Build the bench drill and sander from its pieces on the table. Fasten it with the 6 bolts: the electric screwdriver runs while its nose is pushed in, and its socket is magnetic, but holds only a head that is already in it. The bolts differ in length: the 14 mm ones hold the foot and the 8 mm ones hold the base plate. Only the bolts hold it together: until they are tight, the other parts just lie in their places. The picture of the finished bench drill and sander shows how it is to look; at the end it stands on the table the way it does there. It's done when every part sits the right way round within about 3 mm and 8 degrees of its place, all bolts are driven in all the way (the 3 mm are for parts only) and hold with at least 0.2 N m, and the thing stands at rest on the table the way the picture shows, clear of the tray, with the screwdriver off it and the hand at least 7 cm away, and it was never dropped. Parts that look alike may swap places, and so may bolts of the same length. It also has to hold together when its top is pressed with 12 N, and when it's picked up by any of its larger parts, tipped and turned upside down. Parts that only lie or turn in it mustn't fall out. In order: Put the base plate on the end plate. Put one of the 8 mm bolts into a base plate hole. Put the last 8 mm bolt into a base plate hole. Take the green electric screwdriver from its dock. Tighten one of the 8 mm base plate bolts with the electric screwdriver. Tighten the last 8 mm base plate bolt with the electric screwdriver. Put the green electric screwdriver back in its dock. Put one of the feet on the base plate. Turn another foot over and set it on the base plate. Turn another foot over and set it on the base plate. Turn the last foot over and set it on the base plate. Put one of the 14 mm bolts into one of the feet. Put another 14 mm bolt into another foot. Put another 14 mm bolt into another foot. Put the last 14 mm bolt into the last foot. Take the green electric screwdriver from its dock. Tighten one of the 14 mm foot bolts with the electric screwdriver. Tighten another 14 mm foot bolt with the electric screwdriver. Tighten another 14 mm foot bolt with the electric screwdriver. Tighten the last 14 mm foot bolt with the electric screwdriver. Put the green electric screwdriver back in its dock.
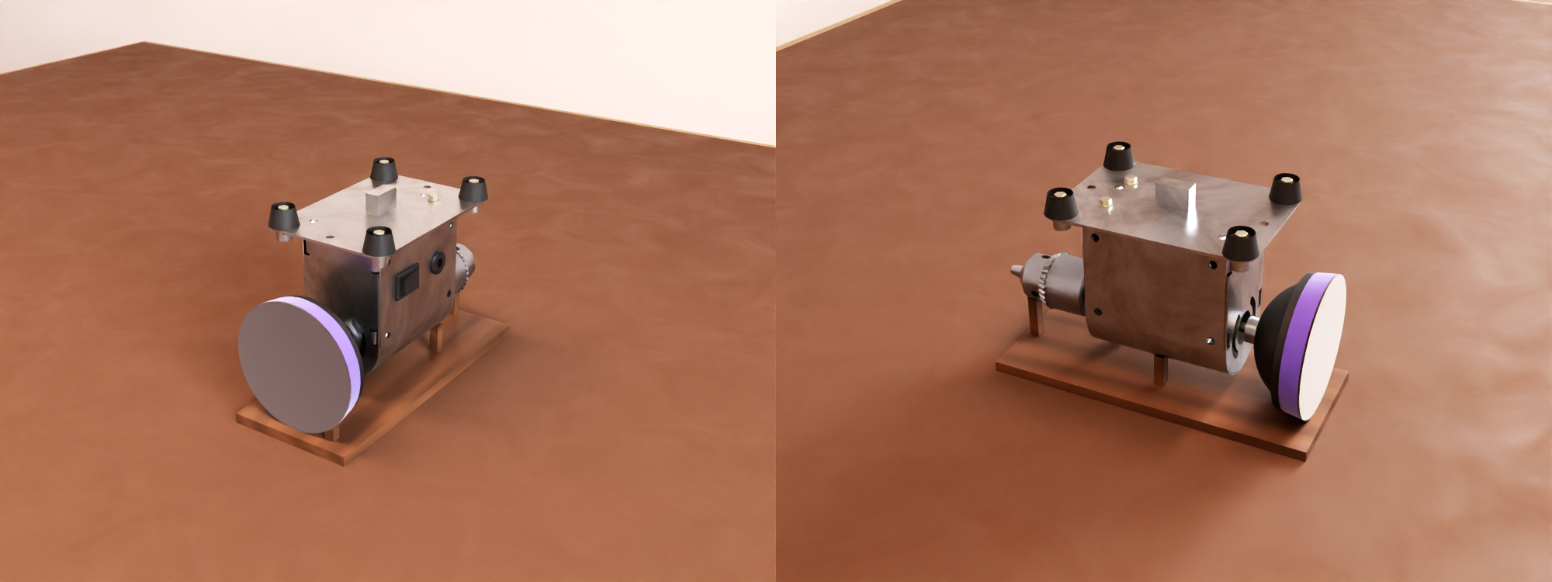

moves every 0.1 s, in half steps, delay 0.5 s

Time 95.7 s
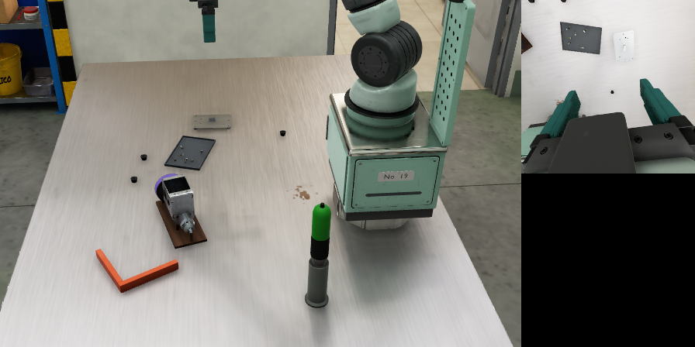C535 R465670654500600500492500600094e524574611

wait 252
R499506503
R499518506
R499536510
R498554515
R495570522500502500500
R494582525500502500460
R494590528500502500460
R495588529501500502460
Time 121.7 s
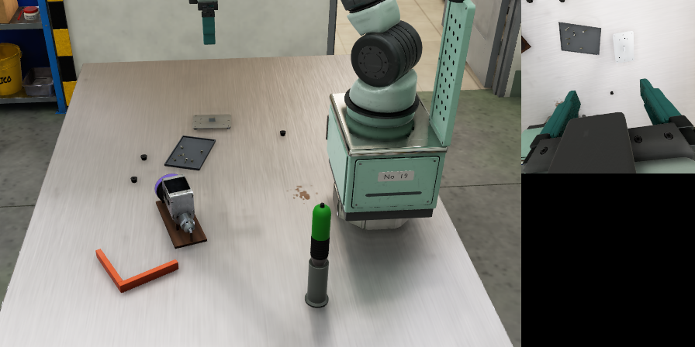C535 R465674655500600500492500600094e523575613

R497590533501500502460
R495588534500502500473
R494590532
R494590532
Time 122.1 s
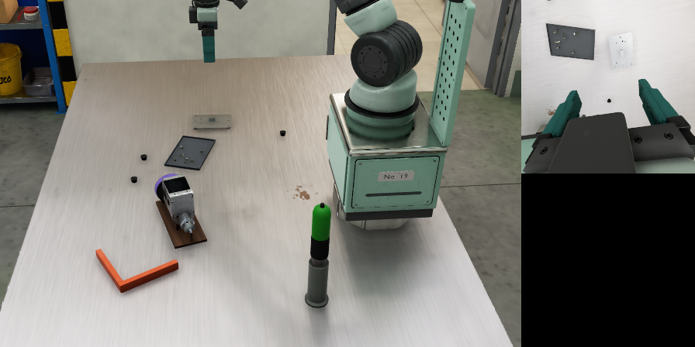C535 R464690660500600500493500600076e516583620

R496588528
R495584522
R495572515501502502500
R497556511
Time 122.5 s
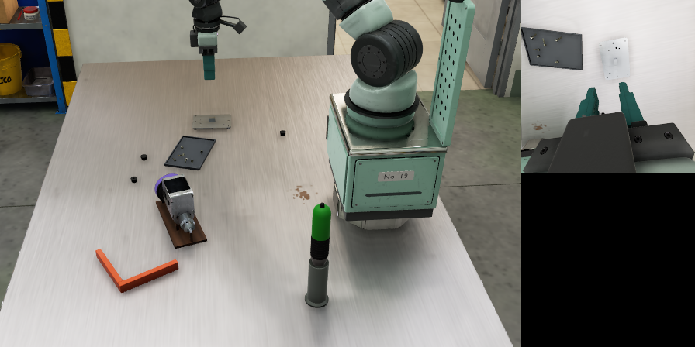C535 R463712668500600499494501600034e509596629

R499538506
R499522503
R500508500
hold
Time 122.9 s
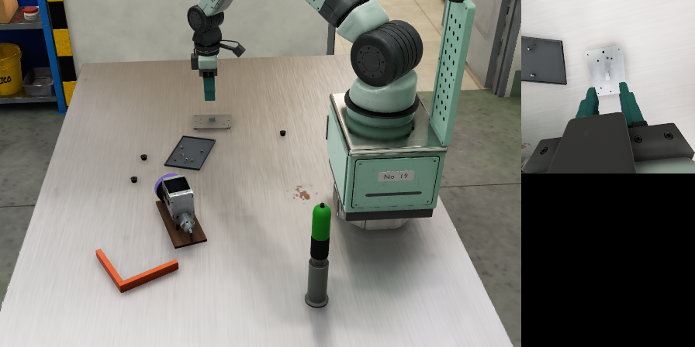C535 R462727672500600500495500600034e504609635

hold
hold
hold
hold
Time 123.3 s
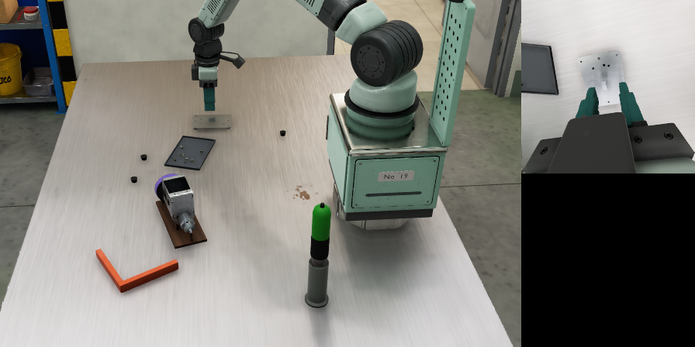C535 R462733673500600500495500600034e503613637

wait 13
R500504500500500500488
R501508497
R502514496
R503520493
R503524493
R501524494
R502522496
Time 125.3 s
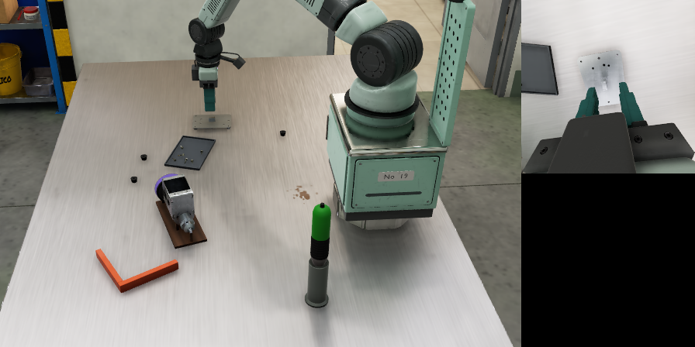C535 R462734672500600500495500600022e502613637

R502520496
R502518499
R500514500
R500510500
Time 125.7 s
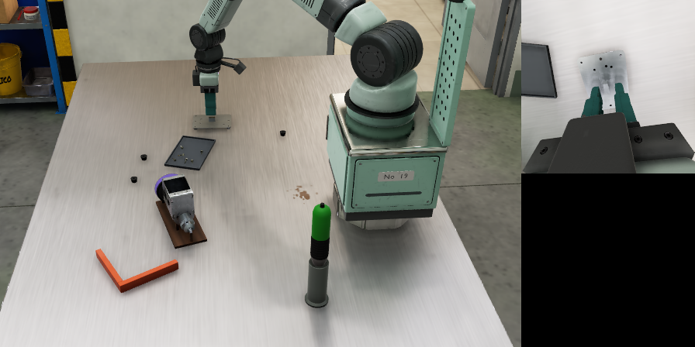C535 R462738671500600500495500600022e501616637

R500506500
R500504500
hold
hold
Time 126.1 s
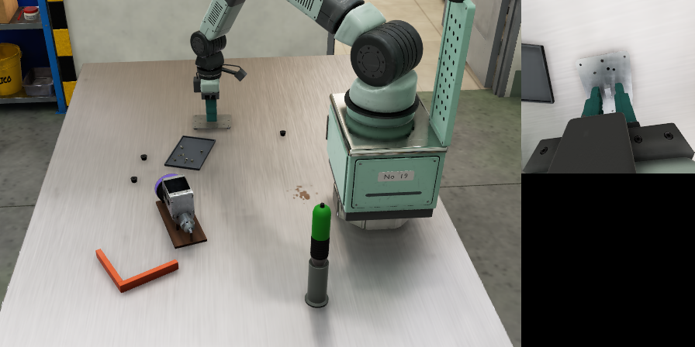C535 R463742671500600500495500600022e500619638

hold
hold
hold
hold
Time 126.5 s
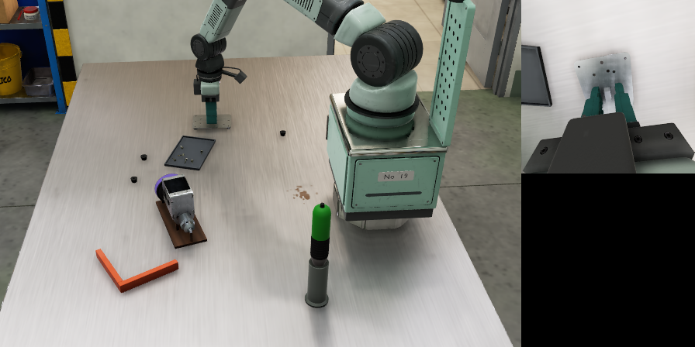C535 R463743671500600500495500600022e500619638

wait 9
R500500500500500500478
hold
hold
hold
hold
hold
R500498500
R500494500
R500488500
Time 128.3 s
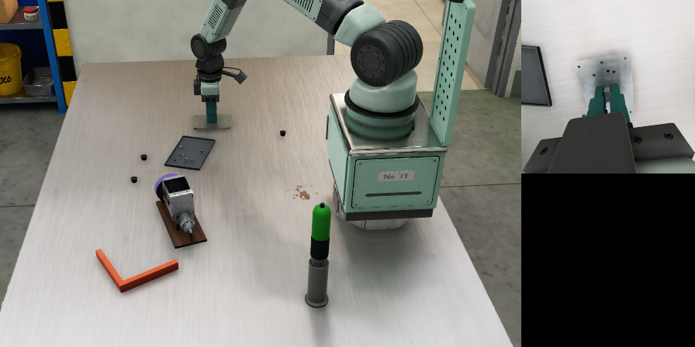C535 R463743671500600500495500600007e500619638

R500480500
R499474491500496500500
R501470478500488500500
R502470458500478500500
R505470436500468500500
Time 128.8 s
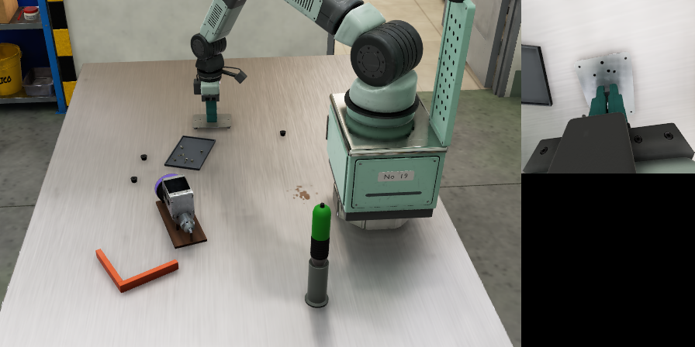C535 R463741671500600500495500600007e501618638

R505470417499458498500
R508472408499452498500
R508476403500448500500
R509476402500448500500
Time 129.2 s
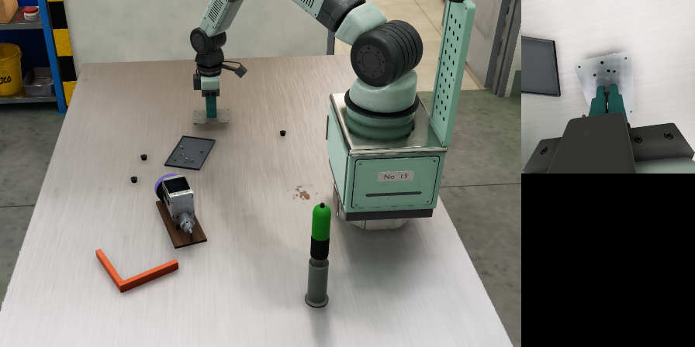C535 R463736666499600500487500599007e502612635

R509474398500448500500
R508474400500450500500
R506474397499448498500
R510474399499450498500
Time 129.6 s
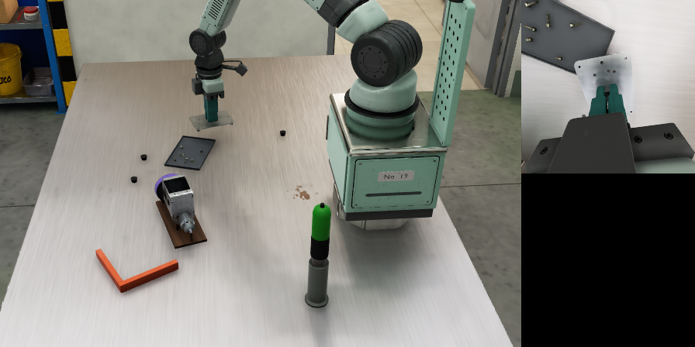C535 R465730645500600500450500586007e502602627

R510472399500448500500
R511472401500448500500
R508472400500448500500
R507476399499450498500
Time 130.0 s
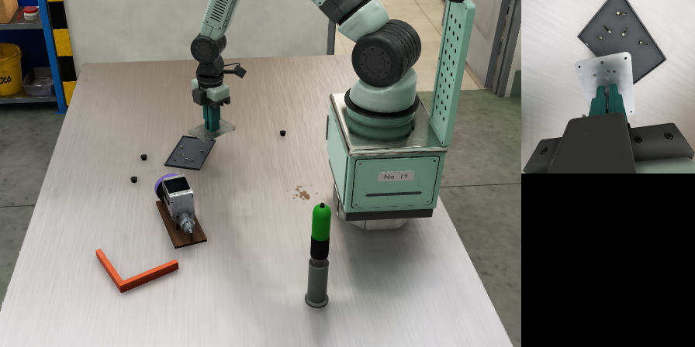C535 R467725626500600500424500565007e502593616

R508476400499450498500
R509472402500448500500
R509472402500448500500
R509472398500448500500
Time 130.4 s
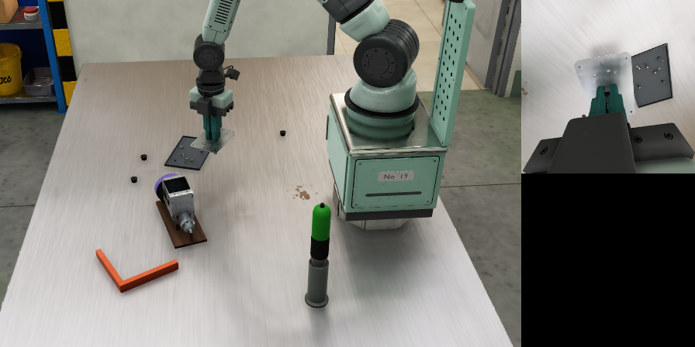C535 R469719604500600500405499532007e503586604

R506478409497456499500
R506484423497462499500
R506492449500474500500
R503496470500484500500
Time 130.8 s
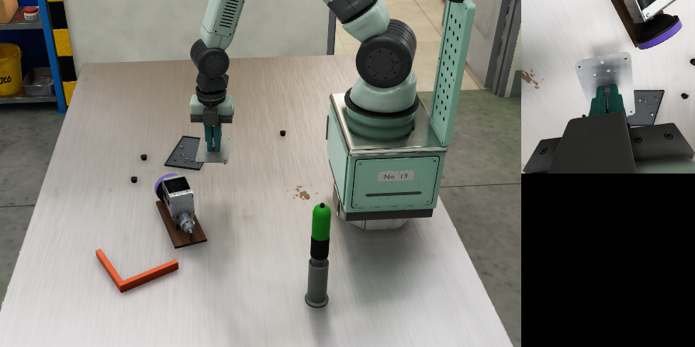C535 R471714583500600501400500494007e505582593

R500500486
R500500496500498500500
hold
hold
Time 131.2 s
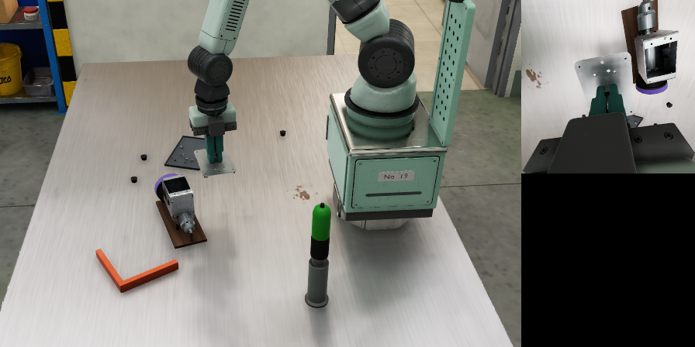C535 R473710567500600500406500467007e506580586

hold
hold
hold
hold
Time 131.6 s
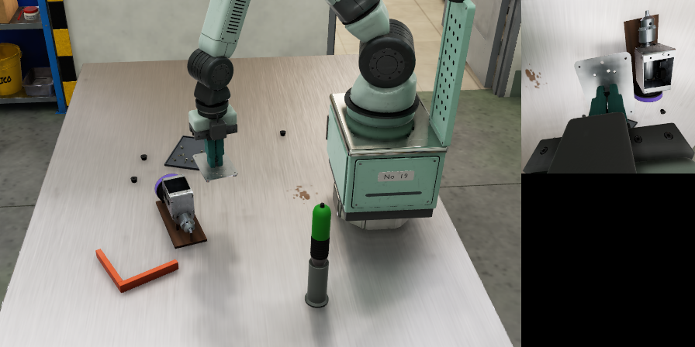C535 R473710565500600500407500464007e506580585

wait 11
R496500498
R489502497
R474504493
R461506487
R448508481
R440510479
R437510478
R445512480
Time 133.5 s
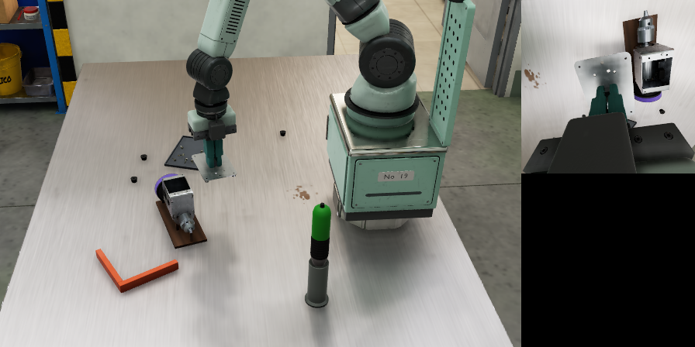C535 R471711565500600500407500464007e505581585

R457512484
R472514489
R484514493
R494512499
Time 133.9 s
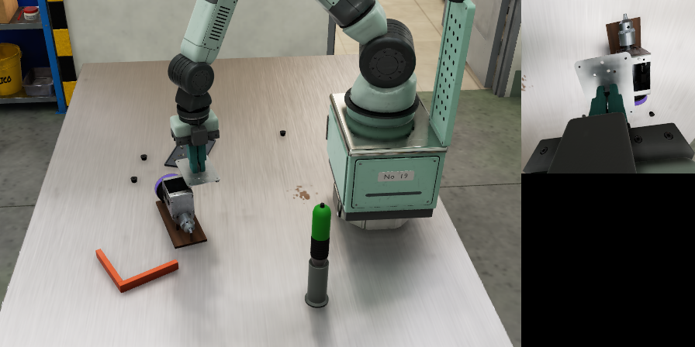C535 R458713560500600500407500464007e498587585

R500510500
R503508501
R501504502
R500504500
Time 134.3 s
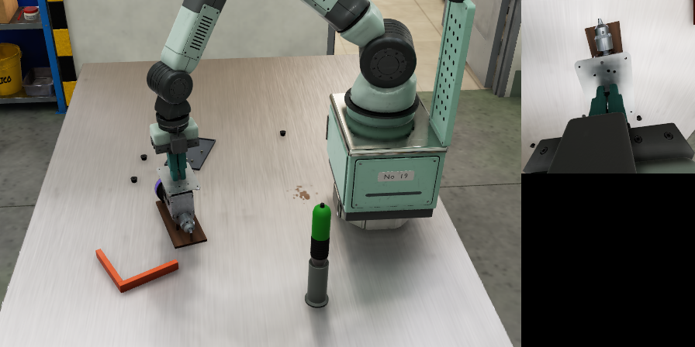C535 R452716558500600500407500464007e494592583

R500504500
R500504500
R500502500
R500502500
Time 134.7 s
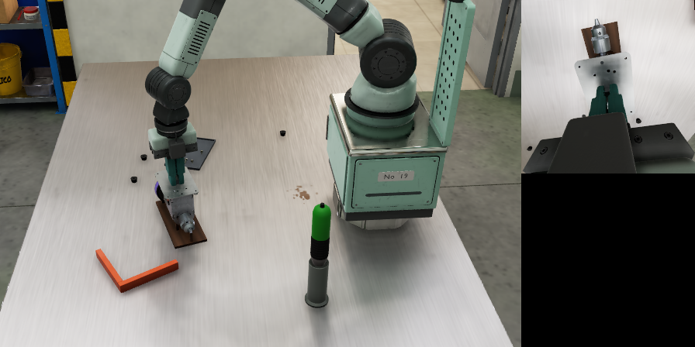C535 R452718558500600500407500464007e493593583

hold
hold
hold
hold
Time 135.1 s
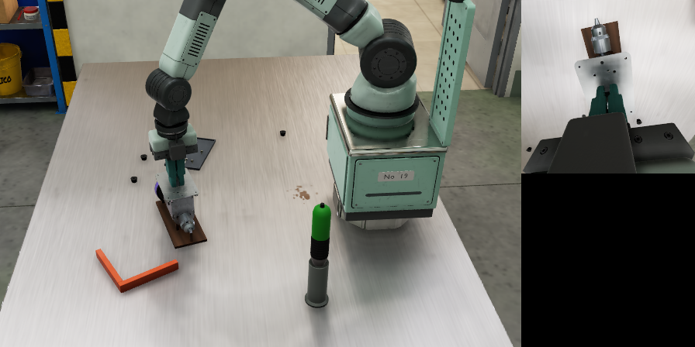C535 R452718558500600500407500464007e493594583

hold
R498500501500500500515
R498500501500500500513
hold
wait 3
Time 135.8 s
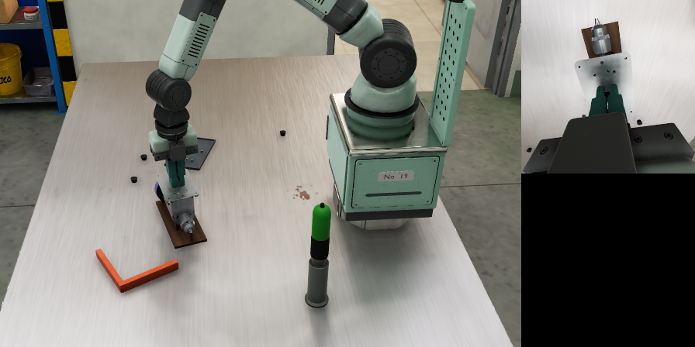C535 R452719558500600500407500464014e492594583

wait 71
R502496499
R502492499
R501486502
R500480507
R502474518504502502500
R505472535507504503500
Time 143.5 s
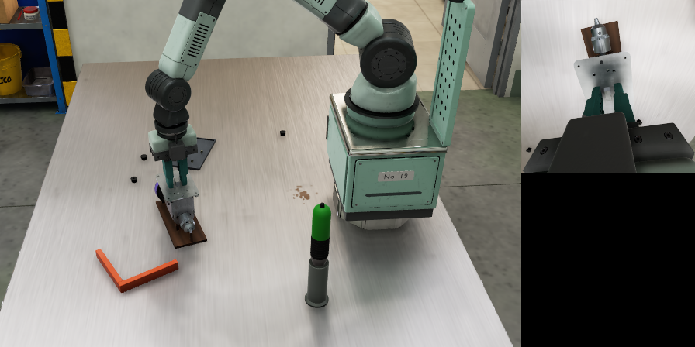C535 R452719558500600500407500464020e493594583

R506476558509506504500
R508482580512510504500
R508490592514512503500
R508500596514512503504
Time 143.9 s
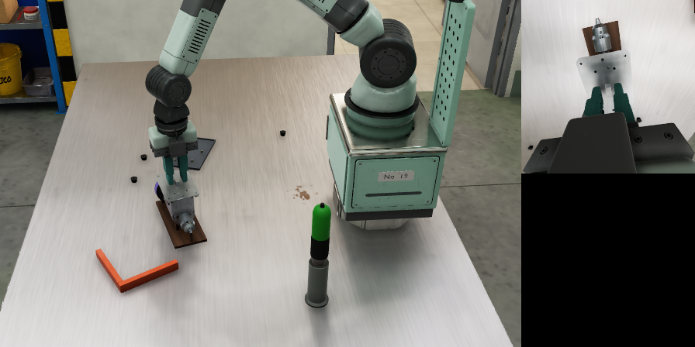C535 R452714559500600501406500465020e495591584

R509508598514512503500
R511514600514512503500
R511522597511510503500
R512530599510510501500
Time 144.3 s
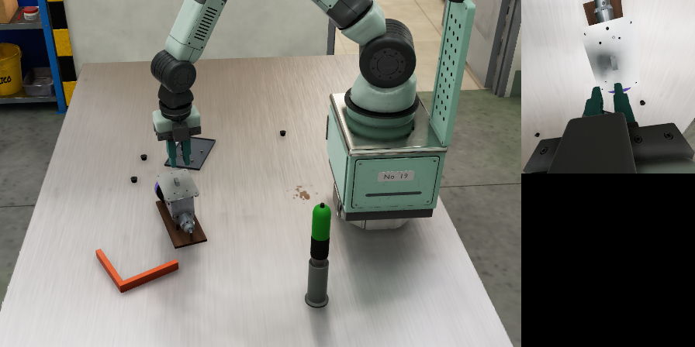C535 R453711572497600508405500470020e500586586

R509536593508512502500
R508540592508512502500
R508544587508510502500
R504546582506510501500
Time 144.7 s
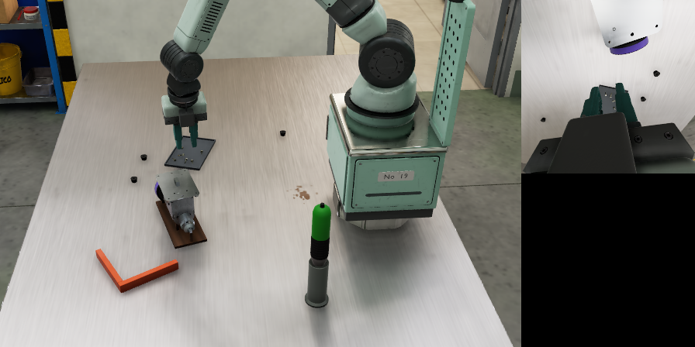C535 R455713593496598518402500478024e500586590

R505550579506510501500
R505554572504508500500
R506550555503506501500
R506544539503506501500
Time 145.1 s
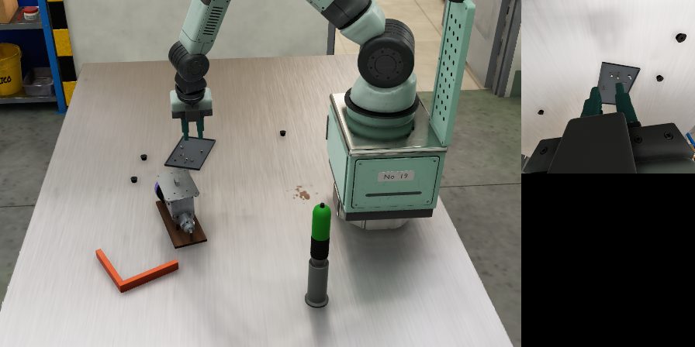C535 R457721613497597524401500486024e495592595

R505534523
R504526510
R500516504
R499508503
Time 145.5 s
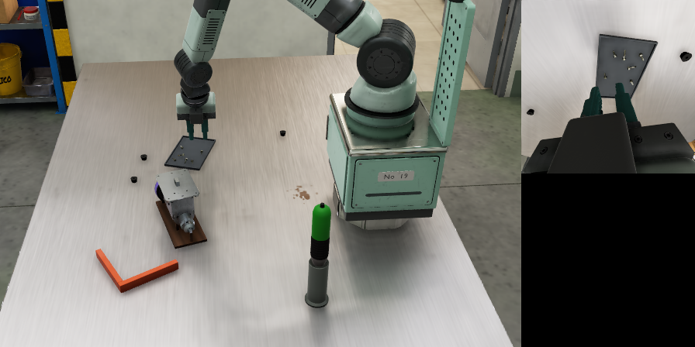C535 R458732629498596527400500493024e490602601

R500502500
hold
hold
hold
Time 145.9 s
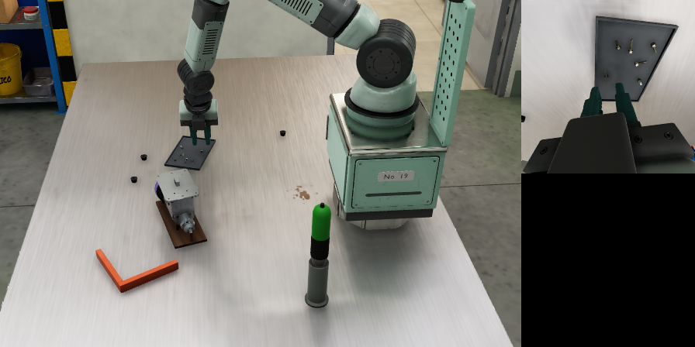C535 R459739633499596528400500495024e487607601

hold
hold
hold
hold
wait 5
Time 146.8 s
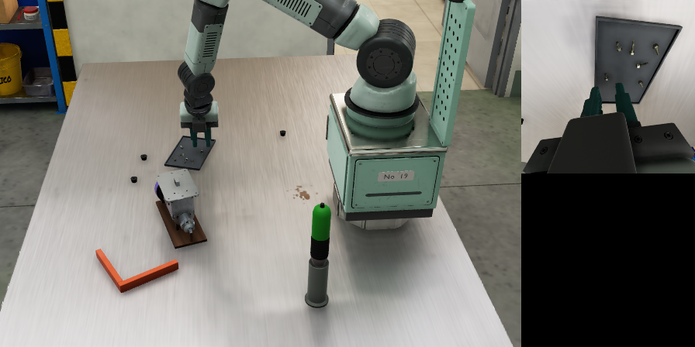C535 R458739633498596528400500495024e486607601

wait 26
R500500500498500501486
R500504500496500500500
R502506499490498499500
R502508499483496499500
R500508500477494498500
R498510501476494499500
R497510499476496499500
R497510499483496499500
R500510500490498499500
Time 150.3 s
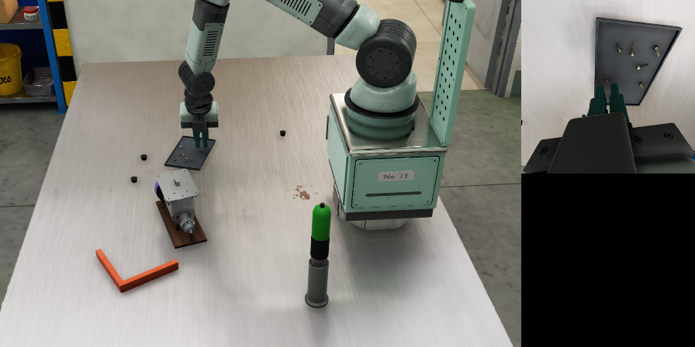C535 R459740633499597523400500494010e489607610

R499510498
R500508500
R500506500
R498506501
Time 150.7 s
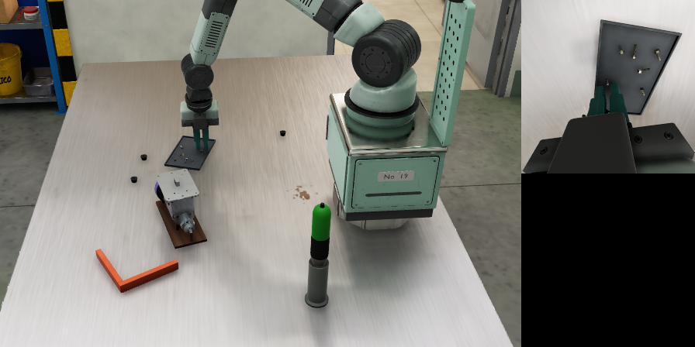C535 R458742633499600506400500490010e496611627

R500504500
R500504500
R500504500
R500500500
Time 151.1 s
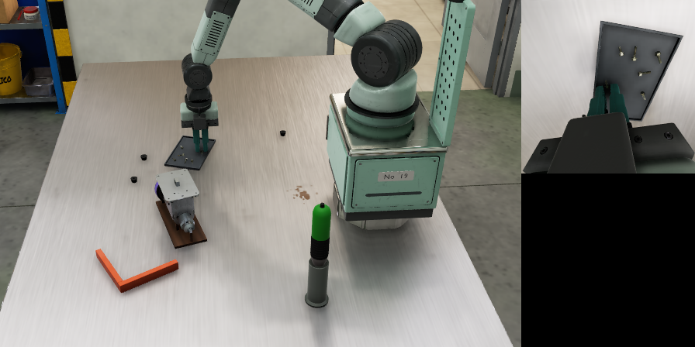C535 R458744633500600503401500489010e496613629

hold
hold
hold
hold
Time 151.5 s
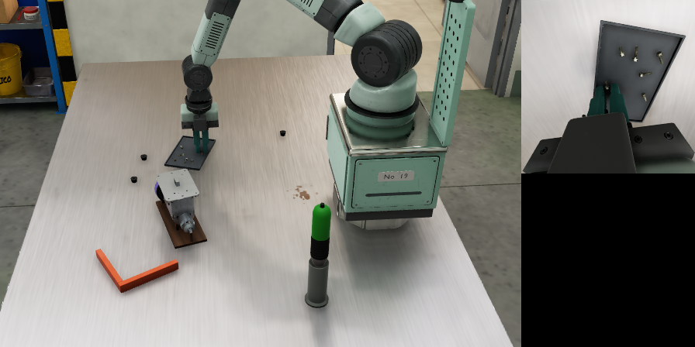C535 R458744633500600503401500489010e496613629

hold
R500500500500500500490
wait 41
R500498500
R500494500
R499486498
R500476493503500501500
R501460483508498502500
R500444469513496501500
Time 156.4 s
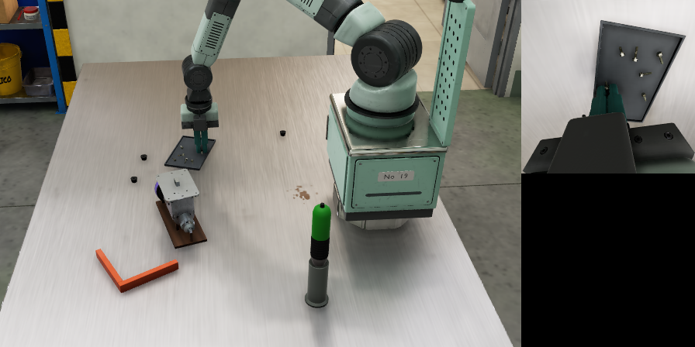C535 R458744633500600503401500489006e496613629

R498434456519494500500
R498428444524494501500
R500430436528494504500
R500434429532492506500
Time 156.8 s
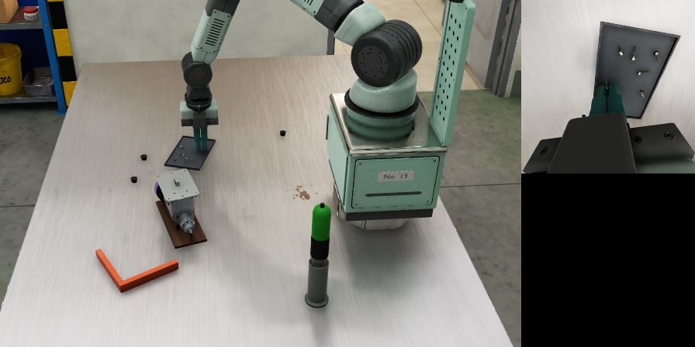C535 R458739631499600506401499489006e497608625

R500438425536490505500
R497440424536490505500
R493444422538492507500
R490450416540490508500
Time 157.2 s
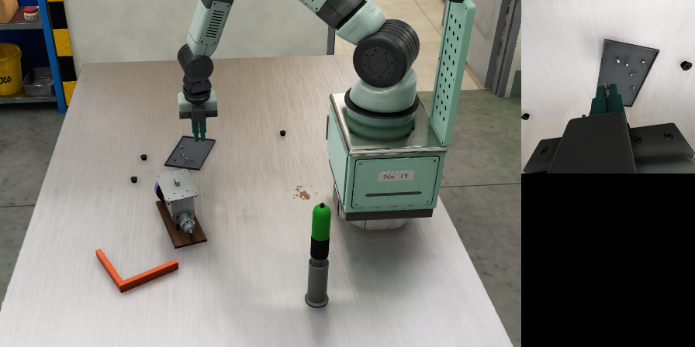C535 R458726622497598520401500485006e495594601

R491456411541490509500
R492464408542490511500
R489470403543488513500
R484478406543488513500
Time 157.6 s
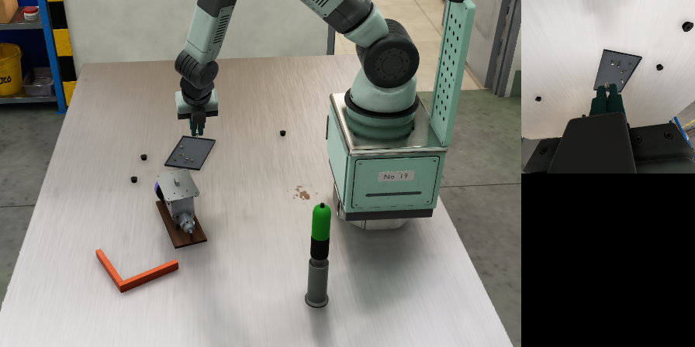C535 R458712604489588546403499478006e500587567

R477488403543488513500
R477498403542490514500
R480510404539490513500
R482522407535490514500
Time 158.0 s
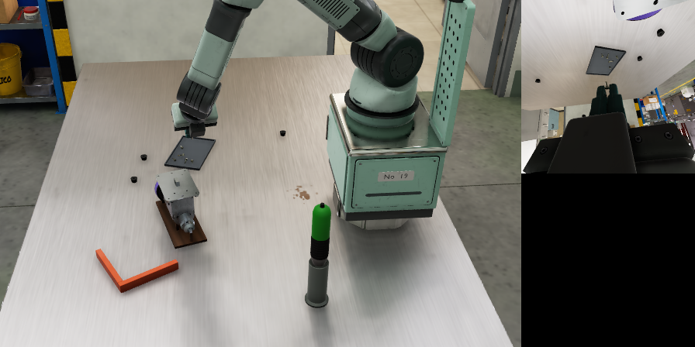C535 R456703585478569569405499470006e507591542

R485530420531490511500
R489532441524492511500
R492528460516496507500
R496518479508498505500
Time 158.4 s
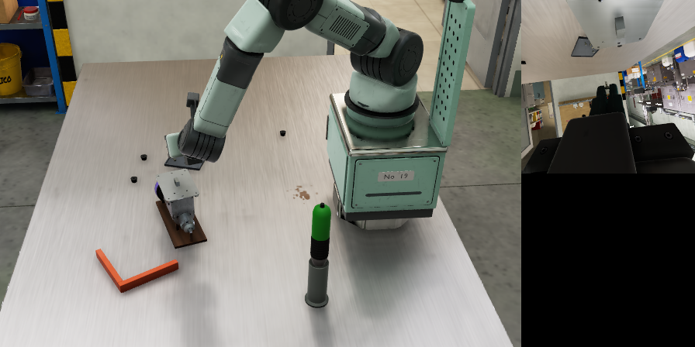C535 R452702565466543584407500463006e511605522

R497510492503498501500
hold
hold
R500500500
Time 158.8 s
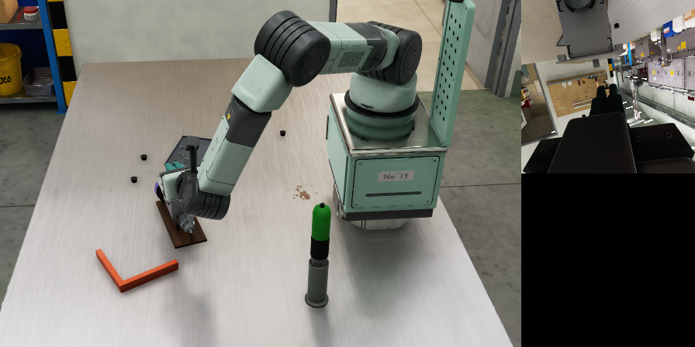C535 R450708551459525588409500458006e513623511

hold
hold
hold
hold
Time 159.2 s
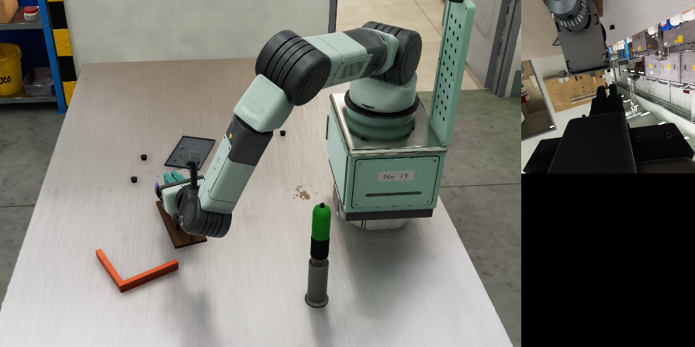C535 R449710550459523588410500457006e513625510

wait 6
R503500501
R508502502
R514502503
R519504507
R522506510
R524508508
R519510507
R514510508
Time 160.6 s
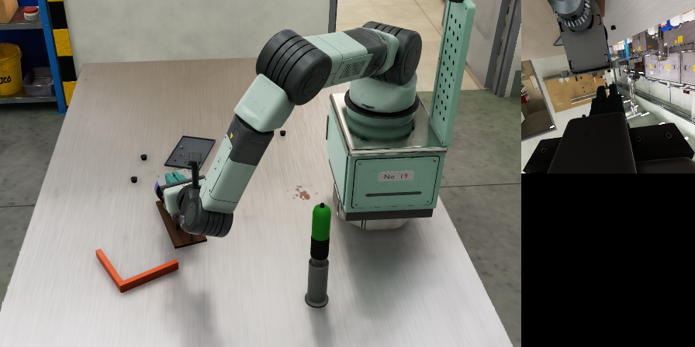C535 R451710551458523588410500457006e513625509

R510510505
R507510503
R503508501
hold
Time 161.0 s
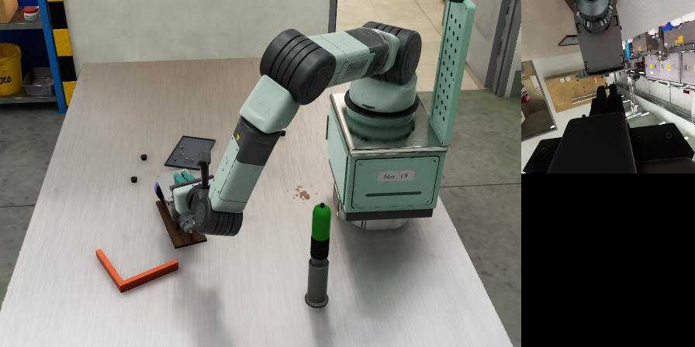C535 R455711552458523588410500457006e515624509

hold
hold
hold
hold
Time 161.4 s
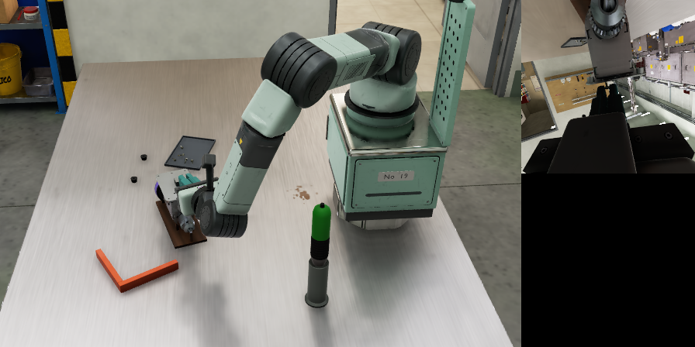C535 R457713553458523588410500457006e515625508

hold
R500502500499500503500
R502504499500500504500
hold
R500502500
R500504500
R500504500
R500504500
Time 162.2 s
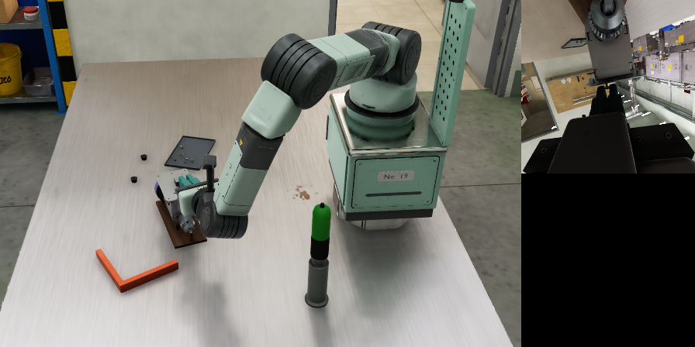C535 R457714553458523588410499457006e515626508

hold
R500504500
hold
R500504500
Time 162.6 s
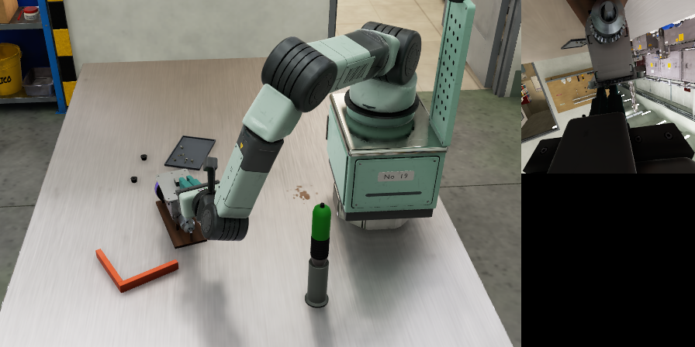C535 R457715553458522588410499457006e515627507

hold
R500504500
hold
hold
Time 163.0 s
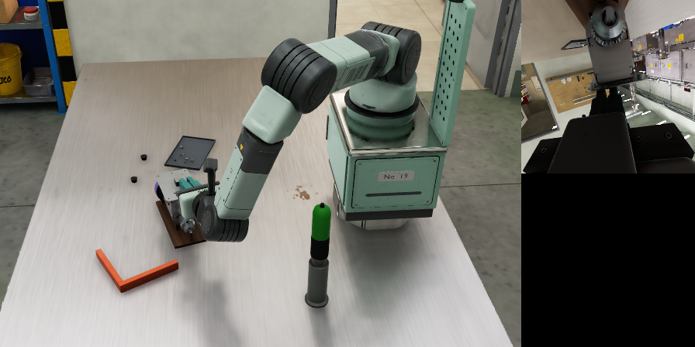C535 R457715553458523588410499457006e515628507

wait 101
R500502500
R500500500498500501515
R500500500500500500506
R500500500500500500500
hold
hold
R500498500
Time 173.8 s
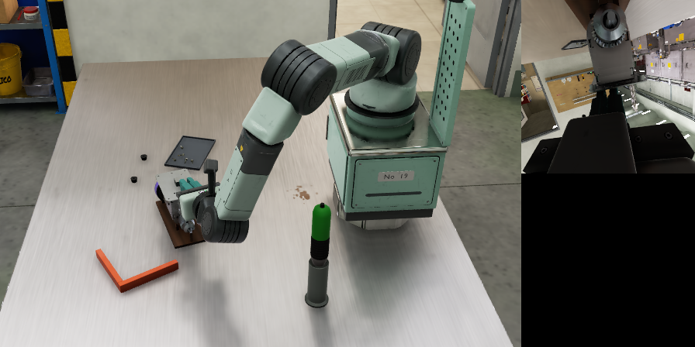C535 R457715553458522588410498457006e515628507

R500492500
R499484503499500498500
R501478509496500498500
R505476523487502494500
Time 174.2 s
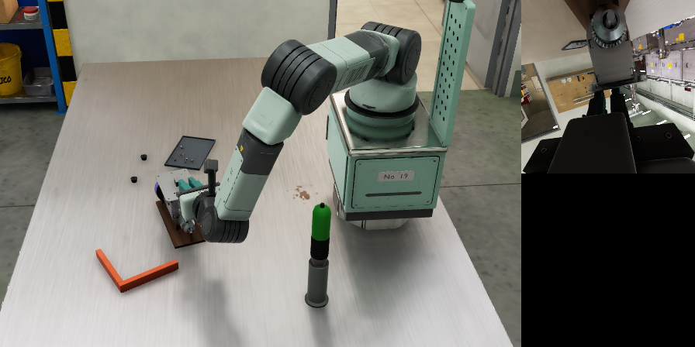C535 R457715553458522588410498457012e515628507

R508478540476504489500
R511484559464504485500
R516494570455506481500
R518504578448506478500
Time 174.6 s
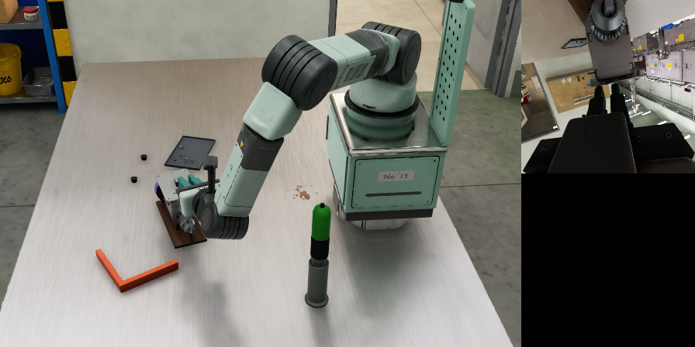C535 R457713554458524588410499457012e515624508

R516512575448506478512
R513518574446508477500
R507522571444508478500
R501528570444508478500
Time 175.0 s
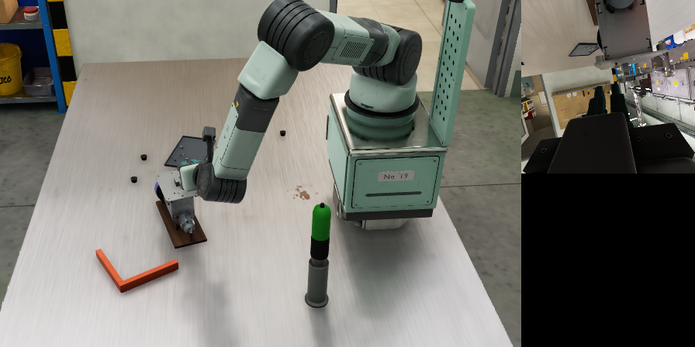C535 R459709565465548580408498461012e512606520

R495530567446506482500
R491532560453506485500e464490657
R488530557457506487500e471506657
R486534556458506486500e479520669
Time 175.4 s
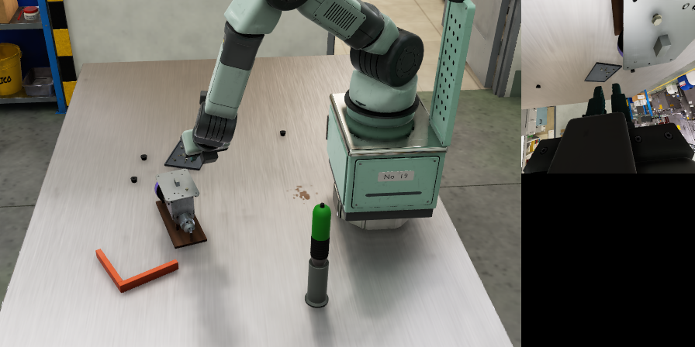C535 R462714583481583552406499466024e506591544

R482536558459504488500e489536674
R482540558458504489500e499552675
R483546563457506487500
R483548563457506487500
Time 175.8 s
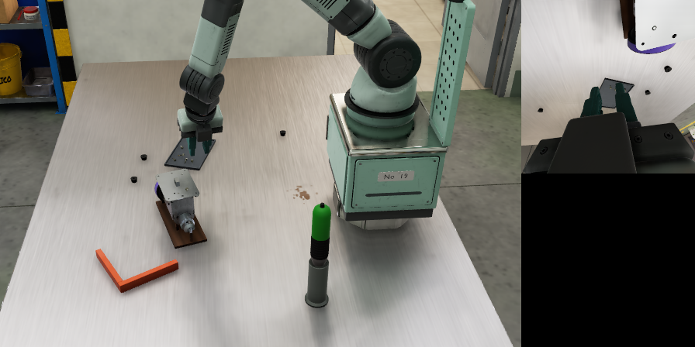C535 R460720595493597522404499471024e498588577

R485548555462504493500
R489544542471504495500
R494536525483502496500
R499528513492500498500
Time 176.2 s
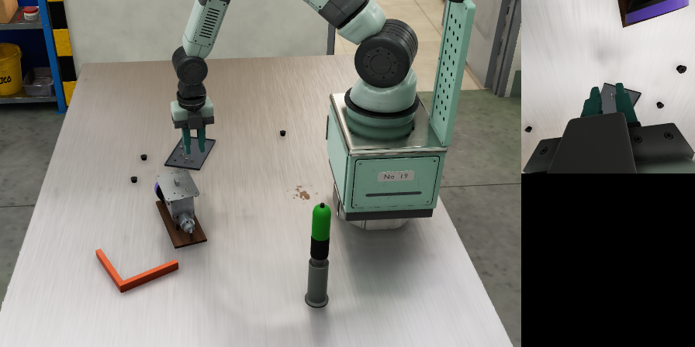C535 R456728606501600496403500474024e496599614

R499518503
R499510503
R500504500
hold
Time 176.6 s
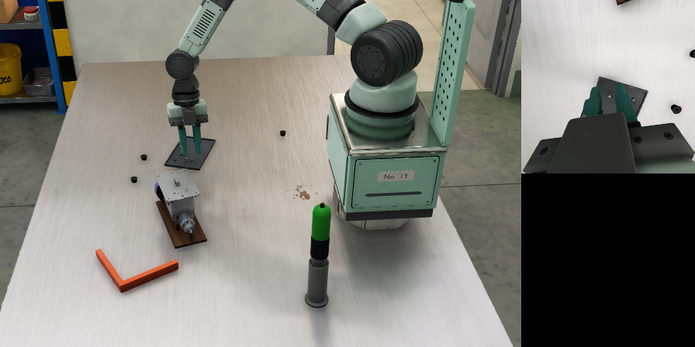C535 R454737615506596474403500477024e500616636

hold
hold
hold
hold
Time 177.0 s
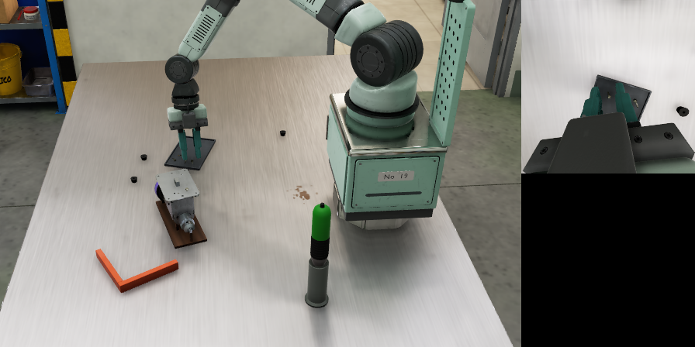C535 R453739615506596473403500477024e500619637

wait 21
R500502500500500500486
R501504502
R501506502500498500500
R503508501
R502510499500498500500
R501512497500498500500
R499510498
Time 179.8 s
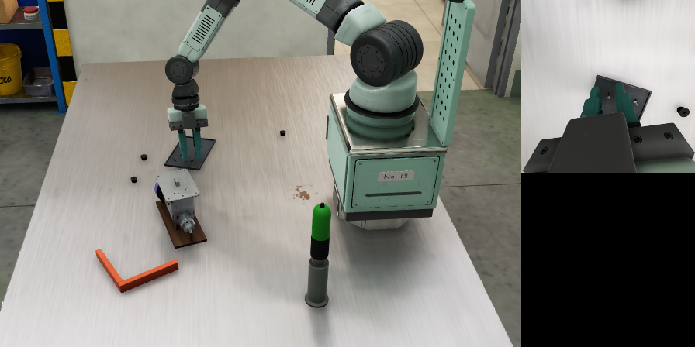C535 R453740615506596473403500477024e499619637

R500510500
R501508502
R500506500
R500504500
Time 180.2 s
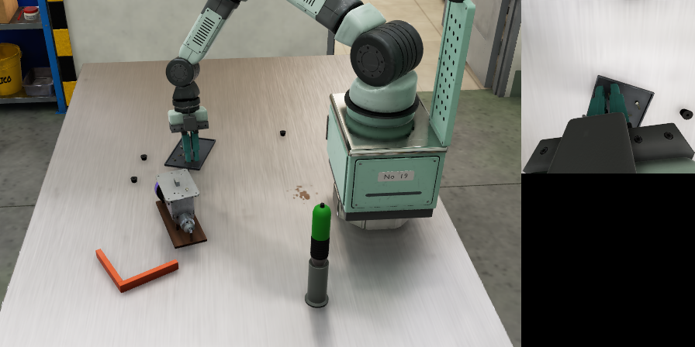C535 R454742615507596473403500475010e499620637

R500506500
R500500500
hold
hold
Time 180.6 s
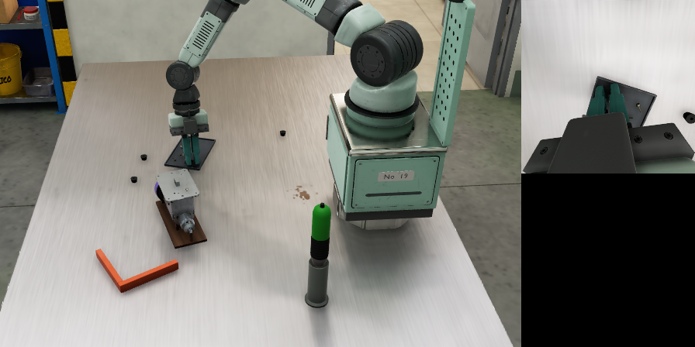C535 R454743615507596473403500475010e498622637

hold
hold
hold
R500500500500500500490
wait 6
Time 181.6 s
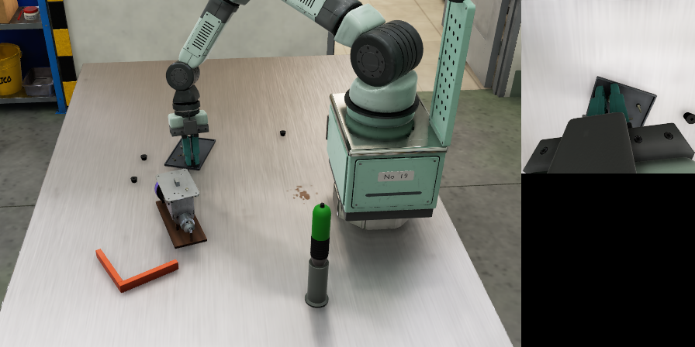C535 R454743615507596473403500475006e498622637

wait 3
R500498500
R500496500
R500494500500502500500
R500492500500508500500
R498490501500520500500
R498492501500530500500
R500498500500534500500
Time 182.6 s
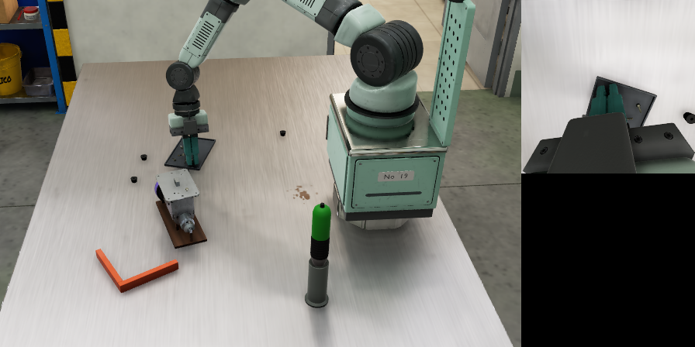C535 R454743615507596473403500475006e498621637

R501500502500534500500
R501504502500528500500
R500506500500518500500
R500508500500508500500
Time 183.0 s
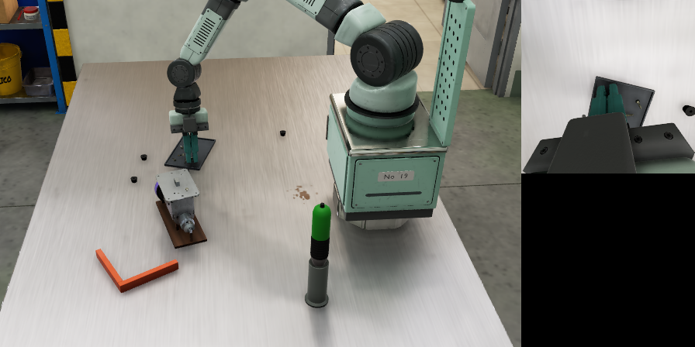C535 R454741615502596472400500491006e499619637

R500508500
R500506500
R502504499
hold
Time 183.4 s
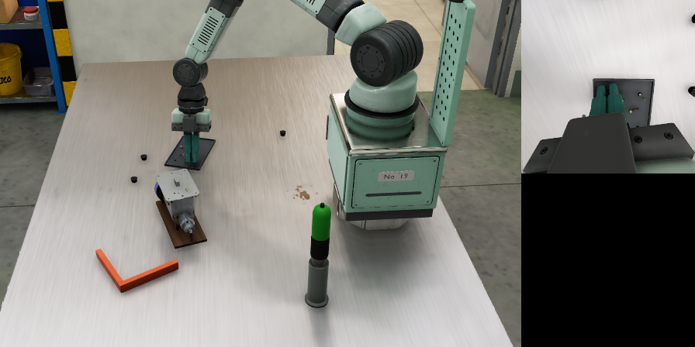C535 R454742616498596473400500508006e500618637

hold
R500500500
hold
R500500500500502500500
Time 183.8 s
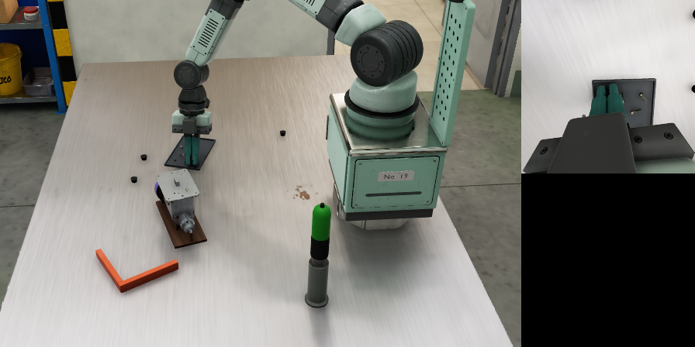C535 R454743616497596473400500509006e500619637

hold
hold
R500500500500500500515
R500500500500500500504
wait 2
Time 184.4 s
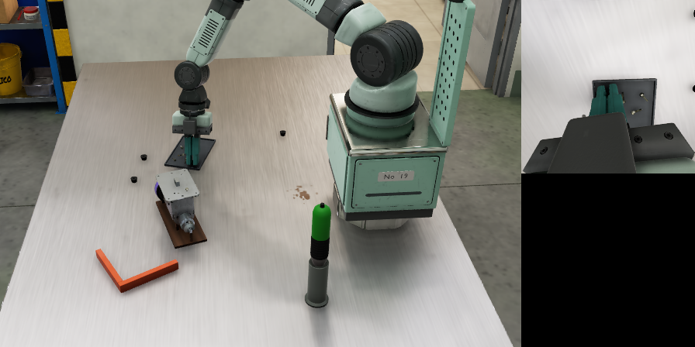C535 R454743616497596473400500509006e499618637

hold
hold
hold
hold
hold
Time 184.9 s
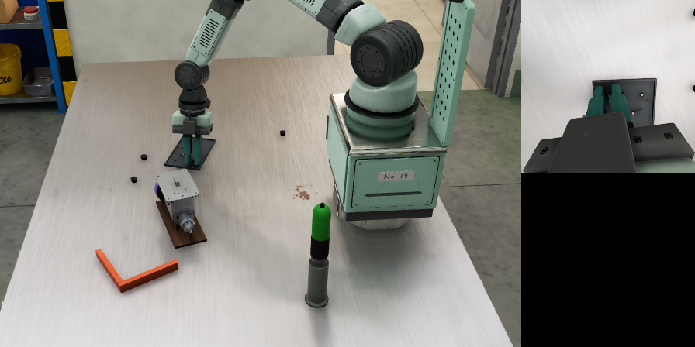C535 R454743616497596473400500509010e499618637

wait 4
R500498500
R501494502502500499500
R500486504506500499500
R500480512518500498500
R502476518527502497514
R502484522533502496500
R502494522533502496500
R502504518527502497500
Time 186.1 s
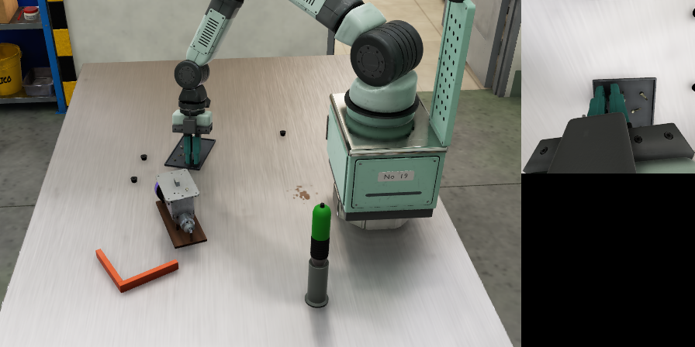C535 R454742616498597474400500510010e499617636

R501508513518502498500
hold
hold
R500502500
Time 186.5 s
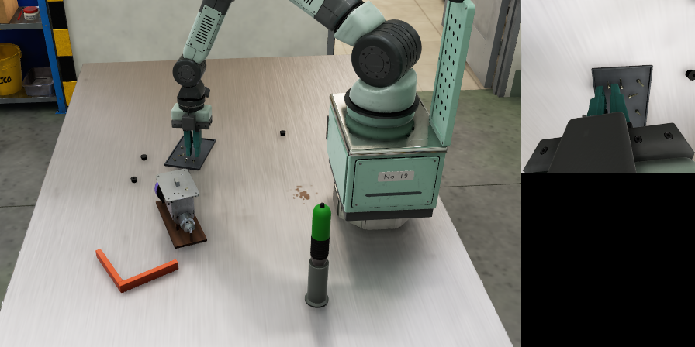C535 R454739620500600496401500511024e493608620

hold
hold
hold
hold
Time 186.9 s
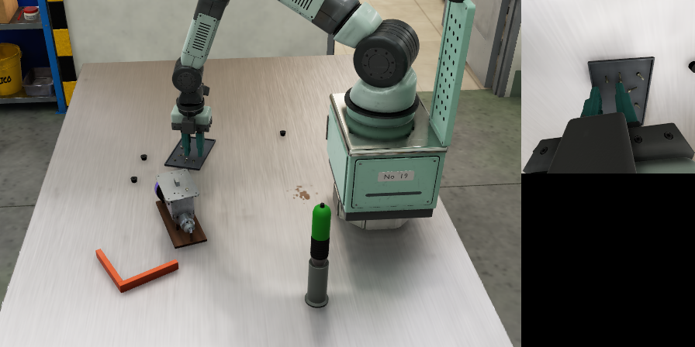C535 R455740622500600504401500512024e490608614

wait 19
R500500500500500500486
R498502501500498500500
R498506501500496500500
R500510500500496500500
R499510498500496500500
R500510500500496500500
R500510500
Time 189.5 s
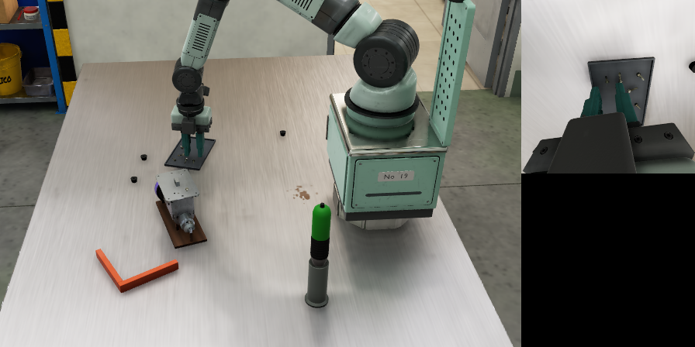C535 R455740622500600504401500511016e490609614

R500510500
R500510500
R500508500
hold
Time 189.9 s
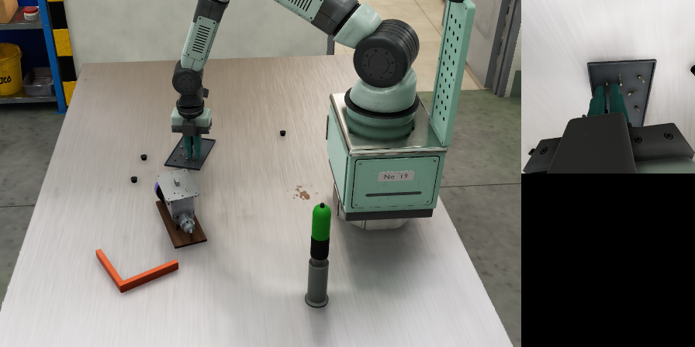C535 R454742622500600504400500508010e489610614

R497504499
R500500500
hold
hold
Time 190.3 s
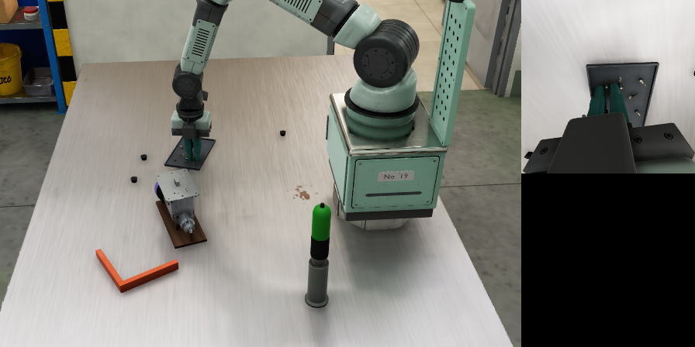C535 R454744622500600503400500508010e488612614

hold
hold
hold
R500500500500500500490
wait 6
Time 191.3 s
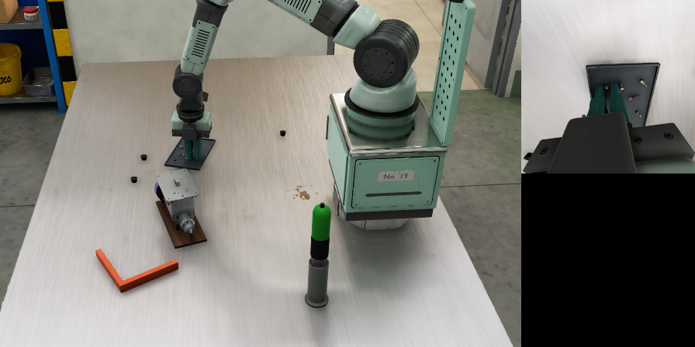C535 R454744622500600504400500508010e488612614

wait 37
R499496498
R497492499
R496482498504498500500
R492474495509498499500
R482464486520496497500
R473456477531492497500
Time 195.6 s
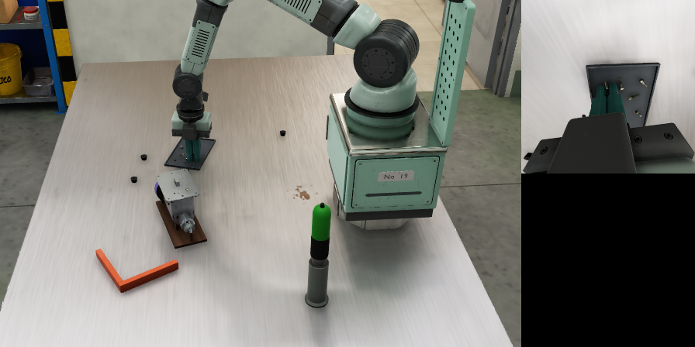C535 R454744622500600504400500508006e489612614

R465448463542490500500
R458442451549488500500
R453442444554486499500
R450444439555486501500
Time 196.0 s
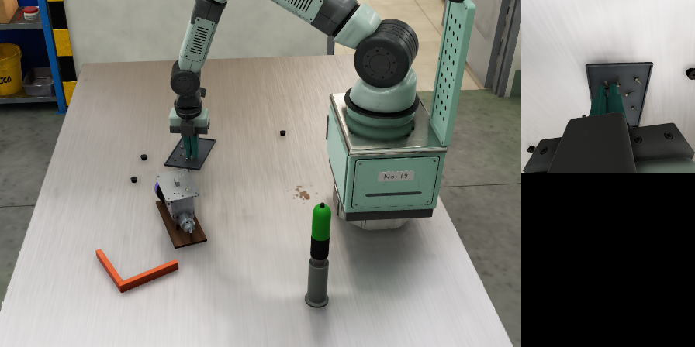C535 R452739620501599511400500506006e488608606

R455448436552486503500
R458448425550484504500
R467454424545486505500
R471460419544486506500
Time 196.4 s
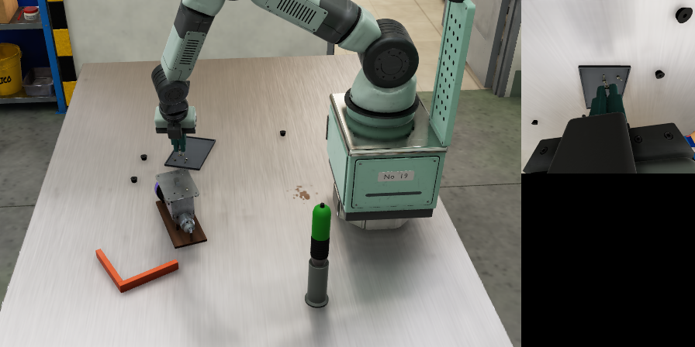C535 R444727611499591542400500497006e486605570

R480464418542484507500
R488466413538484507500
R499472408535484507500
R507478406533484508500
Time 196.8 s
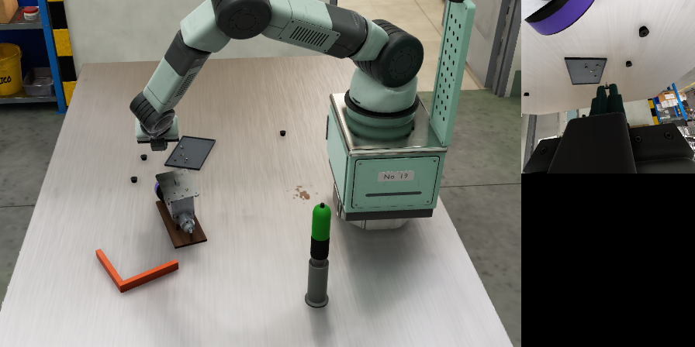C535 R435716594489567573401500486006e492613541

R514482409529484508500
R522488411524484508500e558538435
R527498415520484506500
R528506416518484505500
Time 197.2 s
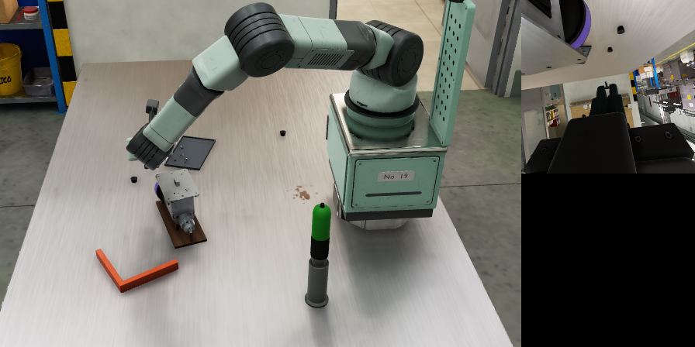C535 R433709578479548585403500476006e501621522

R526510436512488504500
R524512452507490503500
R515510472504494502500
R508508486
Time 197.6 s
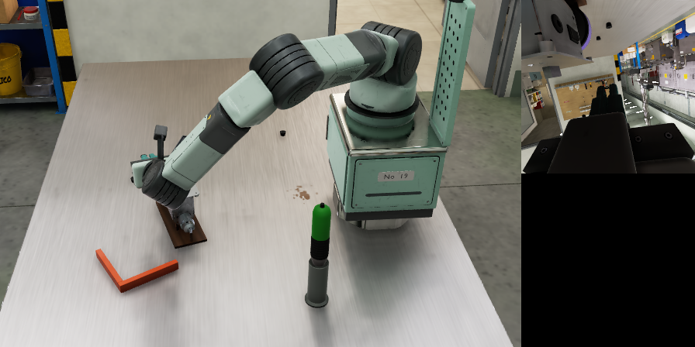C535 R438707558465530589407500464006e513629508

hold
hold
hold
hold
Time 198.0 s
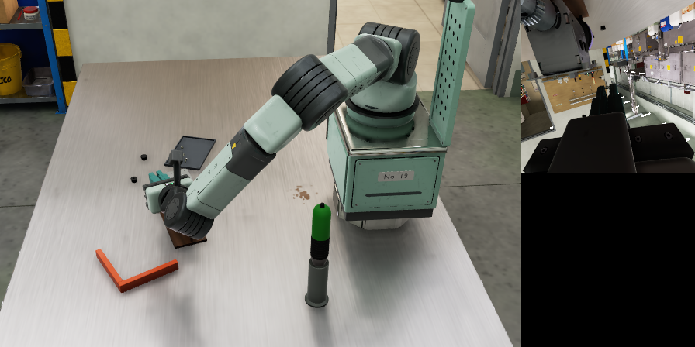C535 R442709548458523588410500457006e520634502

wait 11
R503502501
R509502504
R516502507
R520504509
R522506510
R525508510
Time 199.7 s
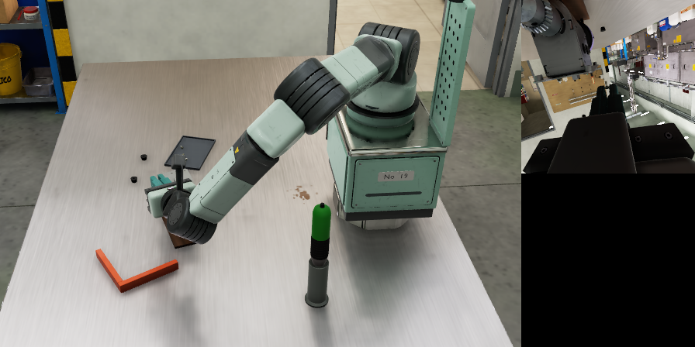C535 R443710547458523588410500457006e521634502

R521508508
R516510507
R509510504
R504510502
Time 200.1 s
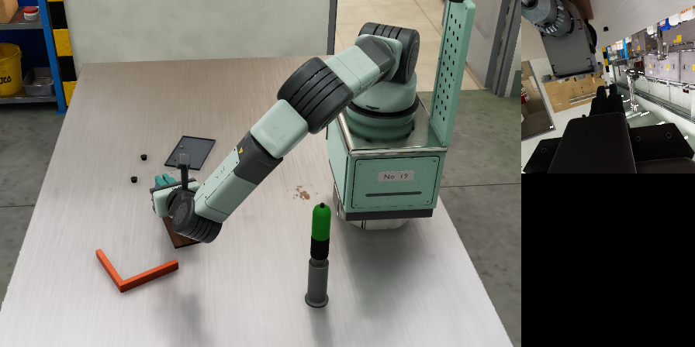C535 R446710549458523588410500457006e523634501

R501506502
hold
R500500500
hold
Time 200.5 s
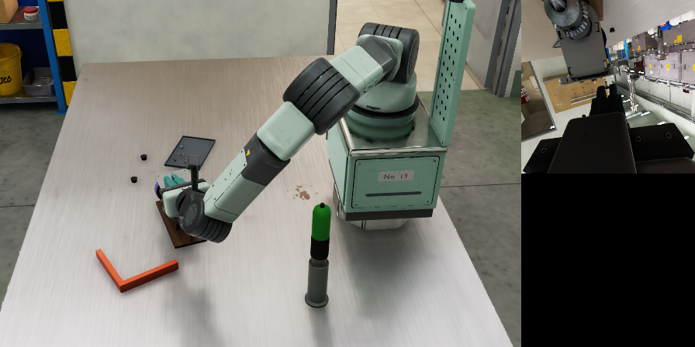C535 R450712550458523588410500457006e524634500

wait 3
R500502500503500501500
R502504499
R502504499503500501500
R502504499503500501500
R500504500
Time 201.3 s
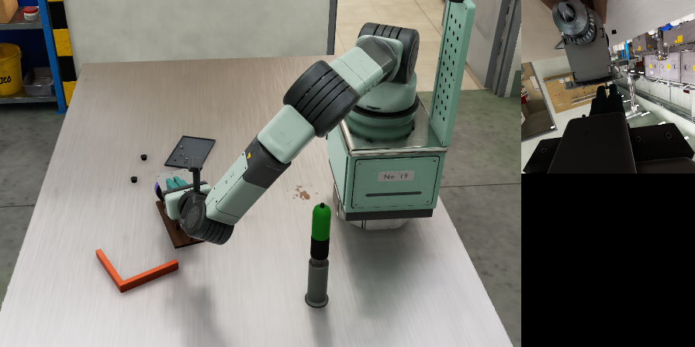C535 R450713550458523588410500457006e524635500

R500504500
hold
R500504500
R500504500
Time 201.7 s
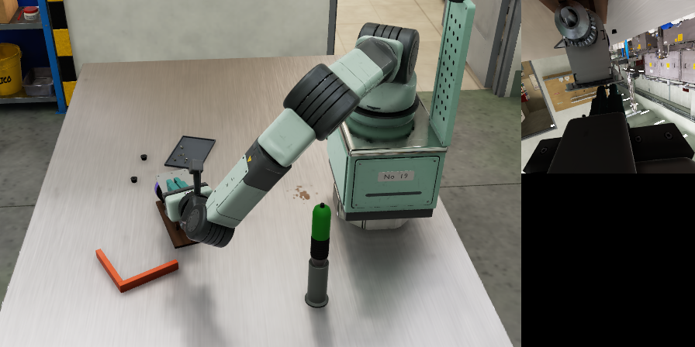C535 R451714550458521588410500457006e524637500

R500504500
hold
R500504500
R500504500
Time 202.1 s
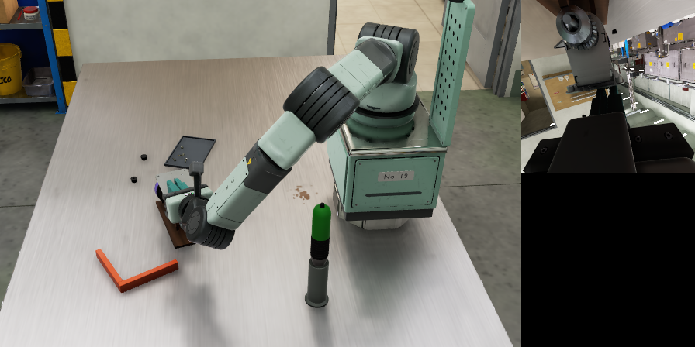C535 R451715550458521588410500457006e524637500

R500504500
hold
hold
hold
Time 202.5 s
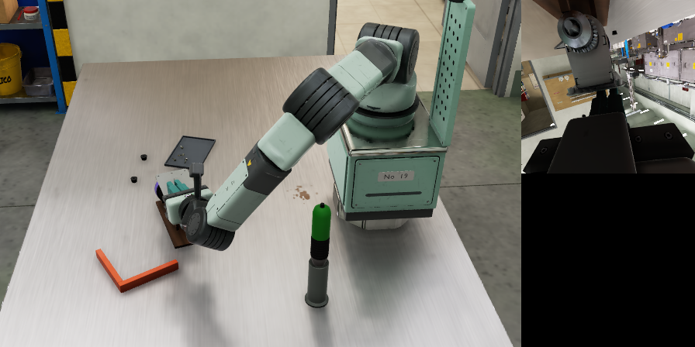C535 R451715550458521588410500457006e524638500

hold
Re480486513
hold
hold
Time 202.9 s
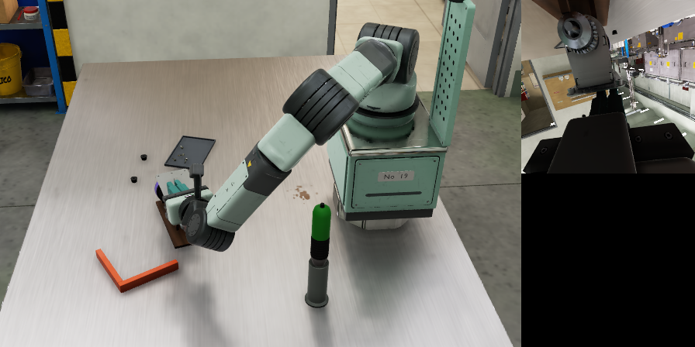C535 R451715550458520589410500457006e524638500

hold
hold
hold
hold
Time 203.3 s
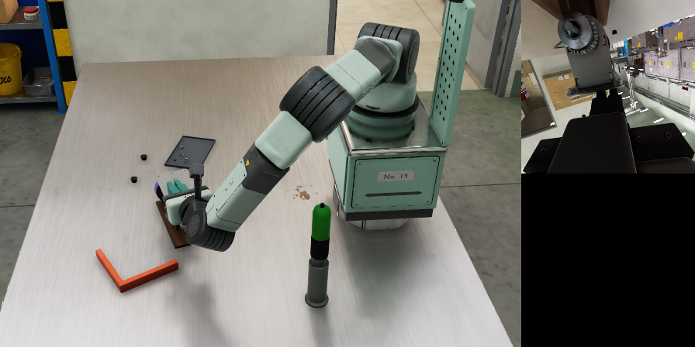C535 R451715550458520589410500457006e522636501

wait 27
R500502500
R500502500499500498514
R500500500499500498506
hold
hold
hold
hold
hold
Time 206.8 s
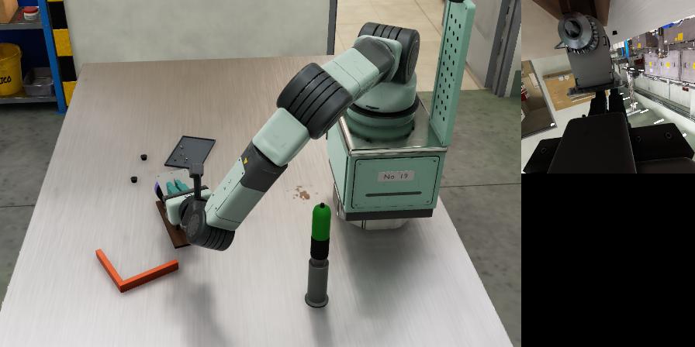C535 R451715550458521588410501457020e522636501

hold
R500494500
R502484499
R504474495497500499500
R511464488491502496500
R525454480484506493500
R539448468475510490500
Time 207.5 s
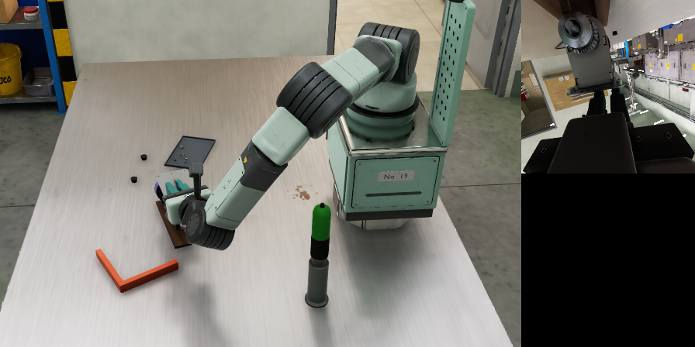C535 R451715550458521588410501457012e522636501

R552442463468512487500
R560442460463514486500
R566442459458516486500
R572444457457518487500
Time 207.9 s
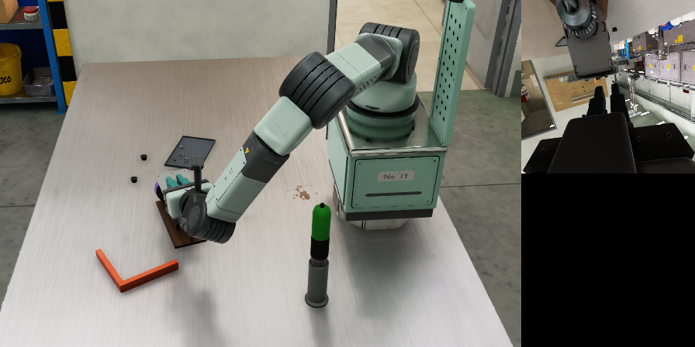C535 R453708548460528588409500459012e524625503

R577446454457518487500
R577452454457520487500
R579454453456520490540
R580456450457522492540
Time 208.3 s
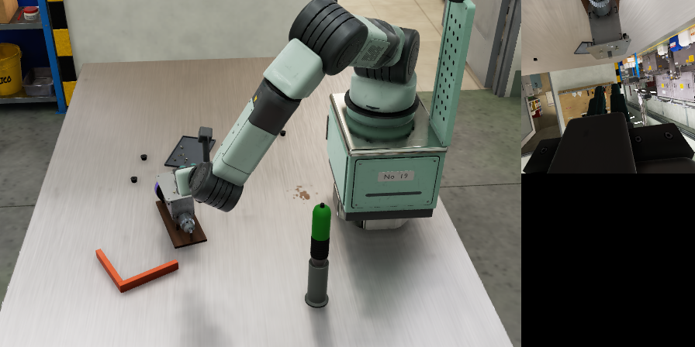C535 R464697541470550582406500466012e528600513

R581458445455524493540
R580462440455524495536
R582464435456526497500
R582472435458528498500
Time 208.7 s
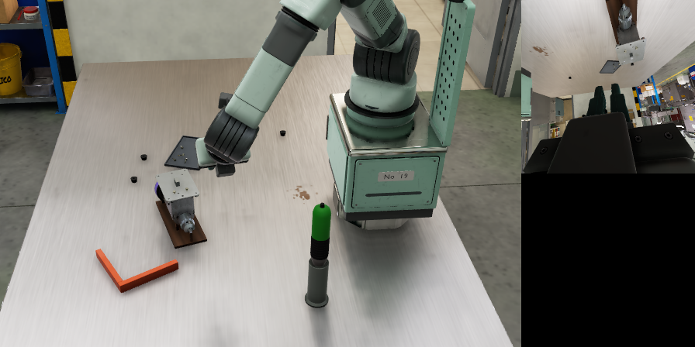C535 R480686531486575564402499479012e535581529

R581480433460528499500
R581490430464528503500
R576502433472528504500
R573520435478526502500
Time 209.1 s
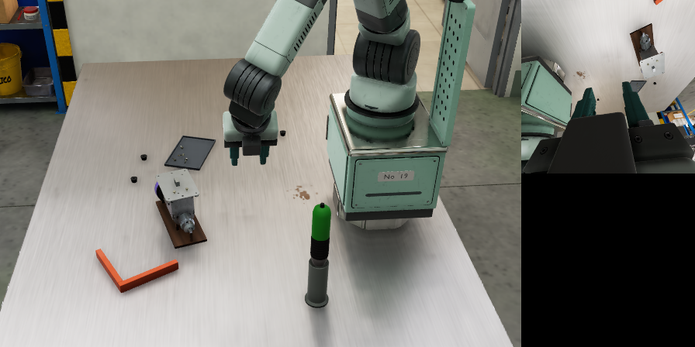C535 R499676518498594534400499497058e544569543

R561532443482524502500e507502489
R547536459488518503500
R531532474492512503500
R516522488
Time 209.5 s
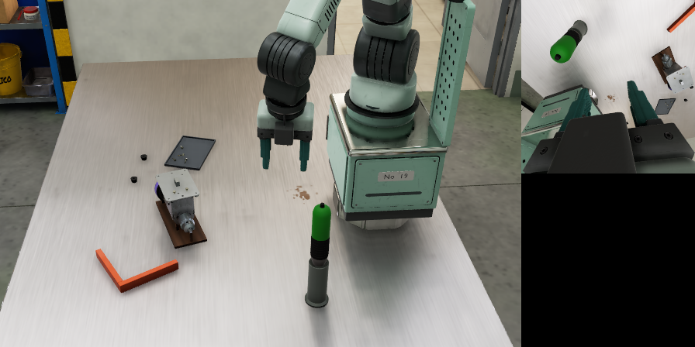C535 R514674505501599512401499515058e551565551

R507512496
R502506499
hold
R500500500
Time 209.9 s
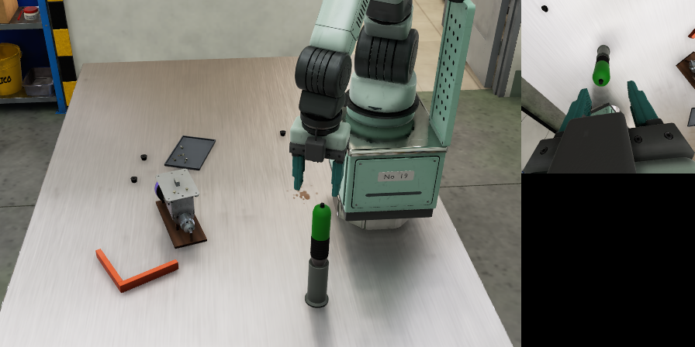C535 R527681495499600500405499531058e552566547

hold
hold
hold
hold
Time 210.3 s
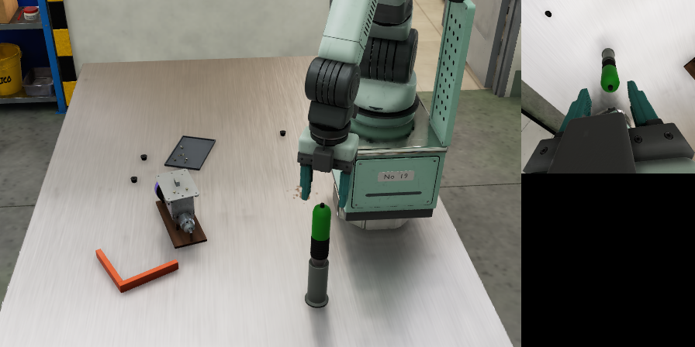C535 R528683494499600500405500531058e552566546

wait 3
R500506500
R498512501
R498524501
R498538501
R498552501
R497560502500500500490
R497560502
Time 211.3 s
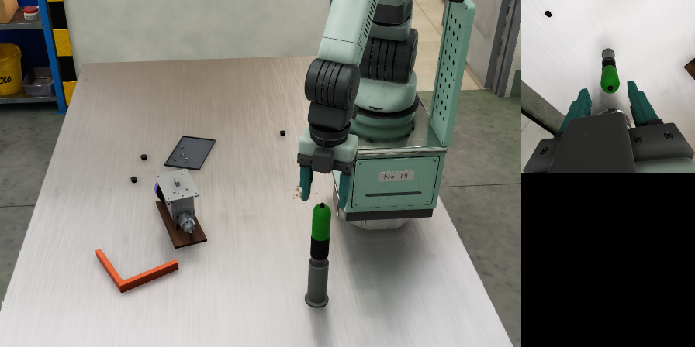C535 R527684494499600500405500531058e552566546

R499554503
R501542502
R500528500
R500516500
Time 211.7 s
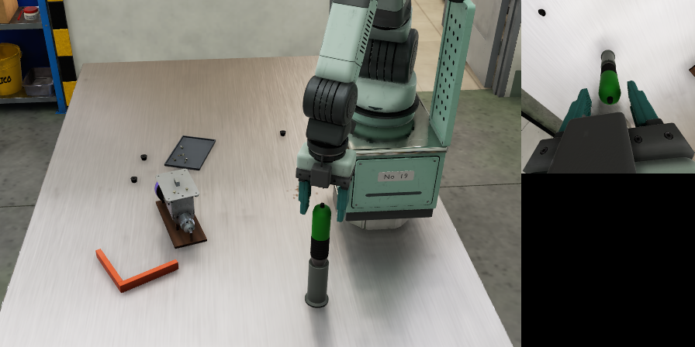C535 R527694494500600500405500531058e549570539

R500508500
hold
hold
hold
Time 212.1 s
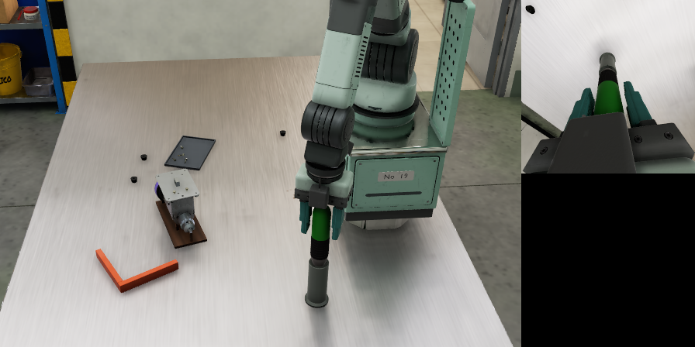C535 R527704495500600500405500531048e546575532

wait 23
R500500500500500500460
R500500500500500500460
R500500500500500500460
R500500500500500500460
R500500500500500500490
R500500500500500500490
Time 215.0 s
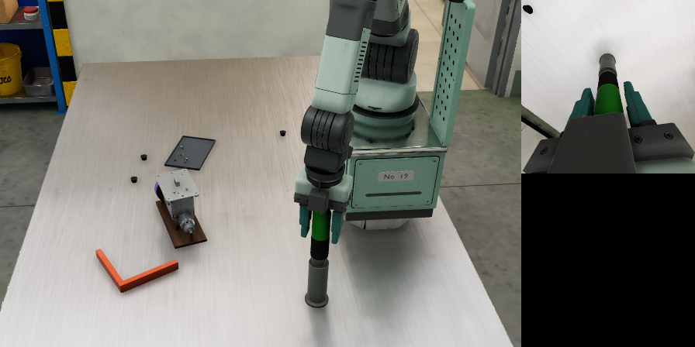C535 R527704495499600500405500531048e545575532

R500500500500500500490
R500492500
R500484500
R497464499
R497444499
R498428497
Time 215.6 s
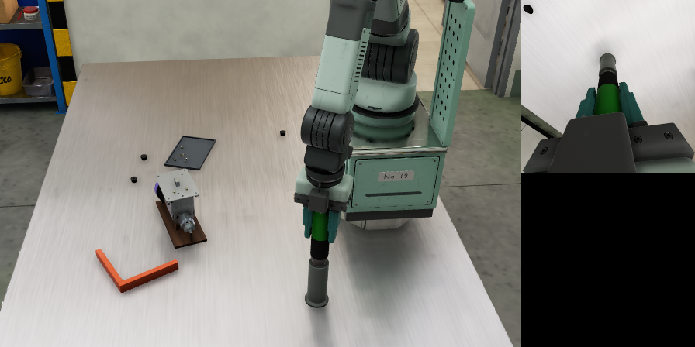C535 R527704495500600500405500531034e545575532

R500420496
R496416500
R488422510
R471432525
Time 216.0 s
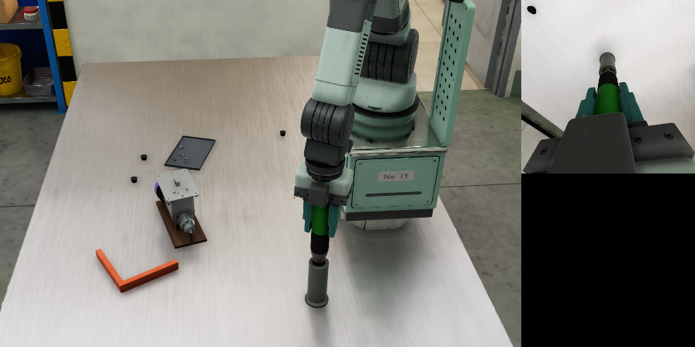C535 R527697495500600500405500531034e547572537

R456446539
R439460553
R425472561
R420480564
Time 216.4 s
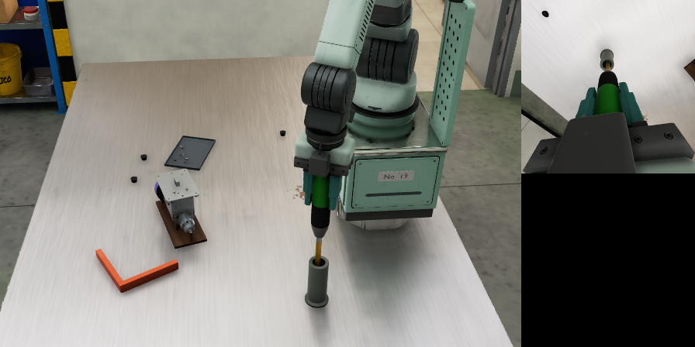C535 R525681495500600500405500531034e551565548

R420484564
R420490564
R420494564
R419498567
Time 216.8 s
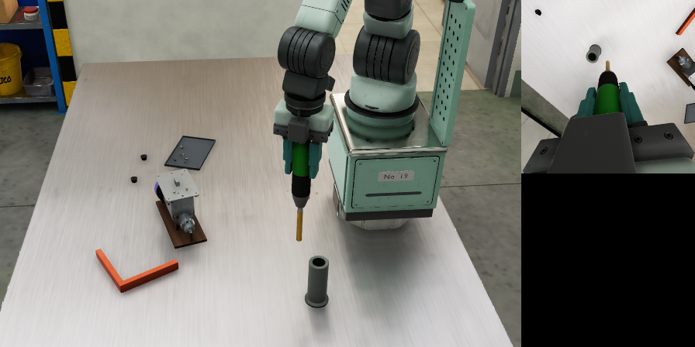C535 R513672505500600500405500531034e551563557

R419498567
R419500570
R419500570
R419502567
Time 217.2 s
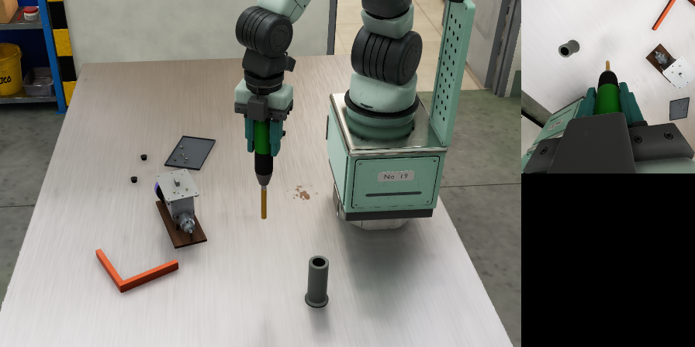C535 R496670519500600500405500531034e546563561

R421504562
R424512559
R434518556
R449516544
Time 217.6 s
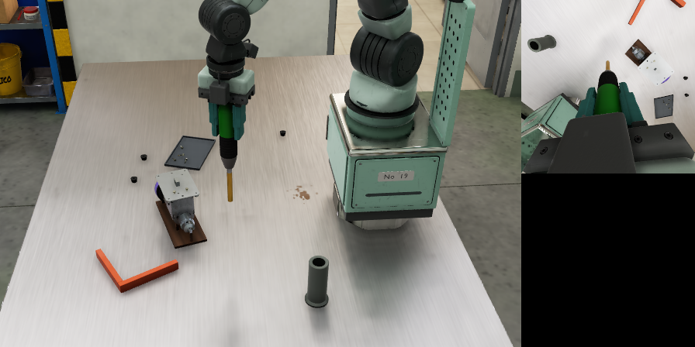C535 R478670533500600500405500531034e539564562

R461512529
R478508514
R492506505
hold
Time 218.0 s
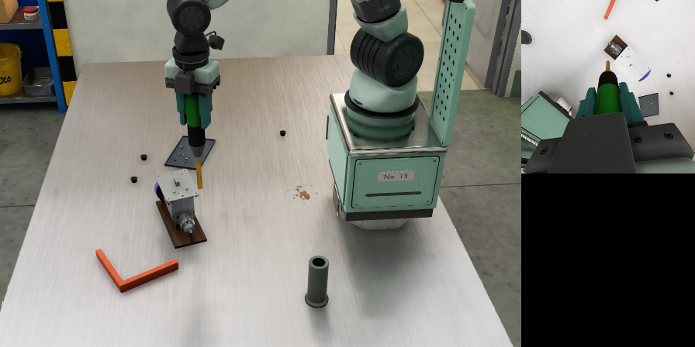C535 R463673546500600500405500531034e528568562

hold
hold
hold
hold
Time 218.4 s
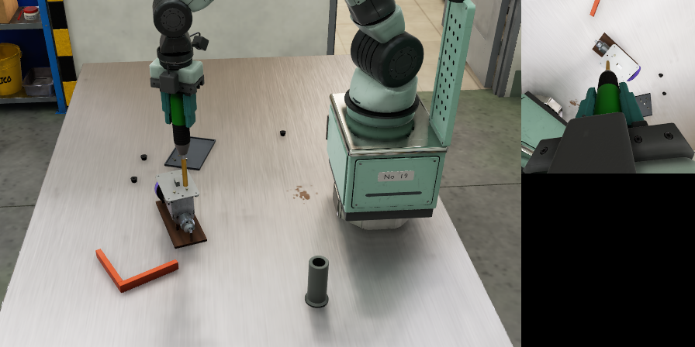C535 R457675550500600500405500531034e524570562

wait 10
R501500502
hold
R500502504
R501504506
R503506505
R502506503
R501504502
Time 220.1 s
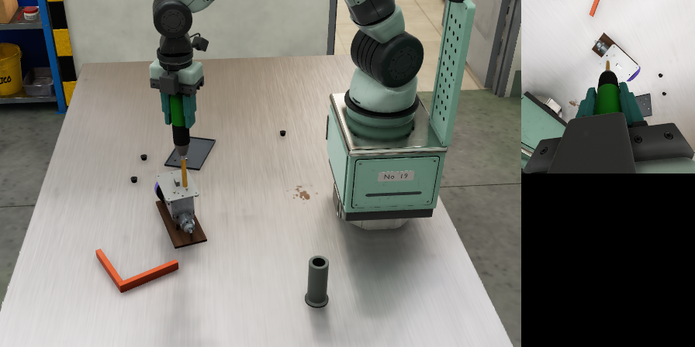C535 R457676550499600500405500531034e524570562

R501504502
R500502500
R500502500
R500502500
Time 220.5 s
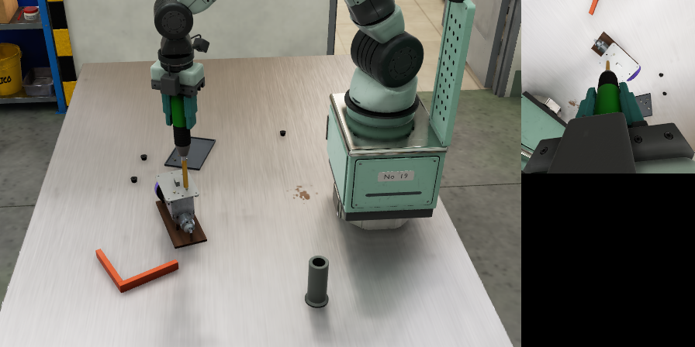C535 R458677551500600500405500531034e523571563

hold
R500498500
hold
hold
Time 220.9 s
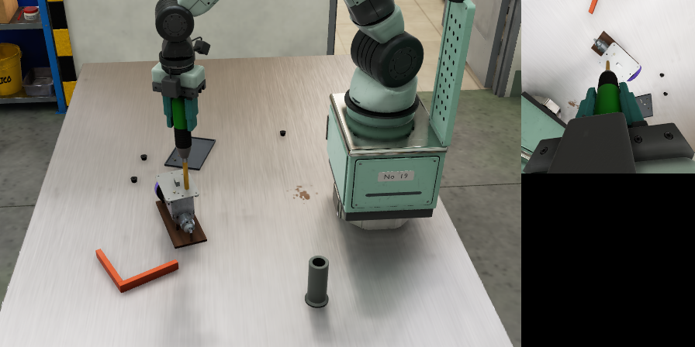C535 R458678551500600500405500531034e523571562

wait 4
R498502501
R498504501
R500508500
hold
hold
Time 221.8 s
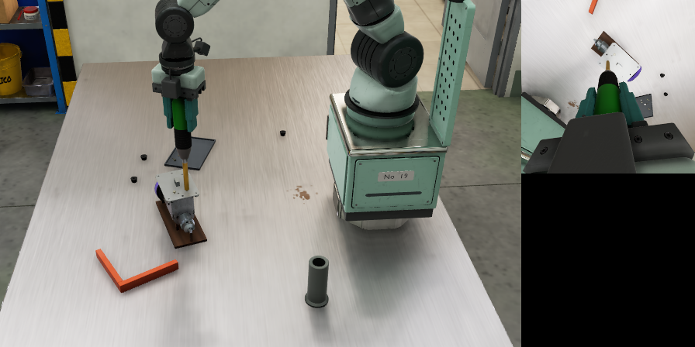C535 R458678551500600500405500531034e523571562

hold
R500506500
hold
hold
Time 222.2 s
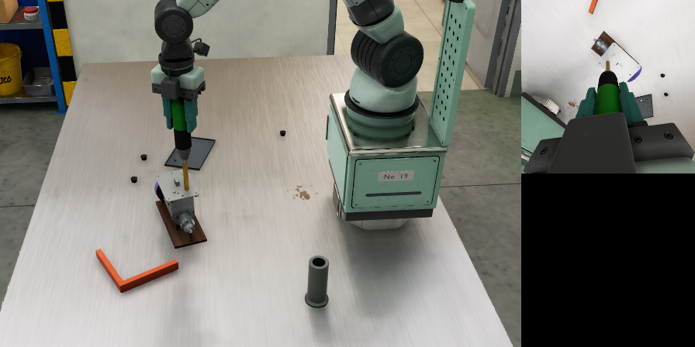C535 R458679551500600500405500531034e522571562

hold
R500506500
hold
hold
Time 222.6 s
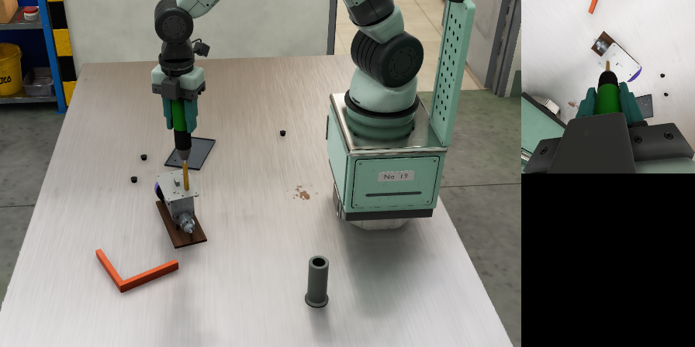C535 R458679551500600500405500531034e522571562

hold
R500506500
hold
hold
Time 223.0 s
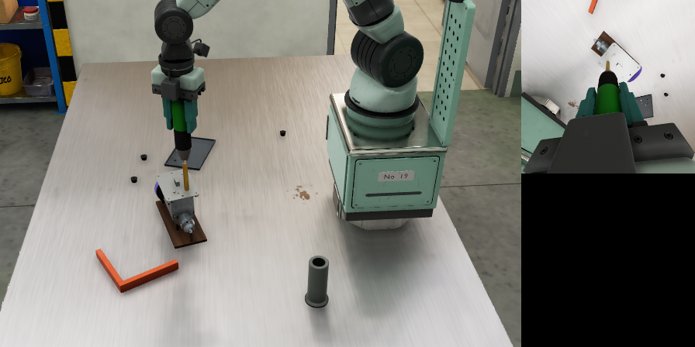C535 R458679551500600500405500531034e522571562

R500506500
hold
hold
hold
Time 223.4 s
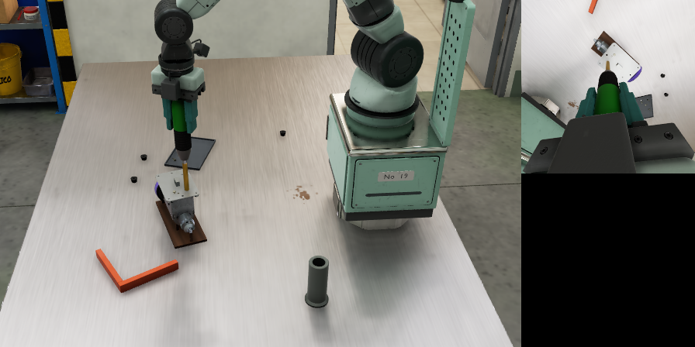C535 R458679551500600500405500531034e522571562

R501506502
hold
R500506500
hold
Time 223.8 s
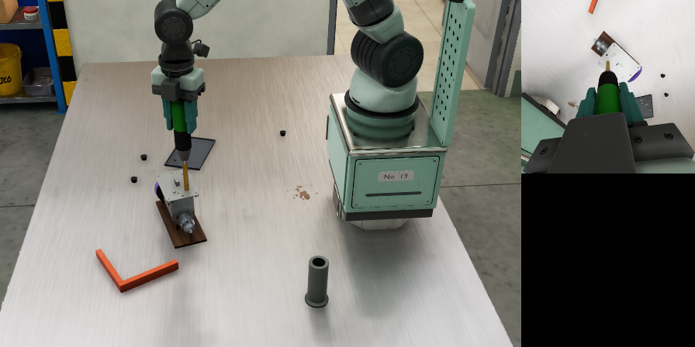C535 R458679551500600500405500531034e522571562

hold
hold
hold
hold
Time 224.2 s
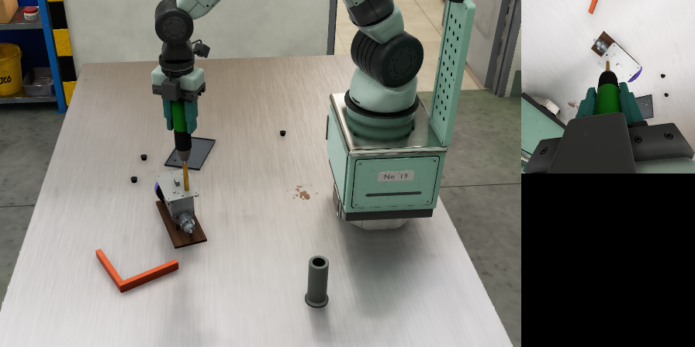C535 R458680552500600500405500531034e522571562

R500506500
hold
R500508500
hold
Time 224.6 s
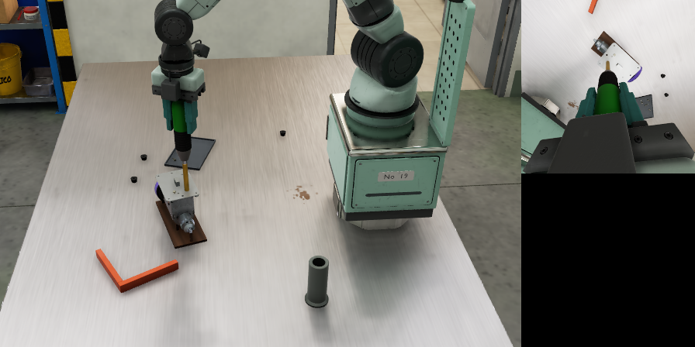C535 R458680551500600500405500531034e522571562

hold
hold
R500508500
hold
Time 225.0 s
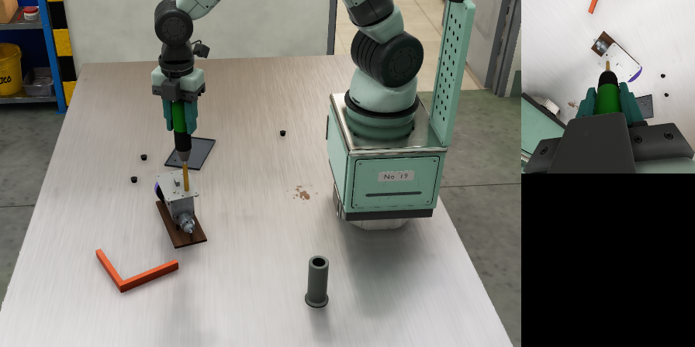C535 R458680551500600500405500531034e522572562

hold
hold
hold
R501508502
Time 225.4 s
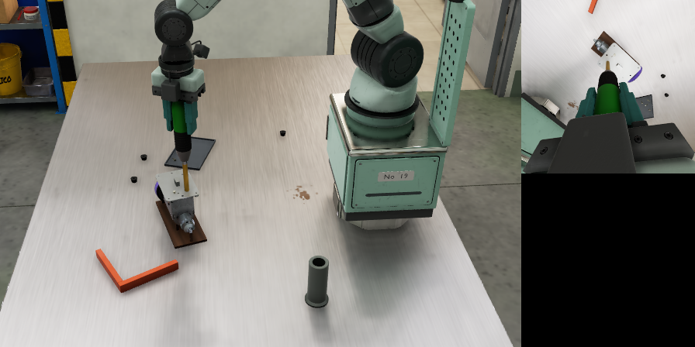C535 R458680551500600500405500530034e522572562

hold
hold
R500508500
hold
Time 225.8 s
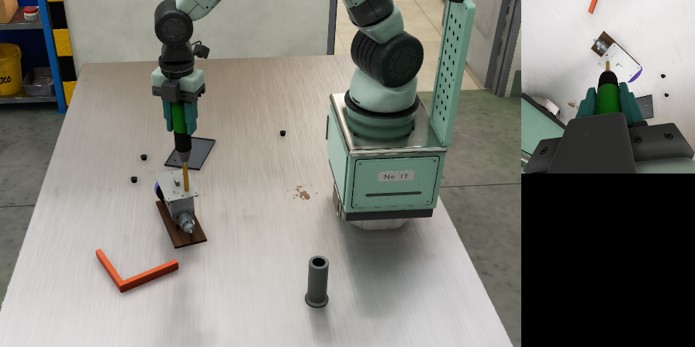C535 R458680551500600500405500531034e522572562

hold
hold
Re489500528
hold
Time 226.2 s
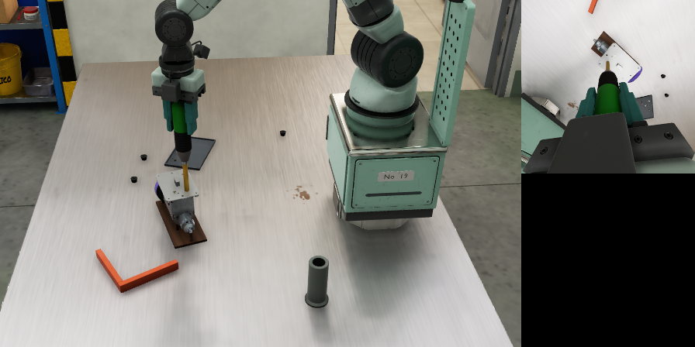C535 R458680551500600500405500531034e522572562

hold
R500506500
R500502500
R500496500
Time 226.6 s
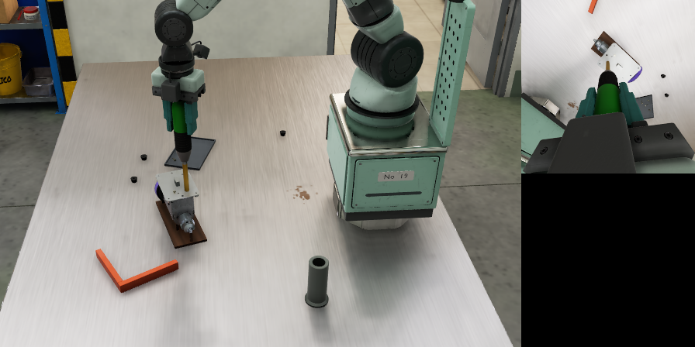C535 R458680551500600500405500531034e521571564

R501488502
R500480500
R496466498
R489464493
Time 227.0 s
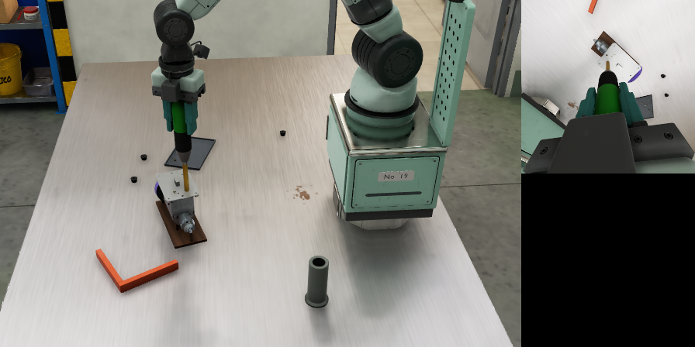C535 R458680551500600500405500531034e521571566

R478474488
R473490486
R470502486
R475510487
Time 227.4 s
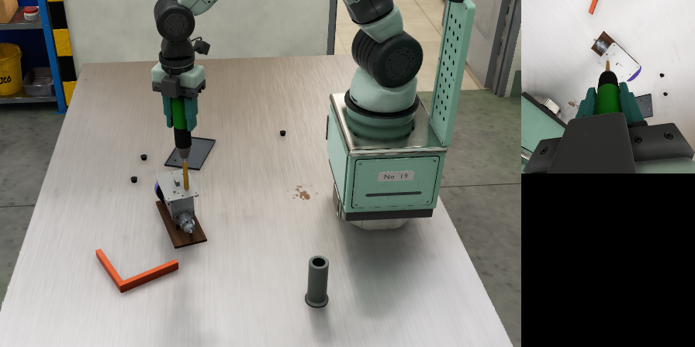C535 R458676551500600500405500531034e523570566

R486510492
R495508496
hold
hold
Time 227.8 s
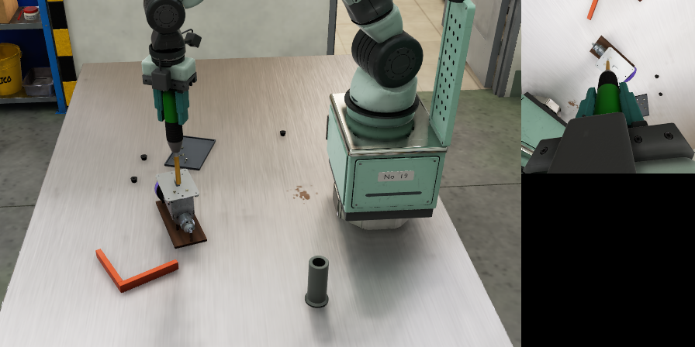C535 R452674548500600500405500531034e520572565

hold
hold
hold
hold
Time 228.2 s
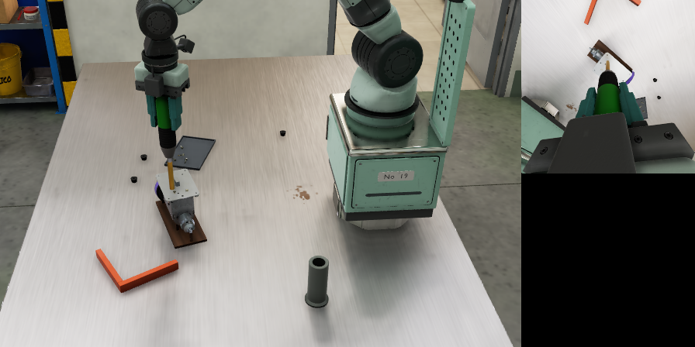C535 R451675547500600500405500531034e518573564

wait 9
R501500502
R503502505
R504504507
R501504506
R500506504
R502506503
R503504501
R500502500
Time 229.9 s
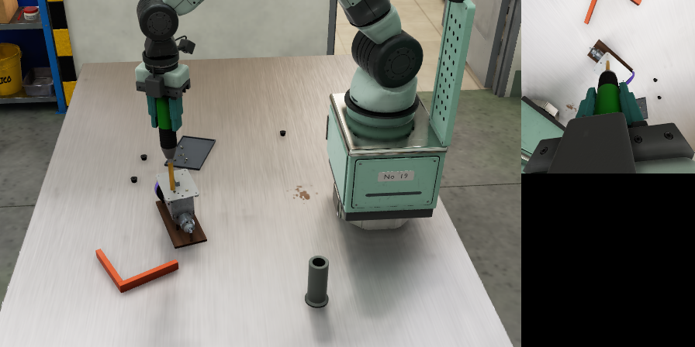C535 R451676548500600500405500531034e518573565

R500502500
R500502500
R500498500
hold
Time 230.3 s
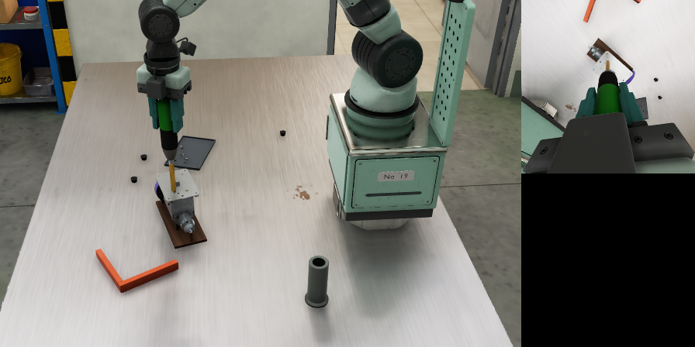C535 R451678549500600500405500531034e517573565

hold
hold
hold
hold
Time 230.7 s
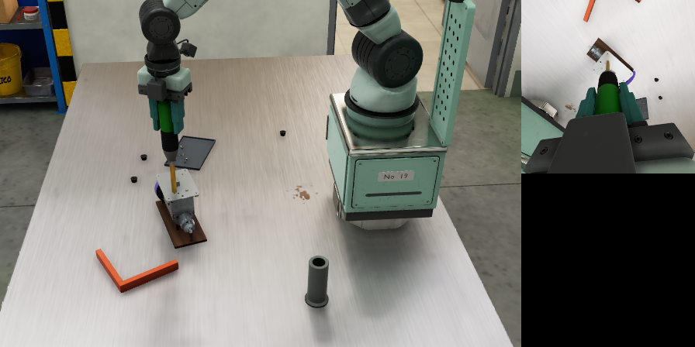C535 R451678549500600500405500531034e517574565

hold
R499498498
hold
hold
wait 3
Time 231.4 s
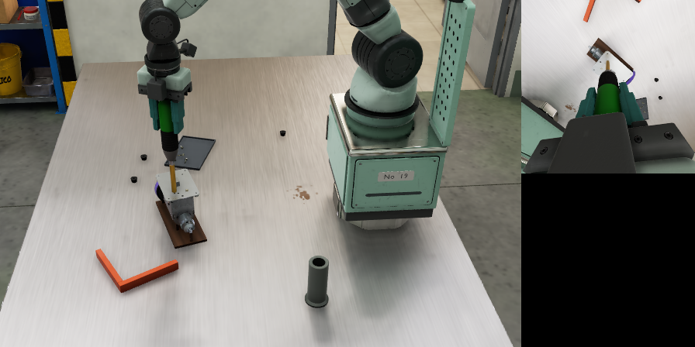C535 R451678549500600500405500531034e517574565

hold
R502502499
R502506499
R500508500
R500508500
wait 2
R500506500
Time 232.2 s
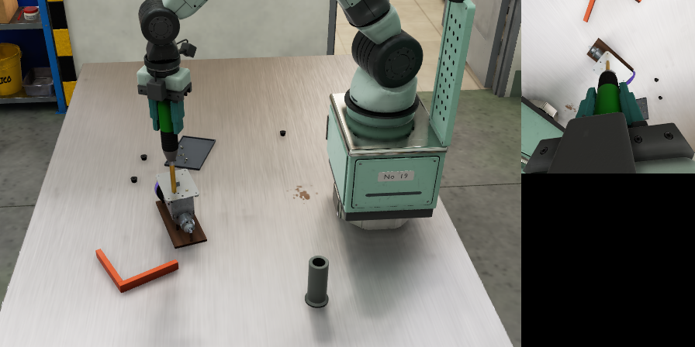C535 R451678549500600500405500531034e517574564

hold
hold
R501506502
hold
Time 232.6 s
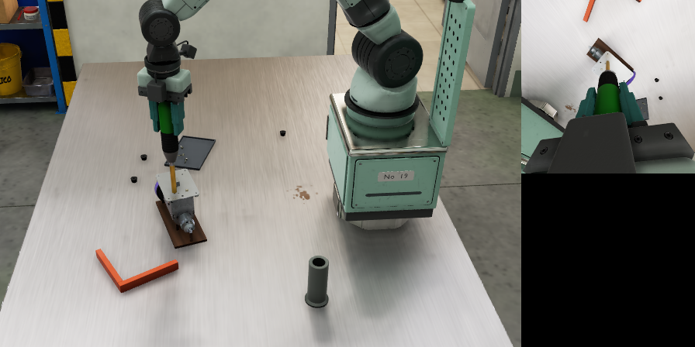C535 R451679549500600500405500531034e517574564

R500508500
R500506500
hold
hold
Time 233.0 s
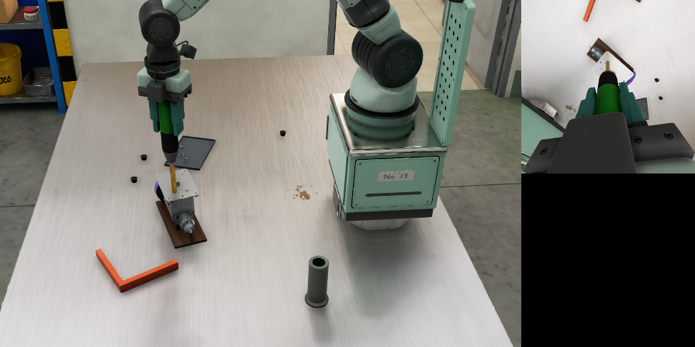C535 R451679549500600500405500531034e517574564

hold
R500508500
hold
R500506500
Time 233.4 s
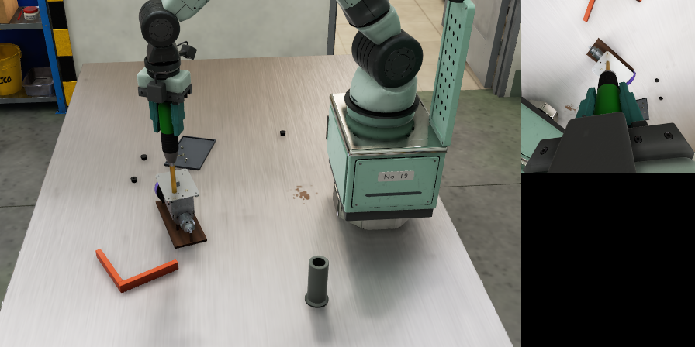C535 R451679549500600500405500531034e517574564

hold
hold
hold
hold
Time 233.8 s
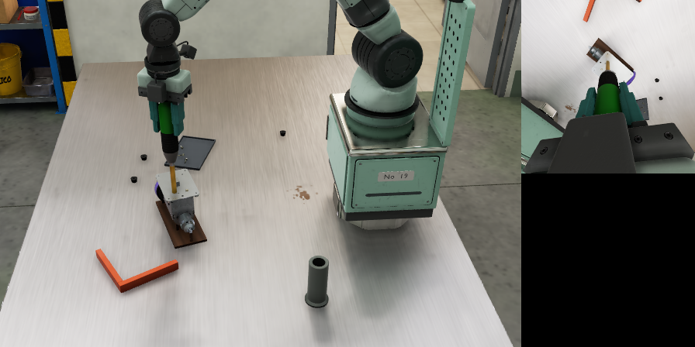C535 R451679549500600500405500531034e516574564

hold
R500506500
hold
hold
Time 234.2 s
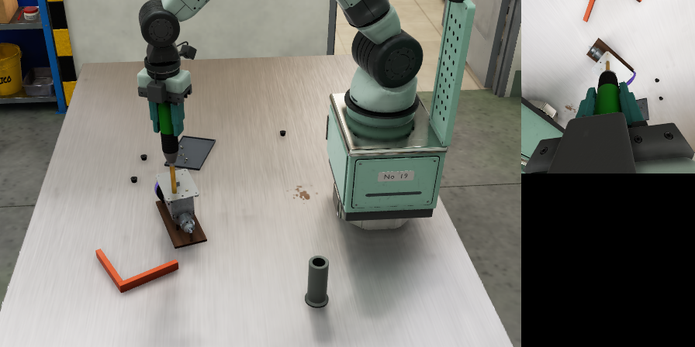C535 R451679549500600500405500531034e516574564

hold
hold
R500506500
R500508500
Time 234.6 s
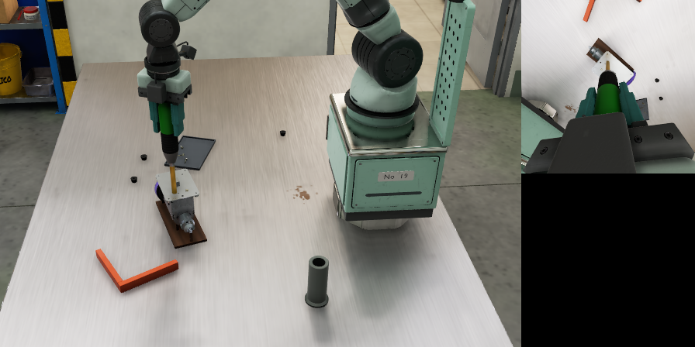C535 R451679549500600500405500531034e516574564

hold
hold
R502508499
hold
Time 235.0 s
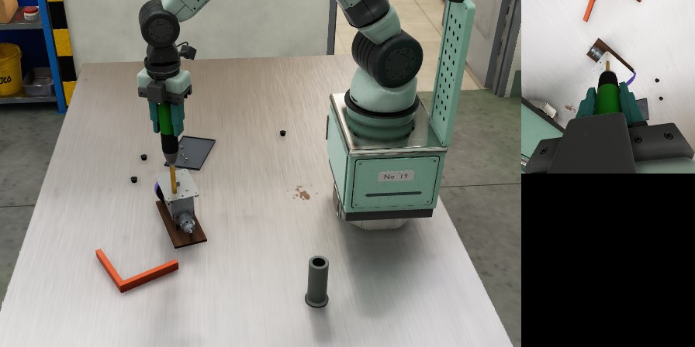C535 R451679549500600500405500531034e516574564

hold
hold
R500508500
hold
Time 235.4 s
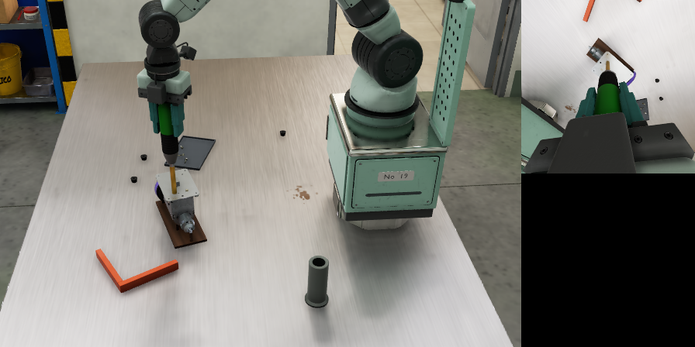C535 R451680549500600500405500531034e516574564

hold
hold
hold
hold
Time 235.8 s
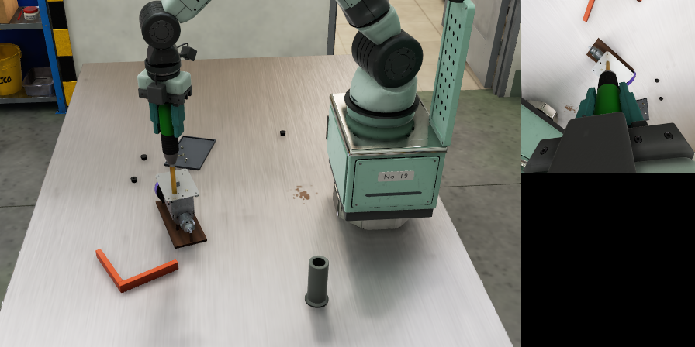C535 R451680549500600500405500531034e516574564

R500508500
hold
hold
hold
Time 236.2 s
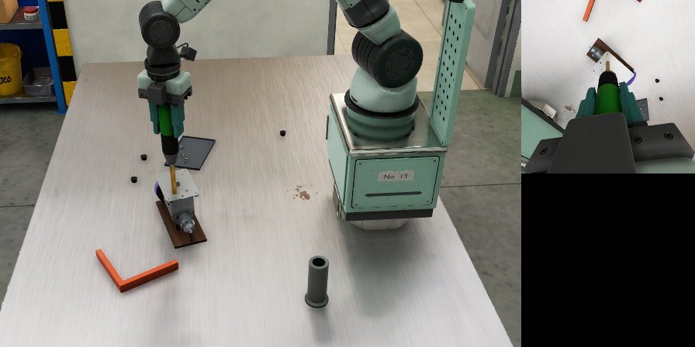C535 R451680549500600500405500531034e516574564

hold
hold
hold
hold
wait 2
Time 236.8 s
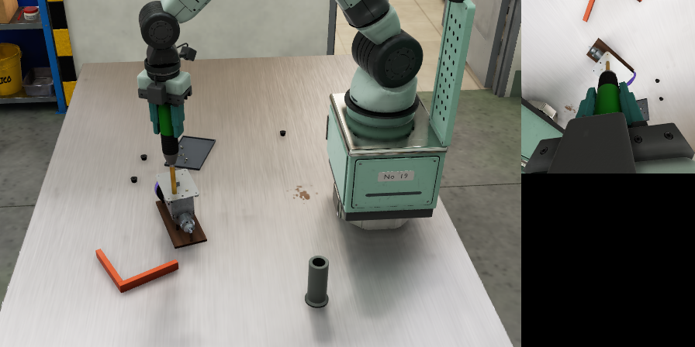C535 R451680549500600500405500531034e516574564

hold
hold
Re487502532
hold
R501508502
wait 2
R500504500
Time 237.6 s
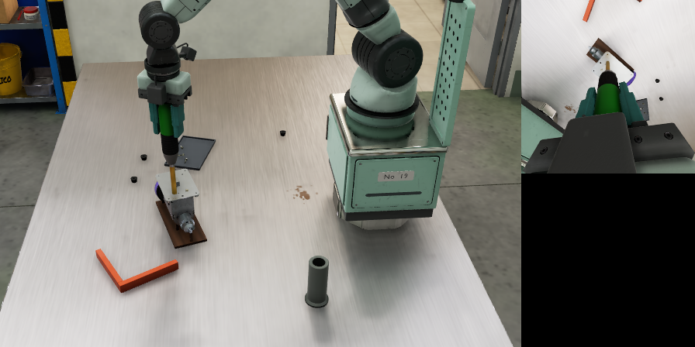C535 R451680549500600500405500531034e515574566

R500498500
R502490499
R503482498
R508474495
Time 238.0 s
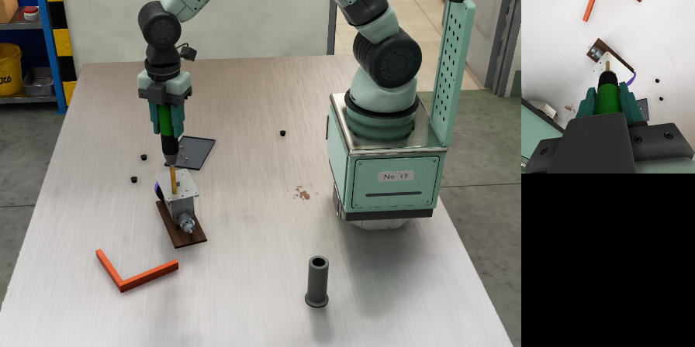C535 R451680549500600500405500531034e515574568

R518464487
R532470475
R549474465
R566478454
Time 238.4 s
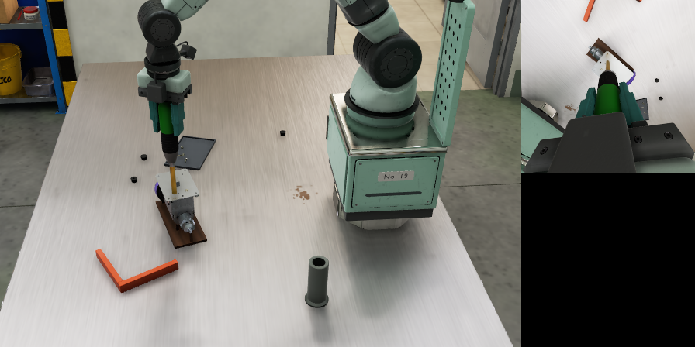C535 R451679549499600500405499531034e516573568

R575480446
R579484438
R580488436
R580492436
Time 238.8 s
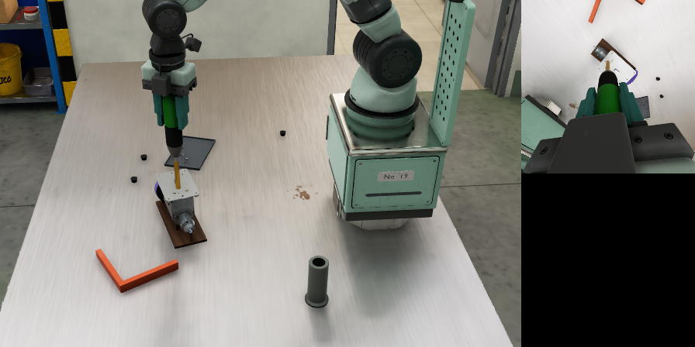C535 R458673544499600500405499531034e523570568

R582494435
R579496438
R580498440
R583502441
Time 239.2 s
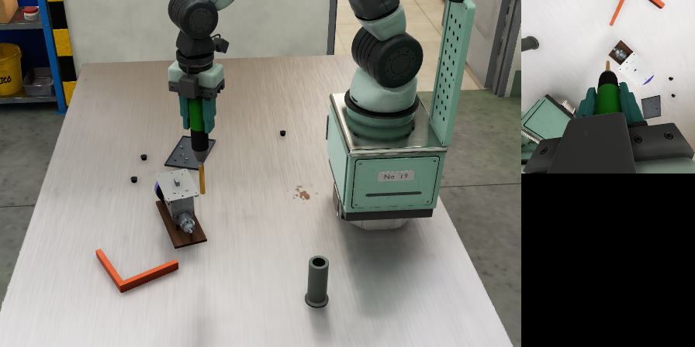C535 R473670533499600500405499531034e533565566

R586502441
R583502441
R584506438
R586510437
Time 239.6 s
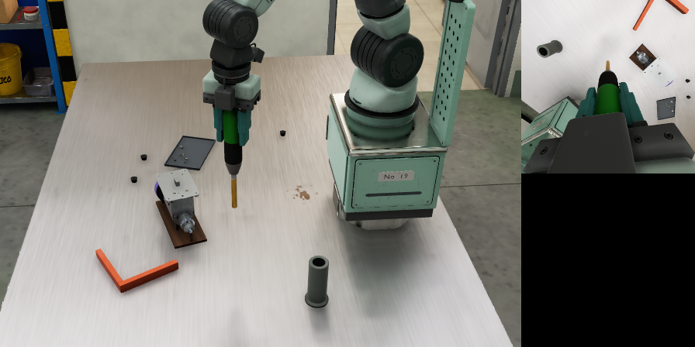C535 R490669520499600500405499531034e541563564

R578514444
R566520451
R548528463
R528536477
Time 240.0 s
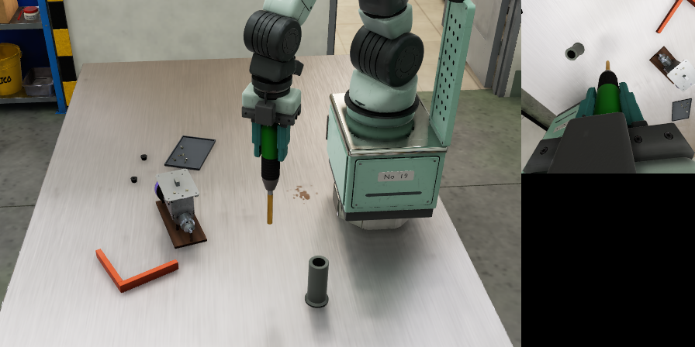C535 R508670507499600500405499531034e546563561

R516544488
R507554496
R504562500
R500564500
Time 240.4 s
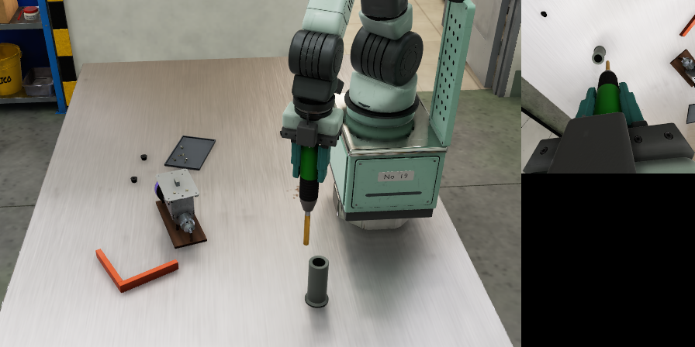C535 R524675496499600500405499531034e546564554

R498564501
R501560502
R503550501
R500534500
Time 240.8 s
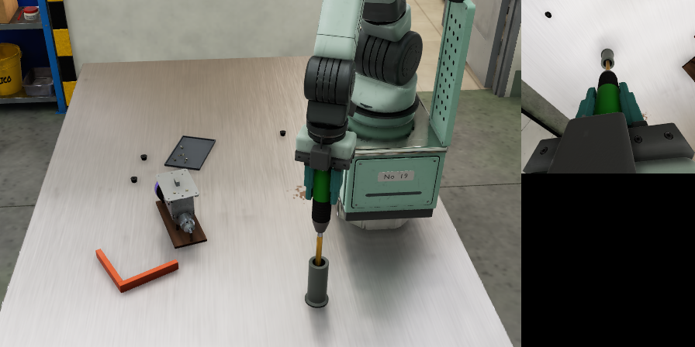C535 R527685494500600500405500531034e542568547

R500522500
R501512502
R500506500
hold
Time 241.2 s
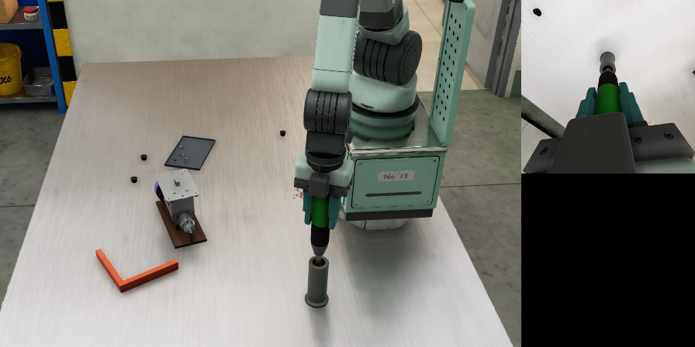C535 R527700494500600500405500531034e538573538

hold
hold
hold
hold
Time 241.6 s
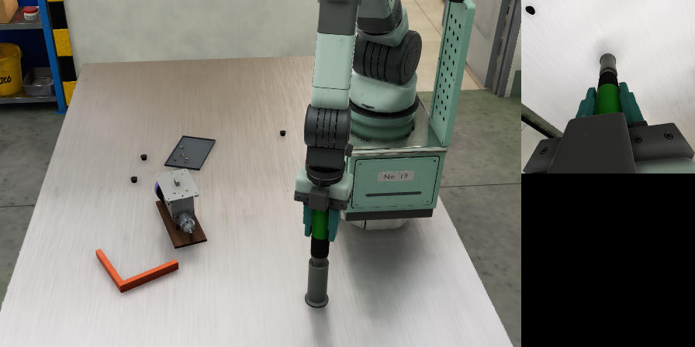C535 R527703494500600500405500531034e537575536

hold
hold
R499502498
R499504498
R500496500
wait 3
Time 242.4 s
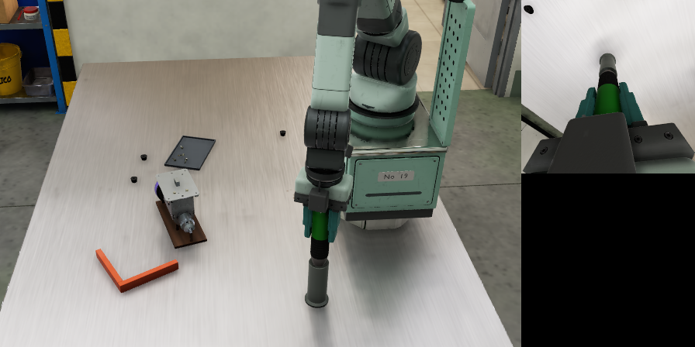C535 R527704494500600501405500531034e537576535

hold
hold
R499500498500500500520
hold
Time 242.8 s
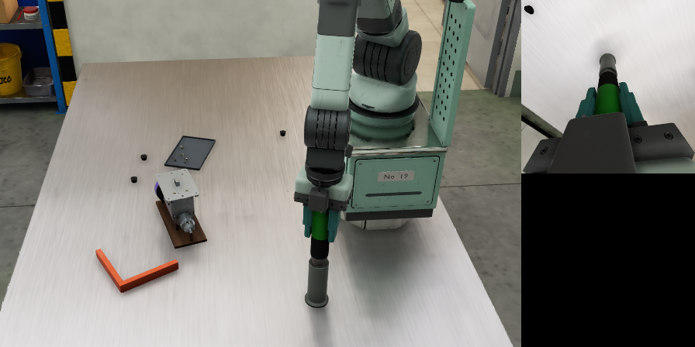C535 R527703494500600500405500531034e537575536

hold
hold
hold
hold
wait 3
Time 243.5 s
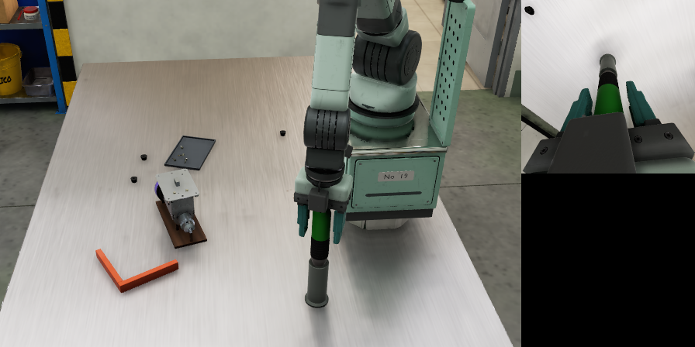C535 R527703494500600500405500531054e537575536

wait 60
R500498500
R498490501
R498476501
R499458498
R499442498
R502428499
R503426493
R509432480500502500500
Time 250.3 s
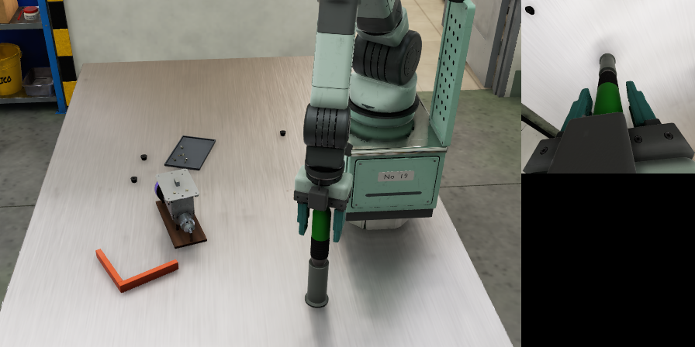C535 R526701494500600500405500531054e537574538

R517450463
R525476442
R531500429500502500476
R532522423
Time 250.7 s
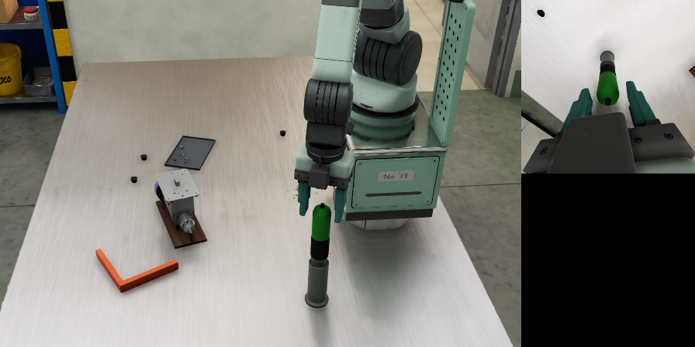C535 R527687494500600500405500531054e542568547

R533540425
R534556429
R535568436500502500500
R532576442
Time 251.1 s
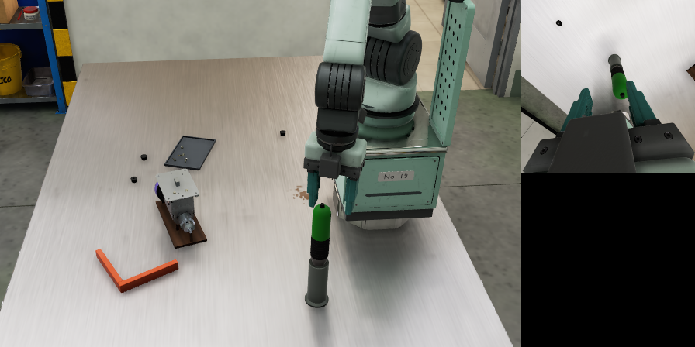C535 R532681483500600500405500533054e544569543

R529578444
R528582447
R529586451497502499500
R527590457
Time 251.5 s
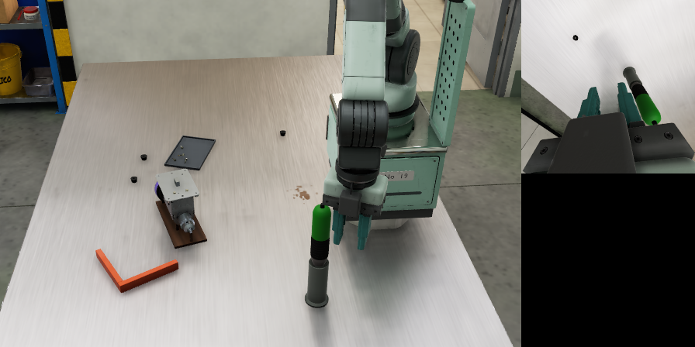C535 R539692468500600501406499533030e543579528

R527590460
R523588462
R519586467
R516576476
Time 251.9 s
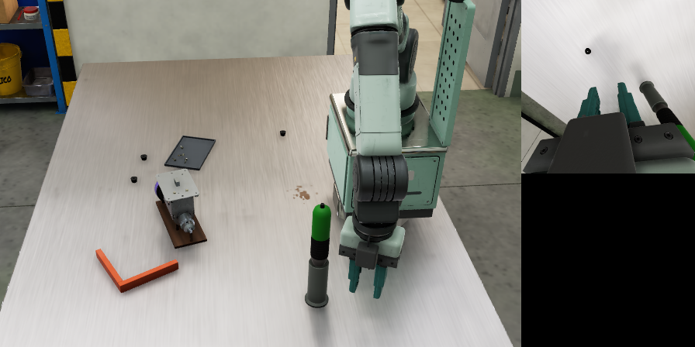C535 R545709457500600500406500534030e545592513

R511560484
R507542489
R503528493
R500516496
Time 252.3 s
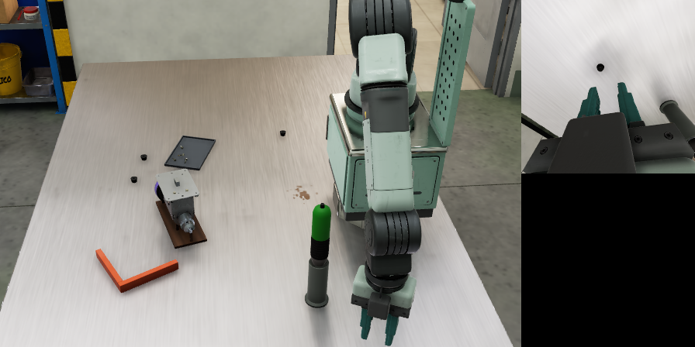C535 R550728449500600500406500535030e547607502

R500508500
R500502500
hold
hold
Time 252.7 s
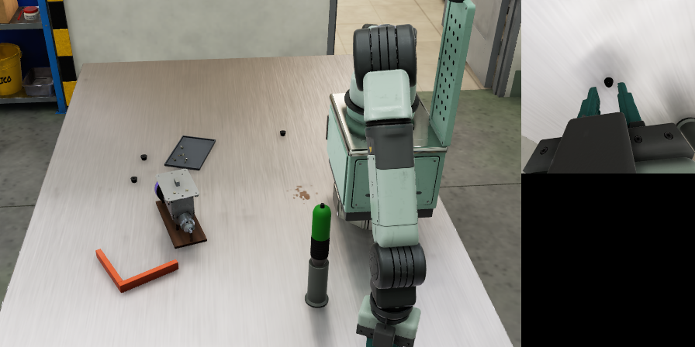C535 R552738446500600500406500535030e549616497

hold
hold
hold
hold
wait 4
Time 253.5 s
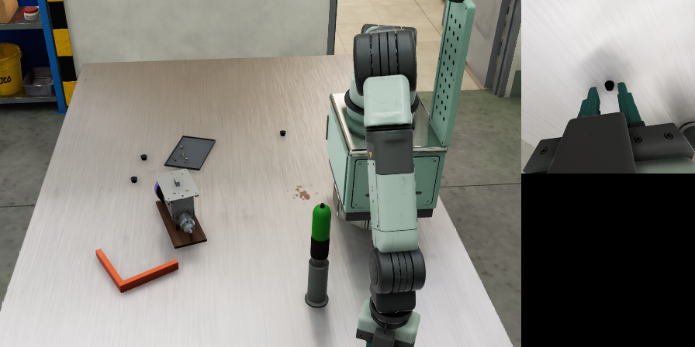C535 R552739446500600500406500535030e549617497

R500500500500502500496
R500502500
R498506501
R498512501
R498514501
R500516500
R500516500
R500516500
R500510500
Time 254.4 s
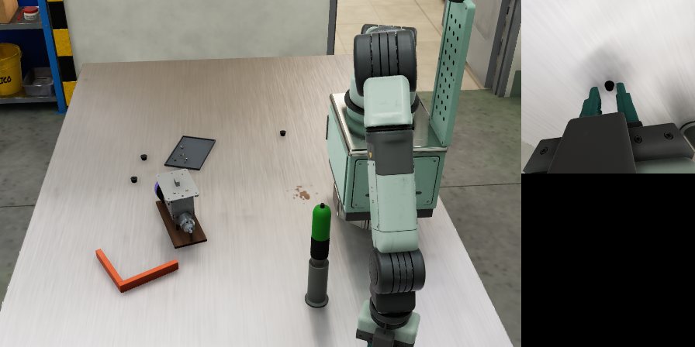C535 R552740446500600500407500536026e549618497

R500506500
R500504500
hold
hold
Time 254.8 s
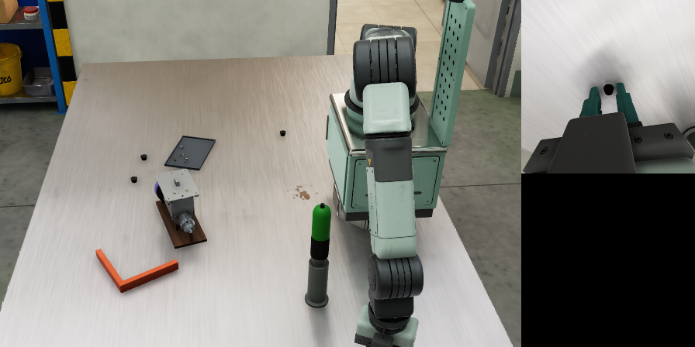C535 R552743446500600500407500535026e549620496

hold
hold
hold
hold
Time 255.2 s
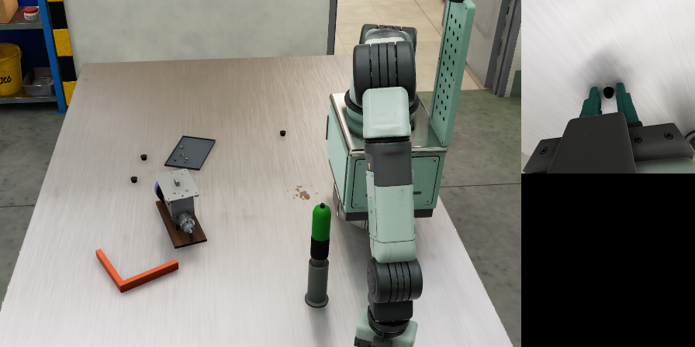C535 R552745446500600500407500535026e549621495

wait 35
R498500501500500500474
hold
R500500500
hold
hold
hold
hold
R500496500
R498492501
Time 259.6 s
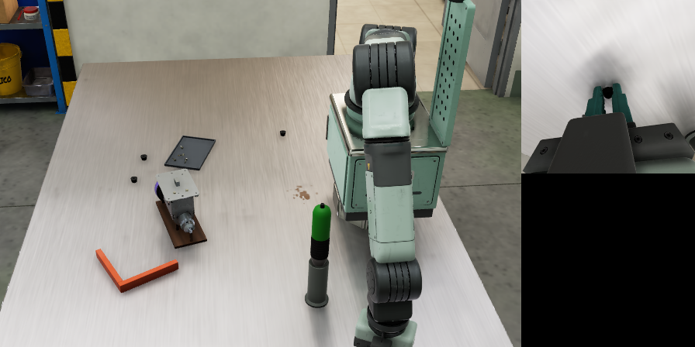C535 R552745446500600500407500535014e549621495

R495482503
R488470507500502500500
R476454515500506500500
R464446525502508499500
R449438532500510500500
R443434538500512500500
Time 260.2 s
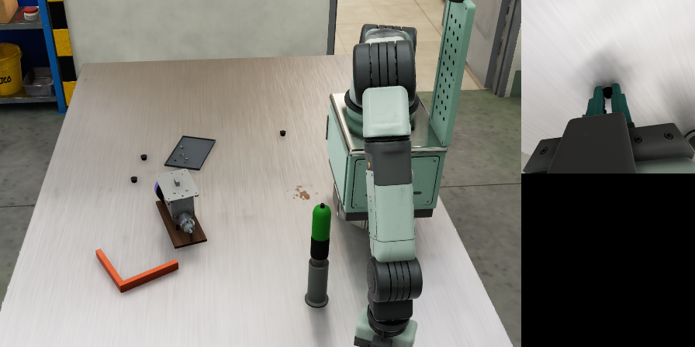C535 R551744446500600500407500535014e548619496

R439434545500514500500
R436440549502516499500
R432444554503518501500
R435448555503516501500
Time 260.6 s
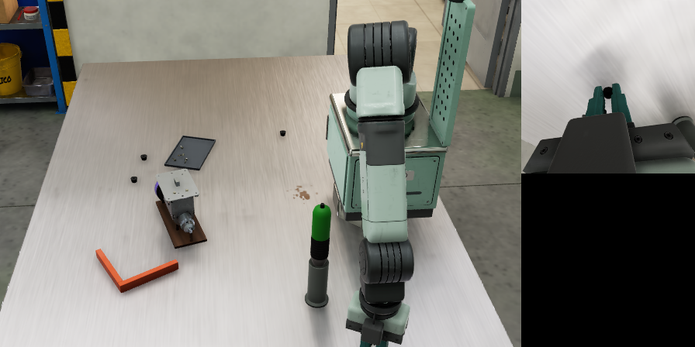C535 R546734450500600500408500539014e544609502

R436450556500516500500
R437452558500518500500
R438454560500518500500
R438454563500518500500
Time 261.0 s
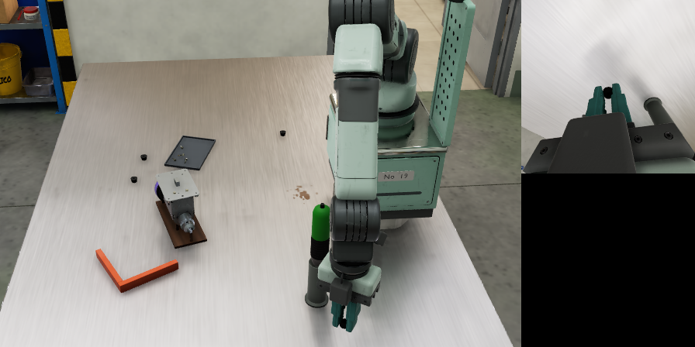C535 R532720460500600499413500549014e537596512

R439458564500520500500
R439462569501522502500
R440466573502522499500
R438468574502522499500
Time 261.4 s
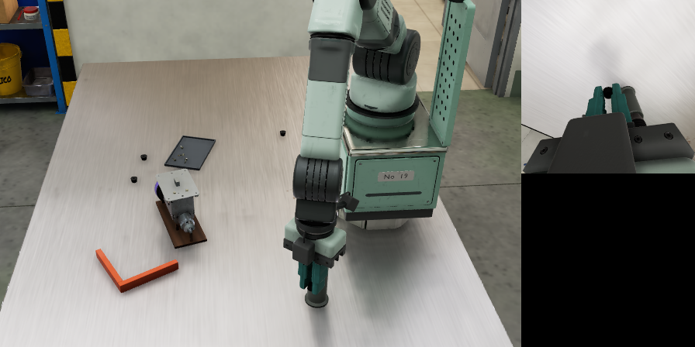C535 R518709472500600500420500560014e532587524

R437472577500522500500
R441478579501522502500
R444486580500524500500
R447492578500524500500
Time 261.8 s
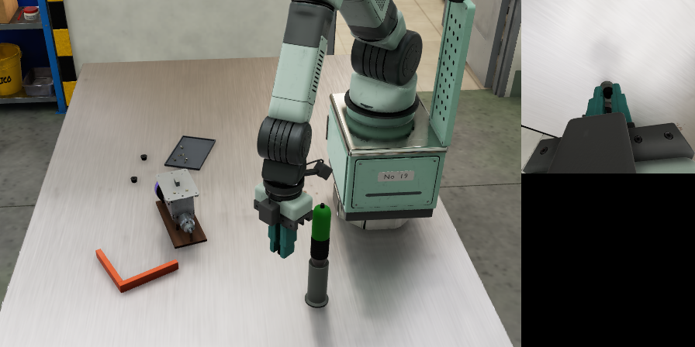C535 R506701486499600499430500571014e528579535

R444500580500526500500
R442506581501526502500
R443512583501524502500
R443516583500524500500
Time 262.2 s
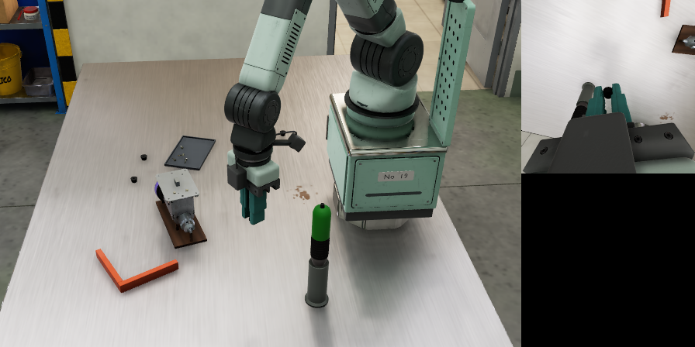C535 R493695502499600500442500582014e526575546

R448522580500524500500
R453530579500524500500
R461540577500522500500
R465548572501520502500
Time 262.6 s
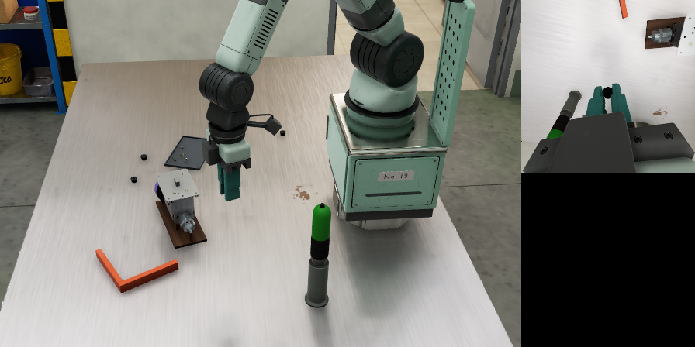C535 R480696519499600500459500591014e521575553

R469552564501518502500
R477548550500512500500
R486538530500508500500
R492528514
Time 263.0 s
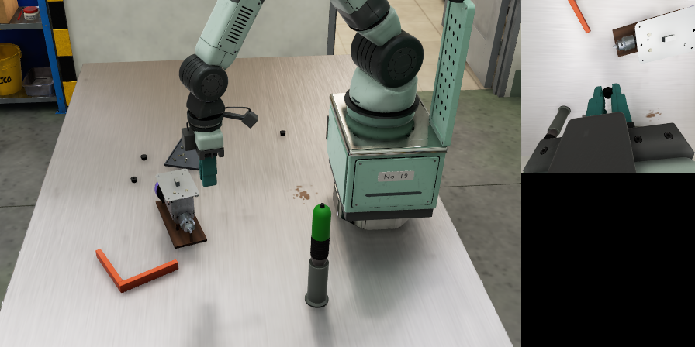C535 R470701536499600500475500597014e513578559

R496516505
R498510501
hold
hold
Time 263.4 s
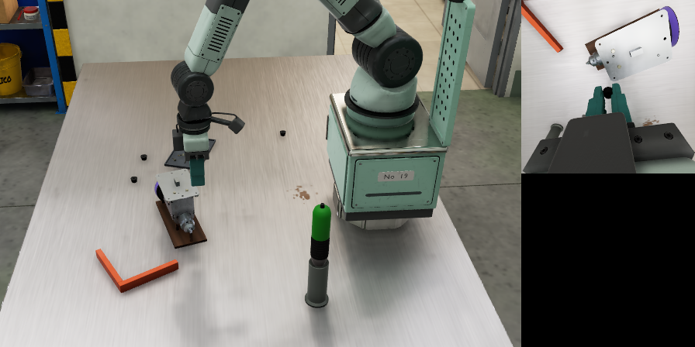C535 R464713549499600500487500599014e504584562

hold
hold
hold
hold
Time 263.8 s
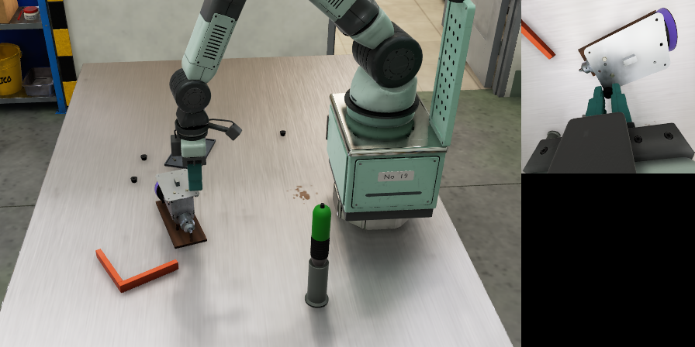C535 R463715550499600500487500599014e503586562

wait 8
R501504502
R501506502
R500508500
R500510500
R500510500
R500510500
hold
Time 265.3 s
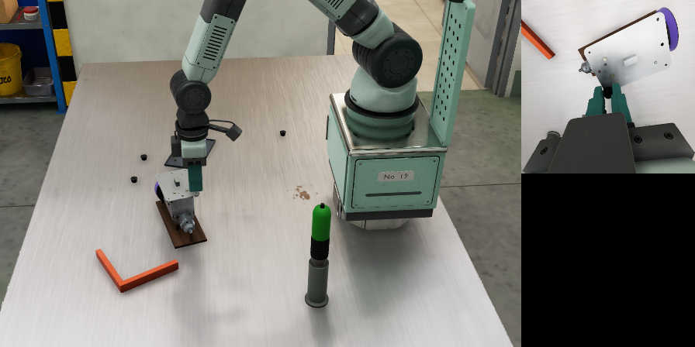C535 R463716550499600500487500599014e502586562

R500504500
R500504500
R502504499
R500504500
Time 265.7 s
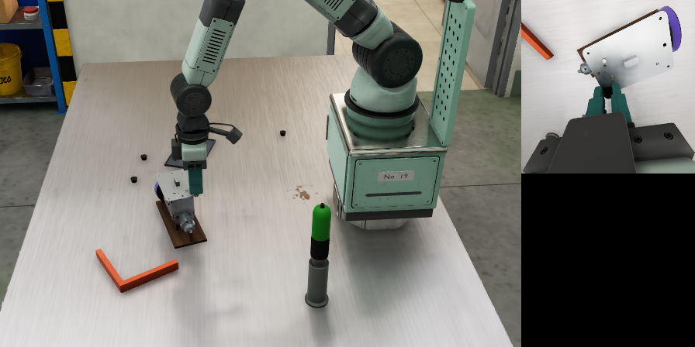C535 R463718550499600500487500599014e501587561

R500500500
hold
hold
hold
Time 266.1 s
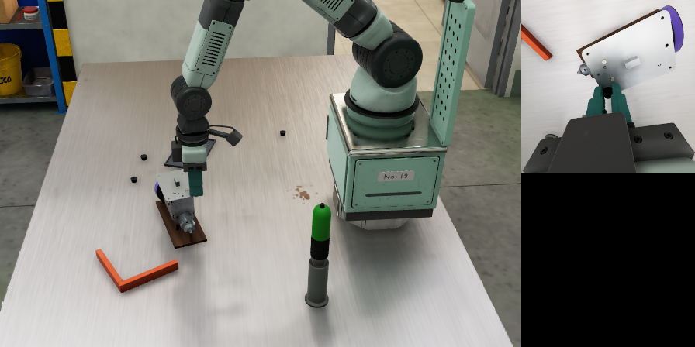C535 R463718550499600500487500599014e501588561

hold
hold
R500500500500500500515
R500500500500500500508
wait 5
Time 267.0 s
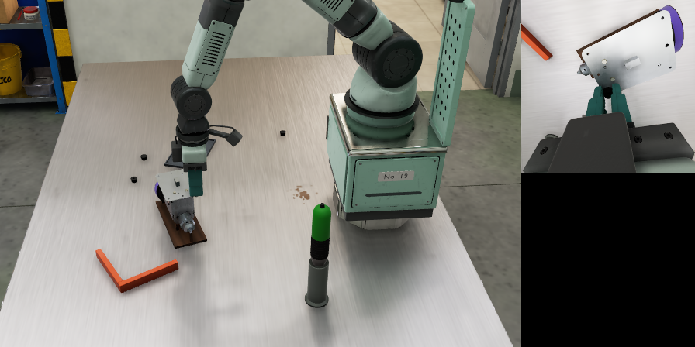C535 R463718550499600500487500599015e501588561

hold
hold
hold
hold
hold
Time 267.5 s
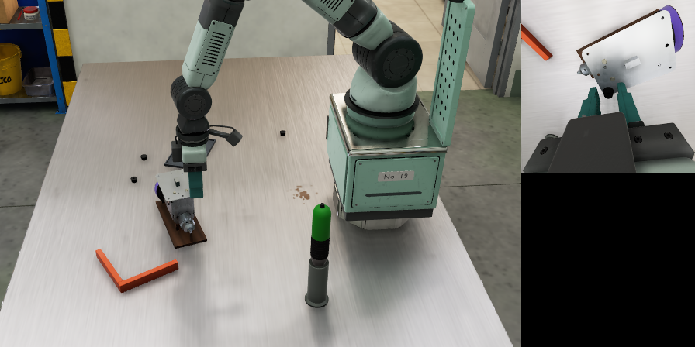C535 R463718550499600500487500599029e501588561

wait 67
R500496500
R500492500
R500486500
R500480504500502500500
R503476520500506500500
R505472537500512500500
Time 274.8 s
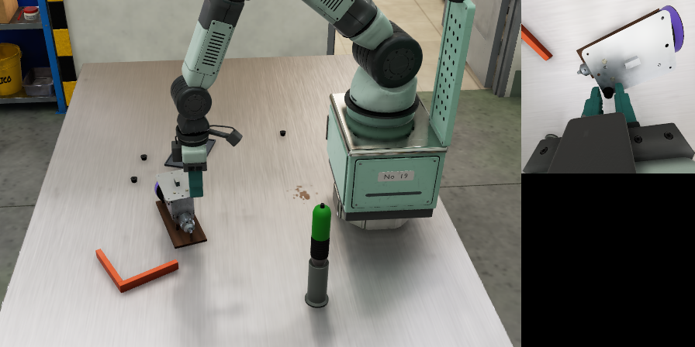C535 R463718550499600500487500599022e501588561

R511476559500518500500
R517480579501524502500
R522488592501528502500
R523494597499530503500
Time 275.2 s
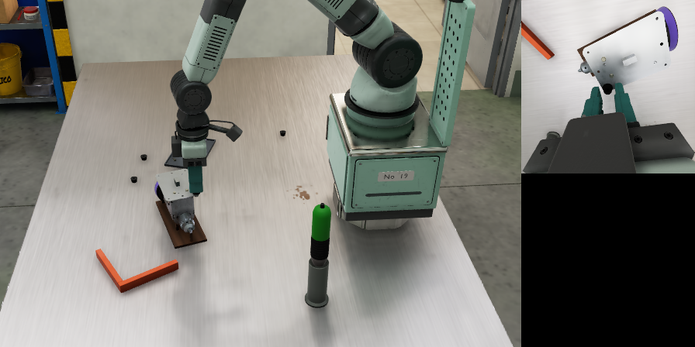C535 R463714551499600500489500599022e503585563

R527498599499532503500
R532500600501532502508
R537502600502532503500
R536506595502530503500
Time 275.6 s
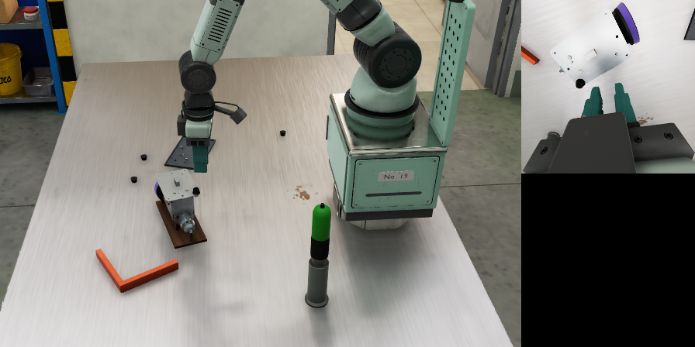C535 R466710567498600501506500600022e507580571

R539512596502530503500
R542516594502530503500
R546520592503532505500
R548522588503532505500
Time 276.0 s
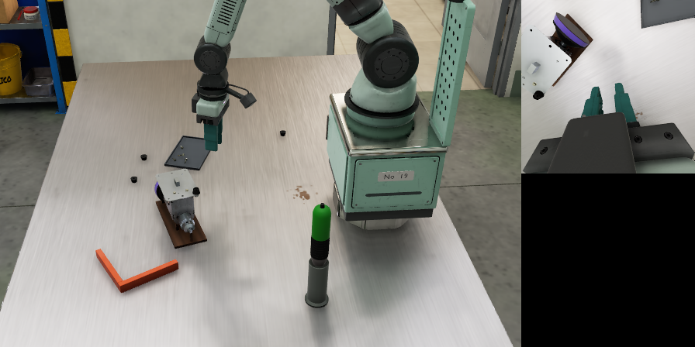C535 R474710590495600502531500595030e509577582

R550524587503530505500
R551526586505530504500
R553528580505530504500
R557532580506530506500
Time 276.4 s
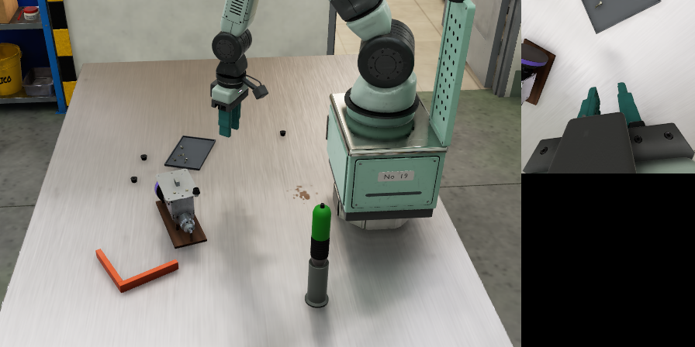C535 R481713608493600504550500587030e511578595

R562536579506532506500
R561536575508532505500
R559540572508530505500
R559546567508528505500
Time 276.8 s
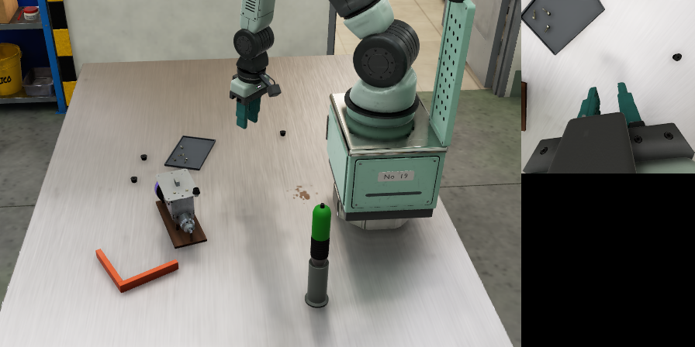C535 R492718626491599508568500574030e512581610

R549546556507524503500
R539544544506520501500
R527536528504512502500
R516528514503506501500
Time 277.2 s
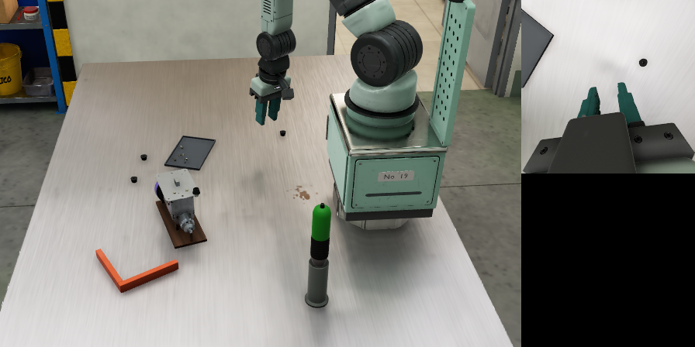C535 R505726643490598515583500556030e516588627

R505518504
R500510500500502500500
R500504500
hold
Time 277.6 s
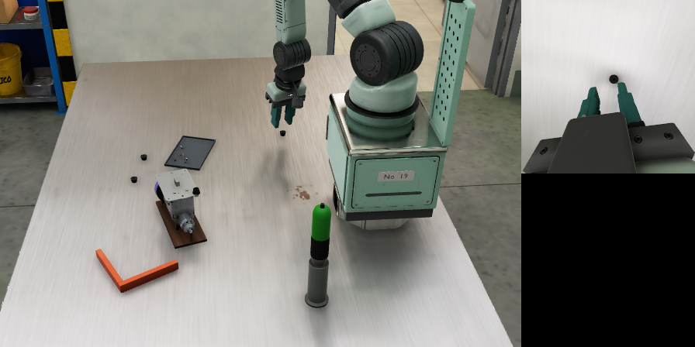C535 R513736652490598520590500544030e518597639

hold
hold
hold
hold
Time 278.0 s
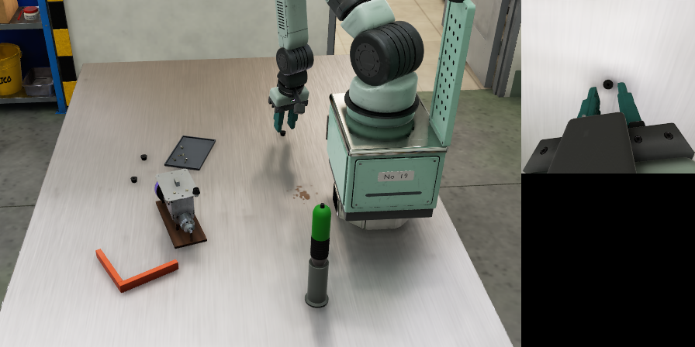C535 R514738653491597520591500542030e518599641

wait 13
R500500500500500500496
R500502500
R500506500
R500512500
R500518500
R500518500
R498516501
R500514500
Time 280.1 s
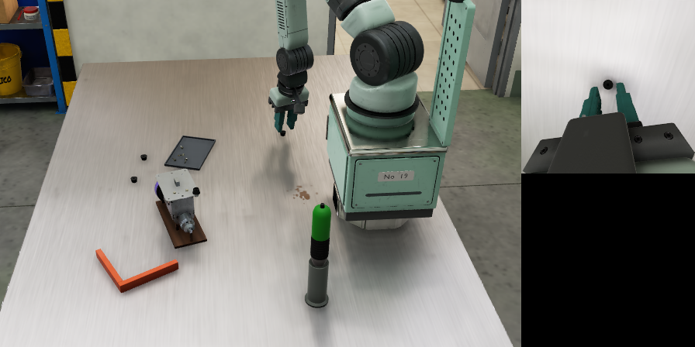C535 R514739653491597520591500542026e517600641

R500510500
R500506500
hold
hold
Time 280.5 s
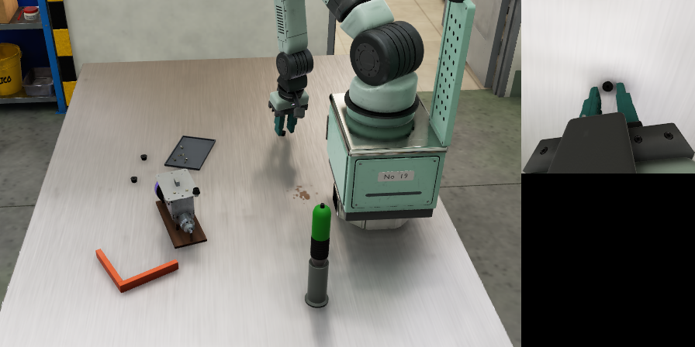C535 R514742653491597520591500542026e516604643

R502500499
hold
hold
hold
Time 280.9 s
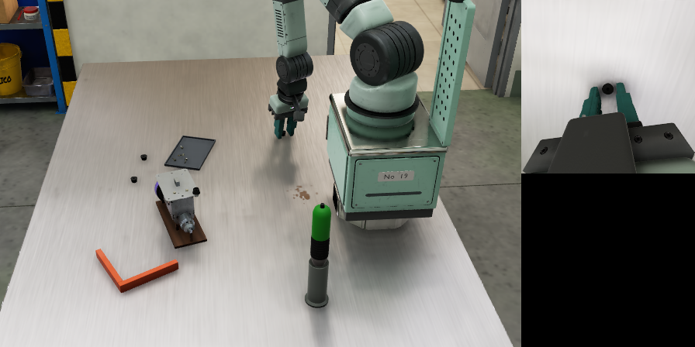C535 R514744653491597520591500542026e516605644

hold
hold
hold
hold
R500500500500500500474
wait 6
R500498500496500498500
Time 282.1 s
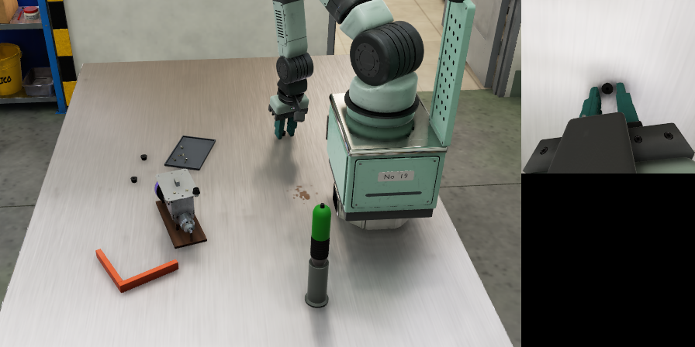C535 R514744653491597520591500542016e516605644

R499494498490500495500
R499492498478500490500
R498490501467500485500
R501490502457500480500
R500492500449500475500
R502492499445500476500
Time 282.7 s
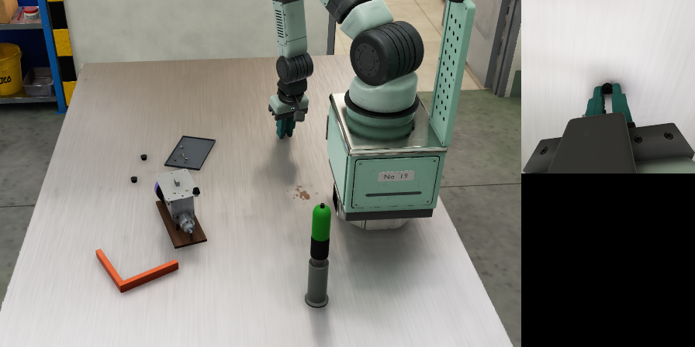C535 R514744653492598518591500542015e516604644

R503492498445500476500
R503494498445500476500
R501498497444500474500
R501500497444500474500
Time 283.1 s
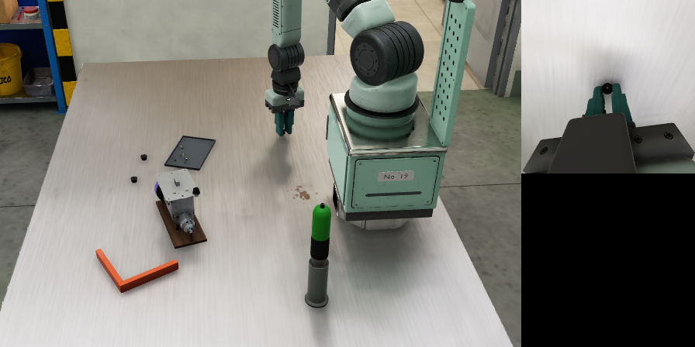C535 R514742653504600493591500543015e520604646

R499500498445500476500
R499500498450500477500
R502502499453500478500
R502504499463500483500
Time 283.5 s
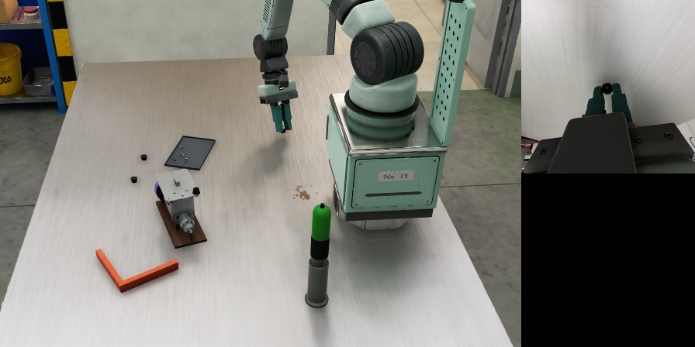C535 R514740652521587455590500543015e520617654

R499504498474500488500
R499502498484500493500
R500502500492500495500
hold
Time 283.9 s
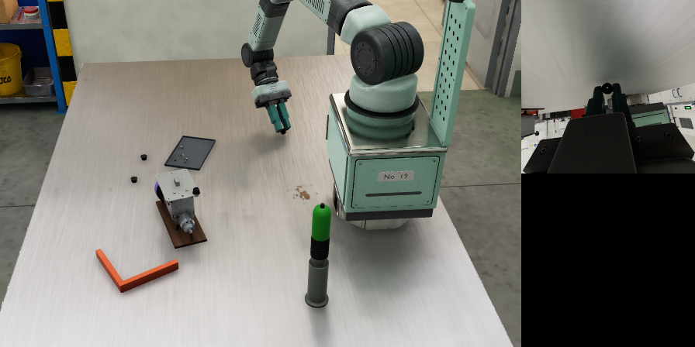C535 R514740653534559427590500543015e518640659

hold
hold
hold
hold
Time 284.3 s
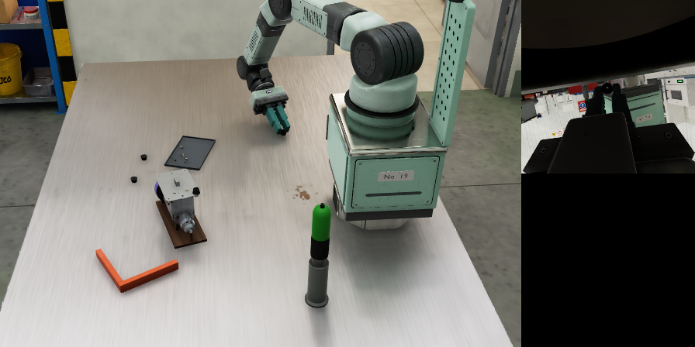C535 R514740653538543418590501543015e518650660

R500502500
hold
R500504500
R500504500
R501504497
R501504497
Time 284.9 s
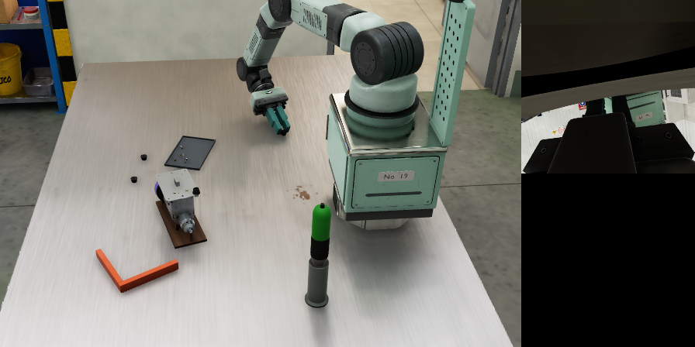C535 R514741653539542418590500543015e518651660

R500500500
hold
hold
hold
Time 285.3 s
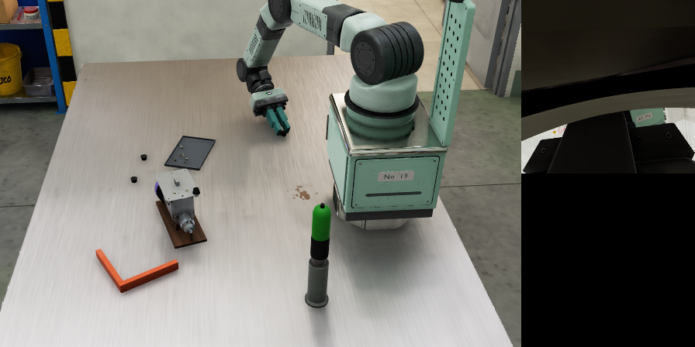C535 R514742653539542418590500543015e518651660

hold
hold
R502500499500500500514
R501500497500500500511
hold
R498500501
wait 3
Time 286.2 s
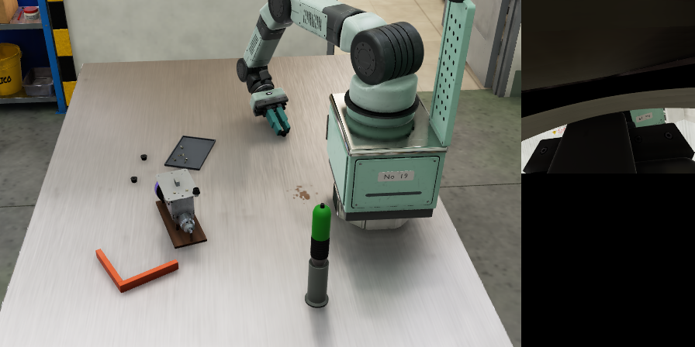C535 R514742652539542418590500543028e518651660

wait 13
R500500500504500502500
R502498499508500505500
R502498499520500509500
R501500497530500514500
R499500498542500518500
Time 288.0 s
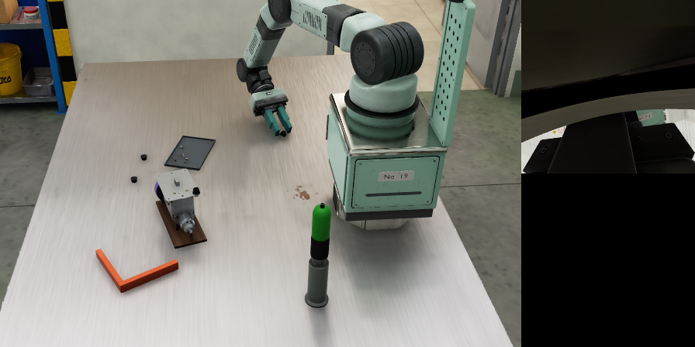C535 R514742653539542418590500543026e518651660

R501502497550500523500
R501502497554500525500
R502502496554500525500
R503502498555500524500
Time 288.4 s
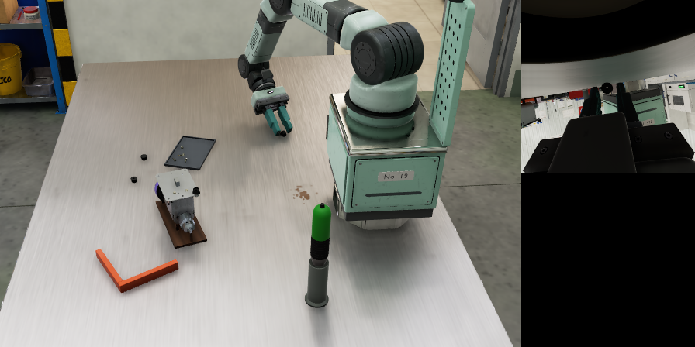C535 R514741652535555424590500543026e518641659

R502502499555500524500
R501504497555500524500
R501506497554500525500
R501506497547500522500
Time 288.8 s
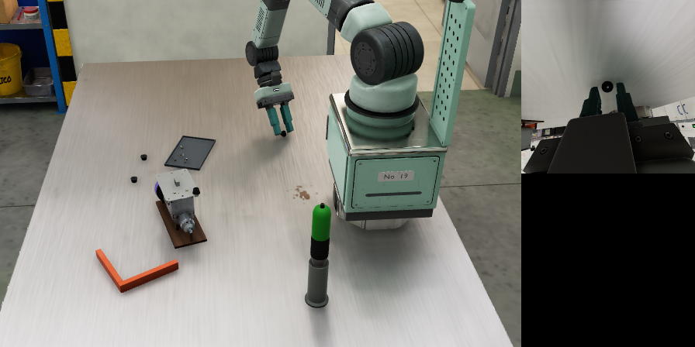C535 R515742651521586454590500543026e519618654

R501506497541500519500
R500506500529500512500
R501504502517500508500
R499504503
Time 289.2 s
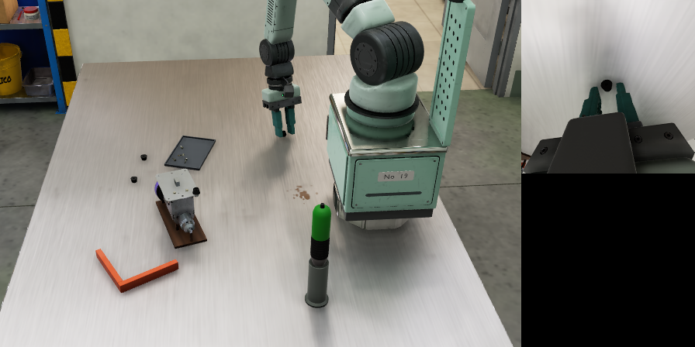C535 R515743651506599487591500542026e520605647

R498502501503500501500
R498502501
hold
hold
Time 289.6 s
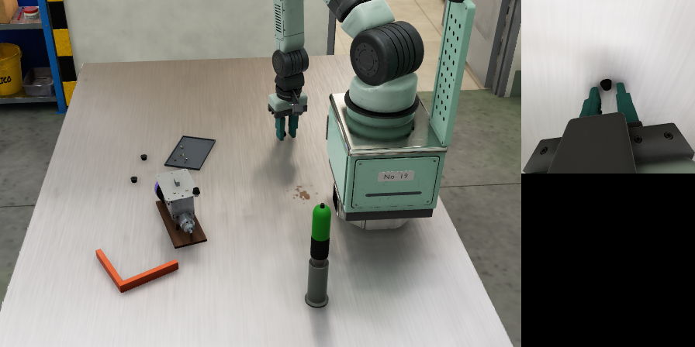C535 R515744650496599509591500542026e518604645

hold
hold
hold
hold
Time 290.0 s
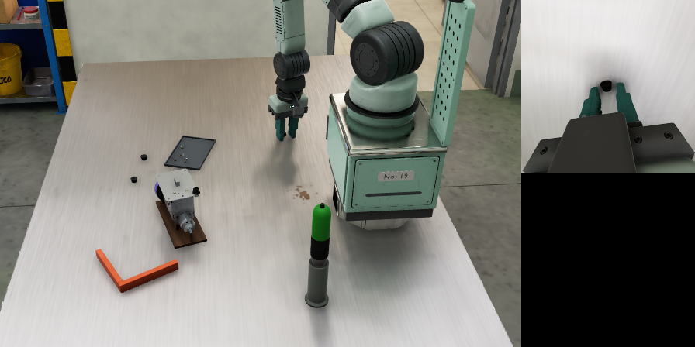C535 R515744650496599510591500542026e518604645

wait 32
R500500500500500500474
hold
hold
hold
hold
hold
R500498500
R500494500
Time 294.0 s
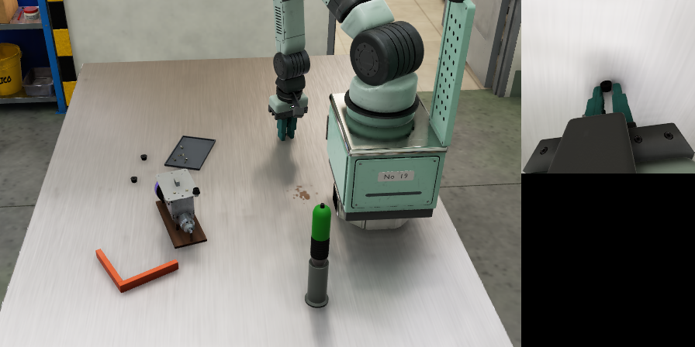C535 R515744650496599510591500542014e518604645

R497488495497500499500
R492480486493502497500
R481474474486504492500
R468466456475506490500
R456460438464508485500
R447458422456508483500
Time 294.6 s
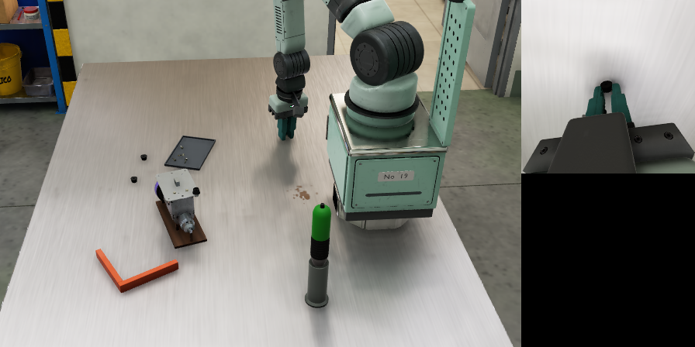C535 R515744650496599510591500542014e518603644

R440460415451510481500
R438460412448510481500
R439462413447510484500
R435464411447512484500
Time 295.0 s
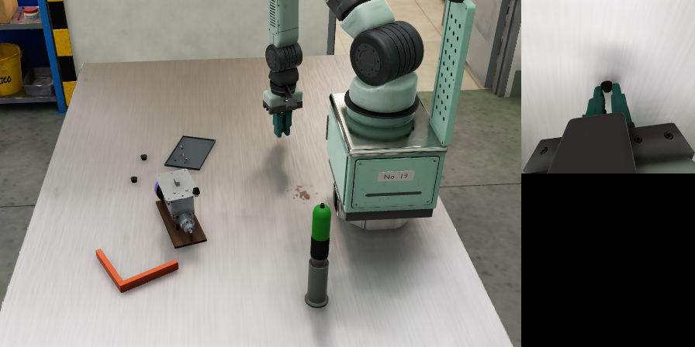C535 R510737643502600496592500539014e515597637

R435464411445512485500e483548525
R434462409444512486500
R434462414445512487500
R430462414443512488500
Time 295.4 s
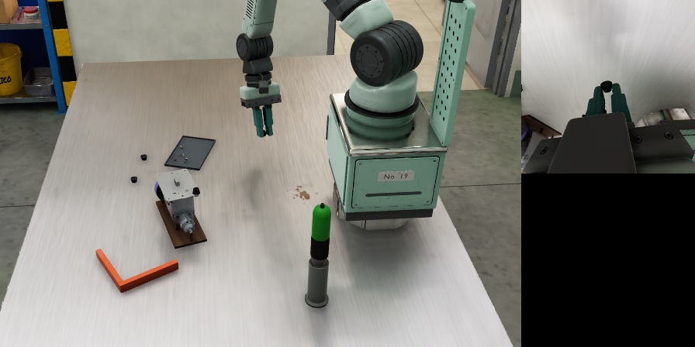C535 R498729625514591462594499533014e510598633

R428464415443512488500
R427466414444512490500
R427470414443512491500
R426474416443514491500
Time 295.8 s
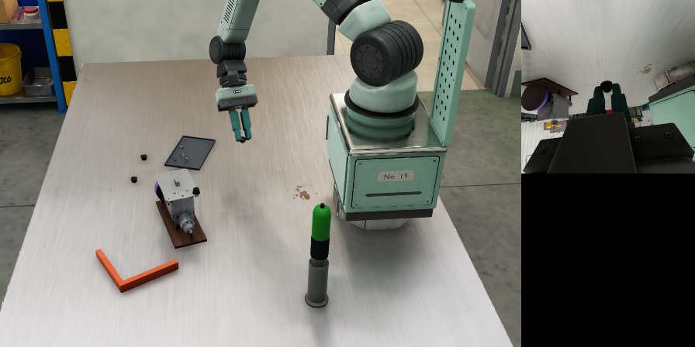C535 R484721606519568429597500525014e506609638

R433480427446512494500
R446490440456510494500
R458500456466508495500
R476508473480506498500
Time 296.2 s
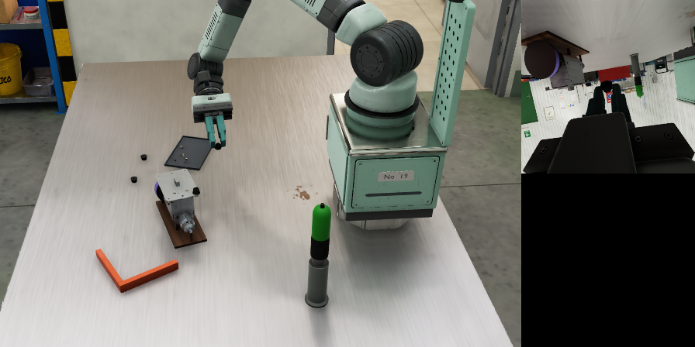C535 R469713588517533407598500518014e500626640

R490512488490504499500
R497510495
R499506498
hold
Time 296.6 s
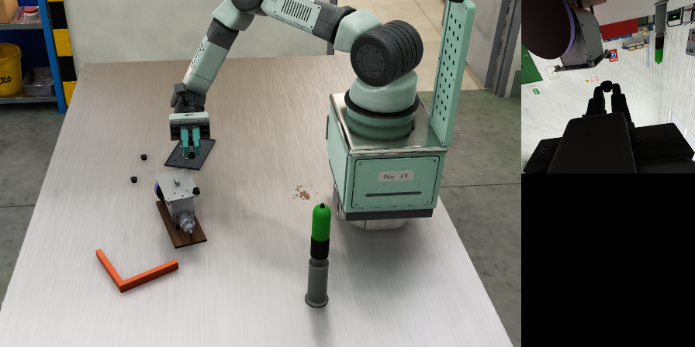C535 R456709573511497401599500511014e494645639

hold
hold
hold
hold
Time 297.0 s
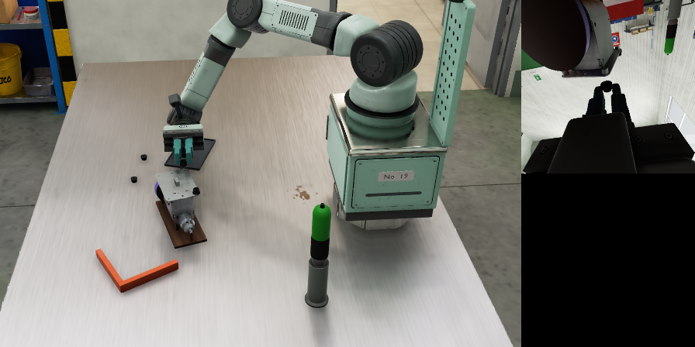C535 R454711571509490401600500509014e494649639

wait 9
R500502500
R502504499
R502508499
R503510501
R503510501
R501510502
R500508500
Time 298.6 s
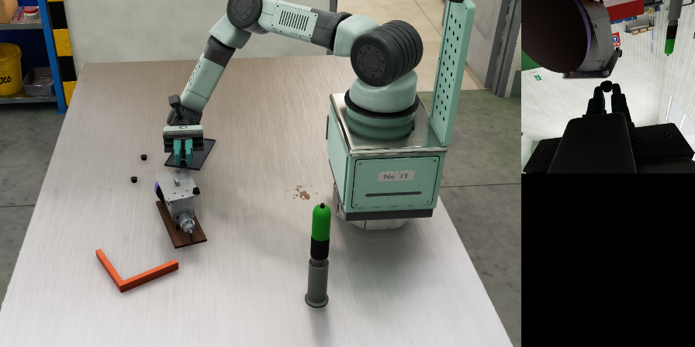C535 R454712571509491401600500509014e494649639

R500506500
R502504499
R502504499
hold
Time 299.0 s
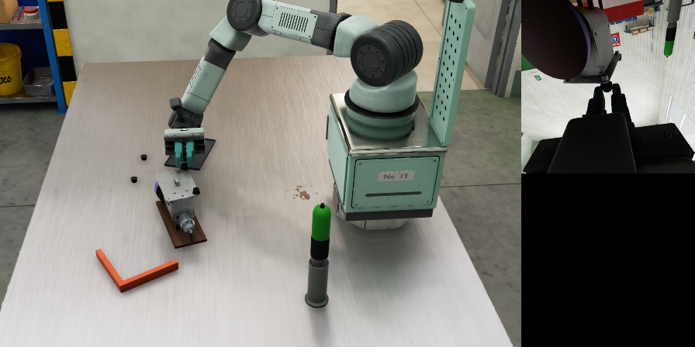C535 R455714571509491401600500509014e494651639

R500500500
hold
hold
hold
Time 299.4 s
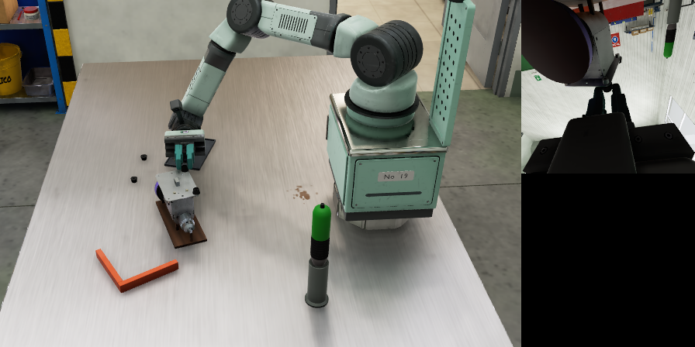C535 R455715571509491401600500509014e494652639

hold
hold
R500500500500500500515
R500500500500500500508
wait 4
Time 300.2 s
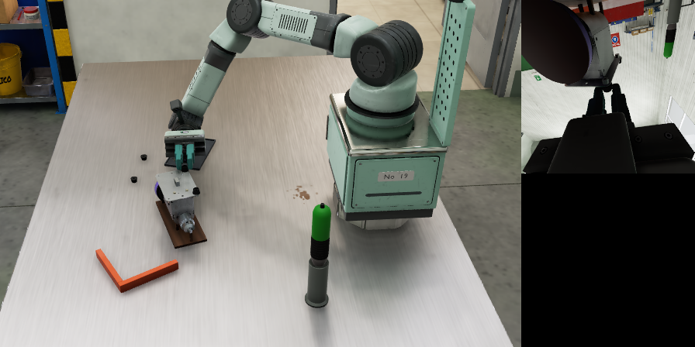C535 R455715571509491401600500509014e494652639

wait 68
R500498500
R500494500
R500486500
R499482503501502502500
R497482511507506500500
R494486525514512500500
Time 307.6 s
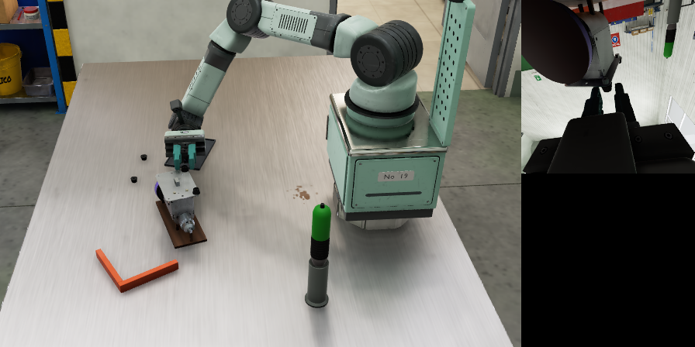C535 R455714571509491401600500509022e494652639

R490498537526518500500
R485512547539522499508
R478522552548524498500
R472526553553522495500
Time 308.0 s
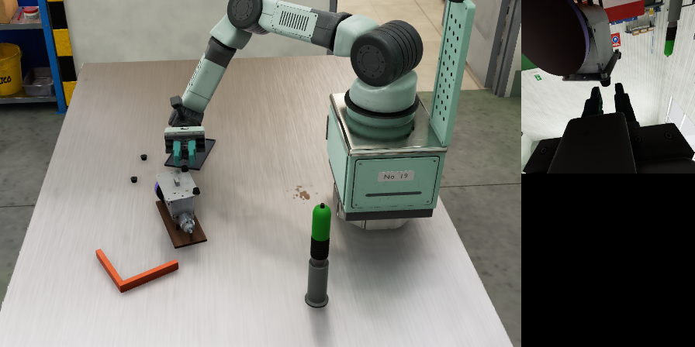C535 R455711572507493401600500507022e495647640

R468530551554520492500
R463530549557518490500
R460532549557516490500
R458532550558514487500
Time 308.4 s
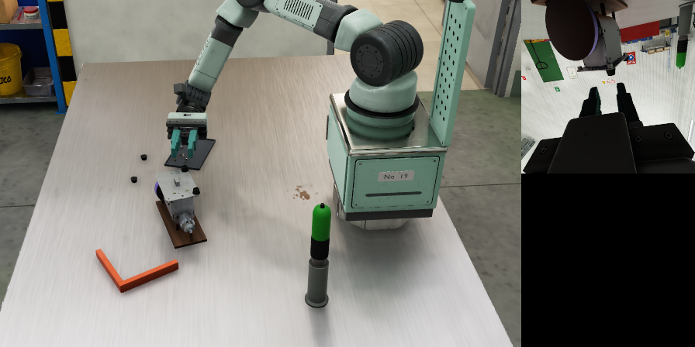C535 R451713581492519402600500492030e499633642

R458534550557514486500
R456532551556514484500
R455530552557512481500
R455528552557512481500
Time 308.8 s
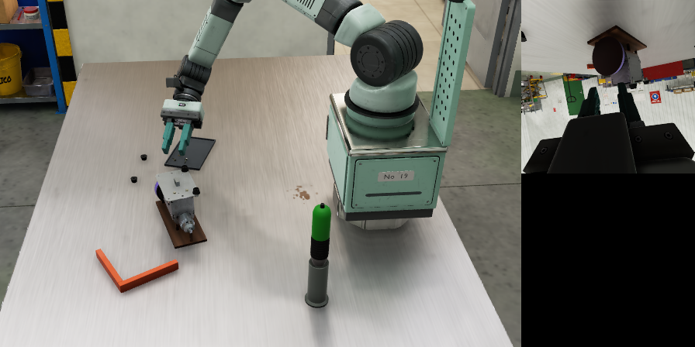C535 R444719591482556419598500478030e498617634

R458528550556512479500
R461526551556512479500
R461524551556510477500
R464524551555510475500
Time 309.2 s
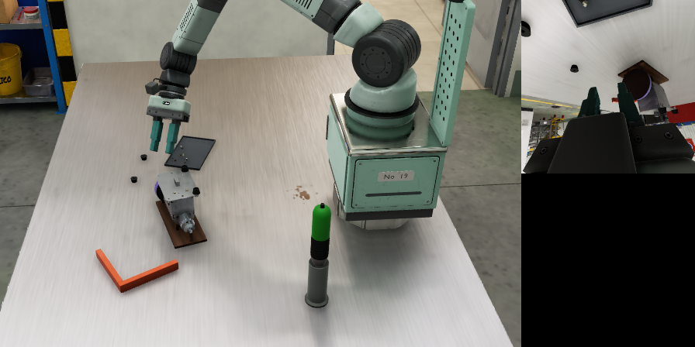C535 R435726602484586451595499469030e490611617

R470524542547508477500
R478526533540506482500
R486526523528504487500
R493522511516502492500
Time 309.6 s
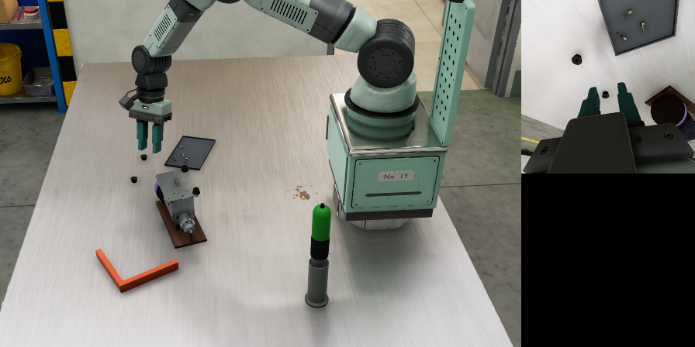C535 R425732615498600493592500460030e481616593

R498516508
R501512502
hold
hold
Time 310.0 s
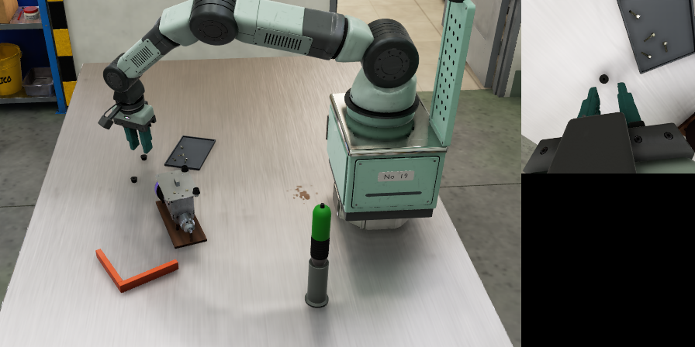C535 R420736620509598517590500456030e475632580

hold
hold
hold
hold
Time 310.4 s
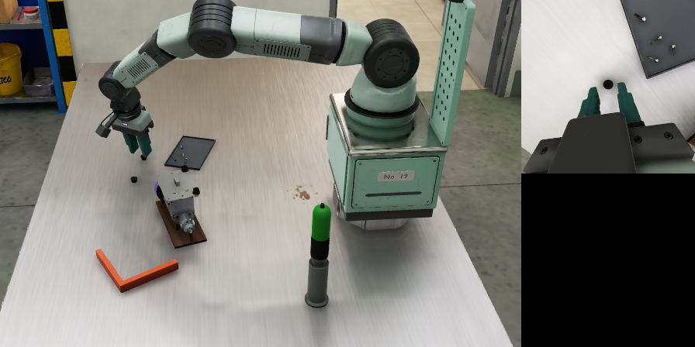C535 R420739621510598520590500456030e474635579

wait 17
R500502500500500500496
R500504500
R500508500
R500512500
R500514500
R500516500
R500516500
R500512500
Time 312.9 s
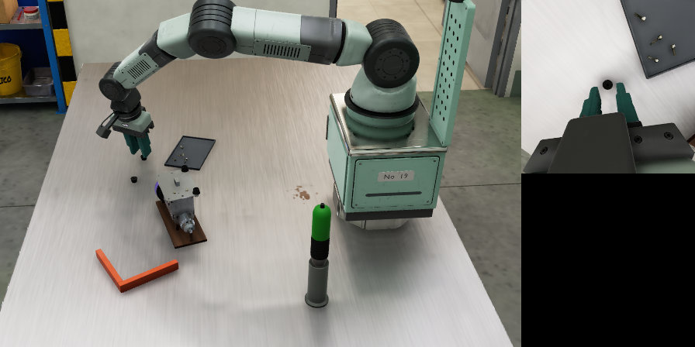C535 R420739621510598520590500456026e474636580

R500508500
hold
R500502500
hold
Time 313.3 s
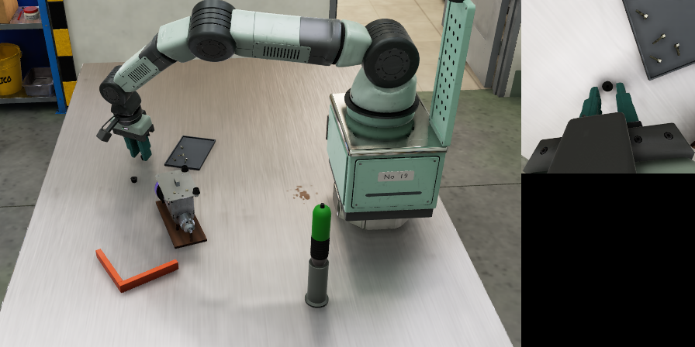C535 R420742621510598520590500456026e474638580

hold
hold
hold
hold
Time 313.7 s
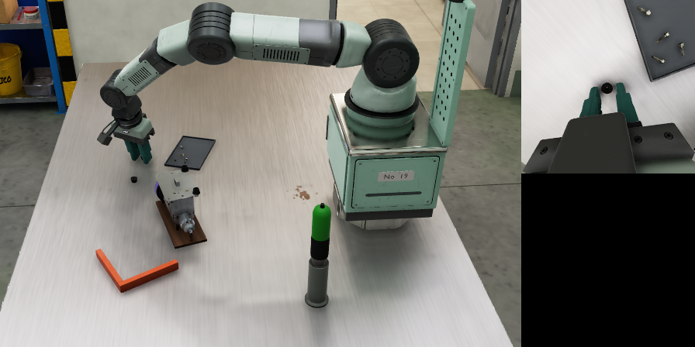C535 R420744621510598520590500456026e474639580

hold
hold
hold
hold
R500500500500500500474
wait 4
R500498500498500501500
R500496500493500504500
R498492501482500509500
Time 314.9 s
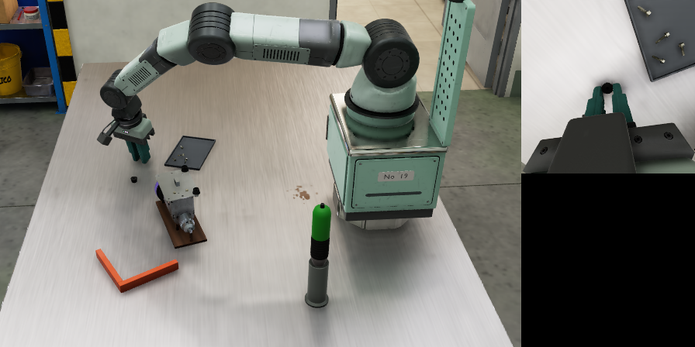C535 R420744621510598520590500456015e474639580

R497490499471500514500
R499492498461500520500
R499492498452502525500
R500490500446502527500
R497490499444500528500
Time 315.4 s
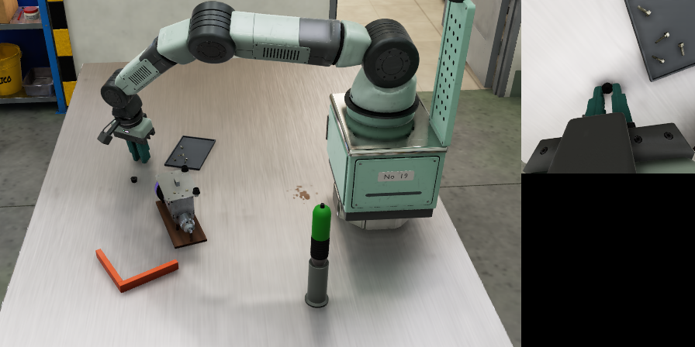C535 R420743621508598516590500456015e474636583

R498494501443500529500
R500496500443500529500
R500498500444500528500
R500500500444500528500
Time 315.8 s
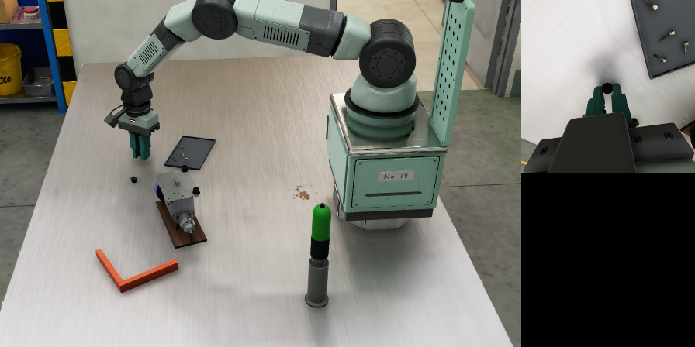C535 R420741621491598482590500455015e479629604

R501502502448500526500
R502502503452500525500
R504502502461500520500
R504502502470500516500
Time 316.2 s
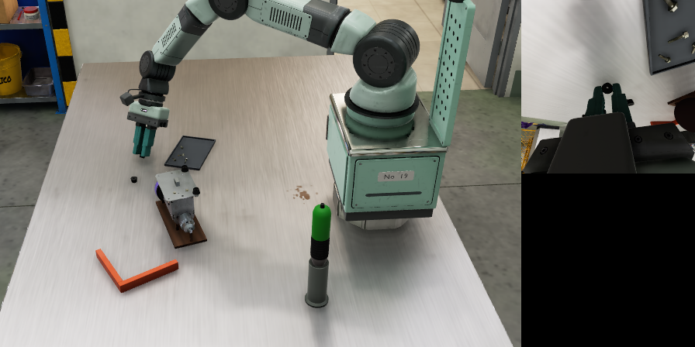C535 R420740621475583449590500456015e488636628

R501502502482500509500
R501504502490500504500
R500500500497500502500
R500502500498500501500
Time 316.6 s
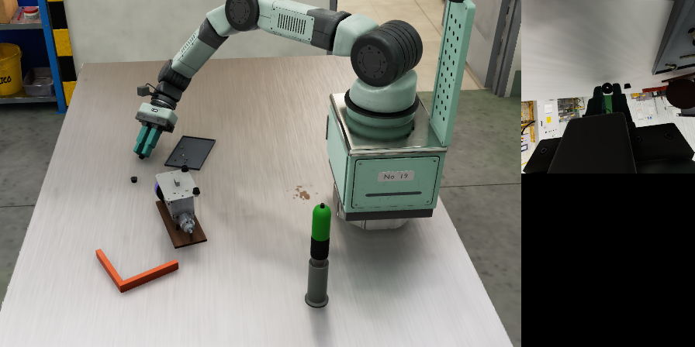C535 R420740622463554424590500456015e495654641

hold
hold
hold
hold
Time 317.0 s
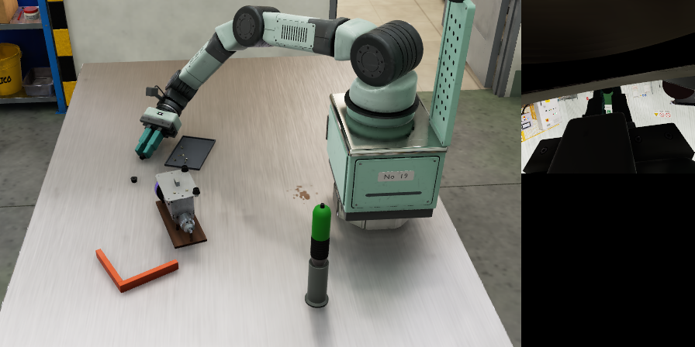C535 R420741622460542419590500456015e497661642

R499500498
R499502498
R500504500
R501506502
R500504500
R500500500
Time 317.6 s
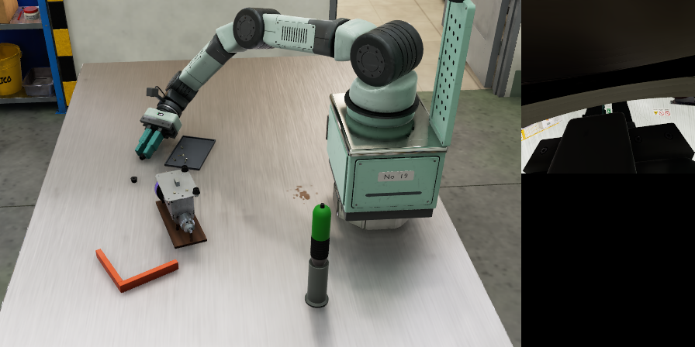C535 R420741622460542418590500456015e497661642

hold
hold
hold
hold
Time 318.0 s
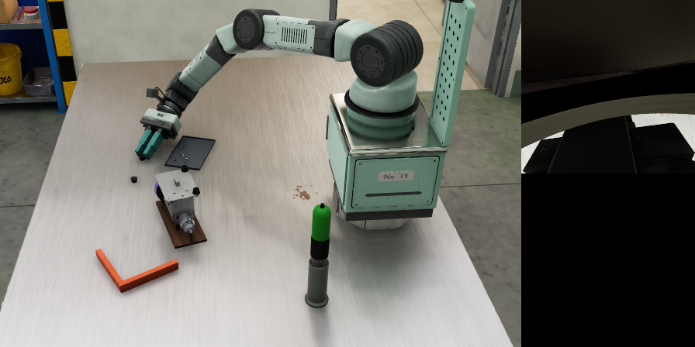C535 R420741622460541418590500456015e497662642

hold
R500500500500500500514
R500500500500500500511
hold
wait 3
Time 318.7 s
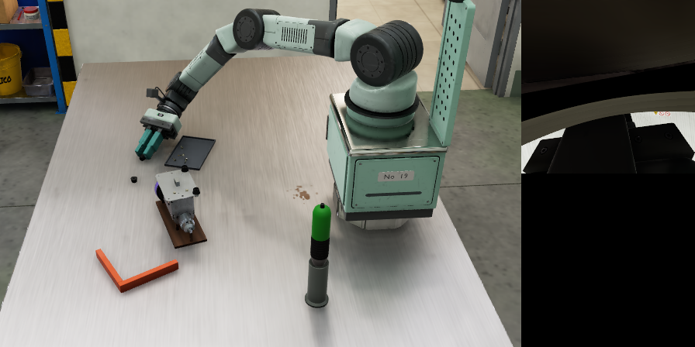C535 R420741622460542418590500456017e497662642

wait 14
R500500500502500499500
R499500498507500496500
R499498498518498491500
R498498497529496486500
R496498498540496482500
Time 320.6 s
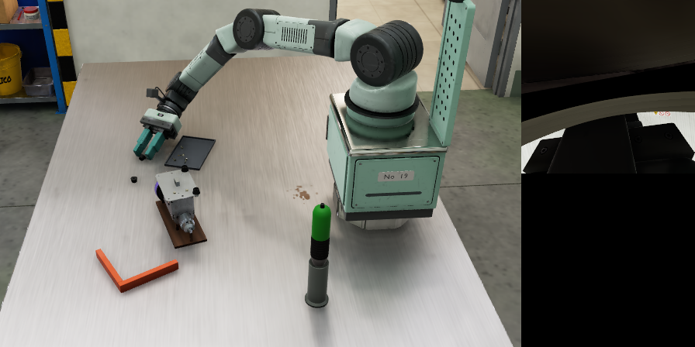C535 R420741622460542418590500456026e497662642

R498502497547496477500
R498502497552496474500
R498502497554498473500
R497502495555498475500
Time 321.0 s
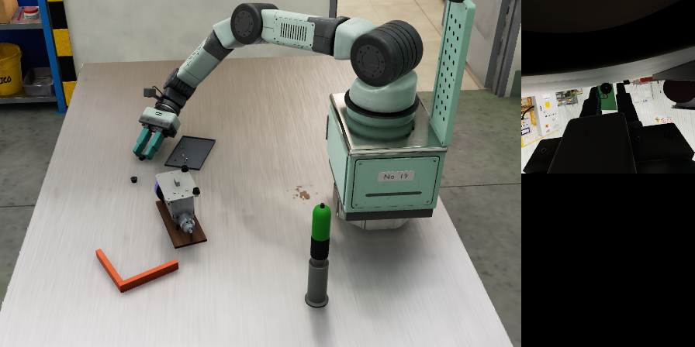C535 R420741621464553424590500457026e494654640

R497504495555500475500
R498506497555500475500
R500506496555500475500
R498506497551500475500
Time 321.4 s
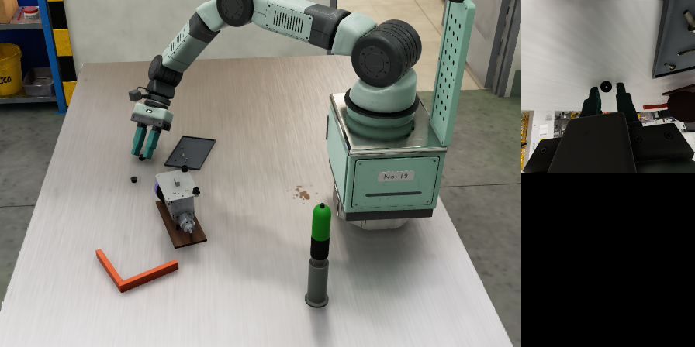C535 R419742621477582448591500459026e486637626

R498508497544500480500
R499508498531500485500
R499506498519500493500
R502506499510500496500
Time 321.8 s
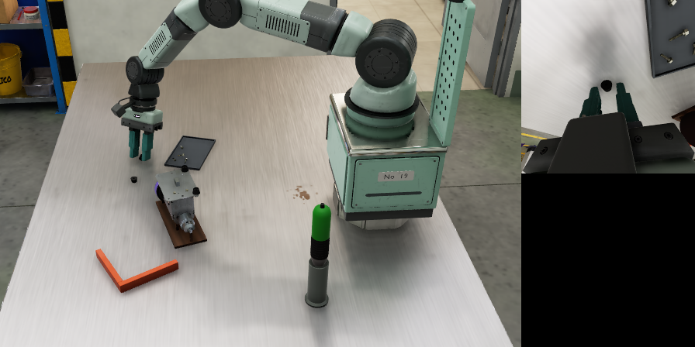C535 R419743620493598484591500459026e478631602

R502504499503500498500
R500502500
R500502500
hold
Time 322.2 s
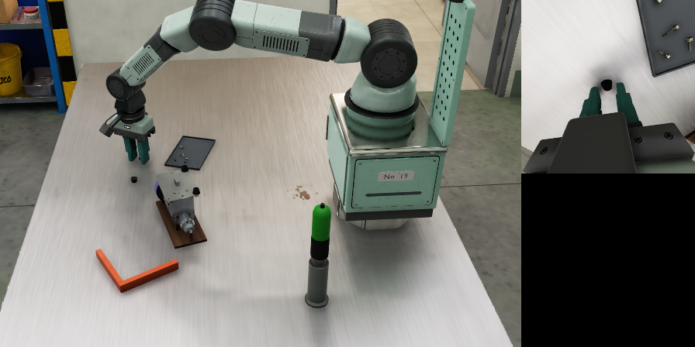C535 R418744620503600508591500459026e475636586

hold
hold
hold
hold
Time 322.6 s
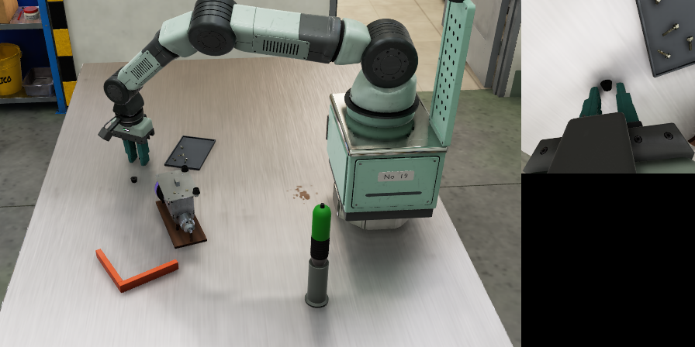C535 R419744619504599509591500459026e474636585

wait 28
R500500500500500500474
hold
hold
hold
hold
R500496500
R499490498
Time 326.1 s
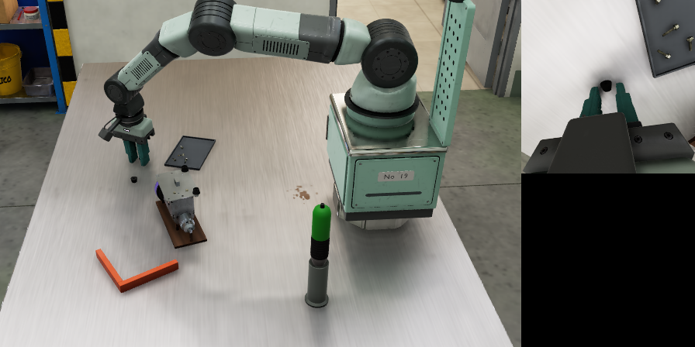C535 R419745619504599509591500459015e474636586

R497480495495498503500
R494472487487496506500
R490464476478492509500
R486462462465488512500
R485458453456486516500
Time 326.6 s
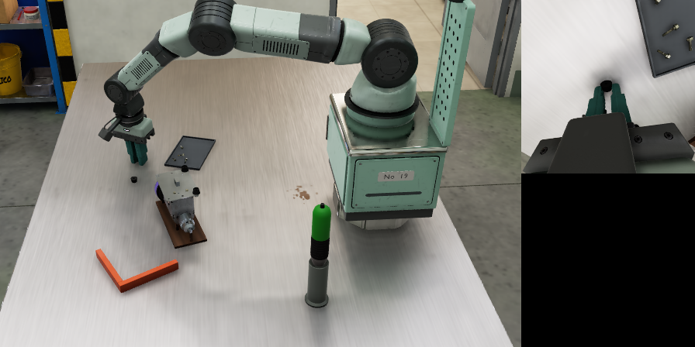C535 R419744619504599509591500459014e474636585

R484454444450484517500
R485456439447484517500
R490458435444482516500
R499460434443482514500
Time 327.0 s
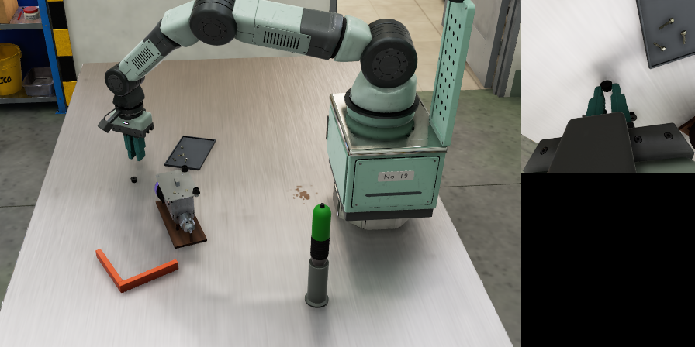C535 R417738615499600498593500463014e477628592

R508460434442484513500
R516462436443484510500
R525464435441482508500
R535466436443482507500
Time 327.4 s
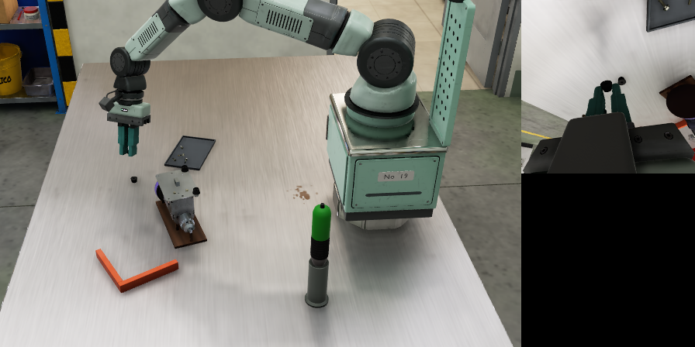C535 R414729604490592462597500474014e481624607

R544466435442484506500
R551466438443484503500
R555468442443482500500
R562472445443482500500
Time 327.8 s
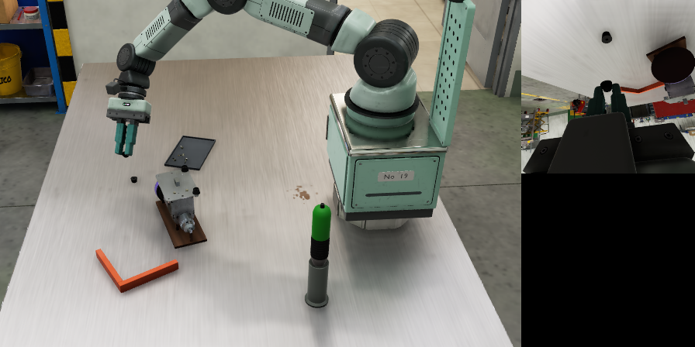C535 R416720590490568427599500486014e484630618

R562476449447484498500
R553486460456486497500
R539496471466488498500
R524506482477492498500
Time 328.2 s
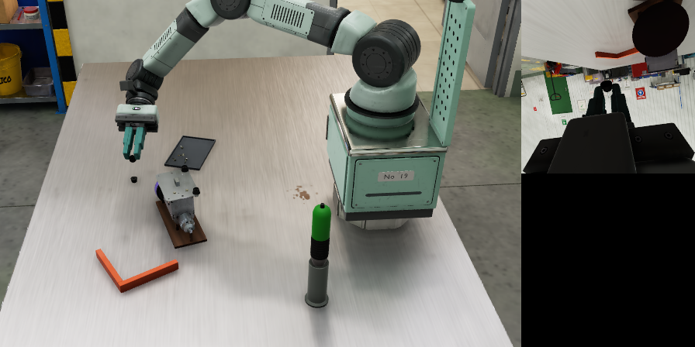C535 R426713577499533406600500499014e486639626

R512510490489496497500
R505512497
R500508500
hold
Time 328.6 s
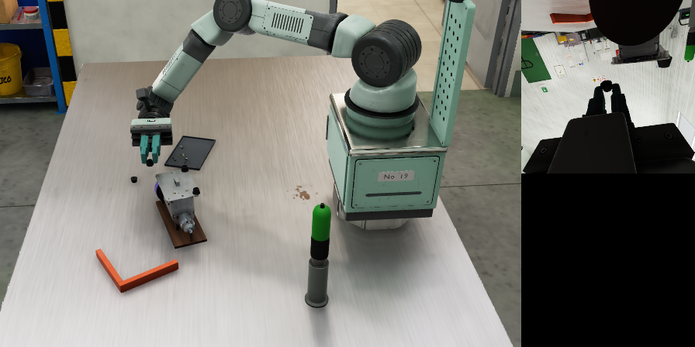C535 R438709567510498400600500510014e486650628

hold
hold
hold
hold
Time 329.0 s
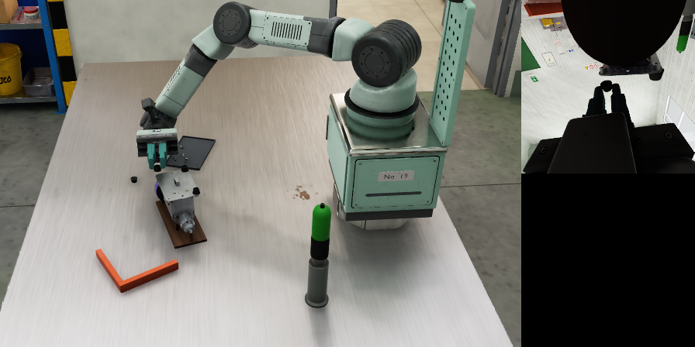C535 R440711565512490401599500512014e486655627

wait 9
R502502499
R502504499
R500506500
R501508502
R501508502
R502508499
R502508499
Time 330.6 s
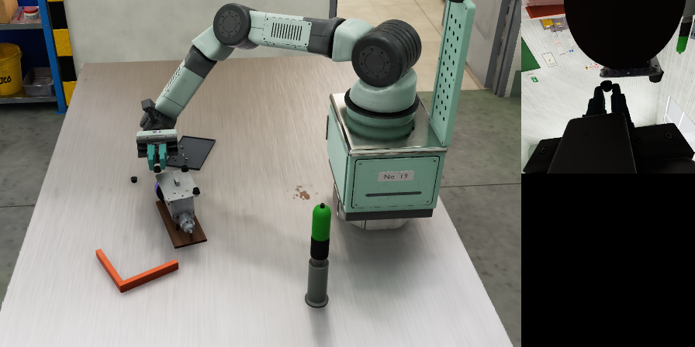C535 R440711565512491401599500512014e486655627

R500508500
R500506500
R499504498
hold
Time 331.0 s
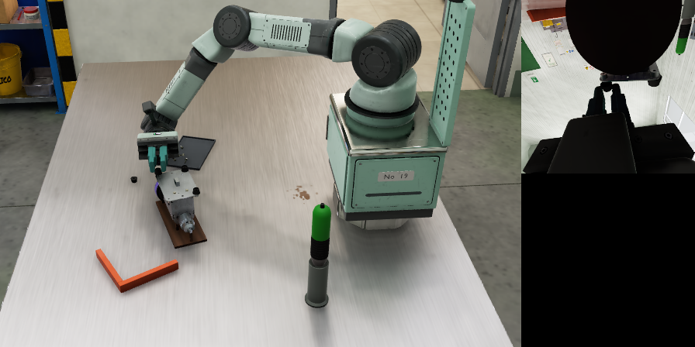C535 R440713565512491401599500512014e486656627

R498502501
R500502500498500501514
R500500500500500500508
hold
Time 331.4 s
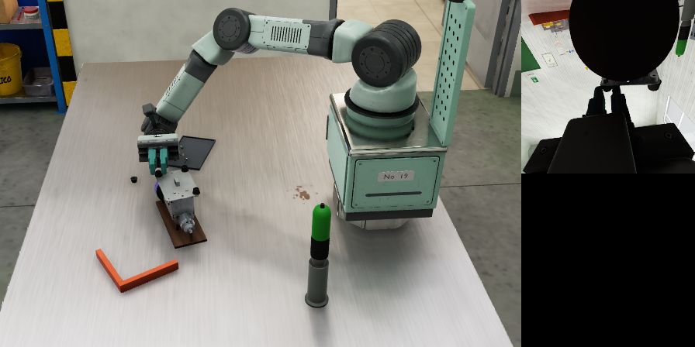C535 R441714565512491401599500512014e486657627

hold
hold
hold
hold
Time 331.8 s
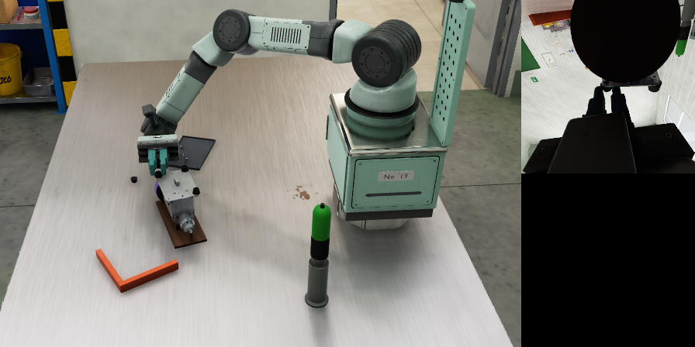C535 R440714565512490401599500512016e486658627

hold
hold
hold
hold
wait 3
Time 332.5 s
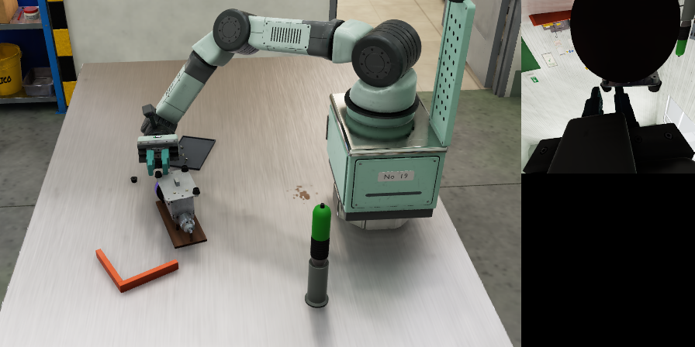C535 R440714565512491401599500512022e486658627

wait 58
R500498500
R500496500
R500492500
R499484498
R497478499506502501500
R493476504514504500500
R488478510525506503500
R482484516538508504500
R477492519547508504500
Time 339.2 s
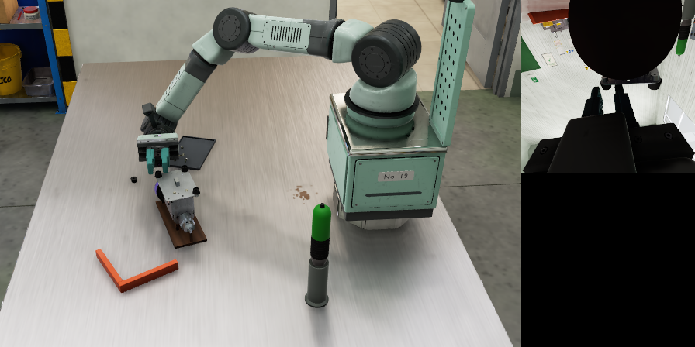C535 R440712565512491401599500512022e486656627

R473500521555510501500
R474508523557512500508
R472512527559512501500
R473516529557512500500
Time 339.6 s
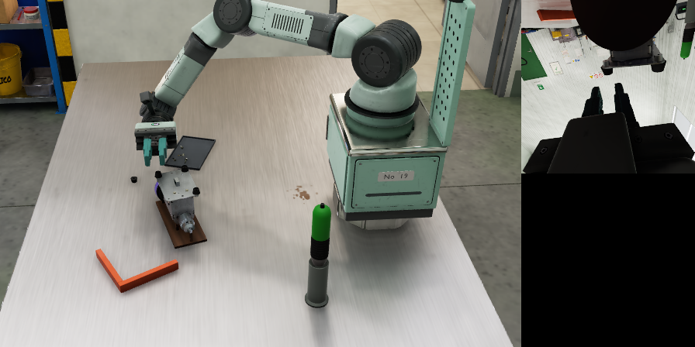C535 R437708567507513401600500507022e487642628

R474520530557512497500
R476526534557512497500
R478528533559512496500
R479532534558512494500
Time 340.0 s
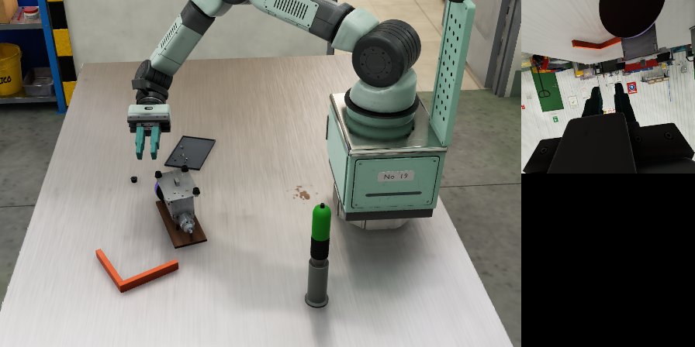C535 R432710572500547412600499500030e487622621

R477534535559512492500
R478536537557512490500
R478540537557512490500
R479546539556512488500
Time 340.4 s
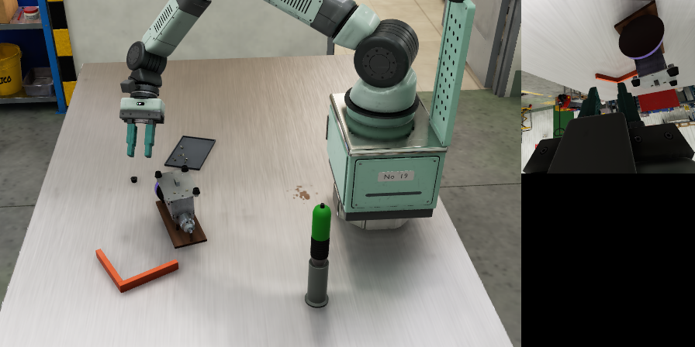C535 R427715579494582443599499489030e487610607

R481550538555512487500
R485552536552512489500
R489552528543510490500
R492544521532506491500
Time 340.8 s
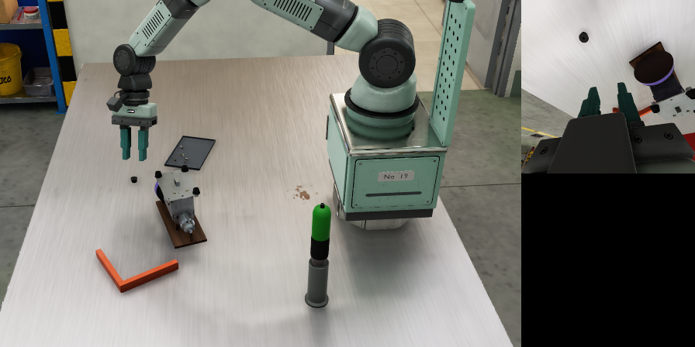C535 R422722587496597476598499481030e483610587

R496536512520504494500
R499528506511502498500
R501518502
R500508500
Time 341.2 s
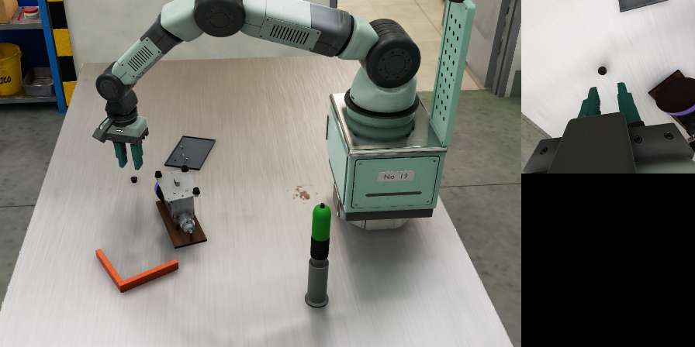C535 R419732594504599512596500473030e478624568

R500504500
hold
hold
hold
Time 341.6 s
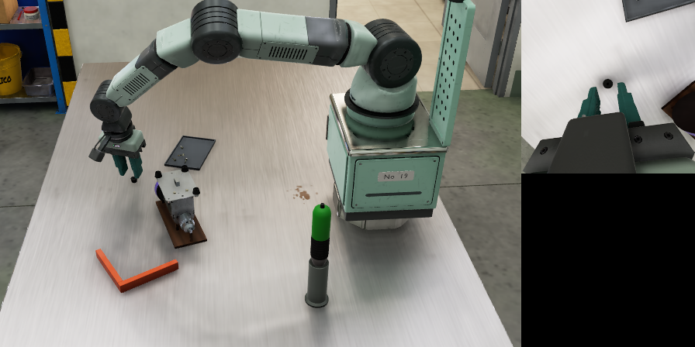C535 R418738596506597521596500471030e477632564

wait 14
R500500500500500500496
R500502500
R500504500
R500510500
R500514500
R500516500
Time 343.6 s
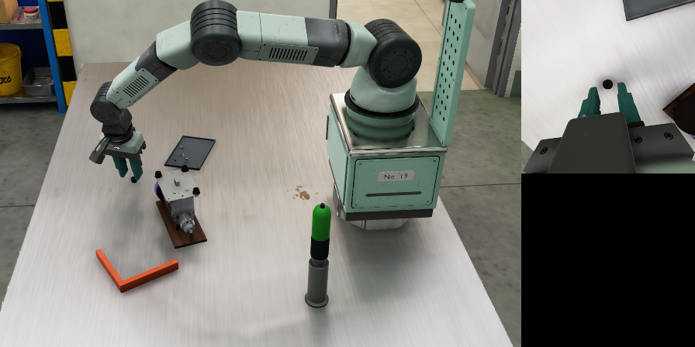C535 R418739596506597521596500471030e477632564

R500516500
R500514500
R499510498
R499506498
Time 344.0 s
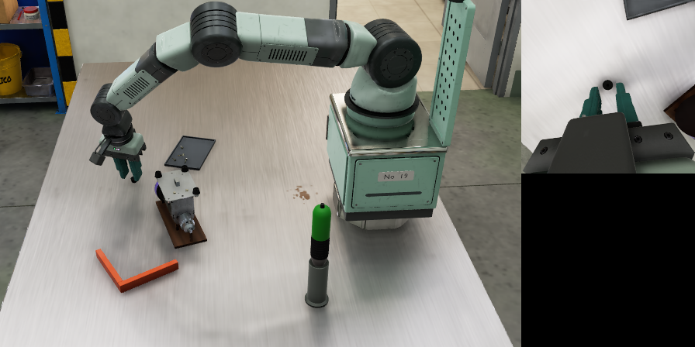C535 R418740596506597521596500471026e476634564

hold
hold
hold
hold
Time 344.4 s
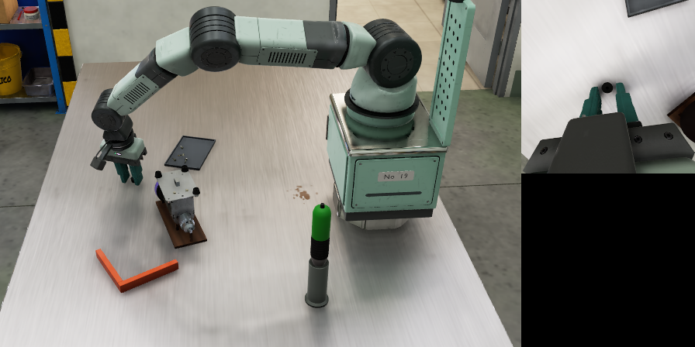C535 R418743596506597521596500471026e476636564

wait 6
R500500500500500500474
hold
hold
hold
hold
R500498500496500500500
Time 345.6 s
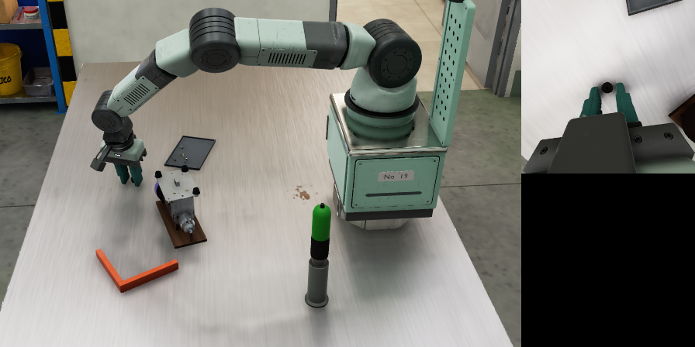C535 R418744595506597521596500471022e476636564

R500496500488500503500
R500492500476500508500
R500492500466500510500
R500492500454500513500
R500492500446500515500
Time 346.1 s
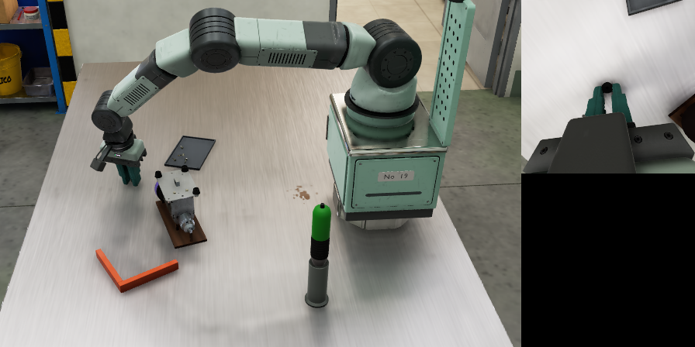C535 R418744595506598520596500471015e476636565

R500492500442500517500
R499492498441500518500
R500494500441500518500
R500496500441500518500
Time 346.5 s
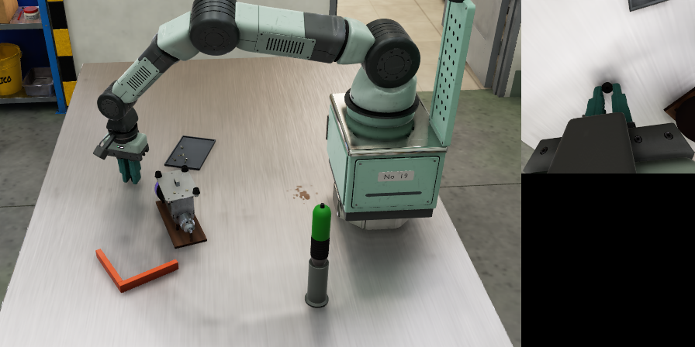C535 R418742595500600497596499471015e476629579

R501498502439500519500
R501498502441500518500
R501498502444500516500
R499500503450500515500
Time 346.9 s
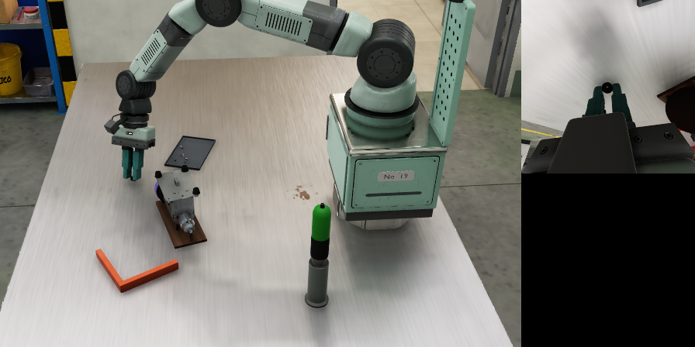C535 R418741595488590457596499472015e480629607

R500502504461500513500
R502504503470500509500
R501502502484500505500
R499502498492500503500
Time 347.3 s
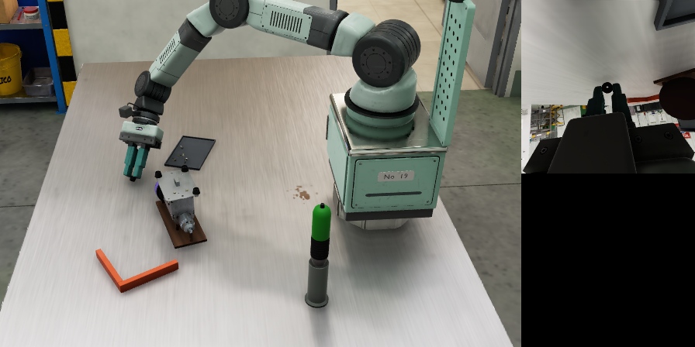C535 R418740595479562425596499472015e486645628

hold
hold
hold
hold
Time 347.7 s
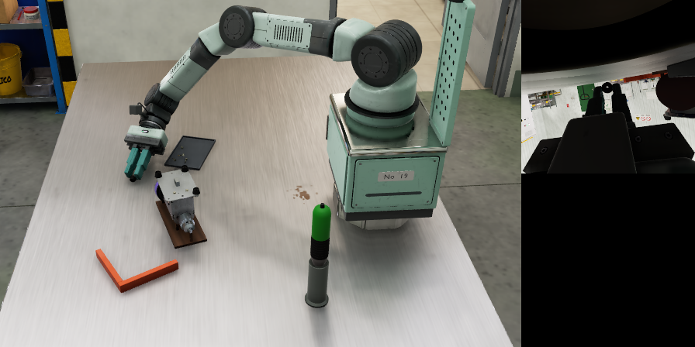C535 R418740596475543413596500472015e489658632

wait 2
R501502502
R501504502
hold
R500504500
R500504500
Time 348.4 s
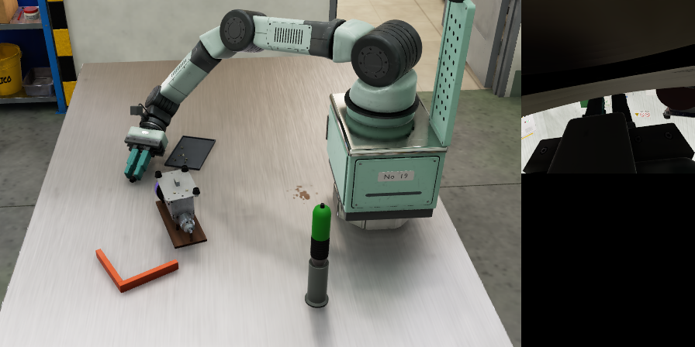C535 R418741596475542413596500472015e490659632

R502504499
R500500500
hold
hold
hold
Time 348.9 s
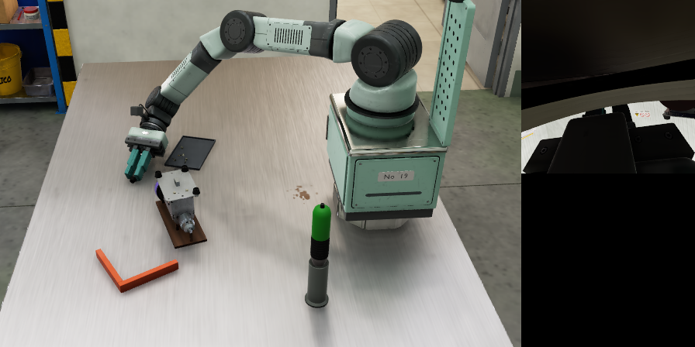C535 R418741596475542413596500472015e490660632

hold
hold
R502500499500500500514
R502500499500500500511
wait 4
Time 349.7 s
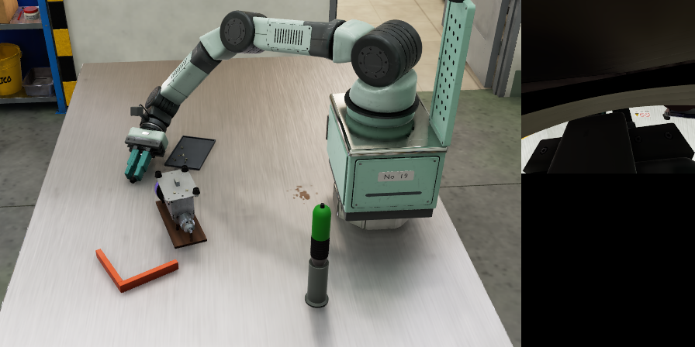C535 R418741596475542413596500472021e490660632

hold
hold
hold
hold
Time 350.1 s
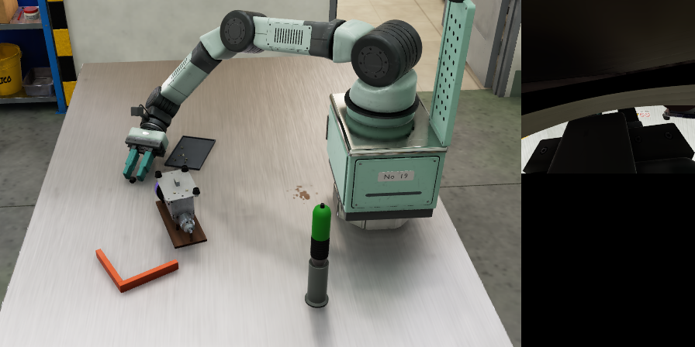C535 R418741596475542413596500472026e490660633

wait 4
R500500500503500498500
R500500500510500496500
R499500498520498494500
R496498498531496493500
R497498495542496488500
R497500495551496484500
R500502496556496484500
R500504496557496486500
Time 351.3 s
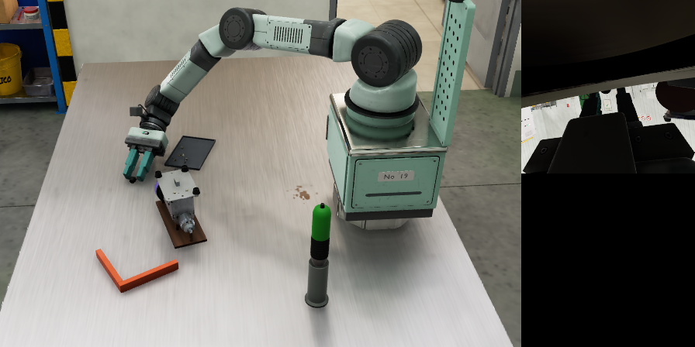C535 R418741596476549416596499473026e488655631

R498504497559498484500
R498504497559500484500
R497504495559500484500
R500506496557500486500
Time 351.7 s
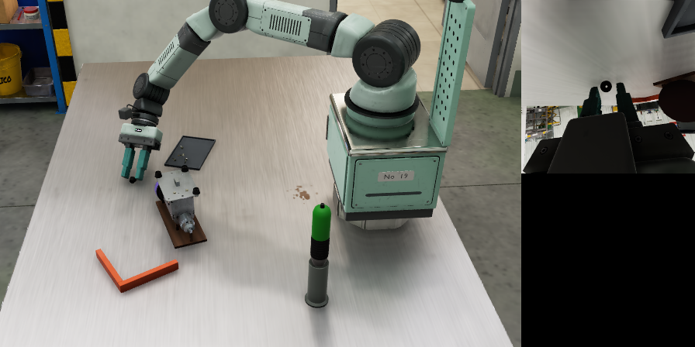C535 R418742595485576437597499475026e482638619

R499506494554500488500
R498508497545500488500
R499508498532500491500
R500508500520500494500
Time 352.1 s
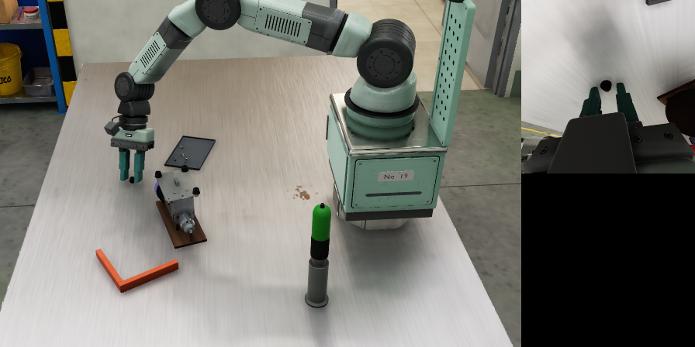C535 R417743594496598479597499475026e477629595

hold
R500504500
hold
hold
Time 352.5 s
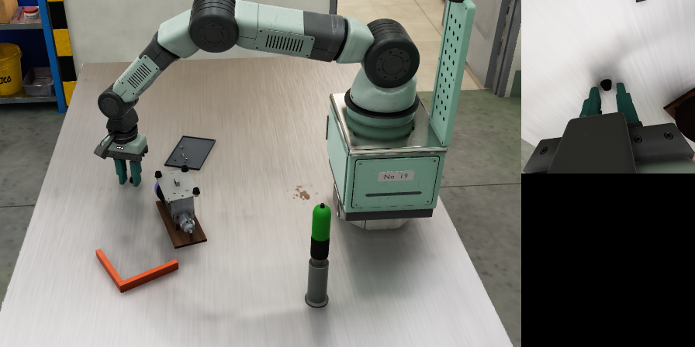C535 R417744594502600506597500475026e475632573

hold
hold
hold
hold
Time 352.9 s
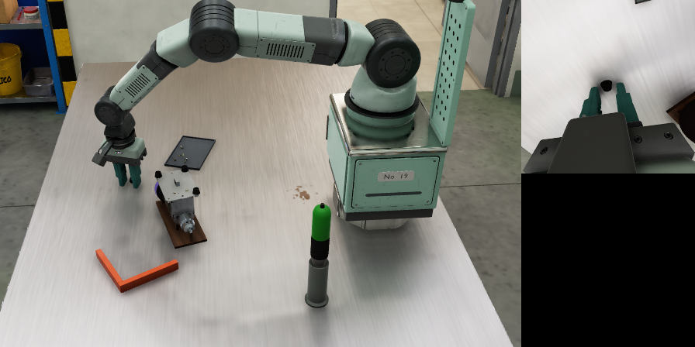C535 R417745594503600509597500475026e475633571

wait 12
R500502500502500499474
hold
hold
hold
hold
R502496499
R503492501
R502482499498494501500
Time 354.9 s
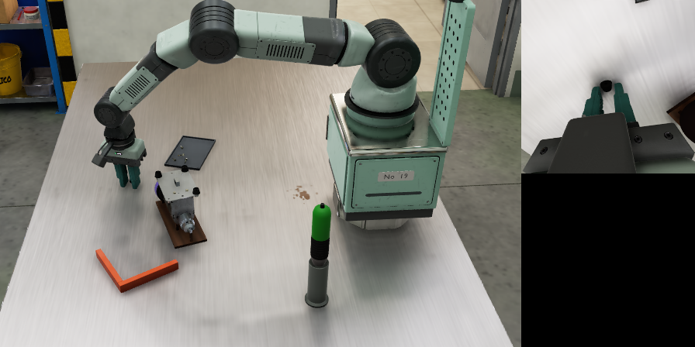C535 R417745593503599510597499475014e475634570

R502472496498488501500
R506458487498476501500
R512448478496464500500
R515444472493452500500
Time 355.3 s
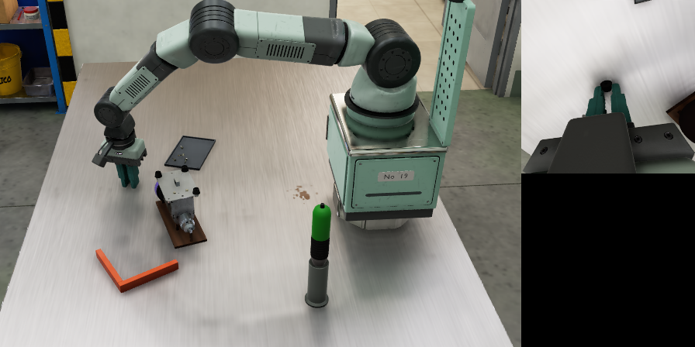C535 R417744593503599510597499475014e475633570

R516446469490446499500
R518452468489442497500
R519456467488440496500
R518460465487440494500
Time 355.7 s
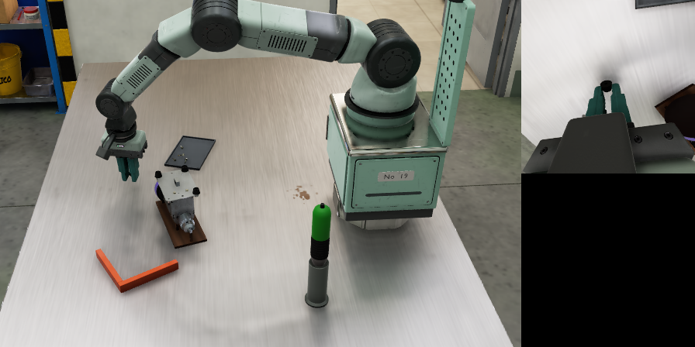C535 R419736591501600508600500492014e478624570

R518462465487442491500
R520464468487444491500
R522464467486442490500
R523468469487442487500
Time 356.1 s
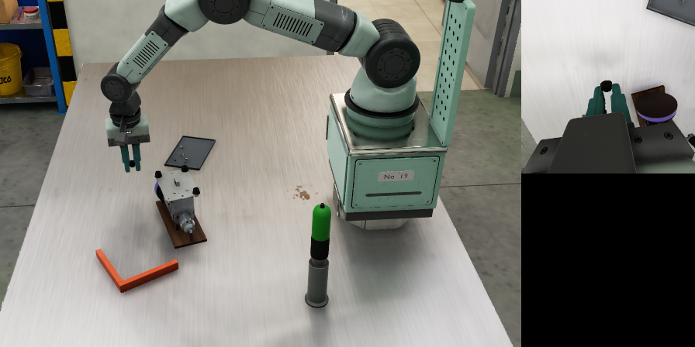C535 R423725584500600501594500534014e482611574

R523472469488444484500
R524474471488444481500
R523476469490444480500
R522480472492444479500
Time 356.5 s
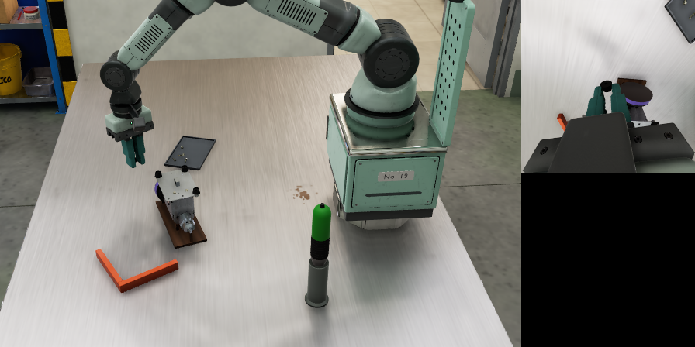C535 R427717577507599493572500570014e485606579

R523482473495444477500
R523482473496446474500
R523482473497446473500
R524486478502446473500
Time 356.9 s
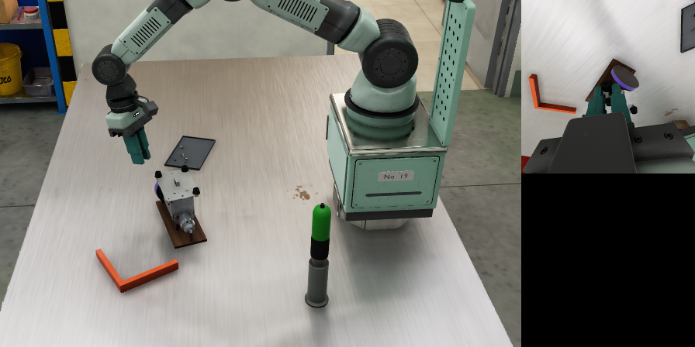C535 R432711570525596492532500595014e484607580

R522488479505446473500
R521488480508446471500
R519488481511446472500
R518492484514448473500
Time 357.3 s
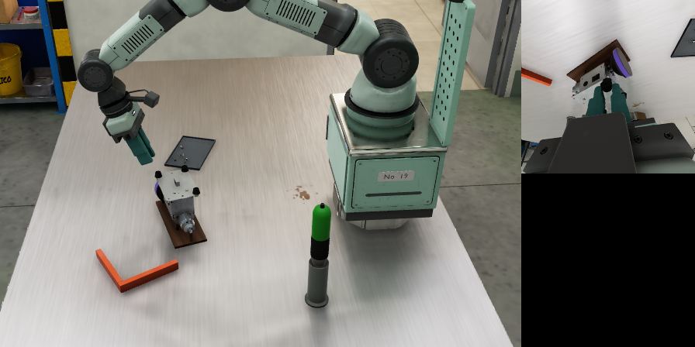C535 R437708565541591501497500600014e482612576

R517494482516448473500
R515494483519448474500
R514494484522450475500
R515496486524450478500
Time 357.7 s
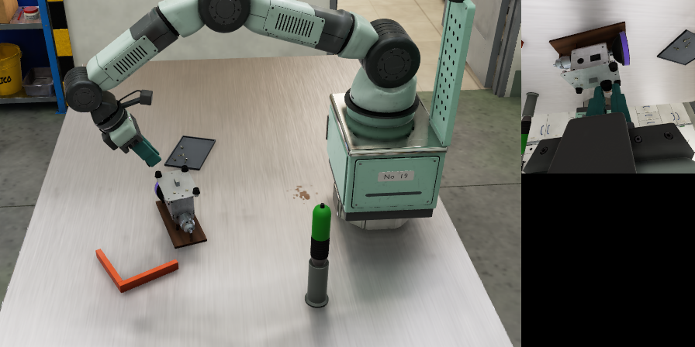C535 R441705561553581525459499591013e480620566

R514496484528450480500
R510496482529450482500
R507498481532450483500
R505500482532452487500
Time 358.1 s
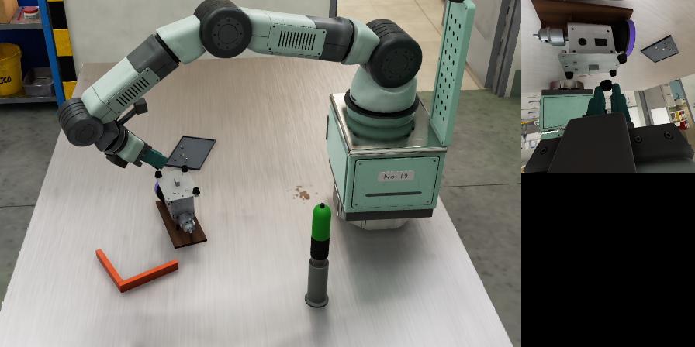C535 R445704557551562559425500566013e480628553

R504502481536452489500
R503506479536452494500
R502508477537450495500
R501510476538452500500
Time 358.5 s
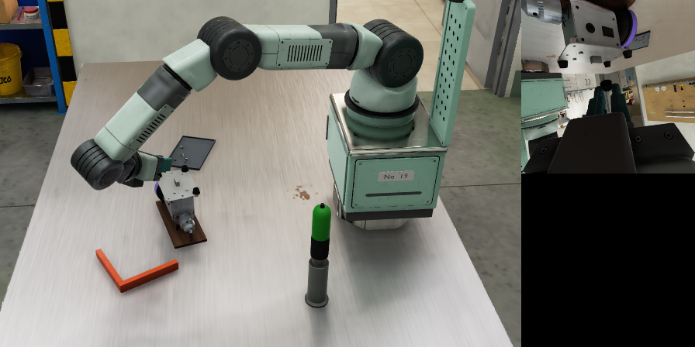C535 R447703554534544583408500538013e485632540

R501516476537456503500
R502520477533460503500e543542445
R503520482525468503500
R503520486517478504500
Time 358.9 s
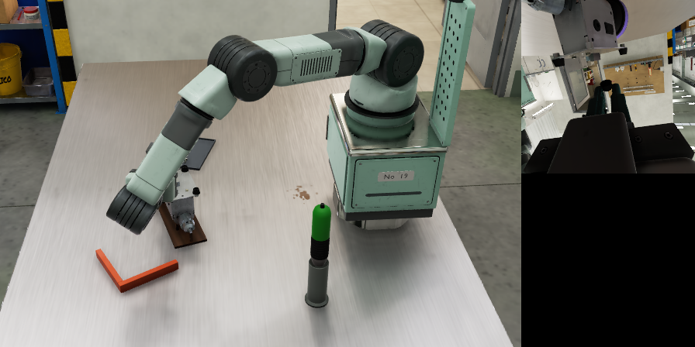C535 R448704550503519598400500503013e493636526

R503520493509488504500
R502514499
R502510499
R500504500500500500500
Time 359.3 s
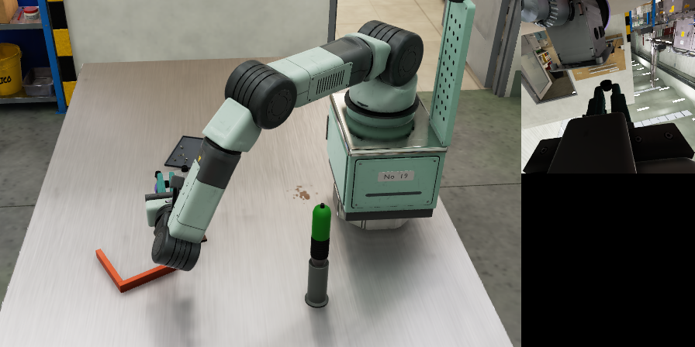C535 R448708545473493596404500472013e501644516

R501502502
hold
hold
hold
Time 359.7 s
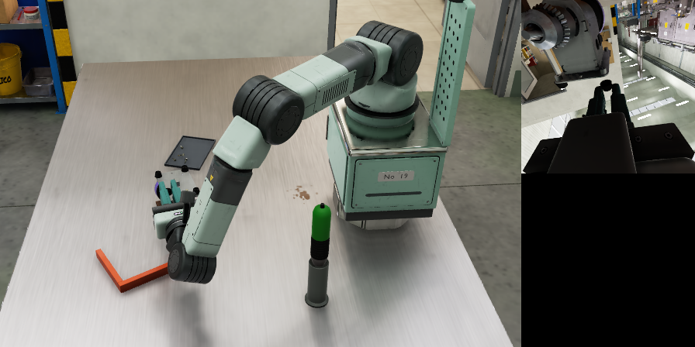C535 R448711544470490595405500469013e502648514

hold
hold
hold
hold
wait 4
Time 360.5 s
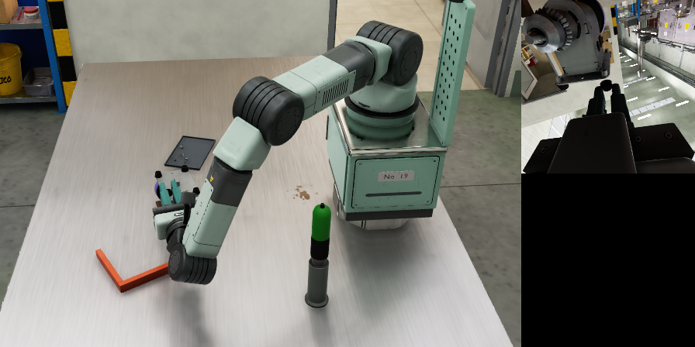C535 R449711545469490595405500469013e502648514

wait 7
R499502498
R499506498
R499510498
R499512498
R500510500
R500508500
R500506500
R500506500
R500506500
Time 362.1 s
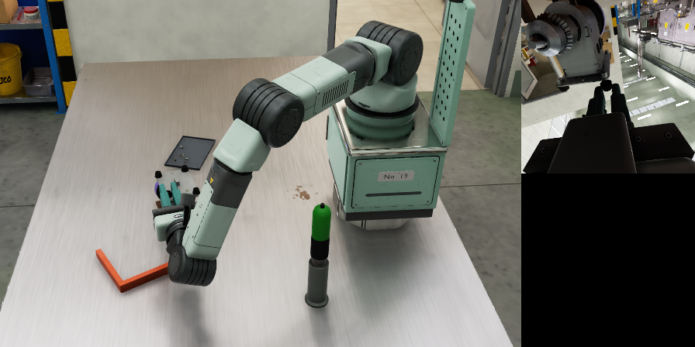C535 R448713544470490595405500469013e502650514

R500500500
hold
hold
hold
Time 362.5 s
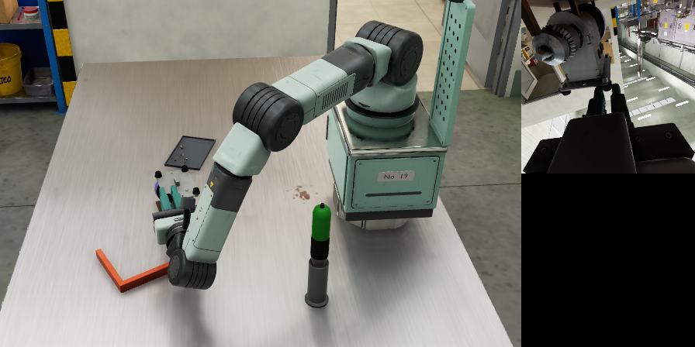C535 R448714544470490595405500469013e502651514

hold
hold
R500500500500500500514
R500500500500500500509
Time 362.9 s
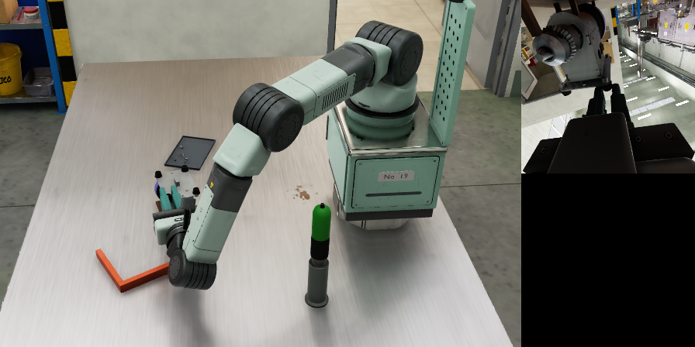C535 R448714544469490595405500469013e502651514

hold
hold
hold
hold
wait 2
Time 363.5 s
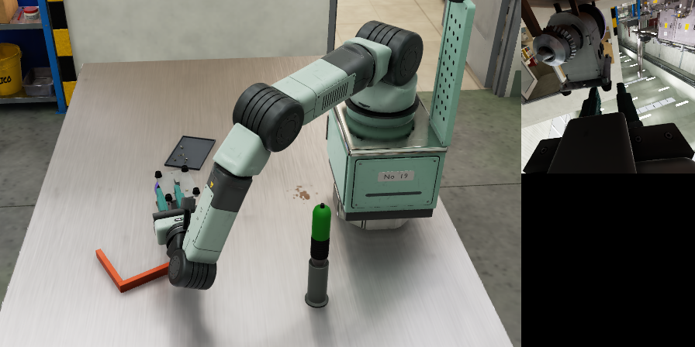C535 R448714544469490595405500469025e502651514

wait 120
R501498502
R501496502
R500490500
R499484503
R501476509497504499500
R503470520489512497500
R505464535483522496500
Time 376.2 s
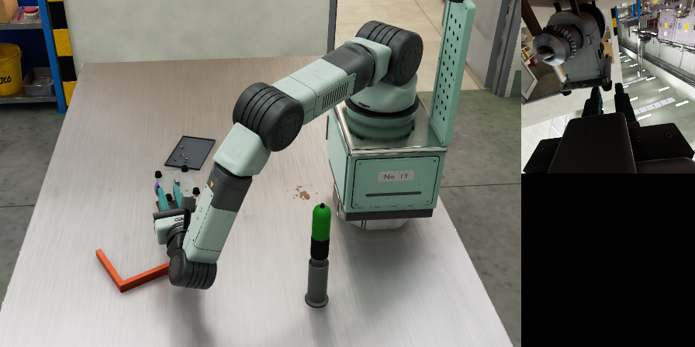C535 R449714544469490595405500469022e502651514

R507464552475532494500
R508468566467540497500
R510476572464544499500
R511484574462546500500
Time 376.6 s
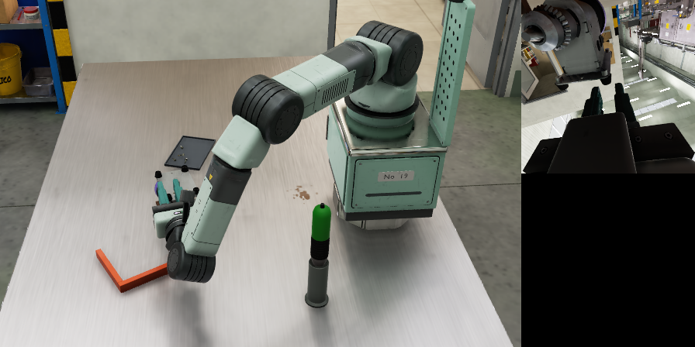C535 R449709546473494596404500473022e501644515

R511490574462546503500
R508496573462546507505
R509502570462546512500
R509508567464546513500
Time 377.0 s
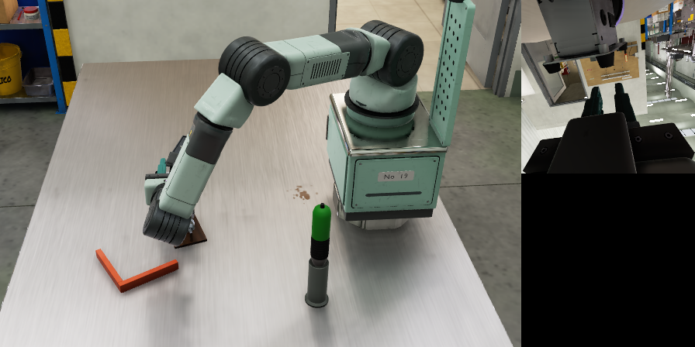C535 R450702559499515599400499499022e494629527

R506514567466546517497
R502518567468546520500
R502524567469544522500
R502530567470544524507
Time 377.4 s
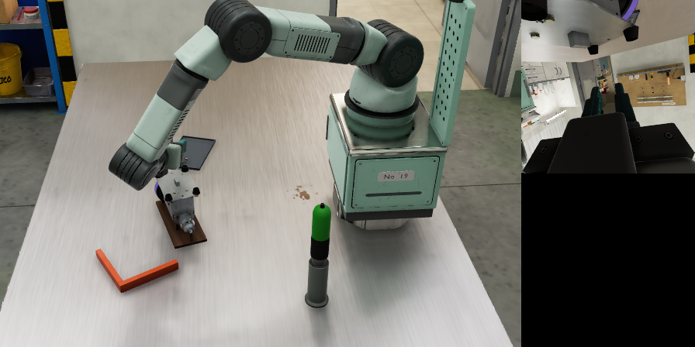C535 R452701575529542586406499533027e487617545

R499534567472546527500
R495538564476546529500
R495544567478546533500
R494550565481544533500
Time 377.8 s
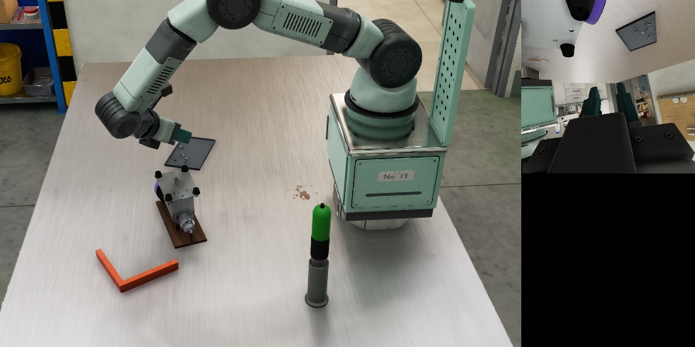C535 R453705589547566559422499563024e484610564

R493554568484546534500
R494560570487546536500
R494564565489542535500
R494566563492538533500
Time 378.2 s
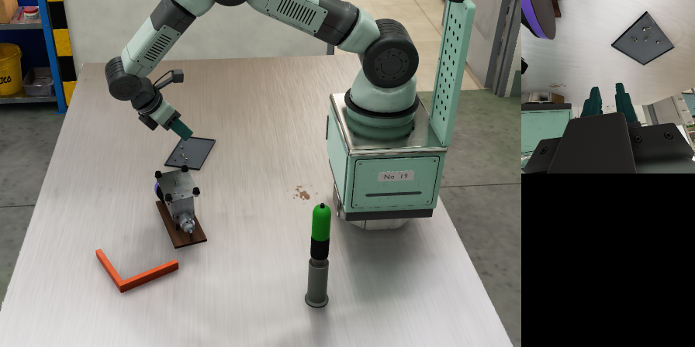C535 R452714603546584529448499585024e484607583

R496562550495530527500
R495552536498522520500
R497538521500512512500
R497526511500506507500
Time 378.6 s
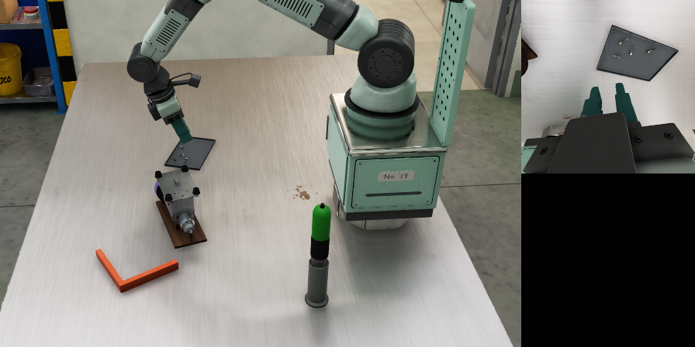C535 R451726618528596507479499598024e486608600

R499516503
R501508502
R500502500
hold
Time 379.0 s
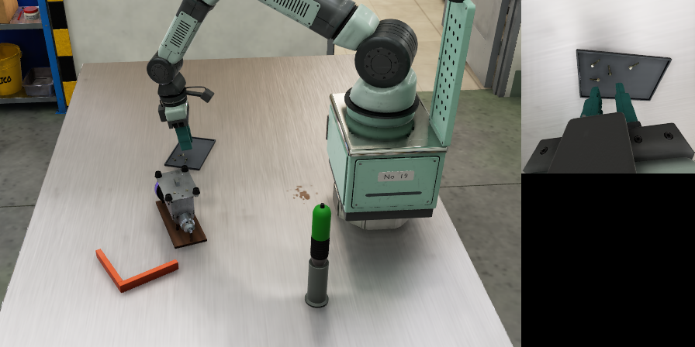C535 R450738626514599501496499600024e486613609

hold
hold
hold
hold
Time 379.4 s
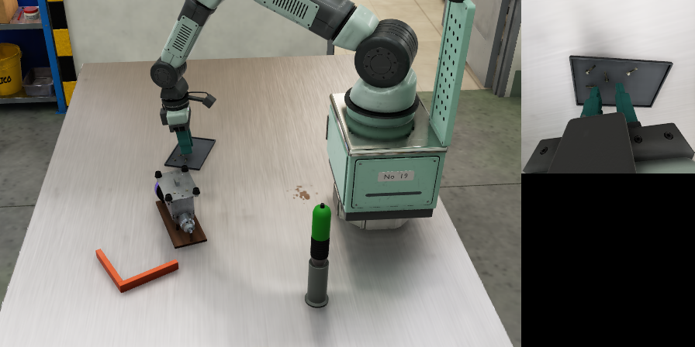C535 R450740626513599501497500600024e486614610

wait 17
R500500500500500500486
R500502500
R500506500
R500508500500502500500
R500510500
R500512500
R500512500
R498512501
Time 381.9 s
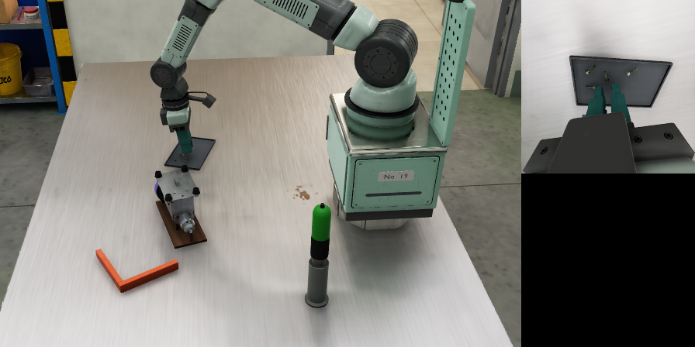C535 R450740626513599501497500600010e486615610

R498510501
R500506500
R500504500
R500504500
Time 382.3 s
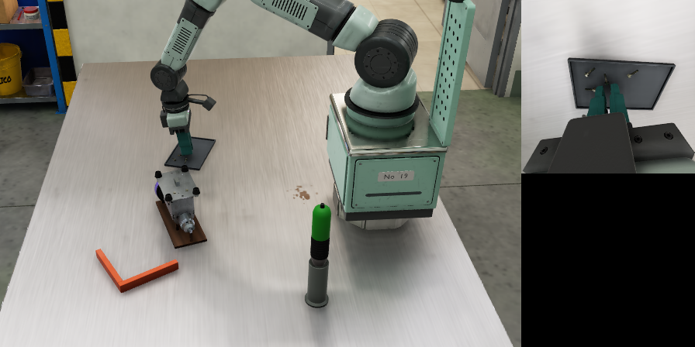C535 R450742626513599501498500600010e485617610

R500504500
R500500500
hold
hold
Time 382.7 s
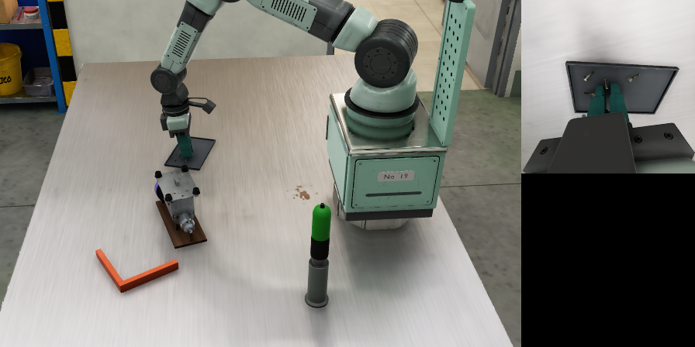C535 R450744626513599501498500600010e484618611

hold
hold
hold
R500500500500500500490
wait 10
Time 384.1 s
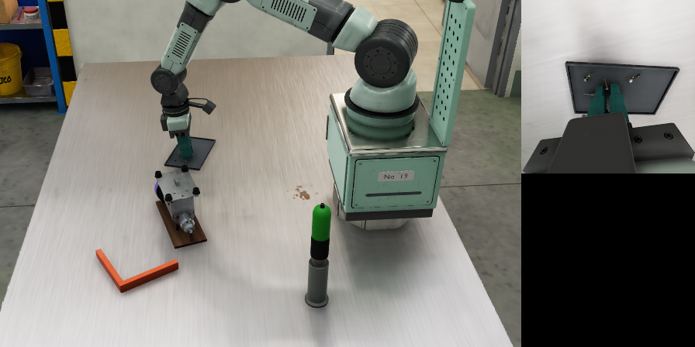C535 R450744626513599501498500600006e484618611

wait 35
R500498500
R500494500
R496484498501498497500
R494476494501494494500
R487464482503486489500
R478456469503476482500
R469448454503466475500
R466446441506458468500
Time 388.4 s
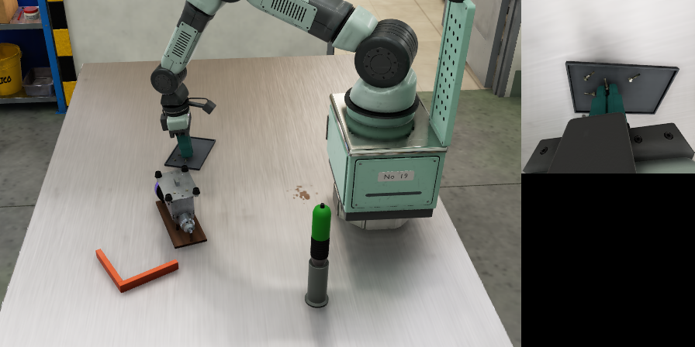C535 R450743626514599501497500600006e485617610

R465448432511454465500
R464450431514454465500
R467454429516454466500
R471458424520452468500
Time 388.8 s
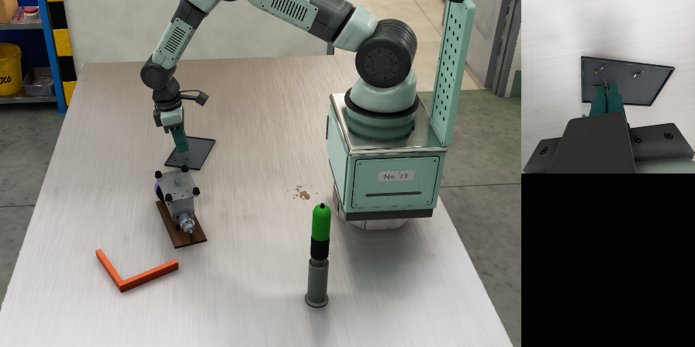C535 R446735621523597505484499599006e483616603

R475462419523450469500
R478462419525450472500
R482466419528450473500
R489470422530452476500
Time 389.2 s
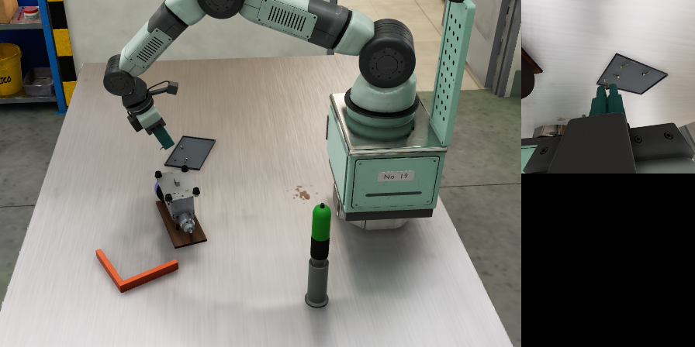C535 R438724607541588523452499588006e478623586

R494476419532452480500
R496478418533452484500
R501480419534452486500
R507480420535452488500
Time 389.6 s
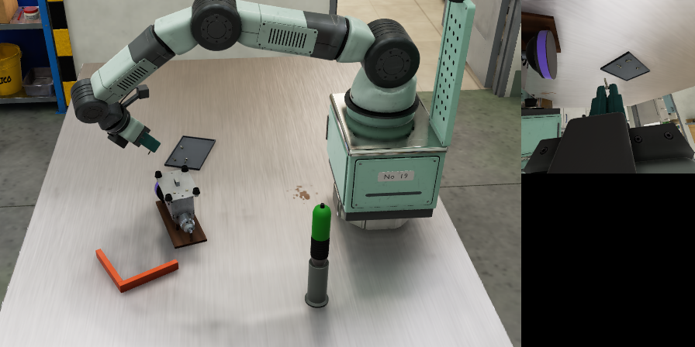C535 R433715590545572553424499565006e477632565

R511482420535452492500
R517484421537452495500
R521490421538452500500
R523496424536454501500
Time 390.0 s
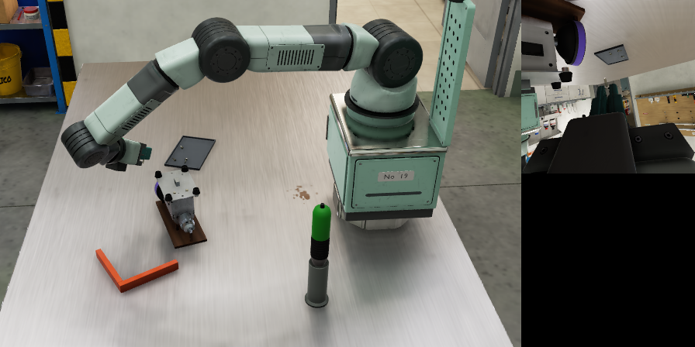C535 R432710573529551581406499534006e482637544

R522504434531460504500
R519508451524468504500
R514510465517478504500
R507510481509488504500
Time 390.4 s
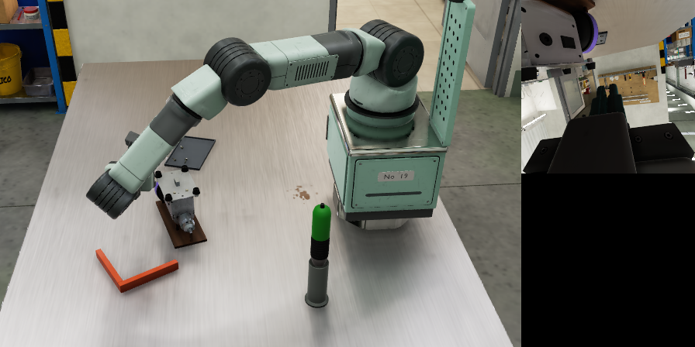C535 R435706556499526597400499500006e493638526

hold
R501504497
R500500500500500500500
R500500500
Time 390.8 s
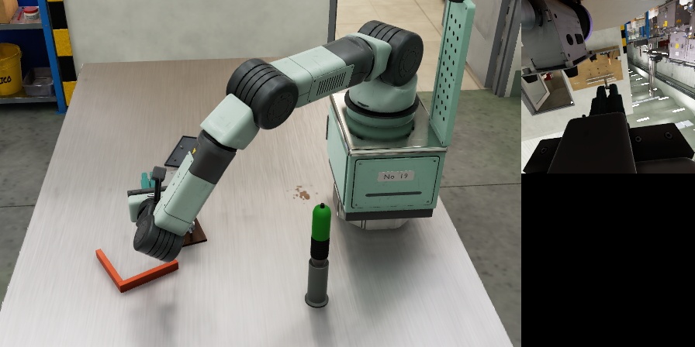C535 R440707544472505596404500472006e502643514

hold
hold
hold
hold
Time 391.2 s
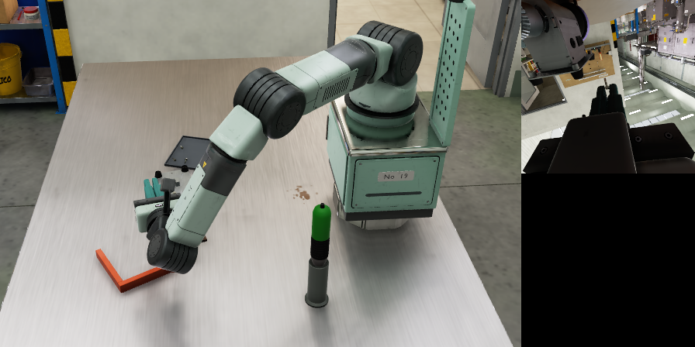C535 R440708542469502595405499469006e503644514

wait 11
R504500502
R509500504
R517500504
R522500505
R527500505
R525502506
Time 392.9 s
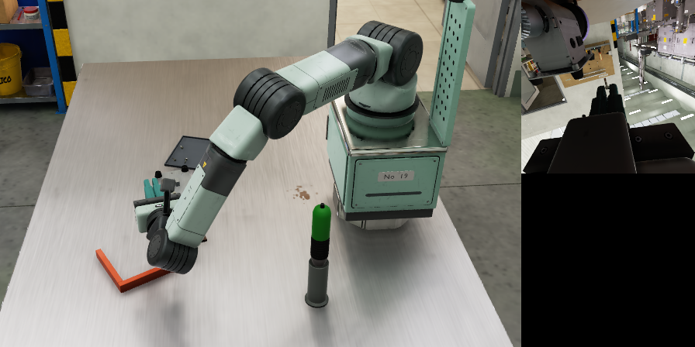C535 R440708542469502595405499469006e503644514

R520506506
R515508505
R510508501
R507508500
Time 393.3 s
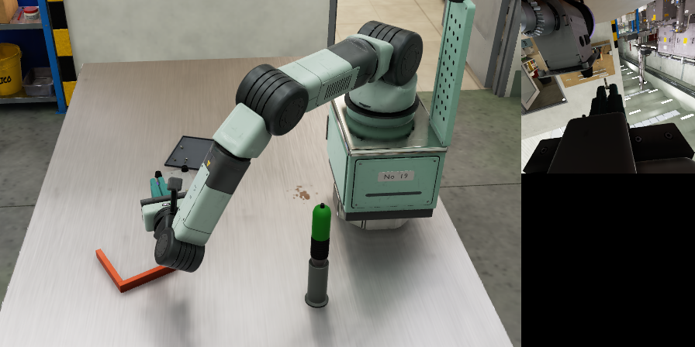C535 R445708543469502595405499469006e504641512

R503506501
hold
hold
hold
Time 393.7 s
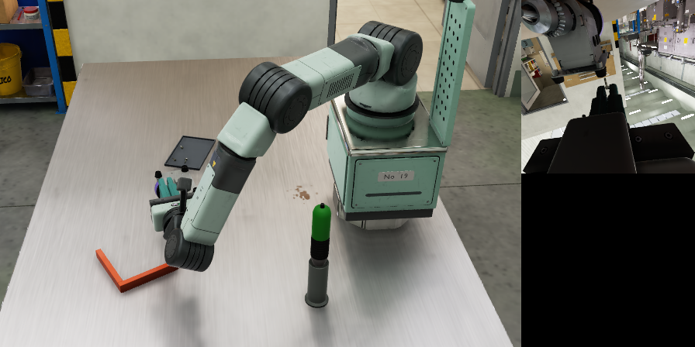C535 R448709544469502595405499469006e505640512

hold
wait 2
R500502500
R500504500
R500506500
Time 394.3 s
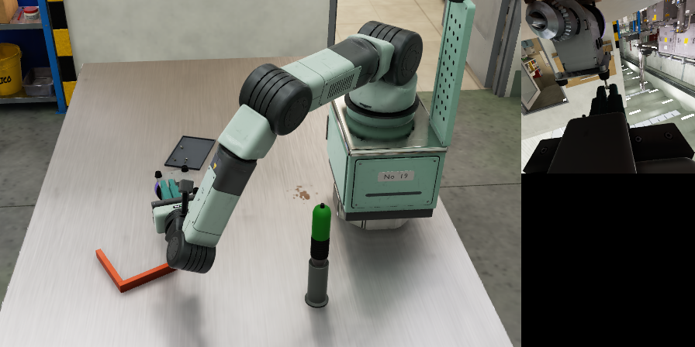C535 R448710544469502595405499469006e505641512

R500504500
R500504500
R500504500
R500504500
R500504500
hold
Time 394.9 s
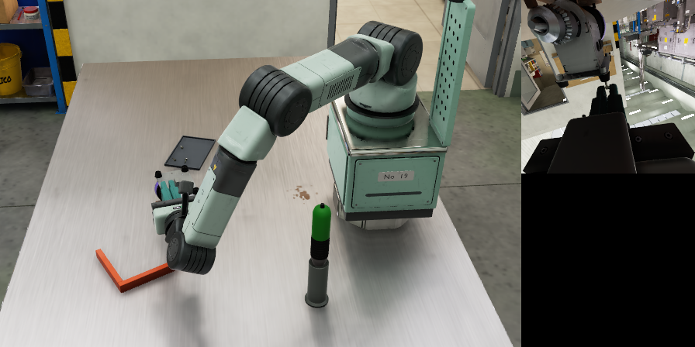C535 R448711544469502595405499469006e505642512

R500504500
hold
hold
hold
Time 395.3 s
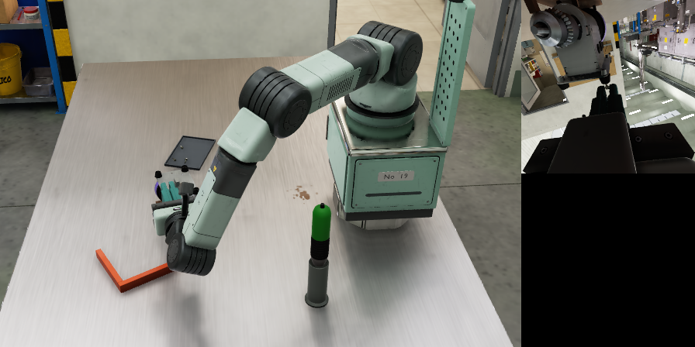C535 R448712544469502595405499469006e505643512

hold
hold
hold
R499502503
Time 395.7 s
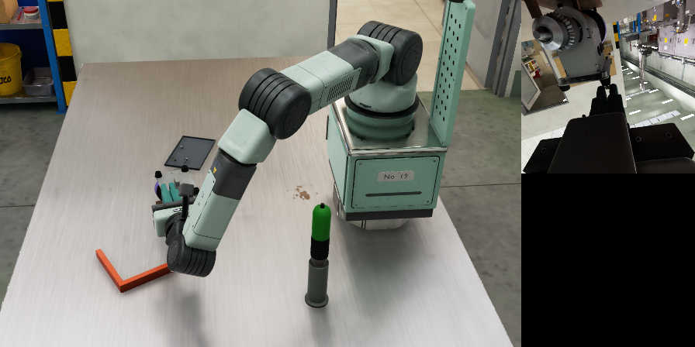C535 R448712544469502595405499469006e505643512

hold
R498504501
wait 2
R500502500
R502504499
hold
R503504501
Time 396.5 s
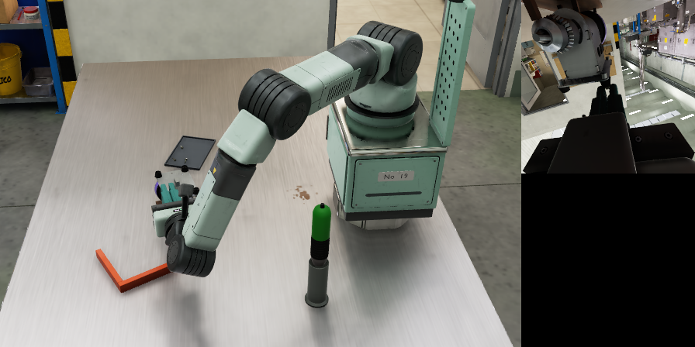C535 R448713544469502595405499469006e505644512

R503504501499500498500
R501504502
R498502501
R497504499
R499504498
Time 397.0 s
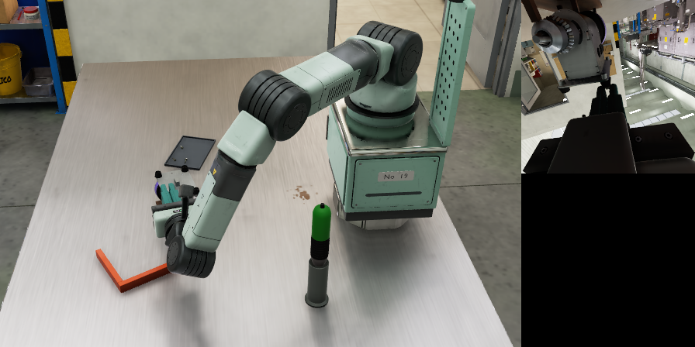C535 R448713544469501595405499469006e505644512

R501502497
R502502499
hold
hold
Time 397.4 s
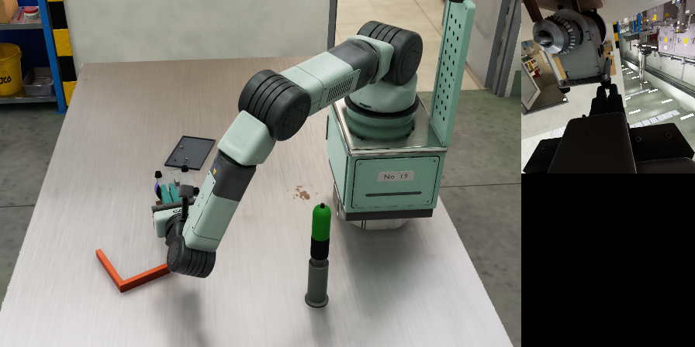C535 R448713545470502595405500470006e505644512

R500504500
hold
hold
hold
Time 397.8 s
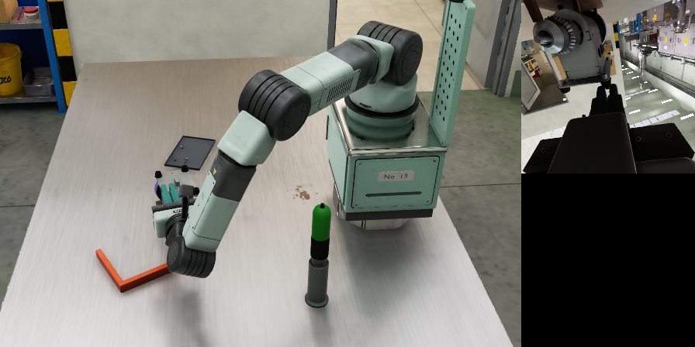C535 R448713545469502595405500469006e505644512

hold
Re518506484
hold
hold
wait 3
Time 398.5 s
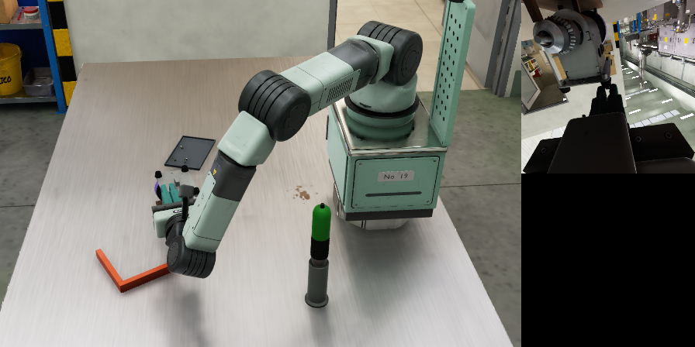C535 R448713545470502595405500470006e506644510

hold
hold
hold
hold
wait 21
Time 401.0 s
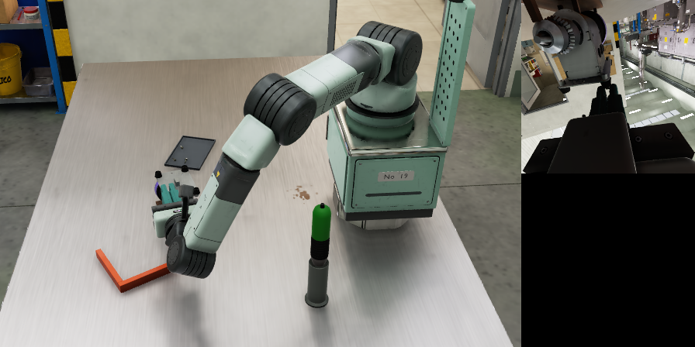C535 R448713545469501595405500469006e507645510

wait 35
R500502500
R500500500499500498515
R500500500499500498512
hold
hold
hold
R500498500
R500494500
R500486500
R497480507496500500500
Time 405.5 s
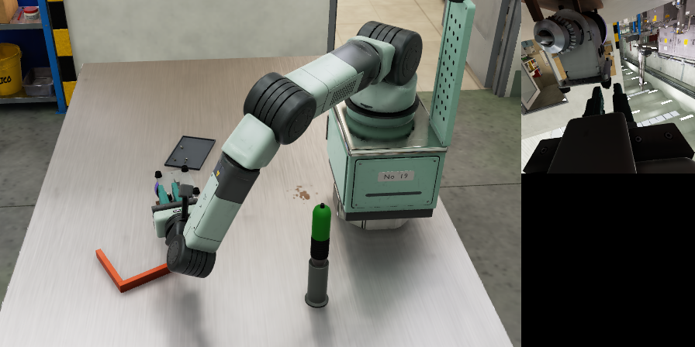C535 R448713545469502595405500469018e507644510

R494476520489504497500
R491478539482506495500
R486484561473510491500
R482494577464512492500
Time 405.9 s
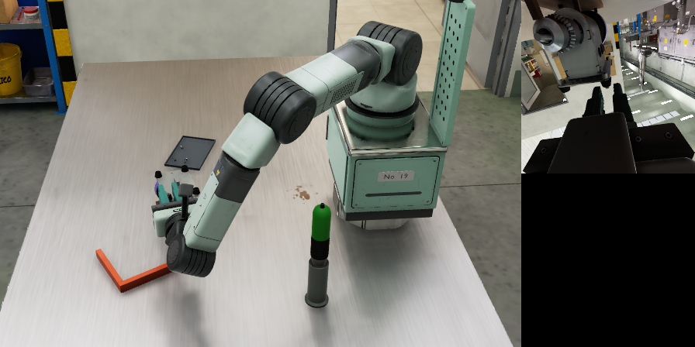C535 R448712545469502595405500469018e508643510

R480500585459514491500
R484506591454516491506
R489514587455514493500
R492520592454514494500
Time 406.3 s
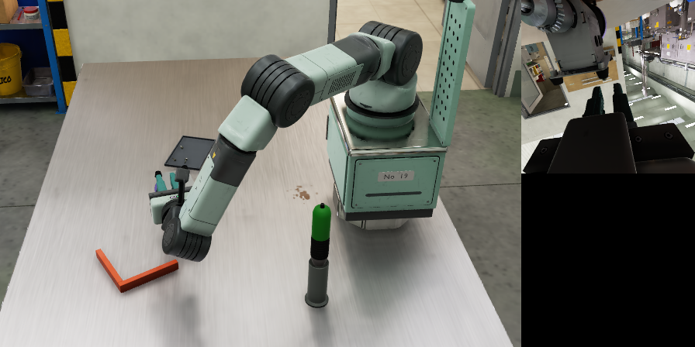C535 R447708551472512595404500472018e504631515

R498524586455514493500
R501528589455516495500
R505532587456514497500
R506536586457514499500
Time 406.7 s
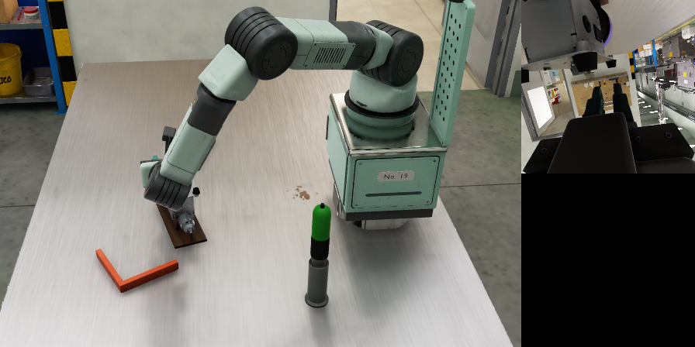C535 R443708569484542589402500483024e496615532

R509538586457514499500
R514540579458514500500
R517544577458514500500
R520548577457514503500
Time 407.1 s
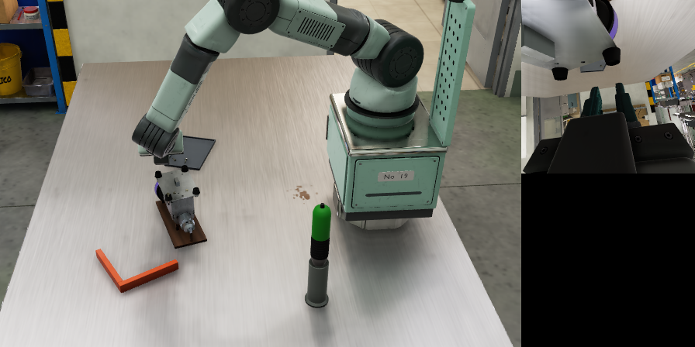C535 R442715590496572569400500494024e490605553

R518552574460512504500
R516552568464510503500
R515550554472508504500
R512542535480506503500
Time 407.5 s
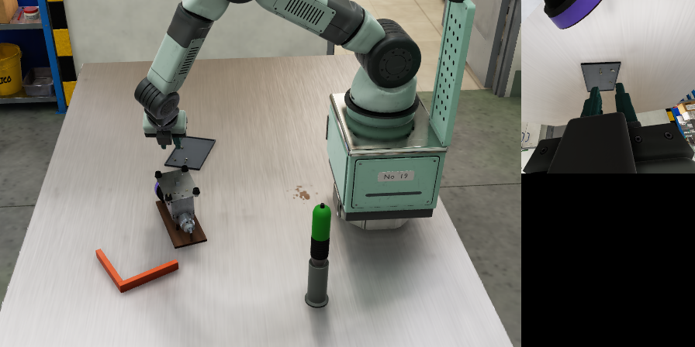C535 R445722605502588547400500504024e487602578

R509534518488504503500
R504524510494502501500
R501514502
R500506500
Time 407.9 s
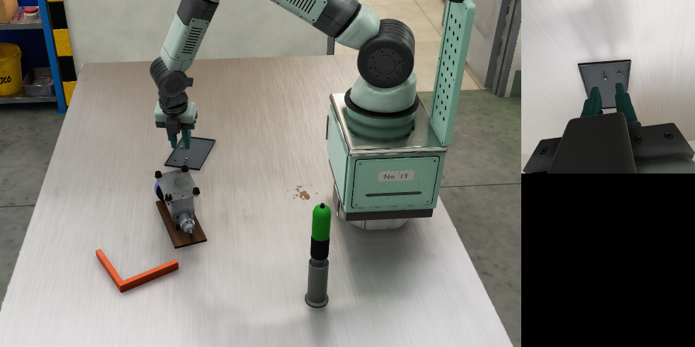C535 R448734621502598519401500513024e488606605

hold
R500502500
hold
hold
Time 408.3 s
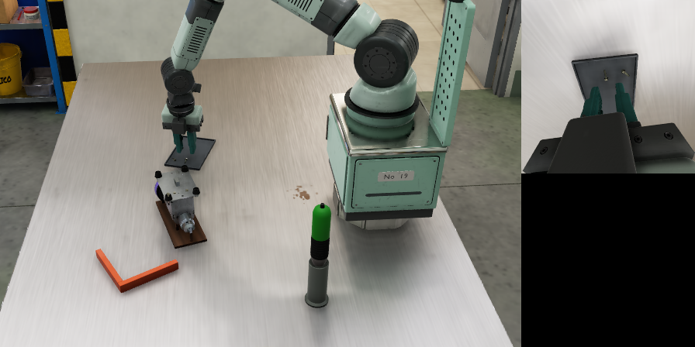C535 R449739624502599513401500515024e488610612

hold
hold
hold
hold
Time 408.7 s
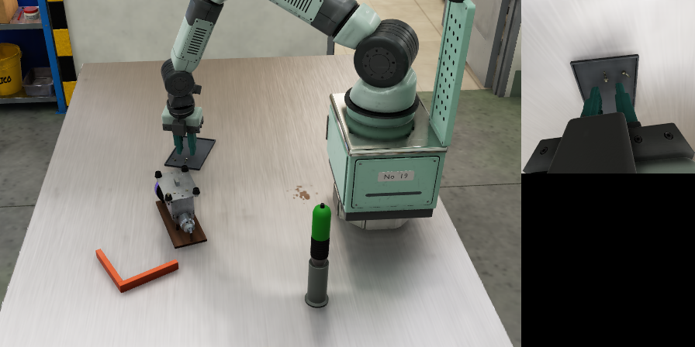C535 R449740624502599514401500515024e488611612

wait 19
R500500500500500500486
hold
R500504500
R500508500
R499510498
R499510498500498500500
R500510500
R500510500
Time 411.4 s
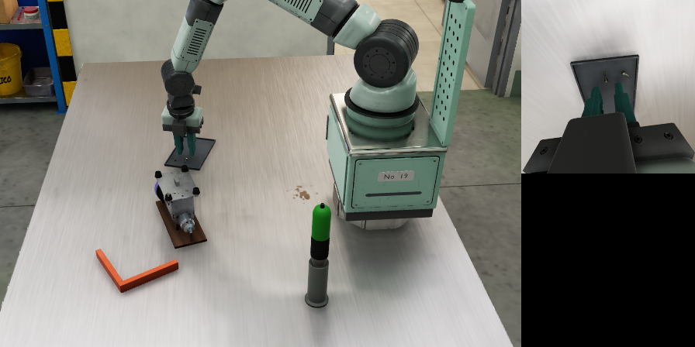C535 R449740624502599514401500515010e488611612

R500510500
R500508500
R500506500
hold
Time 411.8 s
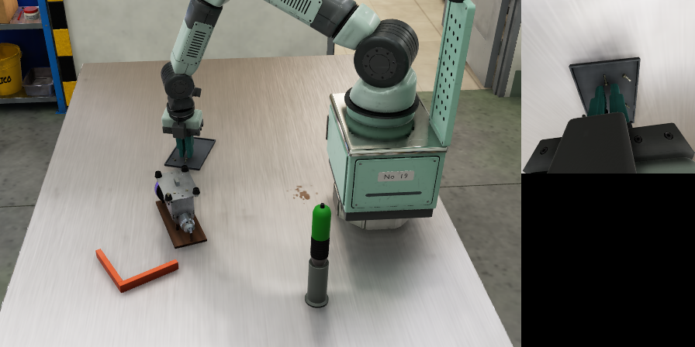C535 R449742624502599514401500514010e487612611

R500500500
hold
hold
hold
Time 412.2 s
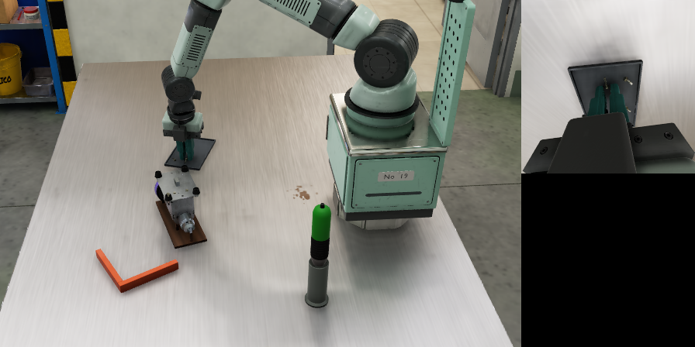C535 R449744623502599514401500514010e486614611

hold
hold
R500500500500500500490
hold
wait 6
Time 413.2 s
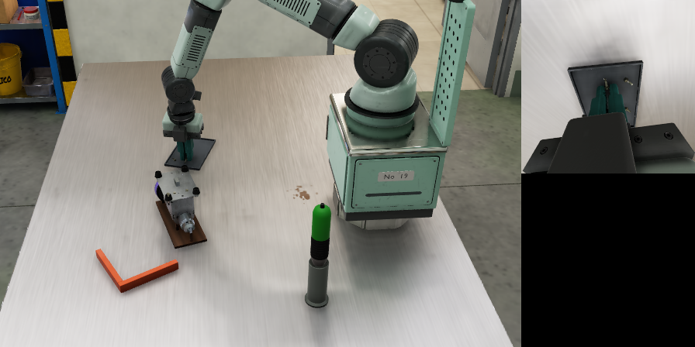C535 R449744623502599514401500514006e486614611

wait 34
R500498500
R501496502
R500488500
R501478494503500501500
R503466486506498499500
R506452475511494498500
R507442462518492498500
R510434449524490497500
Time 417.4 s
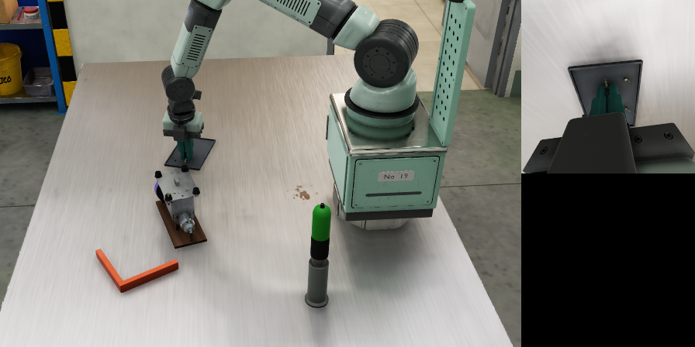C535 R449743624502599514401500514006e487613611

R512434440528488496500
R515434437533486496500
R517434433537486498500
R517436430538484500500
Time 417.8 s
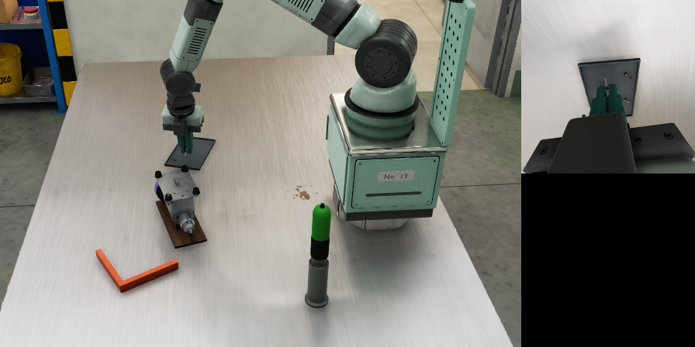C535 R451733618501598522401499510006e488604601

R518438427540482501500
R517442426543482501500
R512448424544482503500
R509456421548480505500
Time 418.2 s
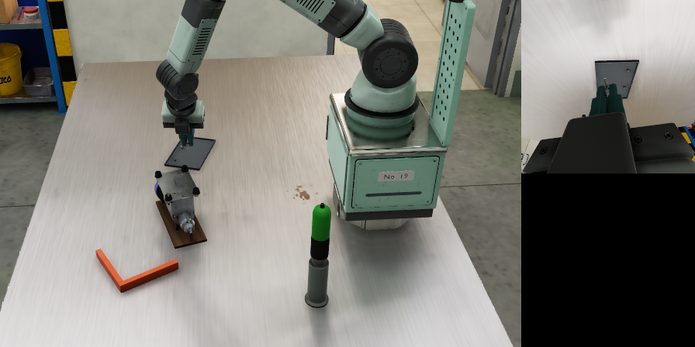C535 R454719605500590543400500501006e492595575

R505464417549480507500
R499474411551478510500
R495484409550478511500
R491492407549478514500
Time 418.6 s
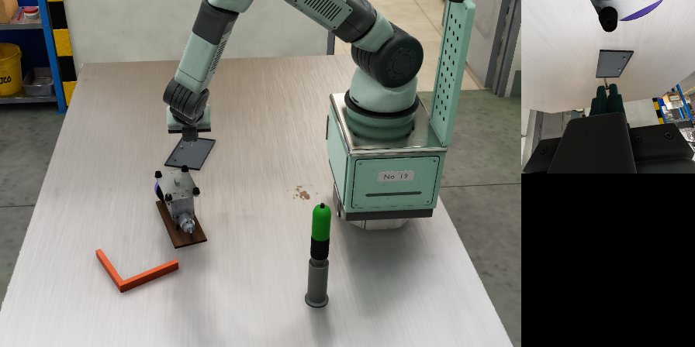C535 R457707590491573568401500487006e502592549

R489502408547480515500
R491518414543482516500
R492528423537482514500
R494532438528486511500
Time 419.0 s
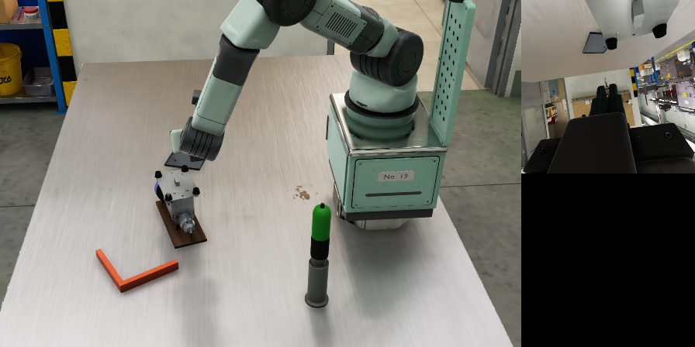C535 R458701571474544586404500471006e509602526

R495530458519490507500
R498522478510494505500
R499512491
hold
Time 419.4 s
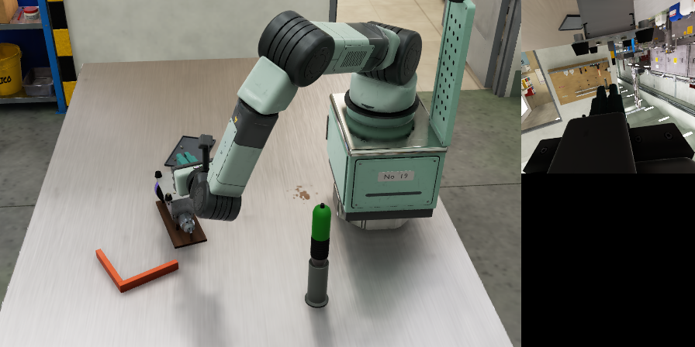C535 R456703553459512590409500458006e515623509

R499502498
hold
hold
hold
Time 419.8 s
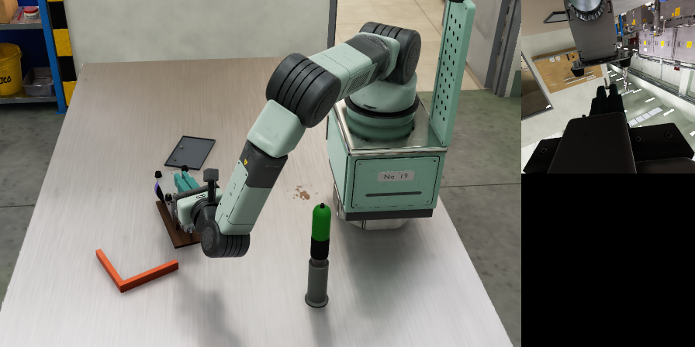C535 R455708547454501589411500454006e517634504

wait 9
R501500502
R504500502
R509500504
R516500507
R520500509
R522502512
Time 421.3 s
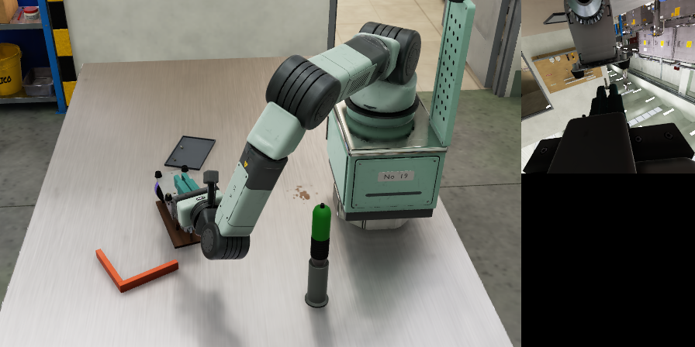C535 R455708546454502589411500454006e517634504

R522504512
R520506509
R513508506
R508510505
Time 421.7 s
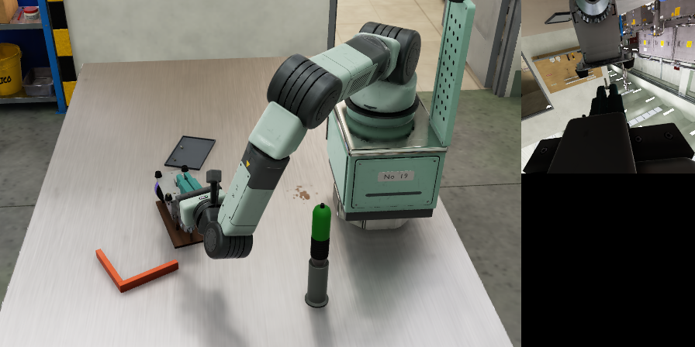C535 R458708548454502589411500454006e518633504

R505508504
R503504501
R502502499
hold
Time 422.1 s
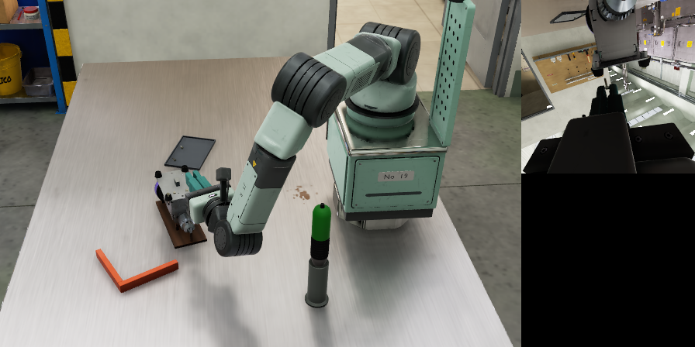C535 R462709550454502589411500454006e519632503

hold
hold
hold
hold
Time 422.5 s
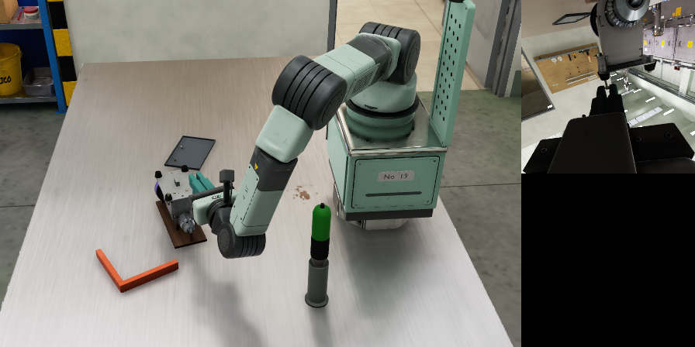C535 R463710550454502589411500454006e520633503

R500502500501500502500
R500504500500500504500
hold
R500504500
R500504500
R500504500
R500504500
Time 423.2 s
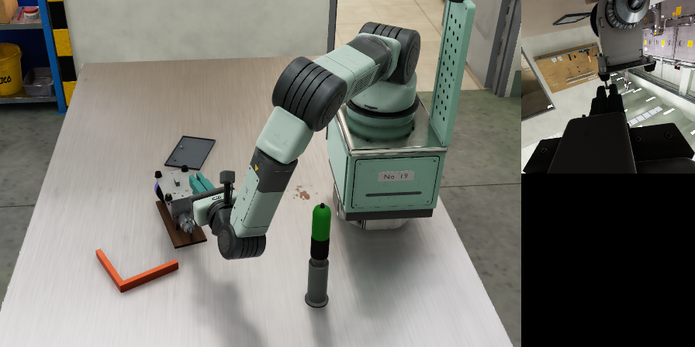C535 R463711550454501589411499454006e520634503

R500504500
R500504500
R500504500
hold
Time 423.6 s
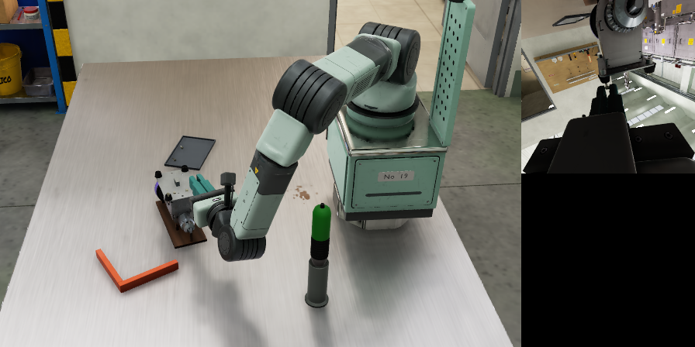C535 R463711550454501589411499454006e520635503

hold
hold
hold
hold
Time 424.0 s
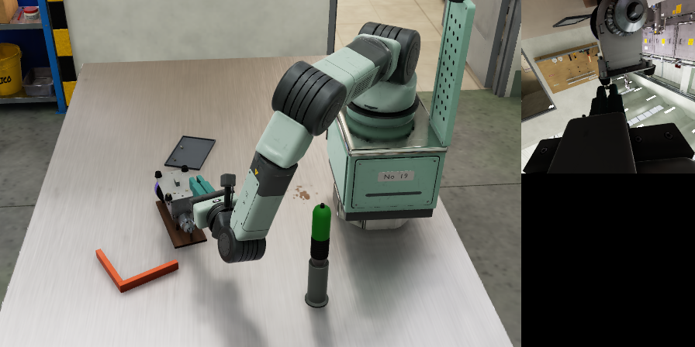C535 R463712550454501589411499454006e519636502

hold
R500502500
hold
R499504498
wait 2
R500502500
R502504499
hold
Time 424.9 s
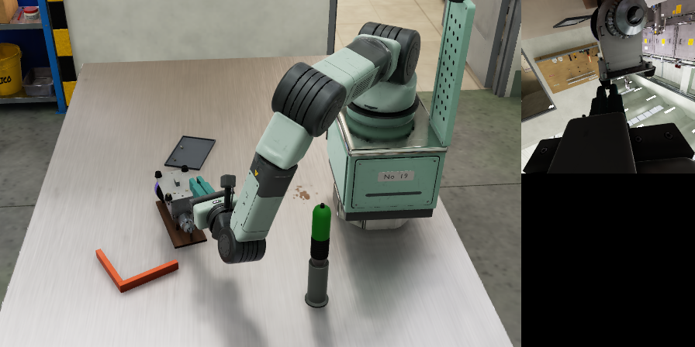C535 R463713550454501589411499454006e519636502

R503504501
hold
R501504502
R498504501
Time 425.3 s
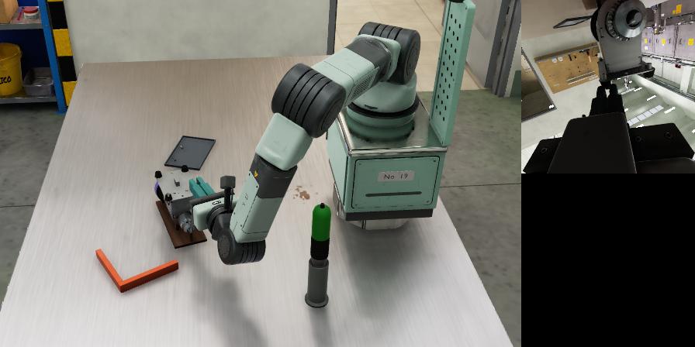C535 R463713550454500589411499454006e519637502

hold
R499502498
hold
R502504499
R503502501
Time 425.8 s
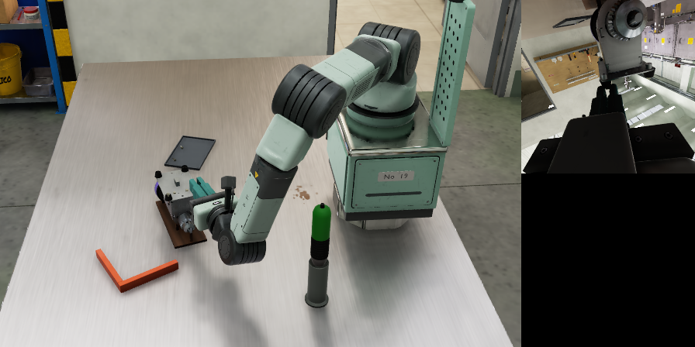C535 R463713550454500589411499454006e519637502

hold
R500504500
hold
hold
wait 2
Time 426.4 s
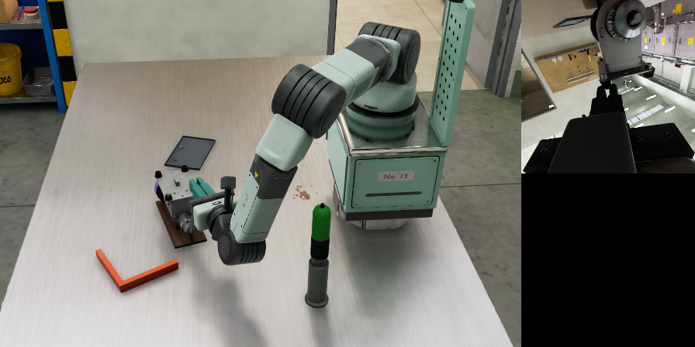C535 R463713550454500589411499454006e519637502

hold
hold
hold
hold
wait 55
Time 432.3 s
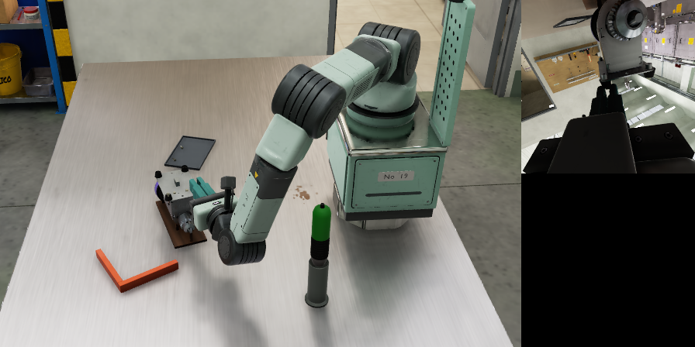C535 R463713550454500589411499454006e519637502

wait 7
R500502500
R500500500499500498515
R500498500500500500512
hold
R500500500
hold
R500498500
R500496500
R500488500
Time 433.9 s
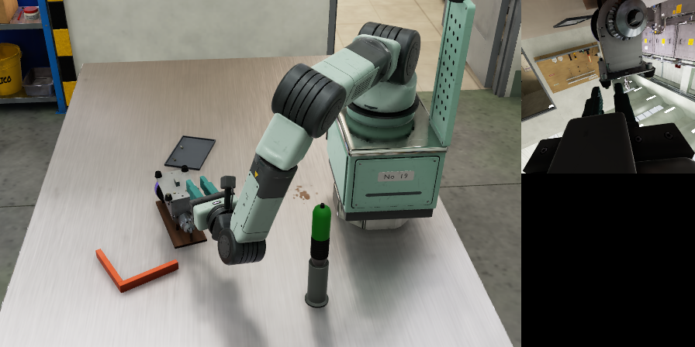C535 R463713550454500589411499454018e519637502

R501482502497504499500
R501478509493512497500
R501476521491520496500
R501480532487532494500
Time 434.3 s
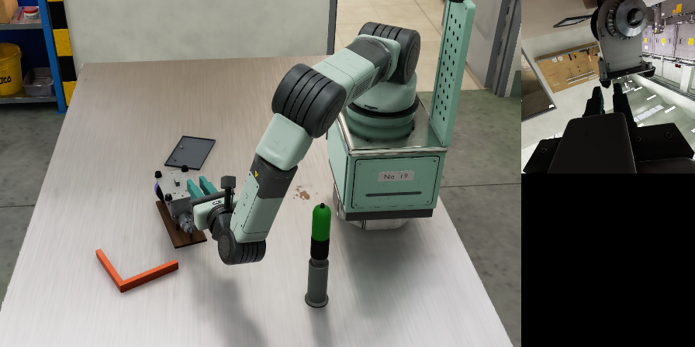C535 R463712550454500589411499454018e519636502

R505486542482544495500
R508492547479552497500
R509496549477554498500
R507500550476554499500
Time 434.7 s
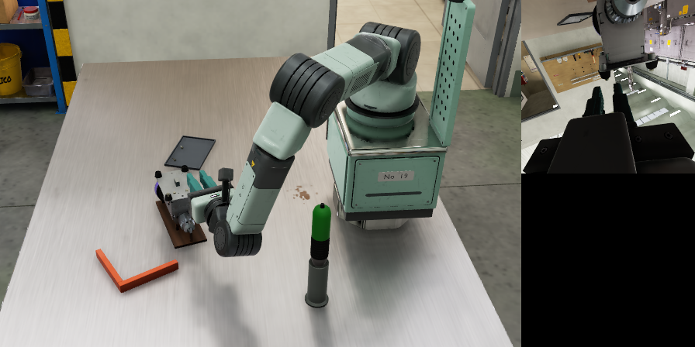C535 R463708553464506593407499464018e517630505

R507502550475554502500
R506506543477554505500
R505506542478556507506
R505508537478554509500
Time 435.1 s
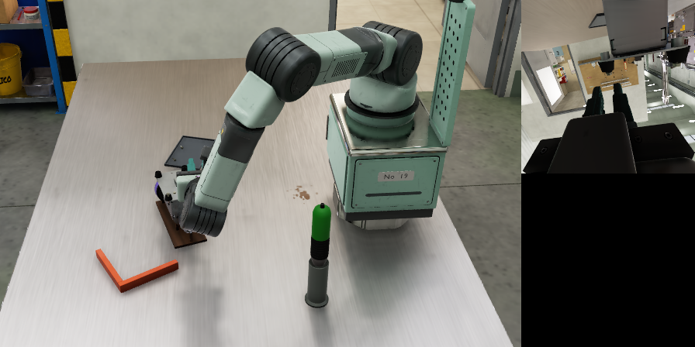C535 R464706561495519598400499496018e506624516

R505510537477554512500
R502512537480554513500
R500512538481554514500
R496512538482554516500
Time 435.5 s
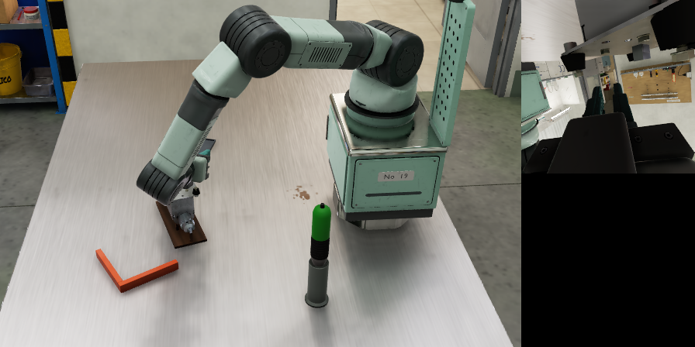C535 R466707571533536587407499536022e494620531

R493514535486554518500
R492516536487554520500
R492516536488554522500
R488516538490554522500
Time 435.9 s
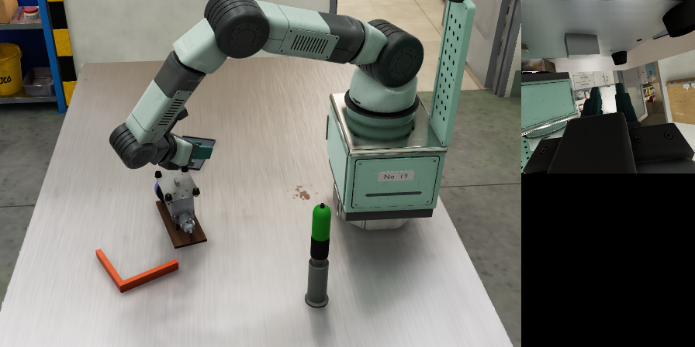C535 R466709579559553561428499570024e486618547

R485518540493556523500
R483520541496554524500
R482520542499554524500
R481522545500554526500
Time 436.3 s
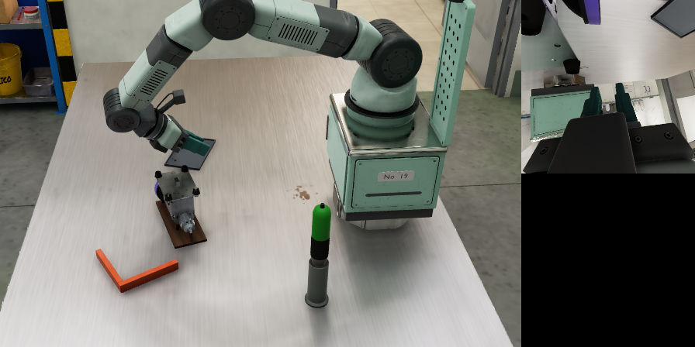C535 R464712586568567530460500592024e482616563

R478524547502554525500
R474526549505554523500
R473526550508554524500
R475526554509554522500
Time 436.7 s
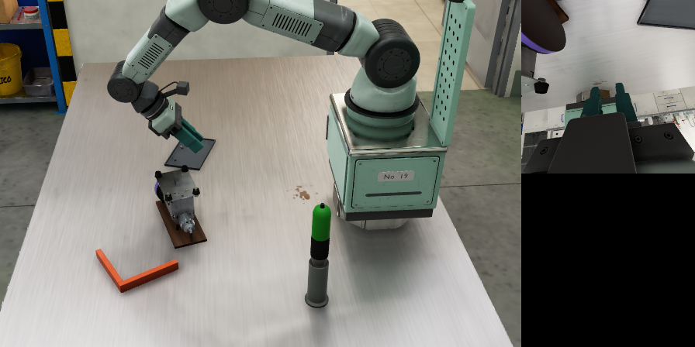C535 R461716595562579501500499600024e481614578

R476526555511554521500
R474530561516554521500
R475532563517554520500
R478536566518554517500
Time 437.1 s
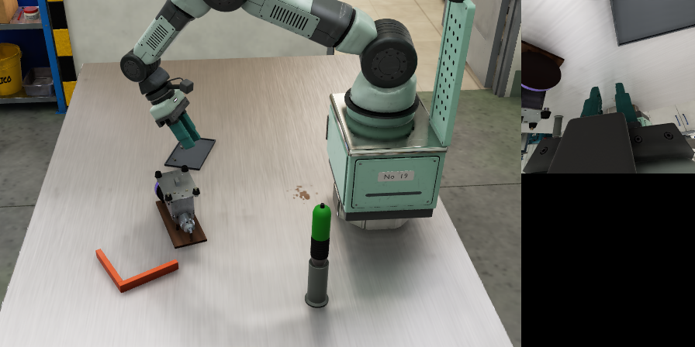C535 R455722606543588482540500592024e482613590

R480538567518552514500
R485536555516544511500e492522510
R488534545513534509500
R494530528509520506500
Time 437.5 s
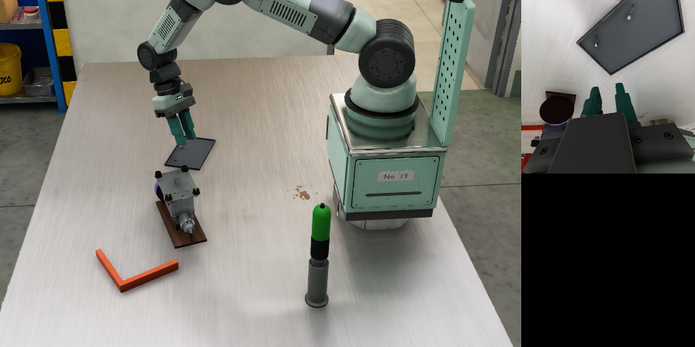C535 R450728618521595478572500570024e483613597

R498524515507512503500
R499516506
R499510503
hold
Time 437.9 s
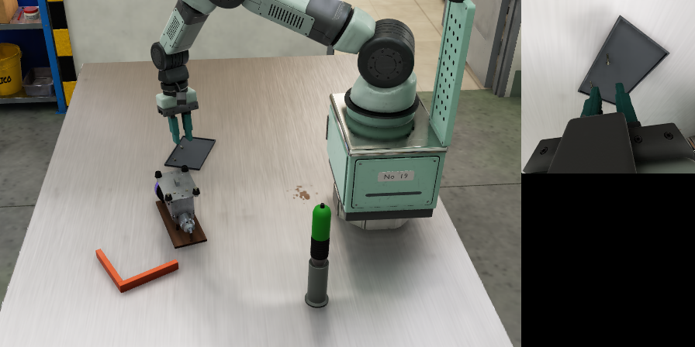C535 R446736630507599485591500542024e482617601

hold
hold
hold
hold
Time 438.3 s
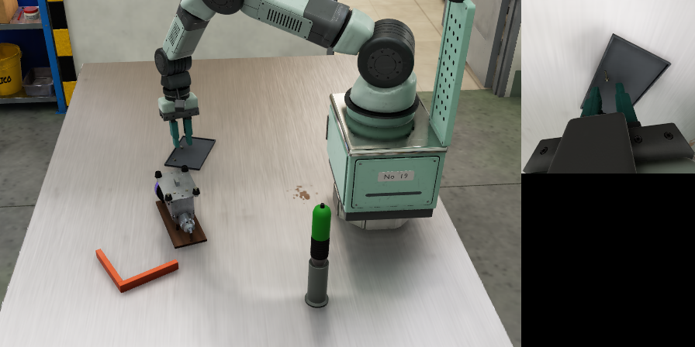C535 R446740632505599487593500537024e481620601

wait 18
R500500500500500500486
R500502500
R500506500500502500500
R501508502
R501510502500502500500
R500512500
R499512498
R499510498
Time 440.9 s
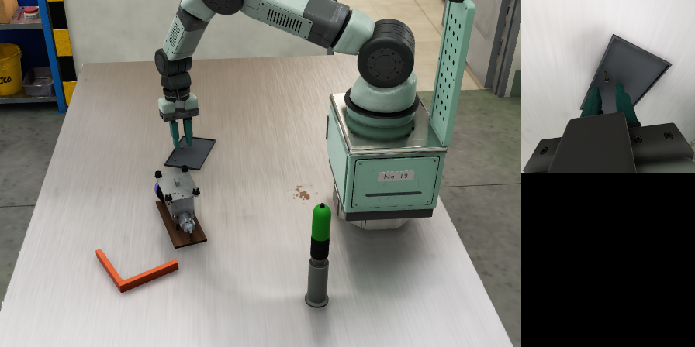C535 R446740632505599487593500537024e481620601

R499508498
R500506500
R500504500
R500506500
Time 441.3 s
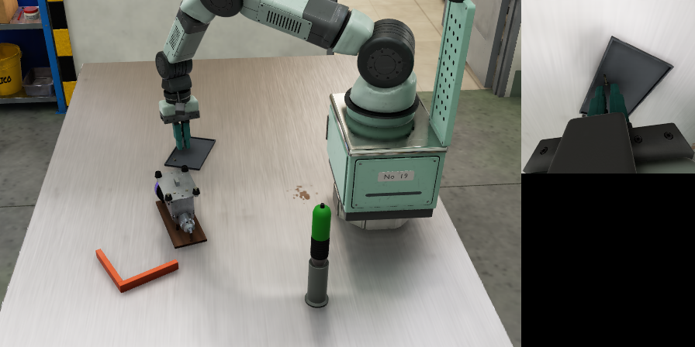C535 R446742632505599487593500536010e480622602

R500506500
R500500500
hold
hold
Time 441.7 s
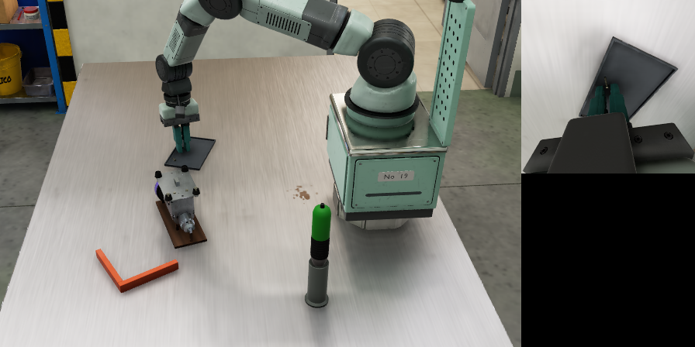C535 R446744632505599487593500536010e480623602

hold
hold
hold
R500500500500500500490
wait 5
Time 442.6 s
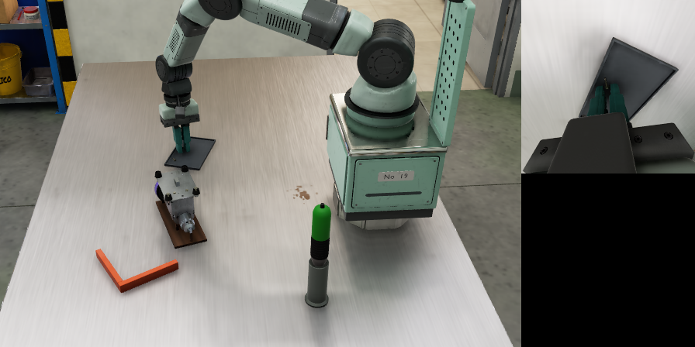C535 R446744632505599487593500536010e480623602

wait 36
R500498500
R500494500
R501488497497502499500
R503482489493502497500
R507474474485504495500
R513466457473506491500
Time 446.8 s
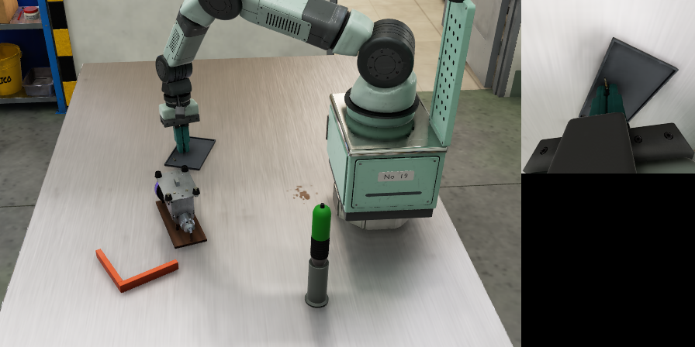C535 R446744632505599487593500536006e480623602

R520460438462508488500
R525458423453510485500
R529456411444510483500
R528454409442510482500
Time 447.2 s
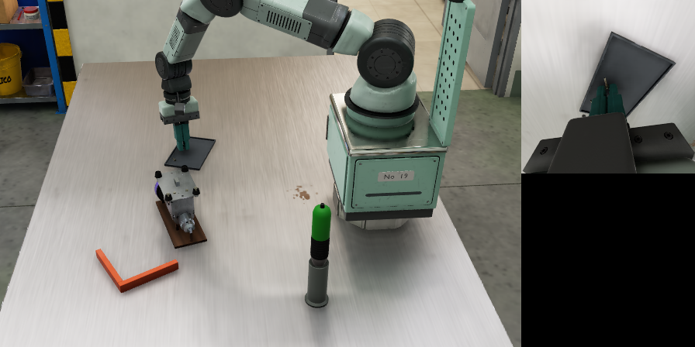C535 R447740629506598482594500535006e481621603

R525452409440512483500
R524450410439512486500
R521448409439512489500
R522446411439512489500
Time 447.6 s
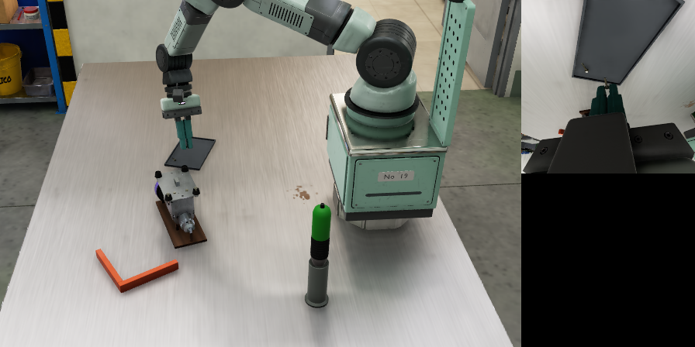C535 R452731614514586451596501528006e483618608

R523446412439512489500
R523448417440512491500e503528524
R520454426446510494500
R515464441456508494500
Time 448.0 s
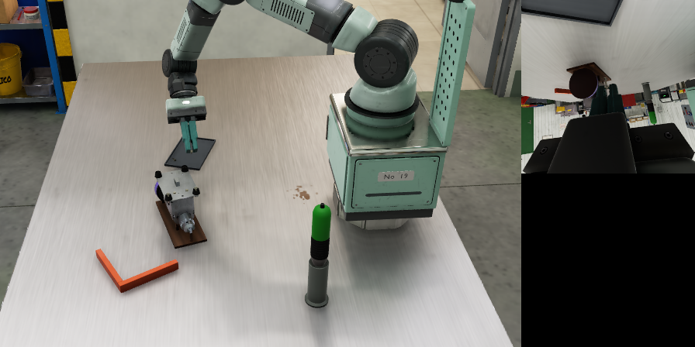C535 R457721595516557419598501520006e486620616

R511476458467506497500
R507490477480504498500
R503498489490502499500
hold
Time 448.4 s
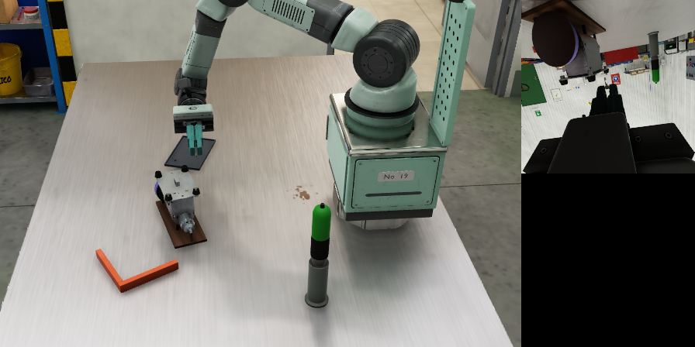C535 R462710578511518402599500512006e486625621

hold
hold
hold
hold
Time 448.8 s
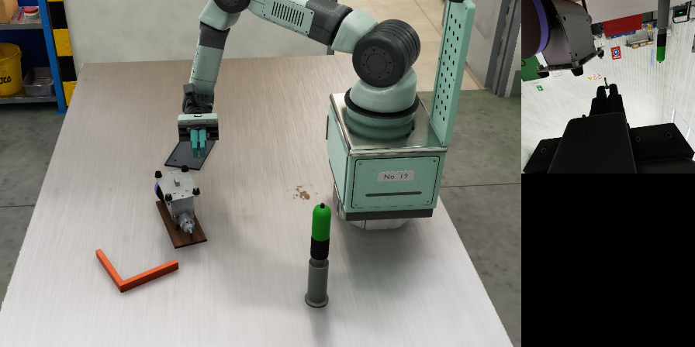C535 R463707571508501400600500508006e486630623

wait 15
R497500499
R493500500
R486502500
R476504499
R471504499
R471506499
R477508498
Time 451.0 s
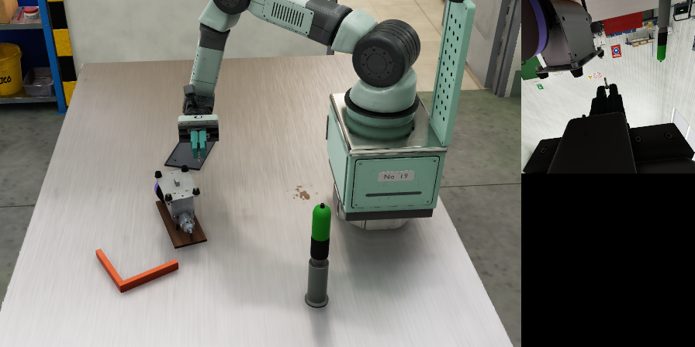C535 R463707571508501400600500508006e486630623

R482510497
R490508499
R496506500
hold
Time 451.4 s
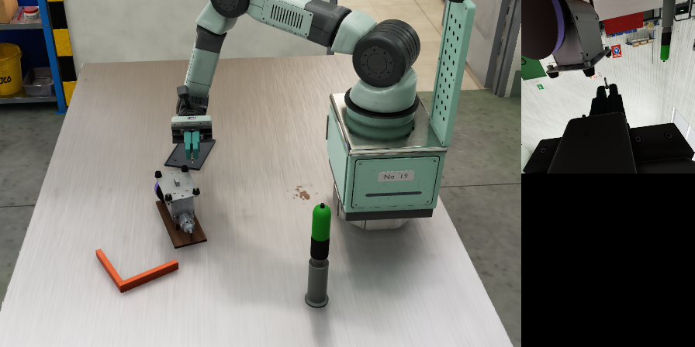C535 R458708571509501400600500509006e485633622

hold
R500500500
hold
hold
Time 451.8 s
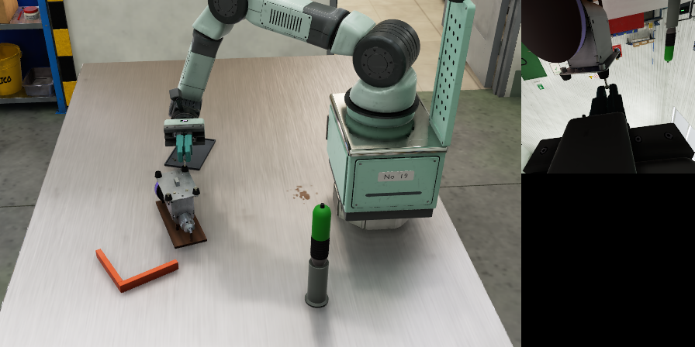C535 R455710571509501400600500509006e484636621

hold
R500502500499500503500
R502504499498500504500
R502504499
R500504500
R500504500
R500504500
R500504500
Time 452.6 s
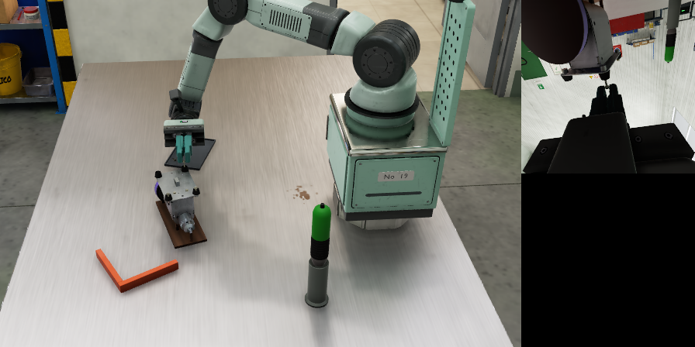C535 R455710571508501400600501508006e484636622

R500504500
R500504500
hold
R500502500
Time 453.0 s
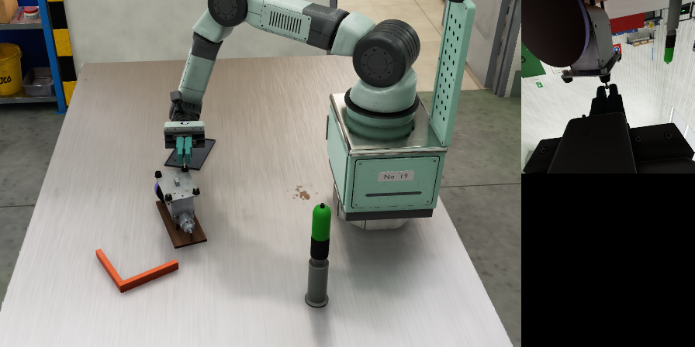C535 R455711571508500400600502508006e484637622

hold
hold
hold
hold
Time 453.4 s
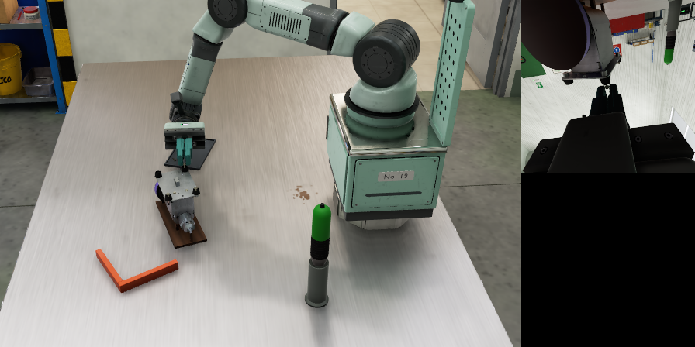C535 R455712571508500400600502508006e484638622

hold
R499502498
hold
R500504500
hold
R500502500
R499502498
R501502497
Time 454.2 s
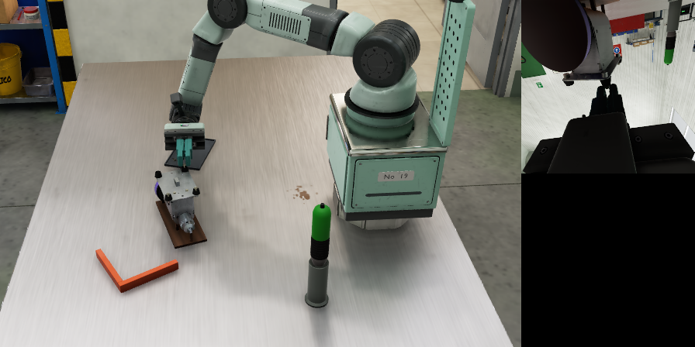C535 R455712571508500400600502508006e484638622

R502502499
hold
R501502502
R499502503
R498502501
R497502499
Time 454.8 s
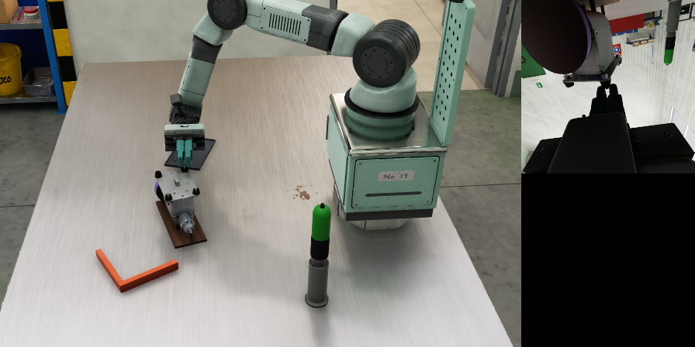C535 R455713571508500400600502508006e484639622

R499504498
hold
R502502499
hold
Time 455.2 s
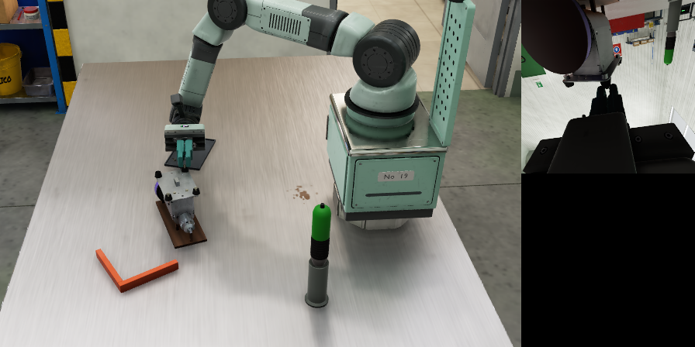C535 R455713571509499400600502509006e484639622

R500502500
hold
hold
hold
hold
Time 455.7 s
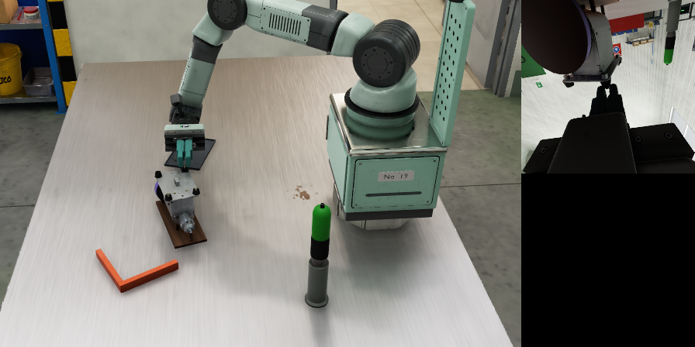C535 R455713571508500400600502508006e484639622

hold
Re523508544
hold
hold
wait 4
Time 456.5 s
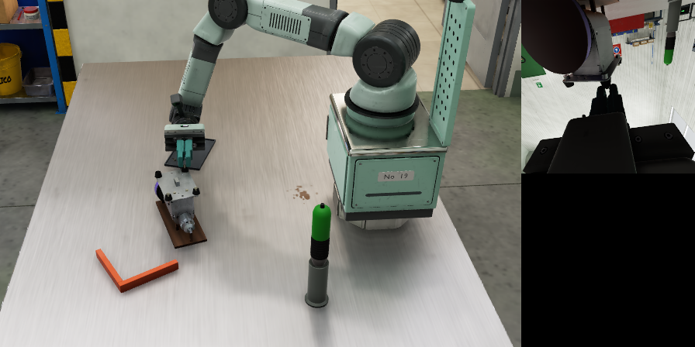C535 R455713571508500400600502508006e487640627

hold
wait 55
R500500500500500500514
R499500498500500500512
hold
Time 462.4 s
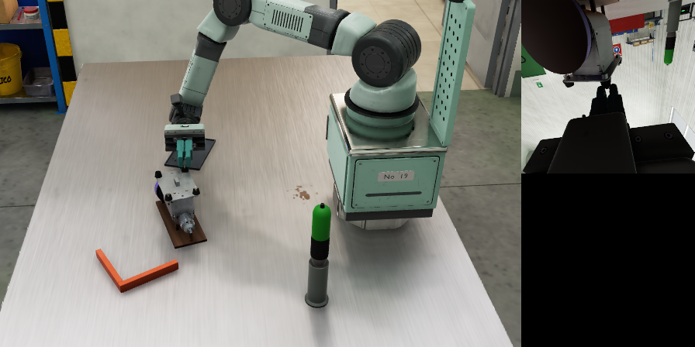C535 R455713571508500400600502508006e487640628

hold
R500498500
R500496500
R499494503
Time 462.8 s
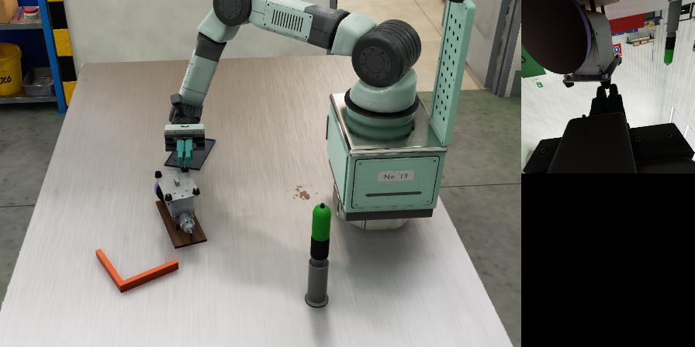C535 R455713571508500400600502508011e487640628

R499488503503500501500
R500480504506498501500
R497474514513496501500
R494474525522494501500
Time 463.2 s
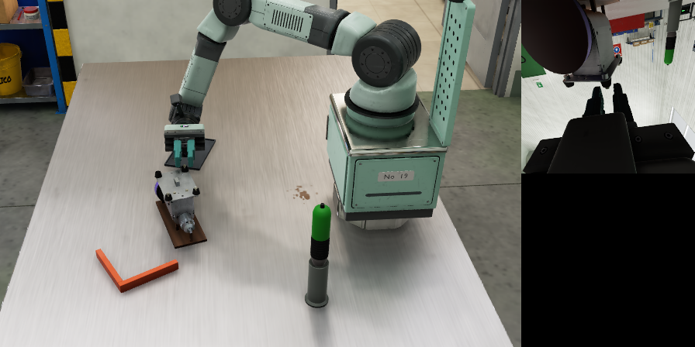C535 R455712570508500400600502508018e487640627

R491482541535488504500
R489494554546484506500
R487506565555482508500
R486520568556482510506
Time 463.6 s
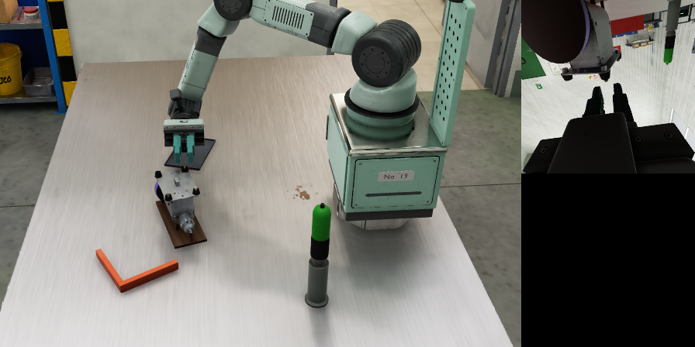C535 R455709572510504401600502510018e487634627

R485532571558482513500
R485540571556482514500
R484550572556480517500
R481558575557480519500
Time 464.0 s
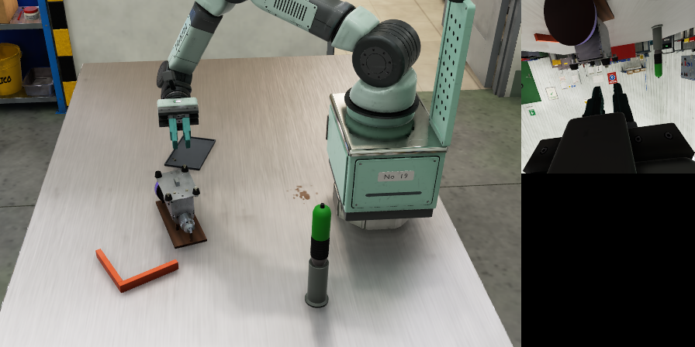C535 R452707583518535408598502520018e488621621

R480566577555480520500
R477574573552482522500
R482576561543484520500
R488570548534488516500
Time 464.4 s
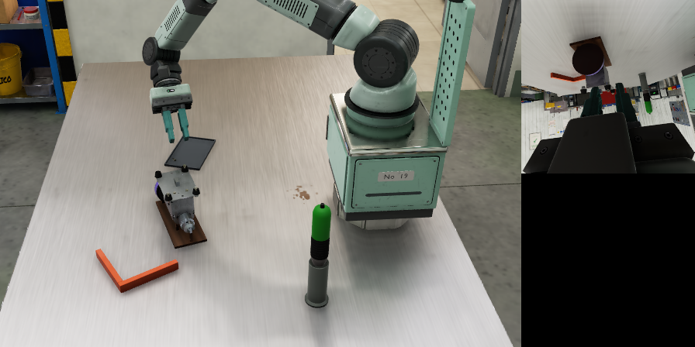C535 R448717600523574437593501536024e487615613

R493556530522492510500
R497538514511496507500
R499524506
R501512502
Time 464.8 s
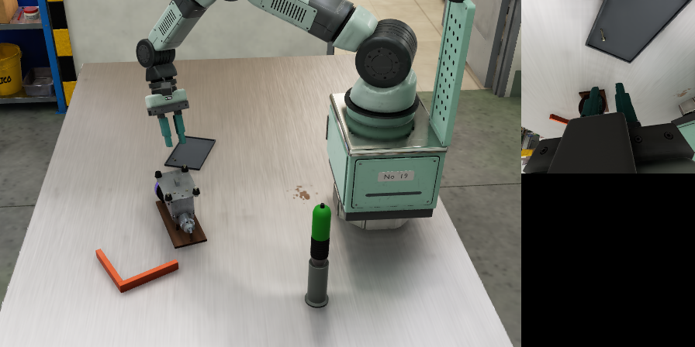C535 R444731614517593468588500547024e484616607

hold
R500502500
hold
hold
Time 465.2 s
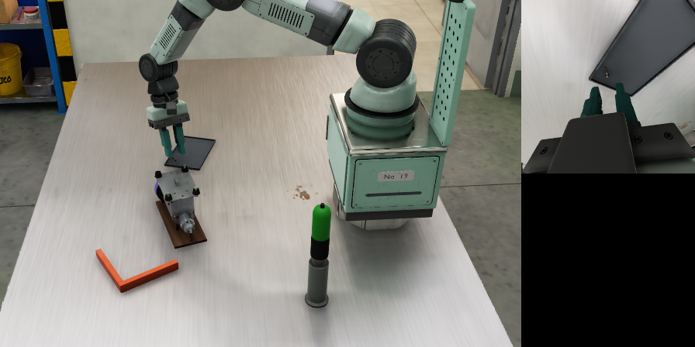C535 R443738617513596476587500549024e482620605

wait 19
R500500500502500499486
R500502500
R502504499500502500500
R503508501
R501510502500504500500
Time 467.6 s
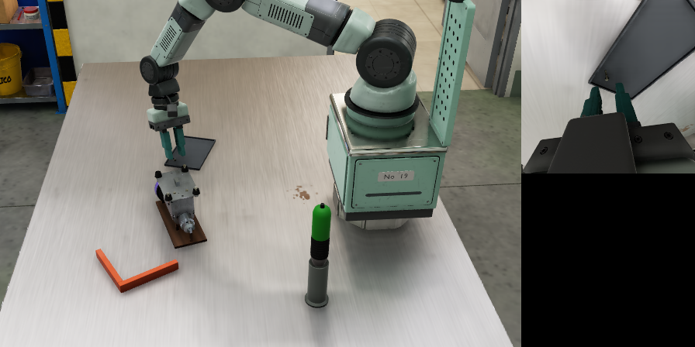C535 R443739617513596476587500549024e482620605

R498512501500504500500
R500512500500504500500
R499510498
R499510498
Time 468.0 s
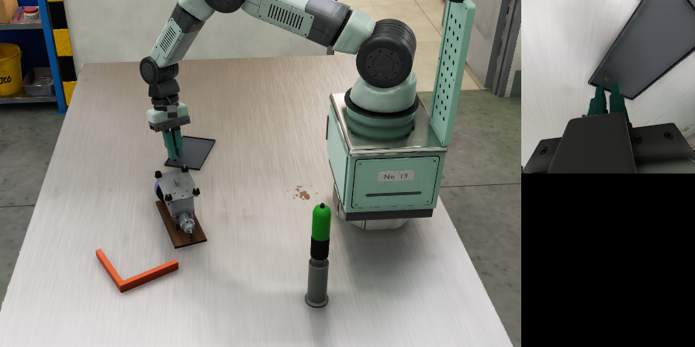C535 R443740617513596476587500548010e481621605

R500508500
R500506500
R500504500
R500504500
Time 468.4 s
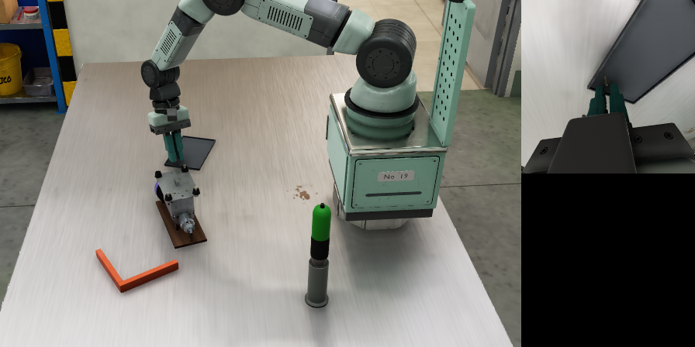C535 R443742617513596476589500546010e481623606

R500500500
hold
hold
hold
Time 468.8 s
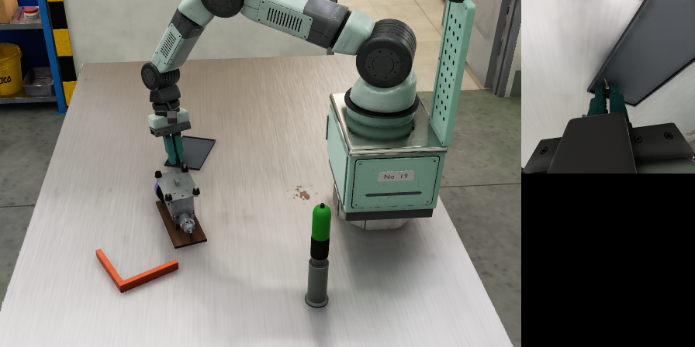C535 R443744617513596476589500546010e481624606

hold
hold
R500500500500500500490
hold
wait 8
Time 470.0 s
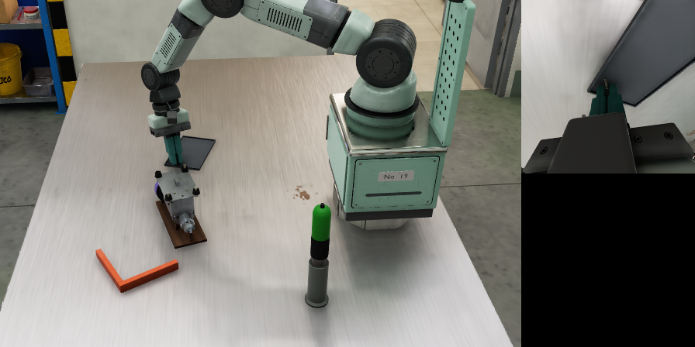C535 R443744617513596476589500546006e481624606

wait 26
R500498500
R500494500
R501484497497502499500
R502472492494502499500
R502458480487506494500
R505444466478512488500
R509436450467518485500
R510430437459522483500
R510430430452526483500
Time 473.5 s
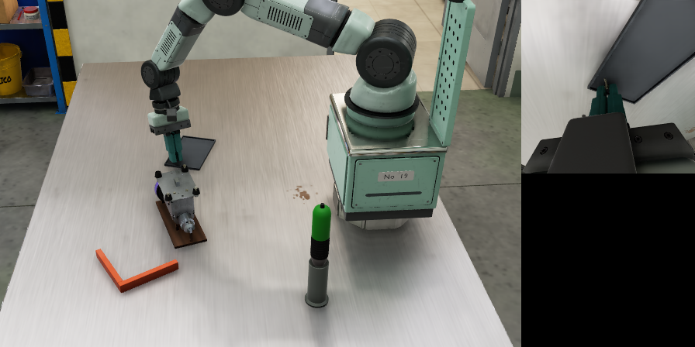C535 R443740616513596474589500545006e482621606

R506434427448526485500
R507440425445526487500
R508446426446526489500
R506452427445528492500
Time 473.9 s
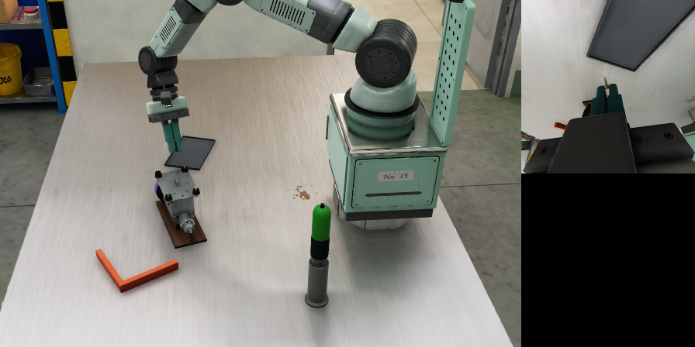C535 R445727606517586452594500534006e484617609

R505458429446528496500
R503466430445528499500
R502472432446526501500
R503482437447526502500
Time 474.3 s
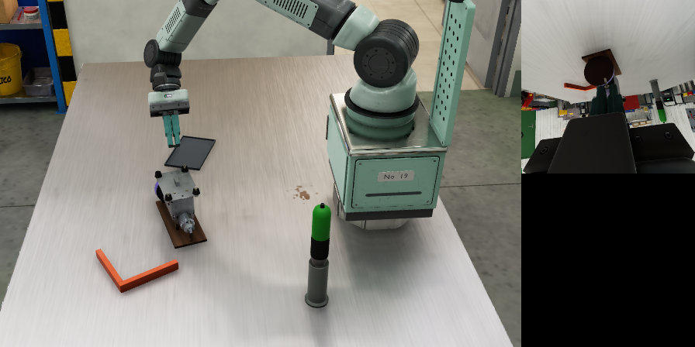C535 R447714591513561422599500516006e488616617

R505492440448526504500
R503500448455522507500
R501506460464518506500
R500508474477512505500
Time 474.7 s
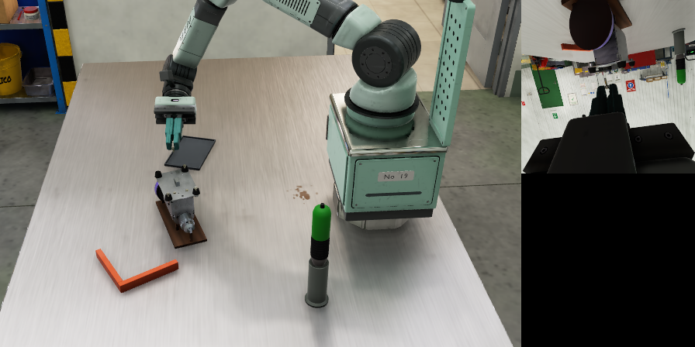C535 R448707576497526404600500497006e491621626

R501510487488506503500
R501506494496502500500
hold
hold
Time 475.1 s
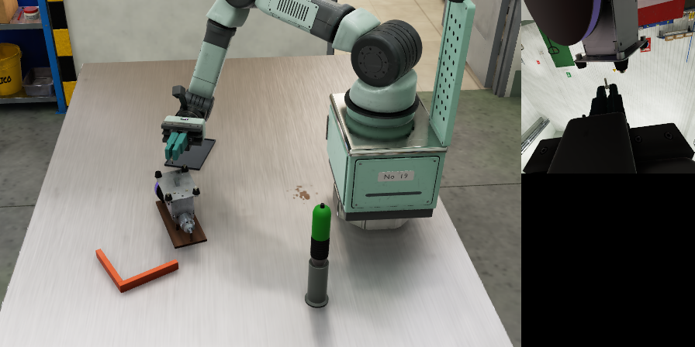C535 R448706565480494402598500480006e491635634

hold
hold
hold
hold
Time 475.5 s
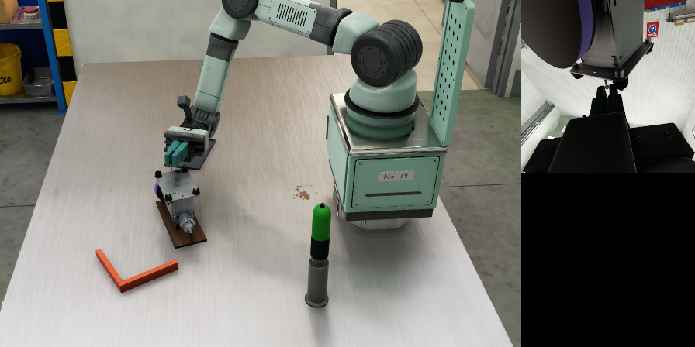C535 R448707563478488403597500477006e491640635

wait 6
R498502501
R495502503
R488500503
R480500503
R474502504
R471506506
R473508505
R483508503
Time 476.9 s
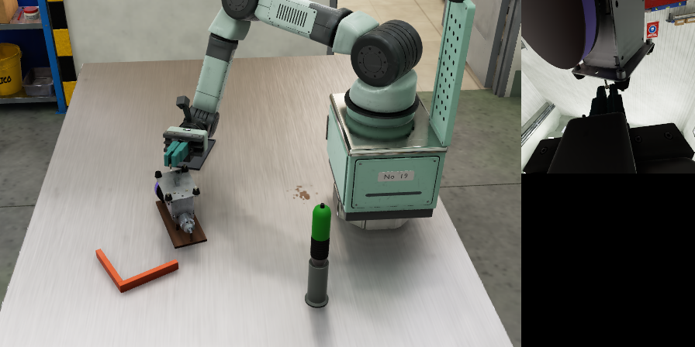C535 R447708564478488403597500478006e491640634

R491508501
R496508500
hold
hold
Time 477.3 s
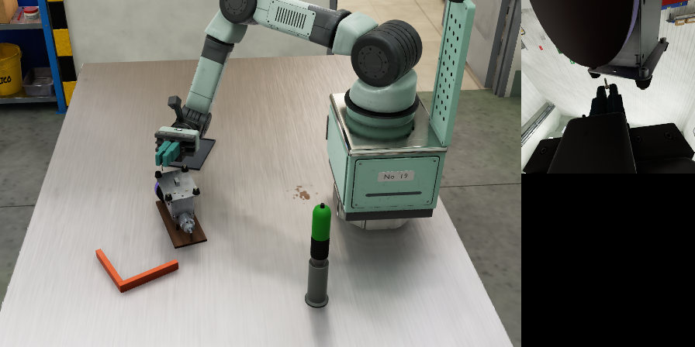C535 R441709565478488403598500478006e490643633

hold
hold
hold
hold
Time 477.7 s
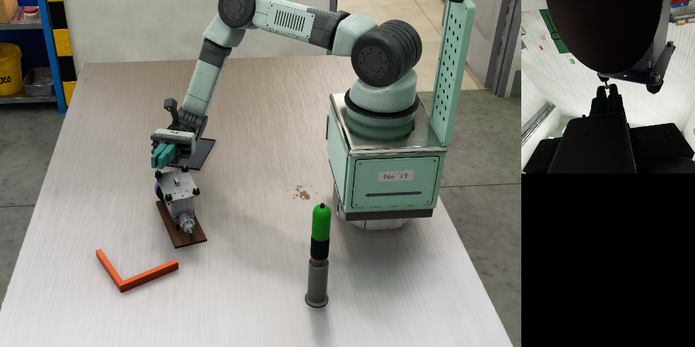C535 R440710565478488403597500478006e489645632

R498502501503500501500
R498504501504500500500
R500504500
R502504499
R500504500
R500506500
hold
R500504500
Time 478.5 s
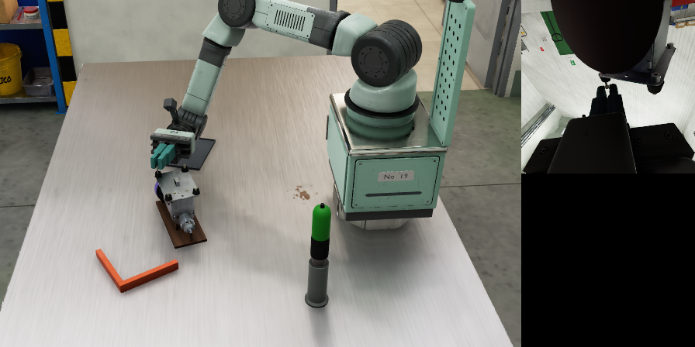C535 R440711565478490403597500478006e489644632

R500504500
R500504500
hold
hold
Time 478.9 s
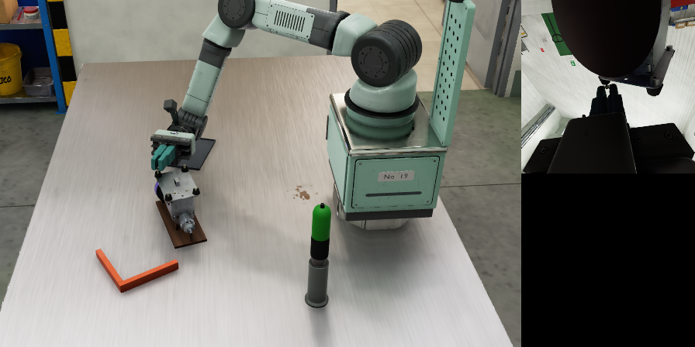C535 R440712565478490403597500478006e489645632

hold
hold
hold
R500502500
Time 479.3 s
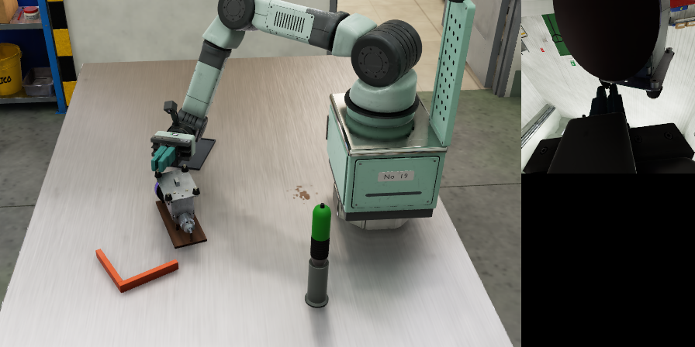C535 R440712565478490403597500478006e489645632

hold
R502504499
hold
R500504500
hold
R499502498
R501502497
R502502499
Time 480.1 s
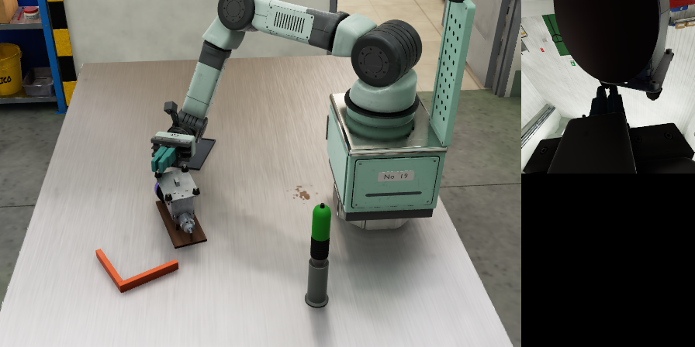C535 R440713565478490403597500477006e489646632

hold
R501502502
hold
R498504501
R499504498
R499502498
R501502497
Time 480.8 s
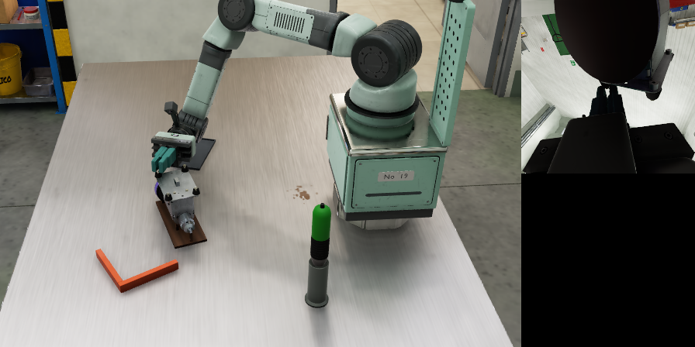C535 R440713565478489403597500477006e489646632

R502502499
hold
hold
hold
R500502500
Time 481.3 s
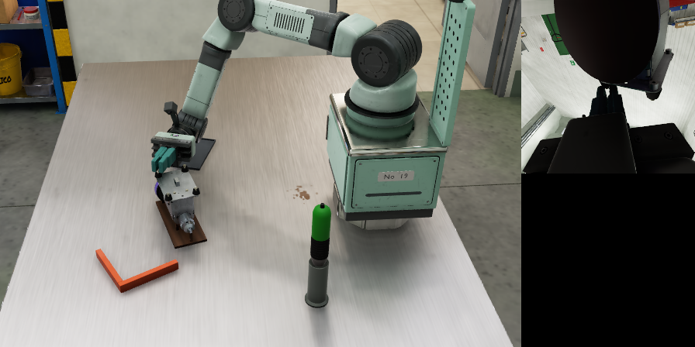C535 R440713565478490403597500478006e489646632

hold
hold
hold
Re516510521
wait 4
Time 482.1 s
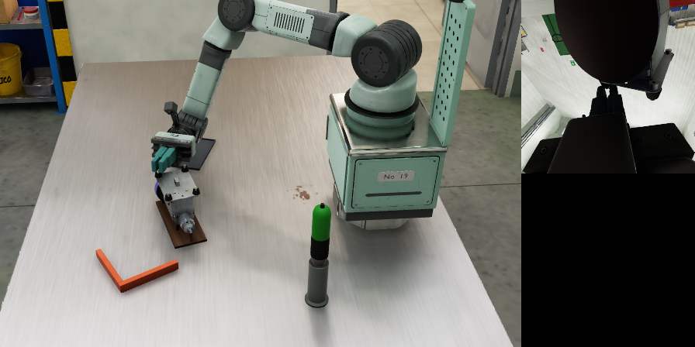C535 R440713565478489403597500478006e489646632

hold
hold
hold
hold
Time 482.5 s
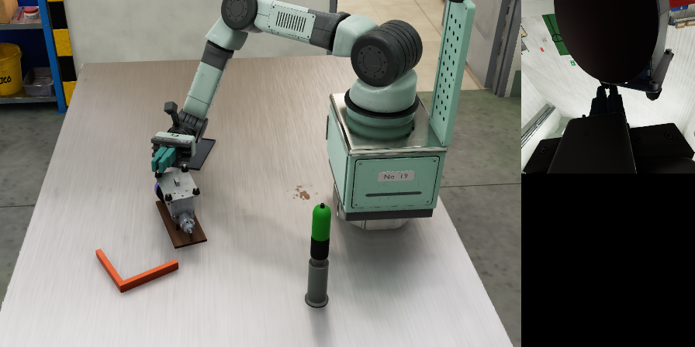C535 R440713565478489403597500478006e491647635

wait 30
R500500500500500500514
R500500500500500500512
hold
hold
hold
R500496500
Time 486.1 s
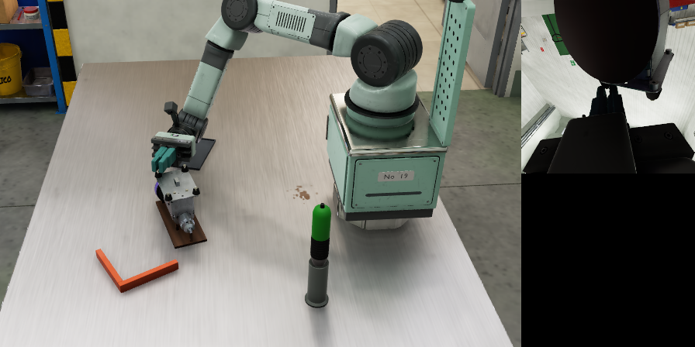C535 R440713565478489403597500477006e491648635

R502492499502500499500
R503484498
R511474491504498500500
R522466479511492498500
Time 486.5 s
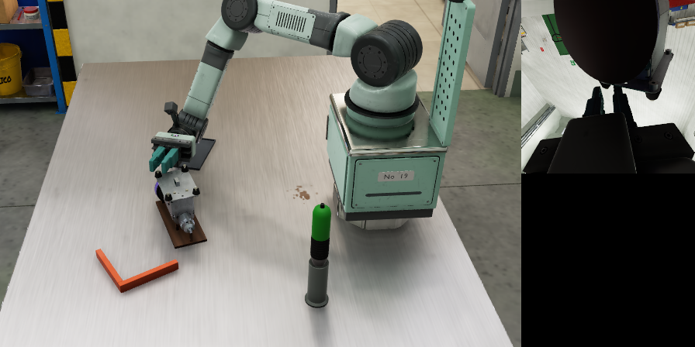C535 R440713565478489403597500477018e491648635

R538464467520486497500
R555468452528480496500
R565468442535476495500
R575468439540474496500
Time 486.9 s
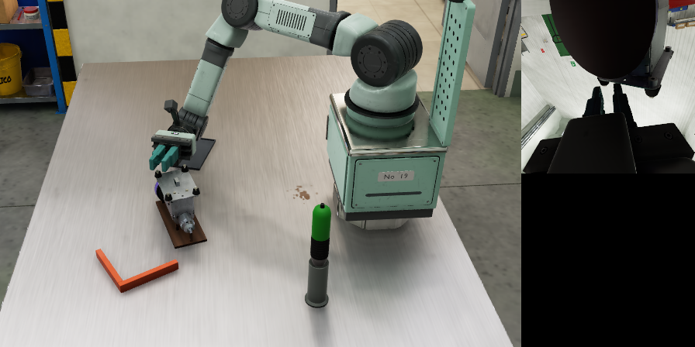C535 R441710565478491403597500478018e491643635

R579470438541472498500
R580472436540472501500
R577474435540472503540
R577474438541472505500
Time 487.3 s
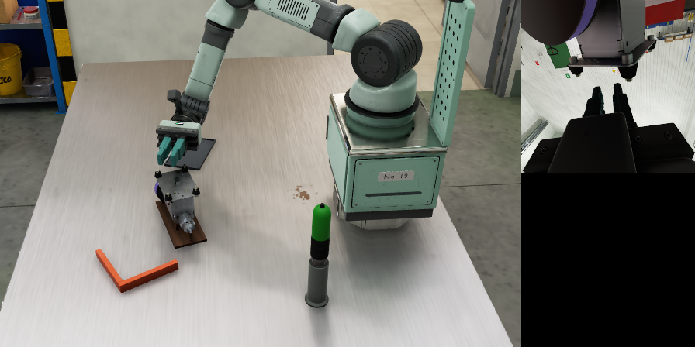C535 R450703557488507401599501489018e491624628

R576474441541472505500
R574476442540472508500
R576478441540470511500
R576478441541470512500
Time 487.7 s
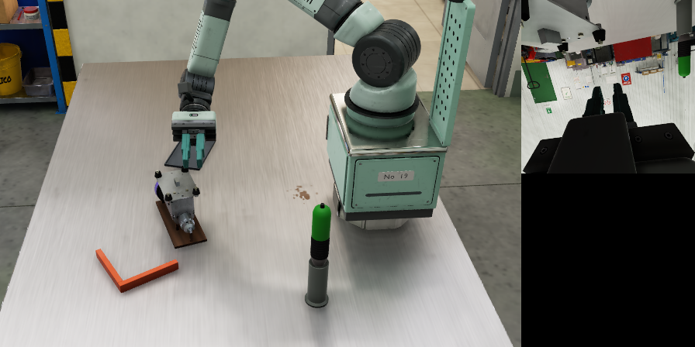C535 R469696542509539409599501511018e495600612

R576478441540472515500
R575478439539472518500
R573480440538472519500
R574480442536472520500
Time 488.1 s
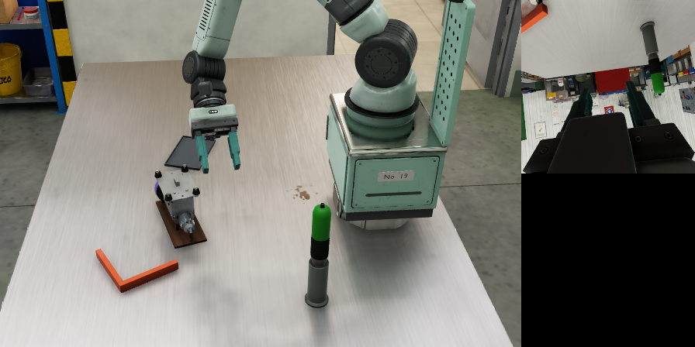C535 R483692531522562425596501528058e505581591

R577480438535472523500
R575478434535470525500
R568480436533472526500
R564484441530474526500
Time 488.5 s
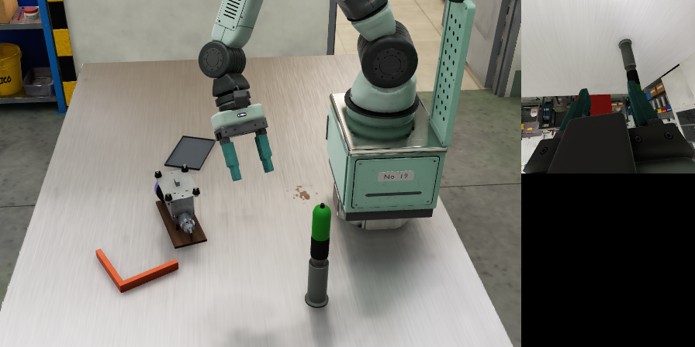C535 R499687518526583451588501548058e522569572

R559490447526476526500
R544498458518480522500
R530504472512486516500
R515508486507494507500
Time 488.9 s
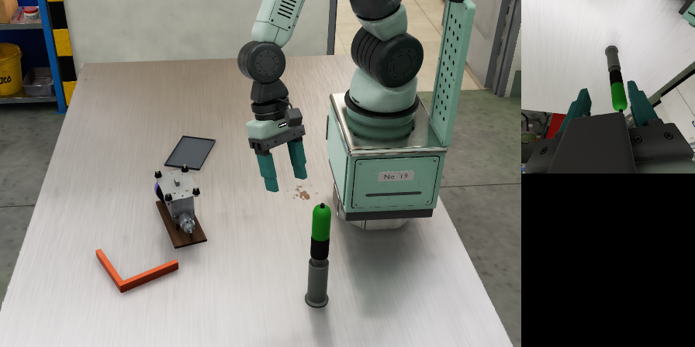C535 R517682504516597483574500567058e539565559

R507506493504498502500
hold
hold
R500502500
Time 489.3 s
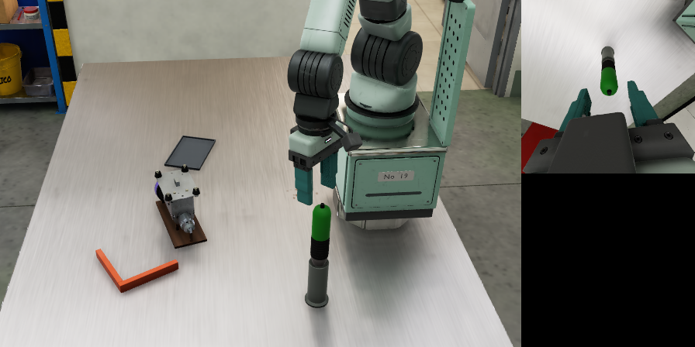C535 R526681495502600497564501577058e546566550

hold
hold
hold
hold
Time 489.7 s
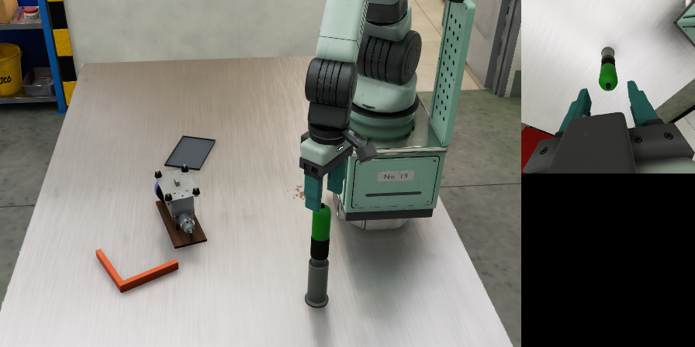C535 R527682494500600500562500578058e546566549

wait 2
R500502500
R499508503
R499518503
R498528501
R499538503501500502500
R498544504501500502490
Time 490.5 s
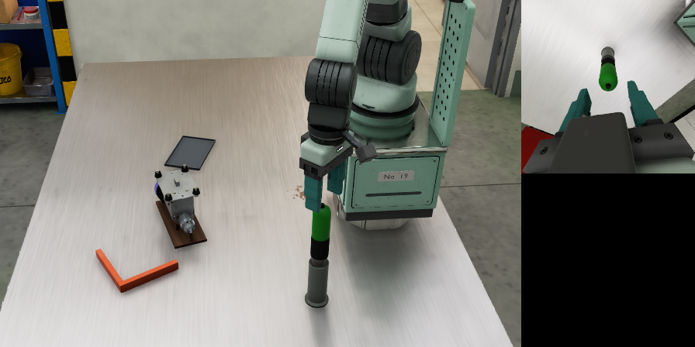C535 R527683494500600500562500578058e546566548

R498550504
R498550501
R500548500
R500542500
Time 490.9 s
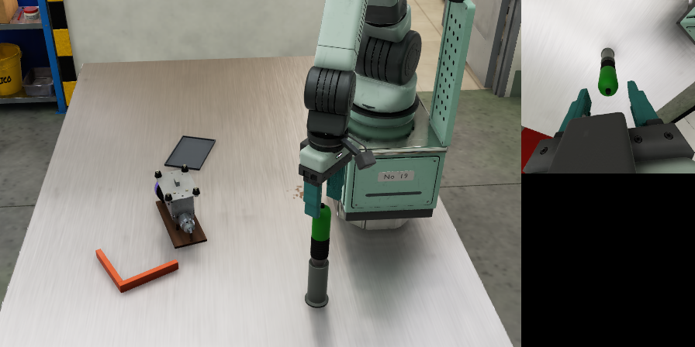C535 R527688494500600500562500578058e544568545

R500532500
R500518500
R500510500
R500506500
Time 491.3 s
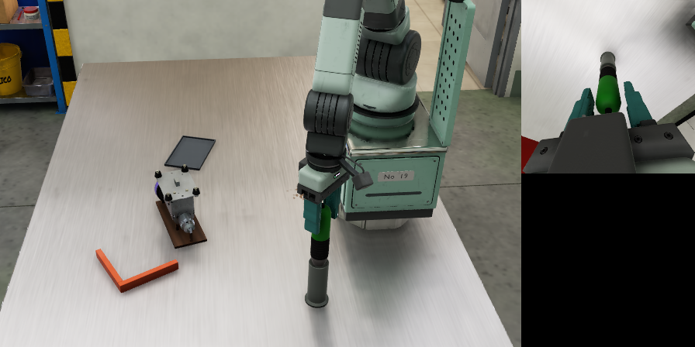C535 R527699495499600501562500578048e541573538

hold
hold
R500500500
hold
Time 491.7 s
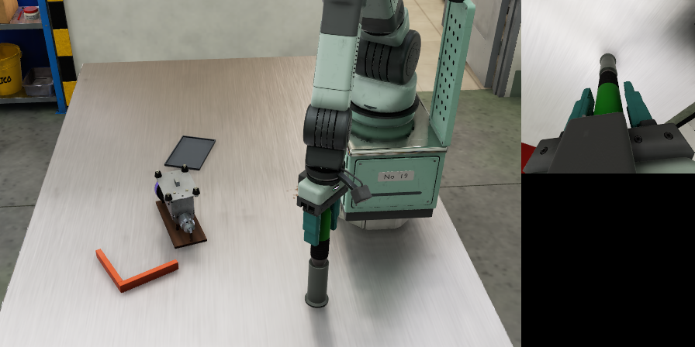C535 R527703495499600501562500578048e540575535

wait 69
R500500500500500500460
R500500500500500500460
R500500500500500500460
R499500498500500500490
R499496498500500500490
R497488499498500501490
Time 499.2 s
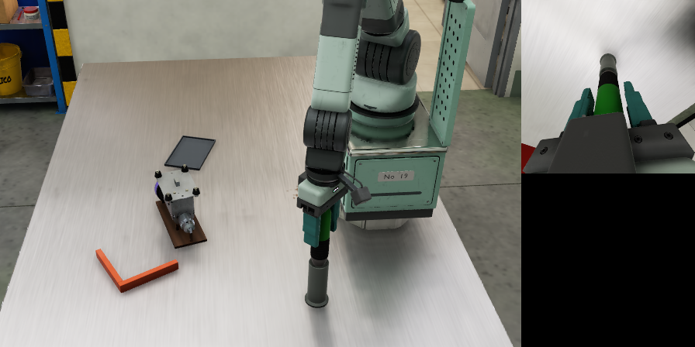C535 R527704495499600501562500578044e540575534

R498472501
R500452500
R500432500
R499422498
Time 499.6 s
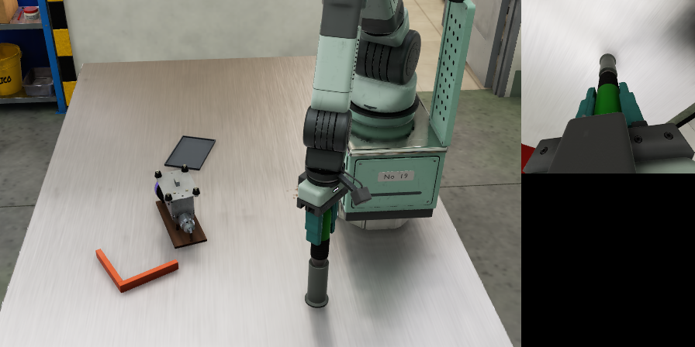C535 R527704495500600501562499578034e540575534

R496420500
R493422504
R482430516
R464440530
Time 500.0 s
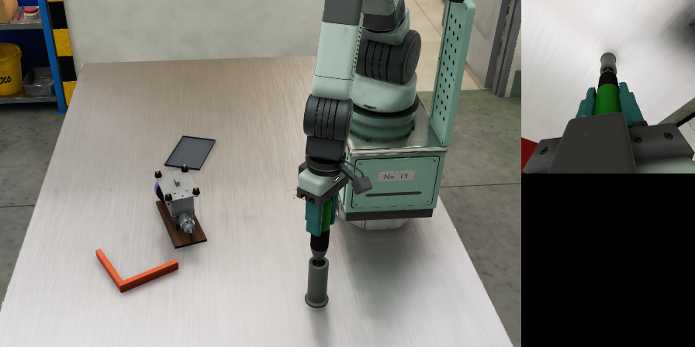C535 R527695495499600500562500578034e543571541

R449454544
R438466555
R430474565
R423478569
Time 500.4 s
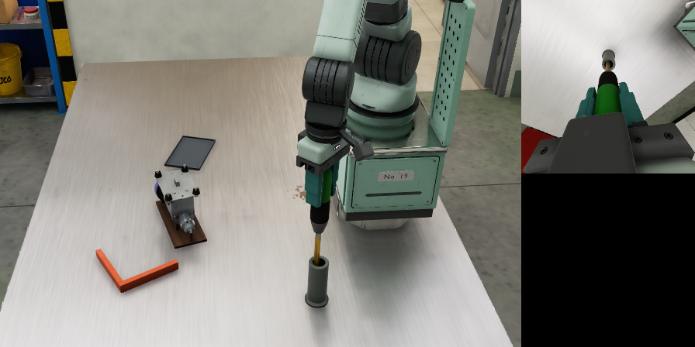C535 R525679496499600500562500578034e547565552

R423484569
R421488570
R425492568
R427494567
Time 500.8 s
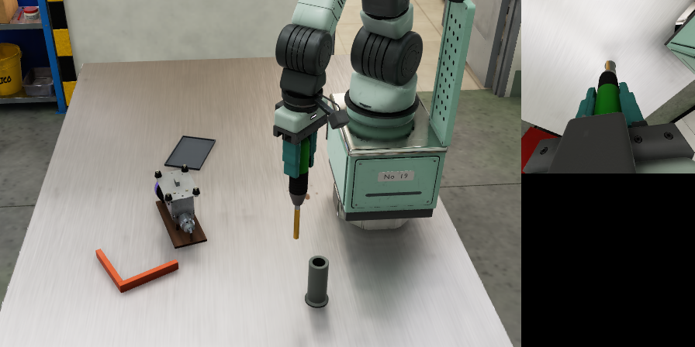C535 R512671507499600500562500578034e548562561

R425496568
R427496565500500500500
R424498567
R424502567
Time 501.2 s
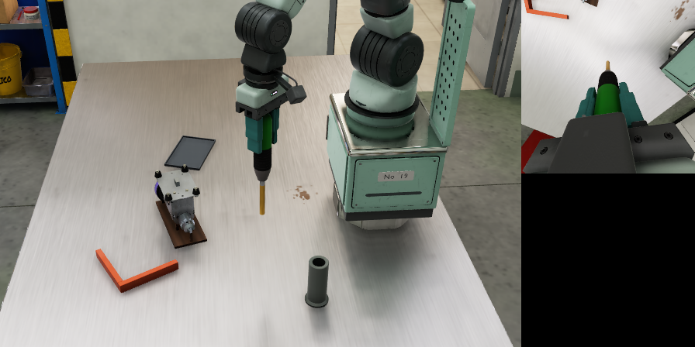C535 R496669522499600500562501578034e546562565

R426508563
R431512560500500500500
R444514549
R461514532
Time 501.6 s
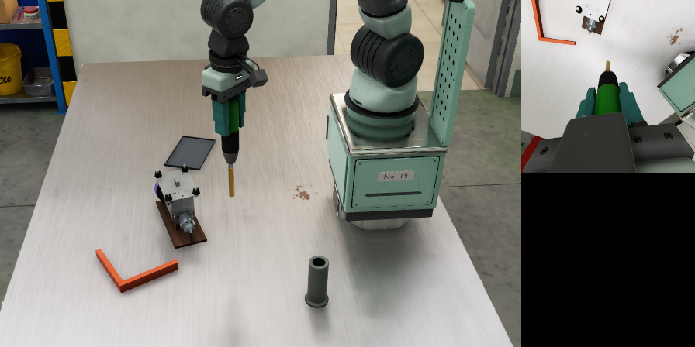C535 R480668536500600500562500578034e539563567

R476512518
R488508507
R497502502
hold
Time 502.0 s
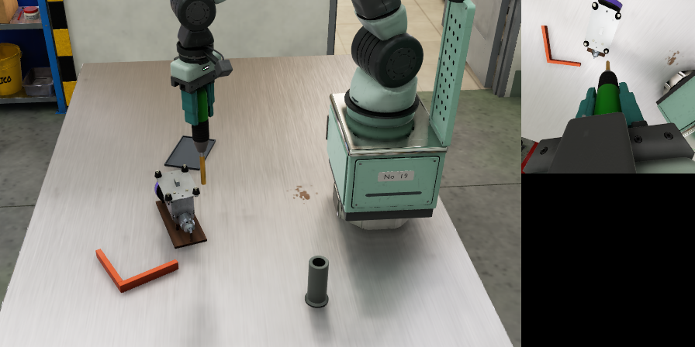C535 R465671548500600500562500578034e530566568

hold
hold
hold
hold
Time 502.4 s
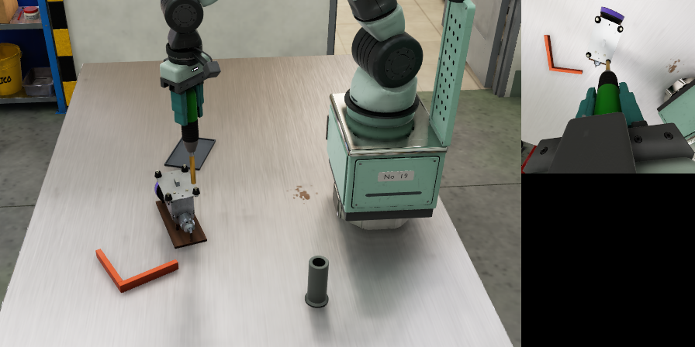C535 R462673551500600500562500578034e527568568

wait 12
R502500499
hold
R503504498
R504506500
R504506500
R502504499
R501504497
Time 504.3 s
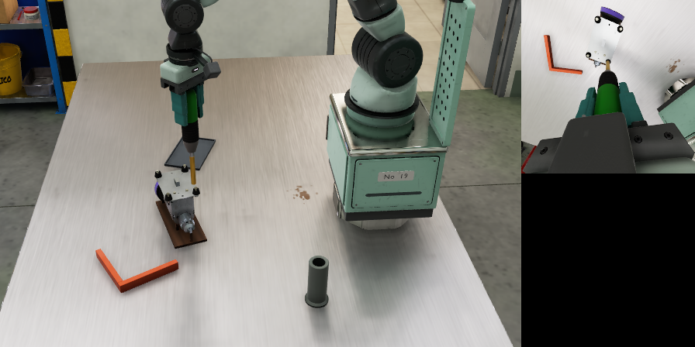C535 R462674550499600500562500578034e527568568

R502504499
R500498500
hold
hold
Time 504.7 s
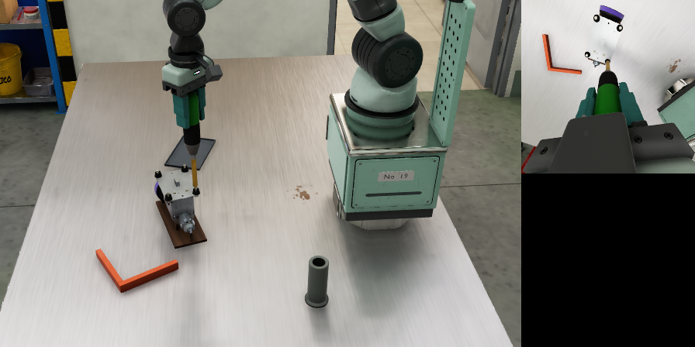C535 R463675550499600500562500578034e527568568

hold
hold
hold
hold
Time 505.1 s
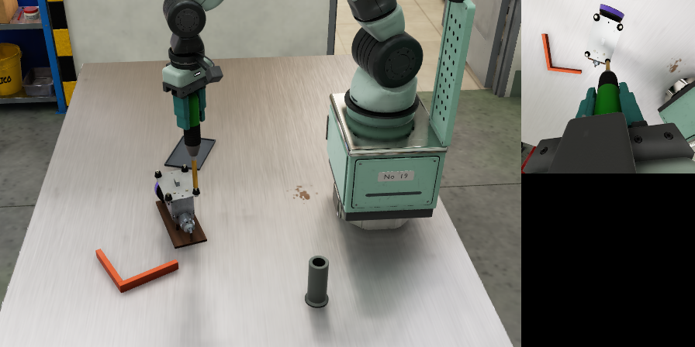C535 R463675550500600500562500578034e526568568

hold
R500500500
hold
R500502500
R502502499
hold
R501500497
R501500497
R501500497
R501500497500500500500
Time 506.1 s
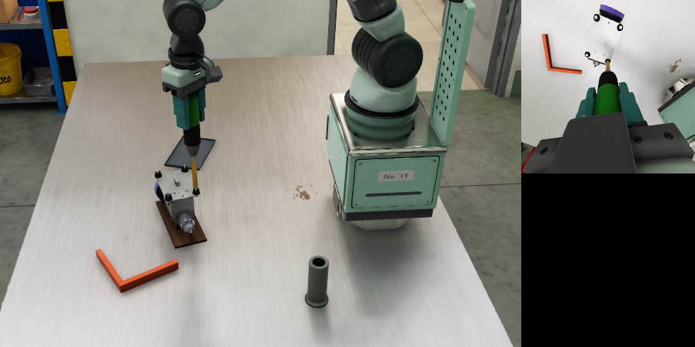C535 R463675550500600500562500578034e526568567

hold
hold
hold
R498500501
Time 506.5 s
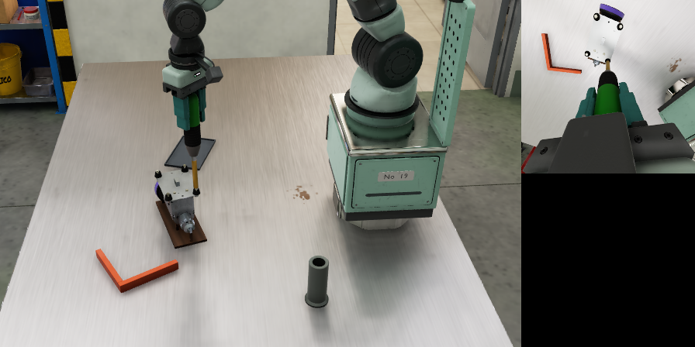C535 R463675550500600500562500578034e526568567

R496502500
R496504500
R497506502
hold
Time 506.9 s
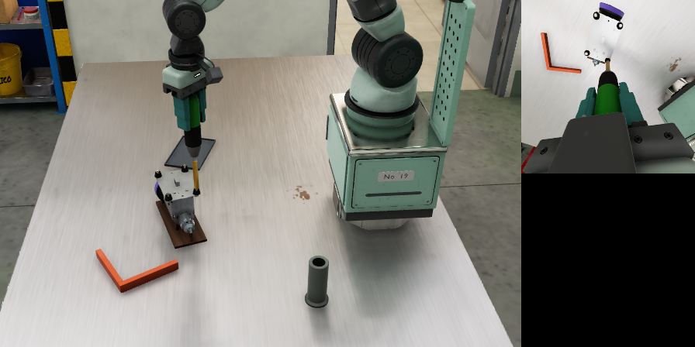C535 R463675549500600500562500578034e526568567

R498504501
hold
hold
R498506501
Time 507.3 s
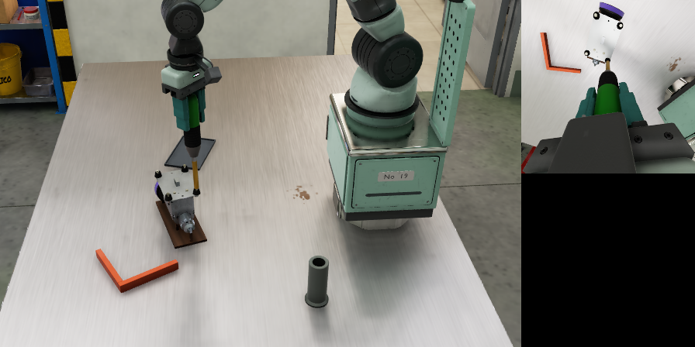C535 R463676549501600500562499578034e525569567

hold
hold
hold
hold
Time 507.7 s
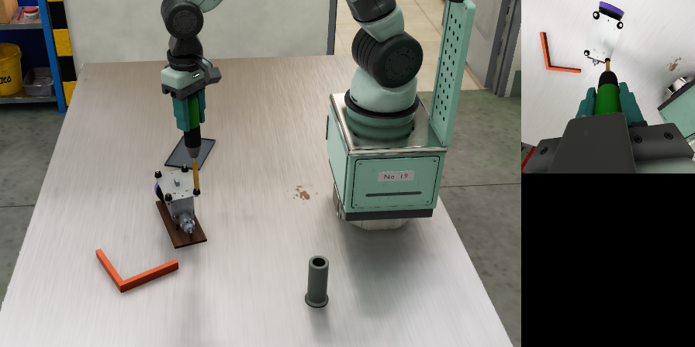C535 R463676549501600500562499578034e525569567

hold
hold
hold
hold
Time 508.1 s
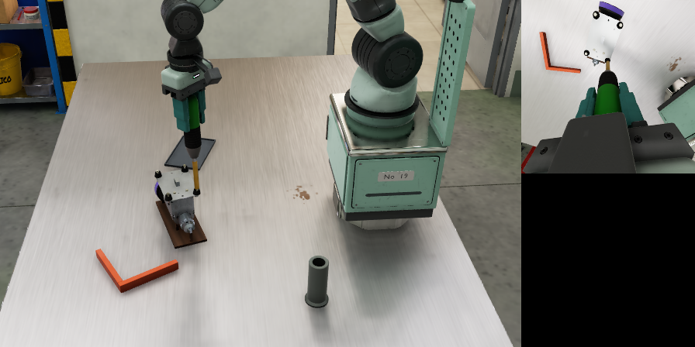C535 R463676549502600499562499578034e525569567

hold
R497504502
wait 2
R496500500
R497498502
R498498501
R498498501
R498498501
R497498502
hold
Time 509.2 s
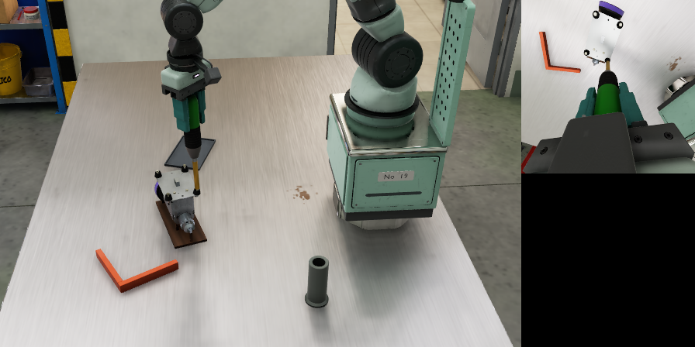C535 R463676549502600500562499578034e525569567

hold
hold
hold
hold
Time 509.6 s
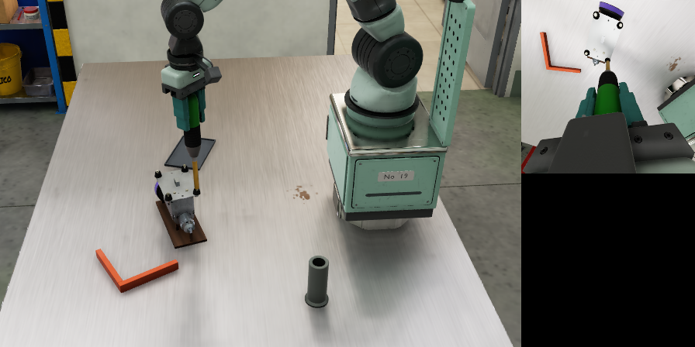C535 R463675550501600500562500578034e526568567

R500498500
R500496500
R498492501
R497488502
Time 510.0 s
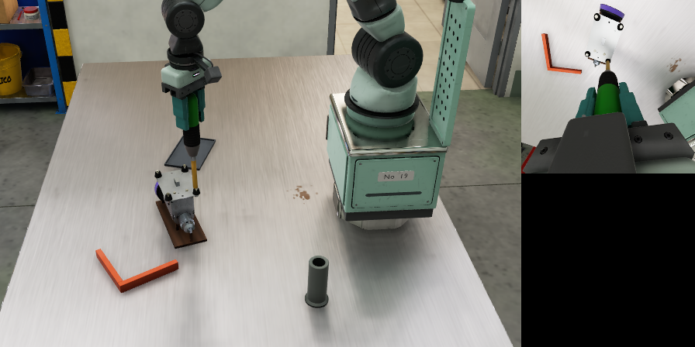C535 R463675550500600500562500578034e526568567

R495488503
R494490506
R496492505
R497494502
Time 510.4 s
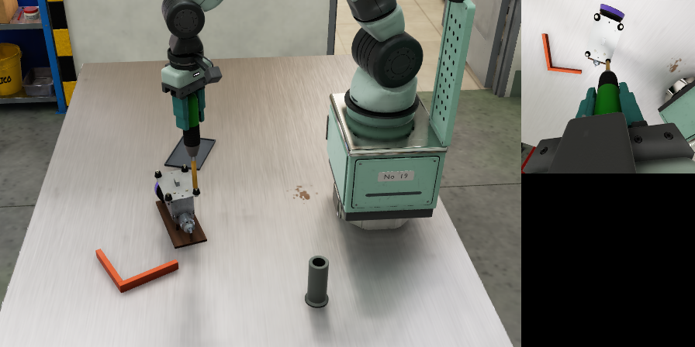C535 R463675550500600500562500578034e526568567

hold
hold
hold
hold
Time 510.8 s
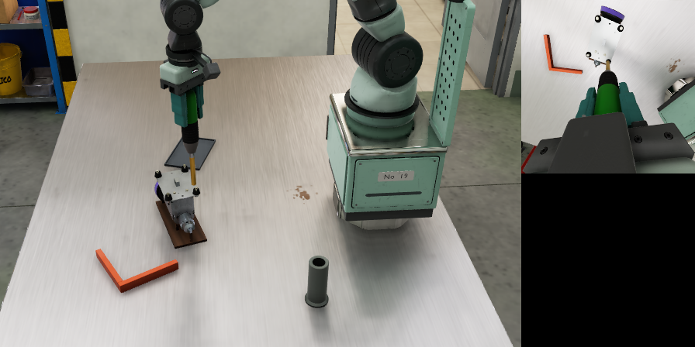C535 R462673551500600500562500578034e526568568

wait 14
R502498499
R503500498
R507502496
R507504496
R507506496
R505506497
R503506498
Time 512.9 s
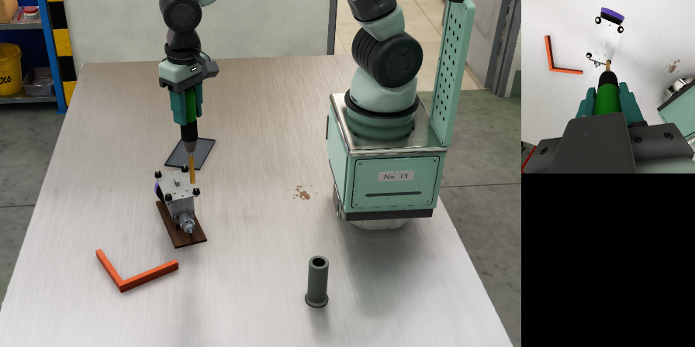C535 R462673551500600500562500578034e527568568

R500504500
R500502500
R500502500
R500498500
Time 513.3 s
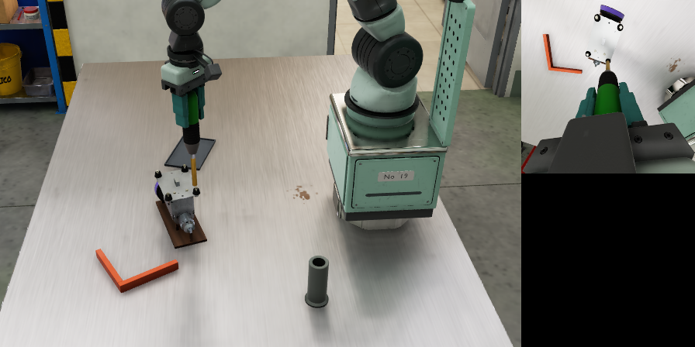C535 R463675550500600500562500578034e527568567

hold
hold
hold
hold
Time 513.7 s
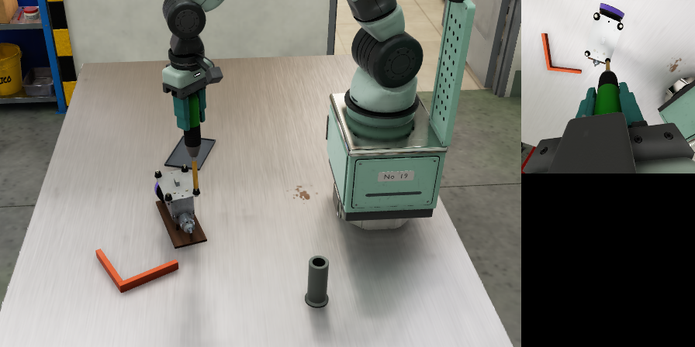C535 R463675550500600500562500578034e526568567

hold
hold
hold
R500500500
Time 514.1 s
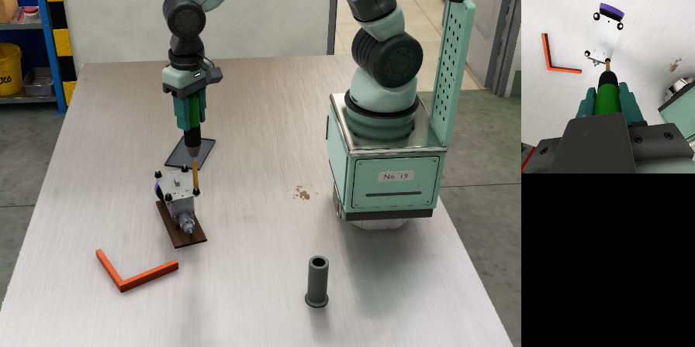C535 R463675550500600500562500578034e526568567

hold
R502500499
R500500500
R500502500
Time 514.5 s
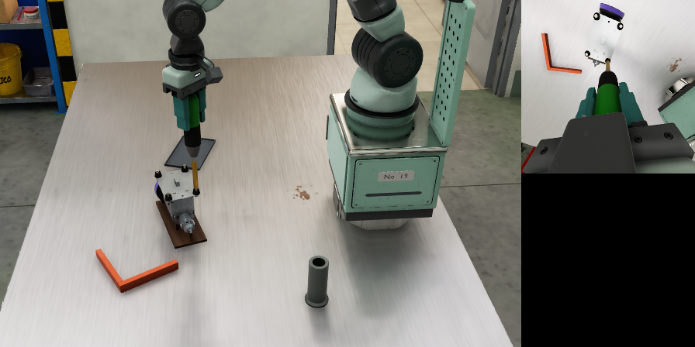C535 R463675550500600500562500578034e526568567

R497502499499500498500
hold
hold
hold
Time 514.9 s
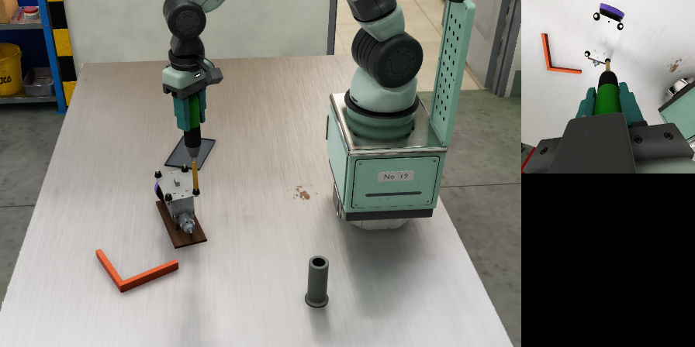C535 R463676550500600500562500578034e526568567

hold
hold
hold
hold
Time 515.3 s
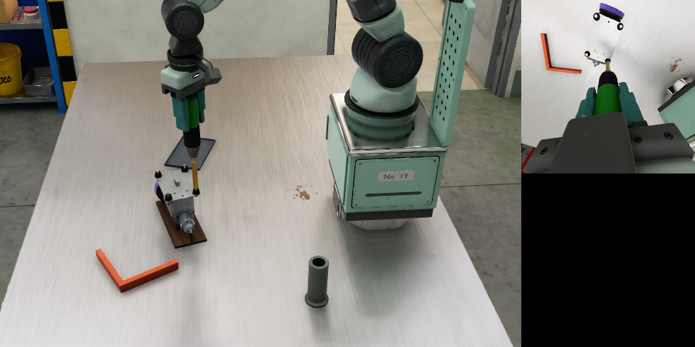C535 R463676550500600500562500578034e526569567

R500500500
hold
R499498498
R497498499
R497500499
R497500499
R498498497
R501498497
R503500501
hold
R499498503
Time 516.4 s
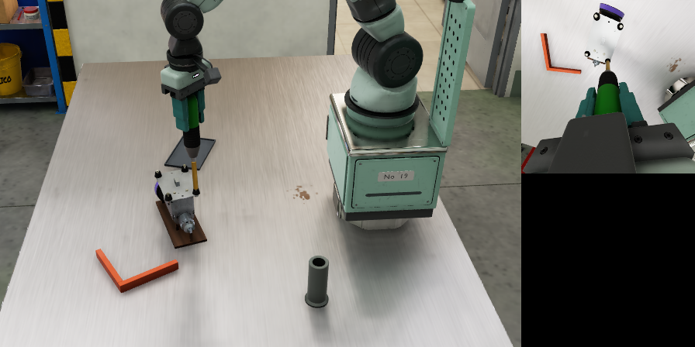C535 R463676550501600500562499578034e525569567

hold
R497500499
R496500498
R498500497
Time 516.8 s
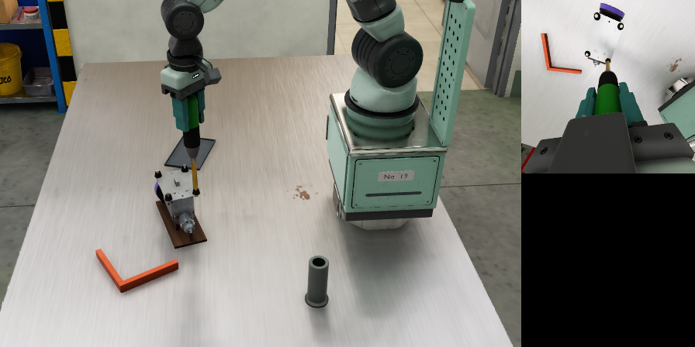C535 R463676550500600500562500578034e526568567

R501500497
R503498501
hold
R500500500
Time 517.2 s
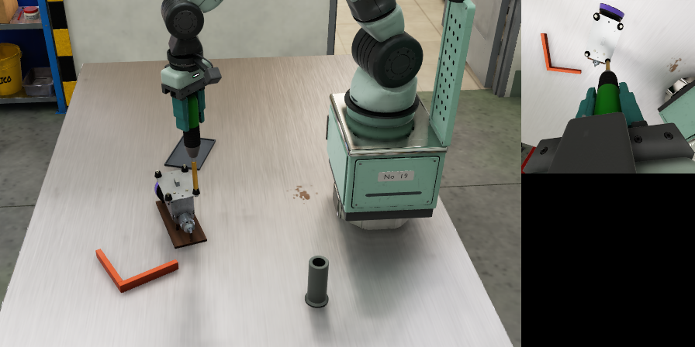C535 R462676550501600500562499578034e525569567

hold
hold
hold
hold
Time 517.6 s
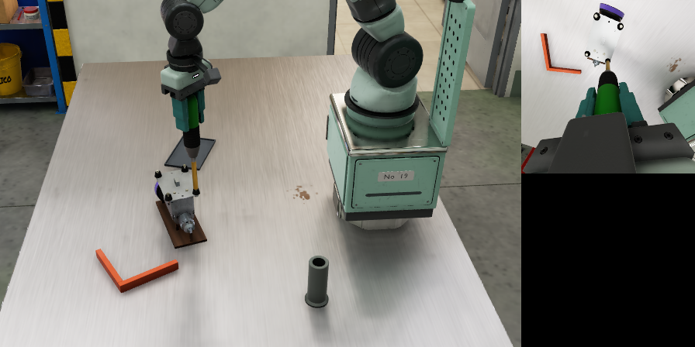C535 R463676550500600500562500578034e526568567

hold
hold
R499502498
R499504498
R500506500
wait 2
R499504498
hold
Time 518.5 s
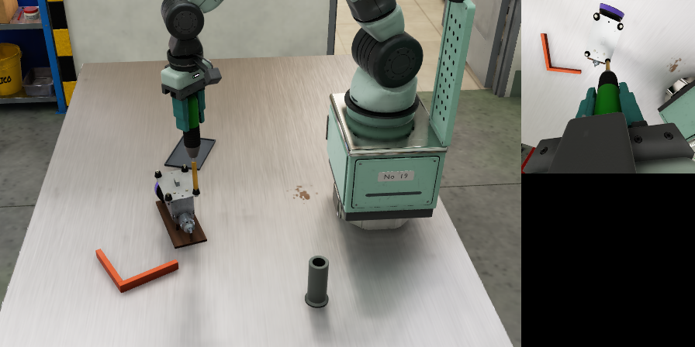C535 R463676549501600500562499578034e525569567

R500506500
R500506500
hold
hold
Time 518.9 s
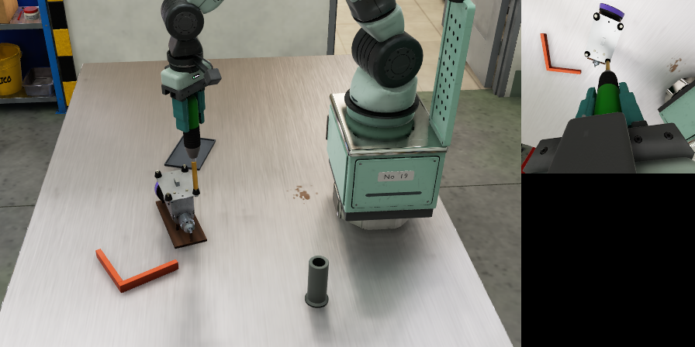C535 R463676550501600500562499578034e525569567

hold
R500506500
hold
hold
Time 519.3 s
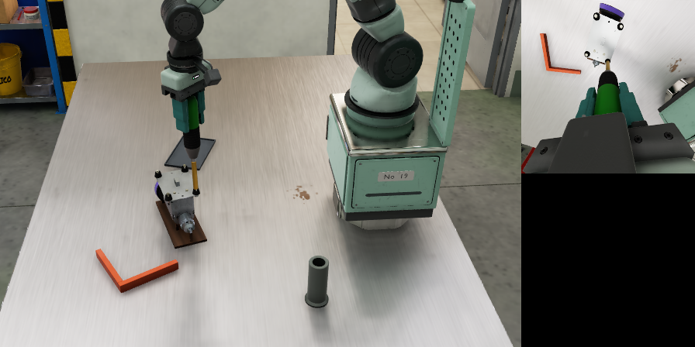C535 R463676550501600500562499578034e525569567

hold
hold
hold
hold
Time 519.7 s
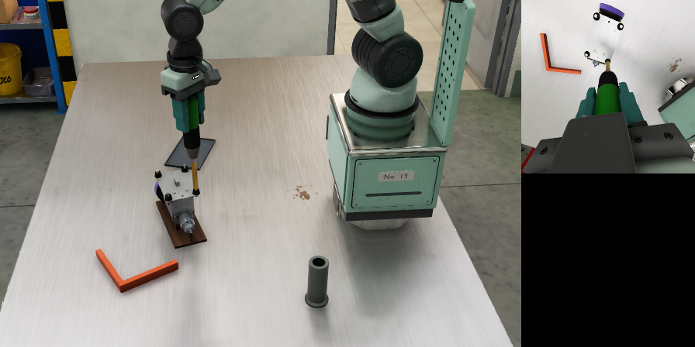C535 R463677550501600500562499578034e525569567

hold
R500506500
hold
R499506498
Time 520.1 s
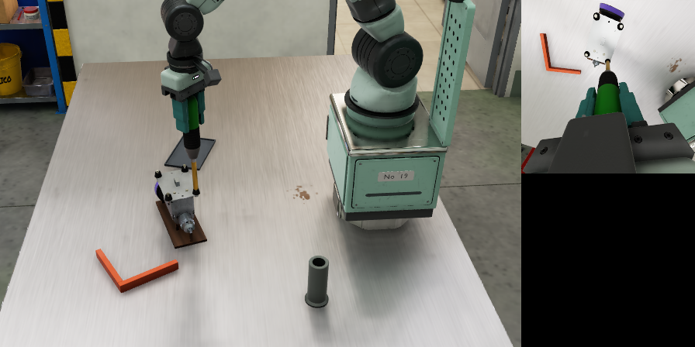C535 R463677550501600500562499578034e525569567

hold
R500506500
hold
hold
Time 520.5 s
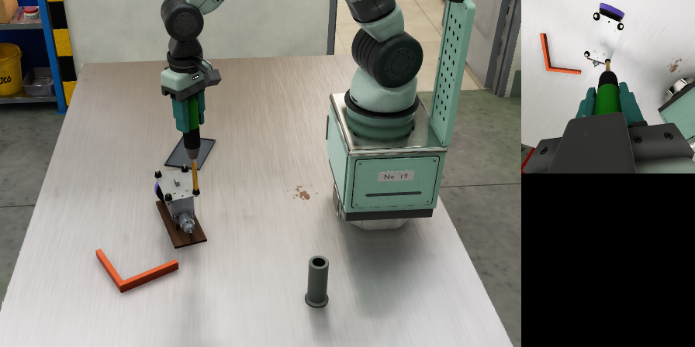C535 R463677550501600500562499578034e525569567

hold
hold
R500506500
hold
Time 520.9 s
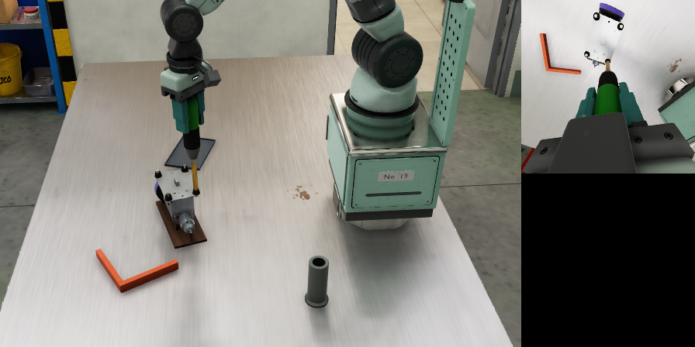C535 R463677550501600500562499578034e525569567

hold
R500506500
hold
hold
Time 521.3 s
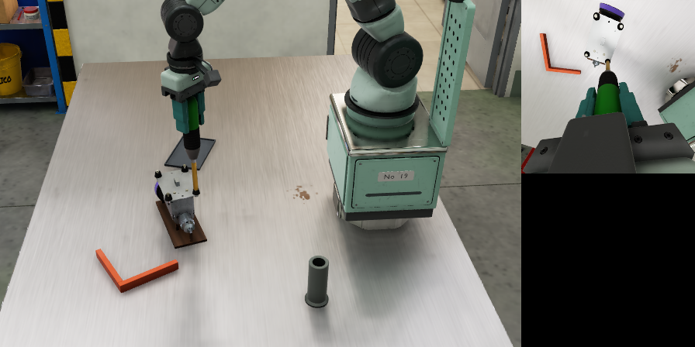C535 R463677550501600500562499578034e525569567

hold
hold
R499506498
hold
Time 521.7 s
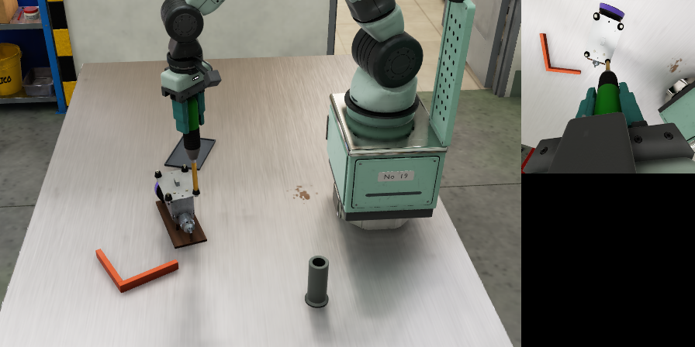C535 R463677550501600500562499578034e525569567

R500508500
hold
hold
hold
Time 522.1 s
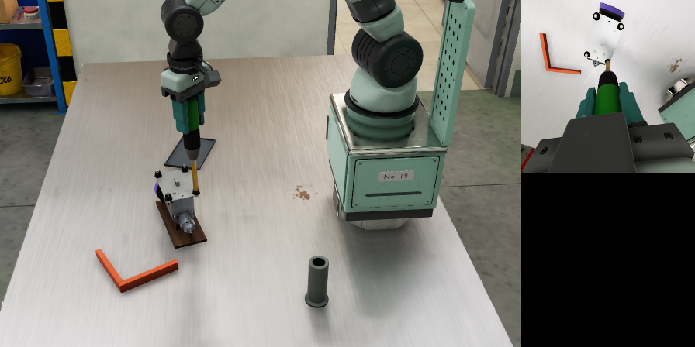C535 R463677550501600500562499578034e524569567

hold
R500508500
hold
hold
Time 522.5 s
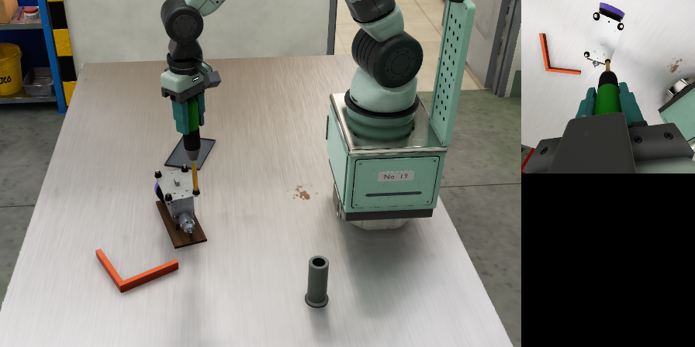C535 R463678550501600500562499578034e524569567

hold
R500508500
hold
hold
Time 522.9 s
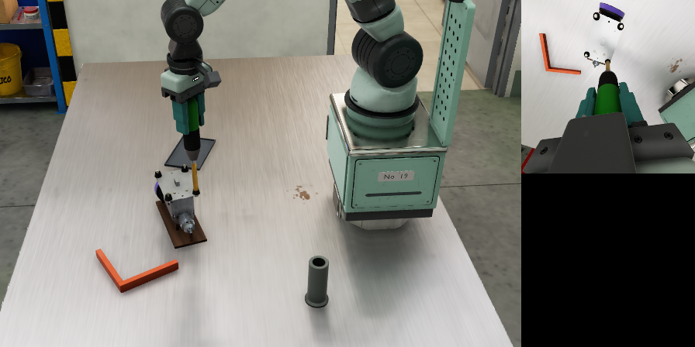C535 R463678550501600500562499578034e524569567

hold
hold
R500508500
hold
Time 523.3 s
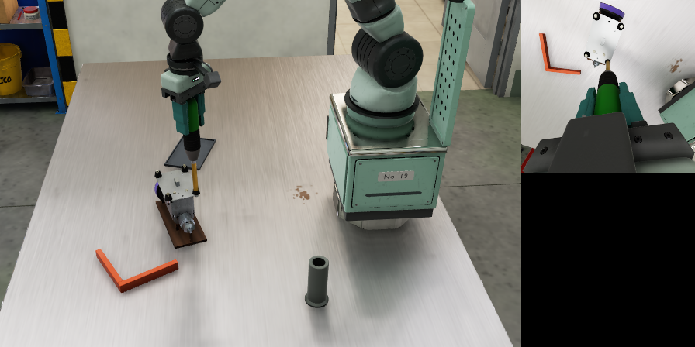C535 R463678550501600500562499578034e524569567

hold
hold
hold
R499508498
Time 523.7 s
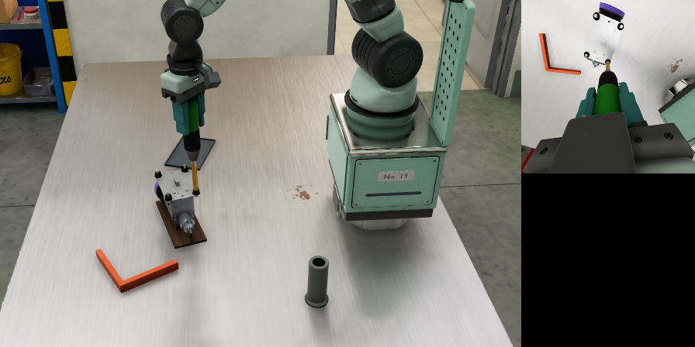C535 R463678550501600500562499578034e524569567

hold
hold
R500508500
hold
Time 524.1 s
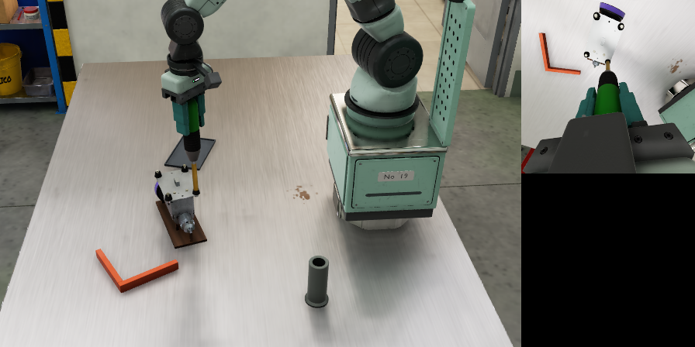C535 R463678550501600500561499579034e524569567

hold
hold
hold
hold
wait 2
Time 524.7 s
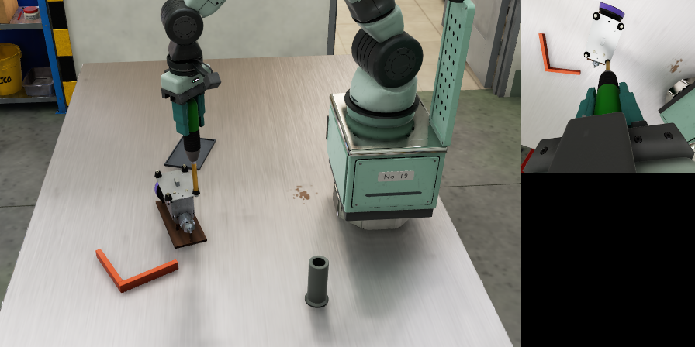C535 R463678550501600500562499578034e524569566

R500506500
hold
R500508500
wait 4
Re500502488
hold
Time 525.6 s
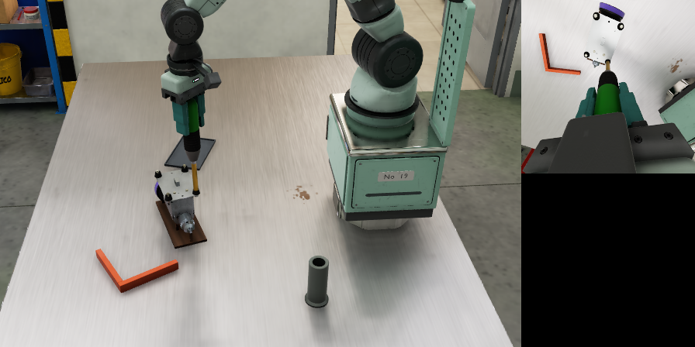C535 R463678550501600500562499578034e524569567

hold
R500504500
R500502500
R500494500
R500488500
R499480498
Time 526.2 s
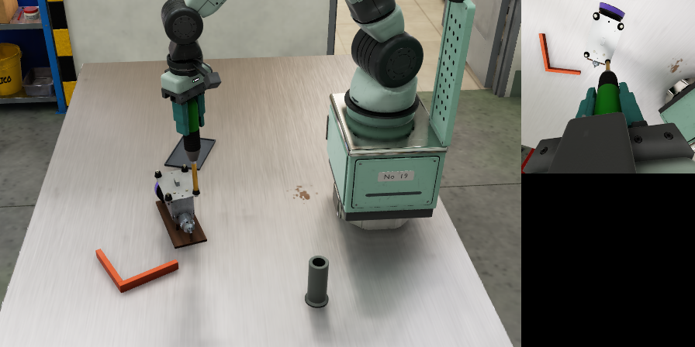C535 R463678550501600500562499578034e524569565

R494468499
R481462496
R467464492
R453478485
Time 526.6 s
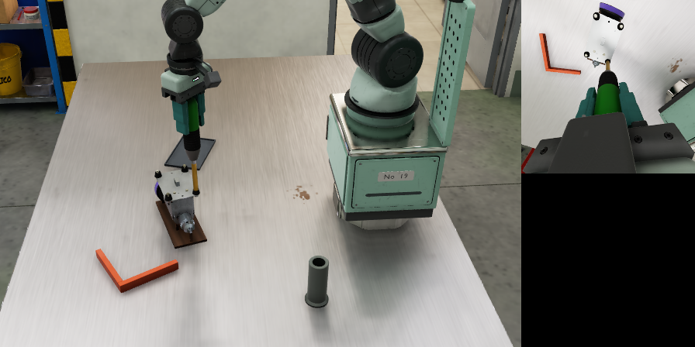C535 R463677550501600500562499578034e525569565

R445492480
R449508482
R458516489499500503500
R472516494
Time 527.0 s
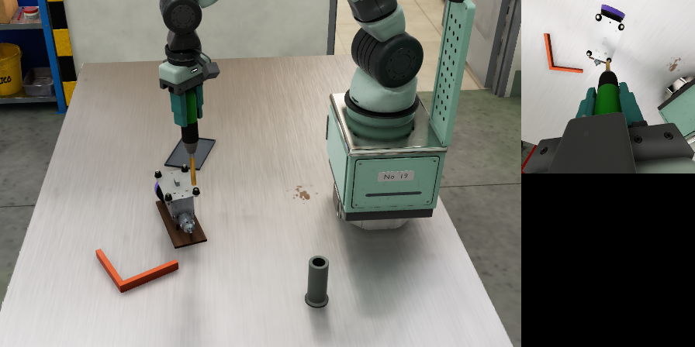C535 R460671549500600500562500578034e526569566

R488510496
hold
R500498500
hold
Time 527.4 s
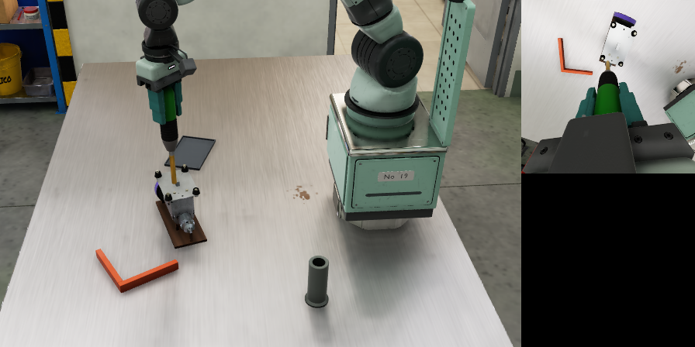C535 R450671545501600500562500578034e518574563

hold
hold
hold
hold
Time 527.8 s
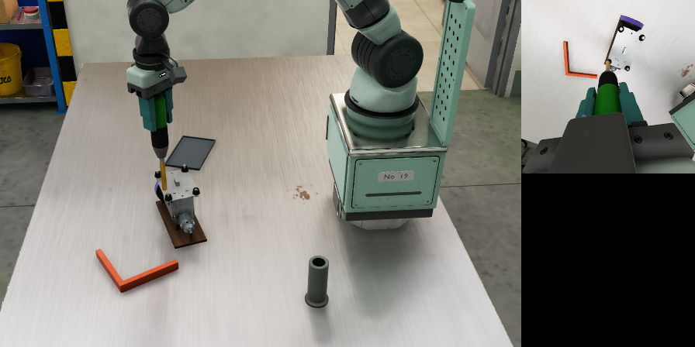C535 R447673545500600500562501578034e516575562

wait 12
R502500499
R503502498
R504504500
R506506499
R506506499
R503506498
R502504499
R500504500
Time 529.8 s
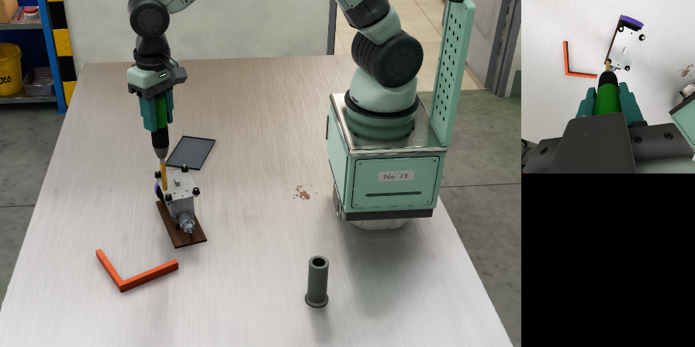C535 R447673544499600500562501578034e517575562

R500498500
hold
hold
hold
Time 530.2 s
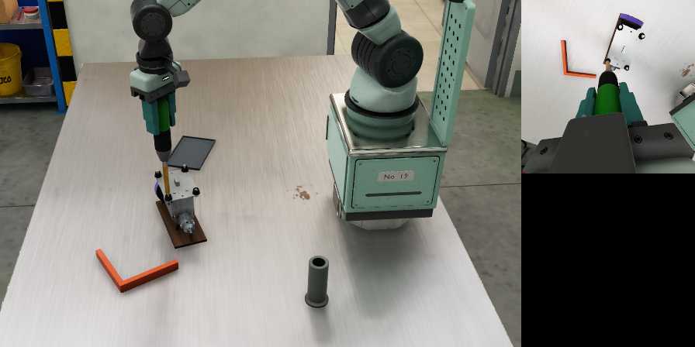C535 R448675544500600500562501578034e516575562

hold
hold
hold
R500500500
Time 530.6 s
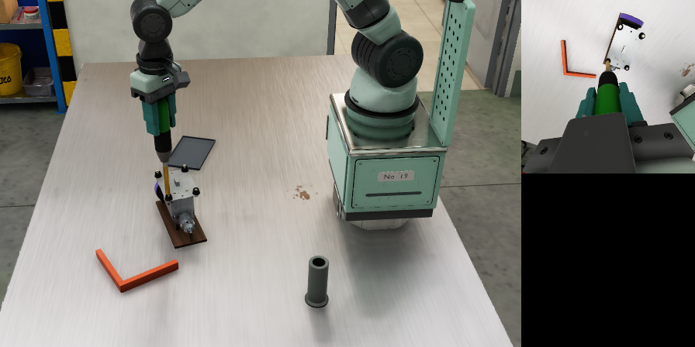C535 R448675544500600500562501578034e516575562

R500504500
R500508500
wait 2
R502506499
hold
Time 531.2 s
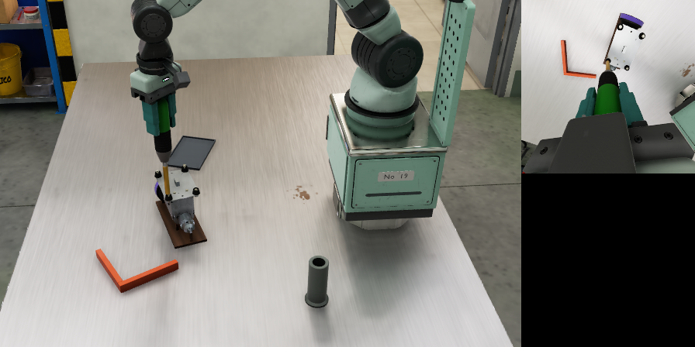C535 R448675544500600499562501578034e516575562

R502506499
R500506500
hold
R500506500
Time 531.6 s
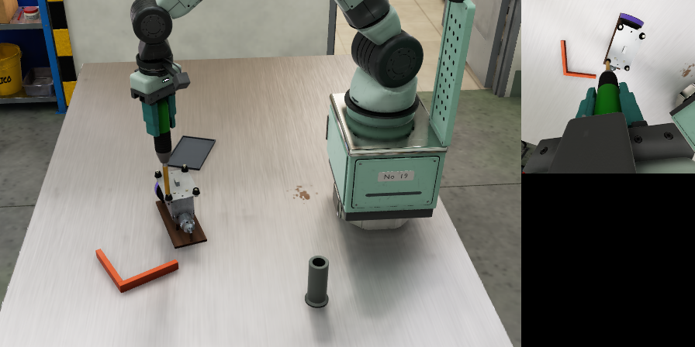C535 R448676544499600500562500578034e516575562

hold
R500506500
R500506500
hold
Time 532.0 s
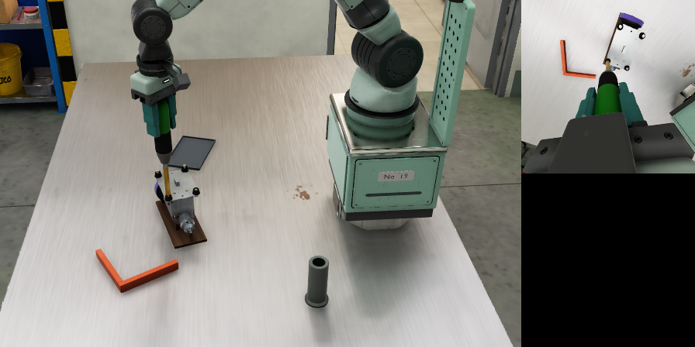C535 R449676544500600500562500578034e516575562

hold
hold
hold
hold
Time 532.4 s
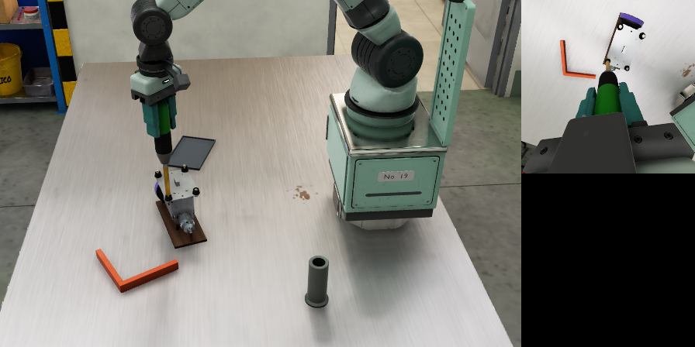C535 R449676544500600500562500578034e516575562

hold
R500506500
R500508500
hold
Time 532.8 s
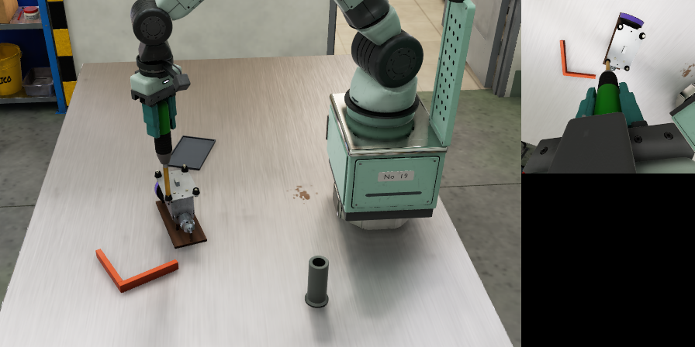C535 R449676544500600500562500578034e516575562

hold
hold
hold
hold
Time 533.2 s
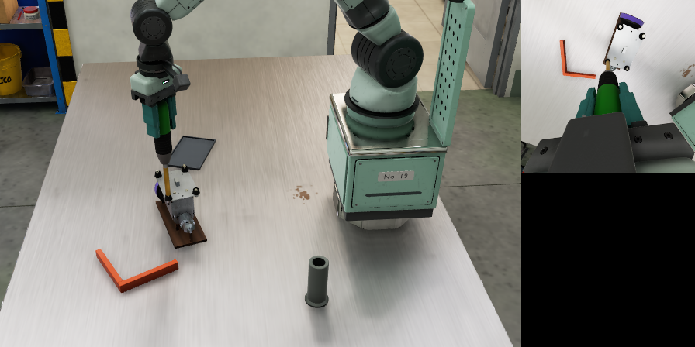C535 R448677544500600500562500578034e516575562

hold
hold
R500508500
hold
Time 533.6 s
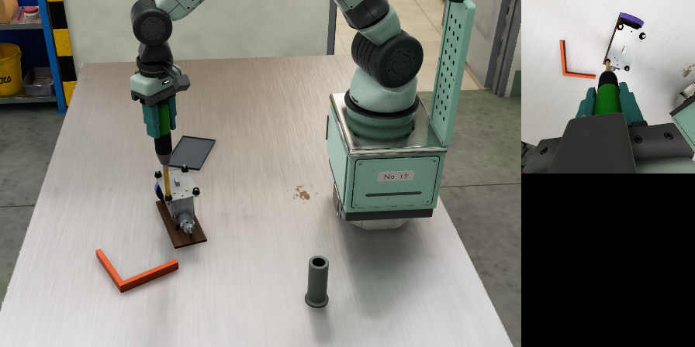C535 R448677544500600500562500578034e516575562

hold
hold
hold
hold
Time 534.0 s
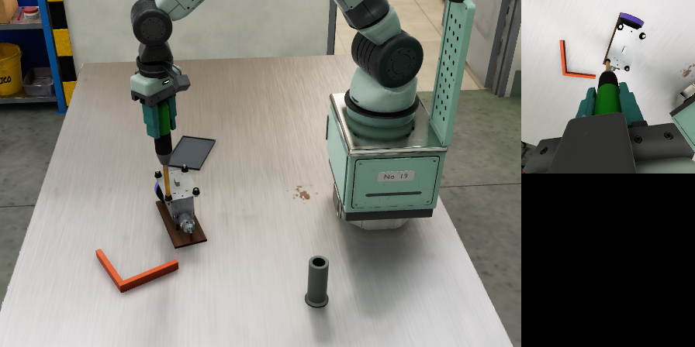C535 R448677544500600500562500578034e516575562

hold
hold
hold
R500508500
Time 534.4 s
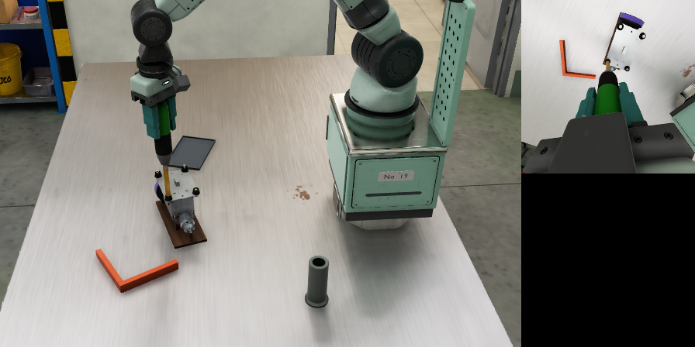C535 R448677544500600500562500578034e516575562

hold
hold
hold
hold
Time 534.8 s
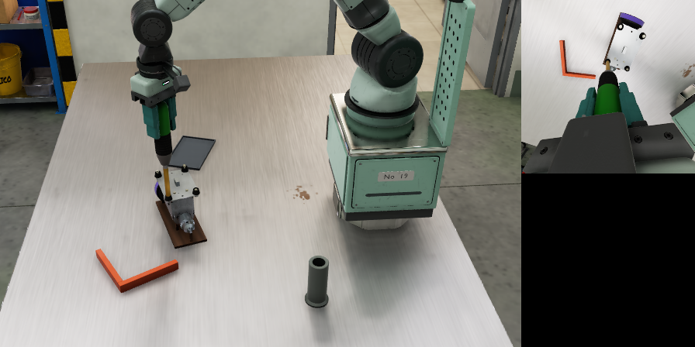C535 R448677544500600500562500578034e516575562

hold
hold
hold
hold
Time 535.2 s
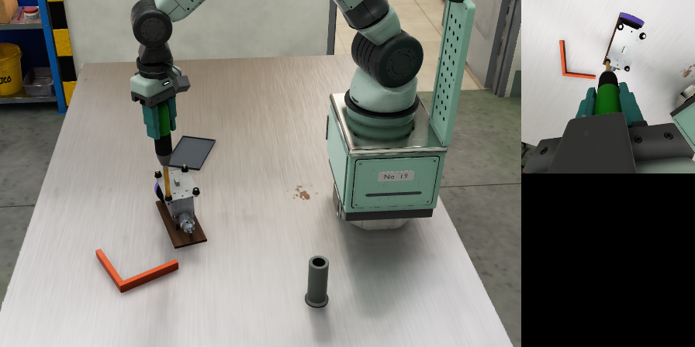C535 R448677544500600500562500578034e515575562

R500508500
hold
R500508500
hold
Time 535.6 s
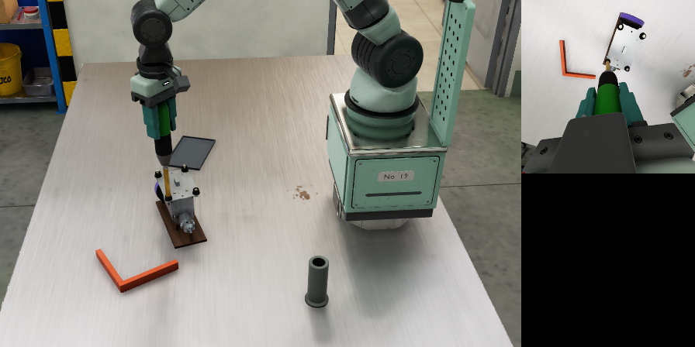C535 R448677544500600500562500578034e515575562

R500508500
hold
R500510500
hold
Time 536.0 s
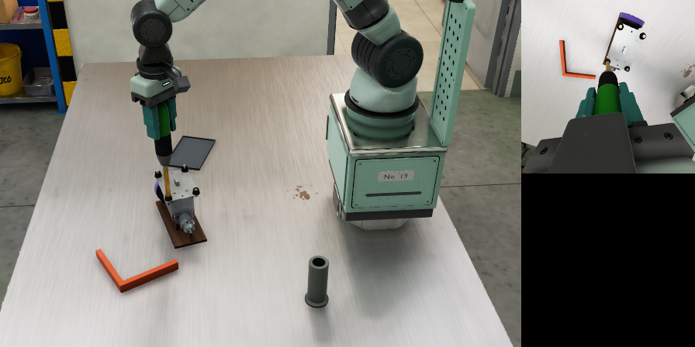C535 R448678544500600500562500578034e515575562

hold
hold
hold
hold
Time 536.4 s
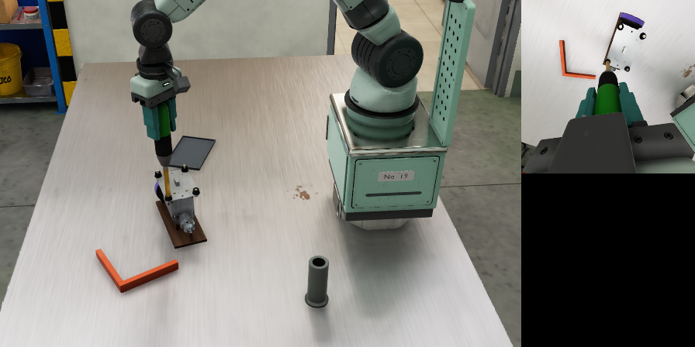C535 R448678544500600500562500578034e515576562

hold
R500508500
R500510500
hold
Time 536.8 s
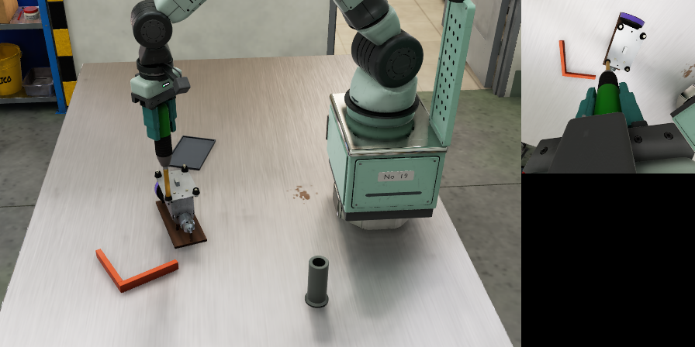C535 R448678544500600500562500578034e515576562

R500508500
hold
hold
hold
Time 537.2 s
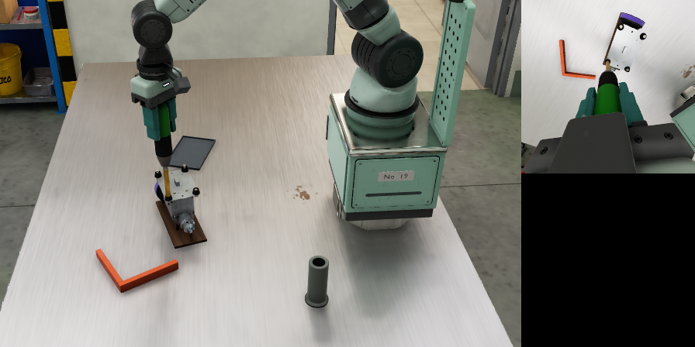C535 R448678544500600500562500579034e515576562

hold
hold
R500510500
hold
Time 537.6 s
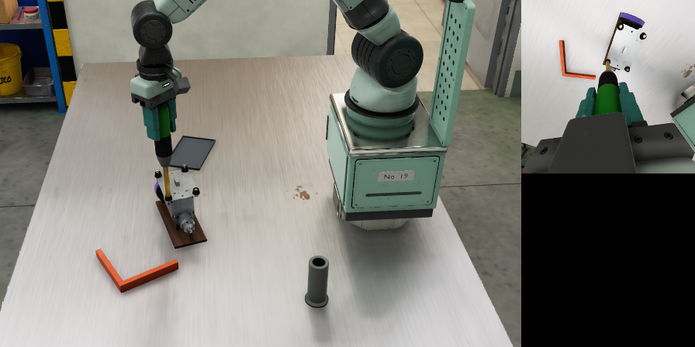C535 R448678544500600500562500578034e515576562

hold
R500508500
hold
hold
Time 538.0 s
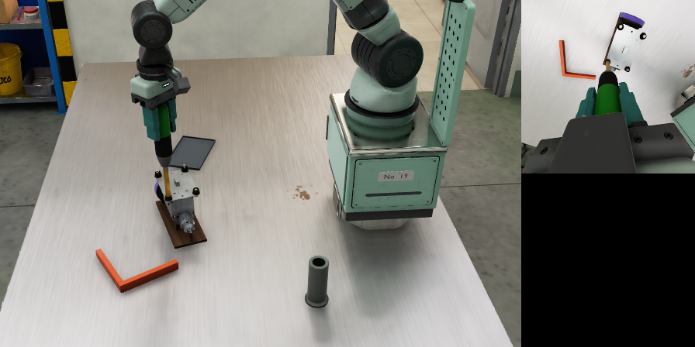C535 R448678544500600500562500578034e515576561

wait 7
R500506500
R502504499
R502496499
R502488499
R499478503
R496466509
R490460525
R480464543
R473474562
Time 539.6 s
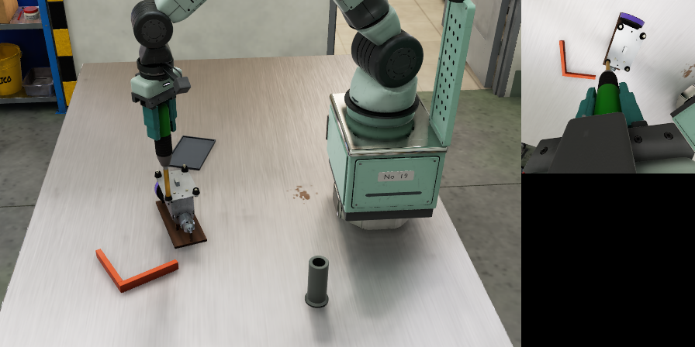C535 R449677544500600500562500578034e516575562

R469490574
R467504572
R473518562
R482520542
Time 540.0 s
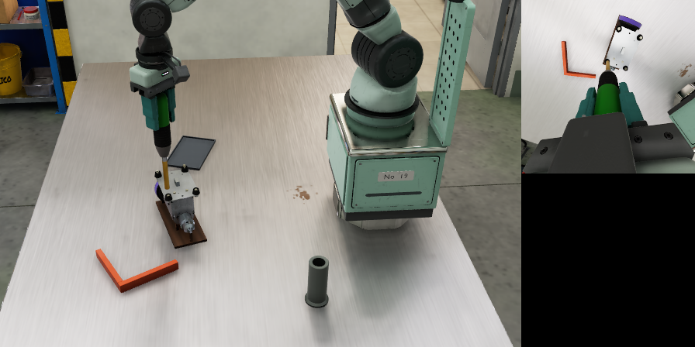C535 R447671548500600500562501578034e517573565

R490516522
R496506509
R499500503
hold
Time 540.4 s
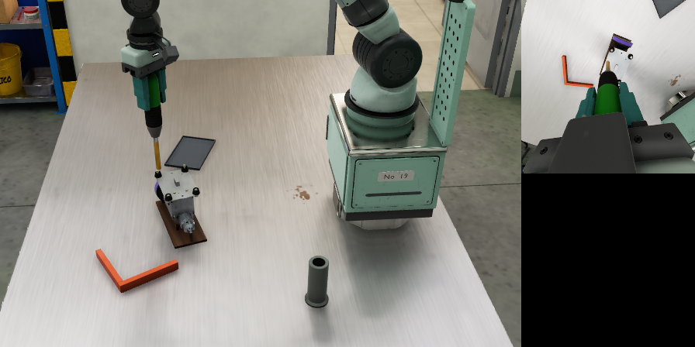C535 R441670562500600499562501578034e513575570

R500498500
hold
hold
hold
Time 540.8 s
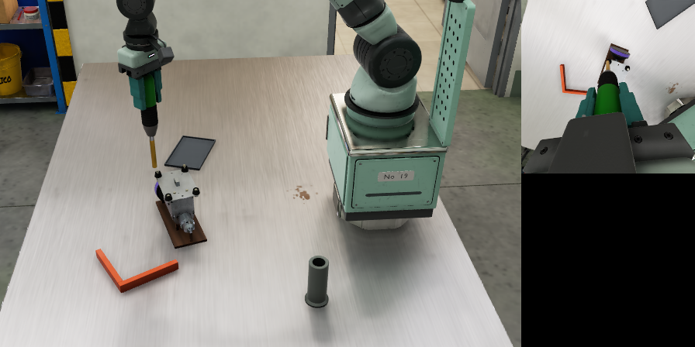C535 R439673567499600500562501578034e511577571

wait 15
R500500500
R502502499
R503504498
R505504497
R505504497
R503504498
R502504499
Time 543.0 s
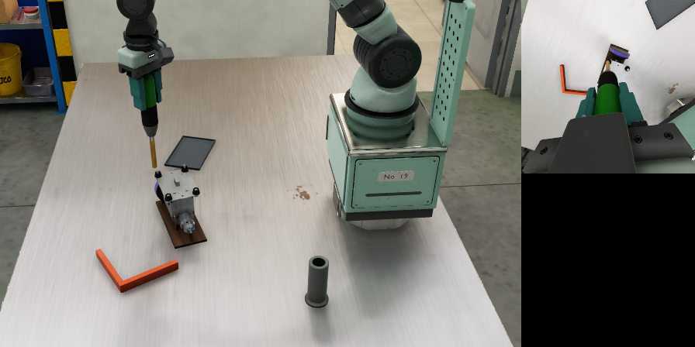C535 R439674567500600500562501578034e511577571

hold
R500498500
hold
hold
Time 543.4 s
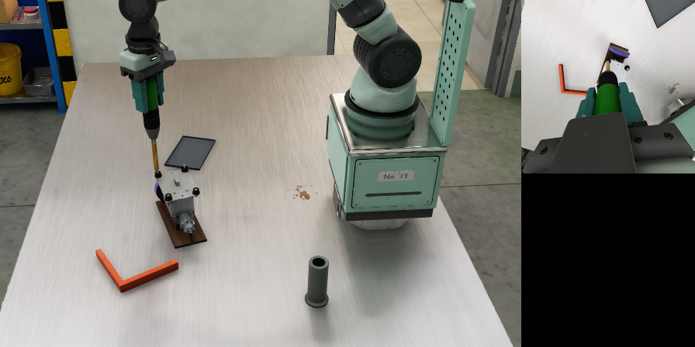C535 R440675566499600500562501578034e511577570

hold
hold
hold
hold
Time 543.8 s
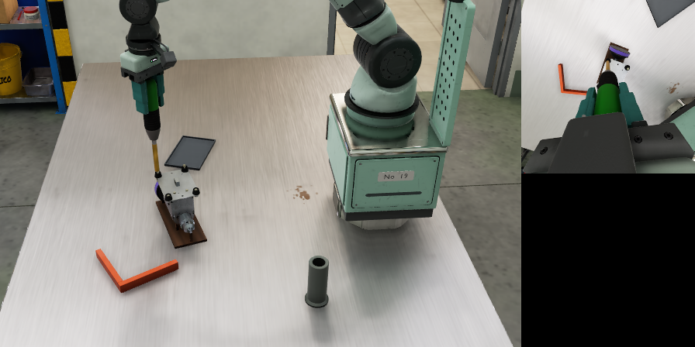C535 R440675566500600499562501578034e511577570

R501498502
R501500502
hold
R500502500
hold
R503502501
R503500501
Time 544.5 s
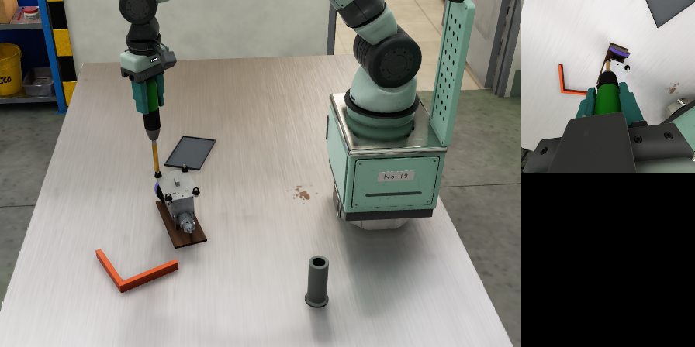C535 R440675566500600500562501578034e511577570

hold
hold
hold
hold
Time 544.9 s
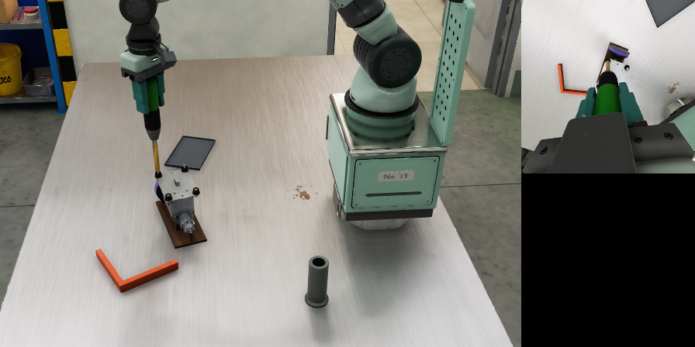C535 R440675566500600499562500578034e511577570

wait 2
R498502501
R498504501
R498506501
hold
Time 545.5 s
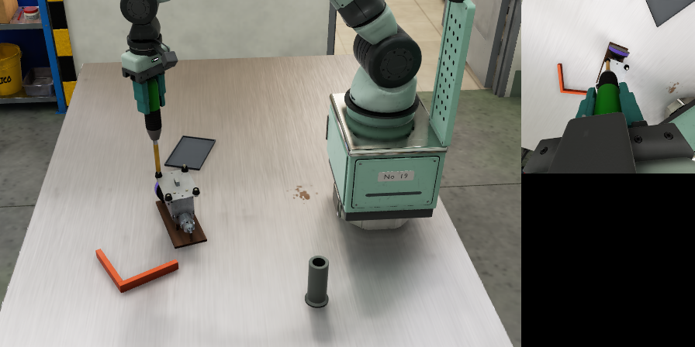C535 R440675566500600499562501578034e511576570

hold
R498506501
hold
hold
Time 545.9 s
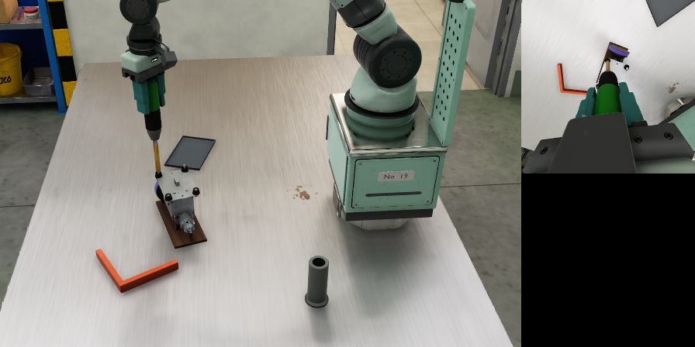C535 R440676566500600499562501578034e511577571

hold
R499506503
R500506500
hold
R500506500
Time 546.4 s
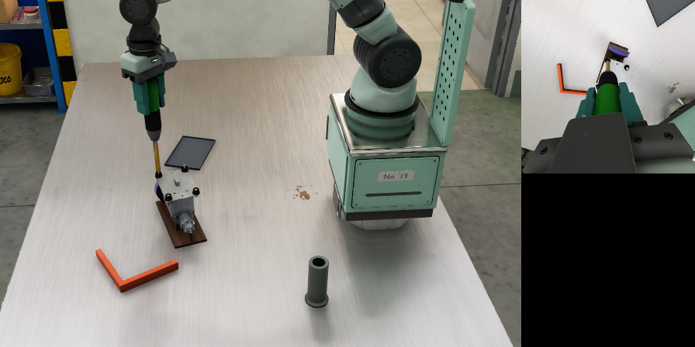C535 R440676566500600499562501578034e511577571

hold
R500506500
hold
hold
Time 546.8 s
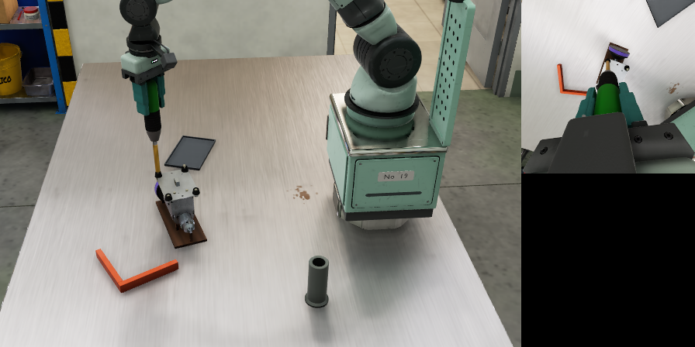C535 R440676566500600499562501578034e511577570

hold
hold
R500506500
hold
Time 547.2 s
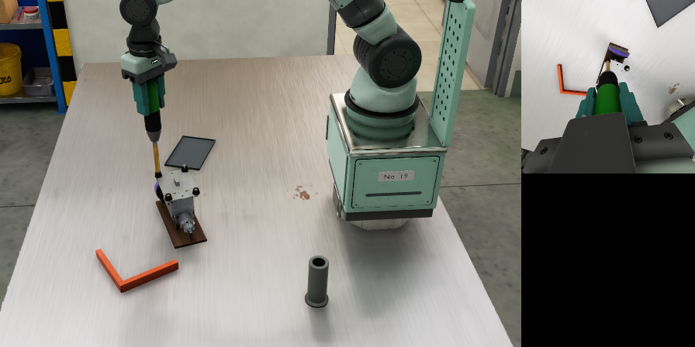C535 R440676566500600499562501578034e511577570

R500508500
hold
hold
hold
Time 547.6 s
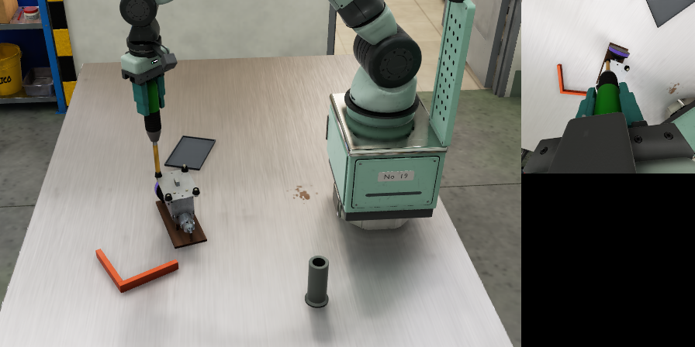C535 R440676566500600499562501578034e511577570

hold
hold
hold
hold
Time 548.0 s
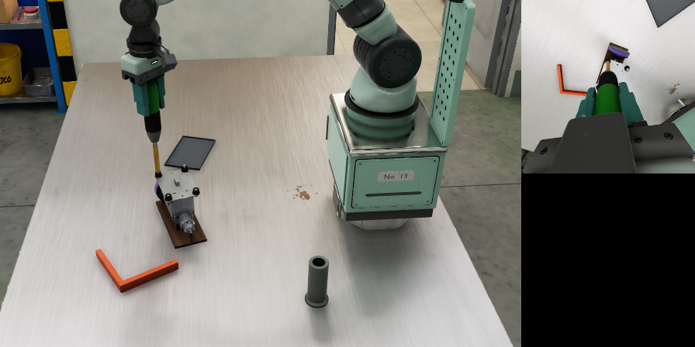C535 R440677566500600499562501578034e511577570

R500508500
hold
hold
hold
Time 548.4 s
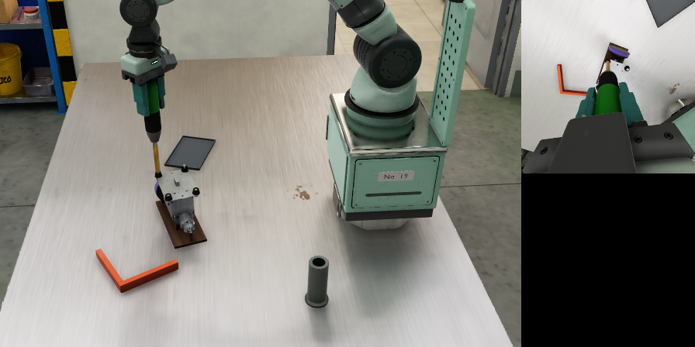C535 R440677566500600499562501578034e511577570

hold
hold
hold
hold
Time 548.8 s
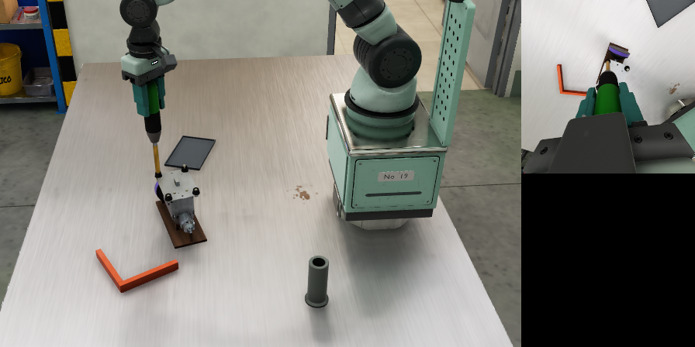C535 R440677566500600499562501578034e510577570

hold
R501508502
hold
hold
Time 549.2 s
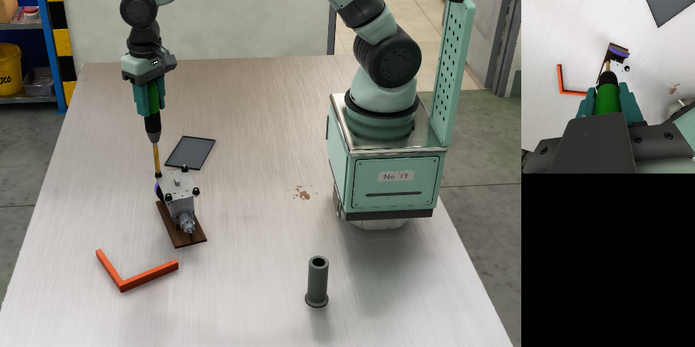C535 R440677566500600499562501578034e510577570

hold
hold
hold
hold
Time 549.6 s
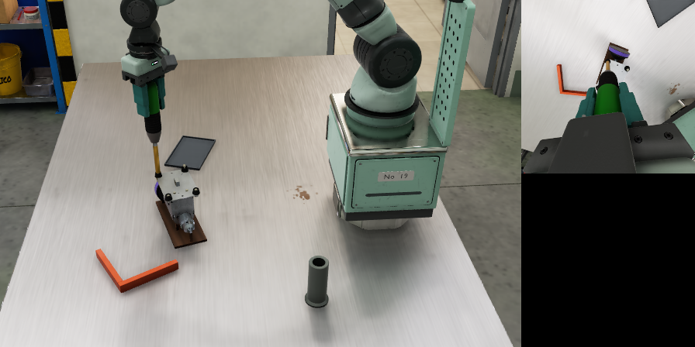C535 R440677566500600499562501578034e511577571

hold
hold
R500508500
hold
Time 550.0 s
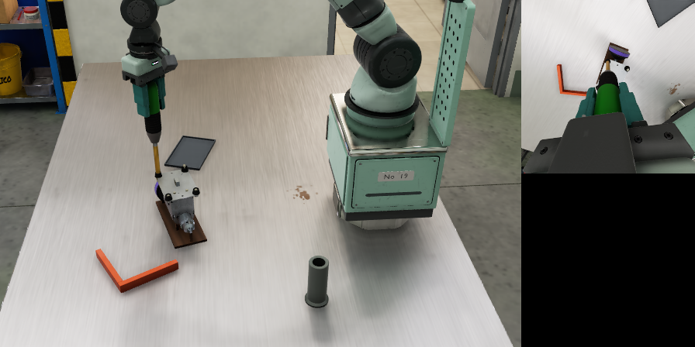C535 R440677566500600499562501578034e511577570

R500508500
hold
R500508500
hold
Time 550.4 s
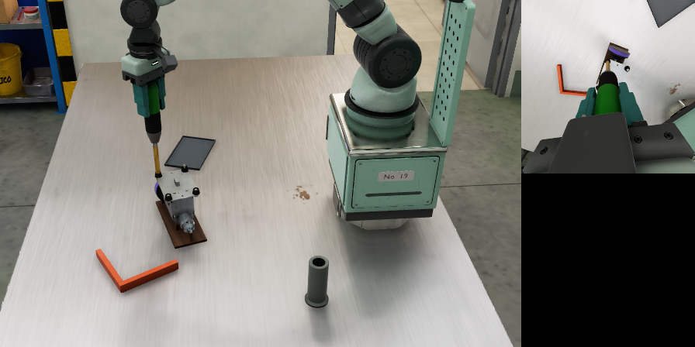C535 R440677566500600499562501578034e510577570

R500510500
hold
hold
hold
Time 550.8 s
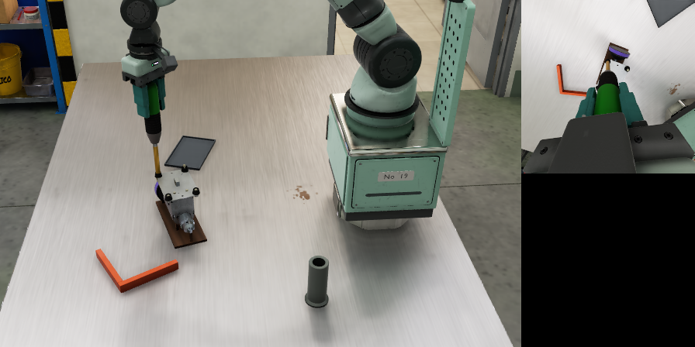C535 R440678566500600499562501578034e510577570

hold
hold
hold
R500508500
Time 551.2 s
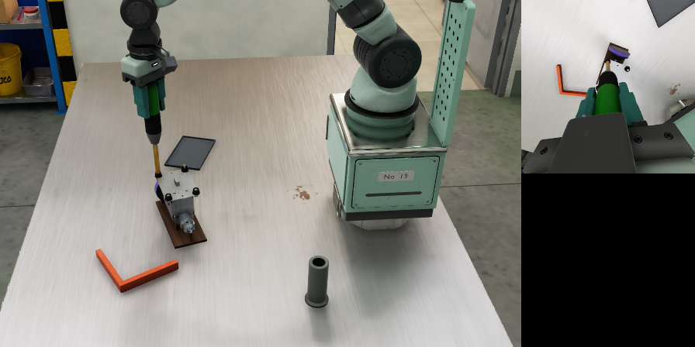C535 R440678566500600499562501578034e510577570

hold
R500510500
hold
hold
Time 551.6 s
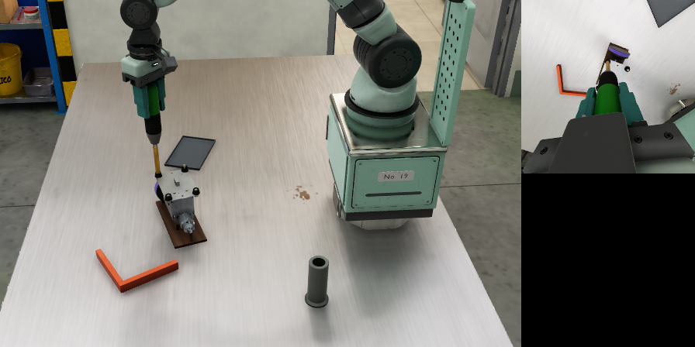C535 R440678566500600499562501578034e510577570

R501508502
hold
hold
hold
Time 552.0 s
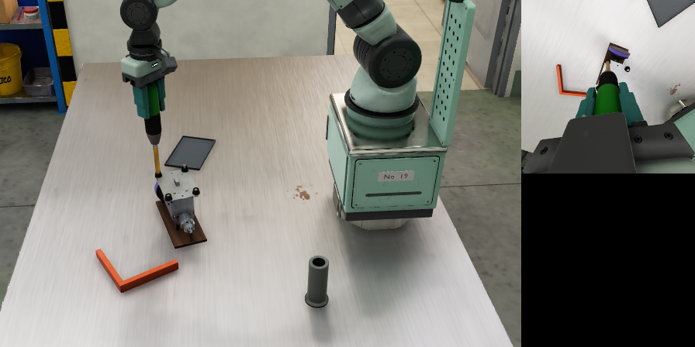C535 R440678566500600499562501578034e510577570

hold
hold
hold
hold
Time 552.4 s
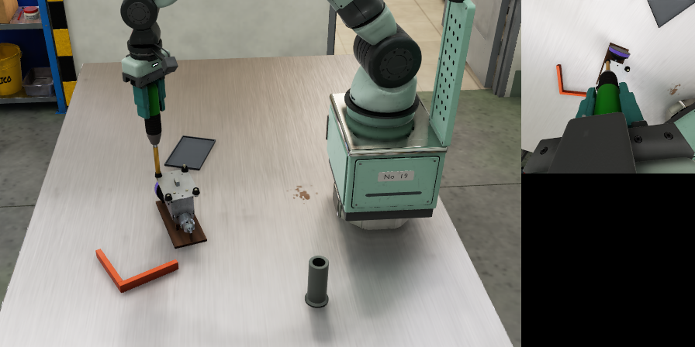C535 R440678566500600499562501578034e510577570

R500510500
hold
R500508500
hold
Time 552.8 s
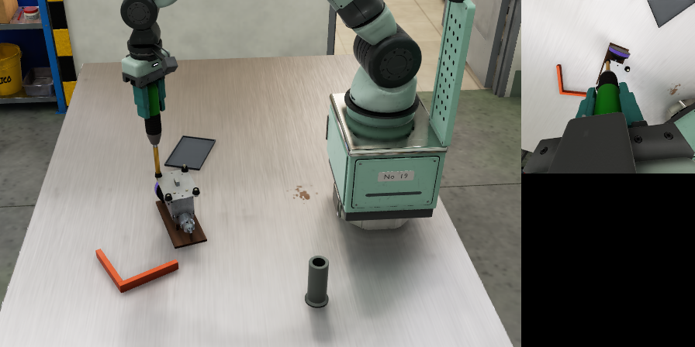C535 R440678566500600499562501578034e510577570

hold
hold
hold
hold
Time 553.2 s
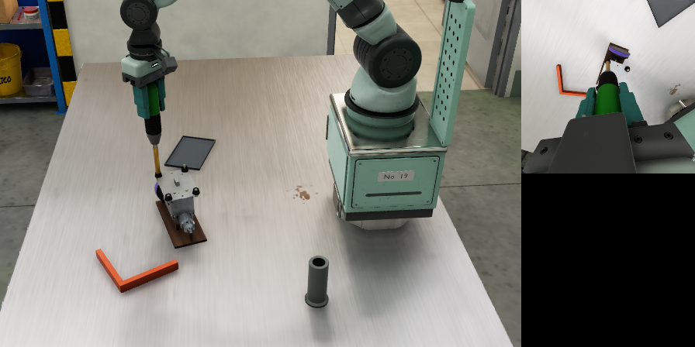C535 R440678566500600499562501578034e510577570

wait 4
R501504502
R501500502
R501496502
R501490502
R501480502
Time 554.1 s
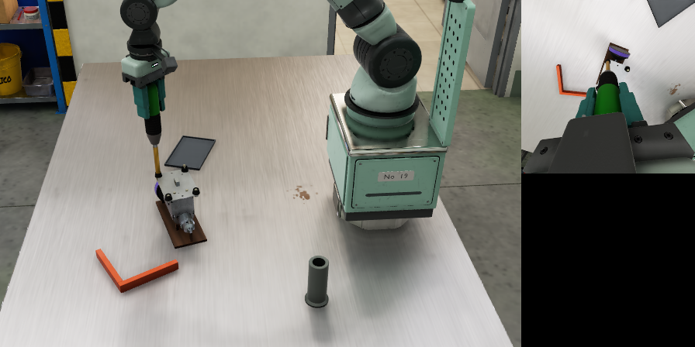C535 R440678566500600499562501578034e510577570

R502470503
R513466506
R526470512
R541478519
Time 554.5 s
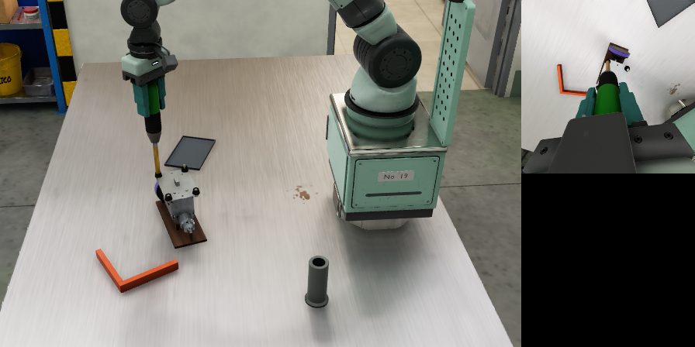C535 R440677566499600499562501578034e511577571

R546492525
R544504522501500497500
R536514515
R521514508
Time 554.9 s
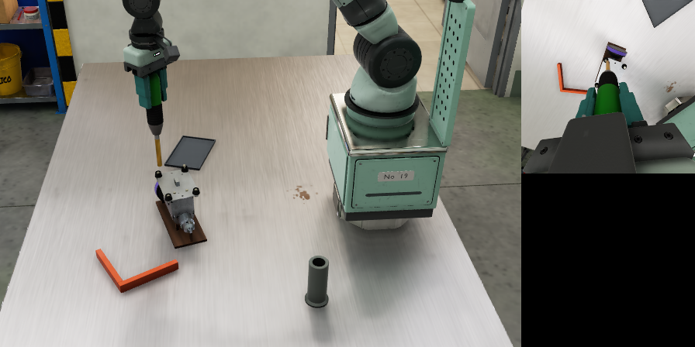C535 R443671568499600500562501578034e515574571

R510508505
hold
hold
hold
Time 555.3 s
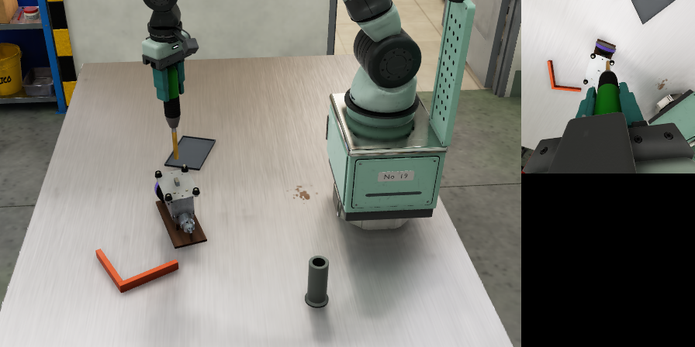C535 R452672572500600500562500578034e521570574

hold
hold
hold
hold
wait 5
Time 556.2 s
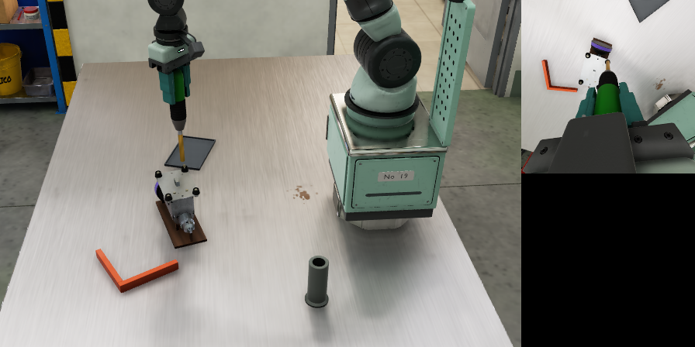C535 R453673573501600500562500578034e521570574

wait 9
R502498499
R501500497
R502502496
R504504495
R504504495
R502504496
R501504497
R500504500
R500504500
hold
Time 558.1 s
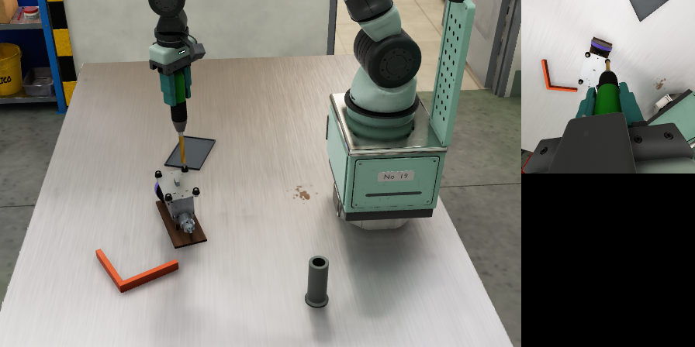C535 R454674572501600500562500578034e521570573

R500496500
hold
hold
hold
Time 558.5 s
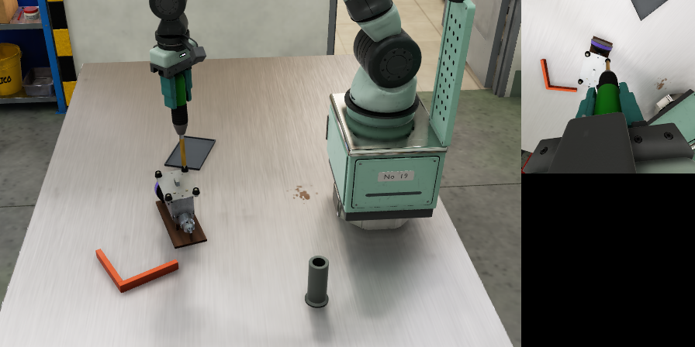C535 R454675572501600500562500578034e521570573

hold
hold
hold
R500500500
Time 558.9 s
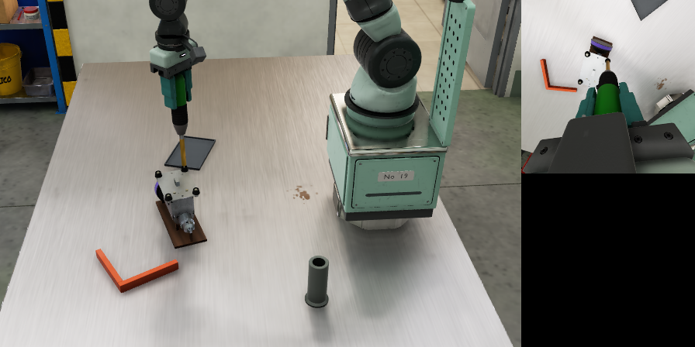C535 R454675572501600500562500578034e521570573

hold
R500502500
R500502500
hold
R502502499
hold
hold
R502502499
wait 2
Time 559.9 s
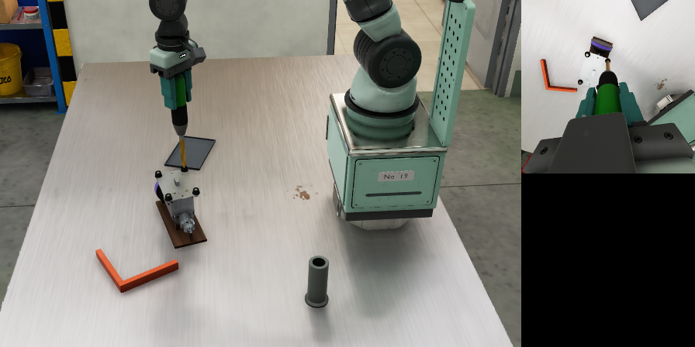C535 R454676572501600500562500578034e521570573

hold
hold
R502500499
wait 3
R499498498
hold
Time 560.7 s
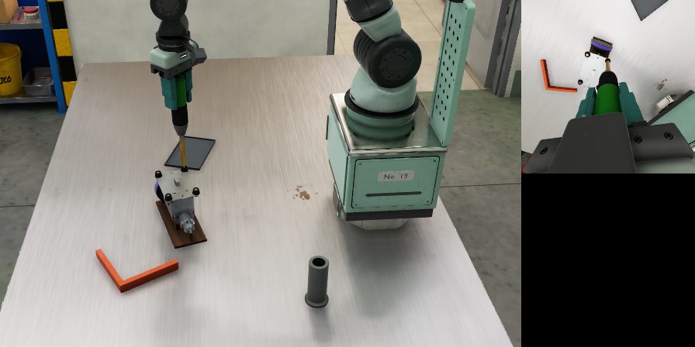C535 R454676572500600500562500578034e521570573

R499500498
R501500497
R503500498
R503500501
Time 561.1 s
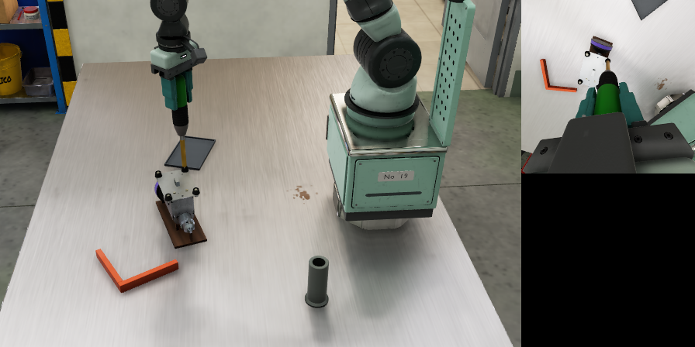C535 R454676572500600500562500578034e521570573

R502500503
R499500503
R498500501
R496500498
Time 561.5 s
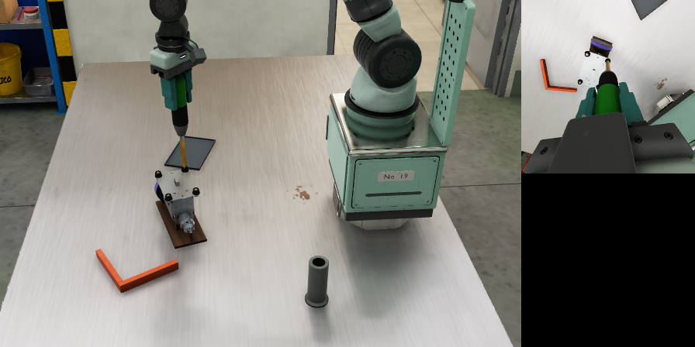C535 R454676571500600501562499578034e521570573

R500500496
hold
R503500498
R503500501
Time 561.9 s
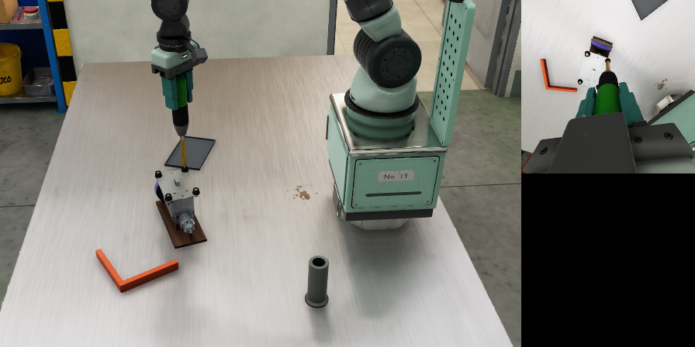C535 R454676572500600500562500578034e521570573

hold
R500500500
hold
hold
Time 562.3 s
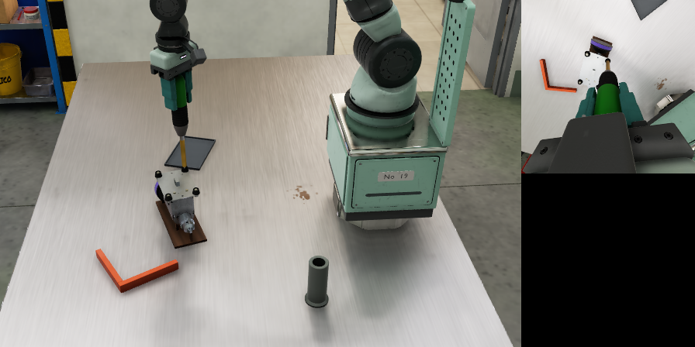C535 R454676571500600501562499578034e521570573

R500500500
hold
hold
R500502500
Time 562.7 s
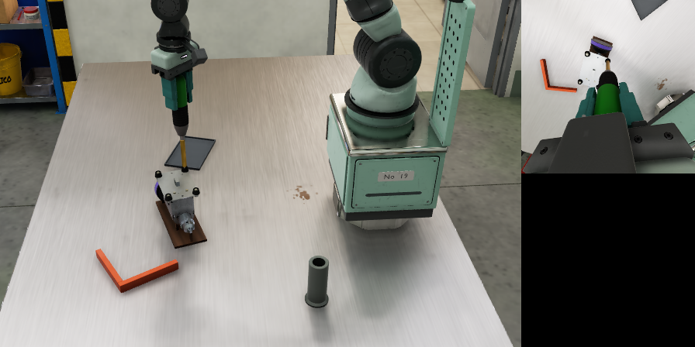C535 R454676571500600500562500578034e521570573

R500504500
hold
R500506500
hold
hold
R502506499
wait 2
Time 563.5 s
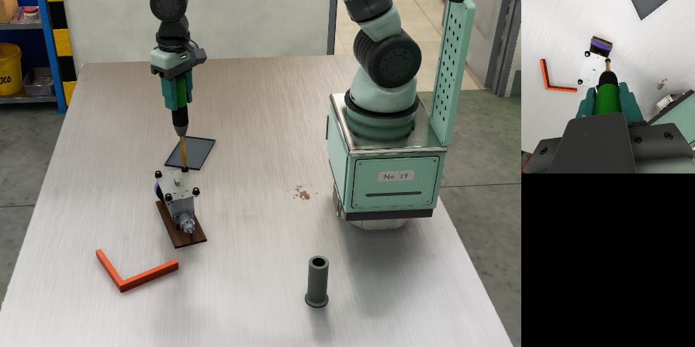C535 R454676572501600500562500578034e521570573

hold
R500506500
hold
hold
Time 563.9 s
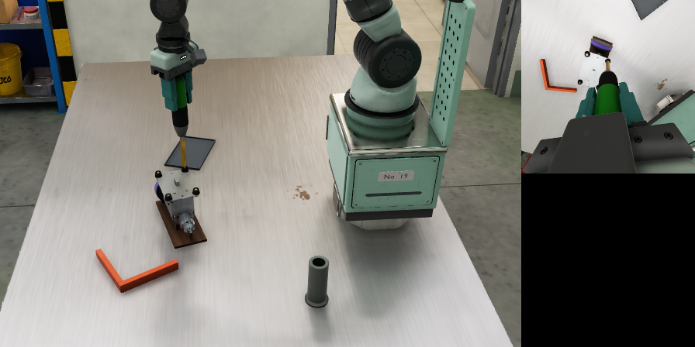C535 R454676572500600500562500578034e520570573

hold
hold
hold
hold
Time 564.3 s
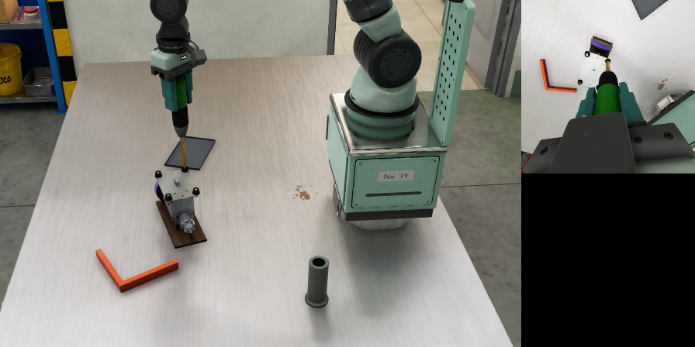C535 R454677572501600500562500578034e520570573

hold
hold
R502506499
hold
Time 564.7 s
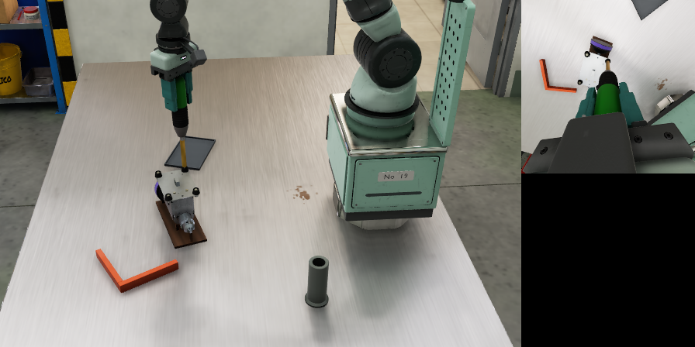C535 R454677572501600500562500578034e520570573

R502506499
R500506500
hold
R500506500
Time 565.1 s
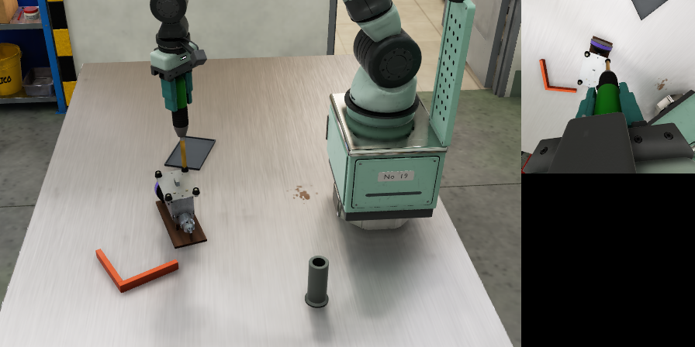C535 R454677572500600500562500578034e520570573

hold
hold
hold
R502506499
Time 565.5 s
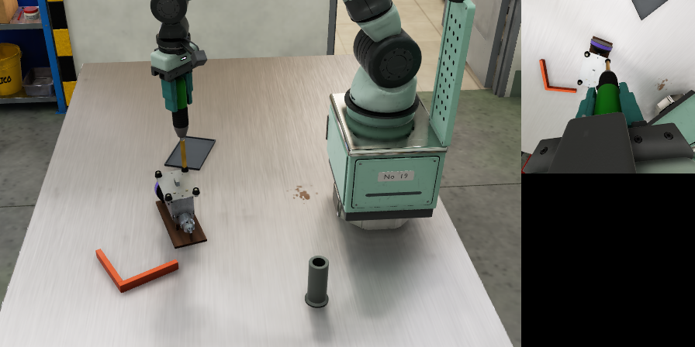C535 R454677572500600500562500578034e520570573

hold
R502508499
hold
R500506500
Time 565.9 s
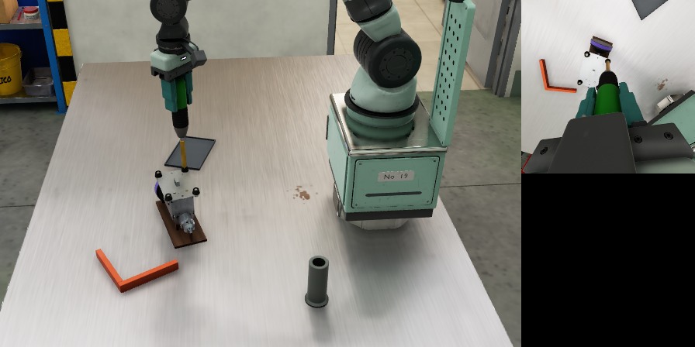C535 R454677572501600500562500578034e520571573

hold
hold
hold
hold
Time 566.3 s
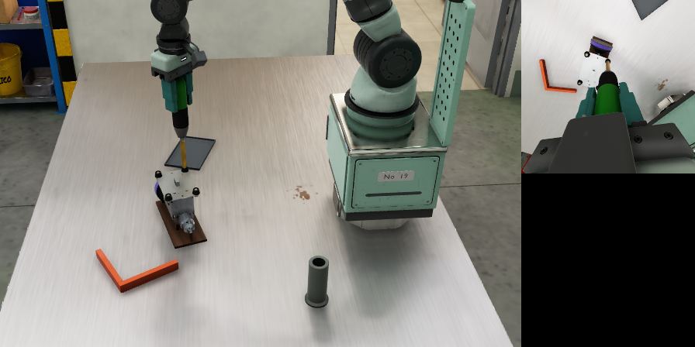C535 R454677572500600500562500578034e520571573

hold
R502508499
hold
hold
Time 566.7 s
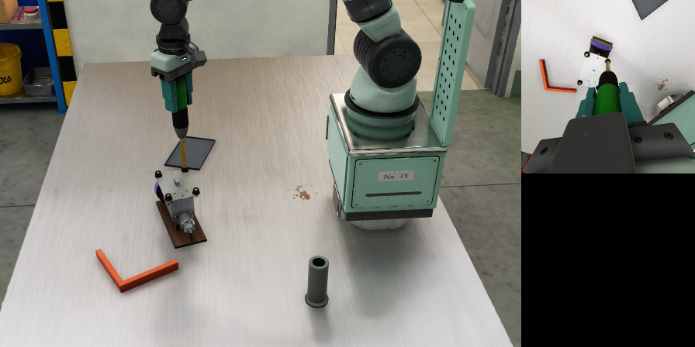C535 R454677572500600500562500578034e520571573

R500506500
R500508500
hold
hold
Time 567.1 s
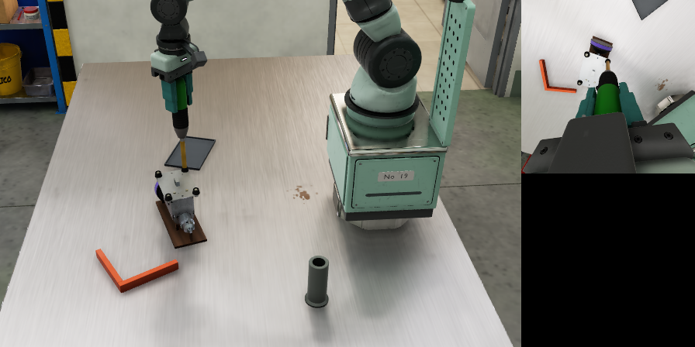C535 R454678572500600500562500578034e520571573

hold
R502508499
hold
hold
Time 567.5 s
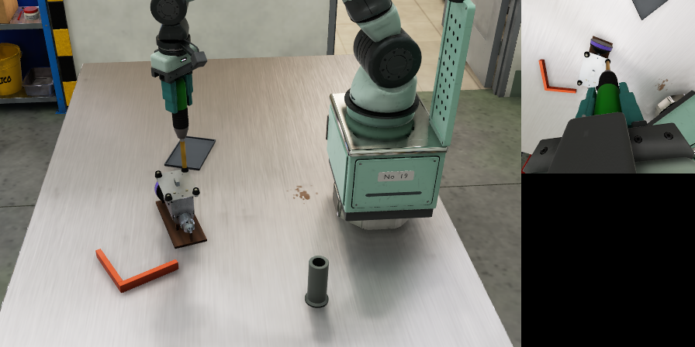C535 R454678572500600500562500578034e520571573

R500508500
hold
hold
hold
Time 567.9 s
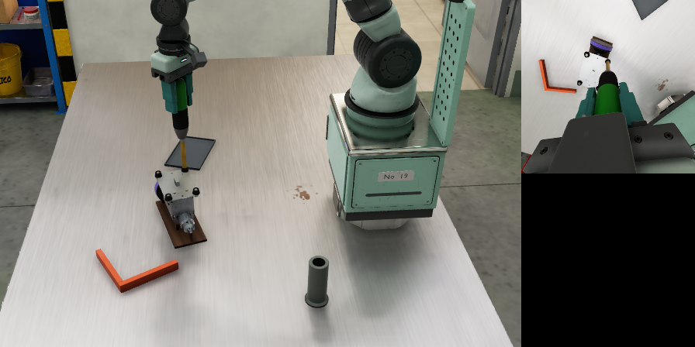C535 R454678572500600500562500578034e520571573

hold
R502508499
hold
hold
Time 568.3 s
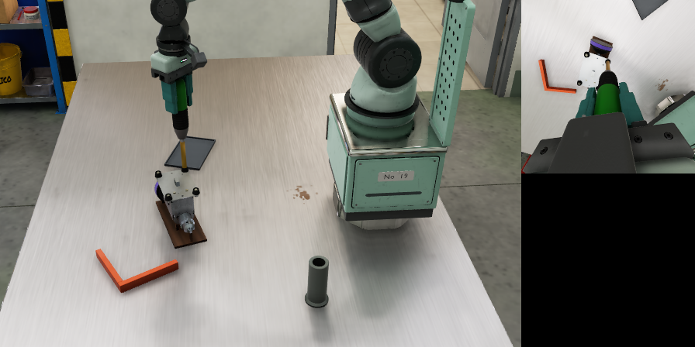C535 R454678572500600500562500578034e520571573

R500508500
hold
hold
hold
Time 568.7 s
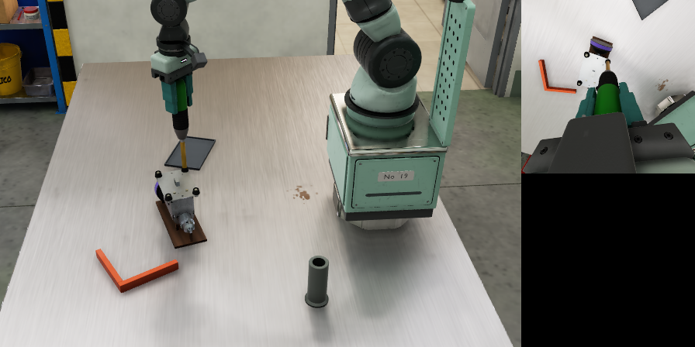C535 R454678572500600500562500578034e520571573

hold
hold
hold
hold
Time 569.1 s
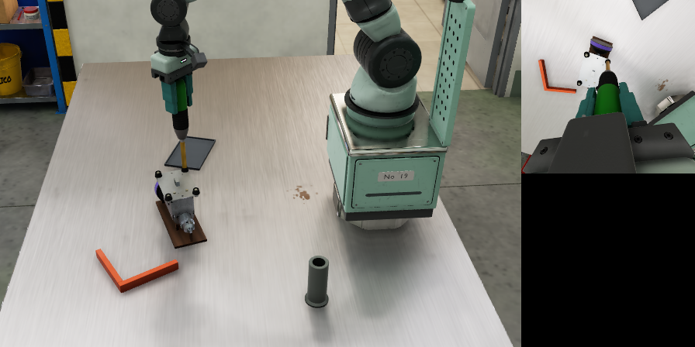C535 R454678572500600500562500578034e520571573

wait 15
R500504500
R500498500
R500490500
R501484497
R506474491
R514466482
R529470468
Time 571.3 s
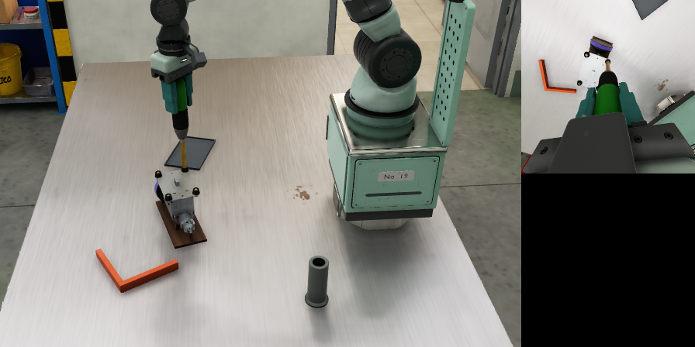C535 R454678572501600500562500578034e520571573

R546478452
R557480436
R563484427
R569486421
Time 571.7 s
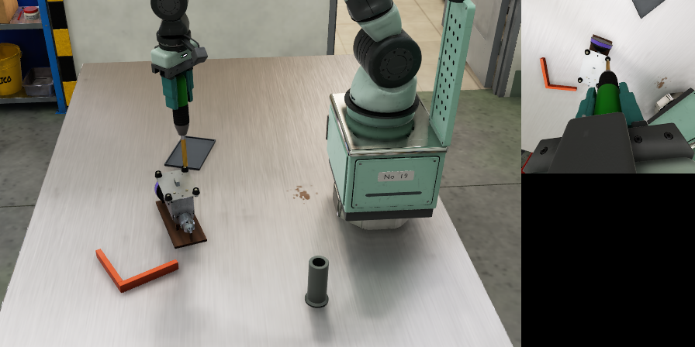C535 R456673570501600500562500578034e523569573

R568490424
R573492424
R574494423
R572494427
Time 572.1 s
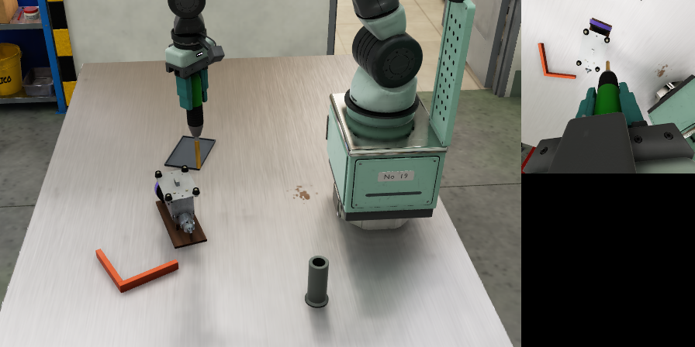C535 R467669557500600500562500578034e533565571

R571496425
R571498425
R570500420498500501500
R570504423
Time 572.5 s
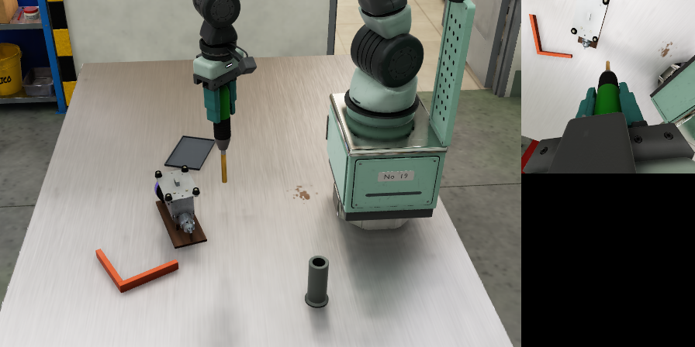C535 R483668541500600500562500578034e543562569

R572506422
R573508424
R570510423
R566514425
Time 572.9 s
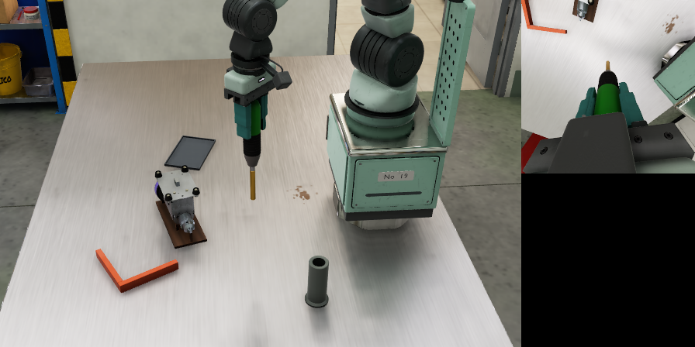C535 R498668525500600500562500578034e548561567

R562518430
R552520444
R541524456
R525532472
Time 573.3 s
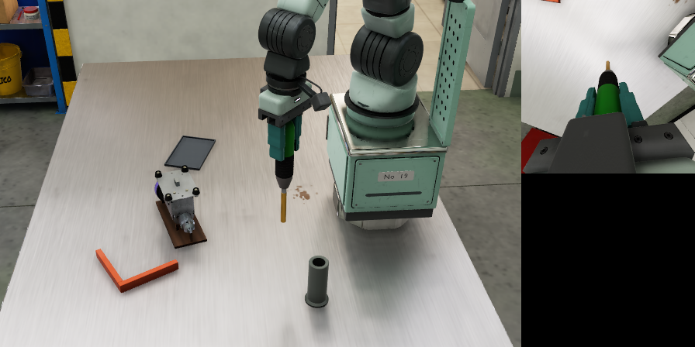C535 R513670509500600500563500578034e550562562

R513544487
R502554496
R499560498
R500564500
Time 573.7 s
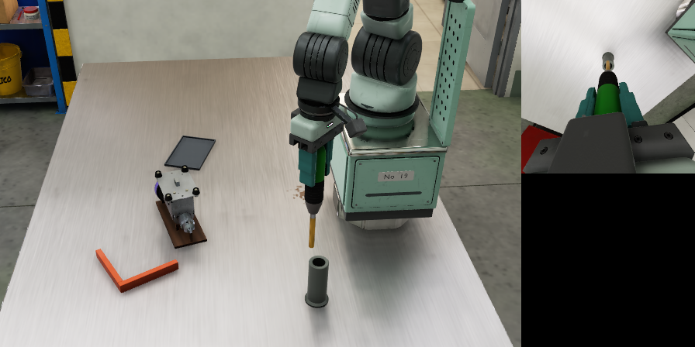C535 R525675496500600500563500578034e549564554

R501564502
R501558502
R501548502
R501534502
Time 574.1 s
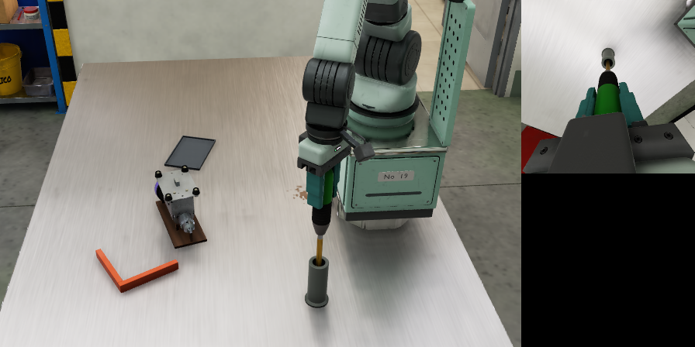C535 R526686495500600499562500578034e545567547

R500522500
R500512500
R500504500
hold
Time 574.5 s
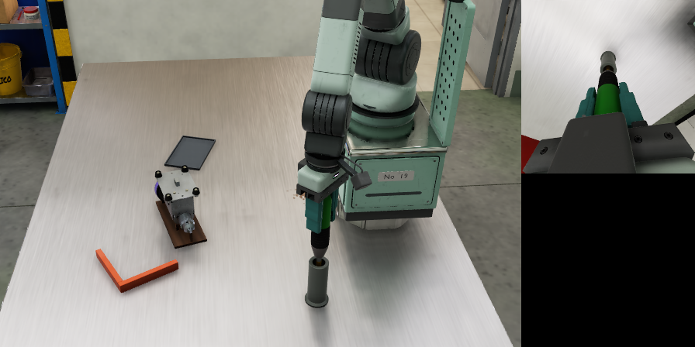C535 R527699495500600499562500578034e541573538

hold
hold
hold
R500498500
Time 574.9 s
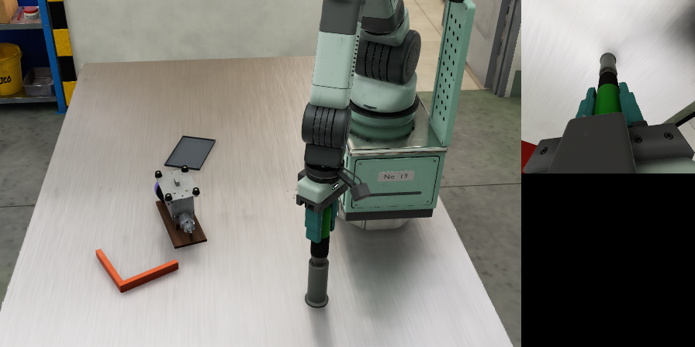C535 R527703495500600499563500578034e540574535

R500500500
R500502500
R500504500
R498504501
R498504501
R500498500
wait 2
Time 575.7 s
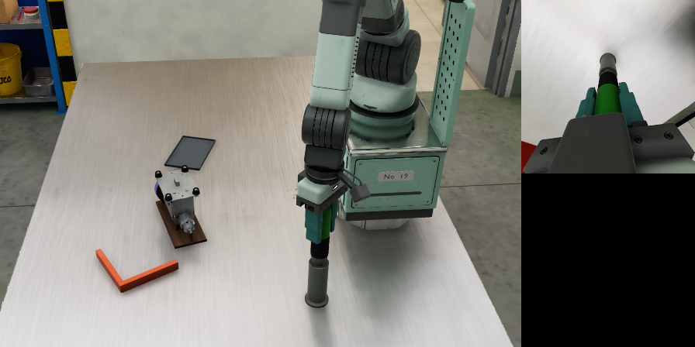C535 R527704495500600499562500578034e540575535

hold
hold
hold
R500500500500500500520
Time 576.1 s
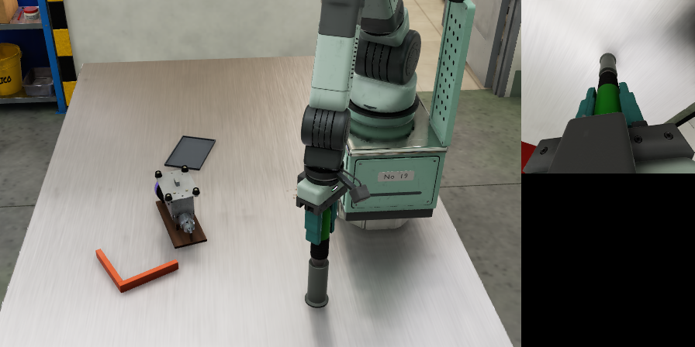C535 R527704495500600499562500578034e540575535

hold
hold
hold
hold
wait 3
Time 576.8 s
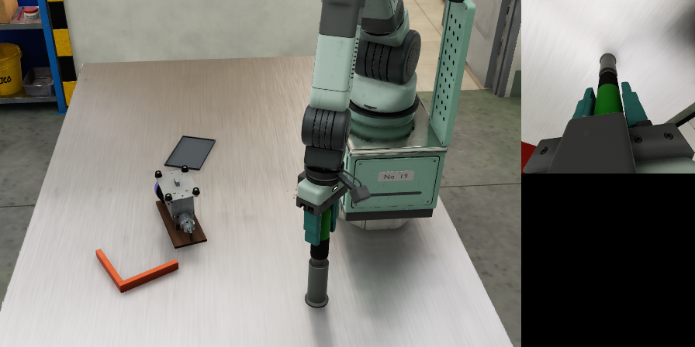C535 R527704495500600499563500578054e540575535

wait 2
R500494500
R500488500
R498472501
R498458501
R498446501
R501440502
R501438502
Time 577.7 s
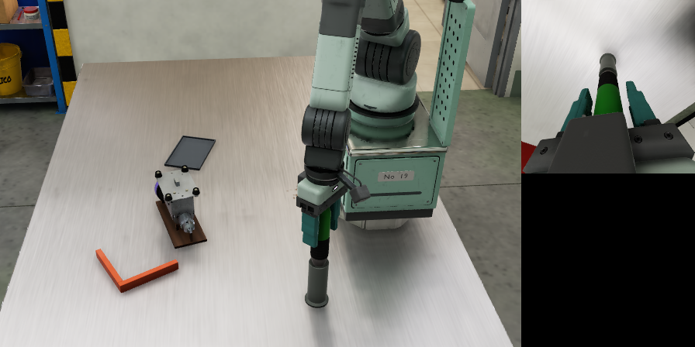C535 R527703495500600499562500578054e540574536

R498440501
R499442498
R501448497
R502462499
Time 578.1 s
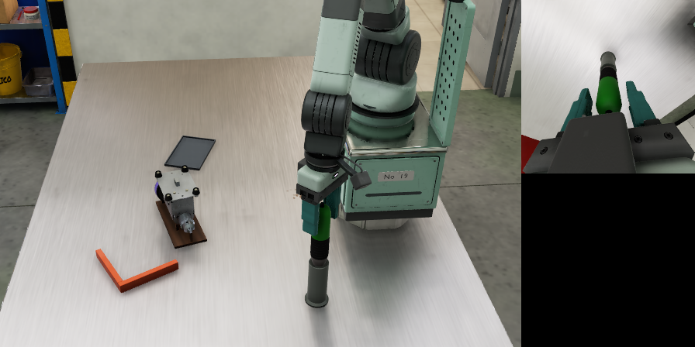C535 R526694495500600499563501578054e544569543

R500476500
R500488500
hold
hold
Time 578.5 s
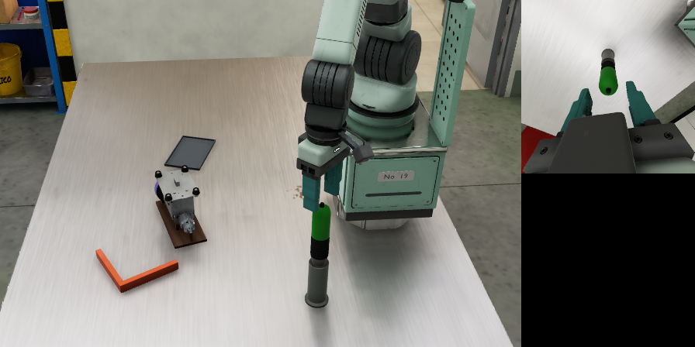C535 R527681495500600499562501578054e548565551

hold
hold
hold
hold
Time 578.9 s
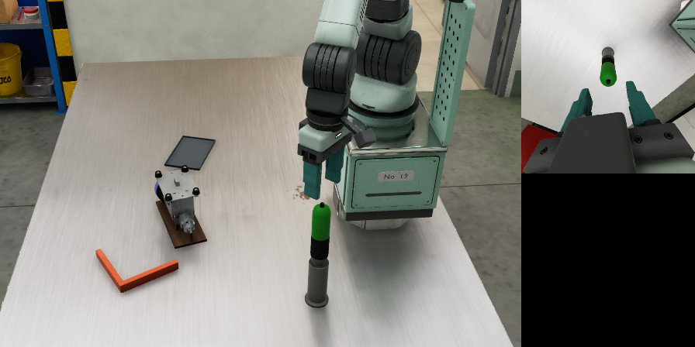C535 R527676495500600499562501578054e549564553

hold
hold
hold
hold
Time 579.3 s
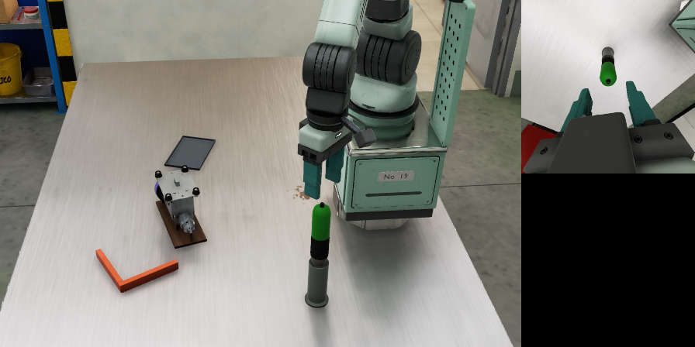C535 R527676495500600499562500578054e549564553

hold
hold
hold
hold
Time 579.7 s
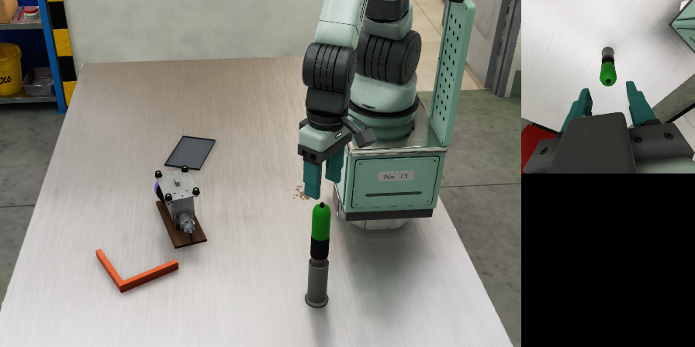C535 R527676495500600499562500578054e549564553

done
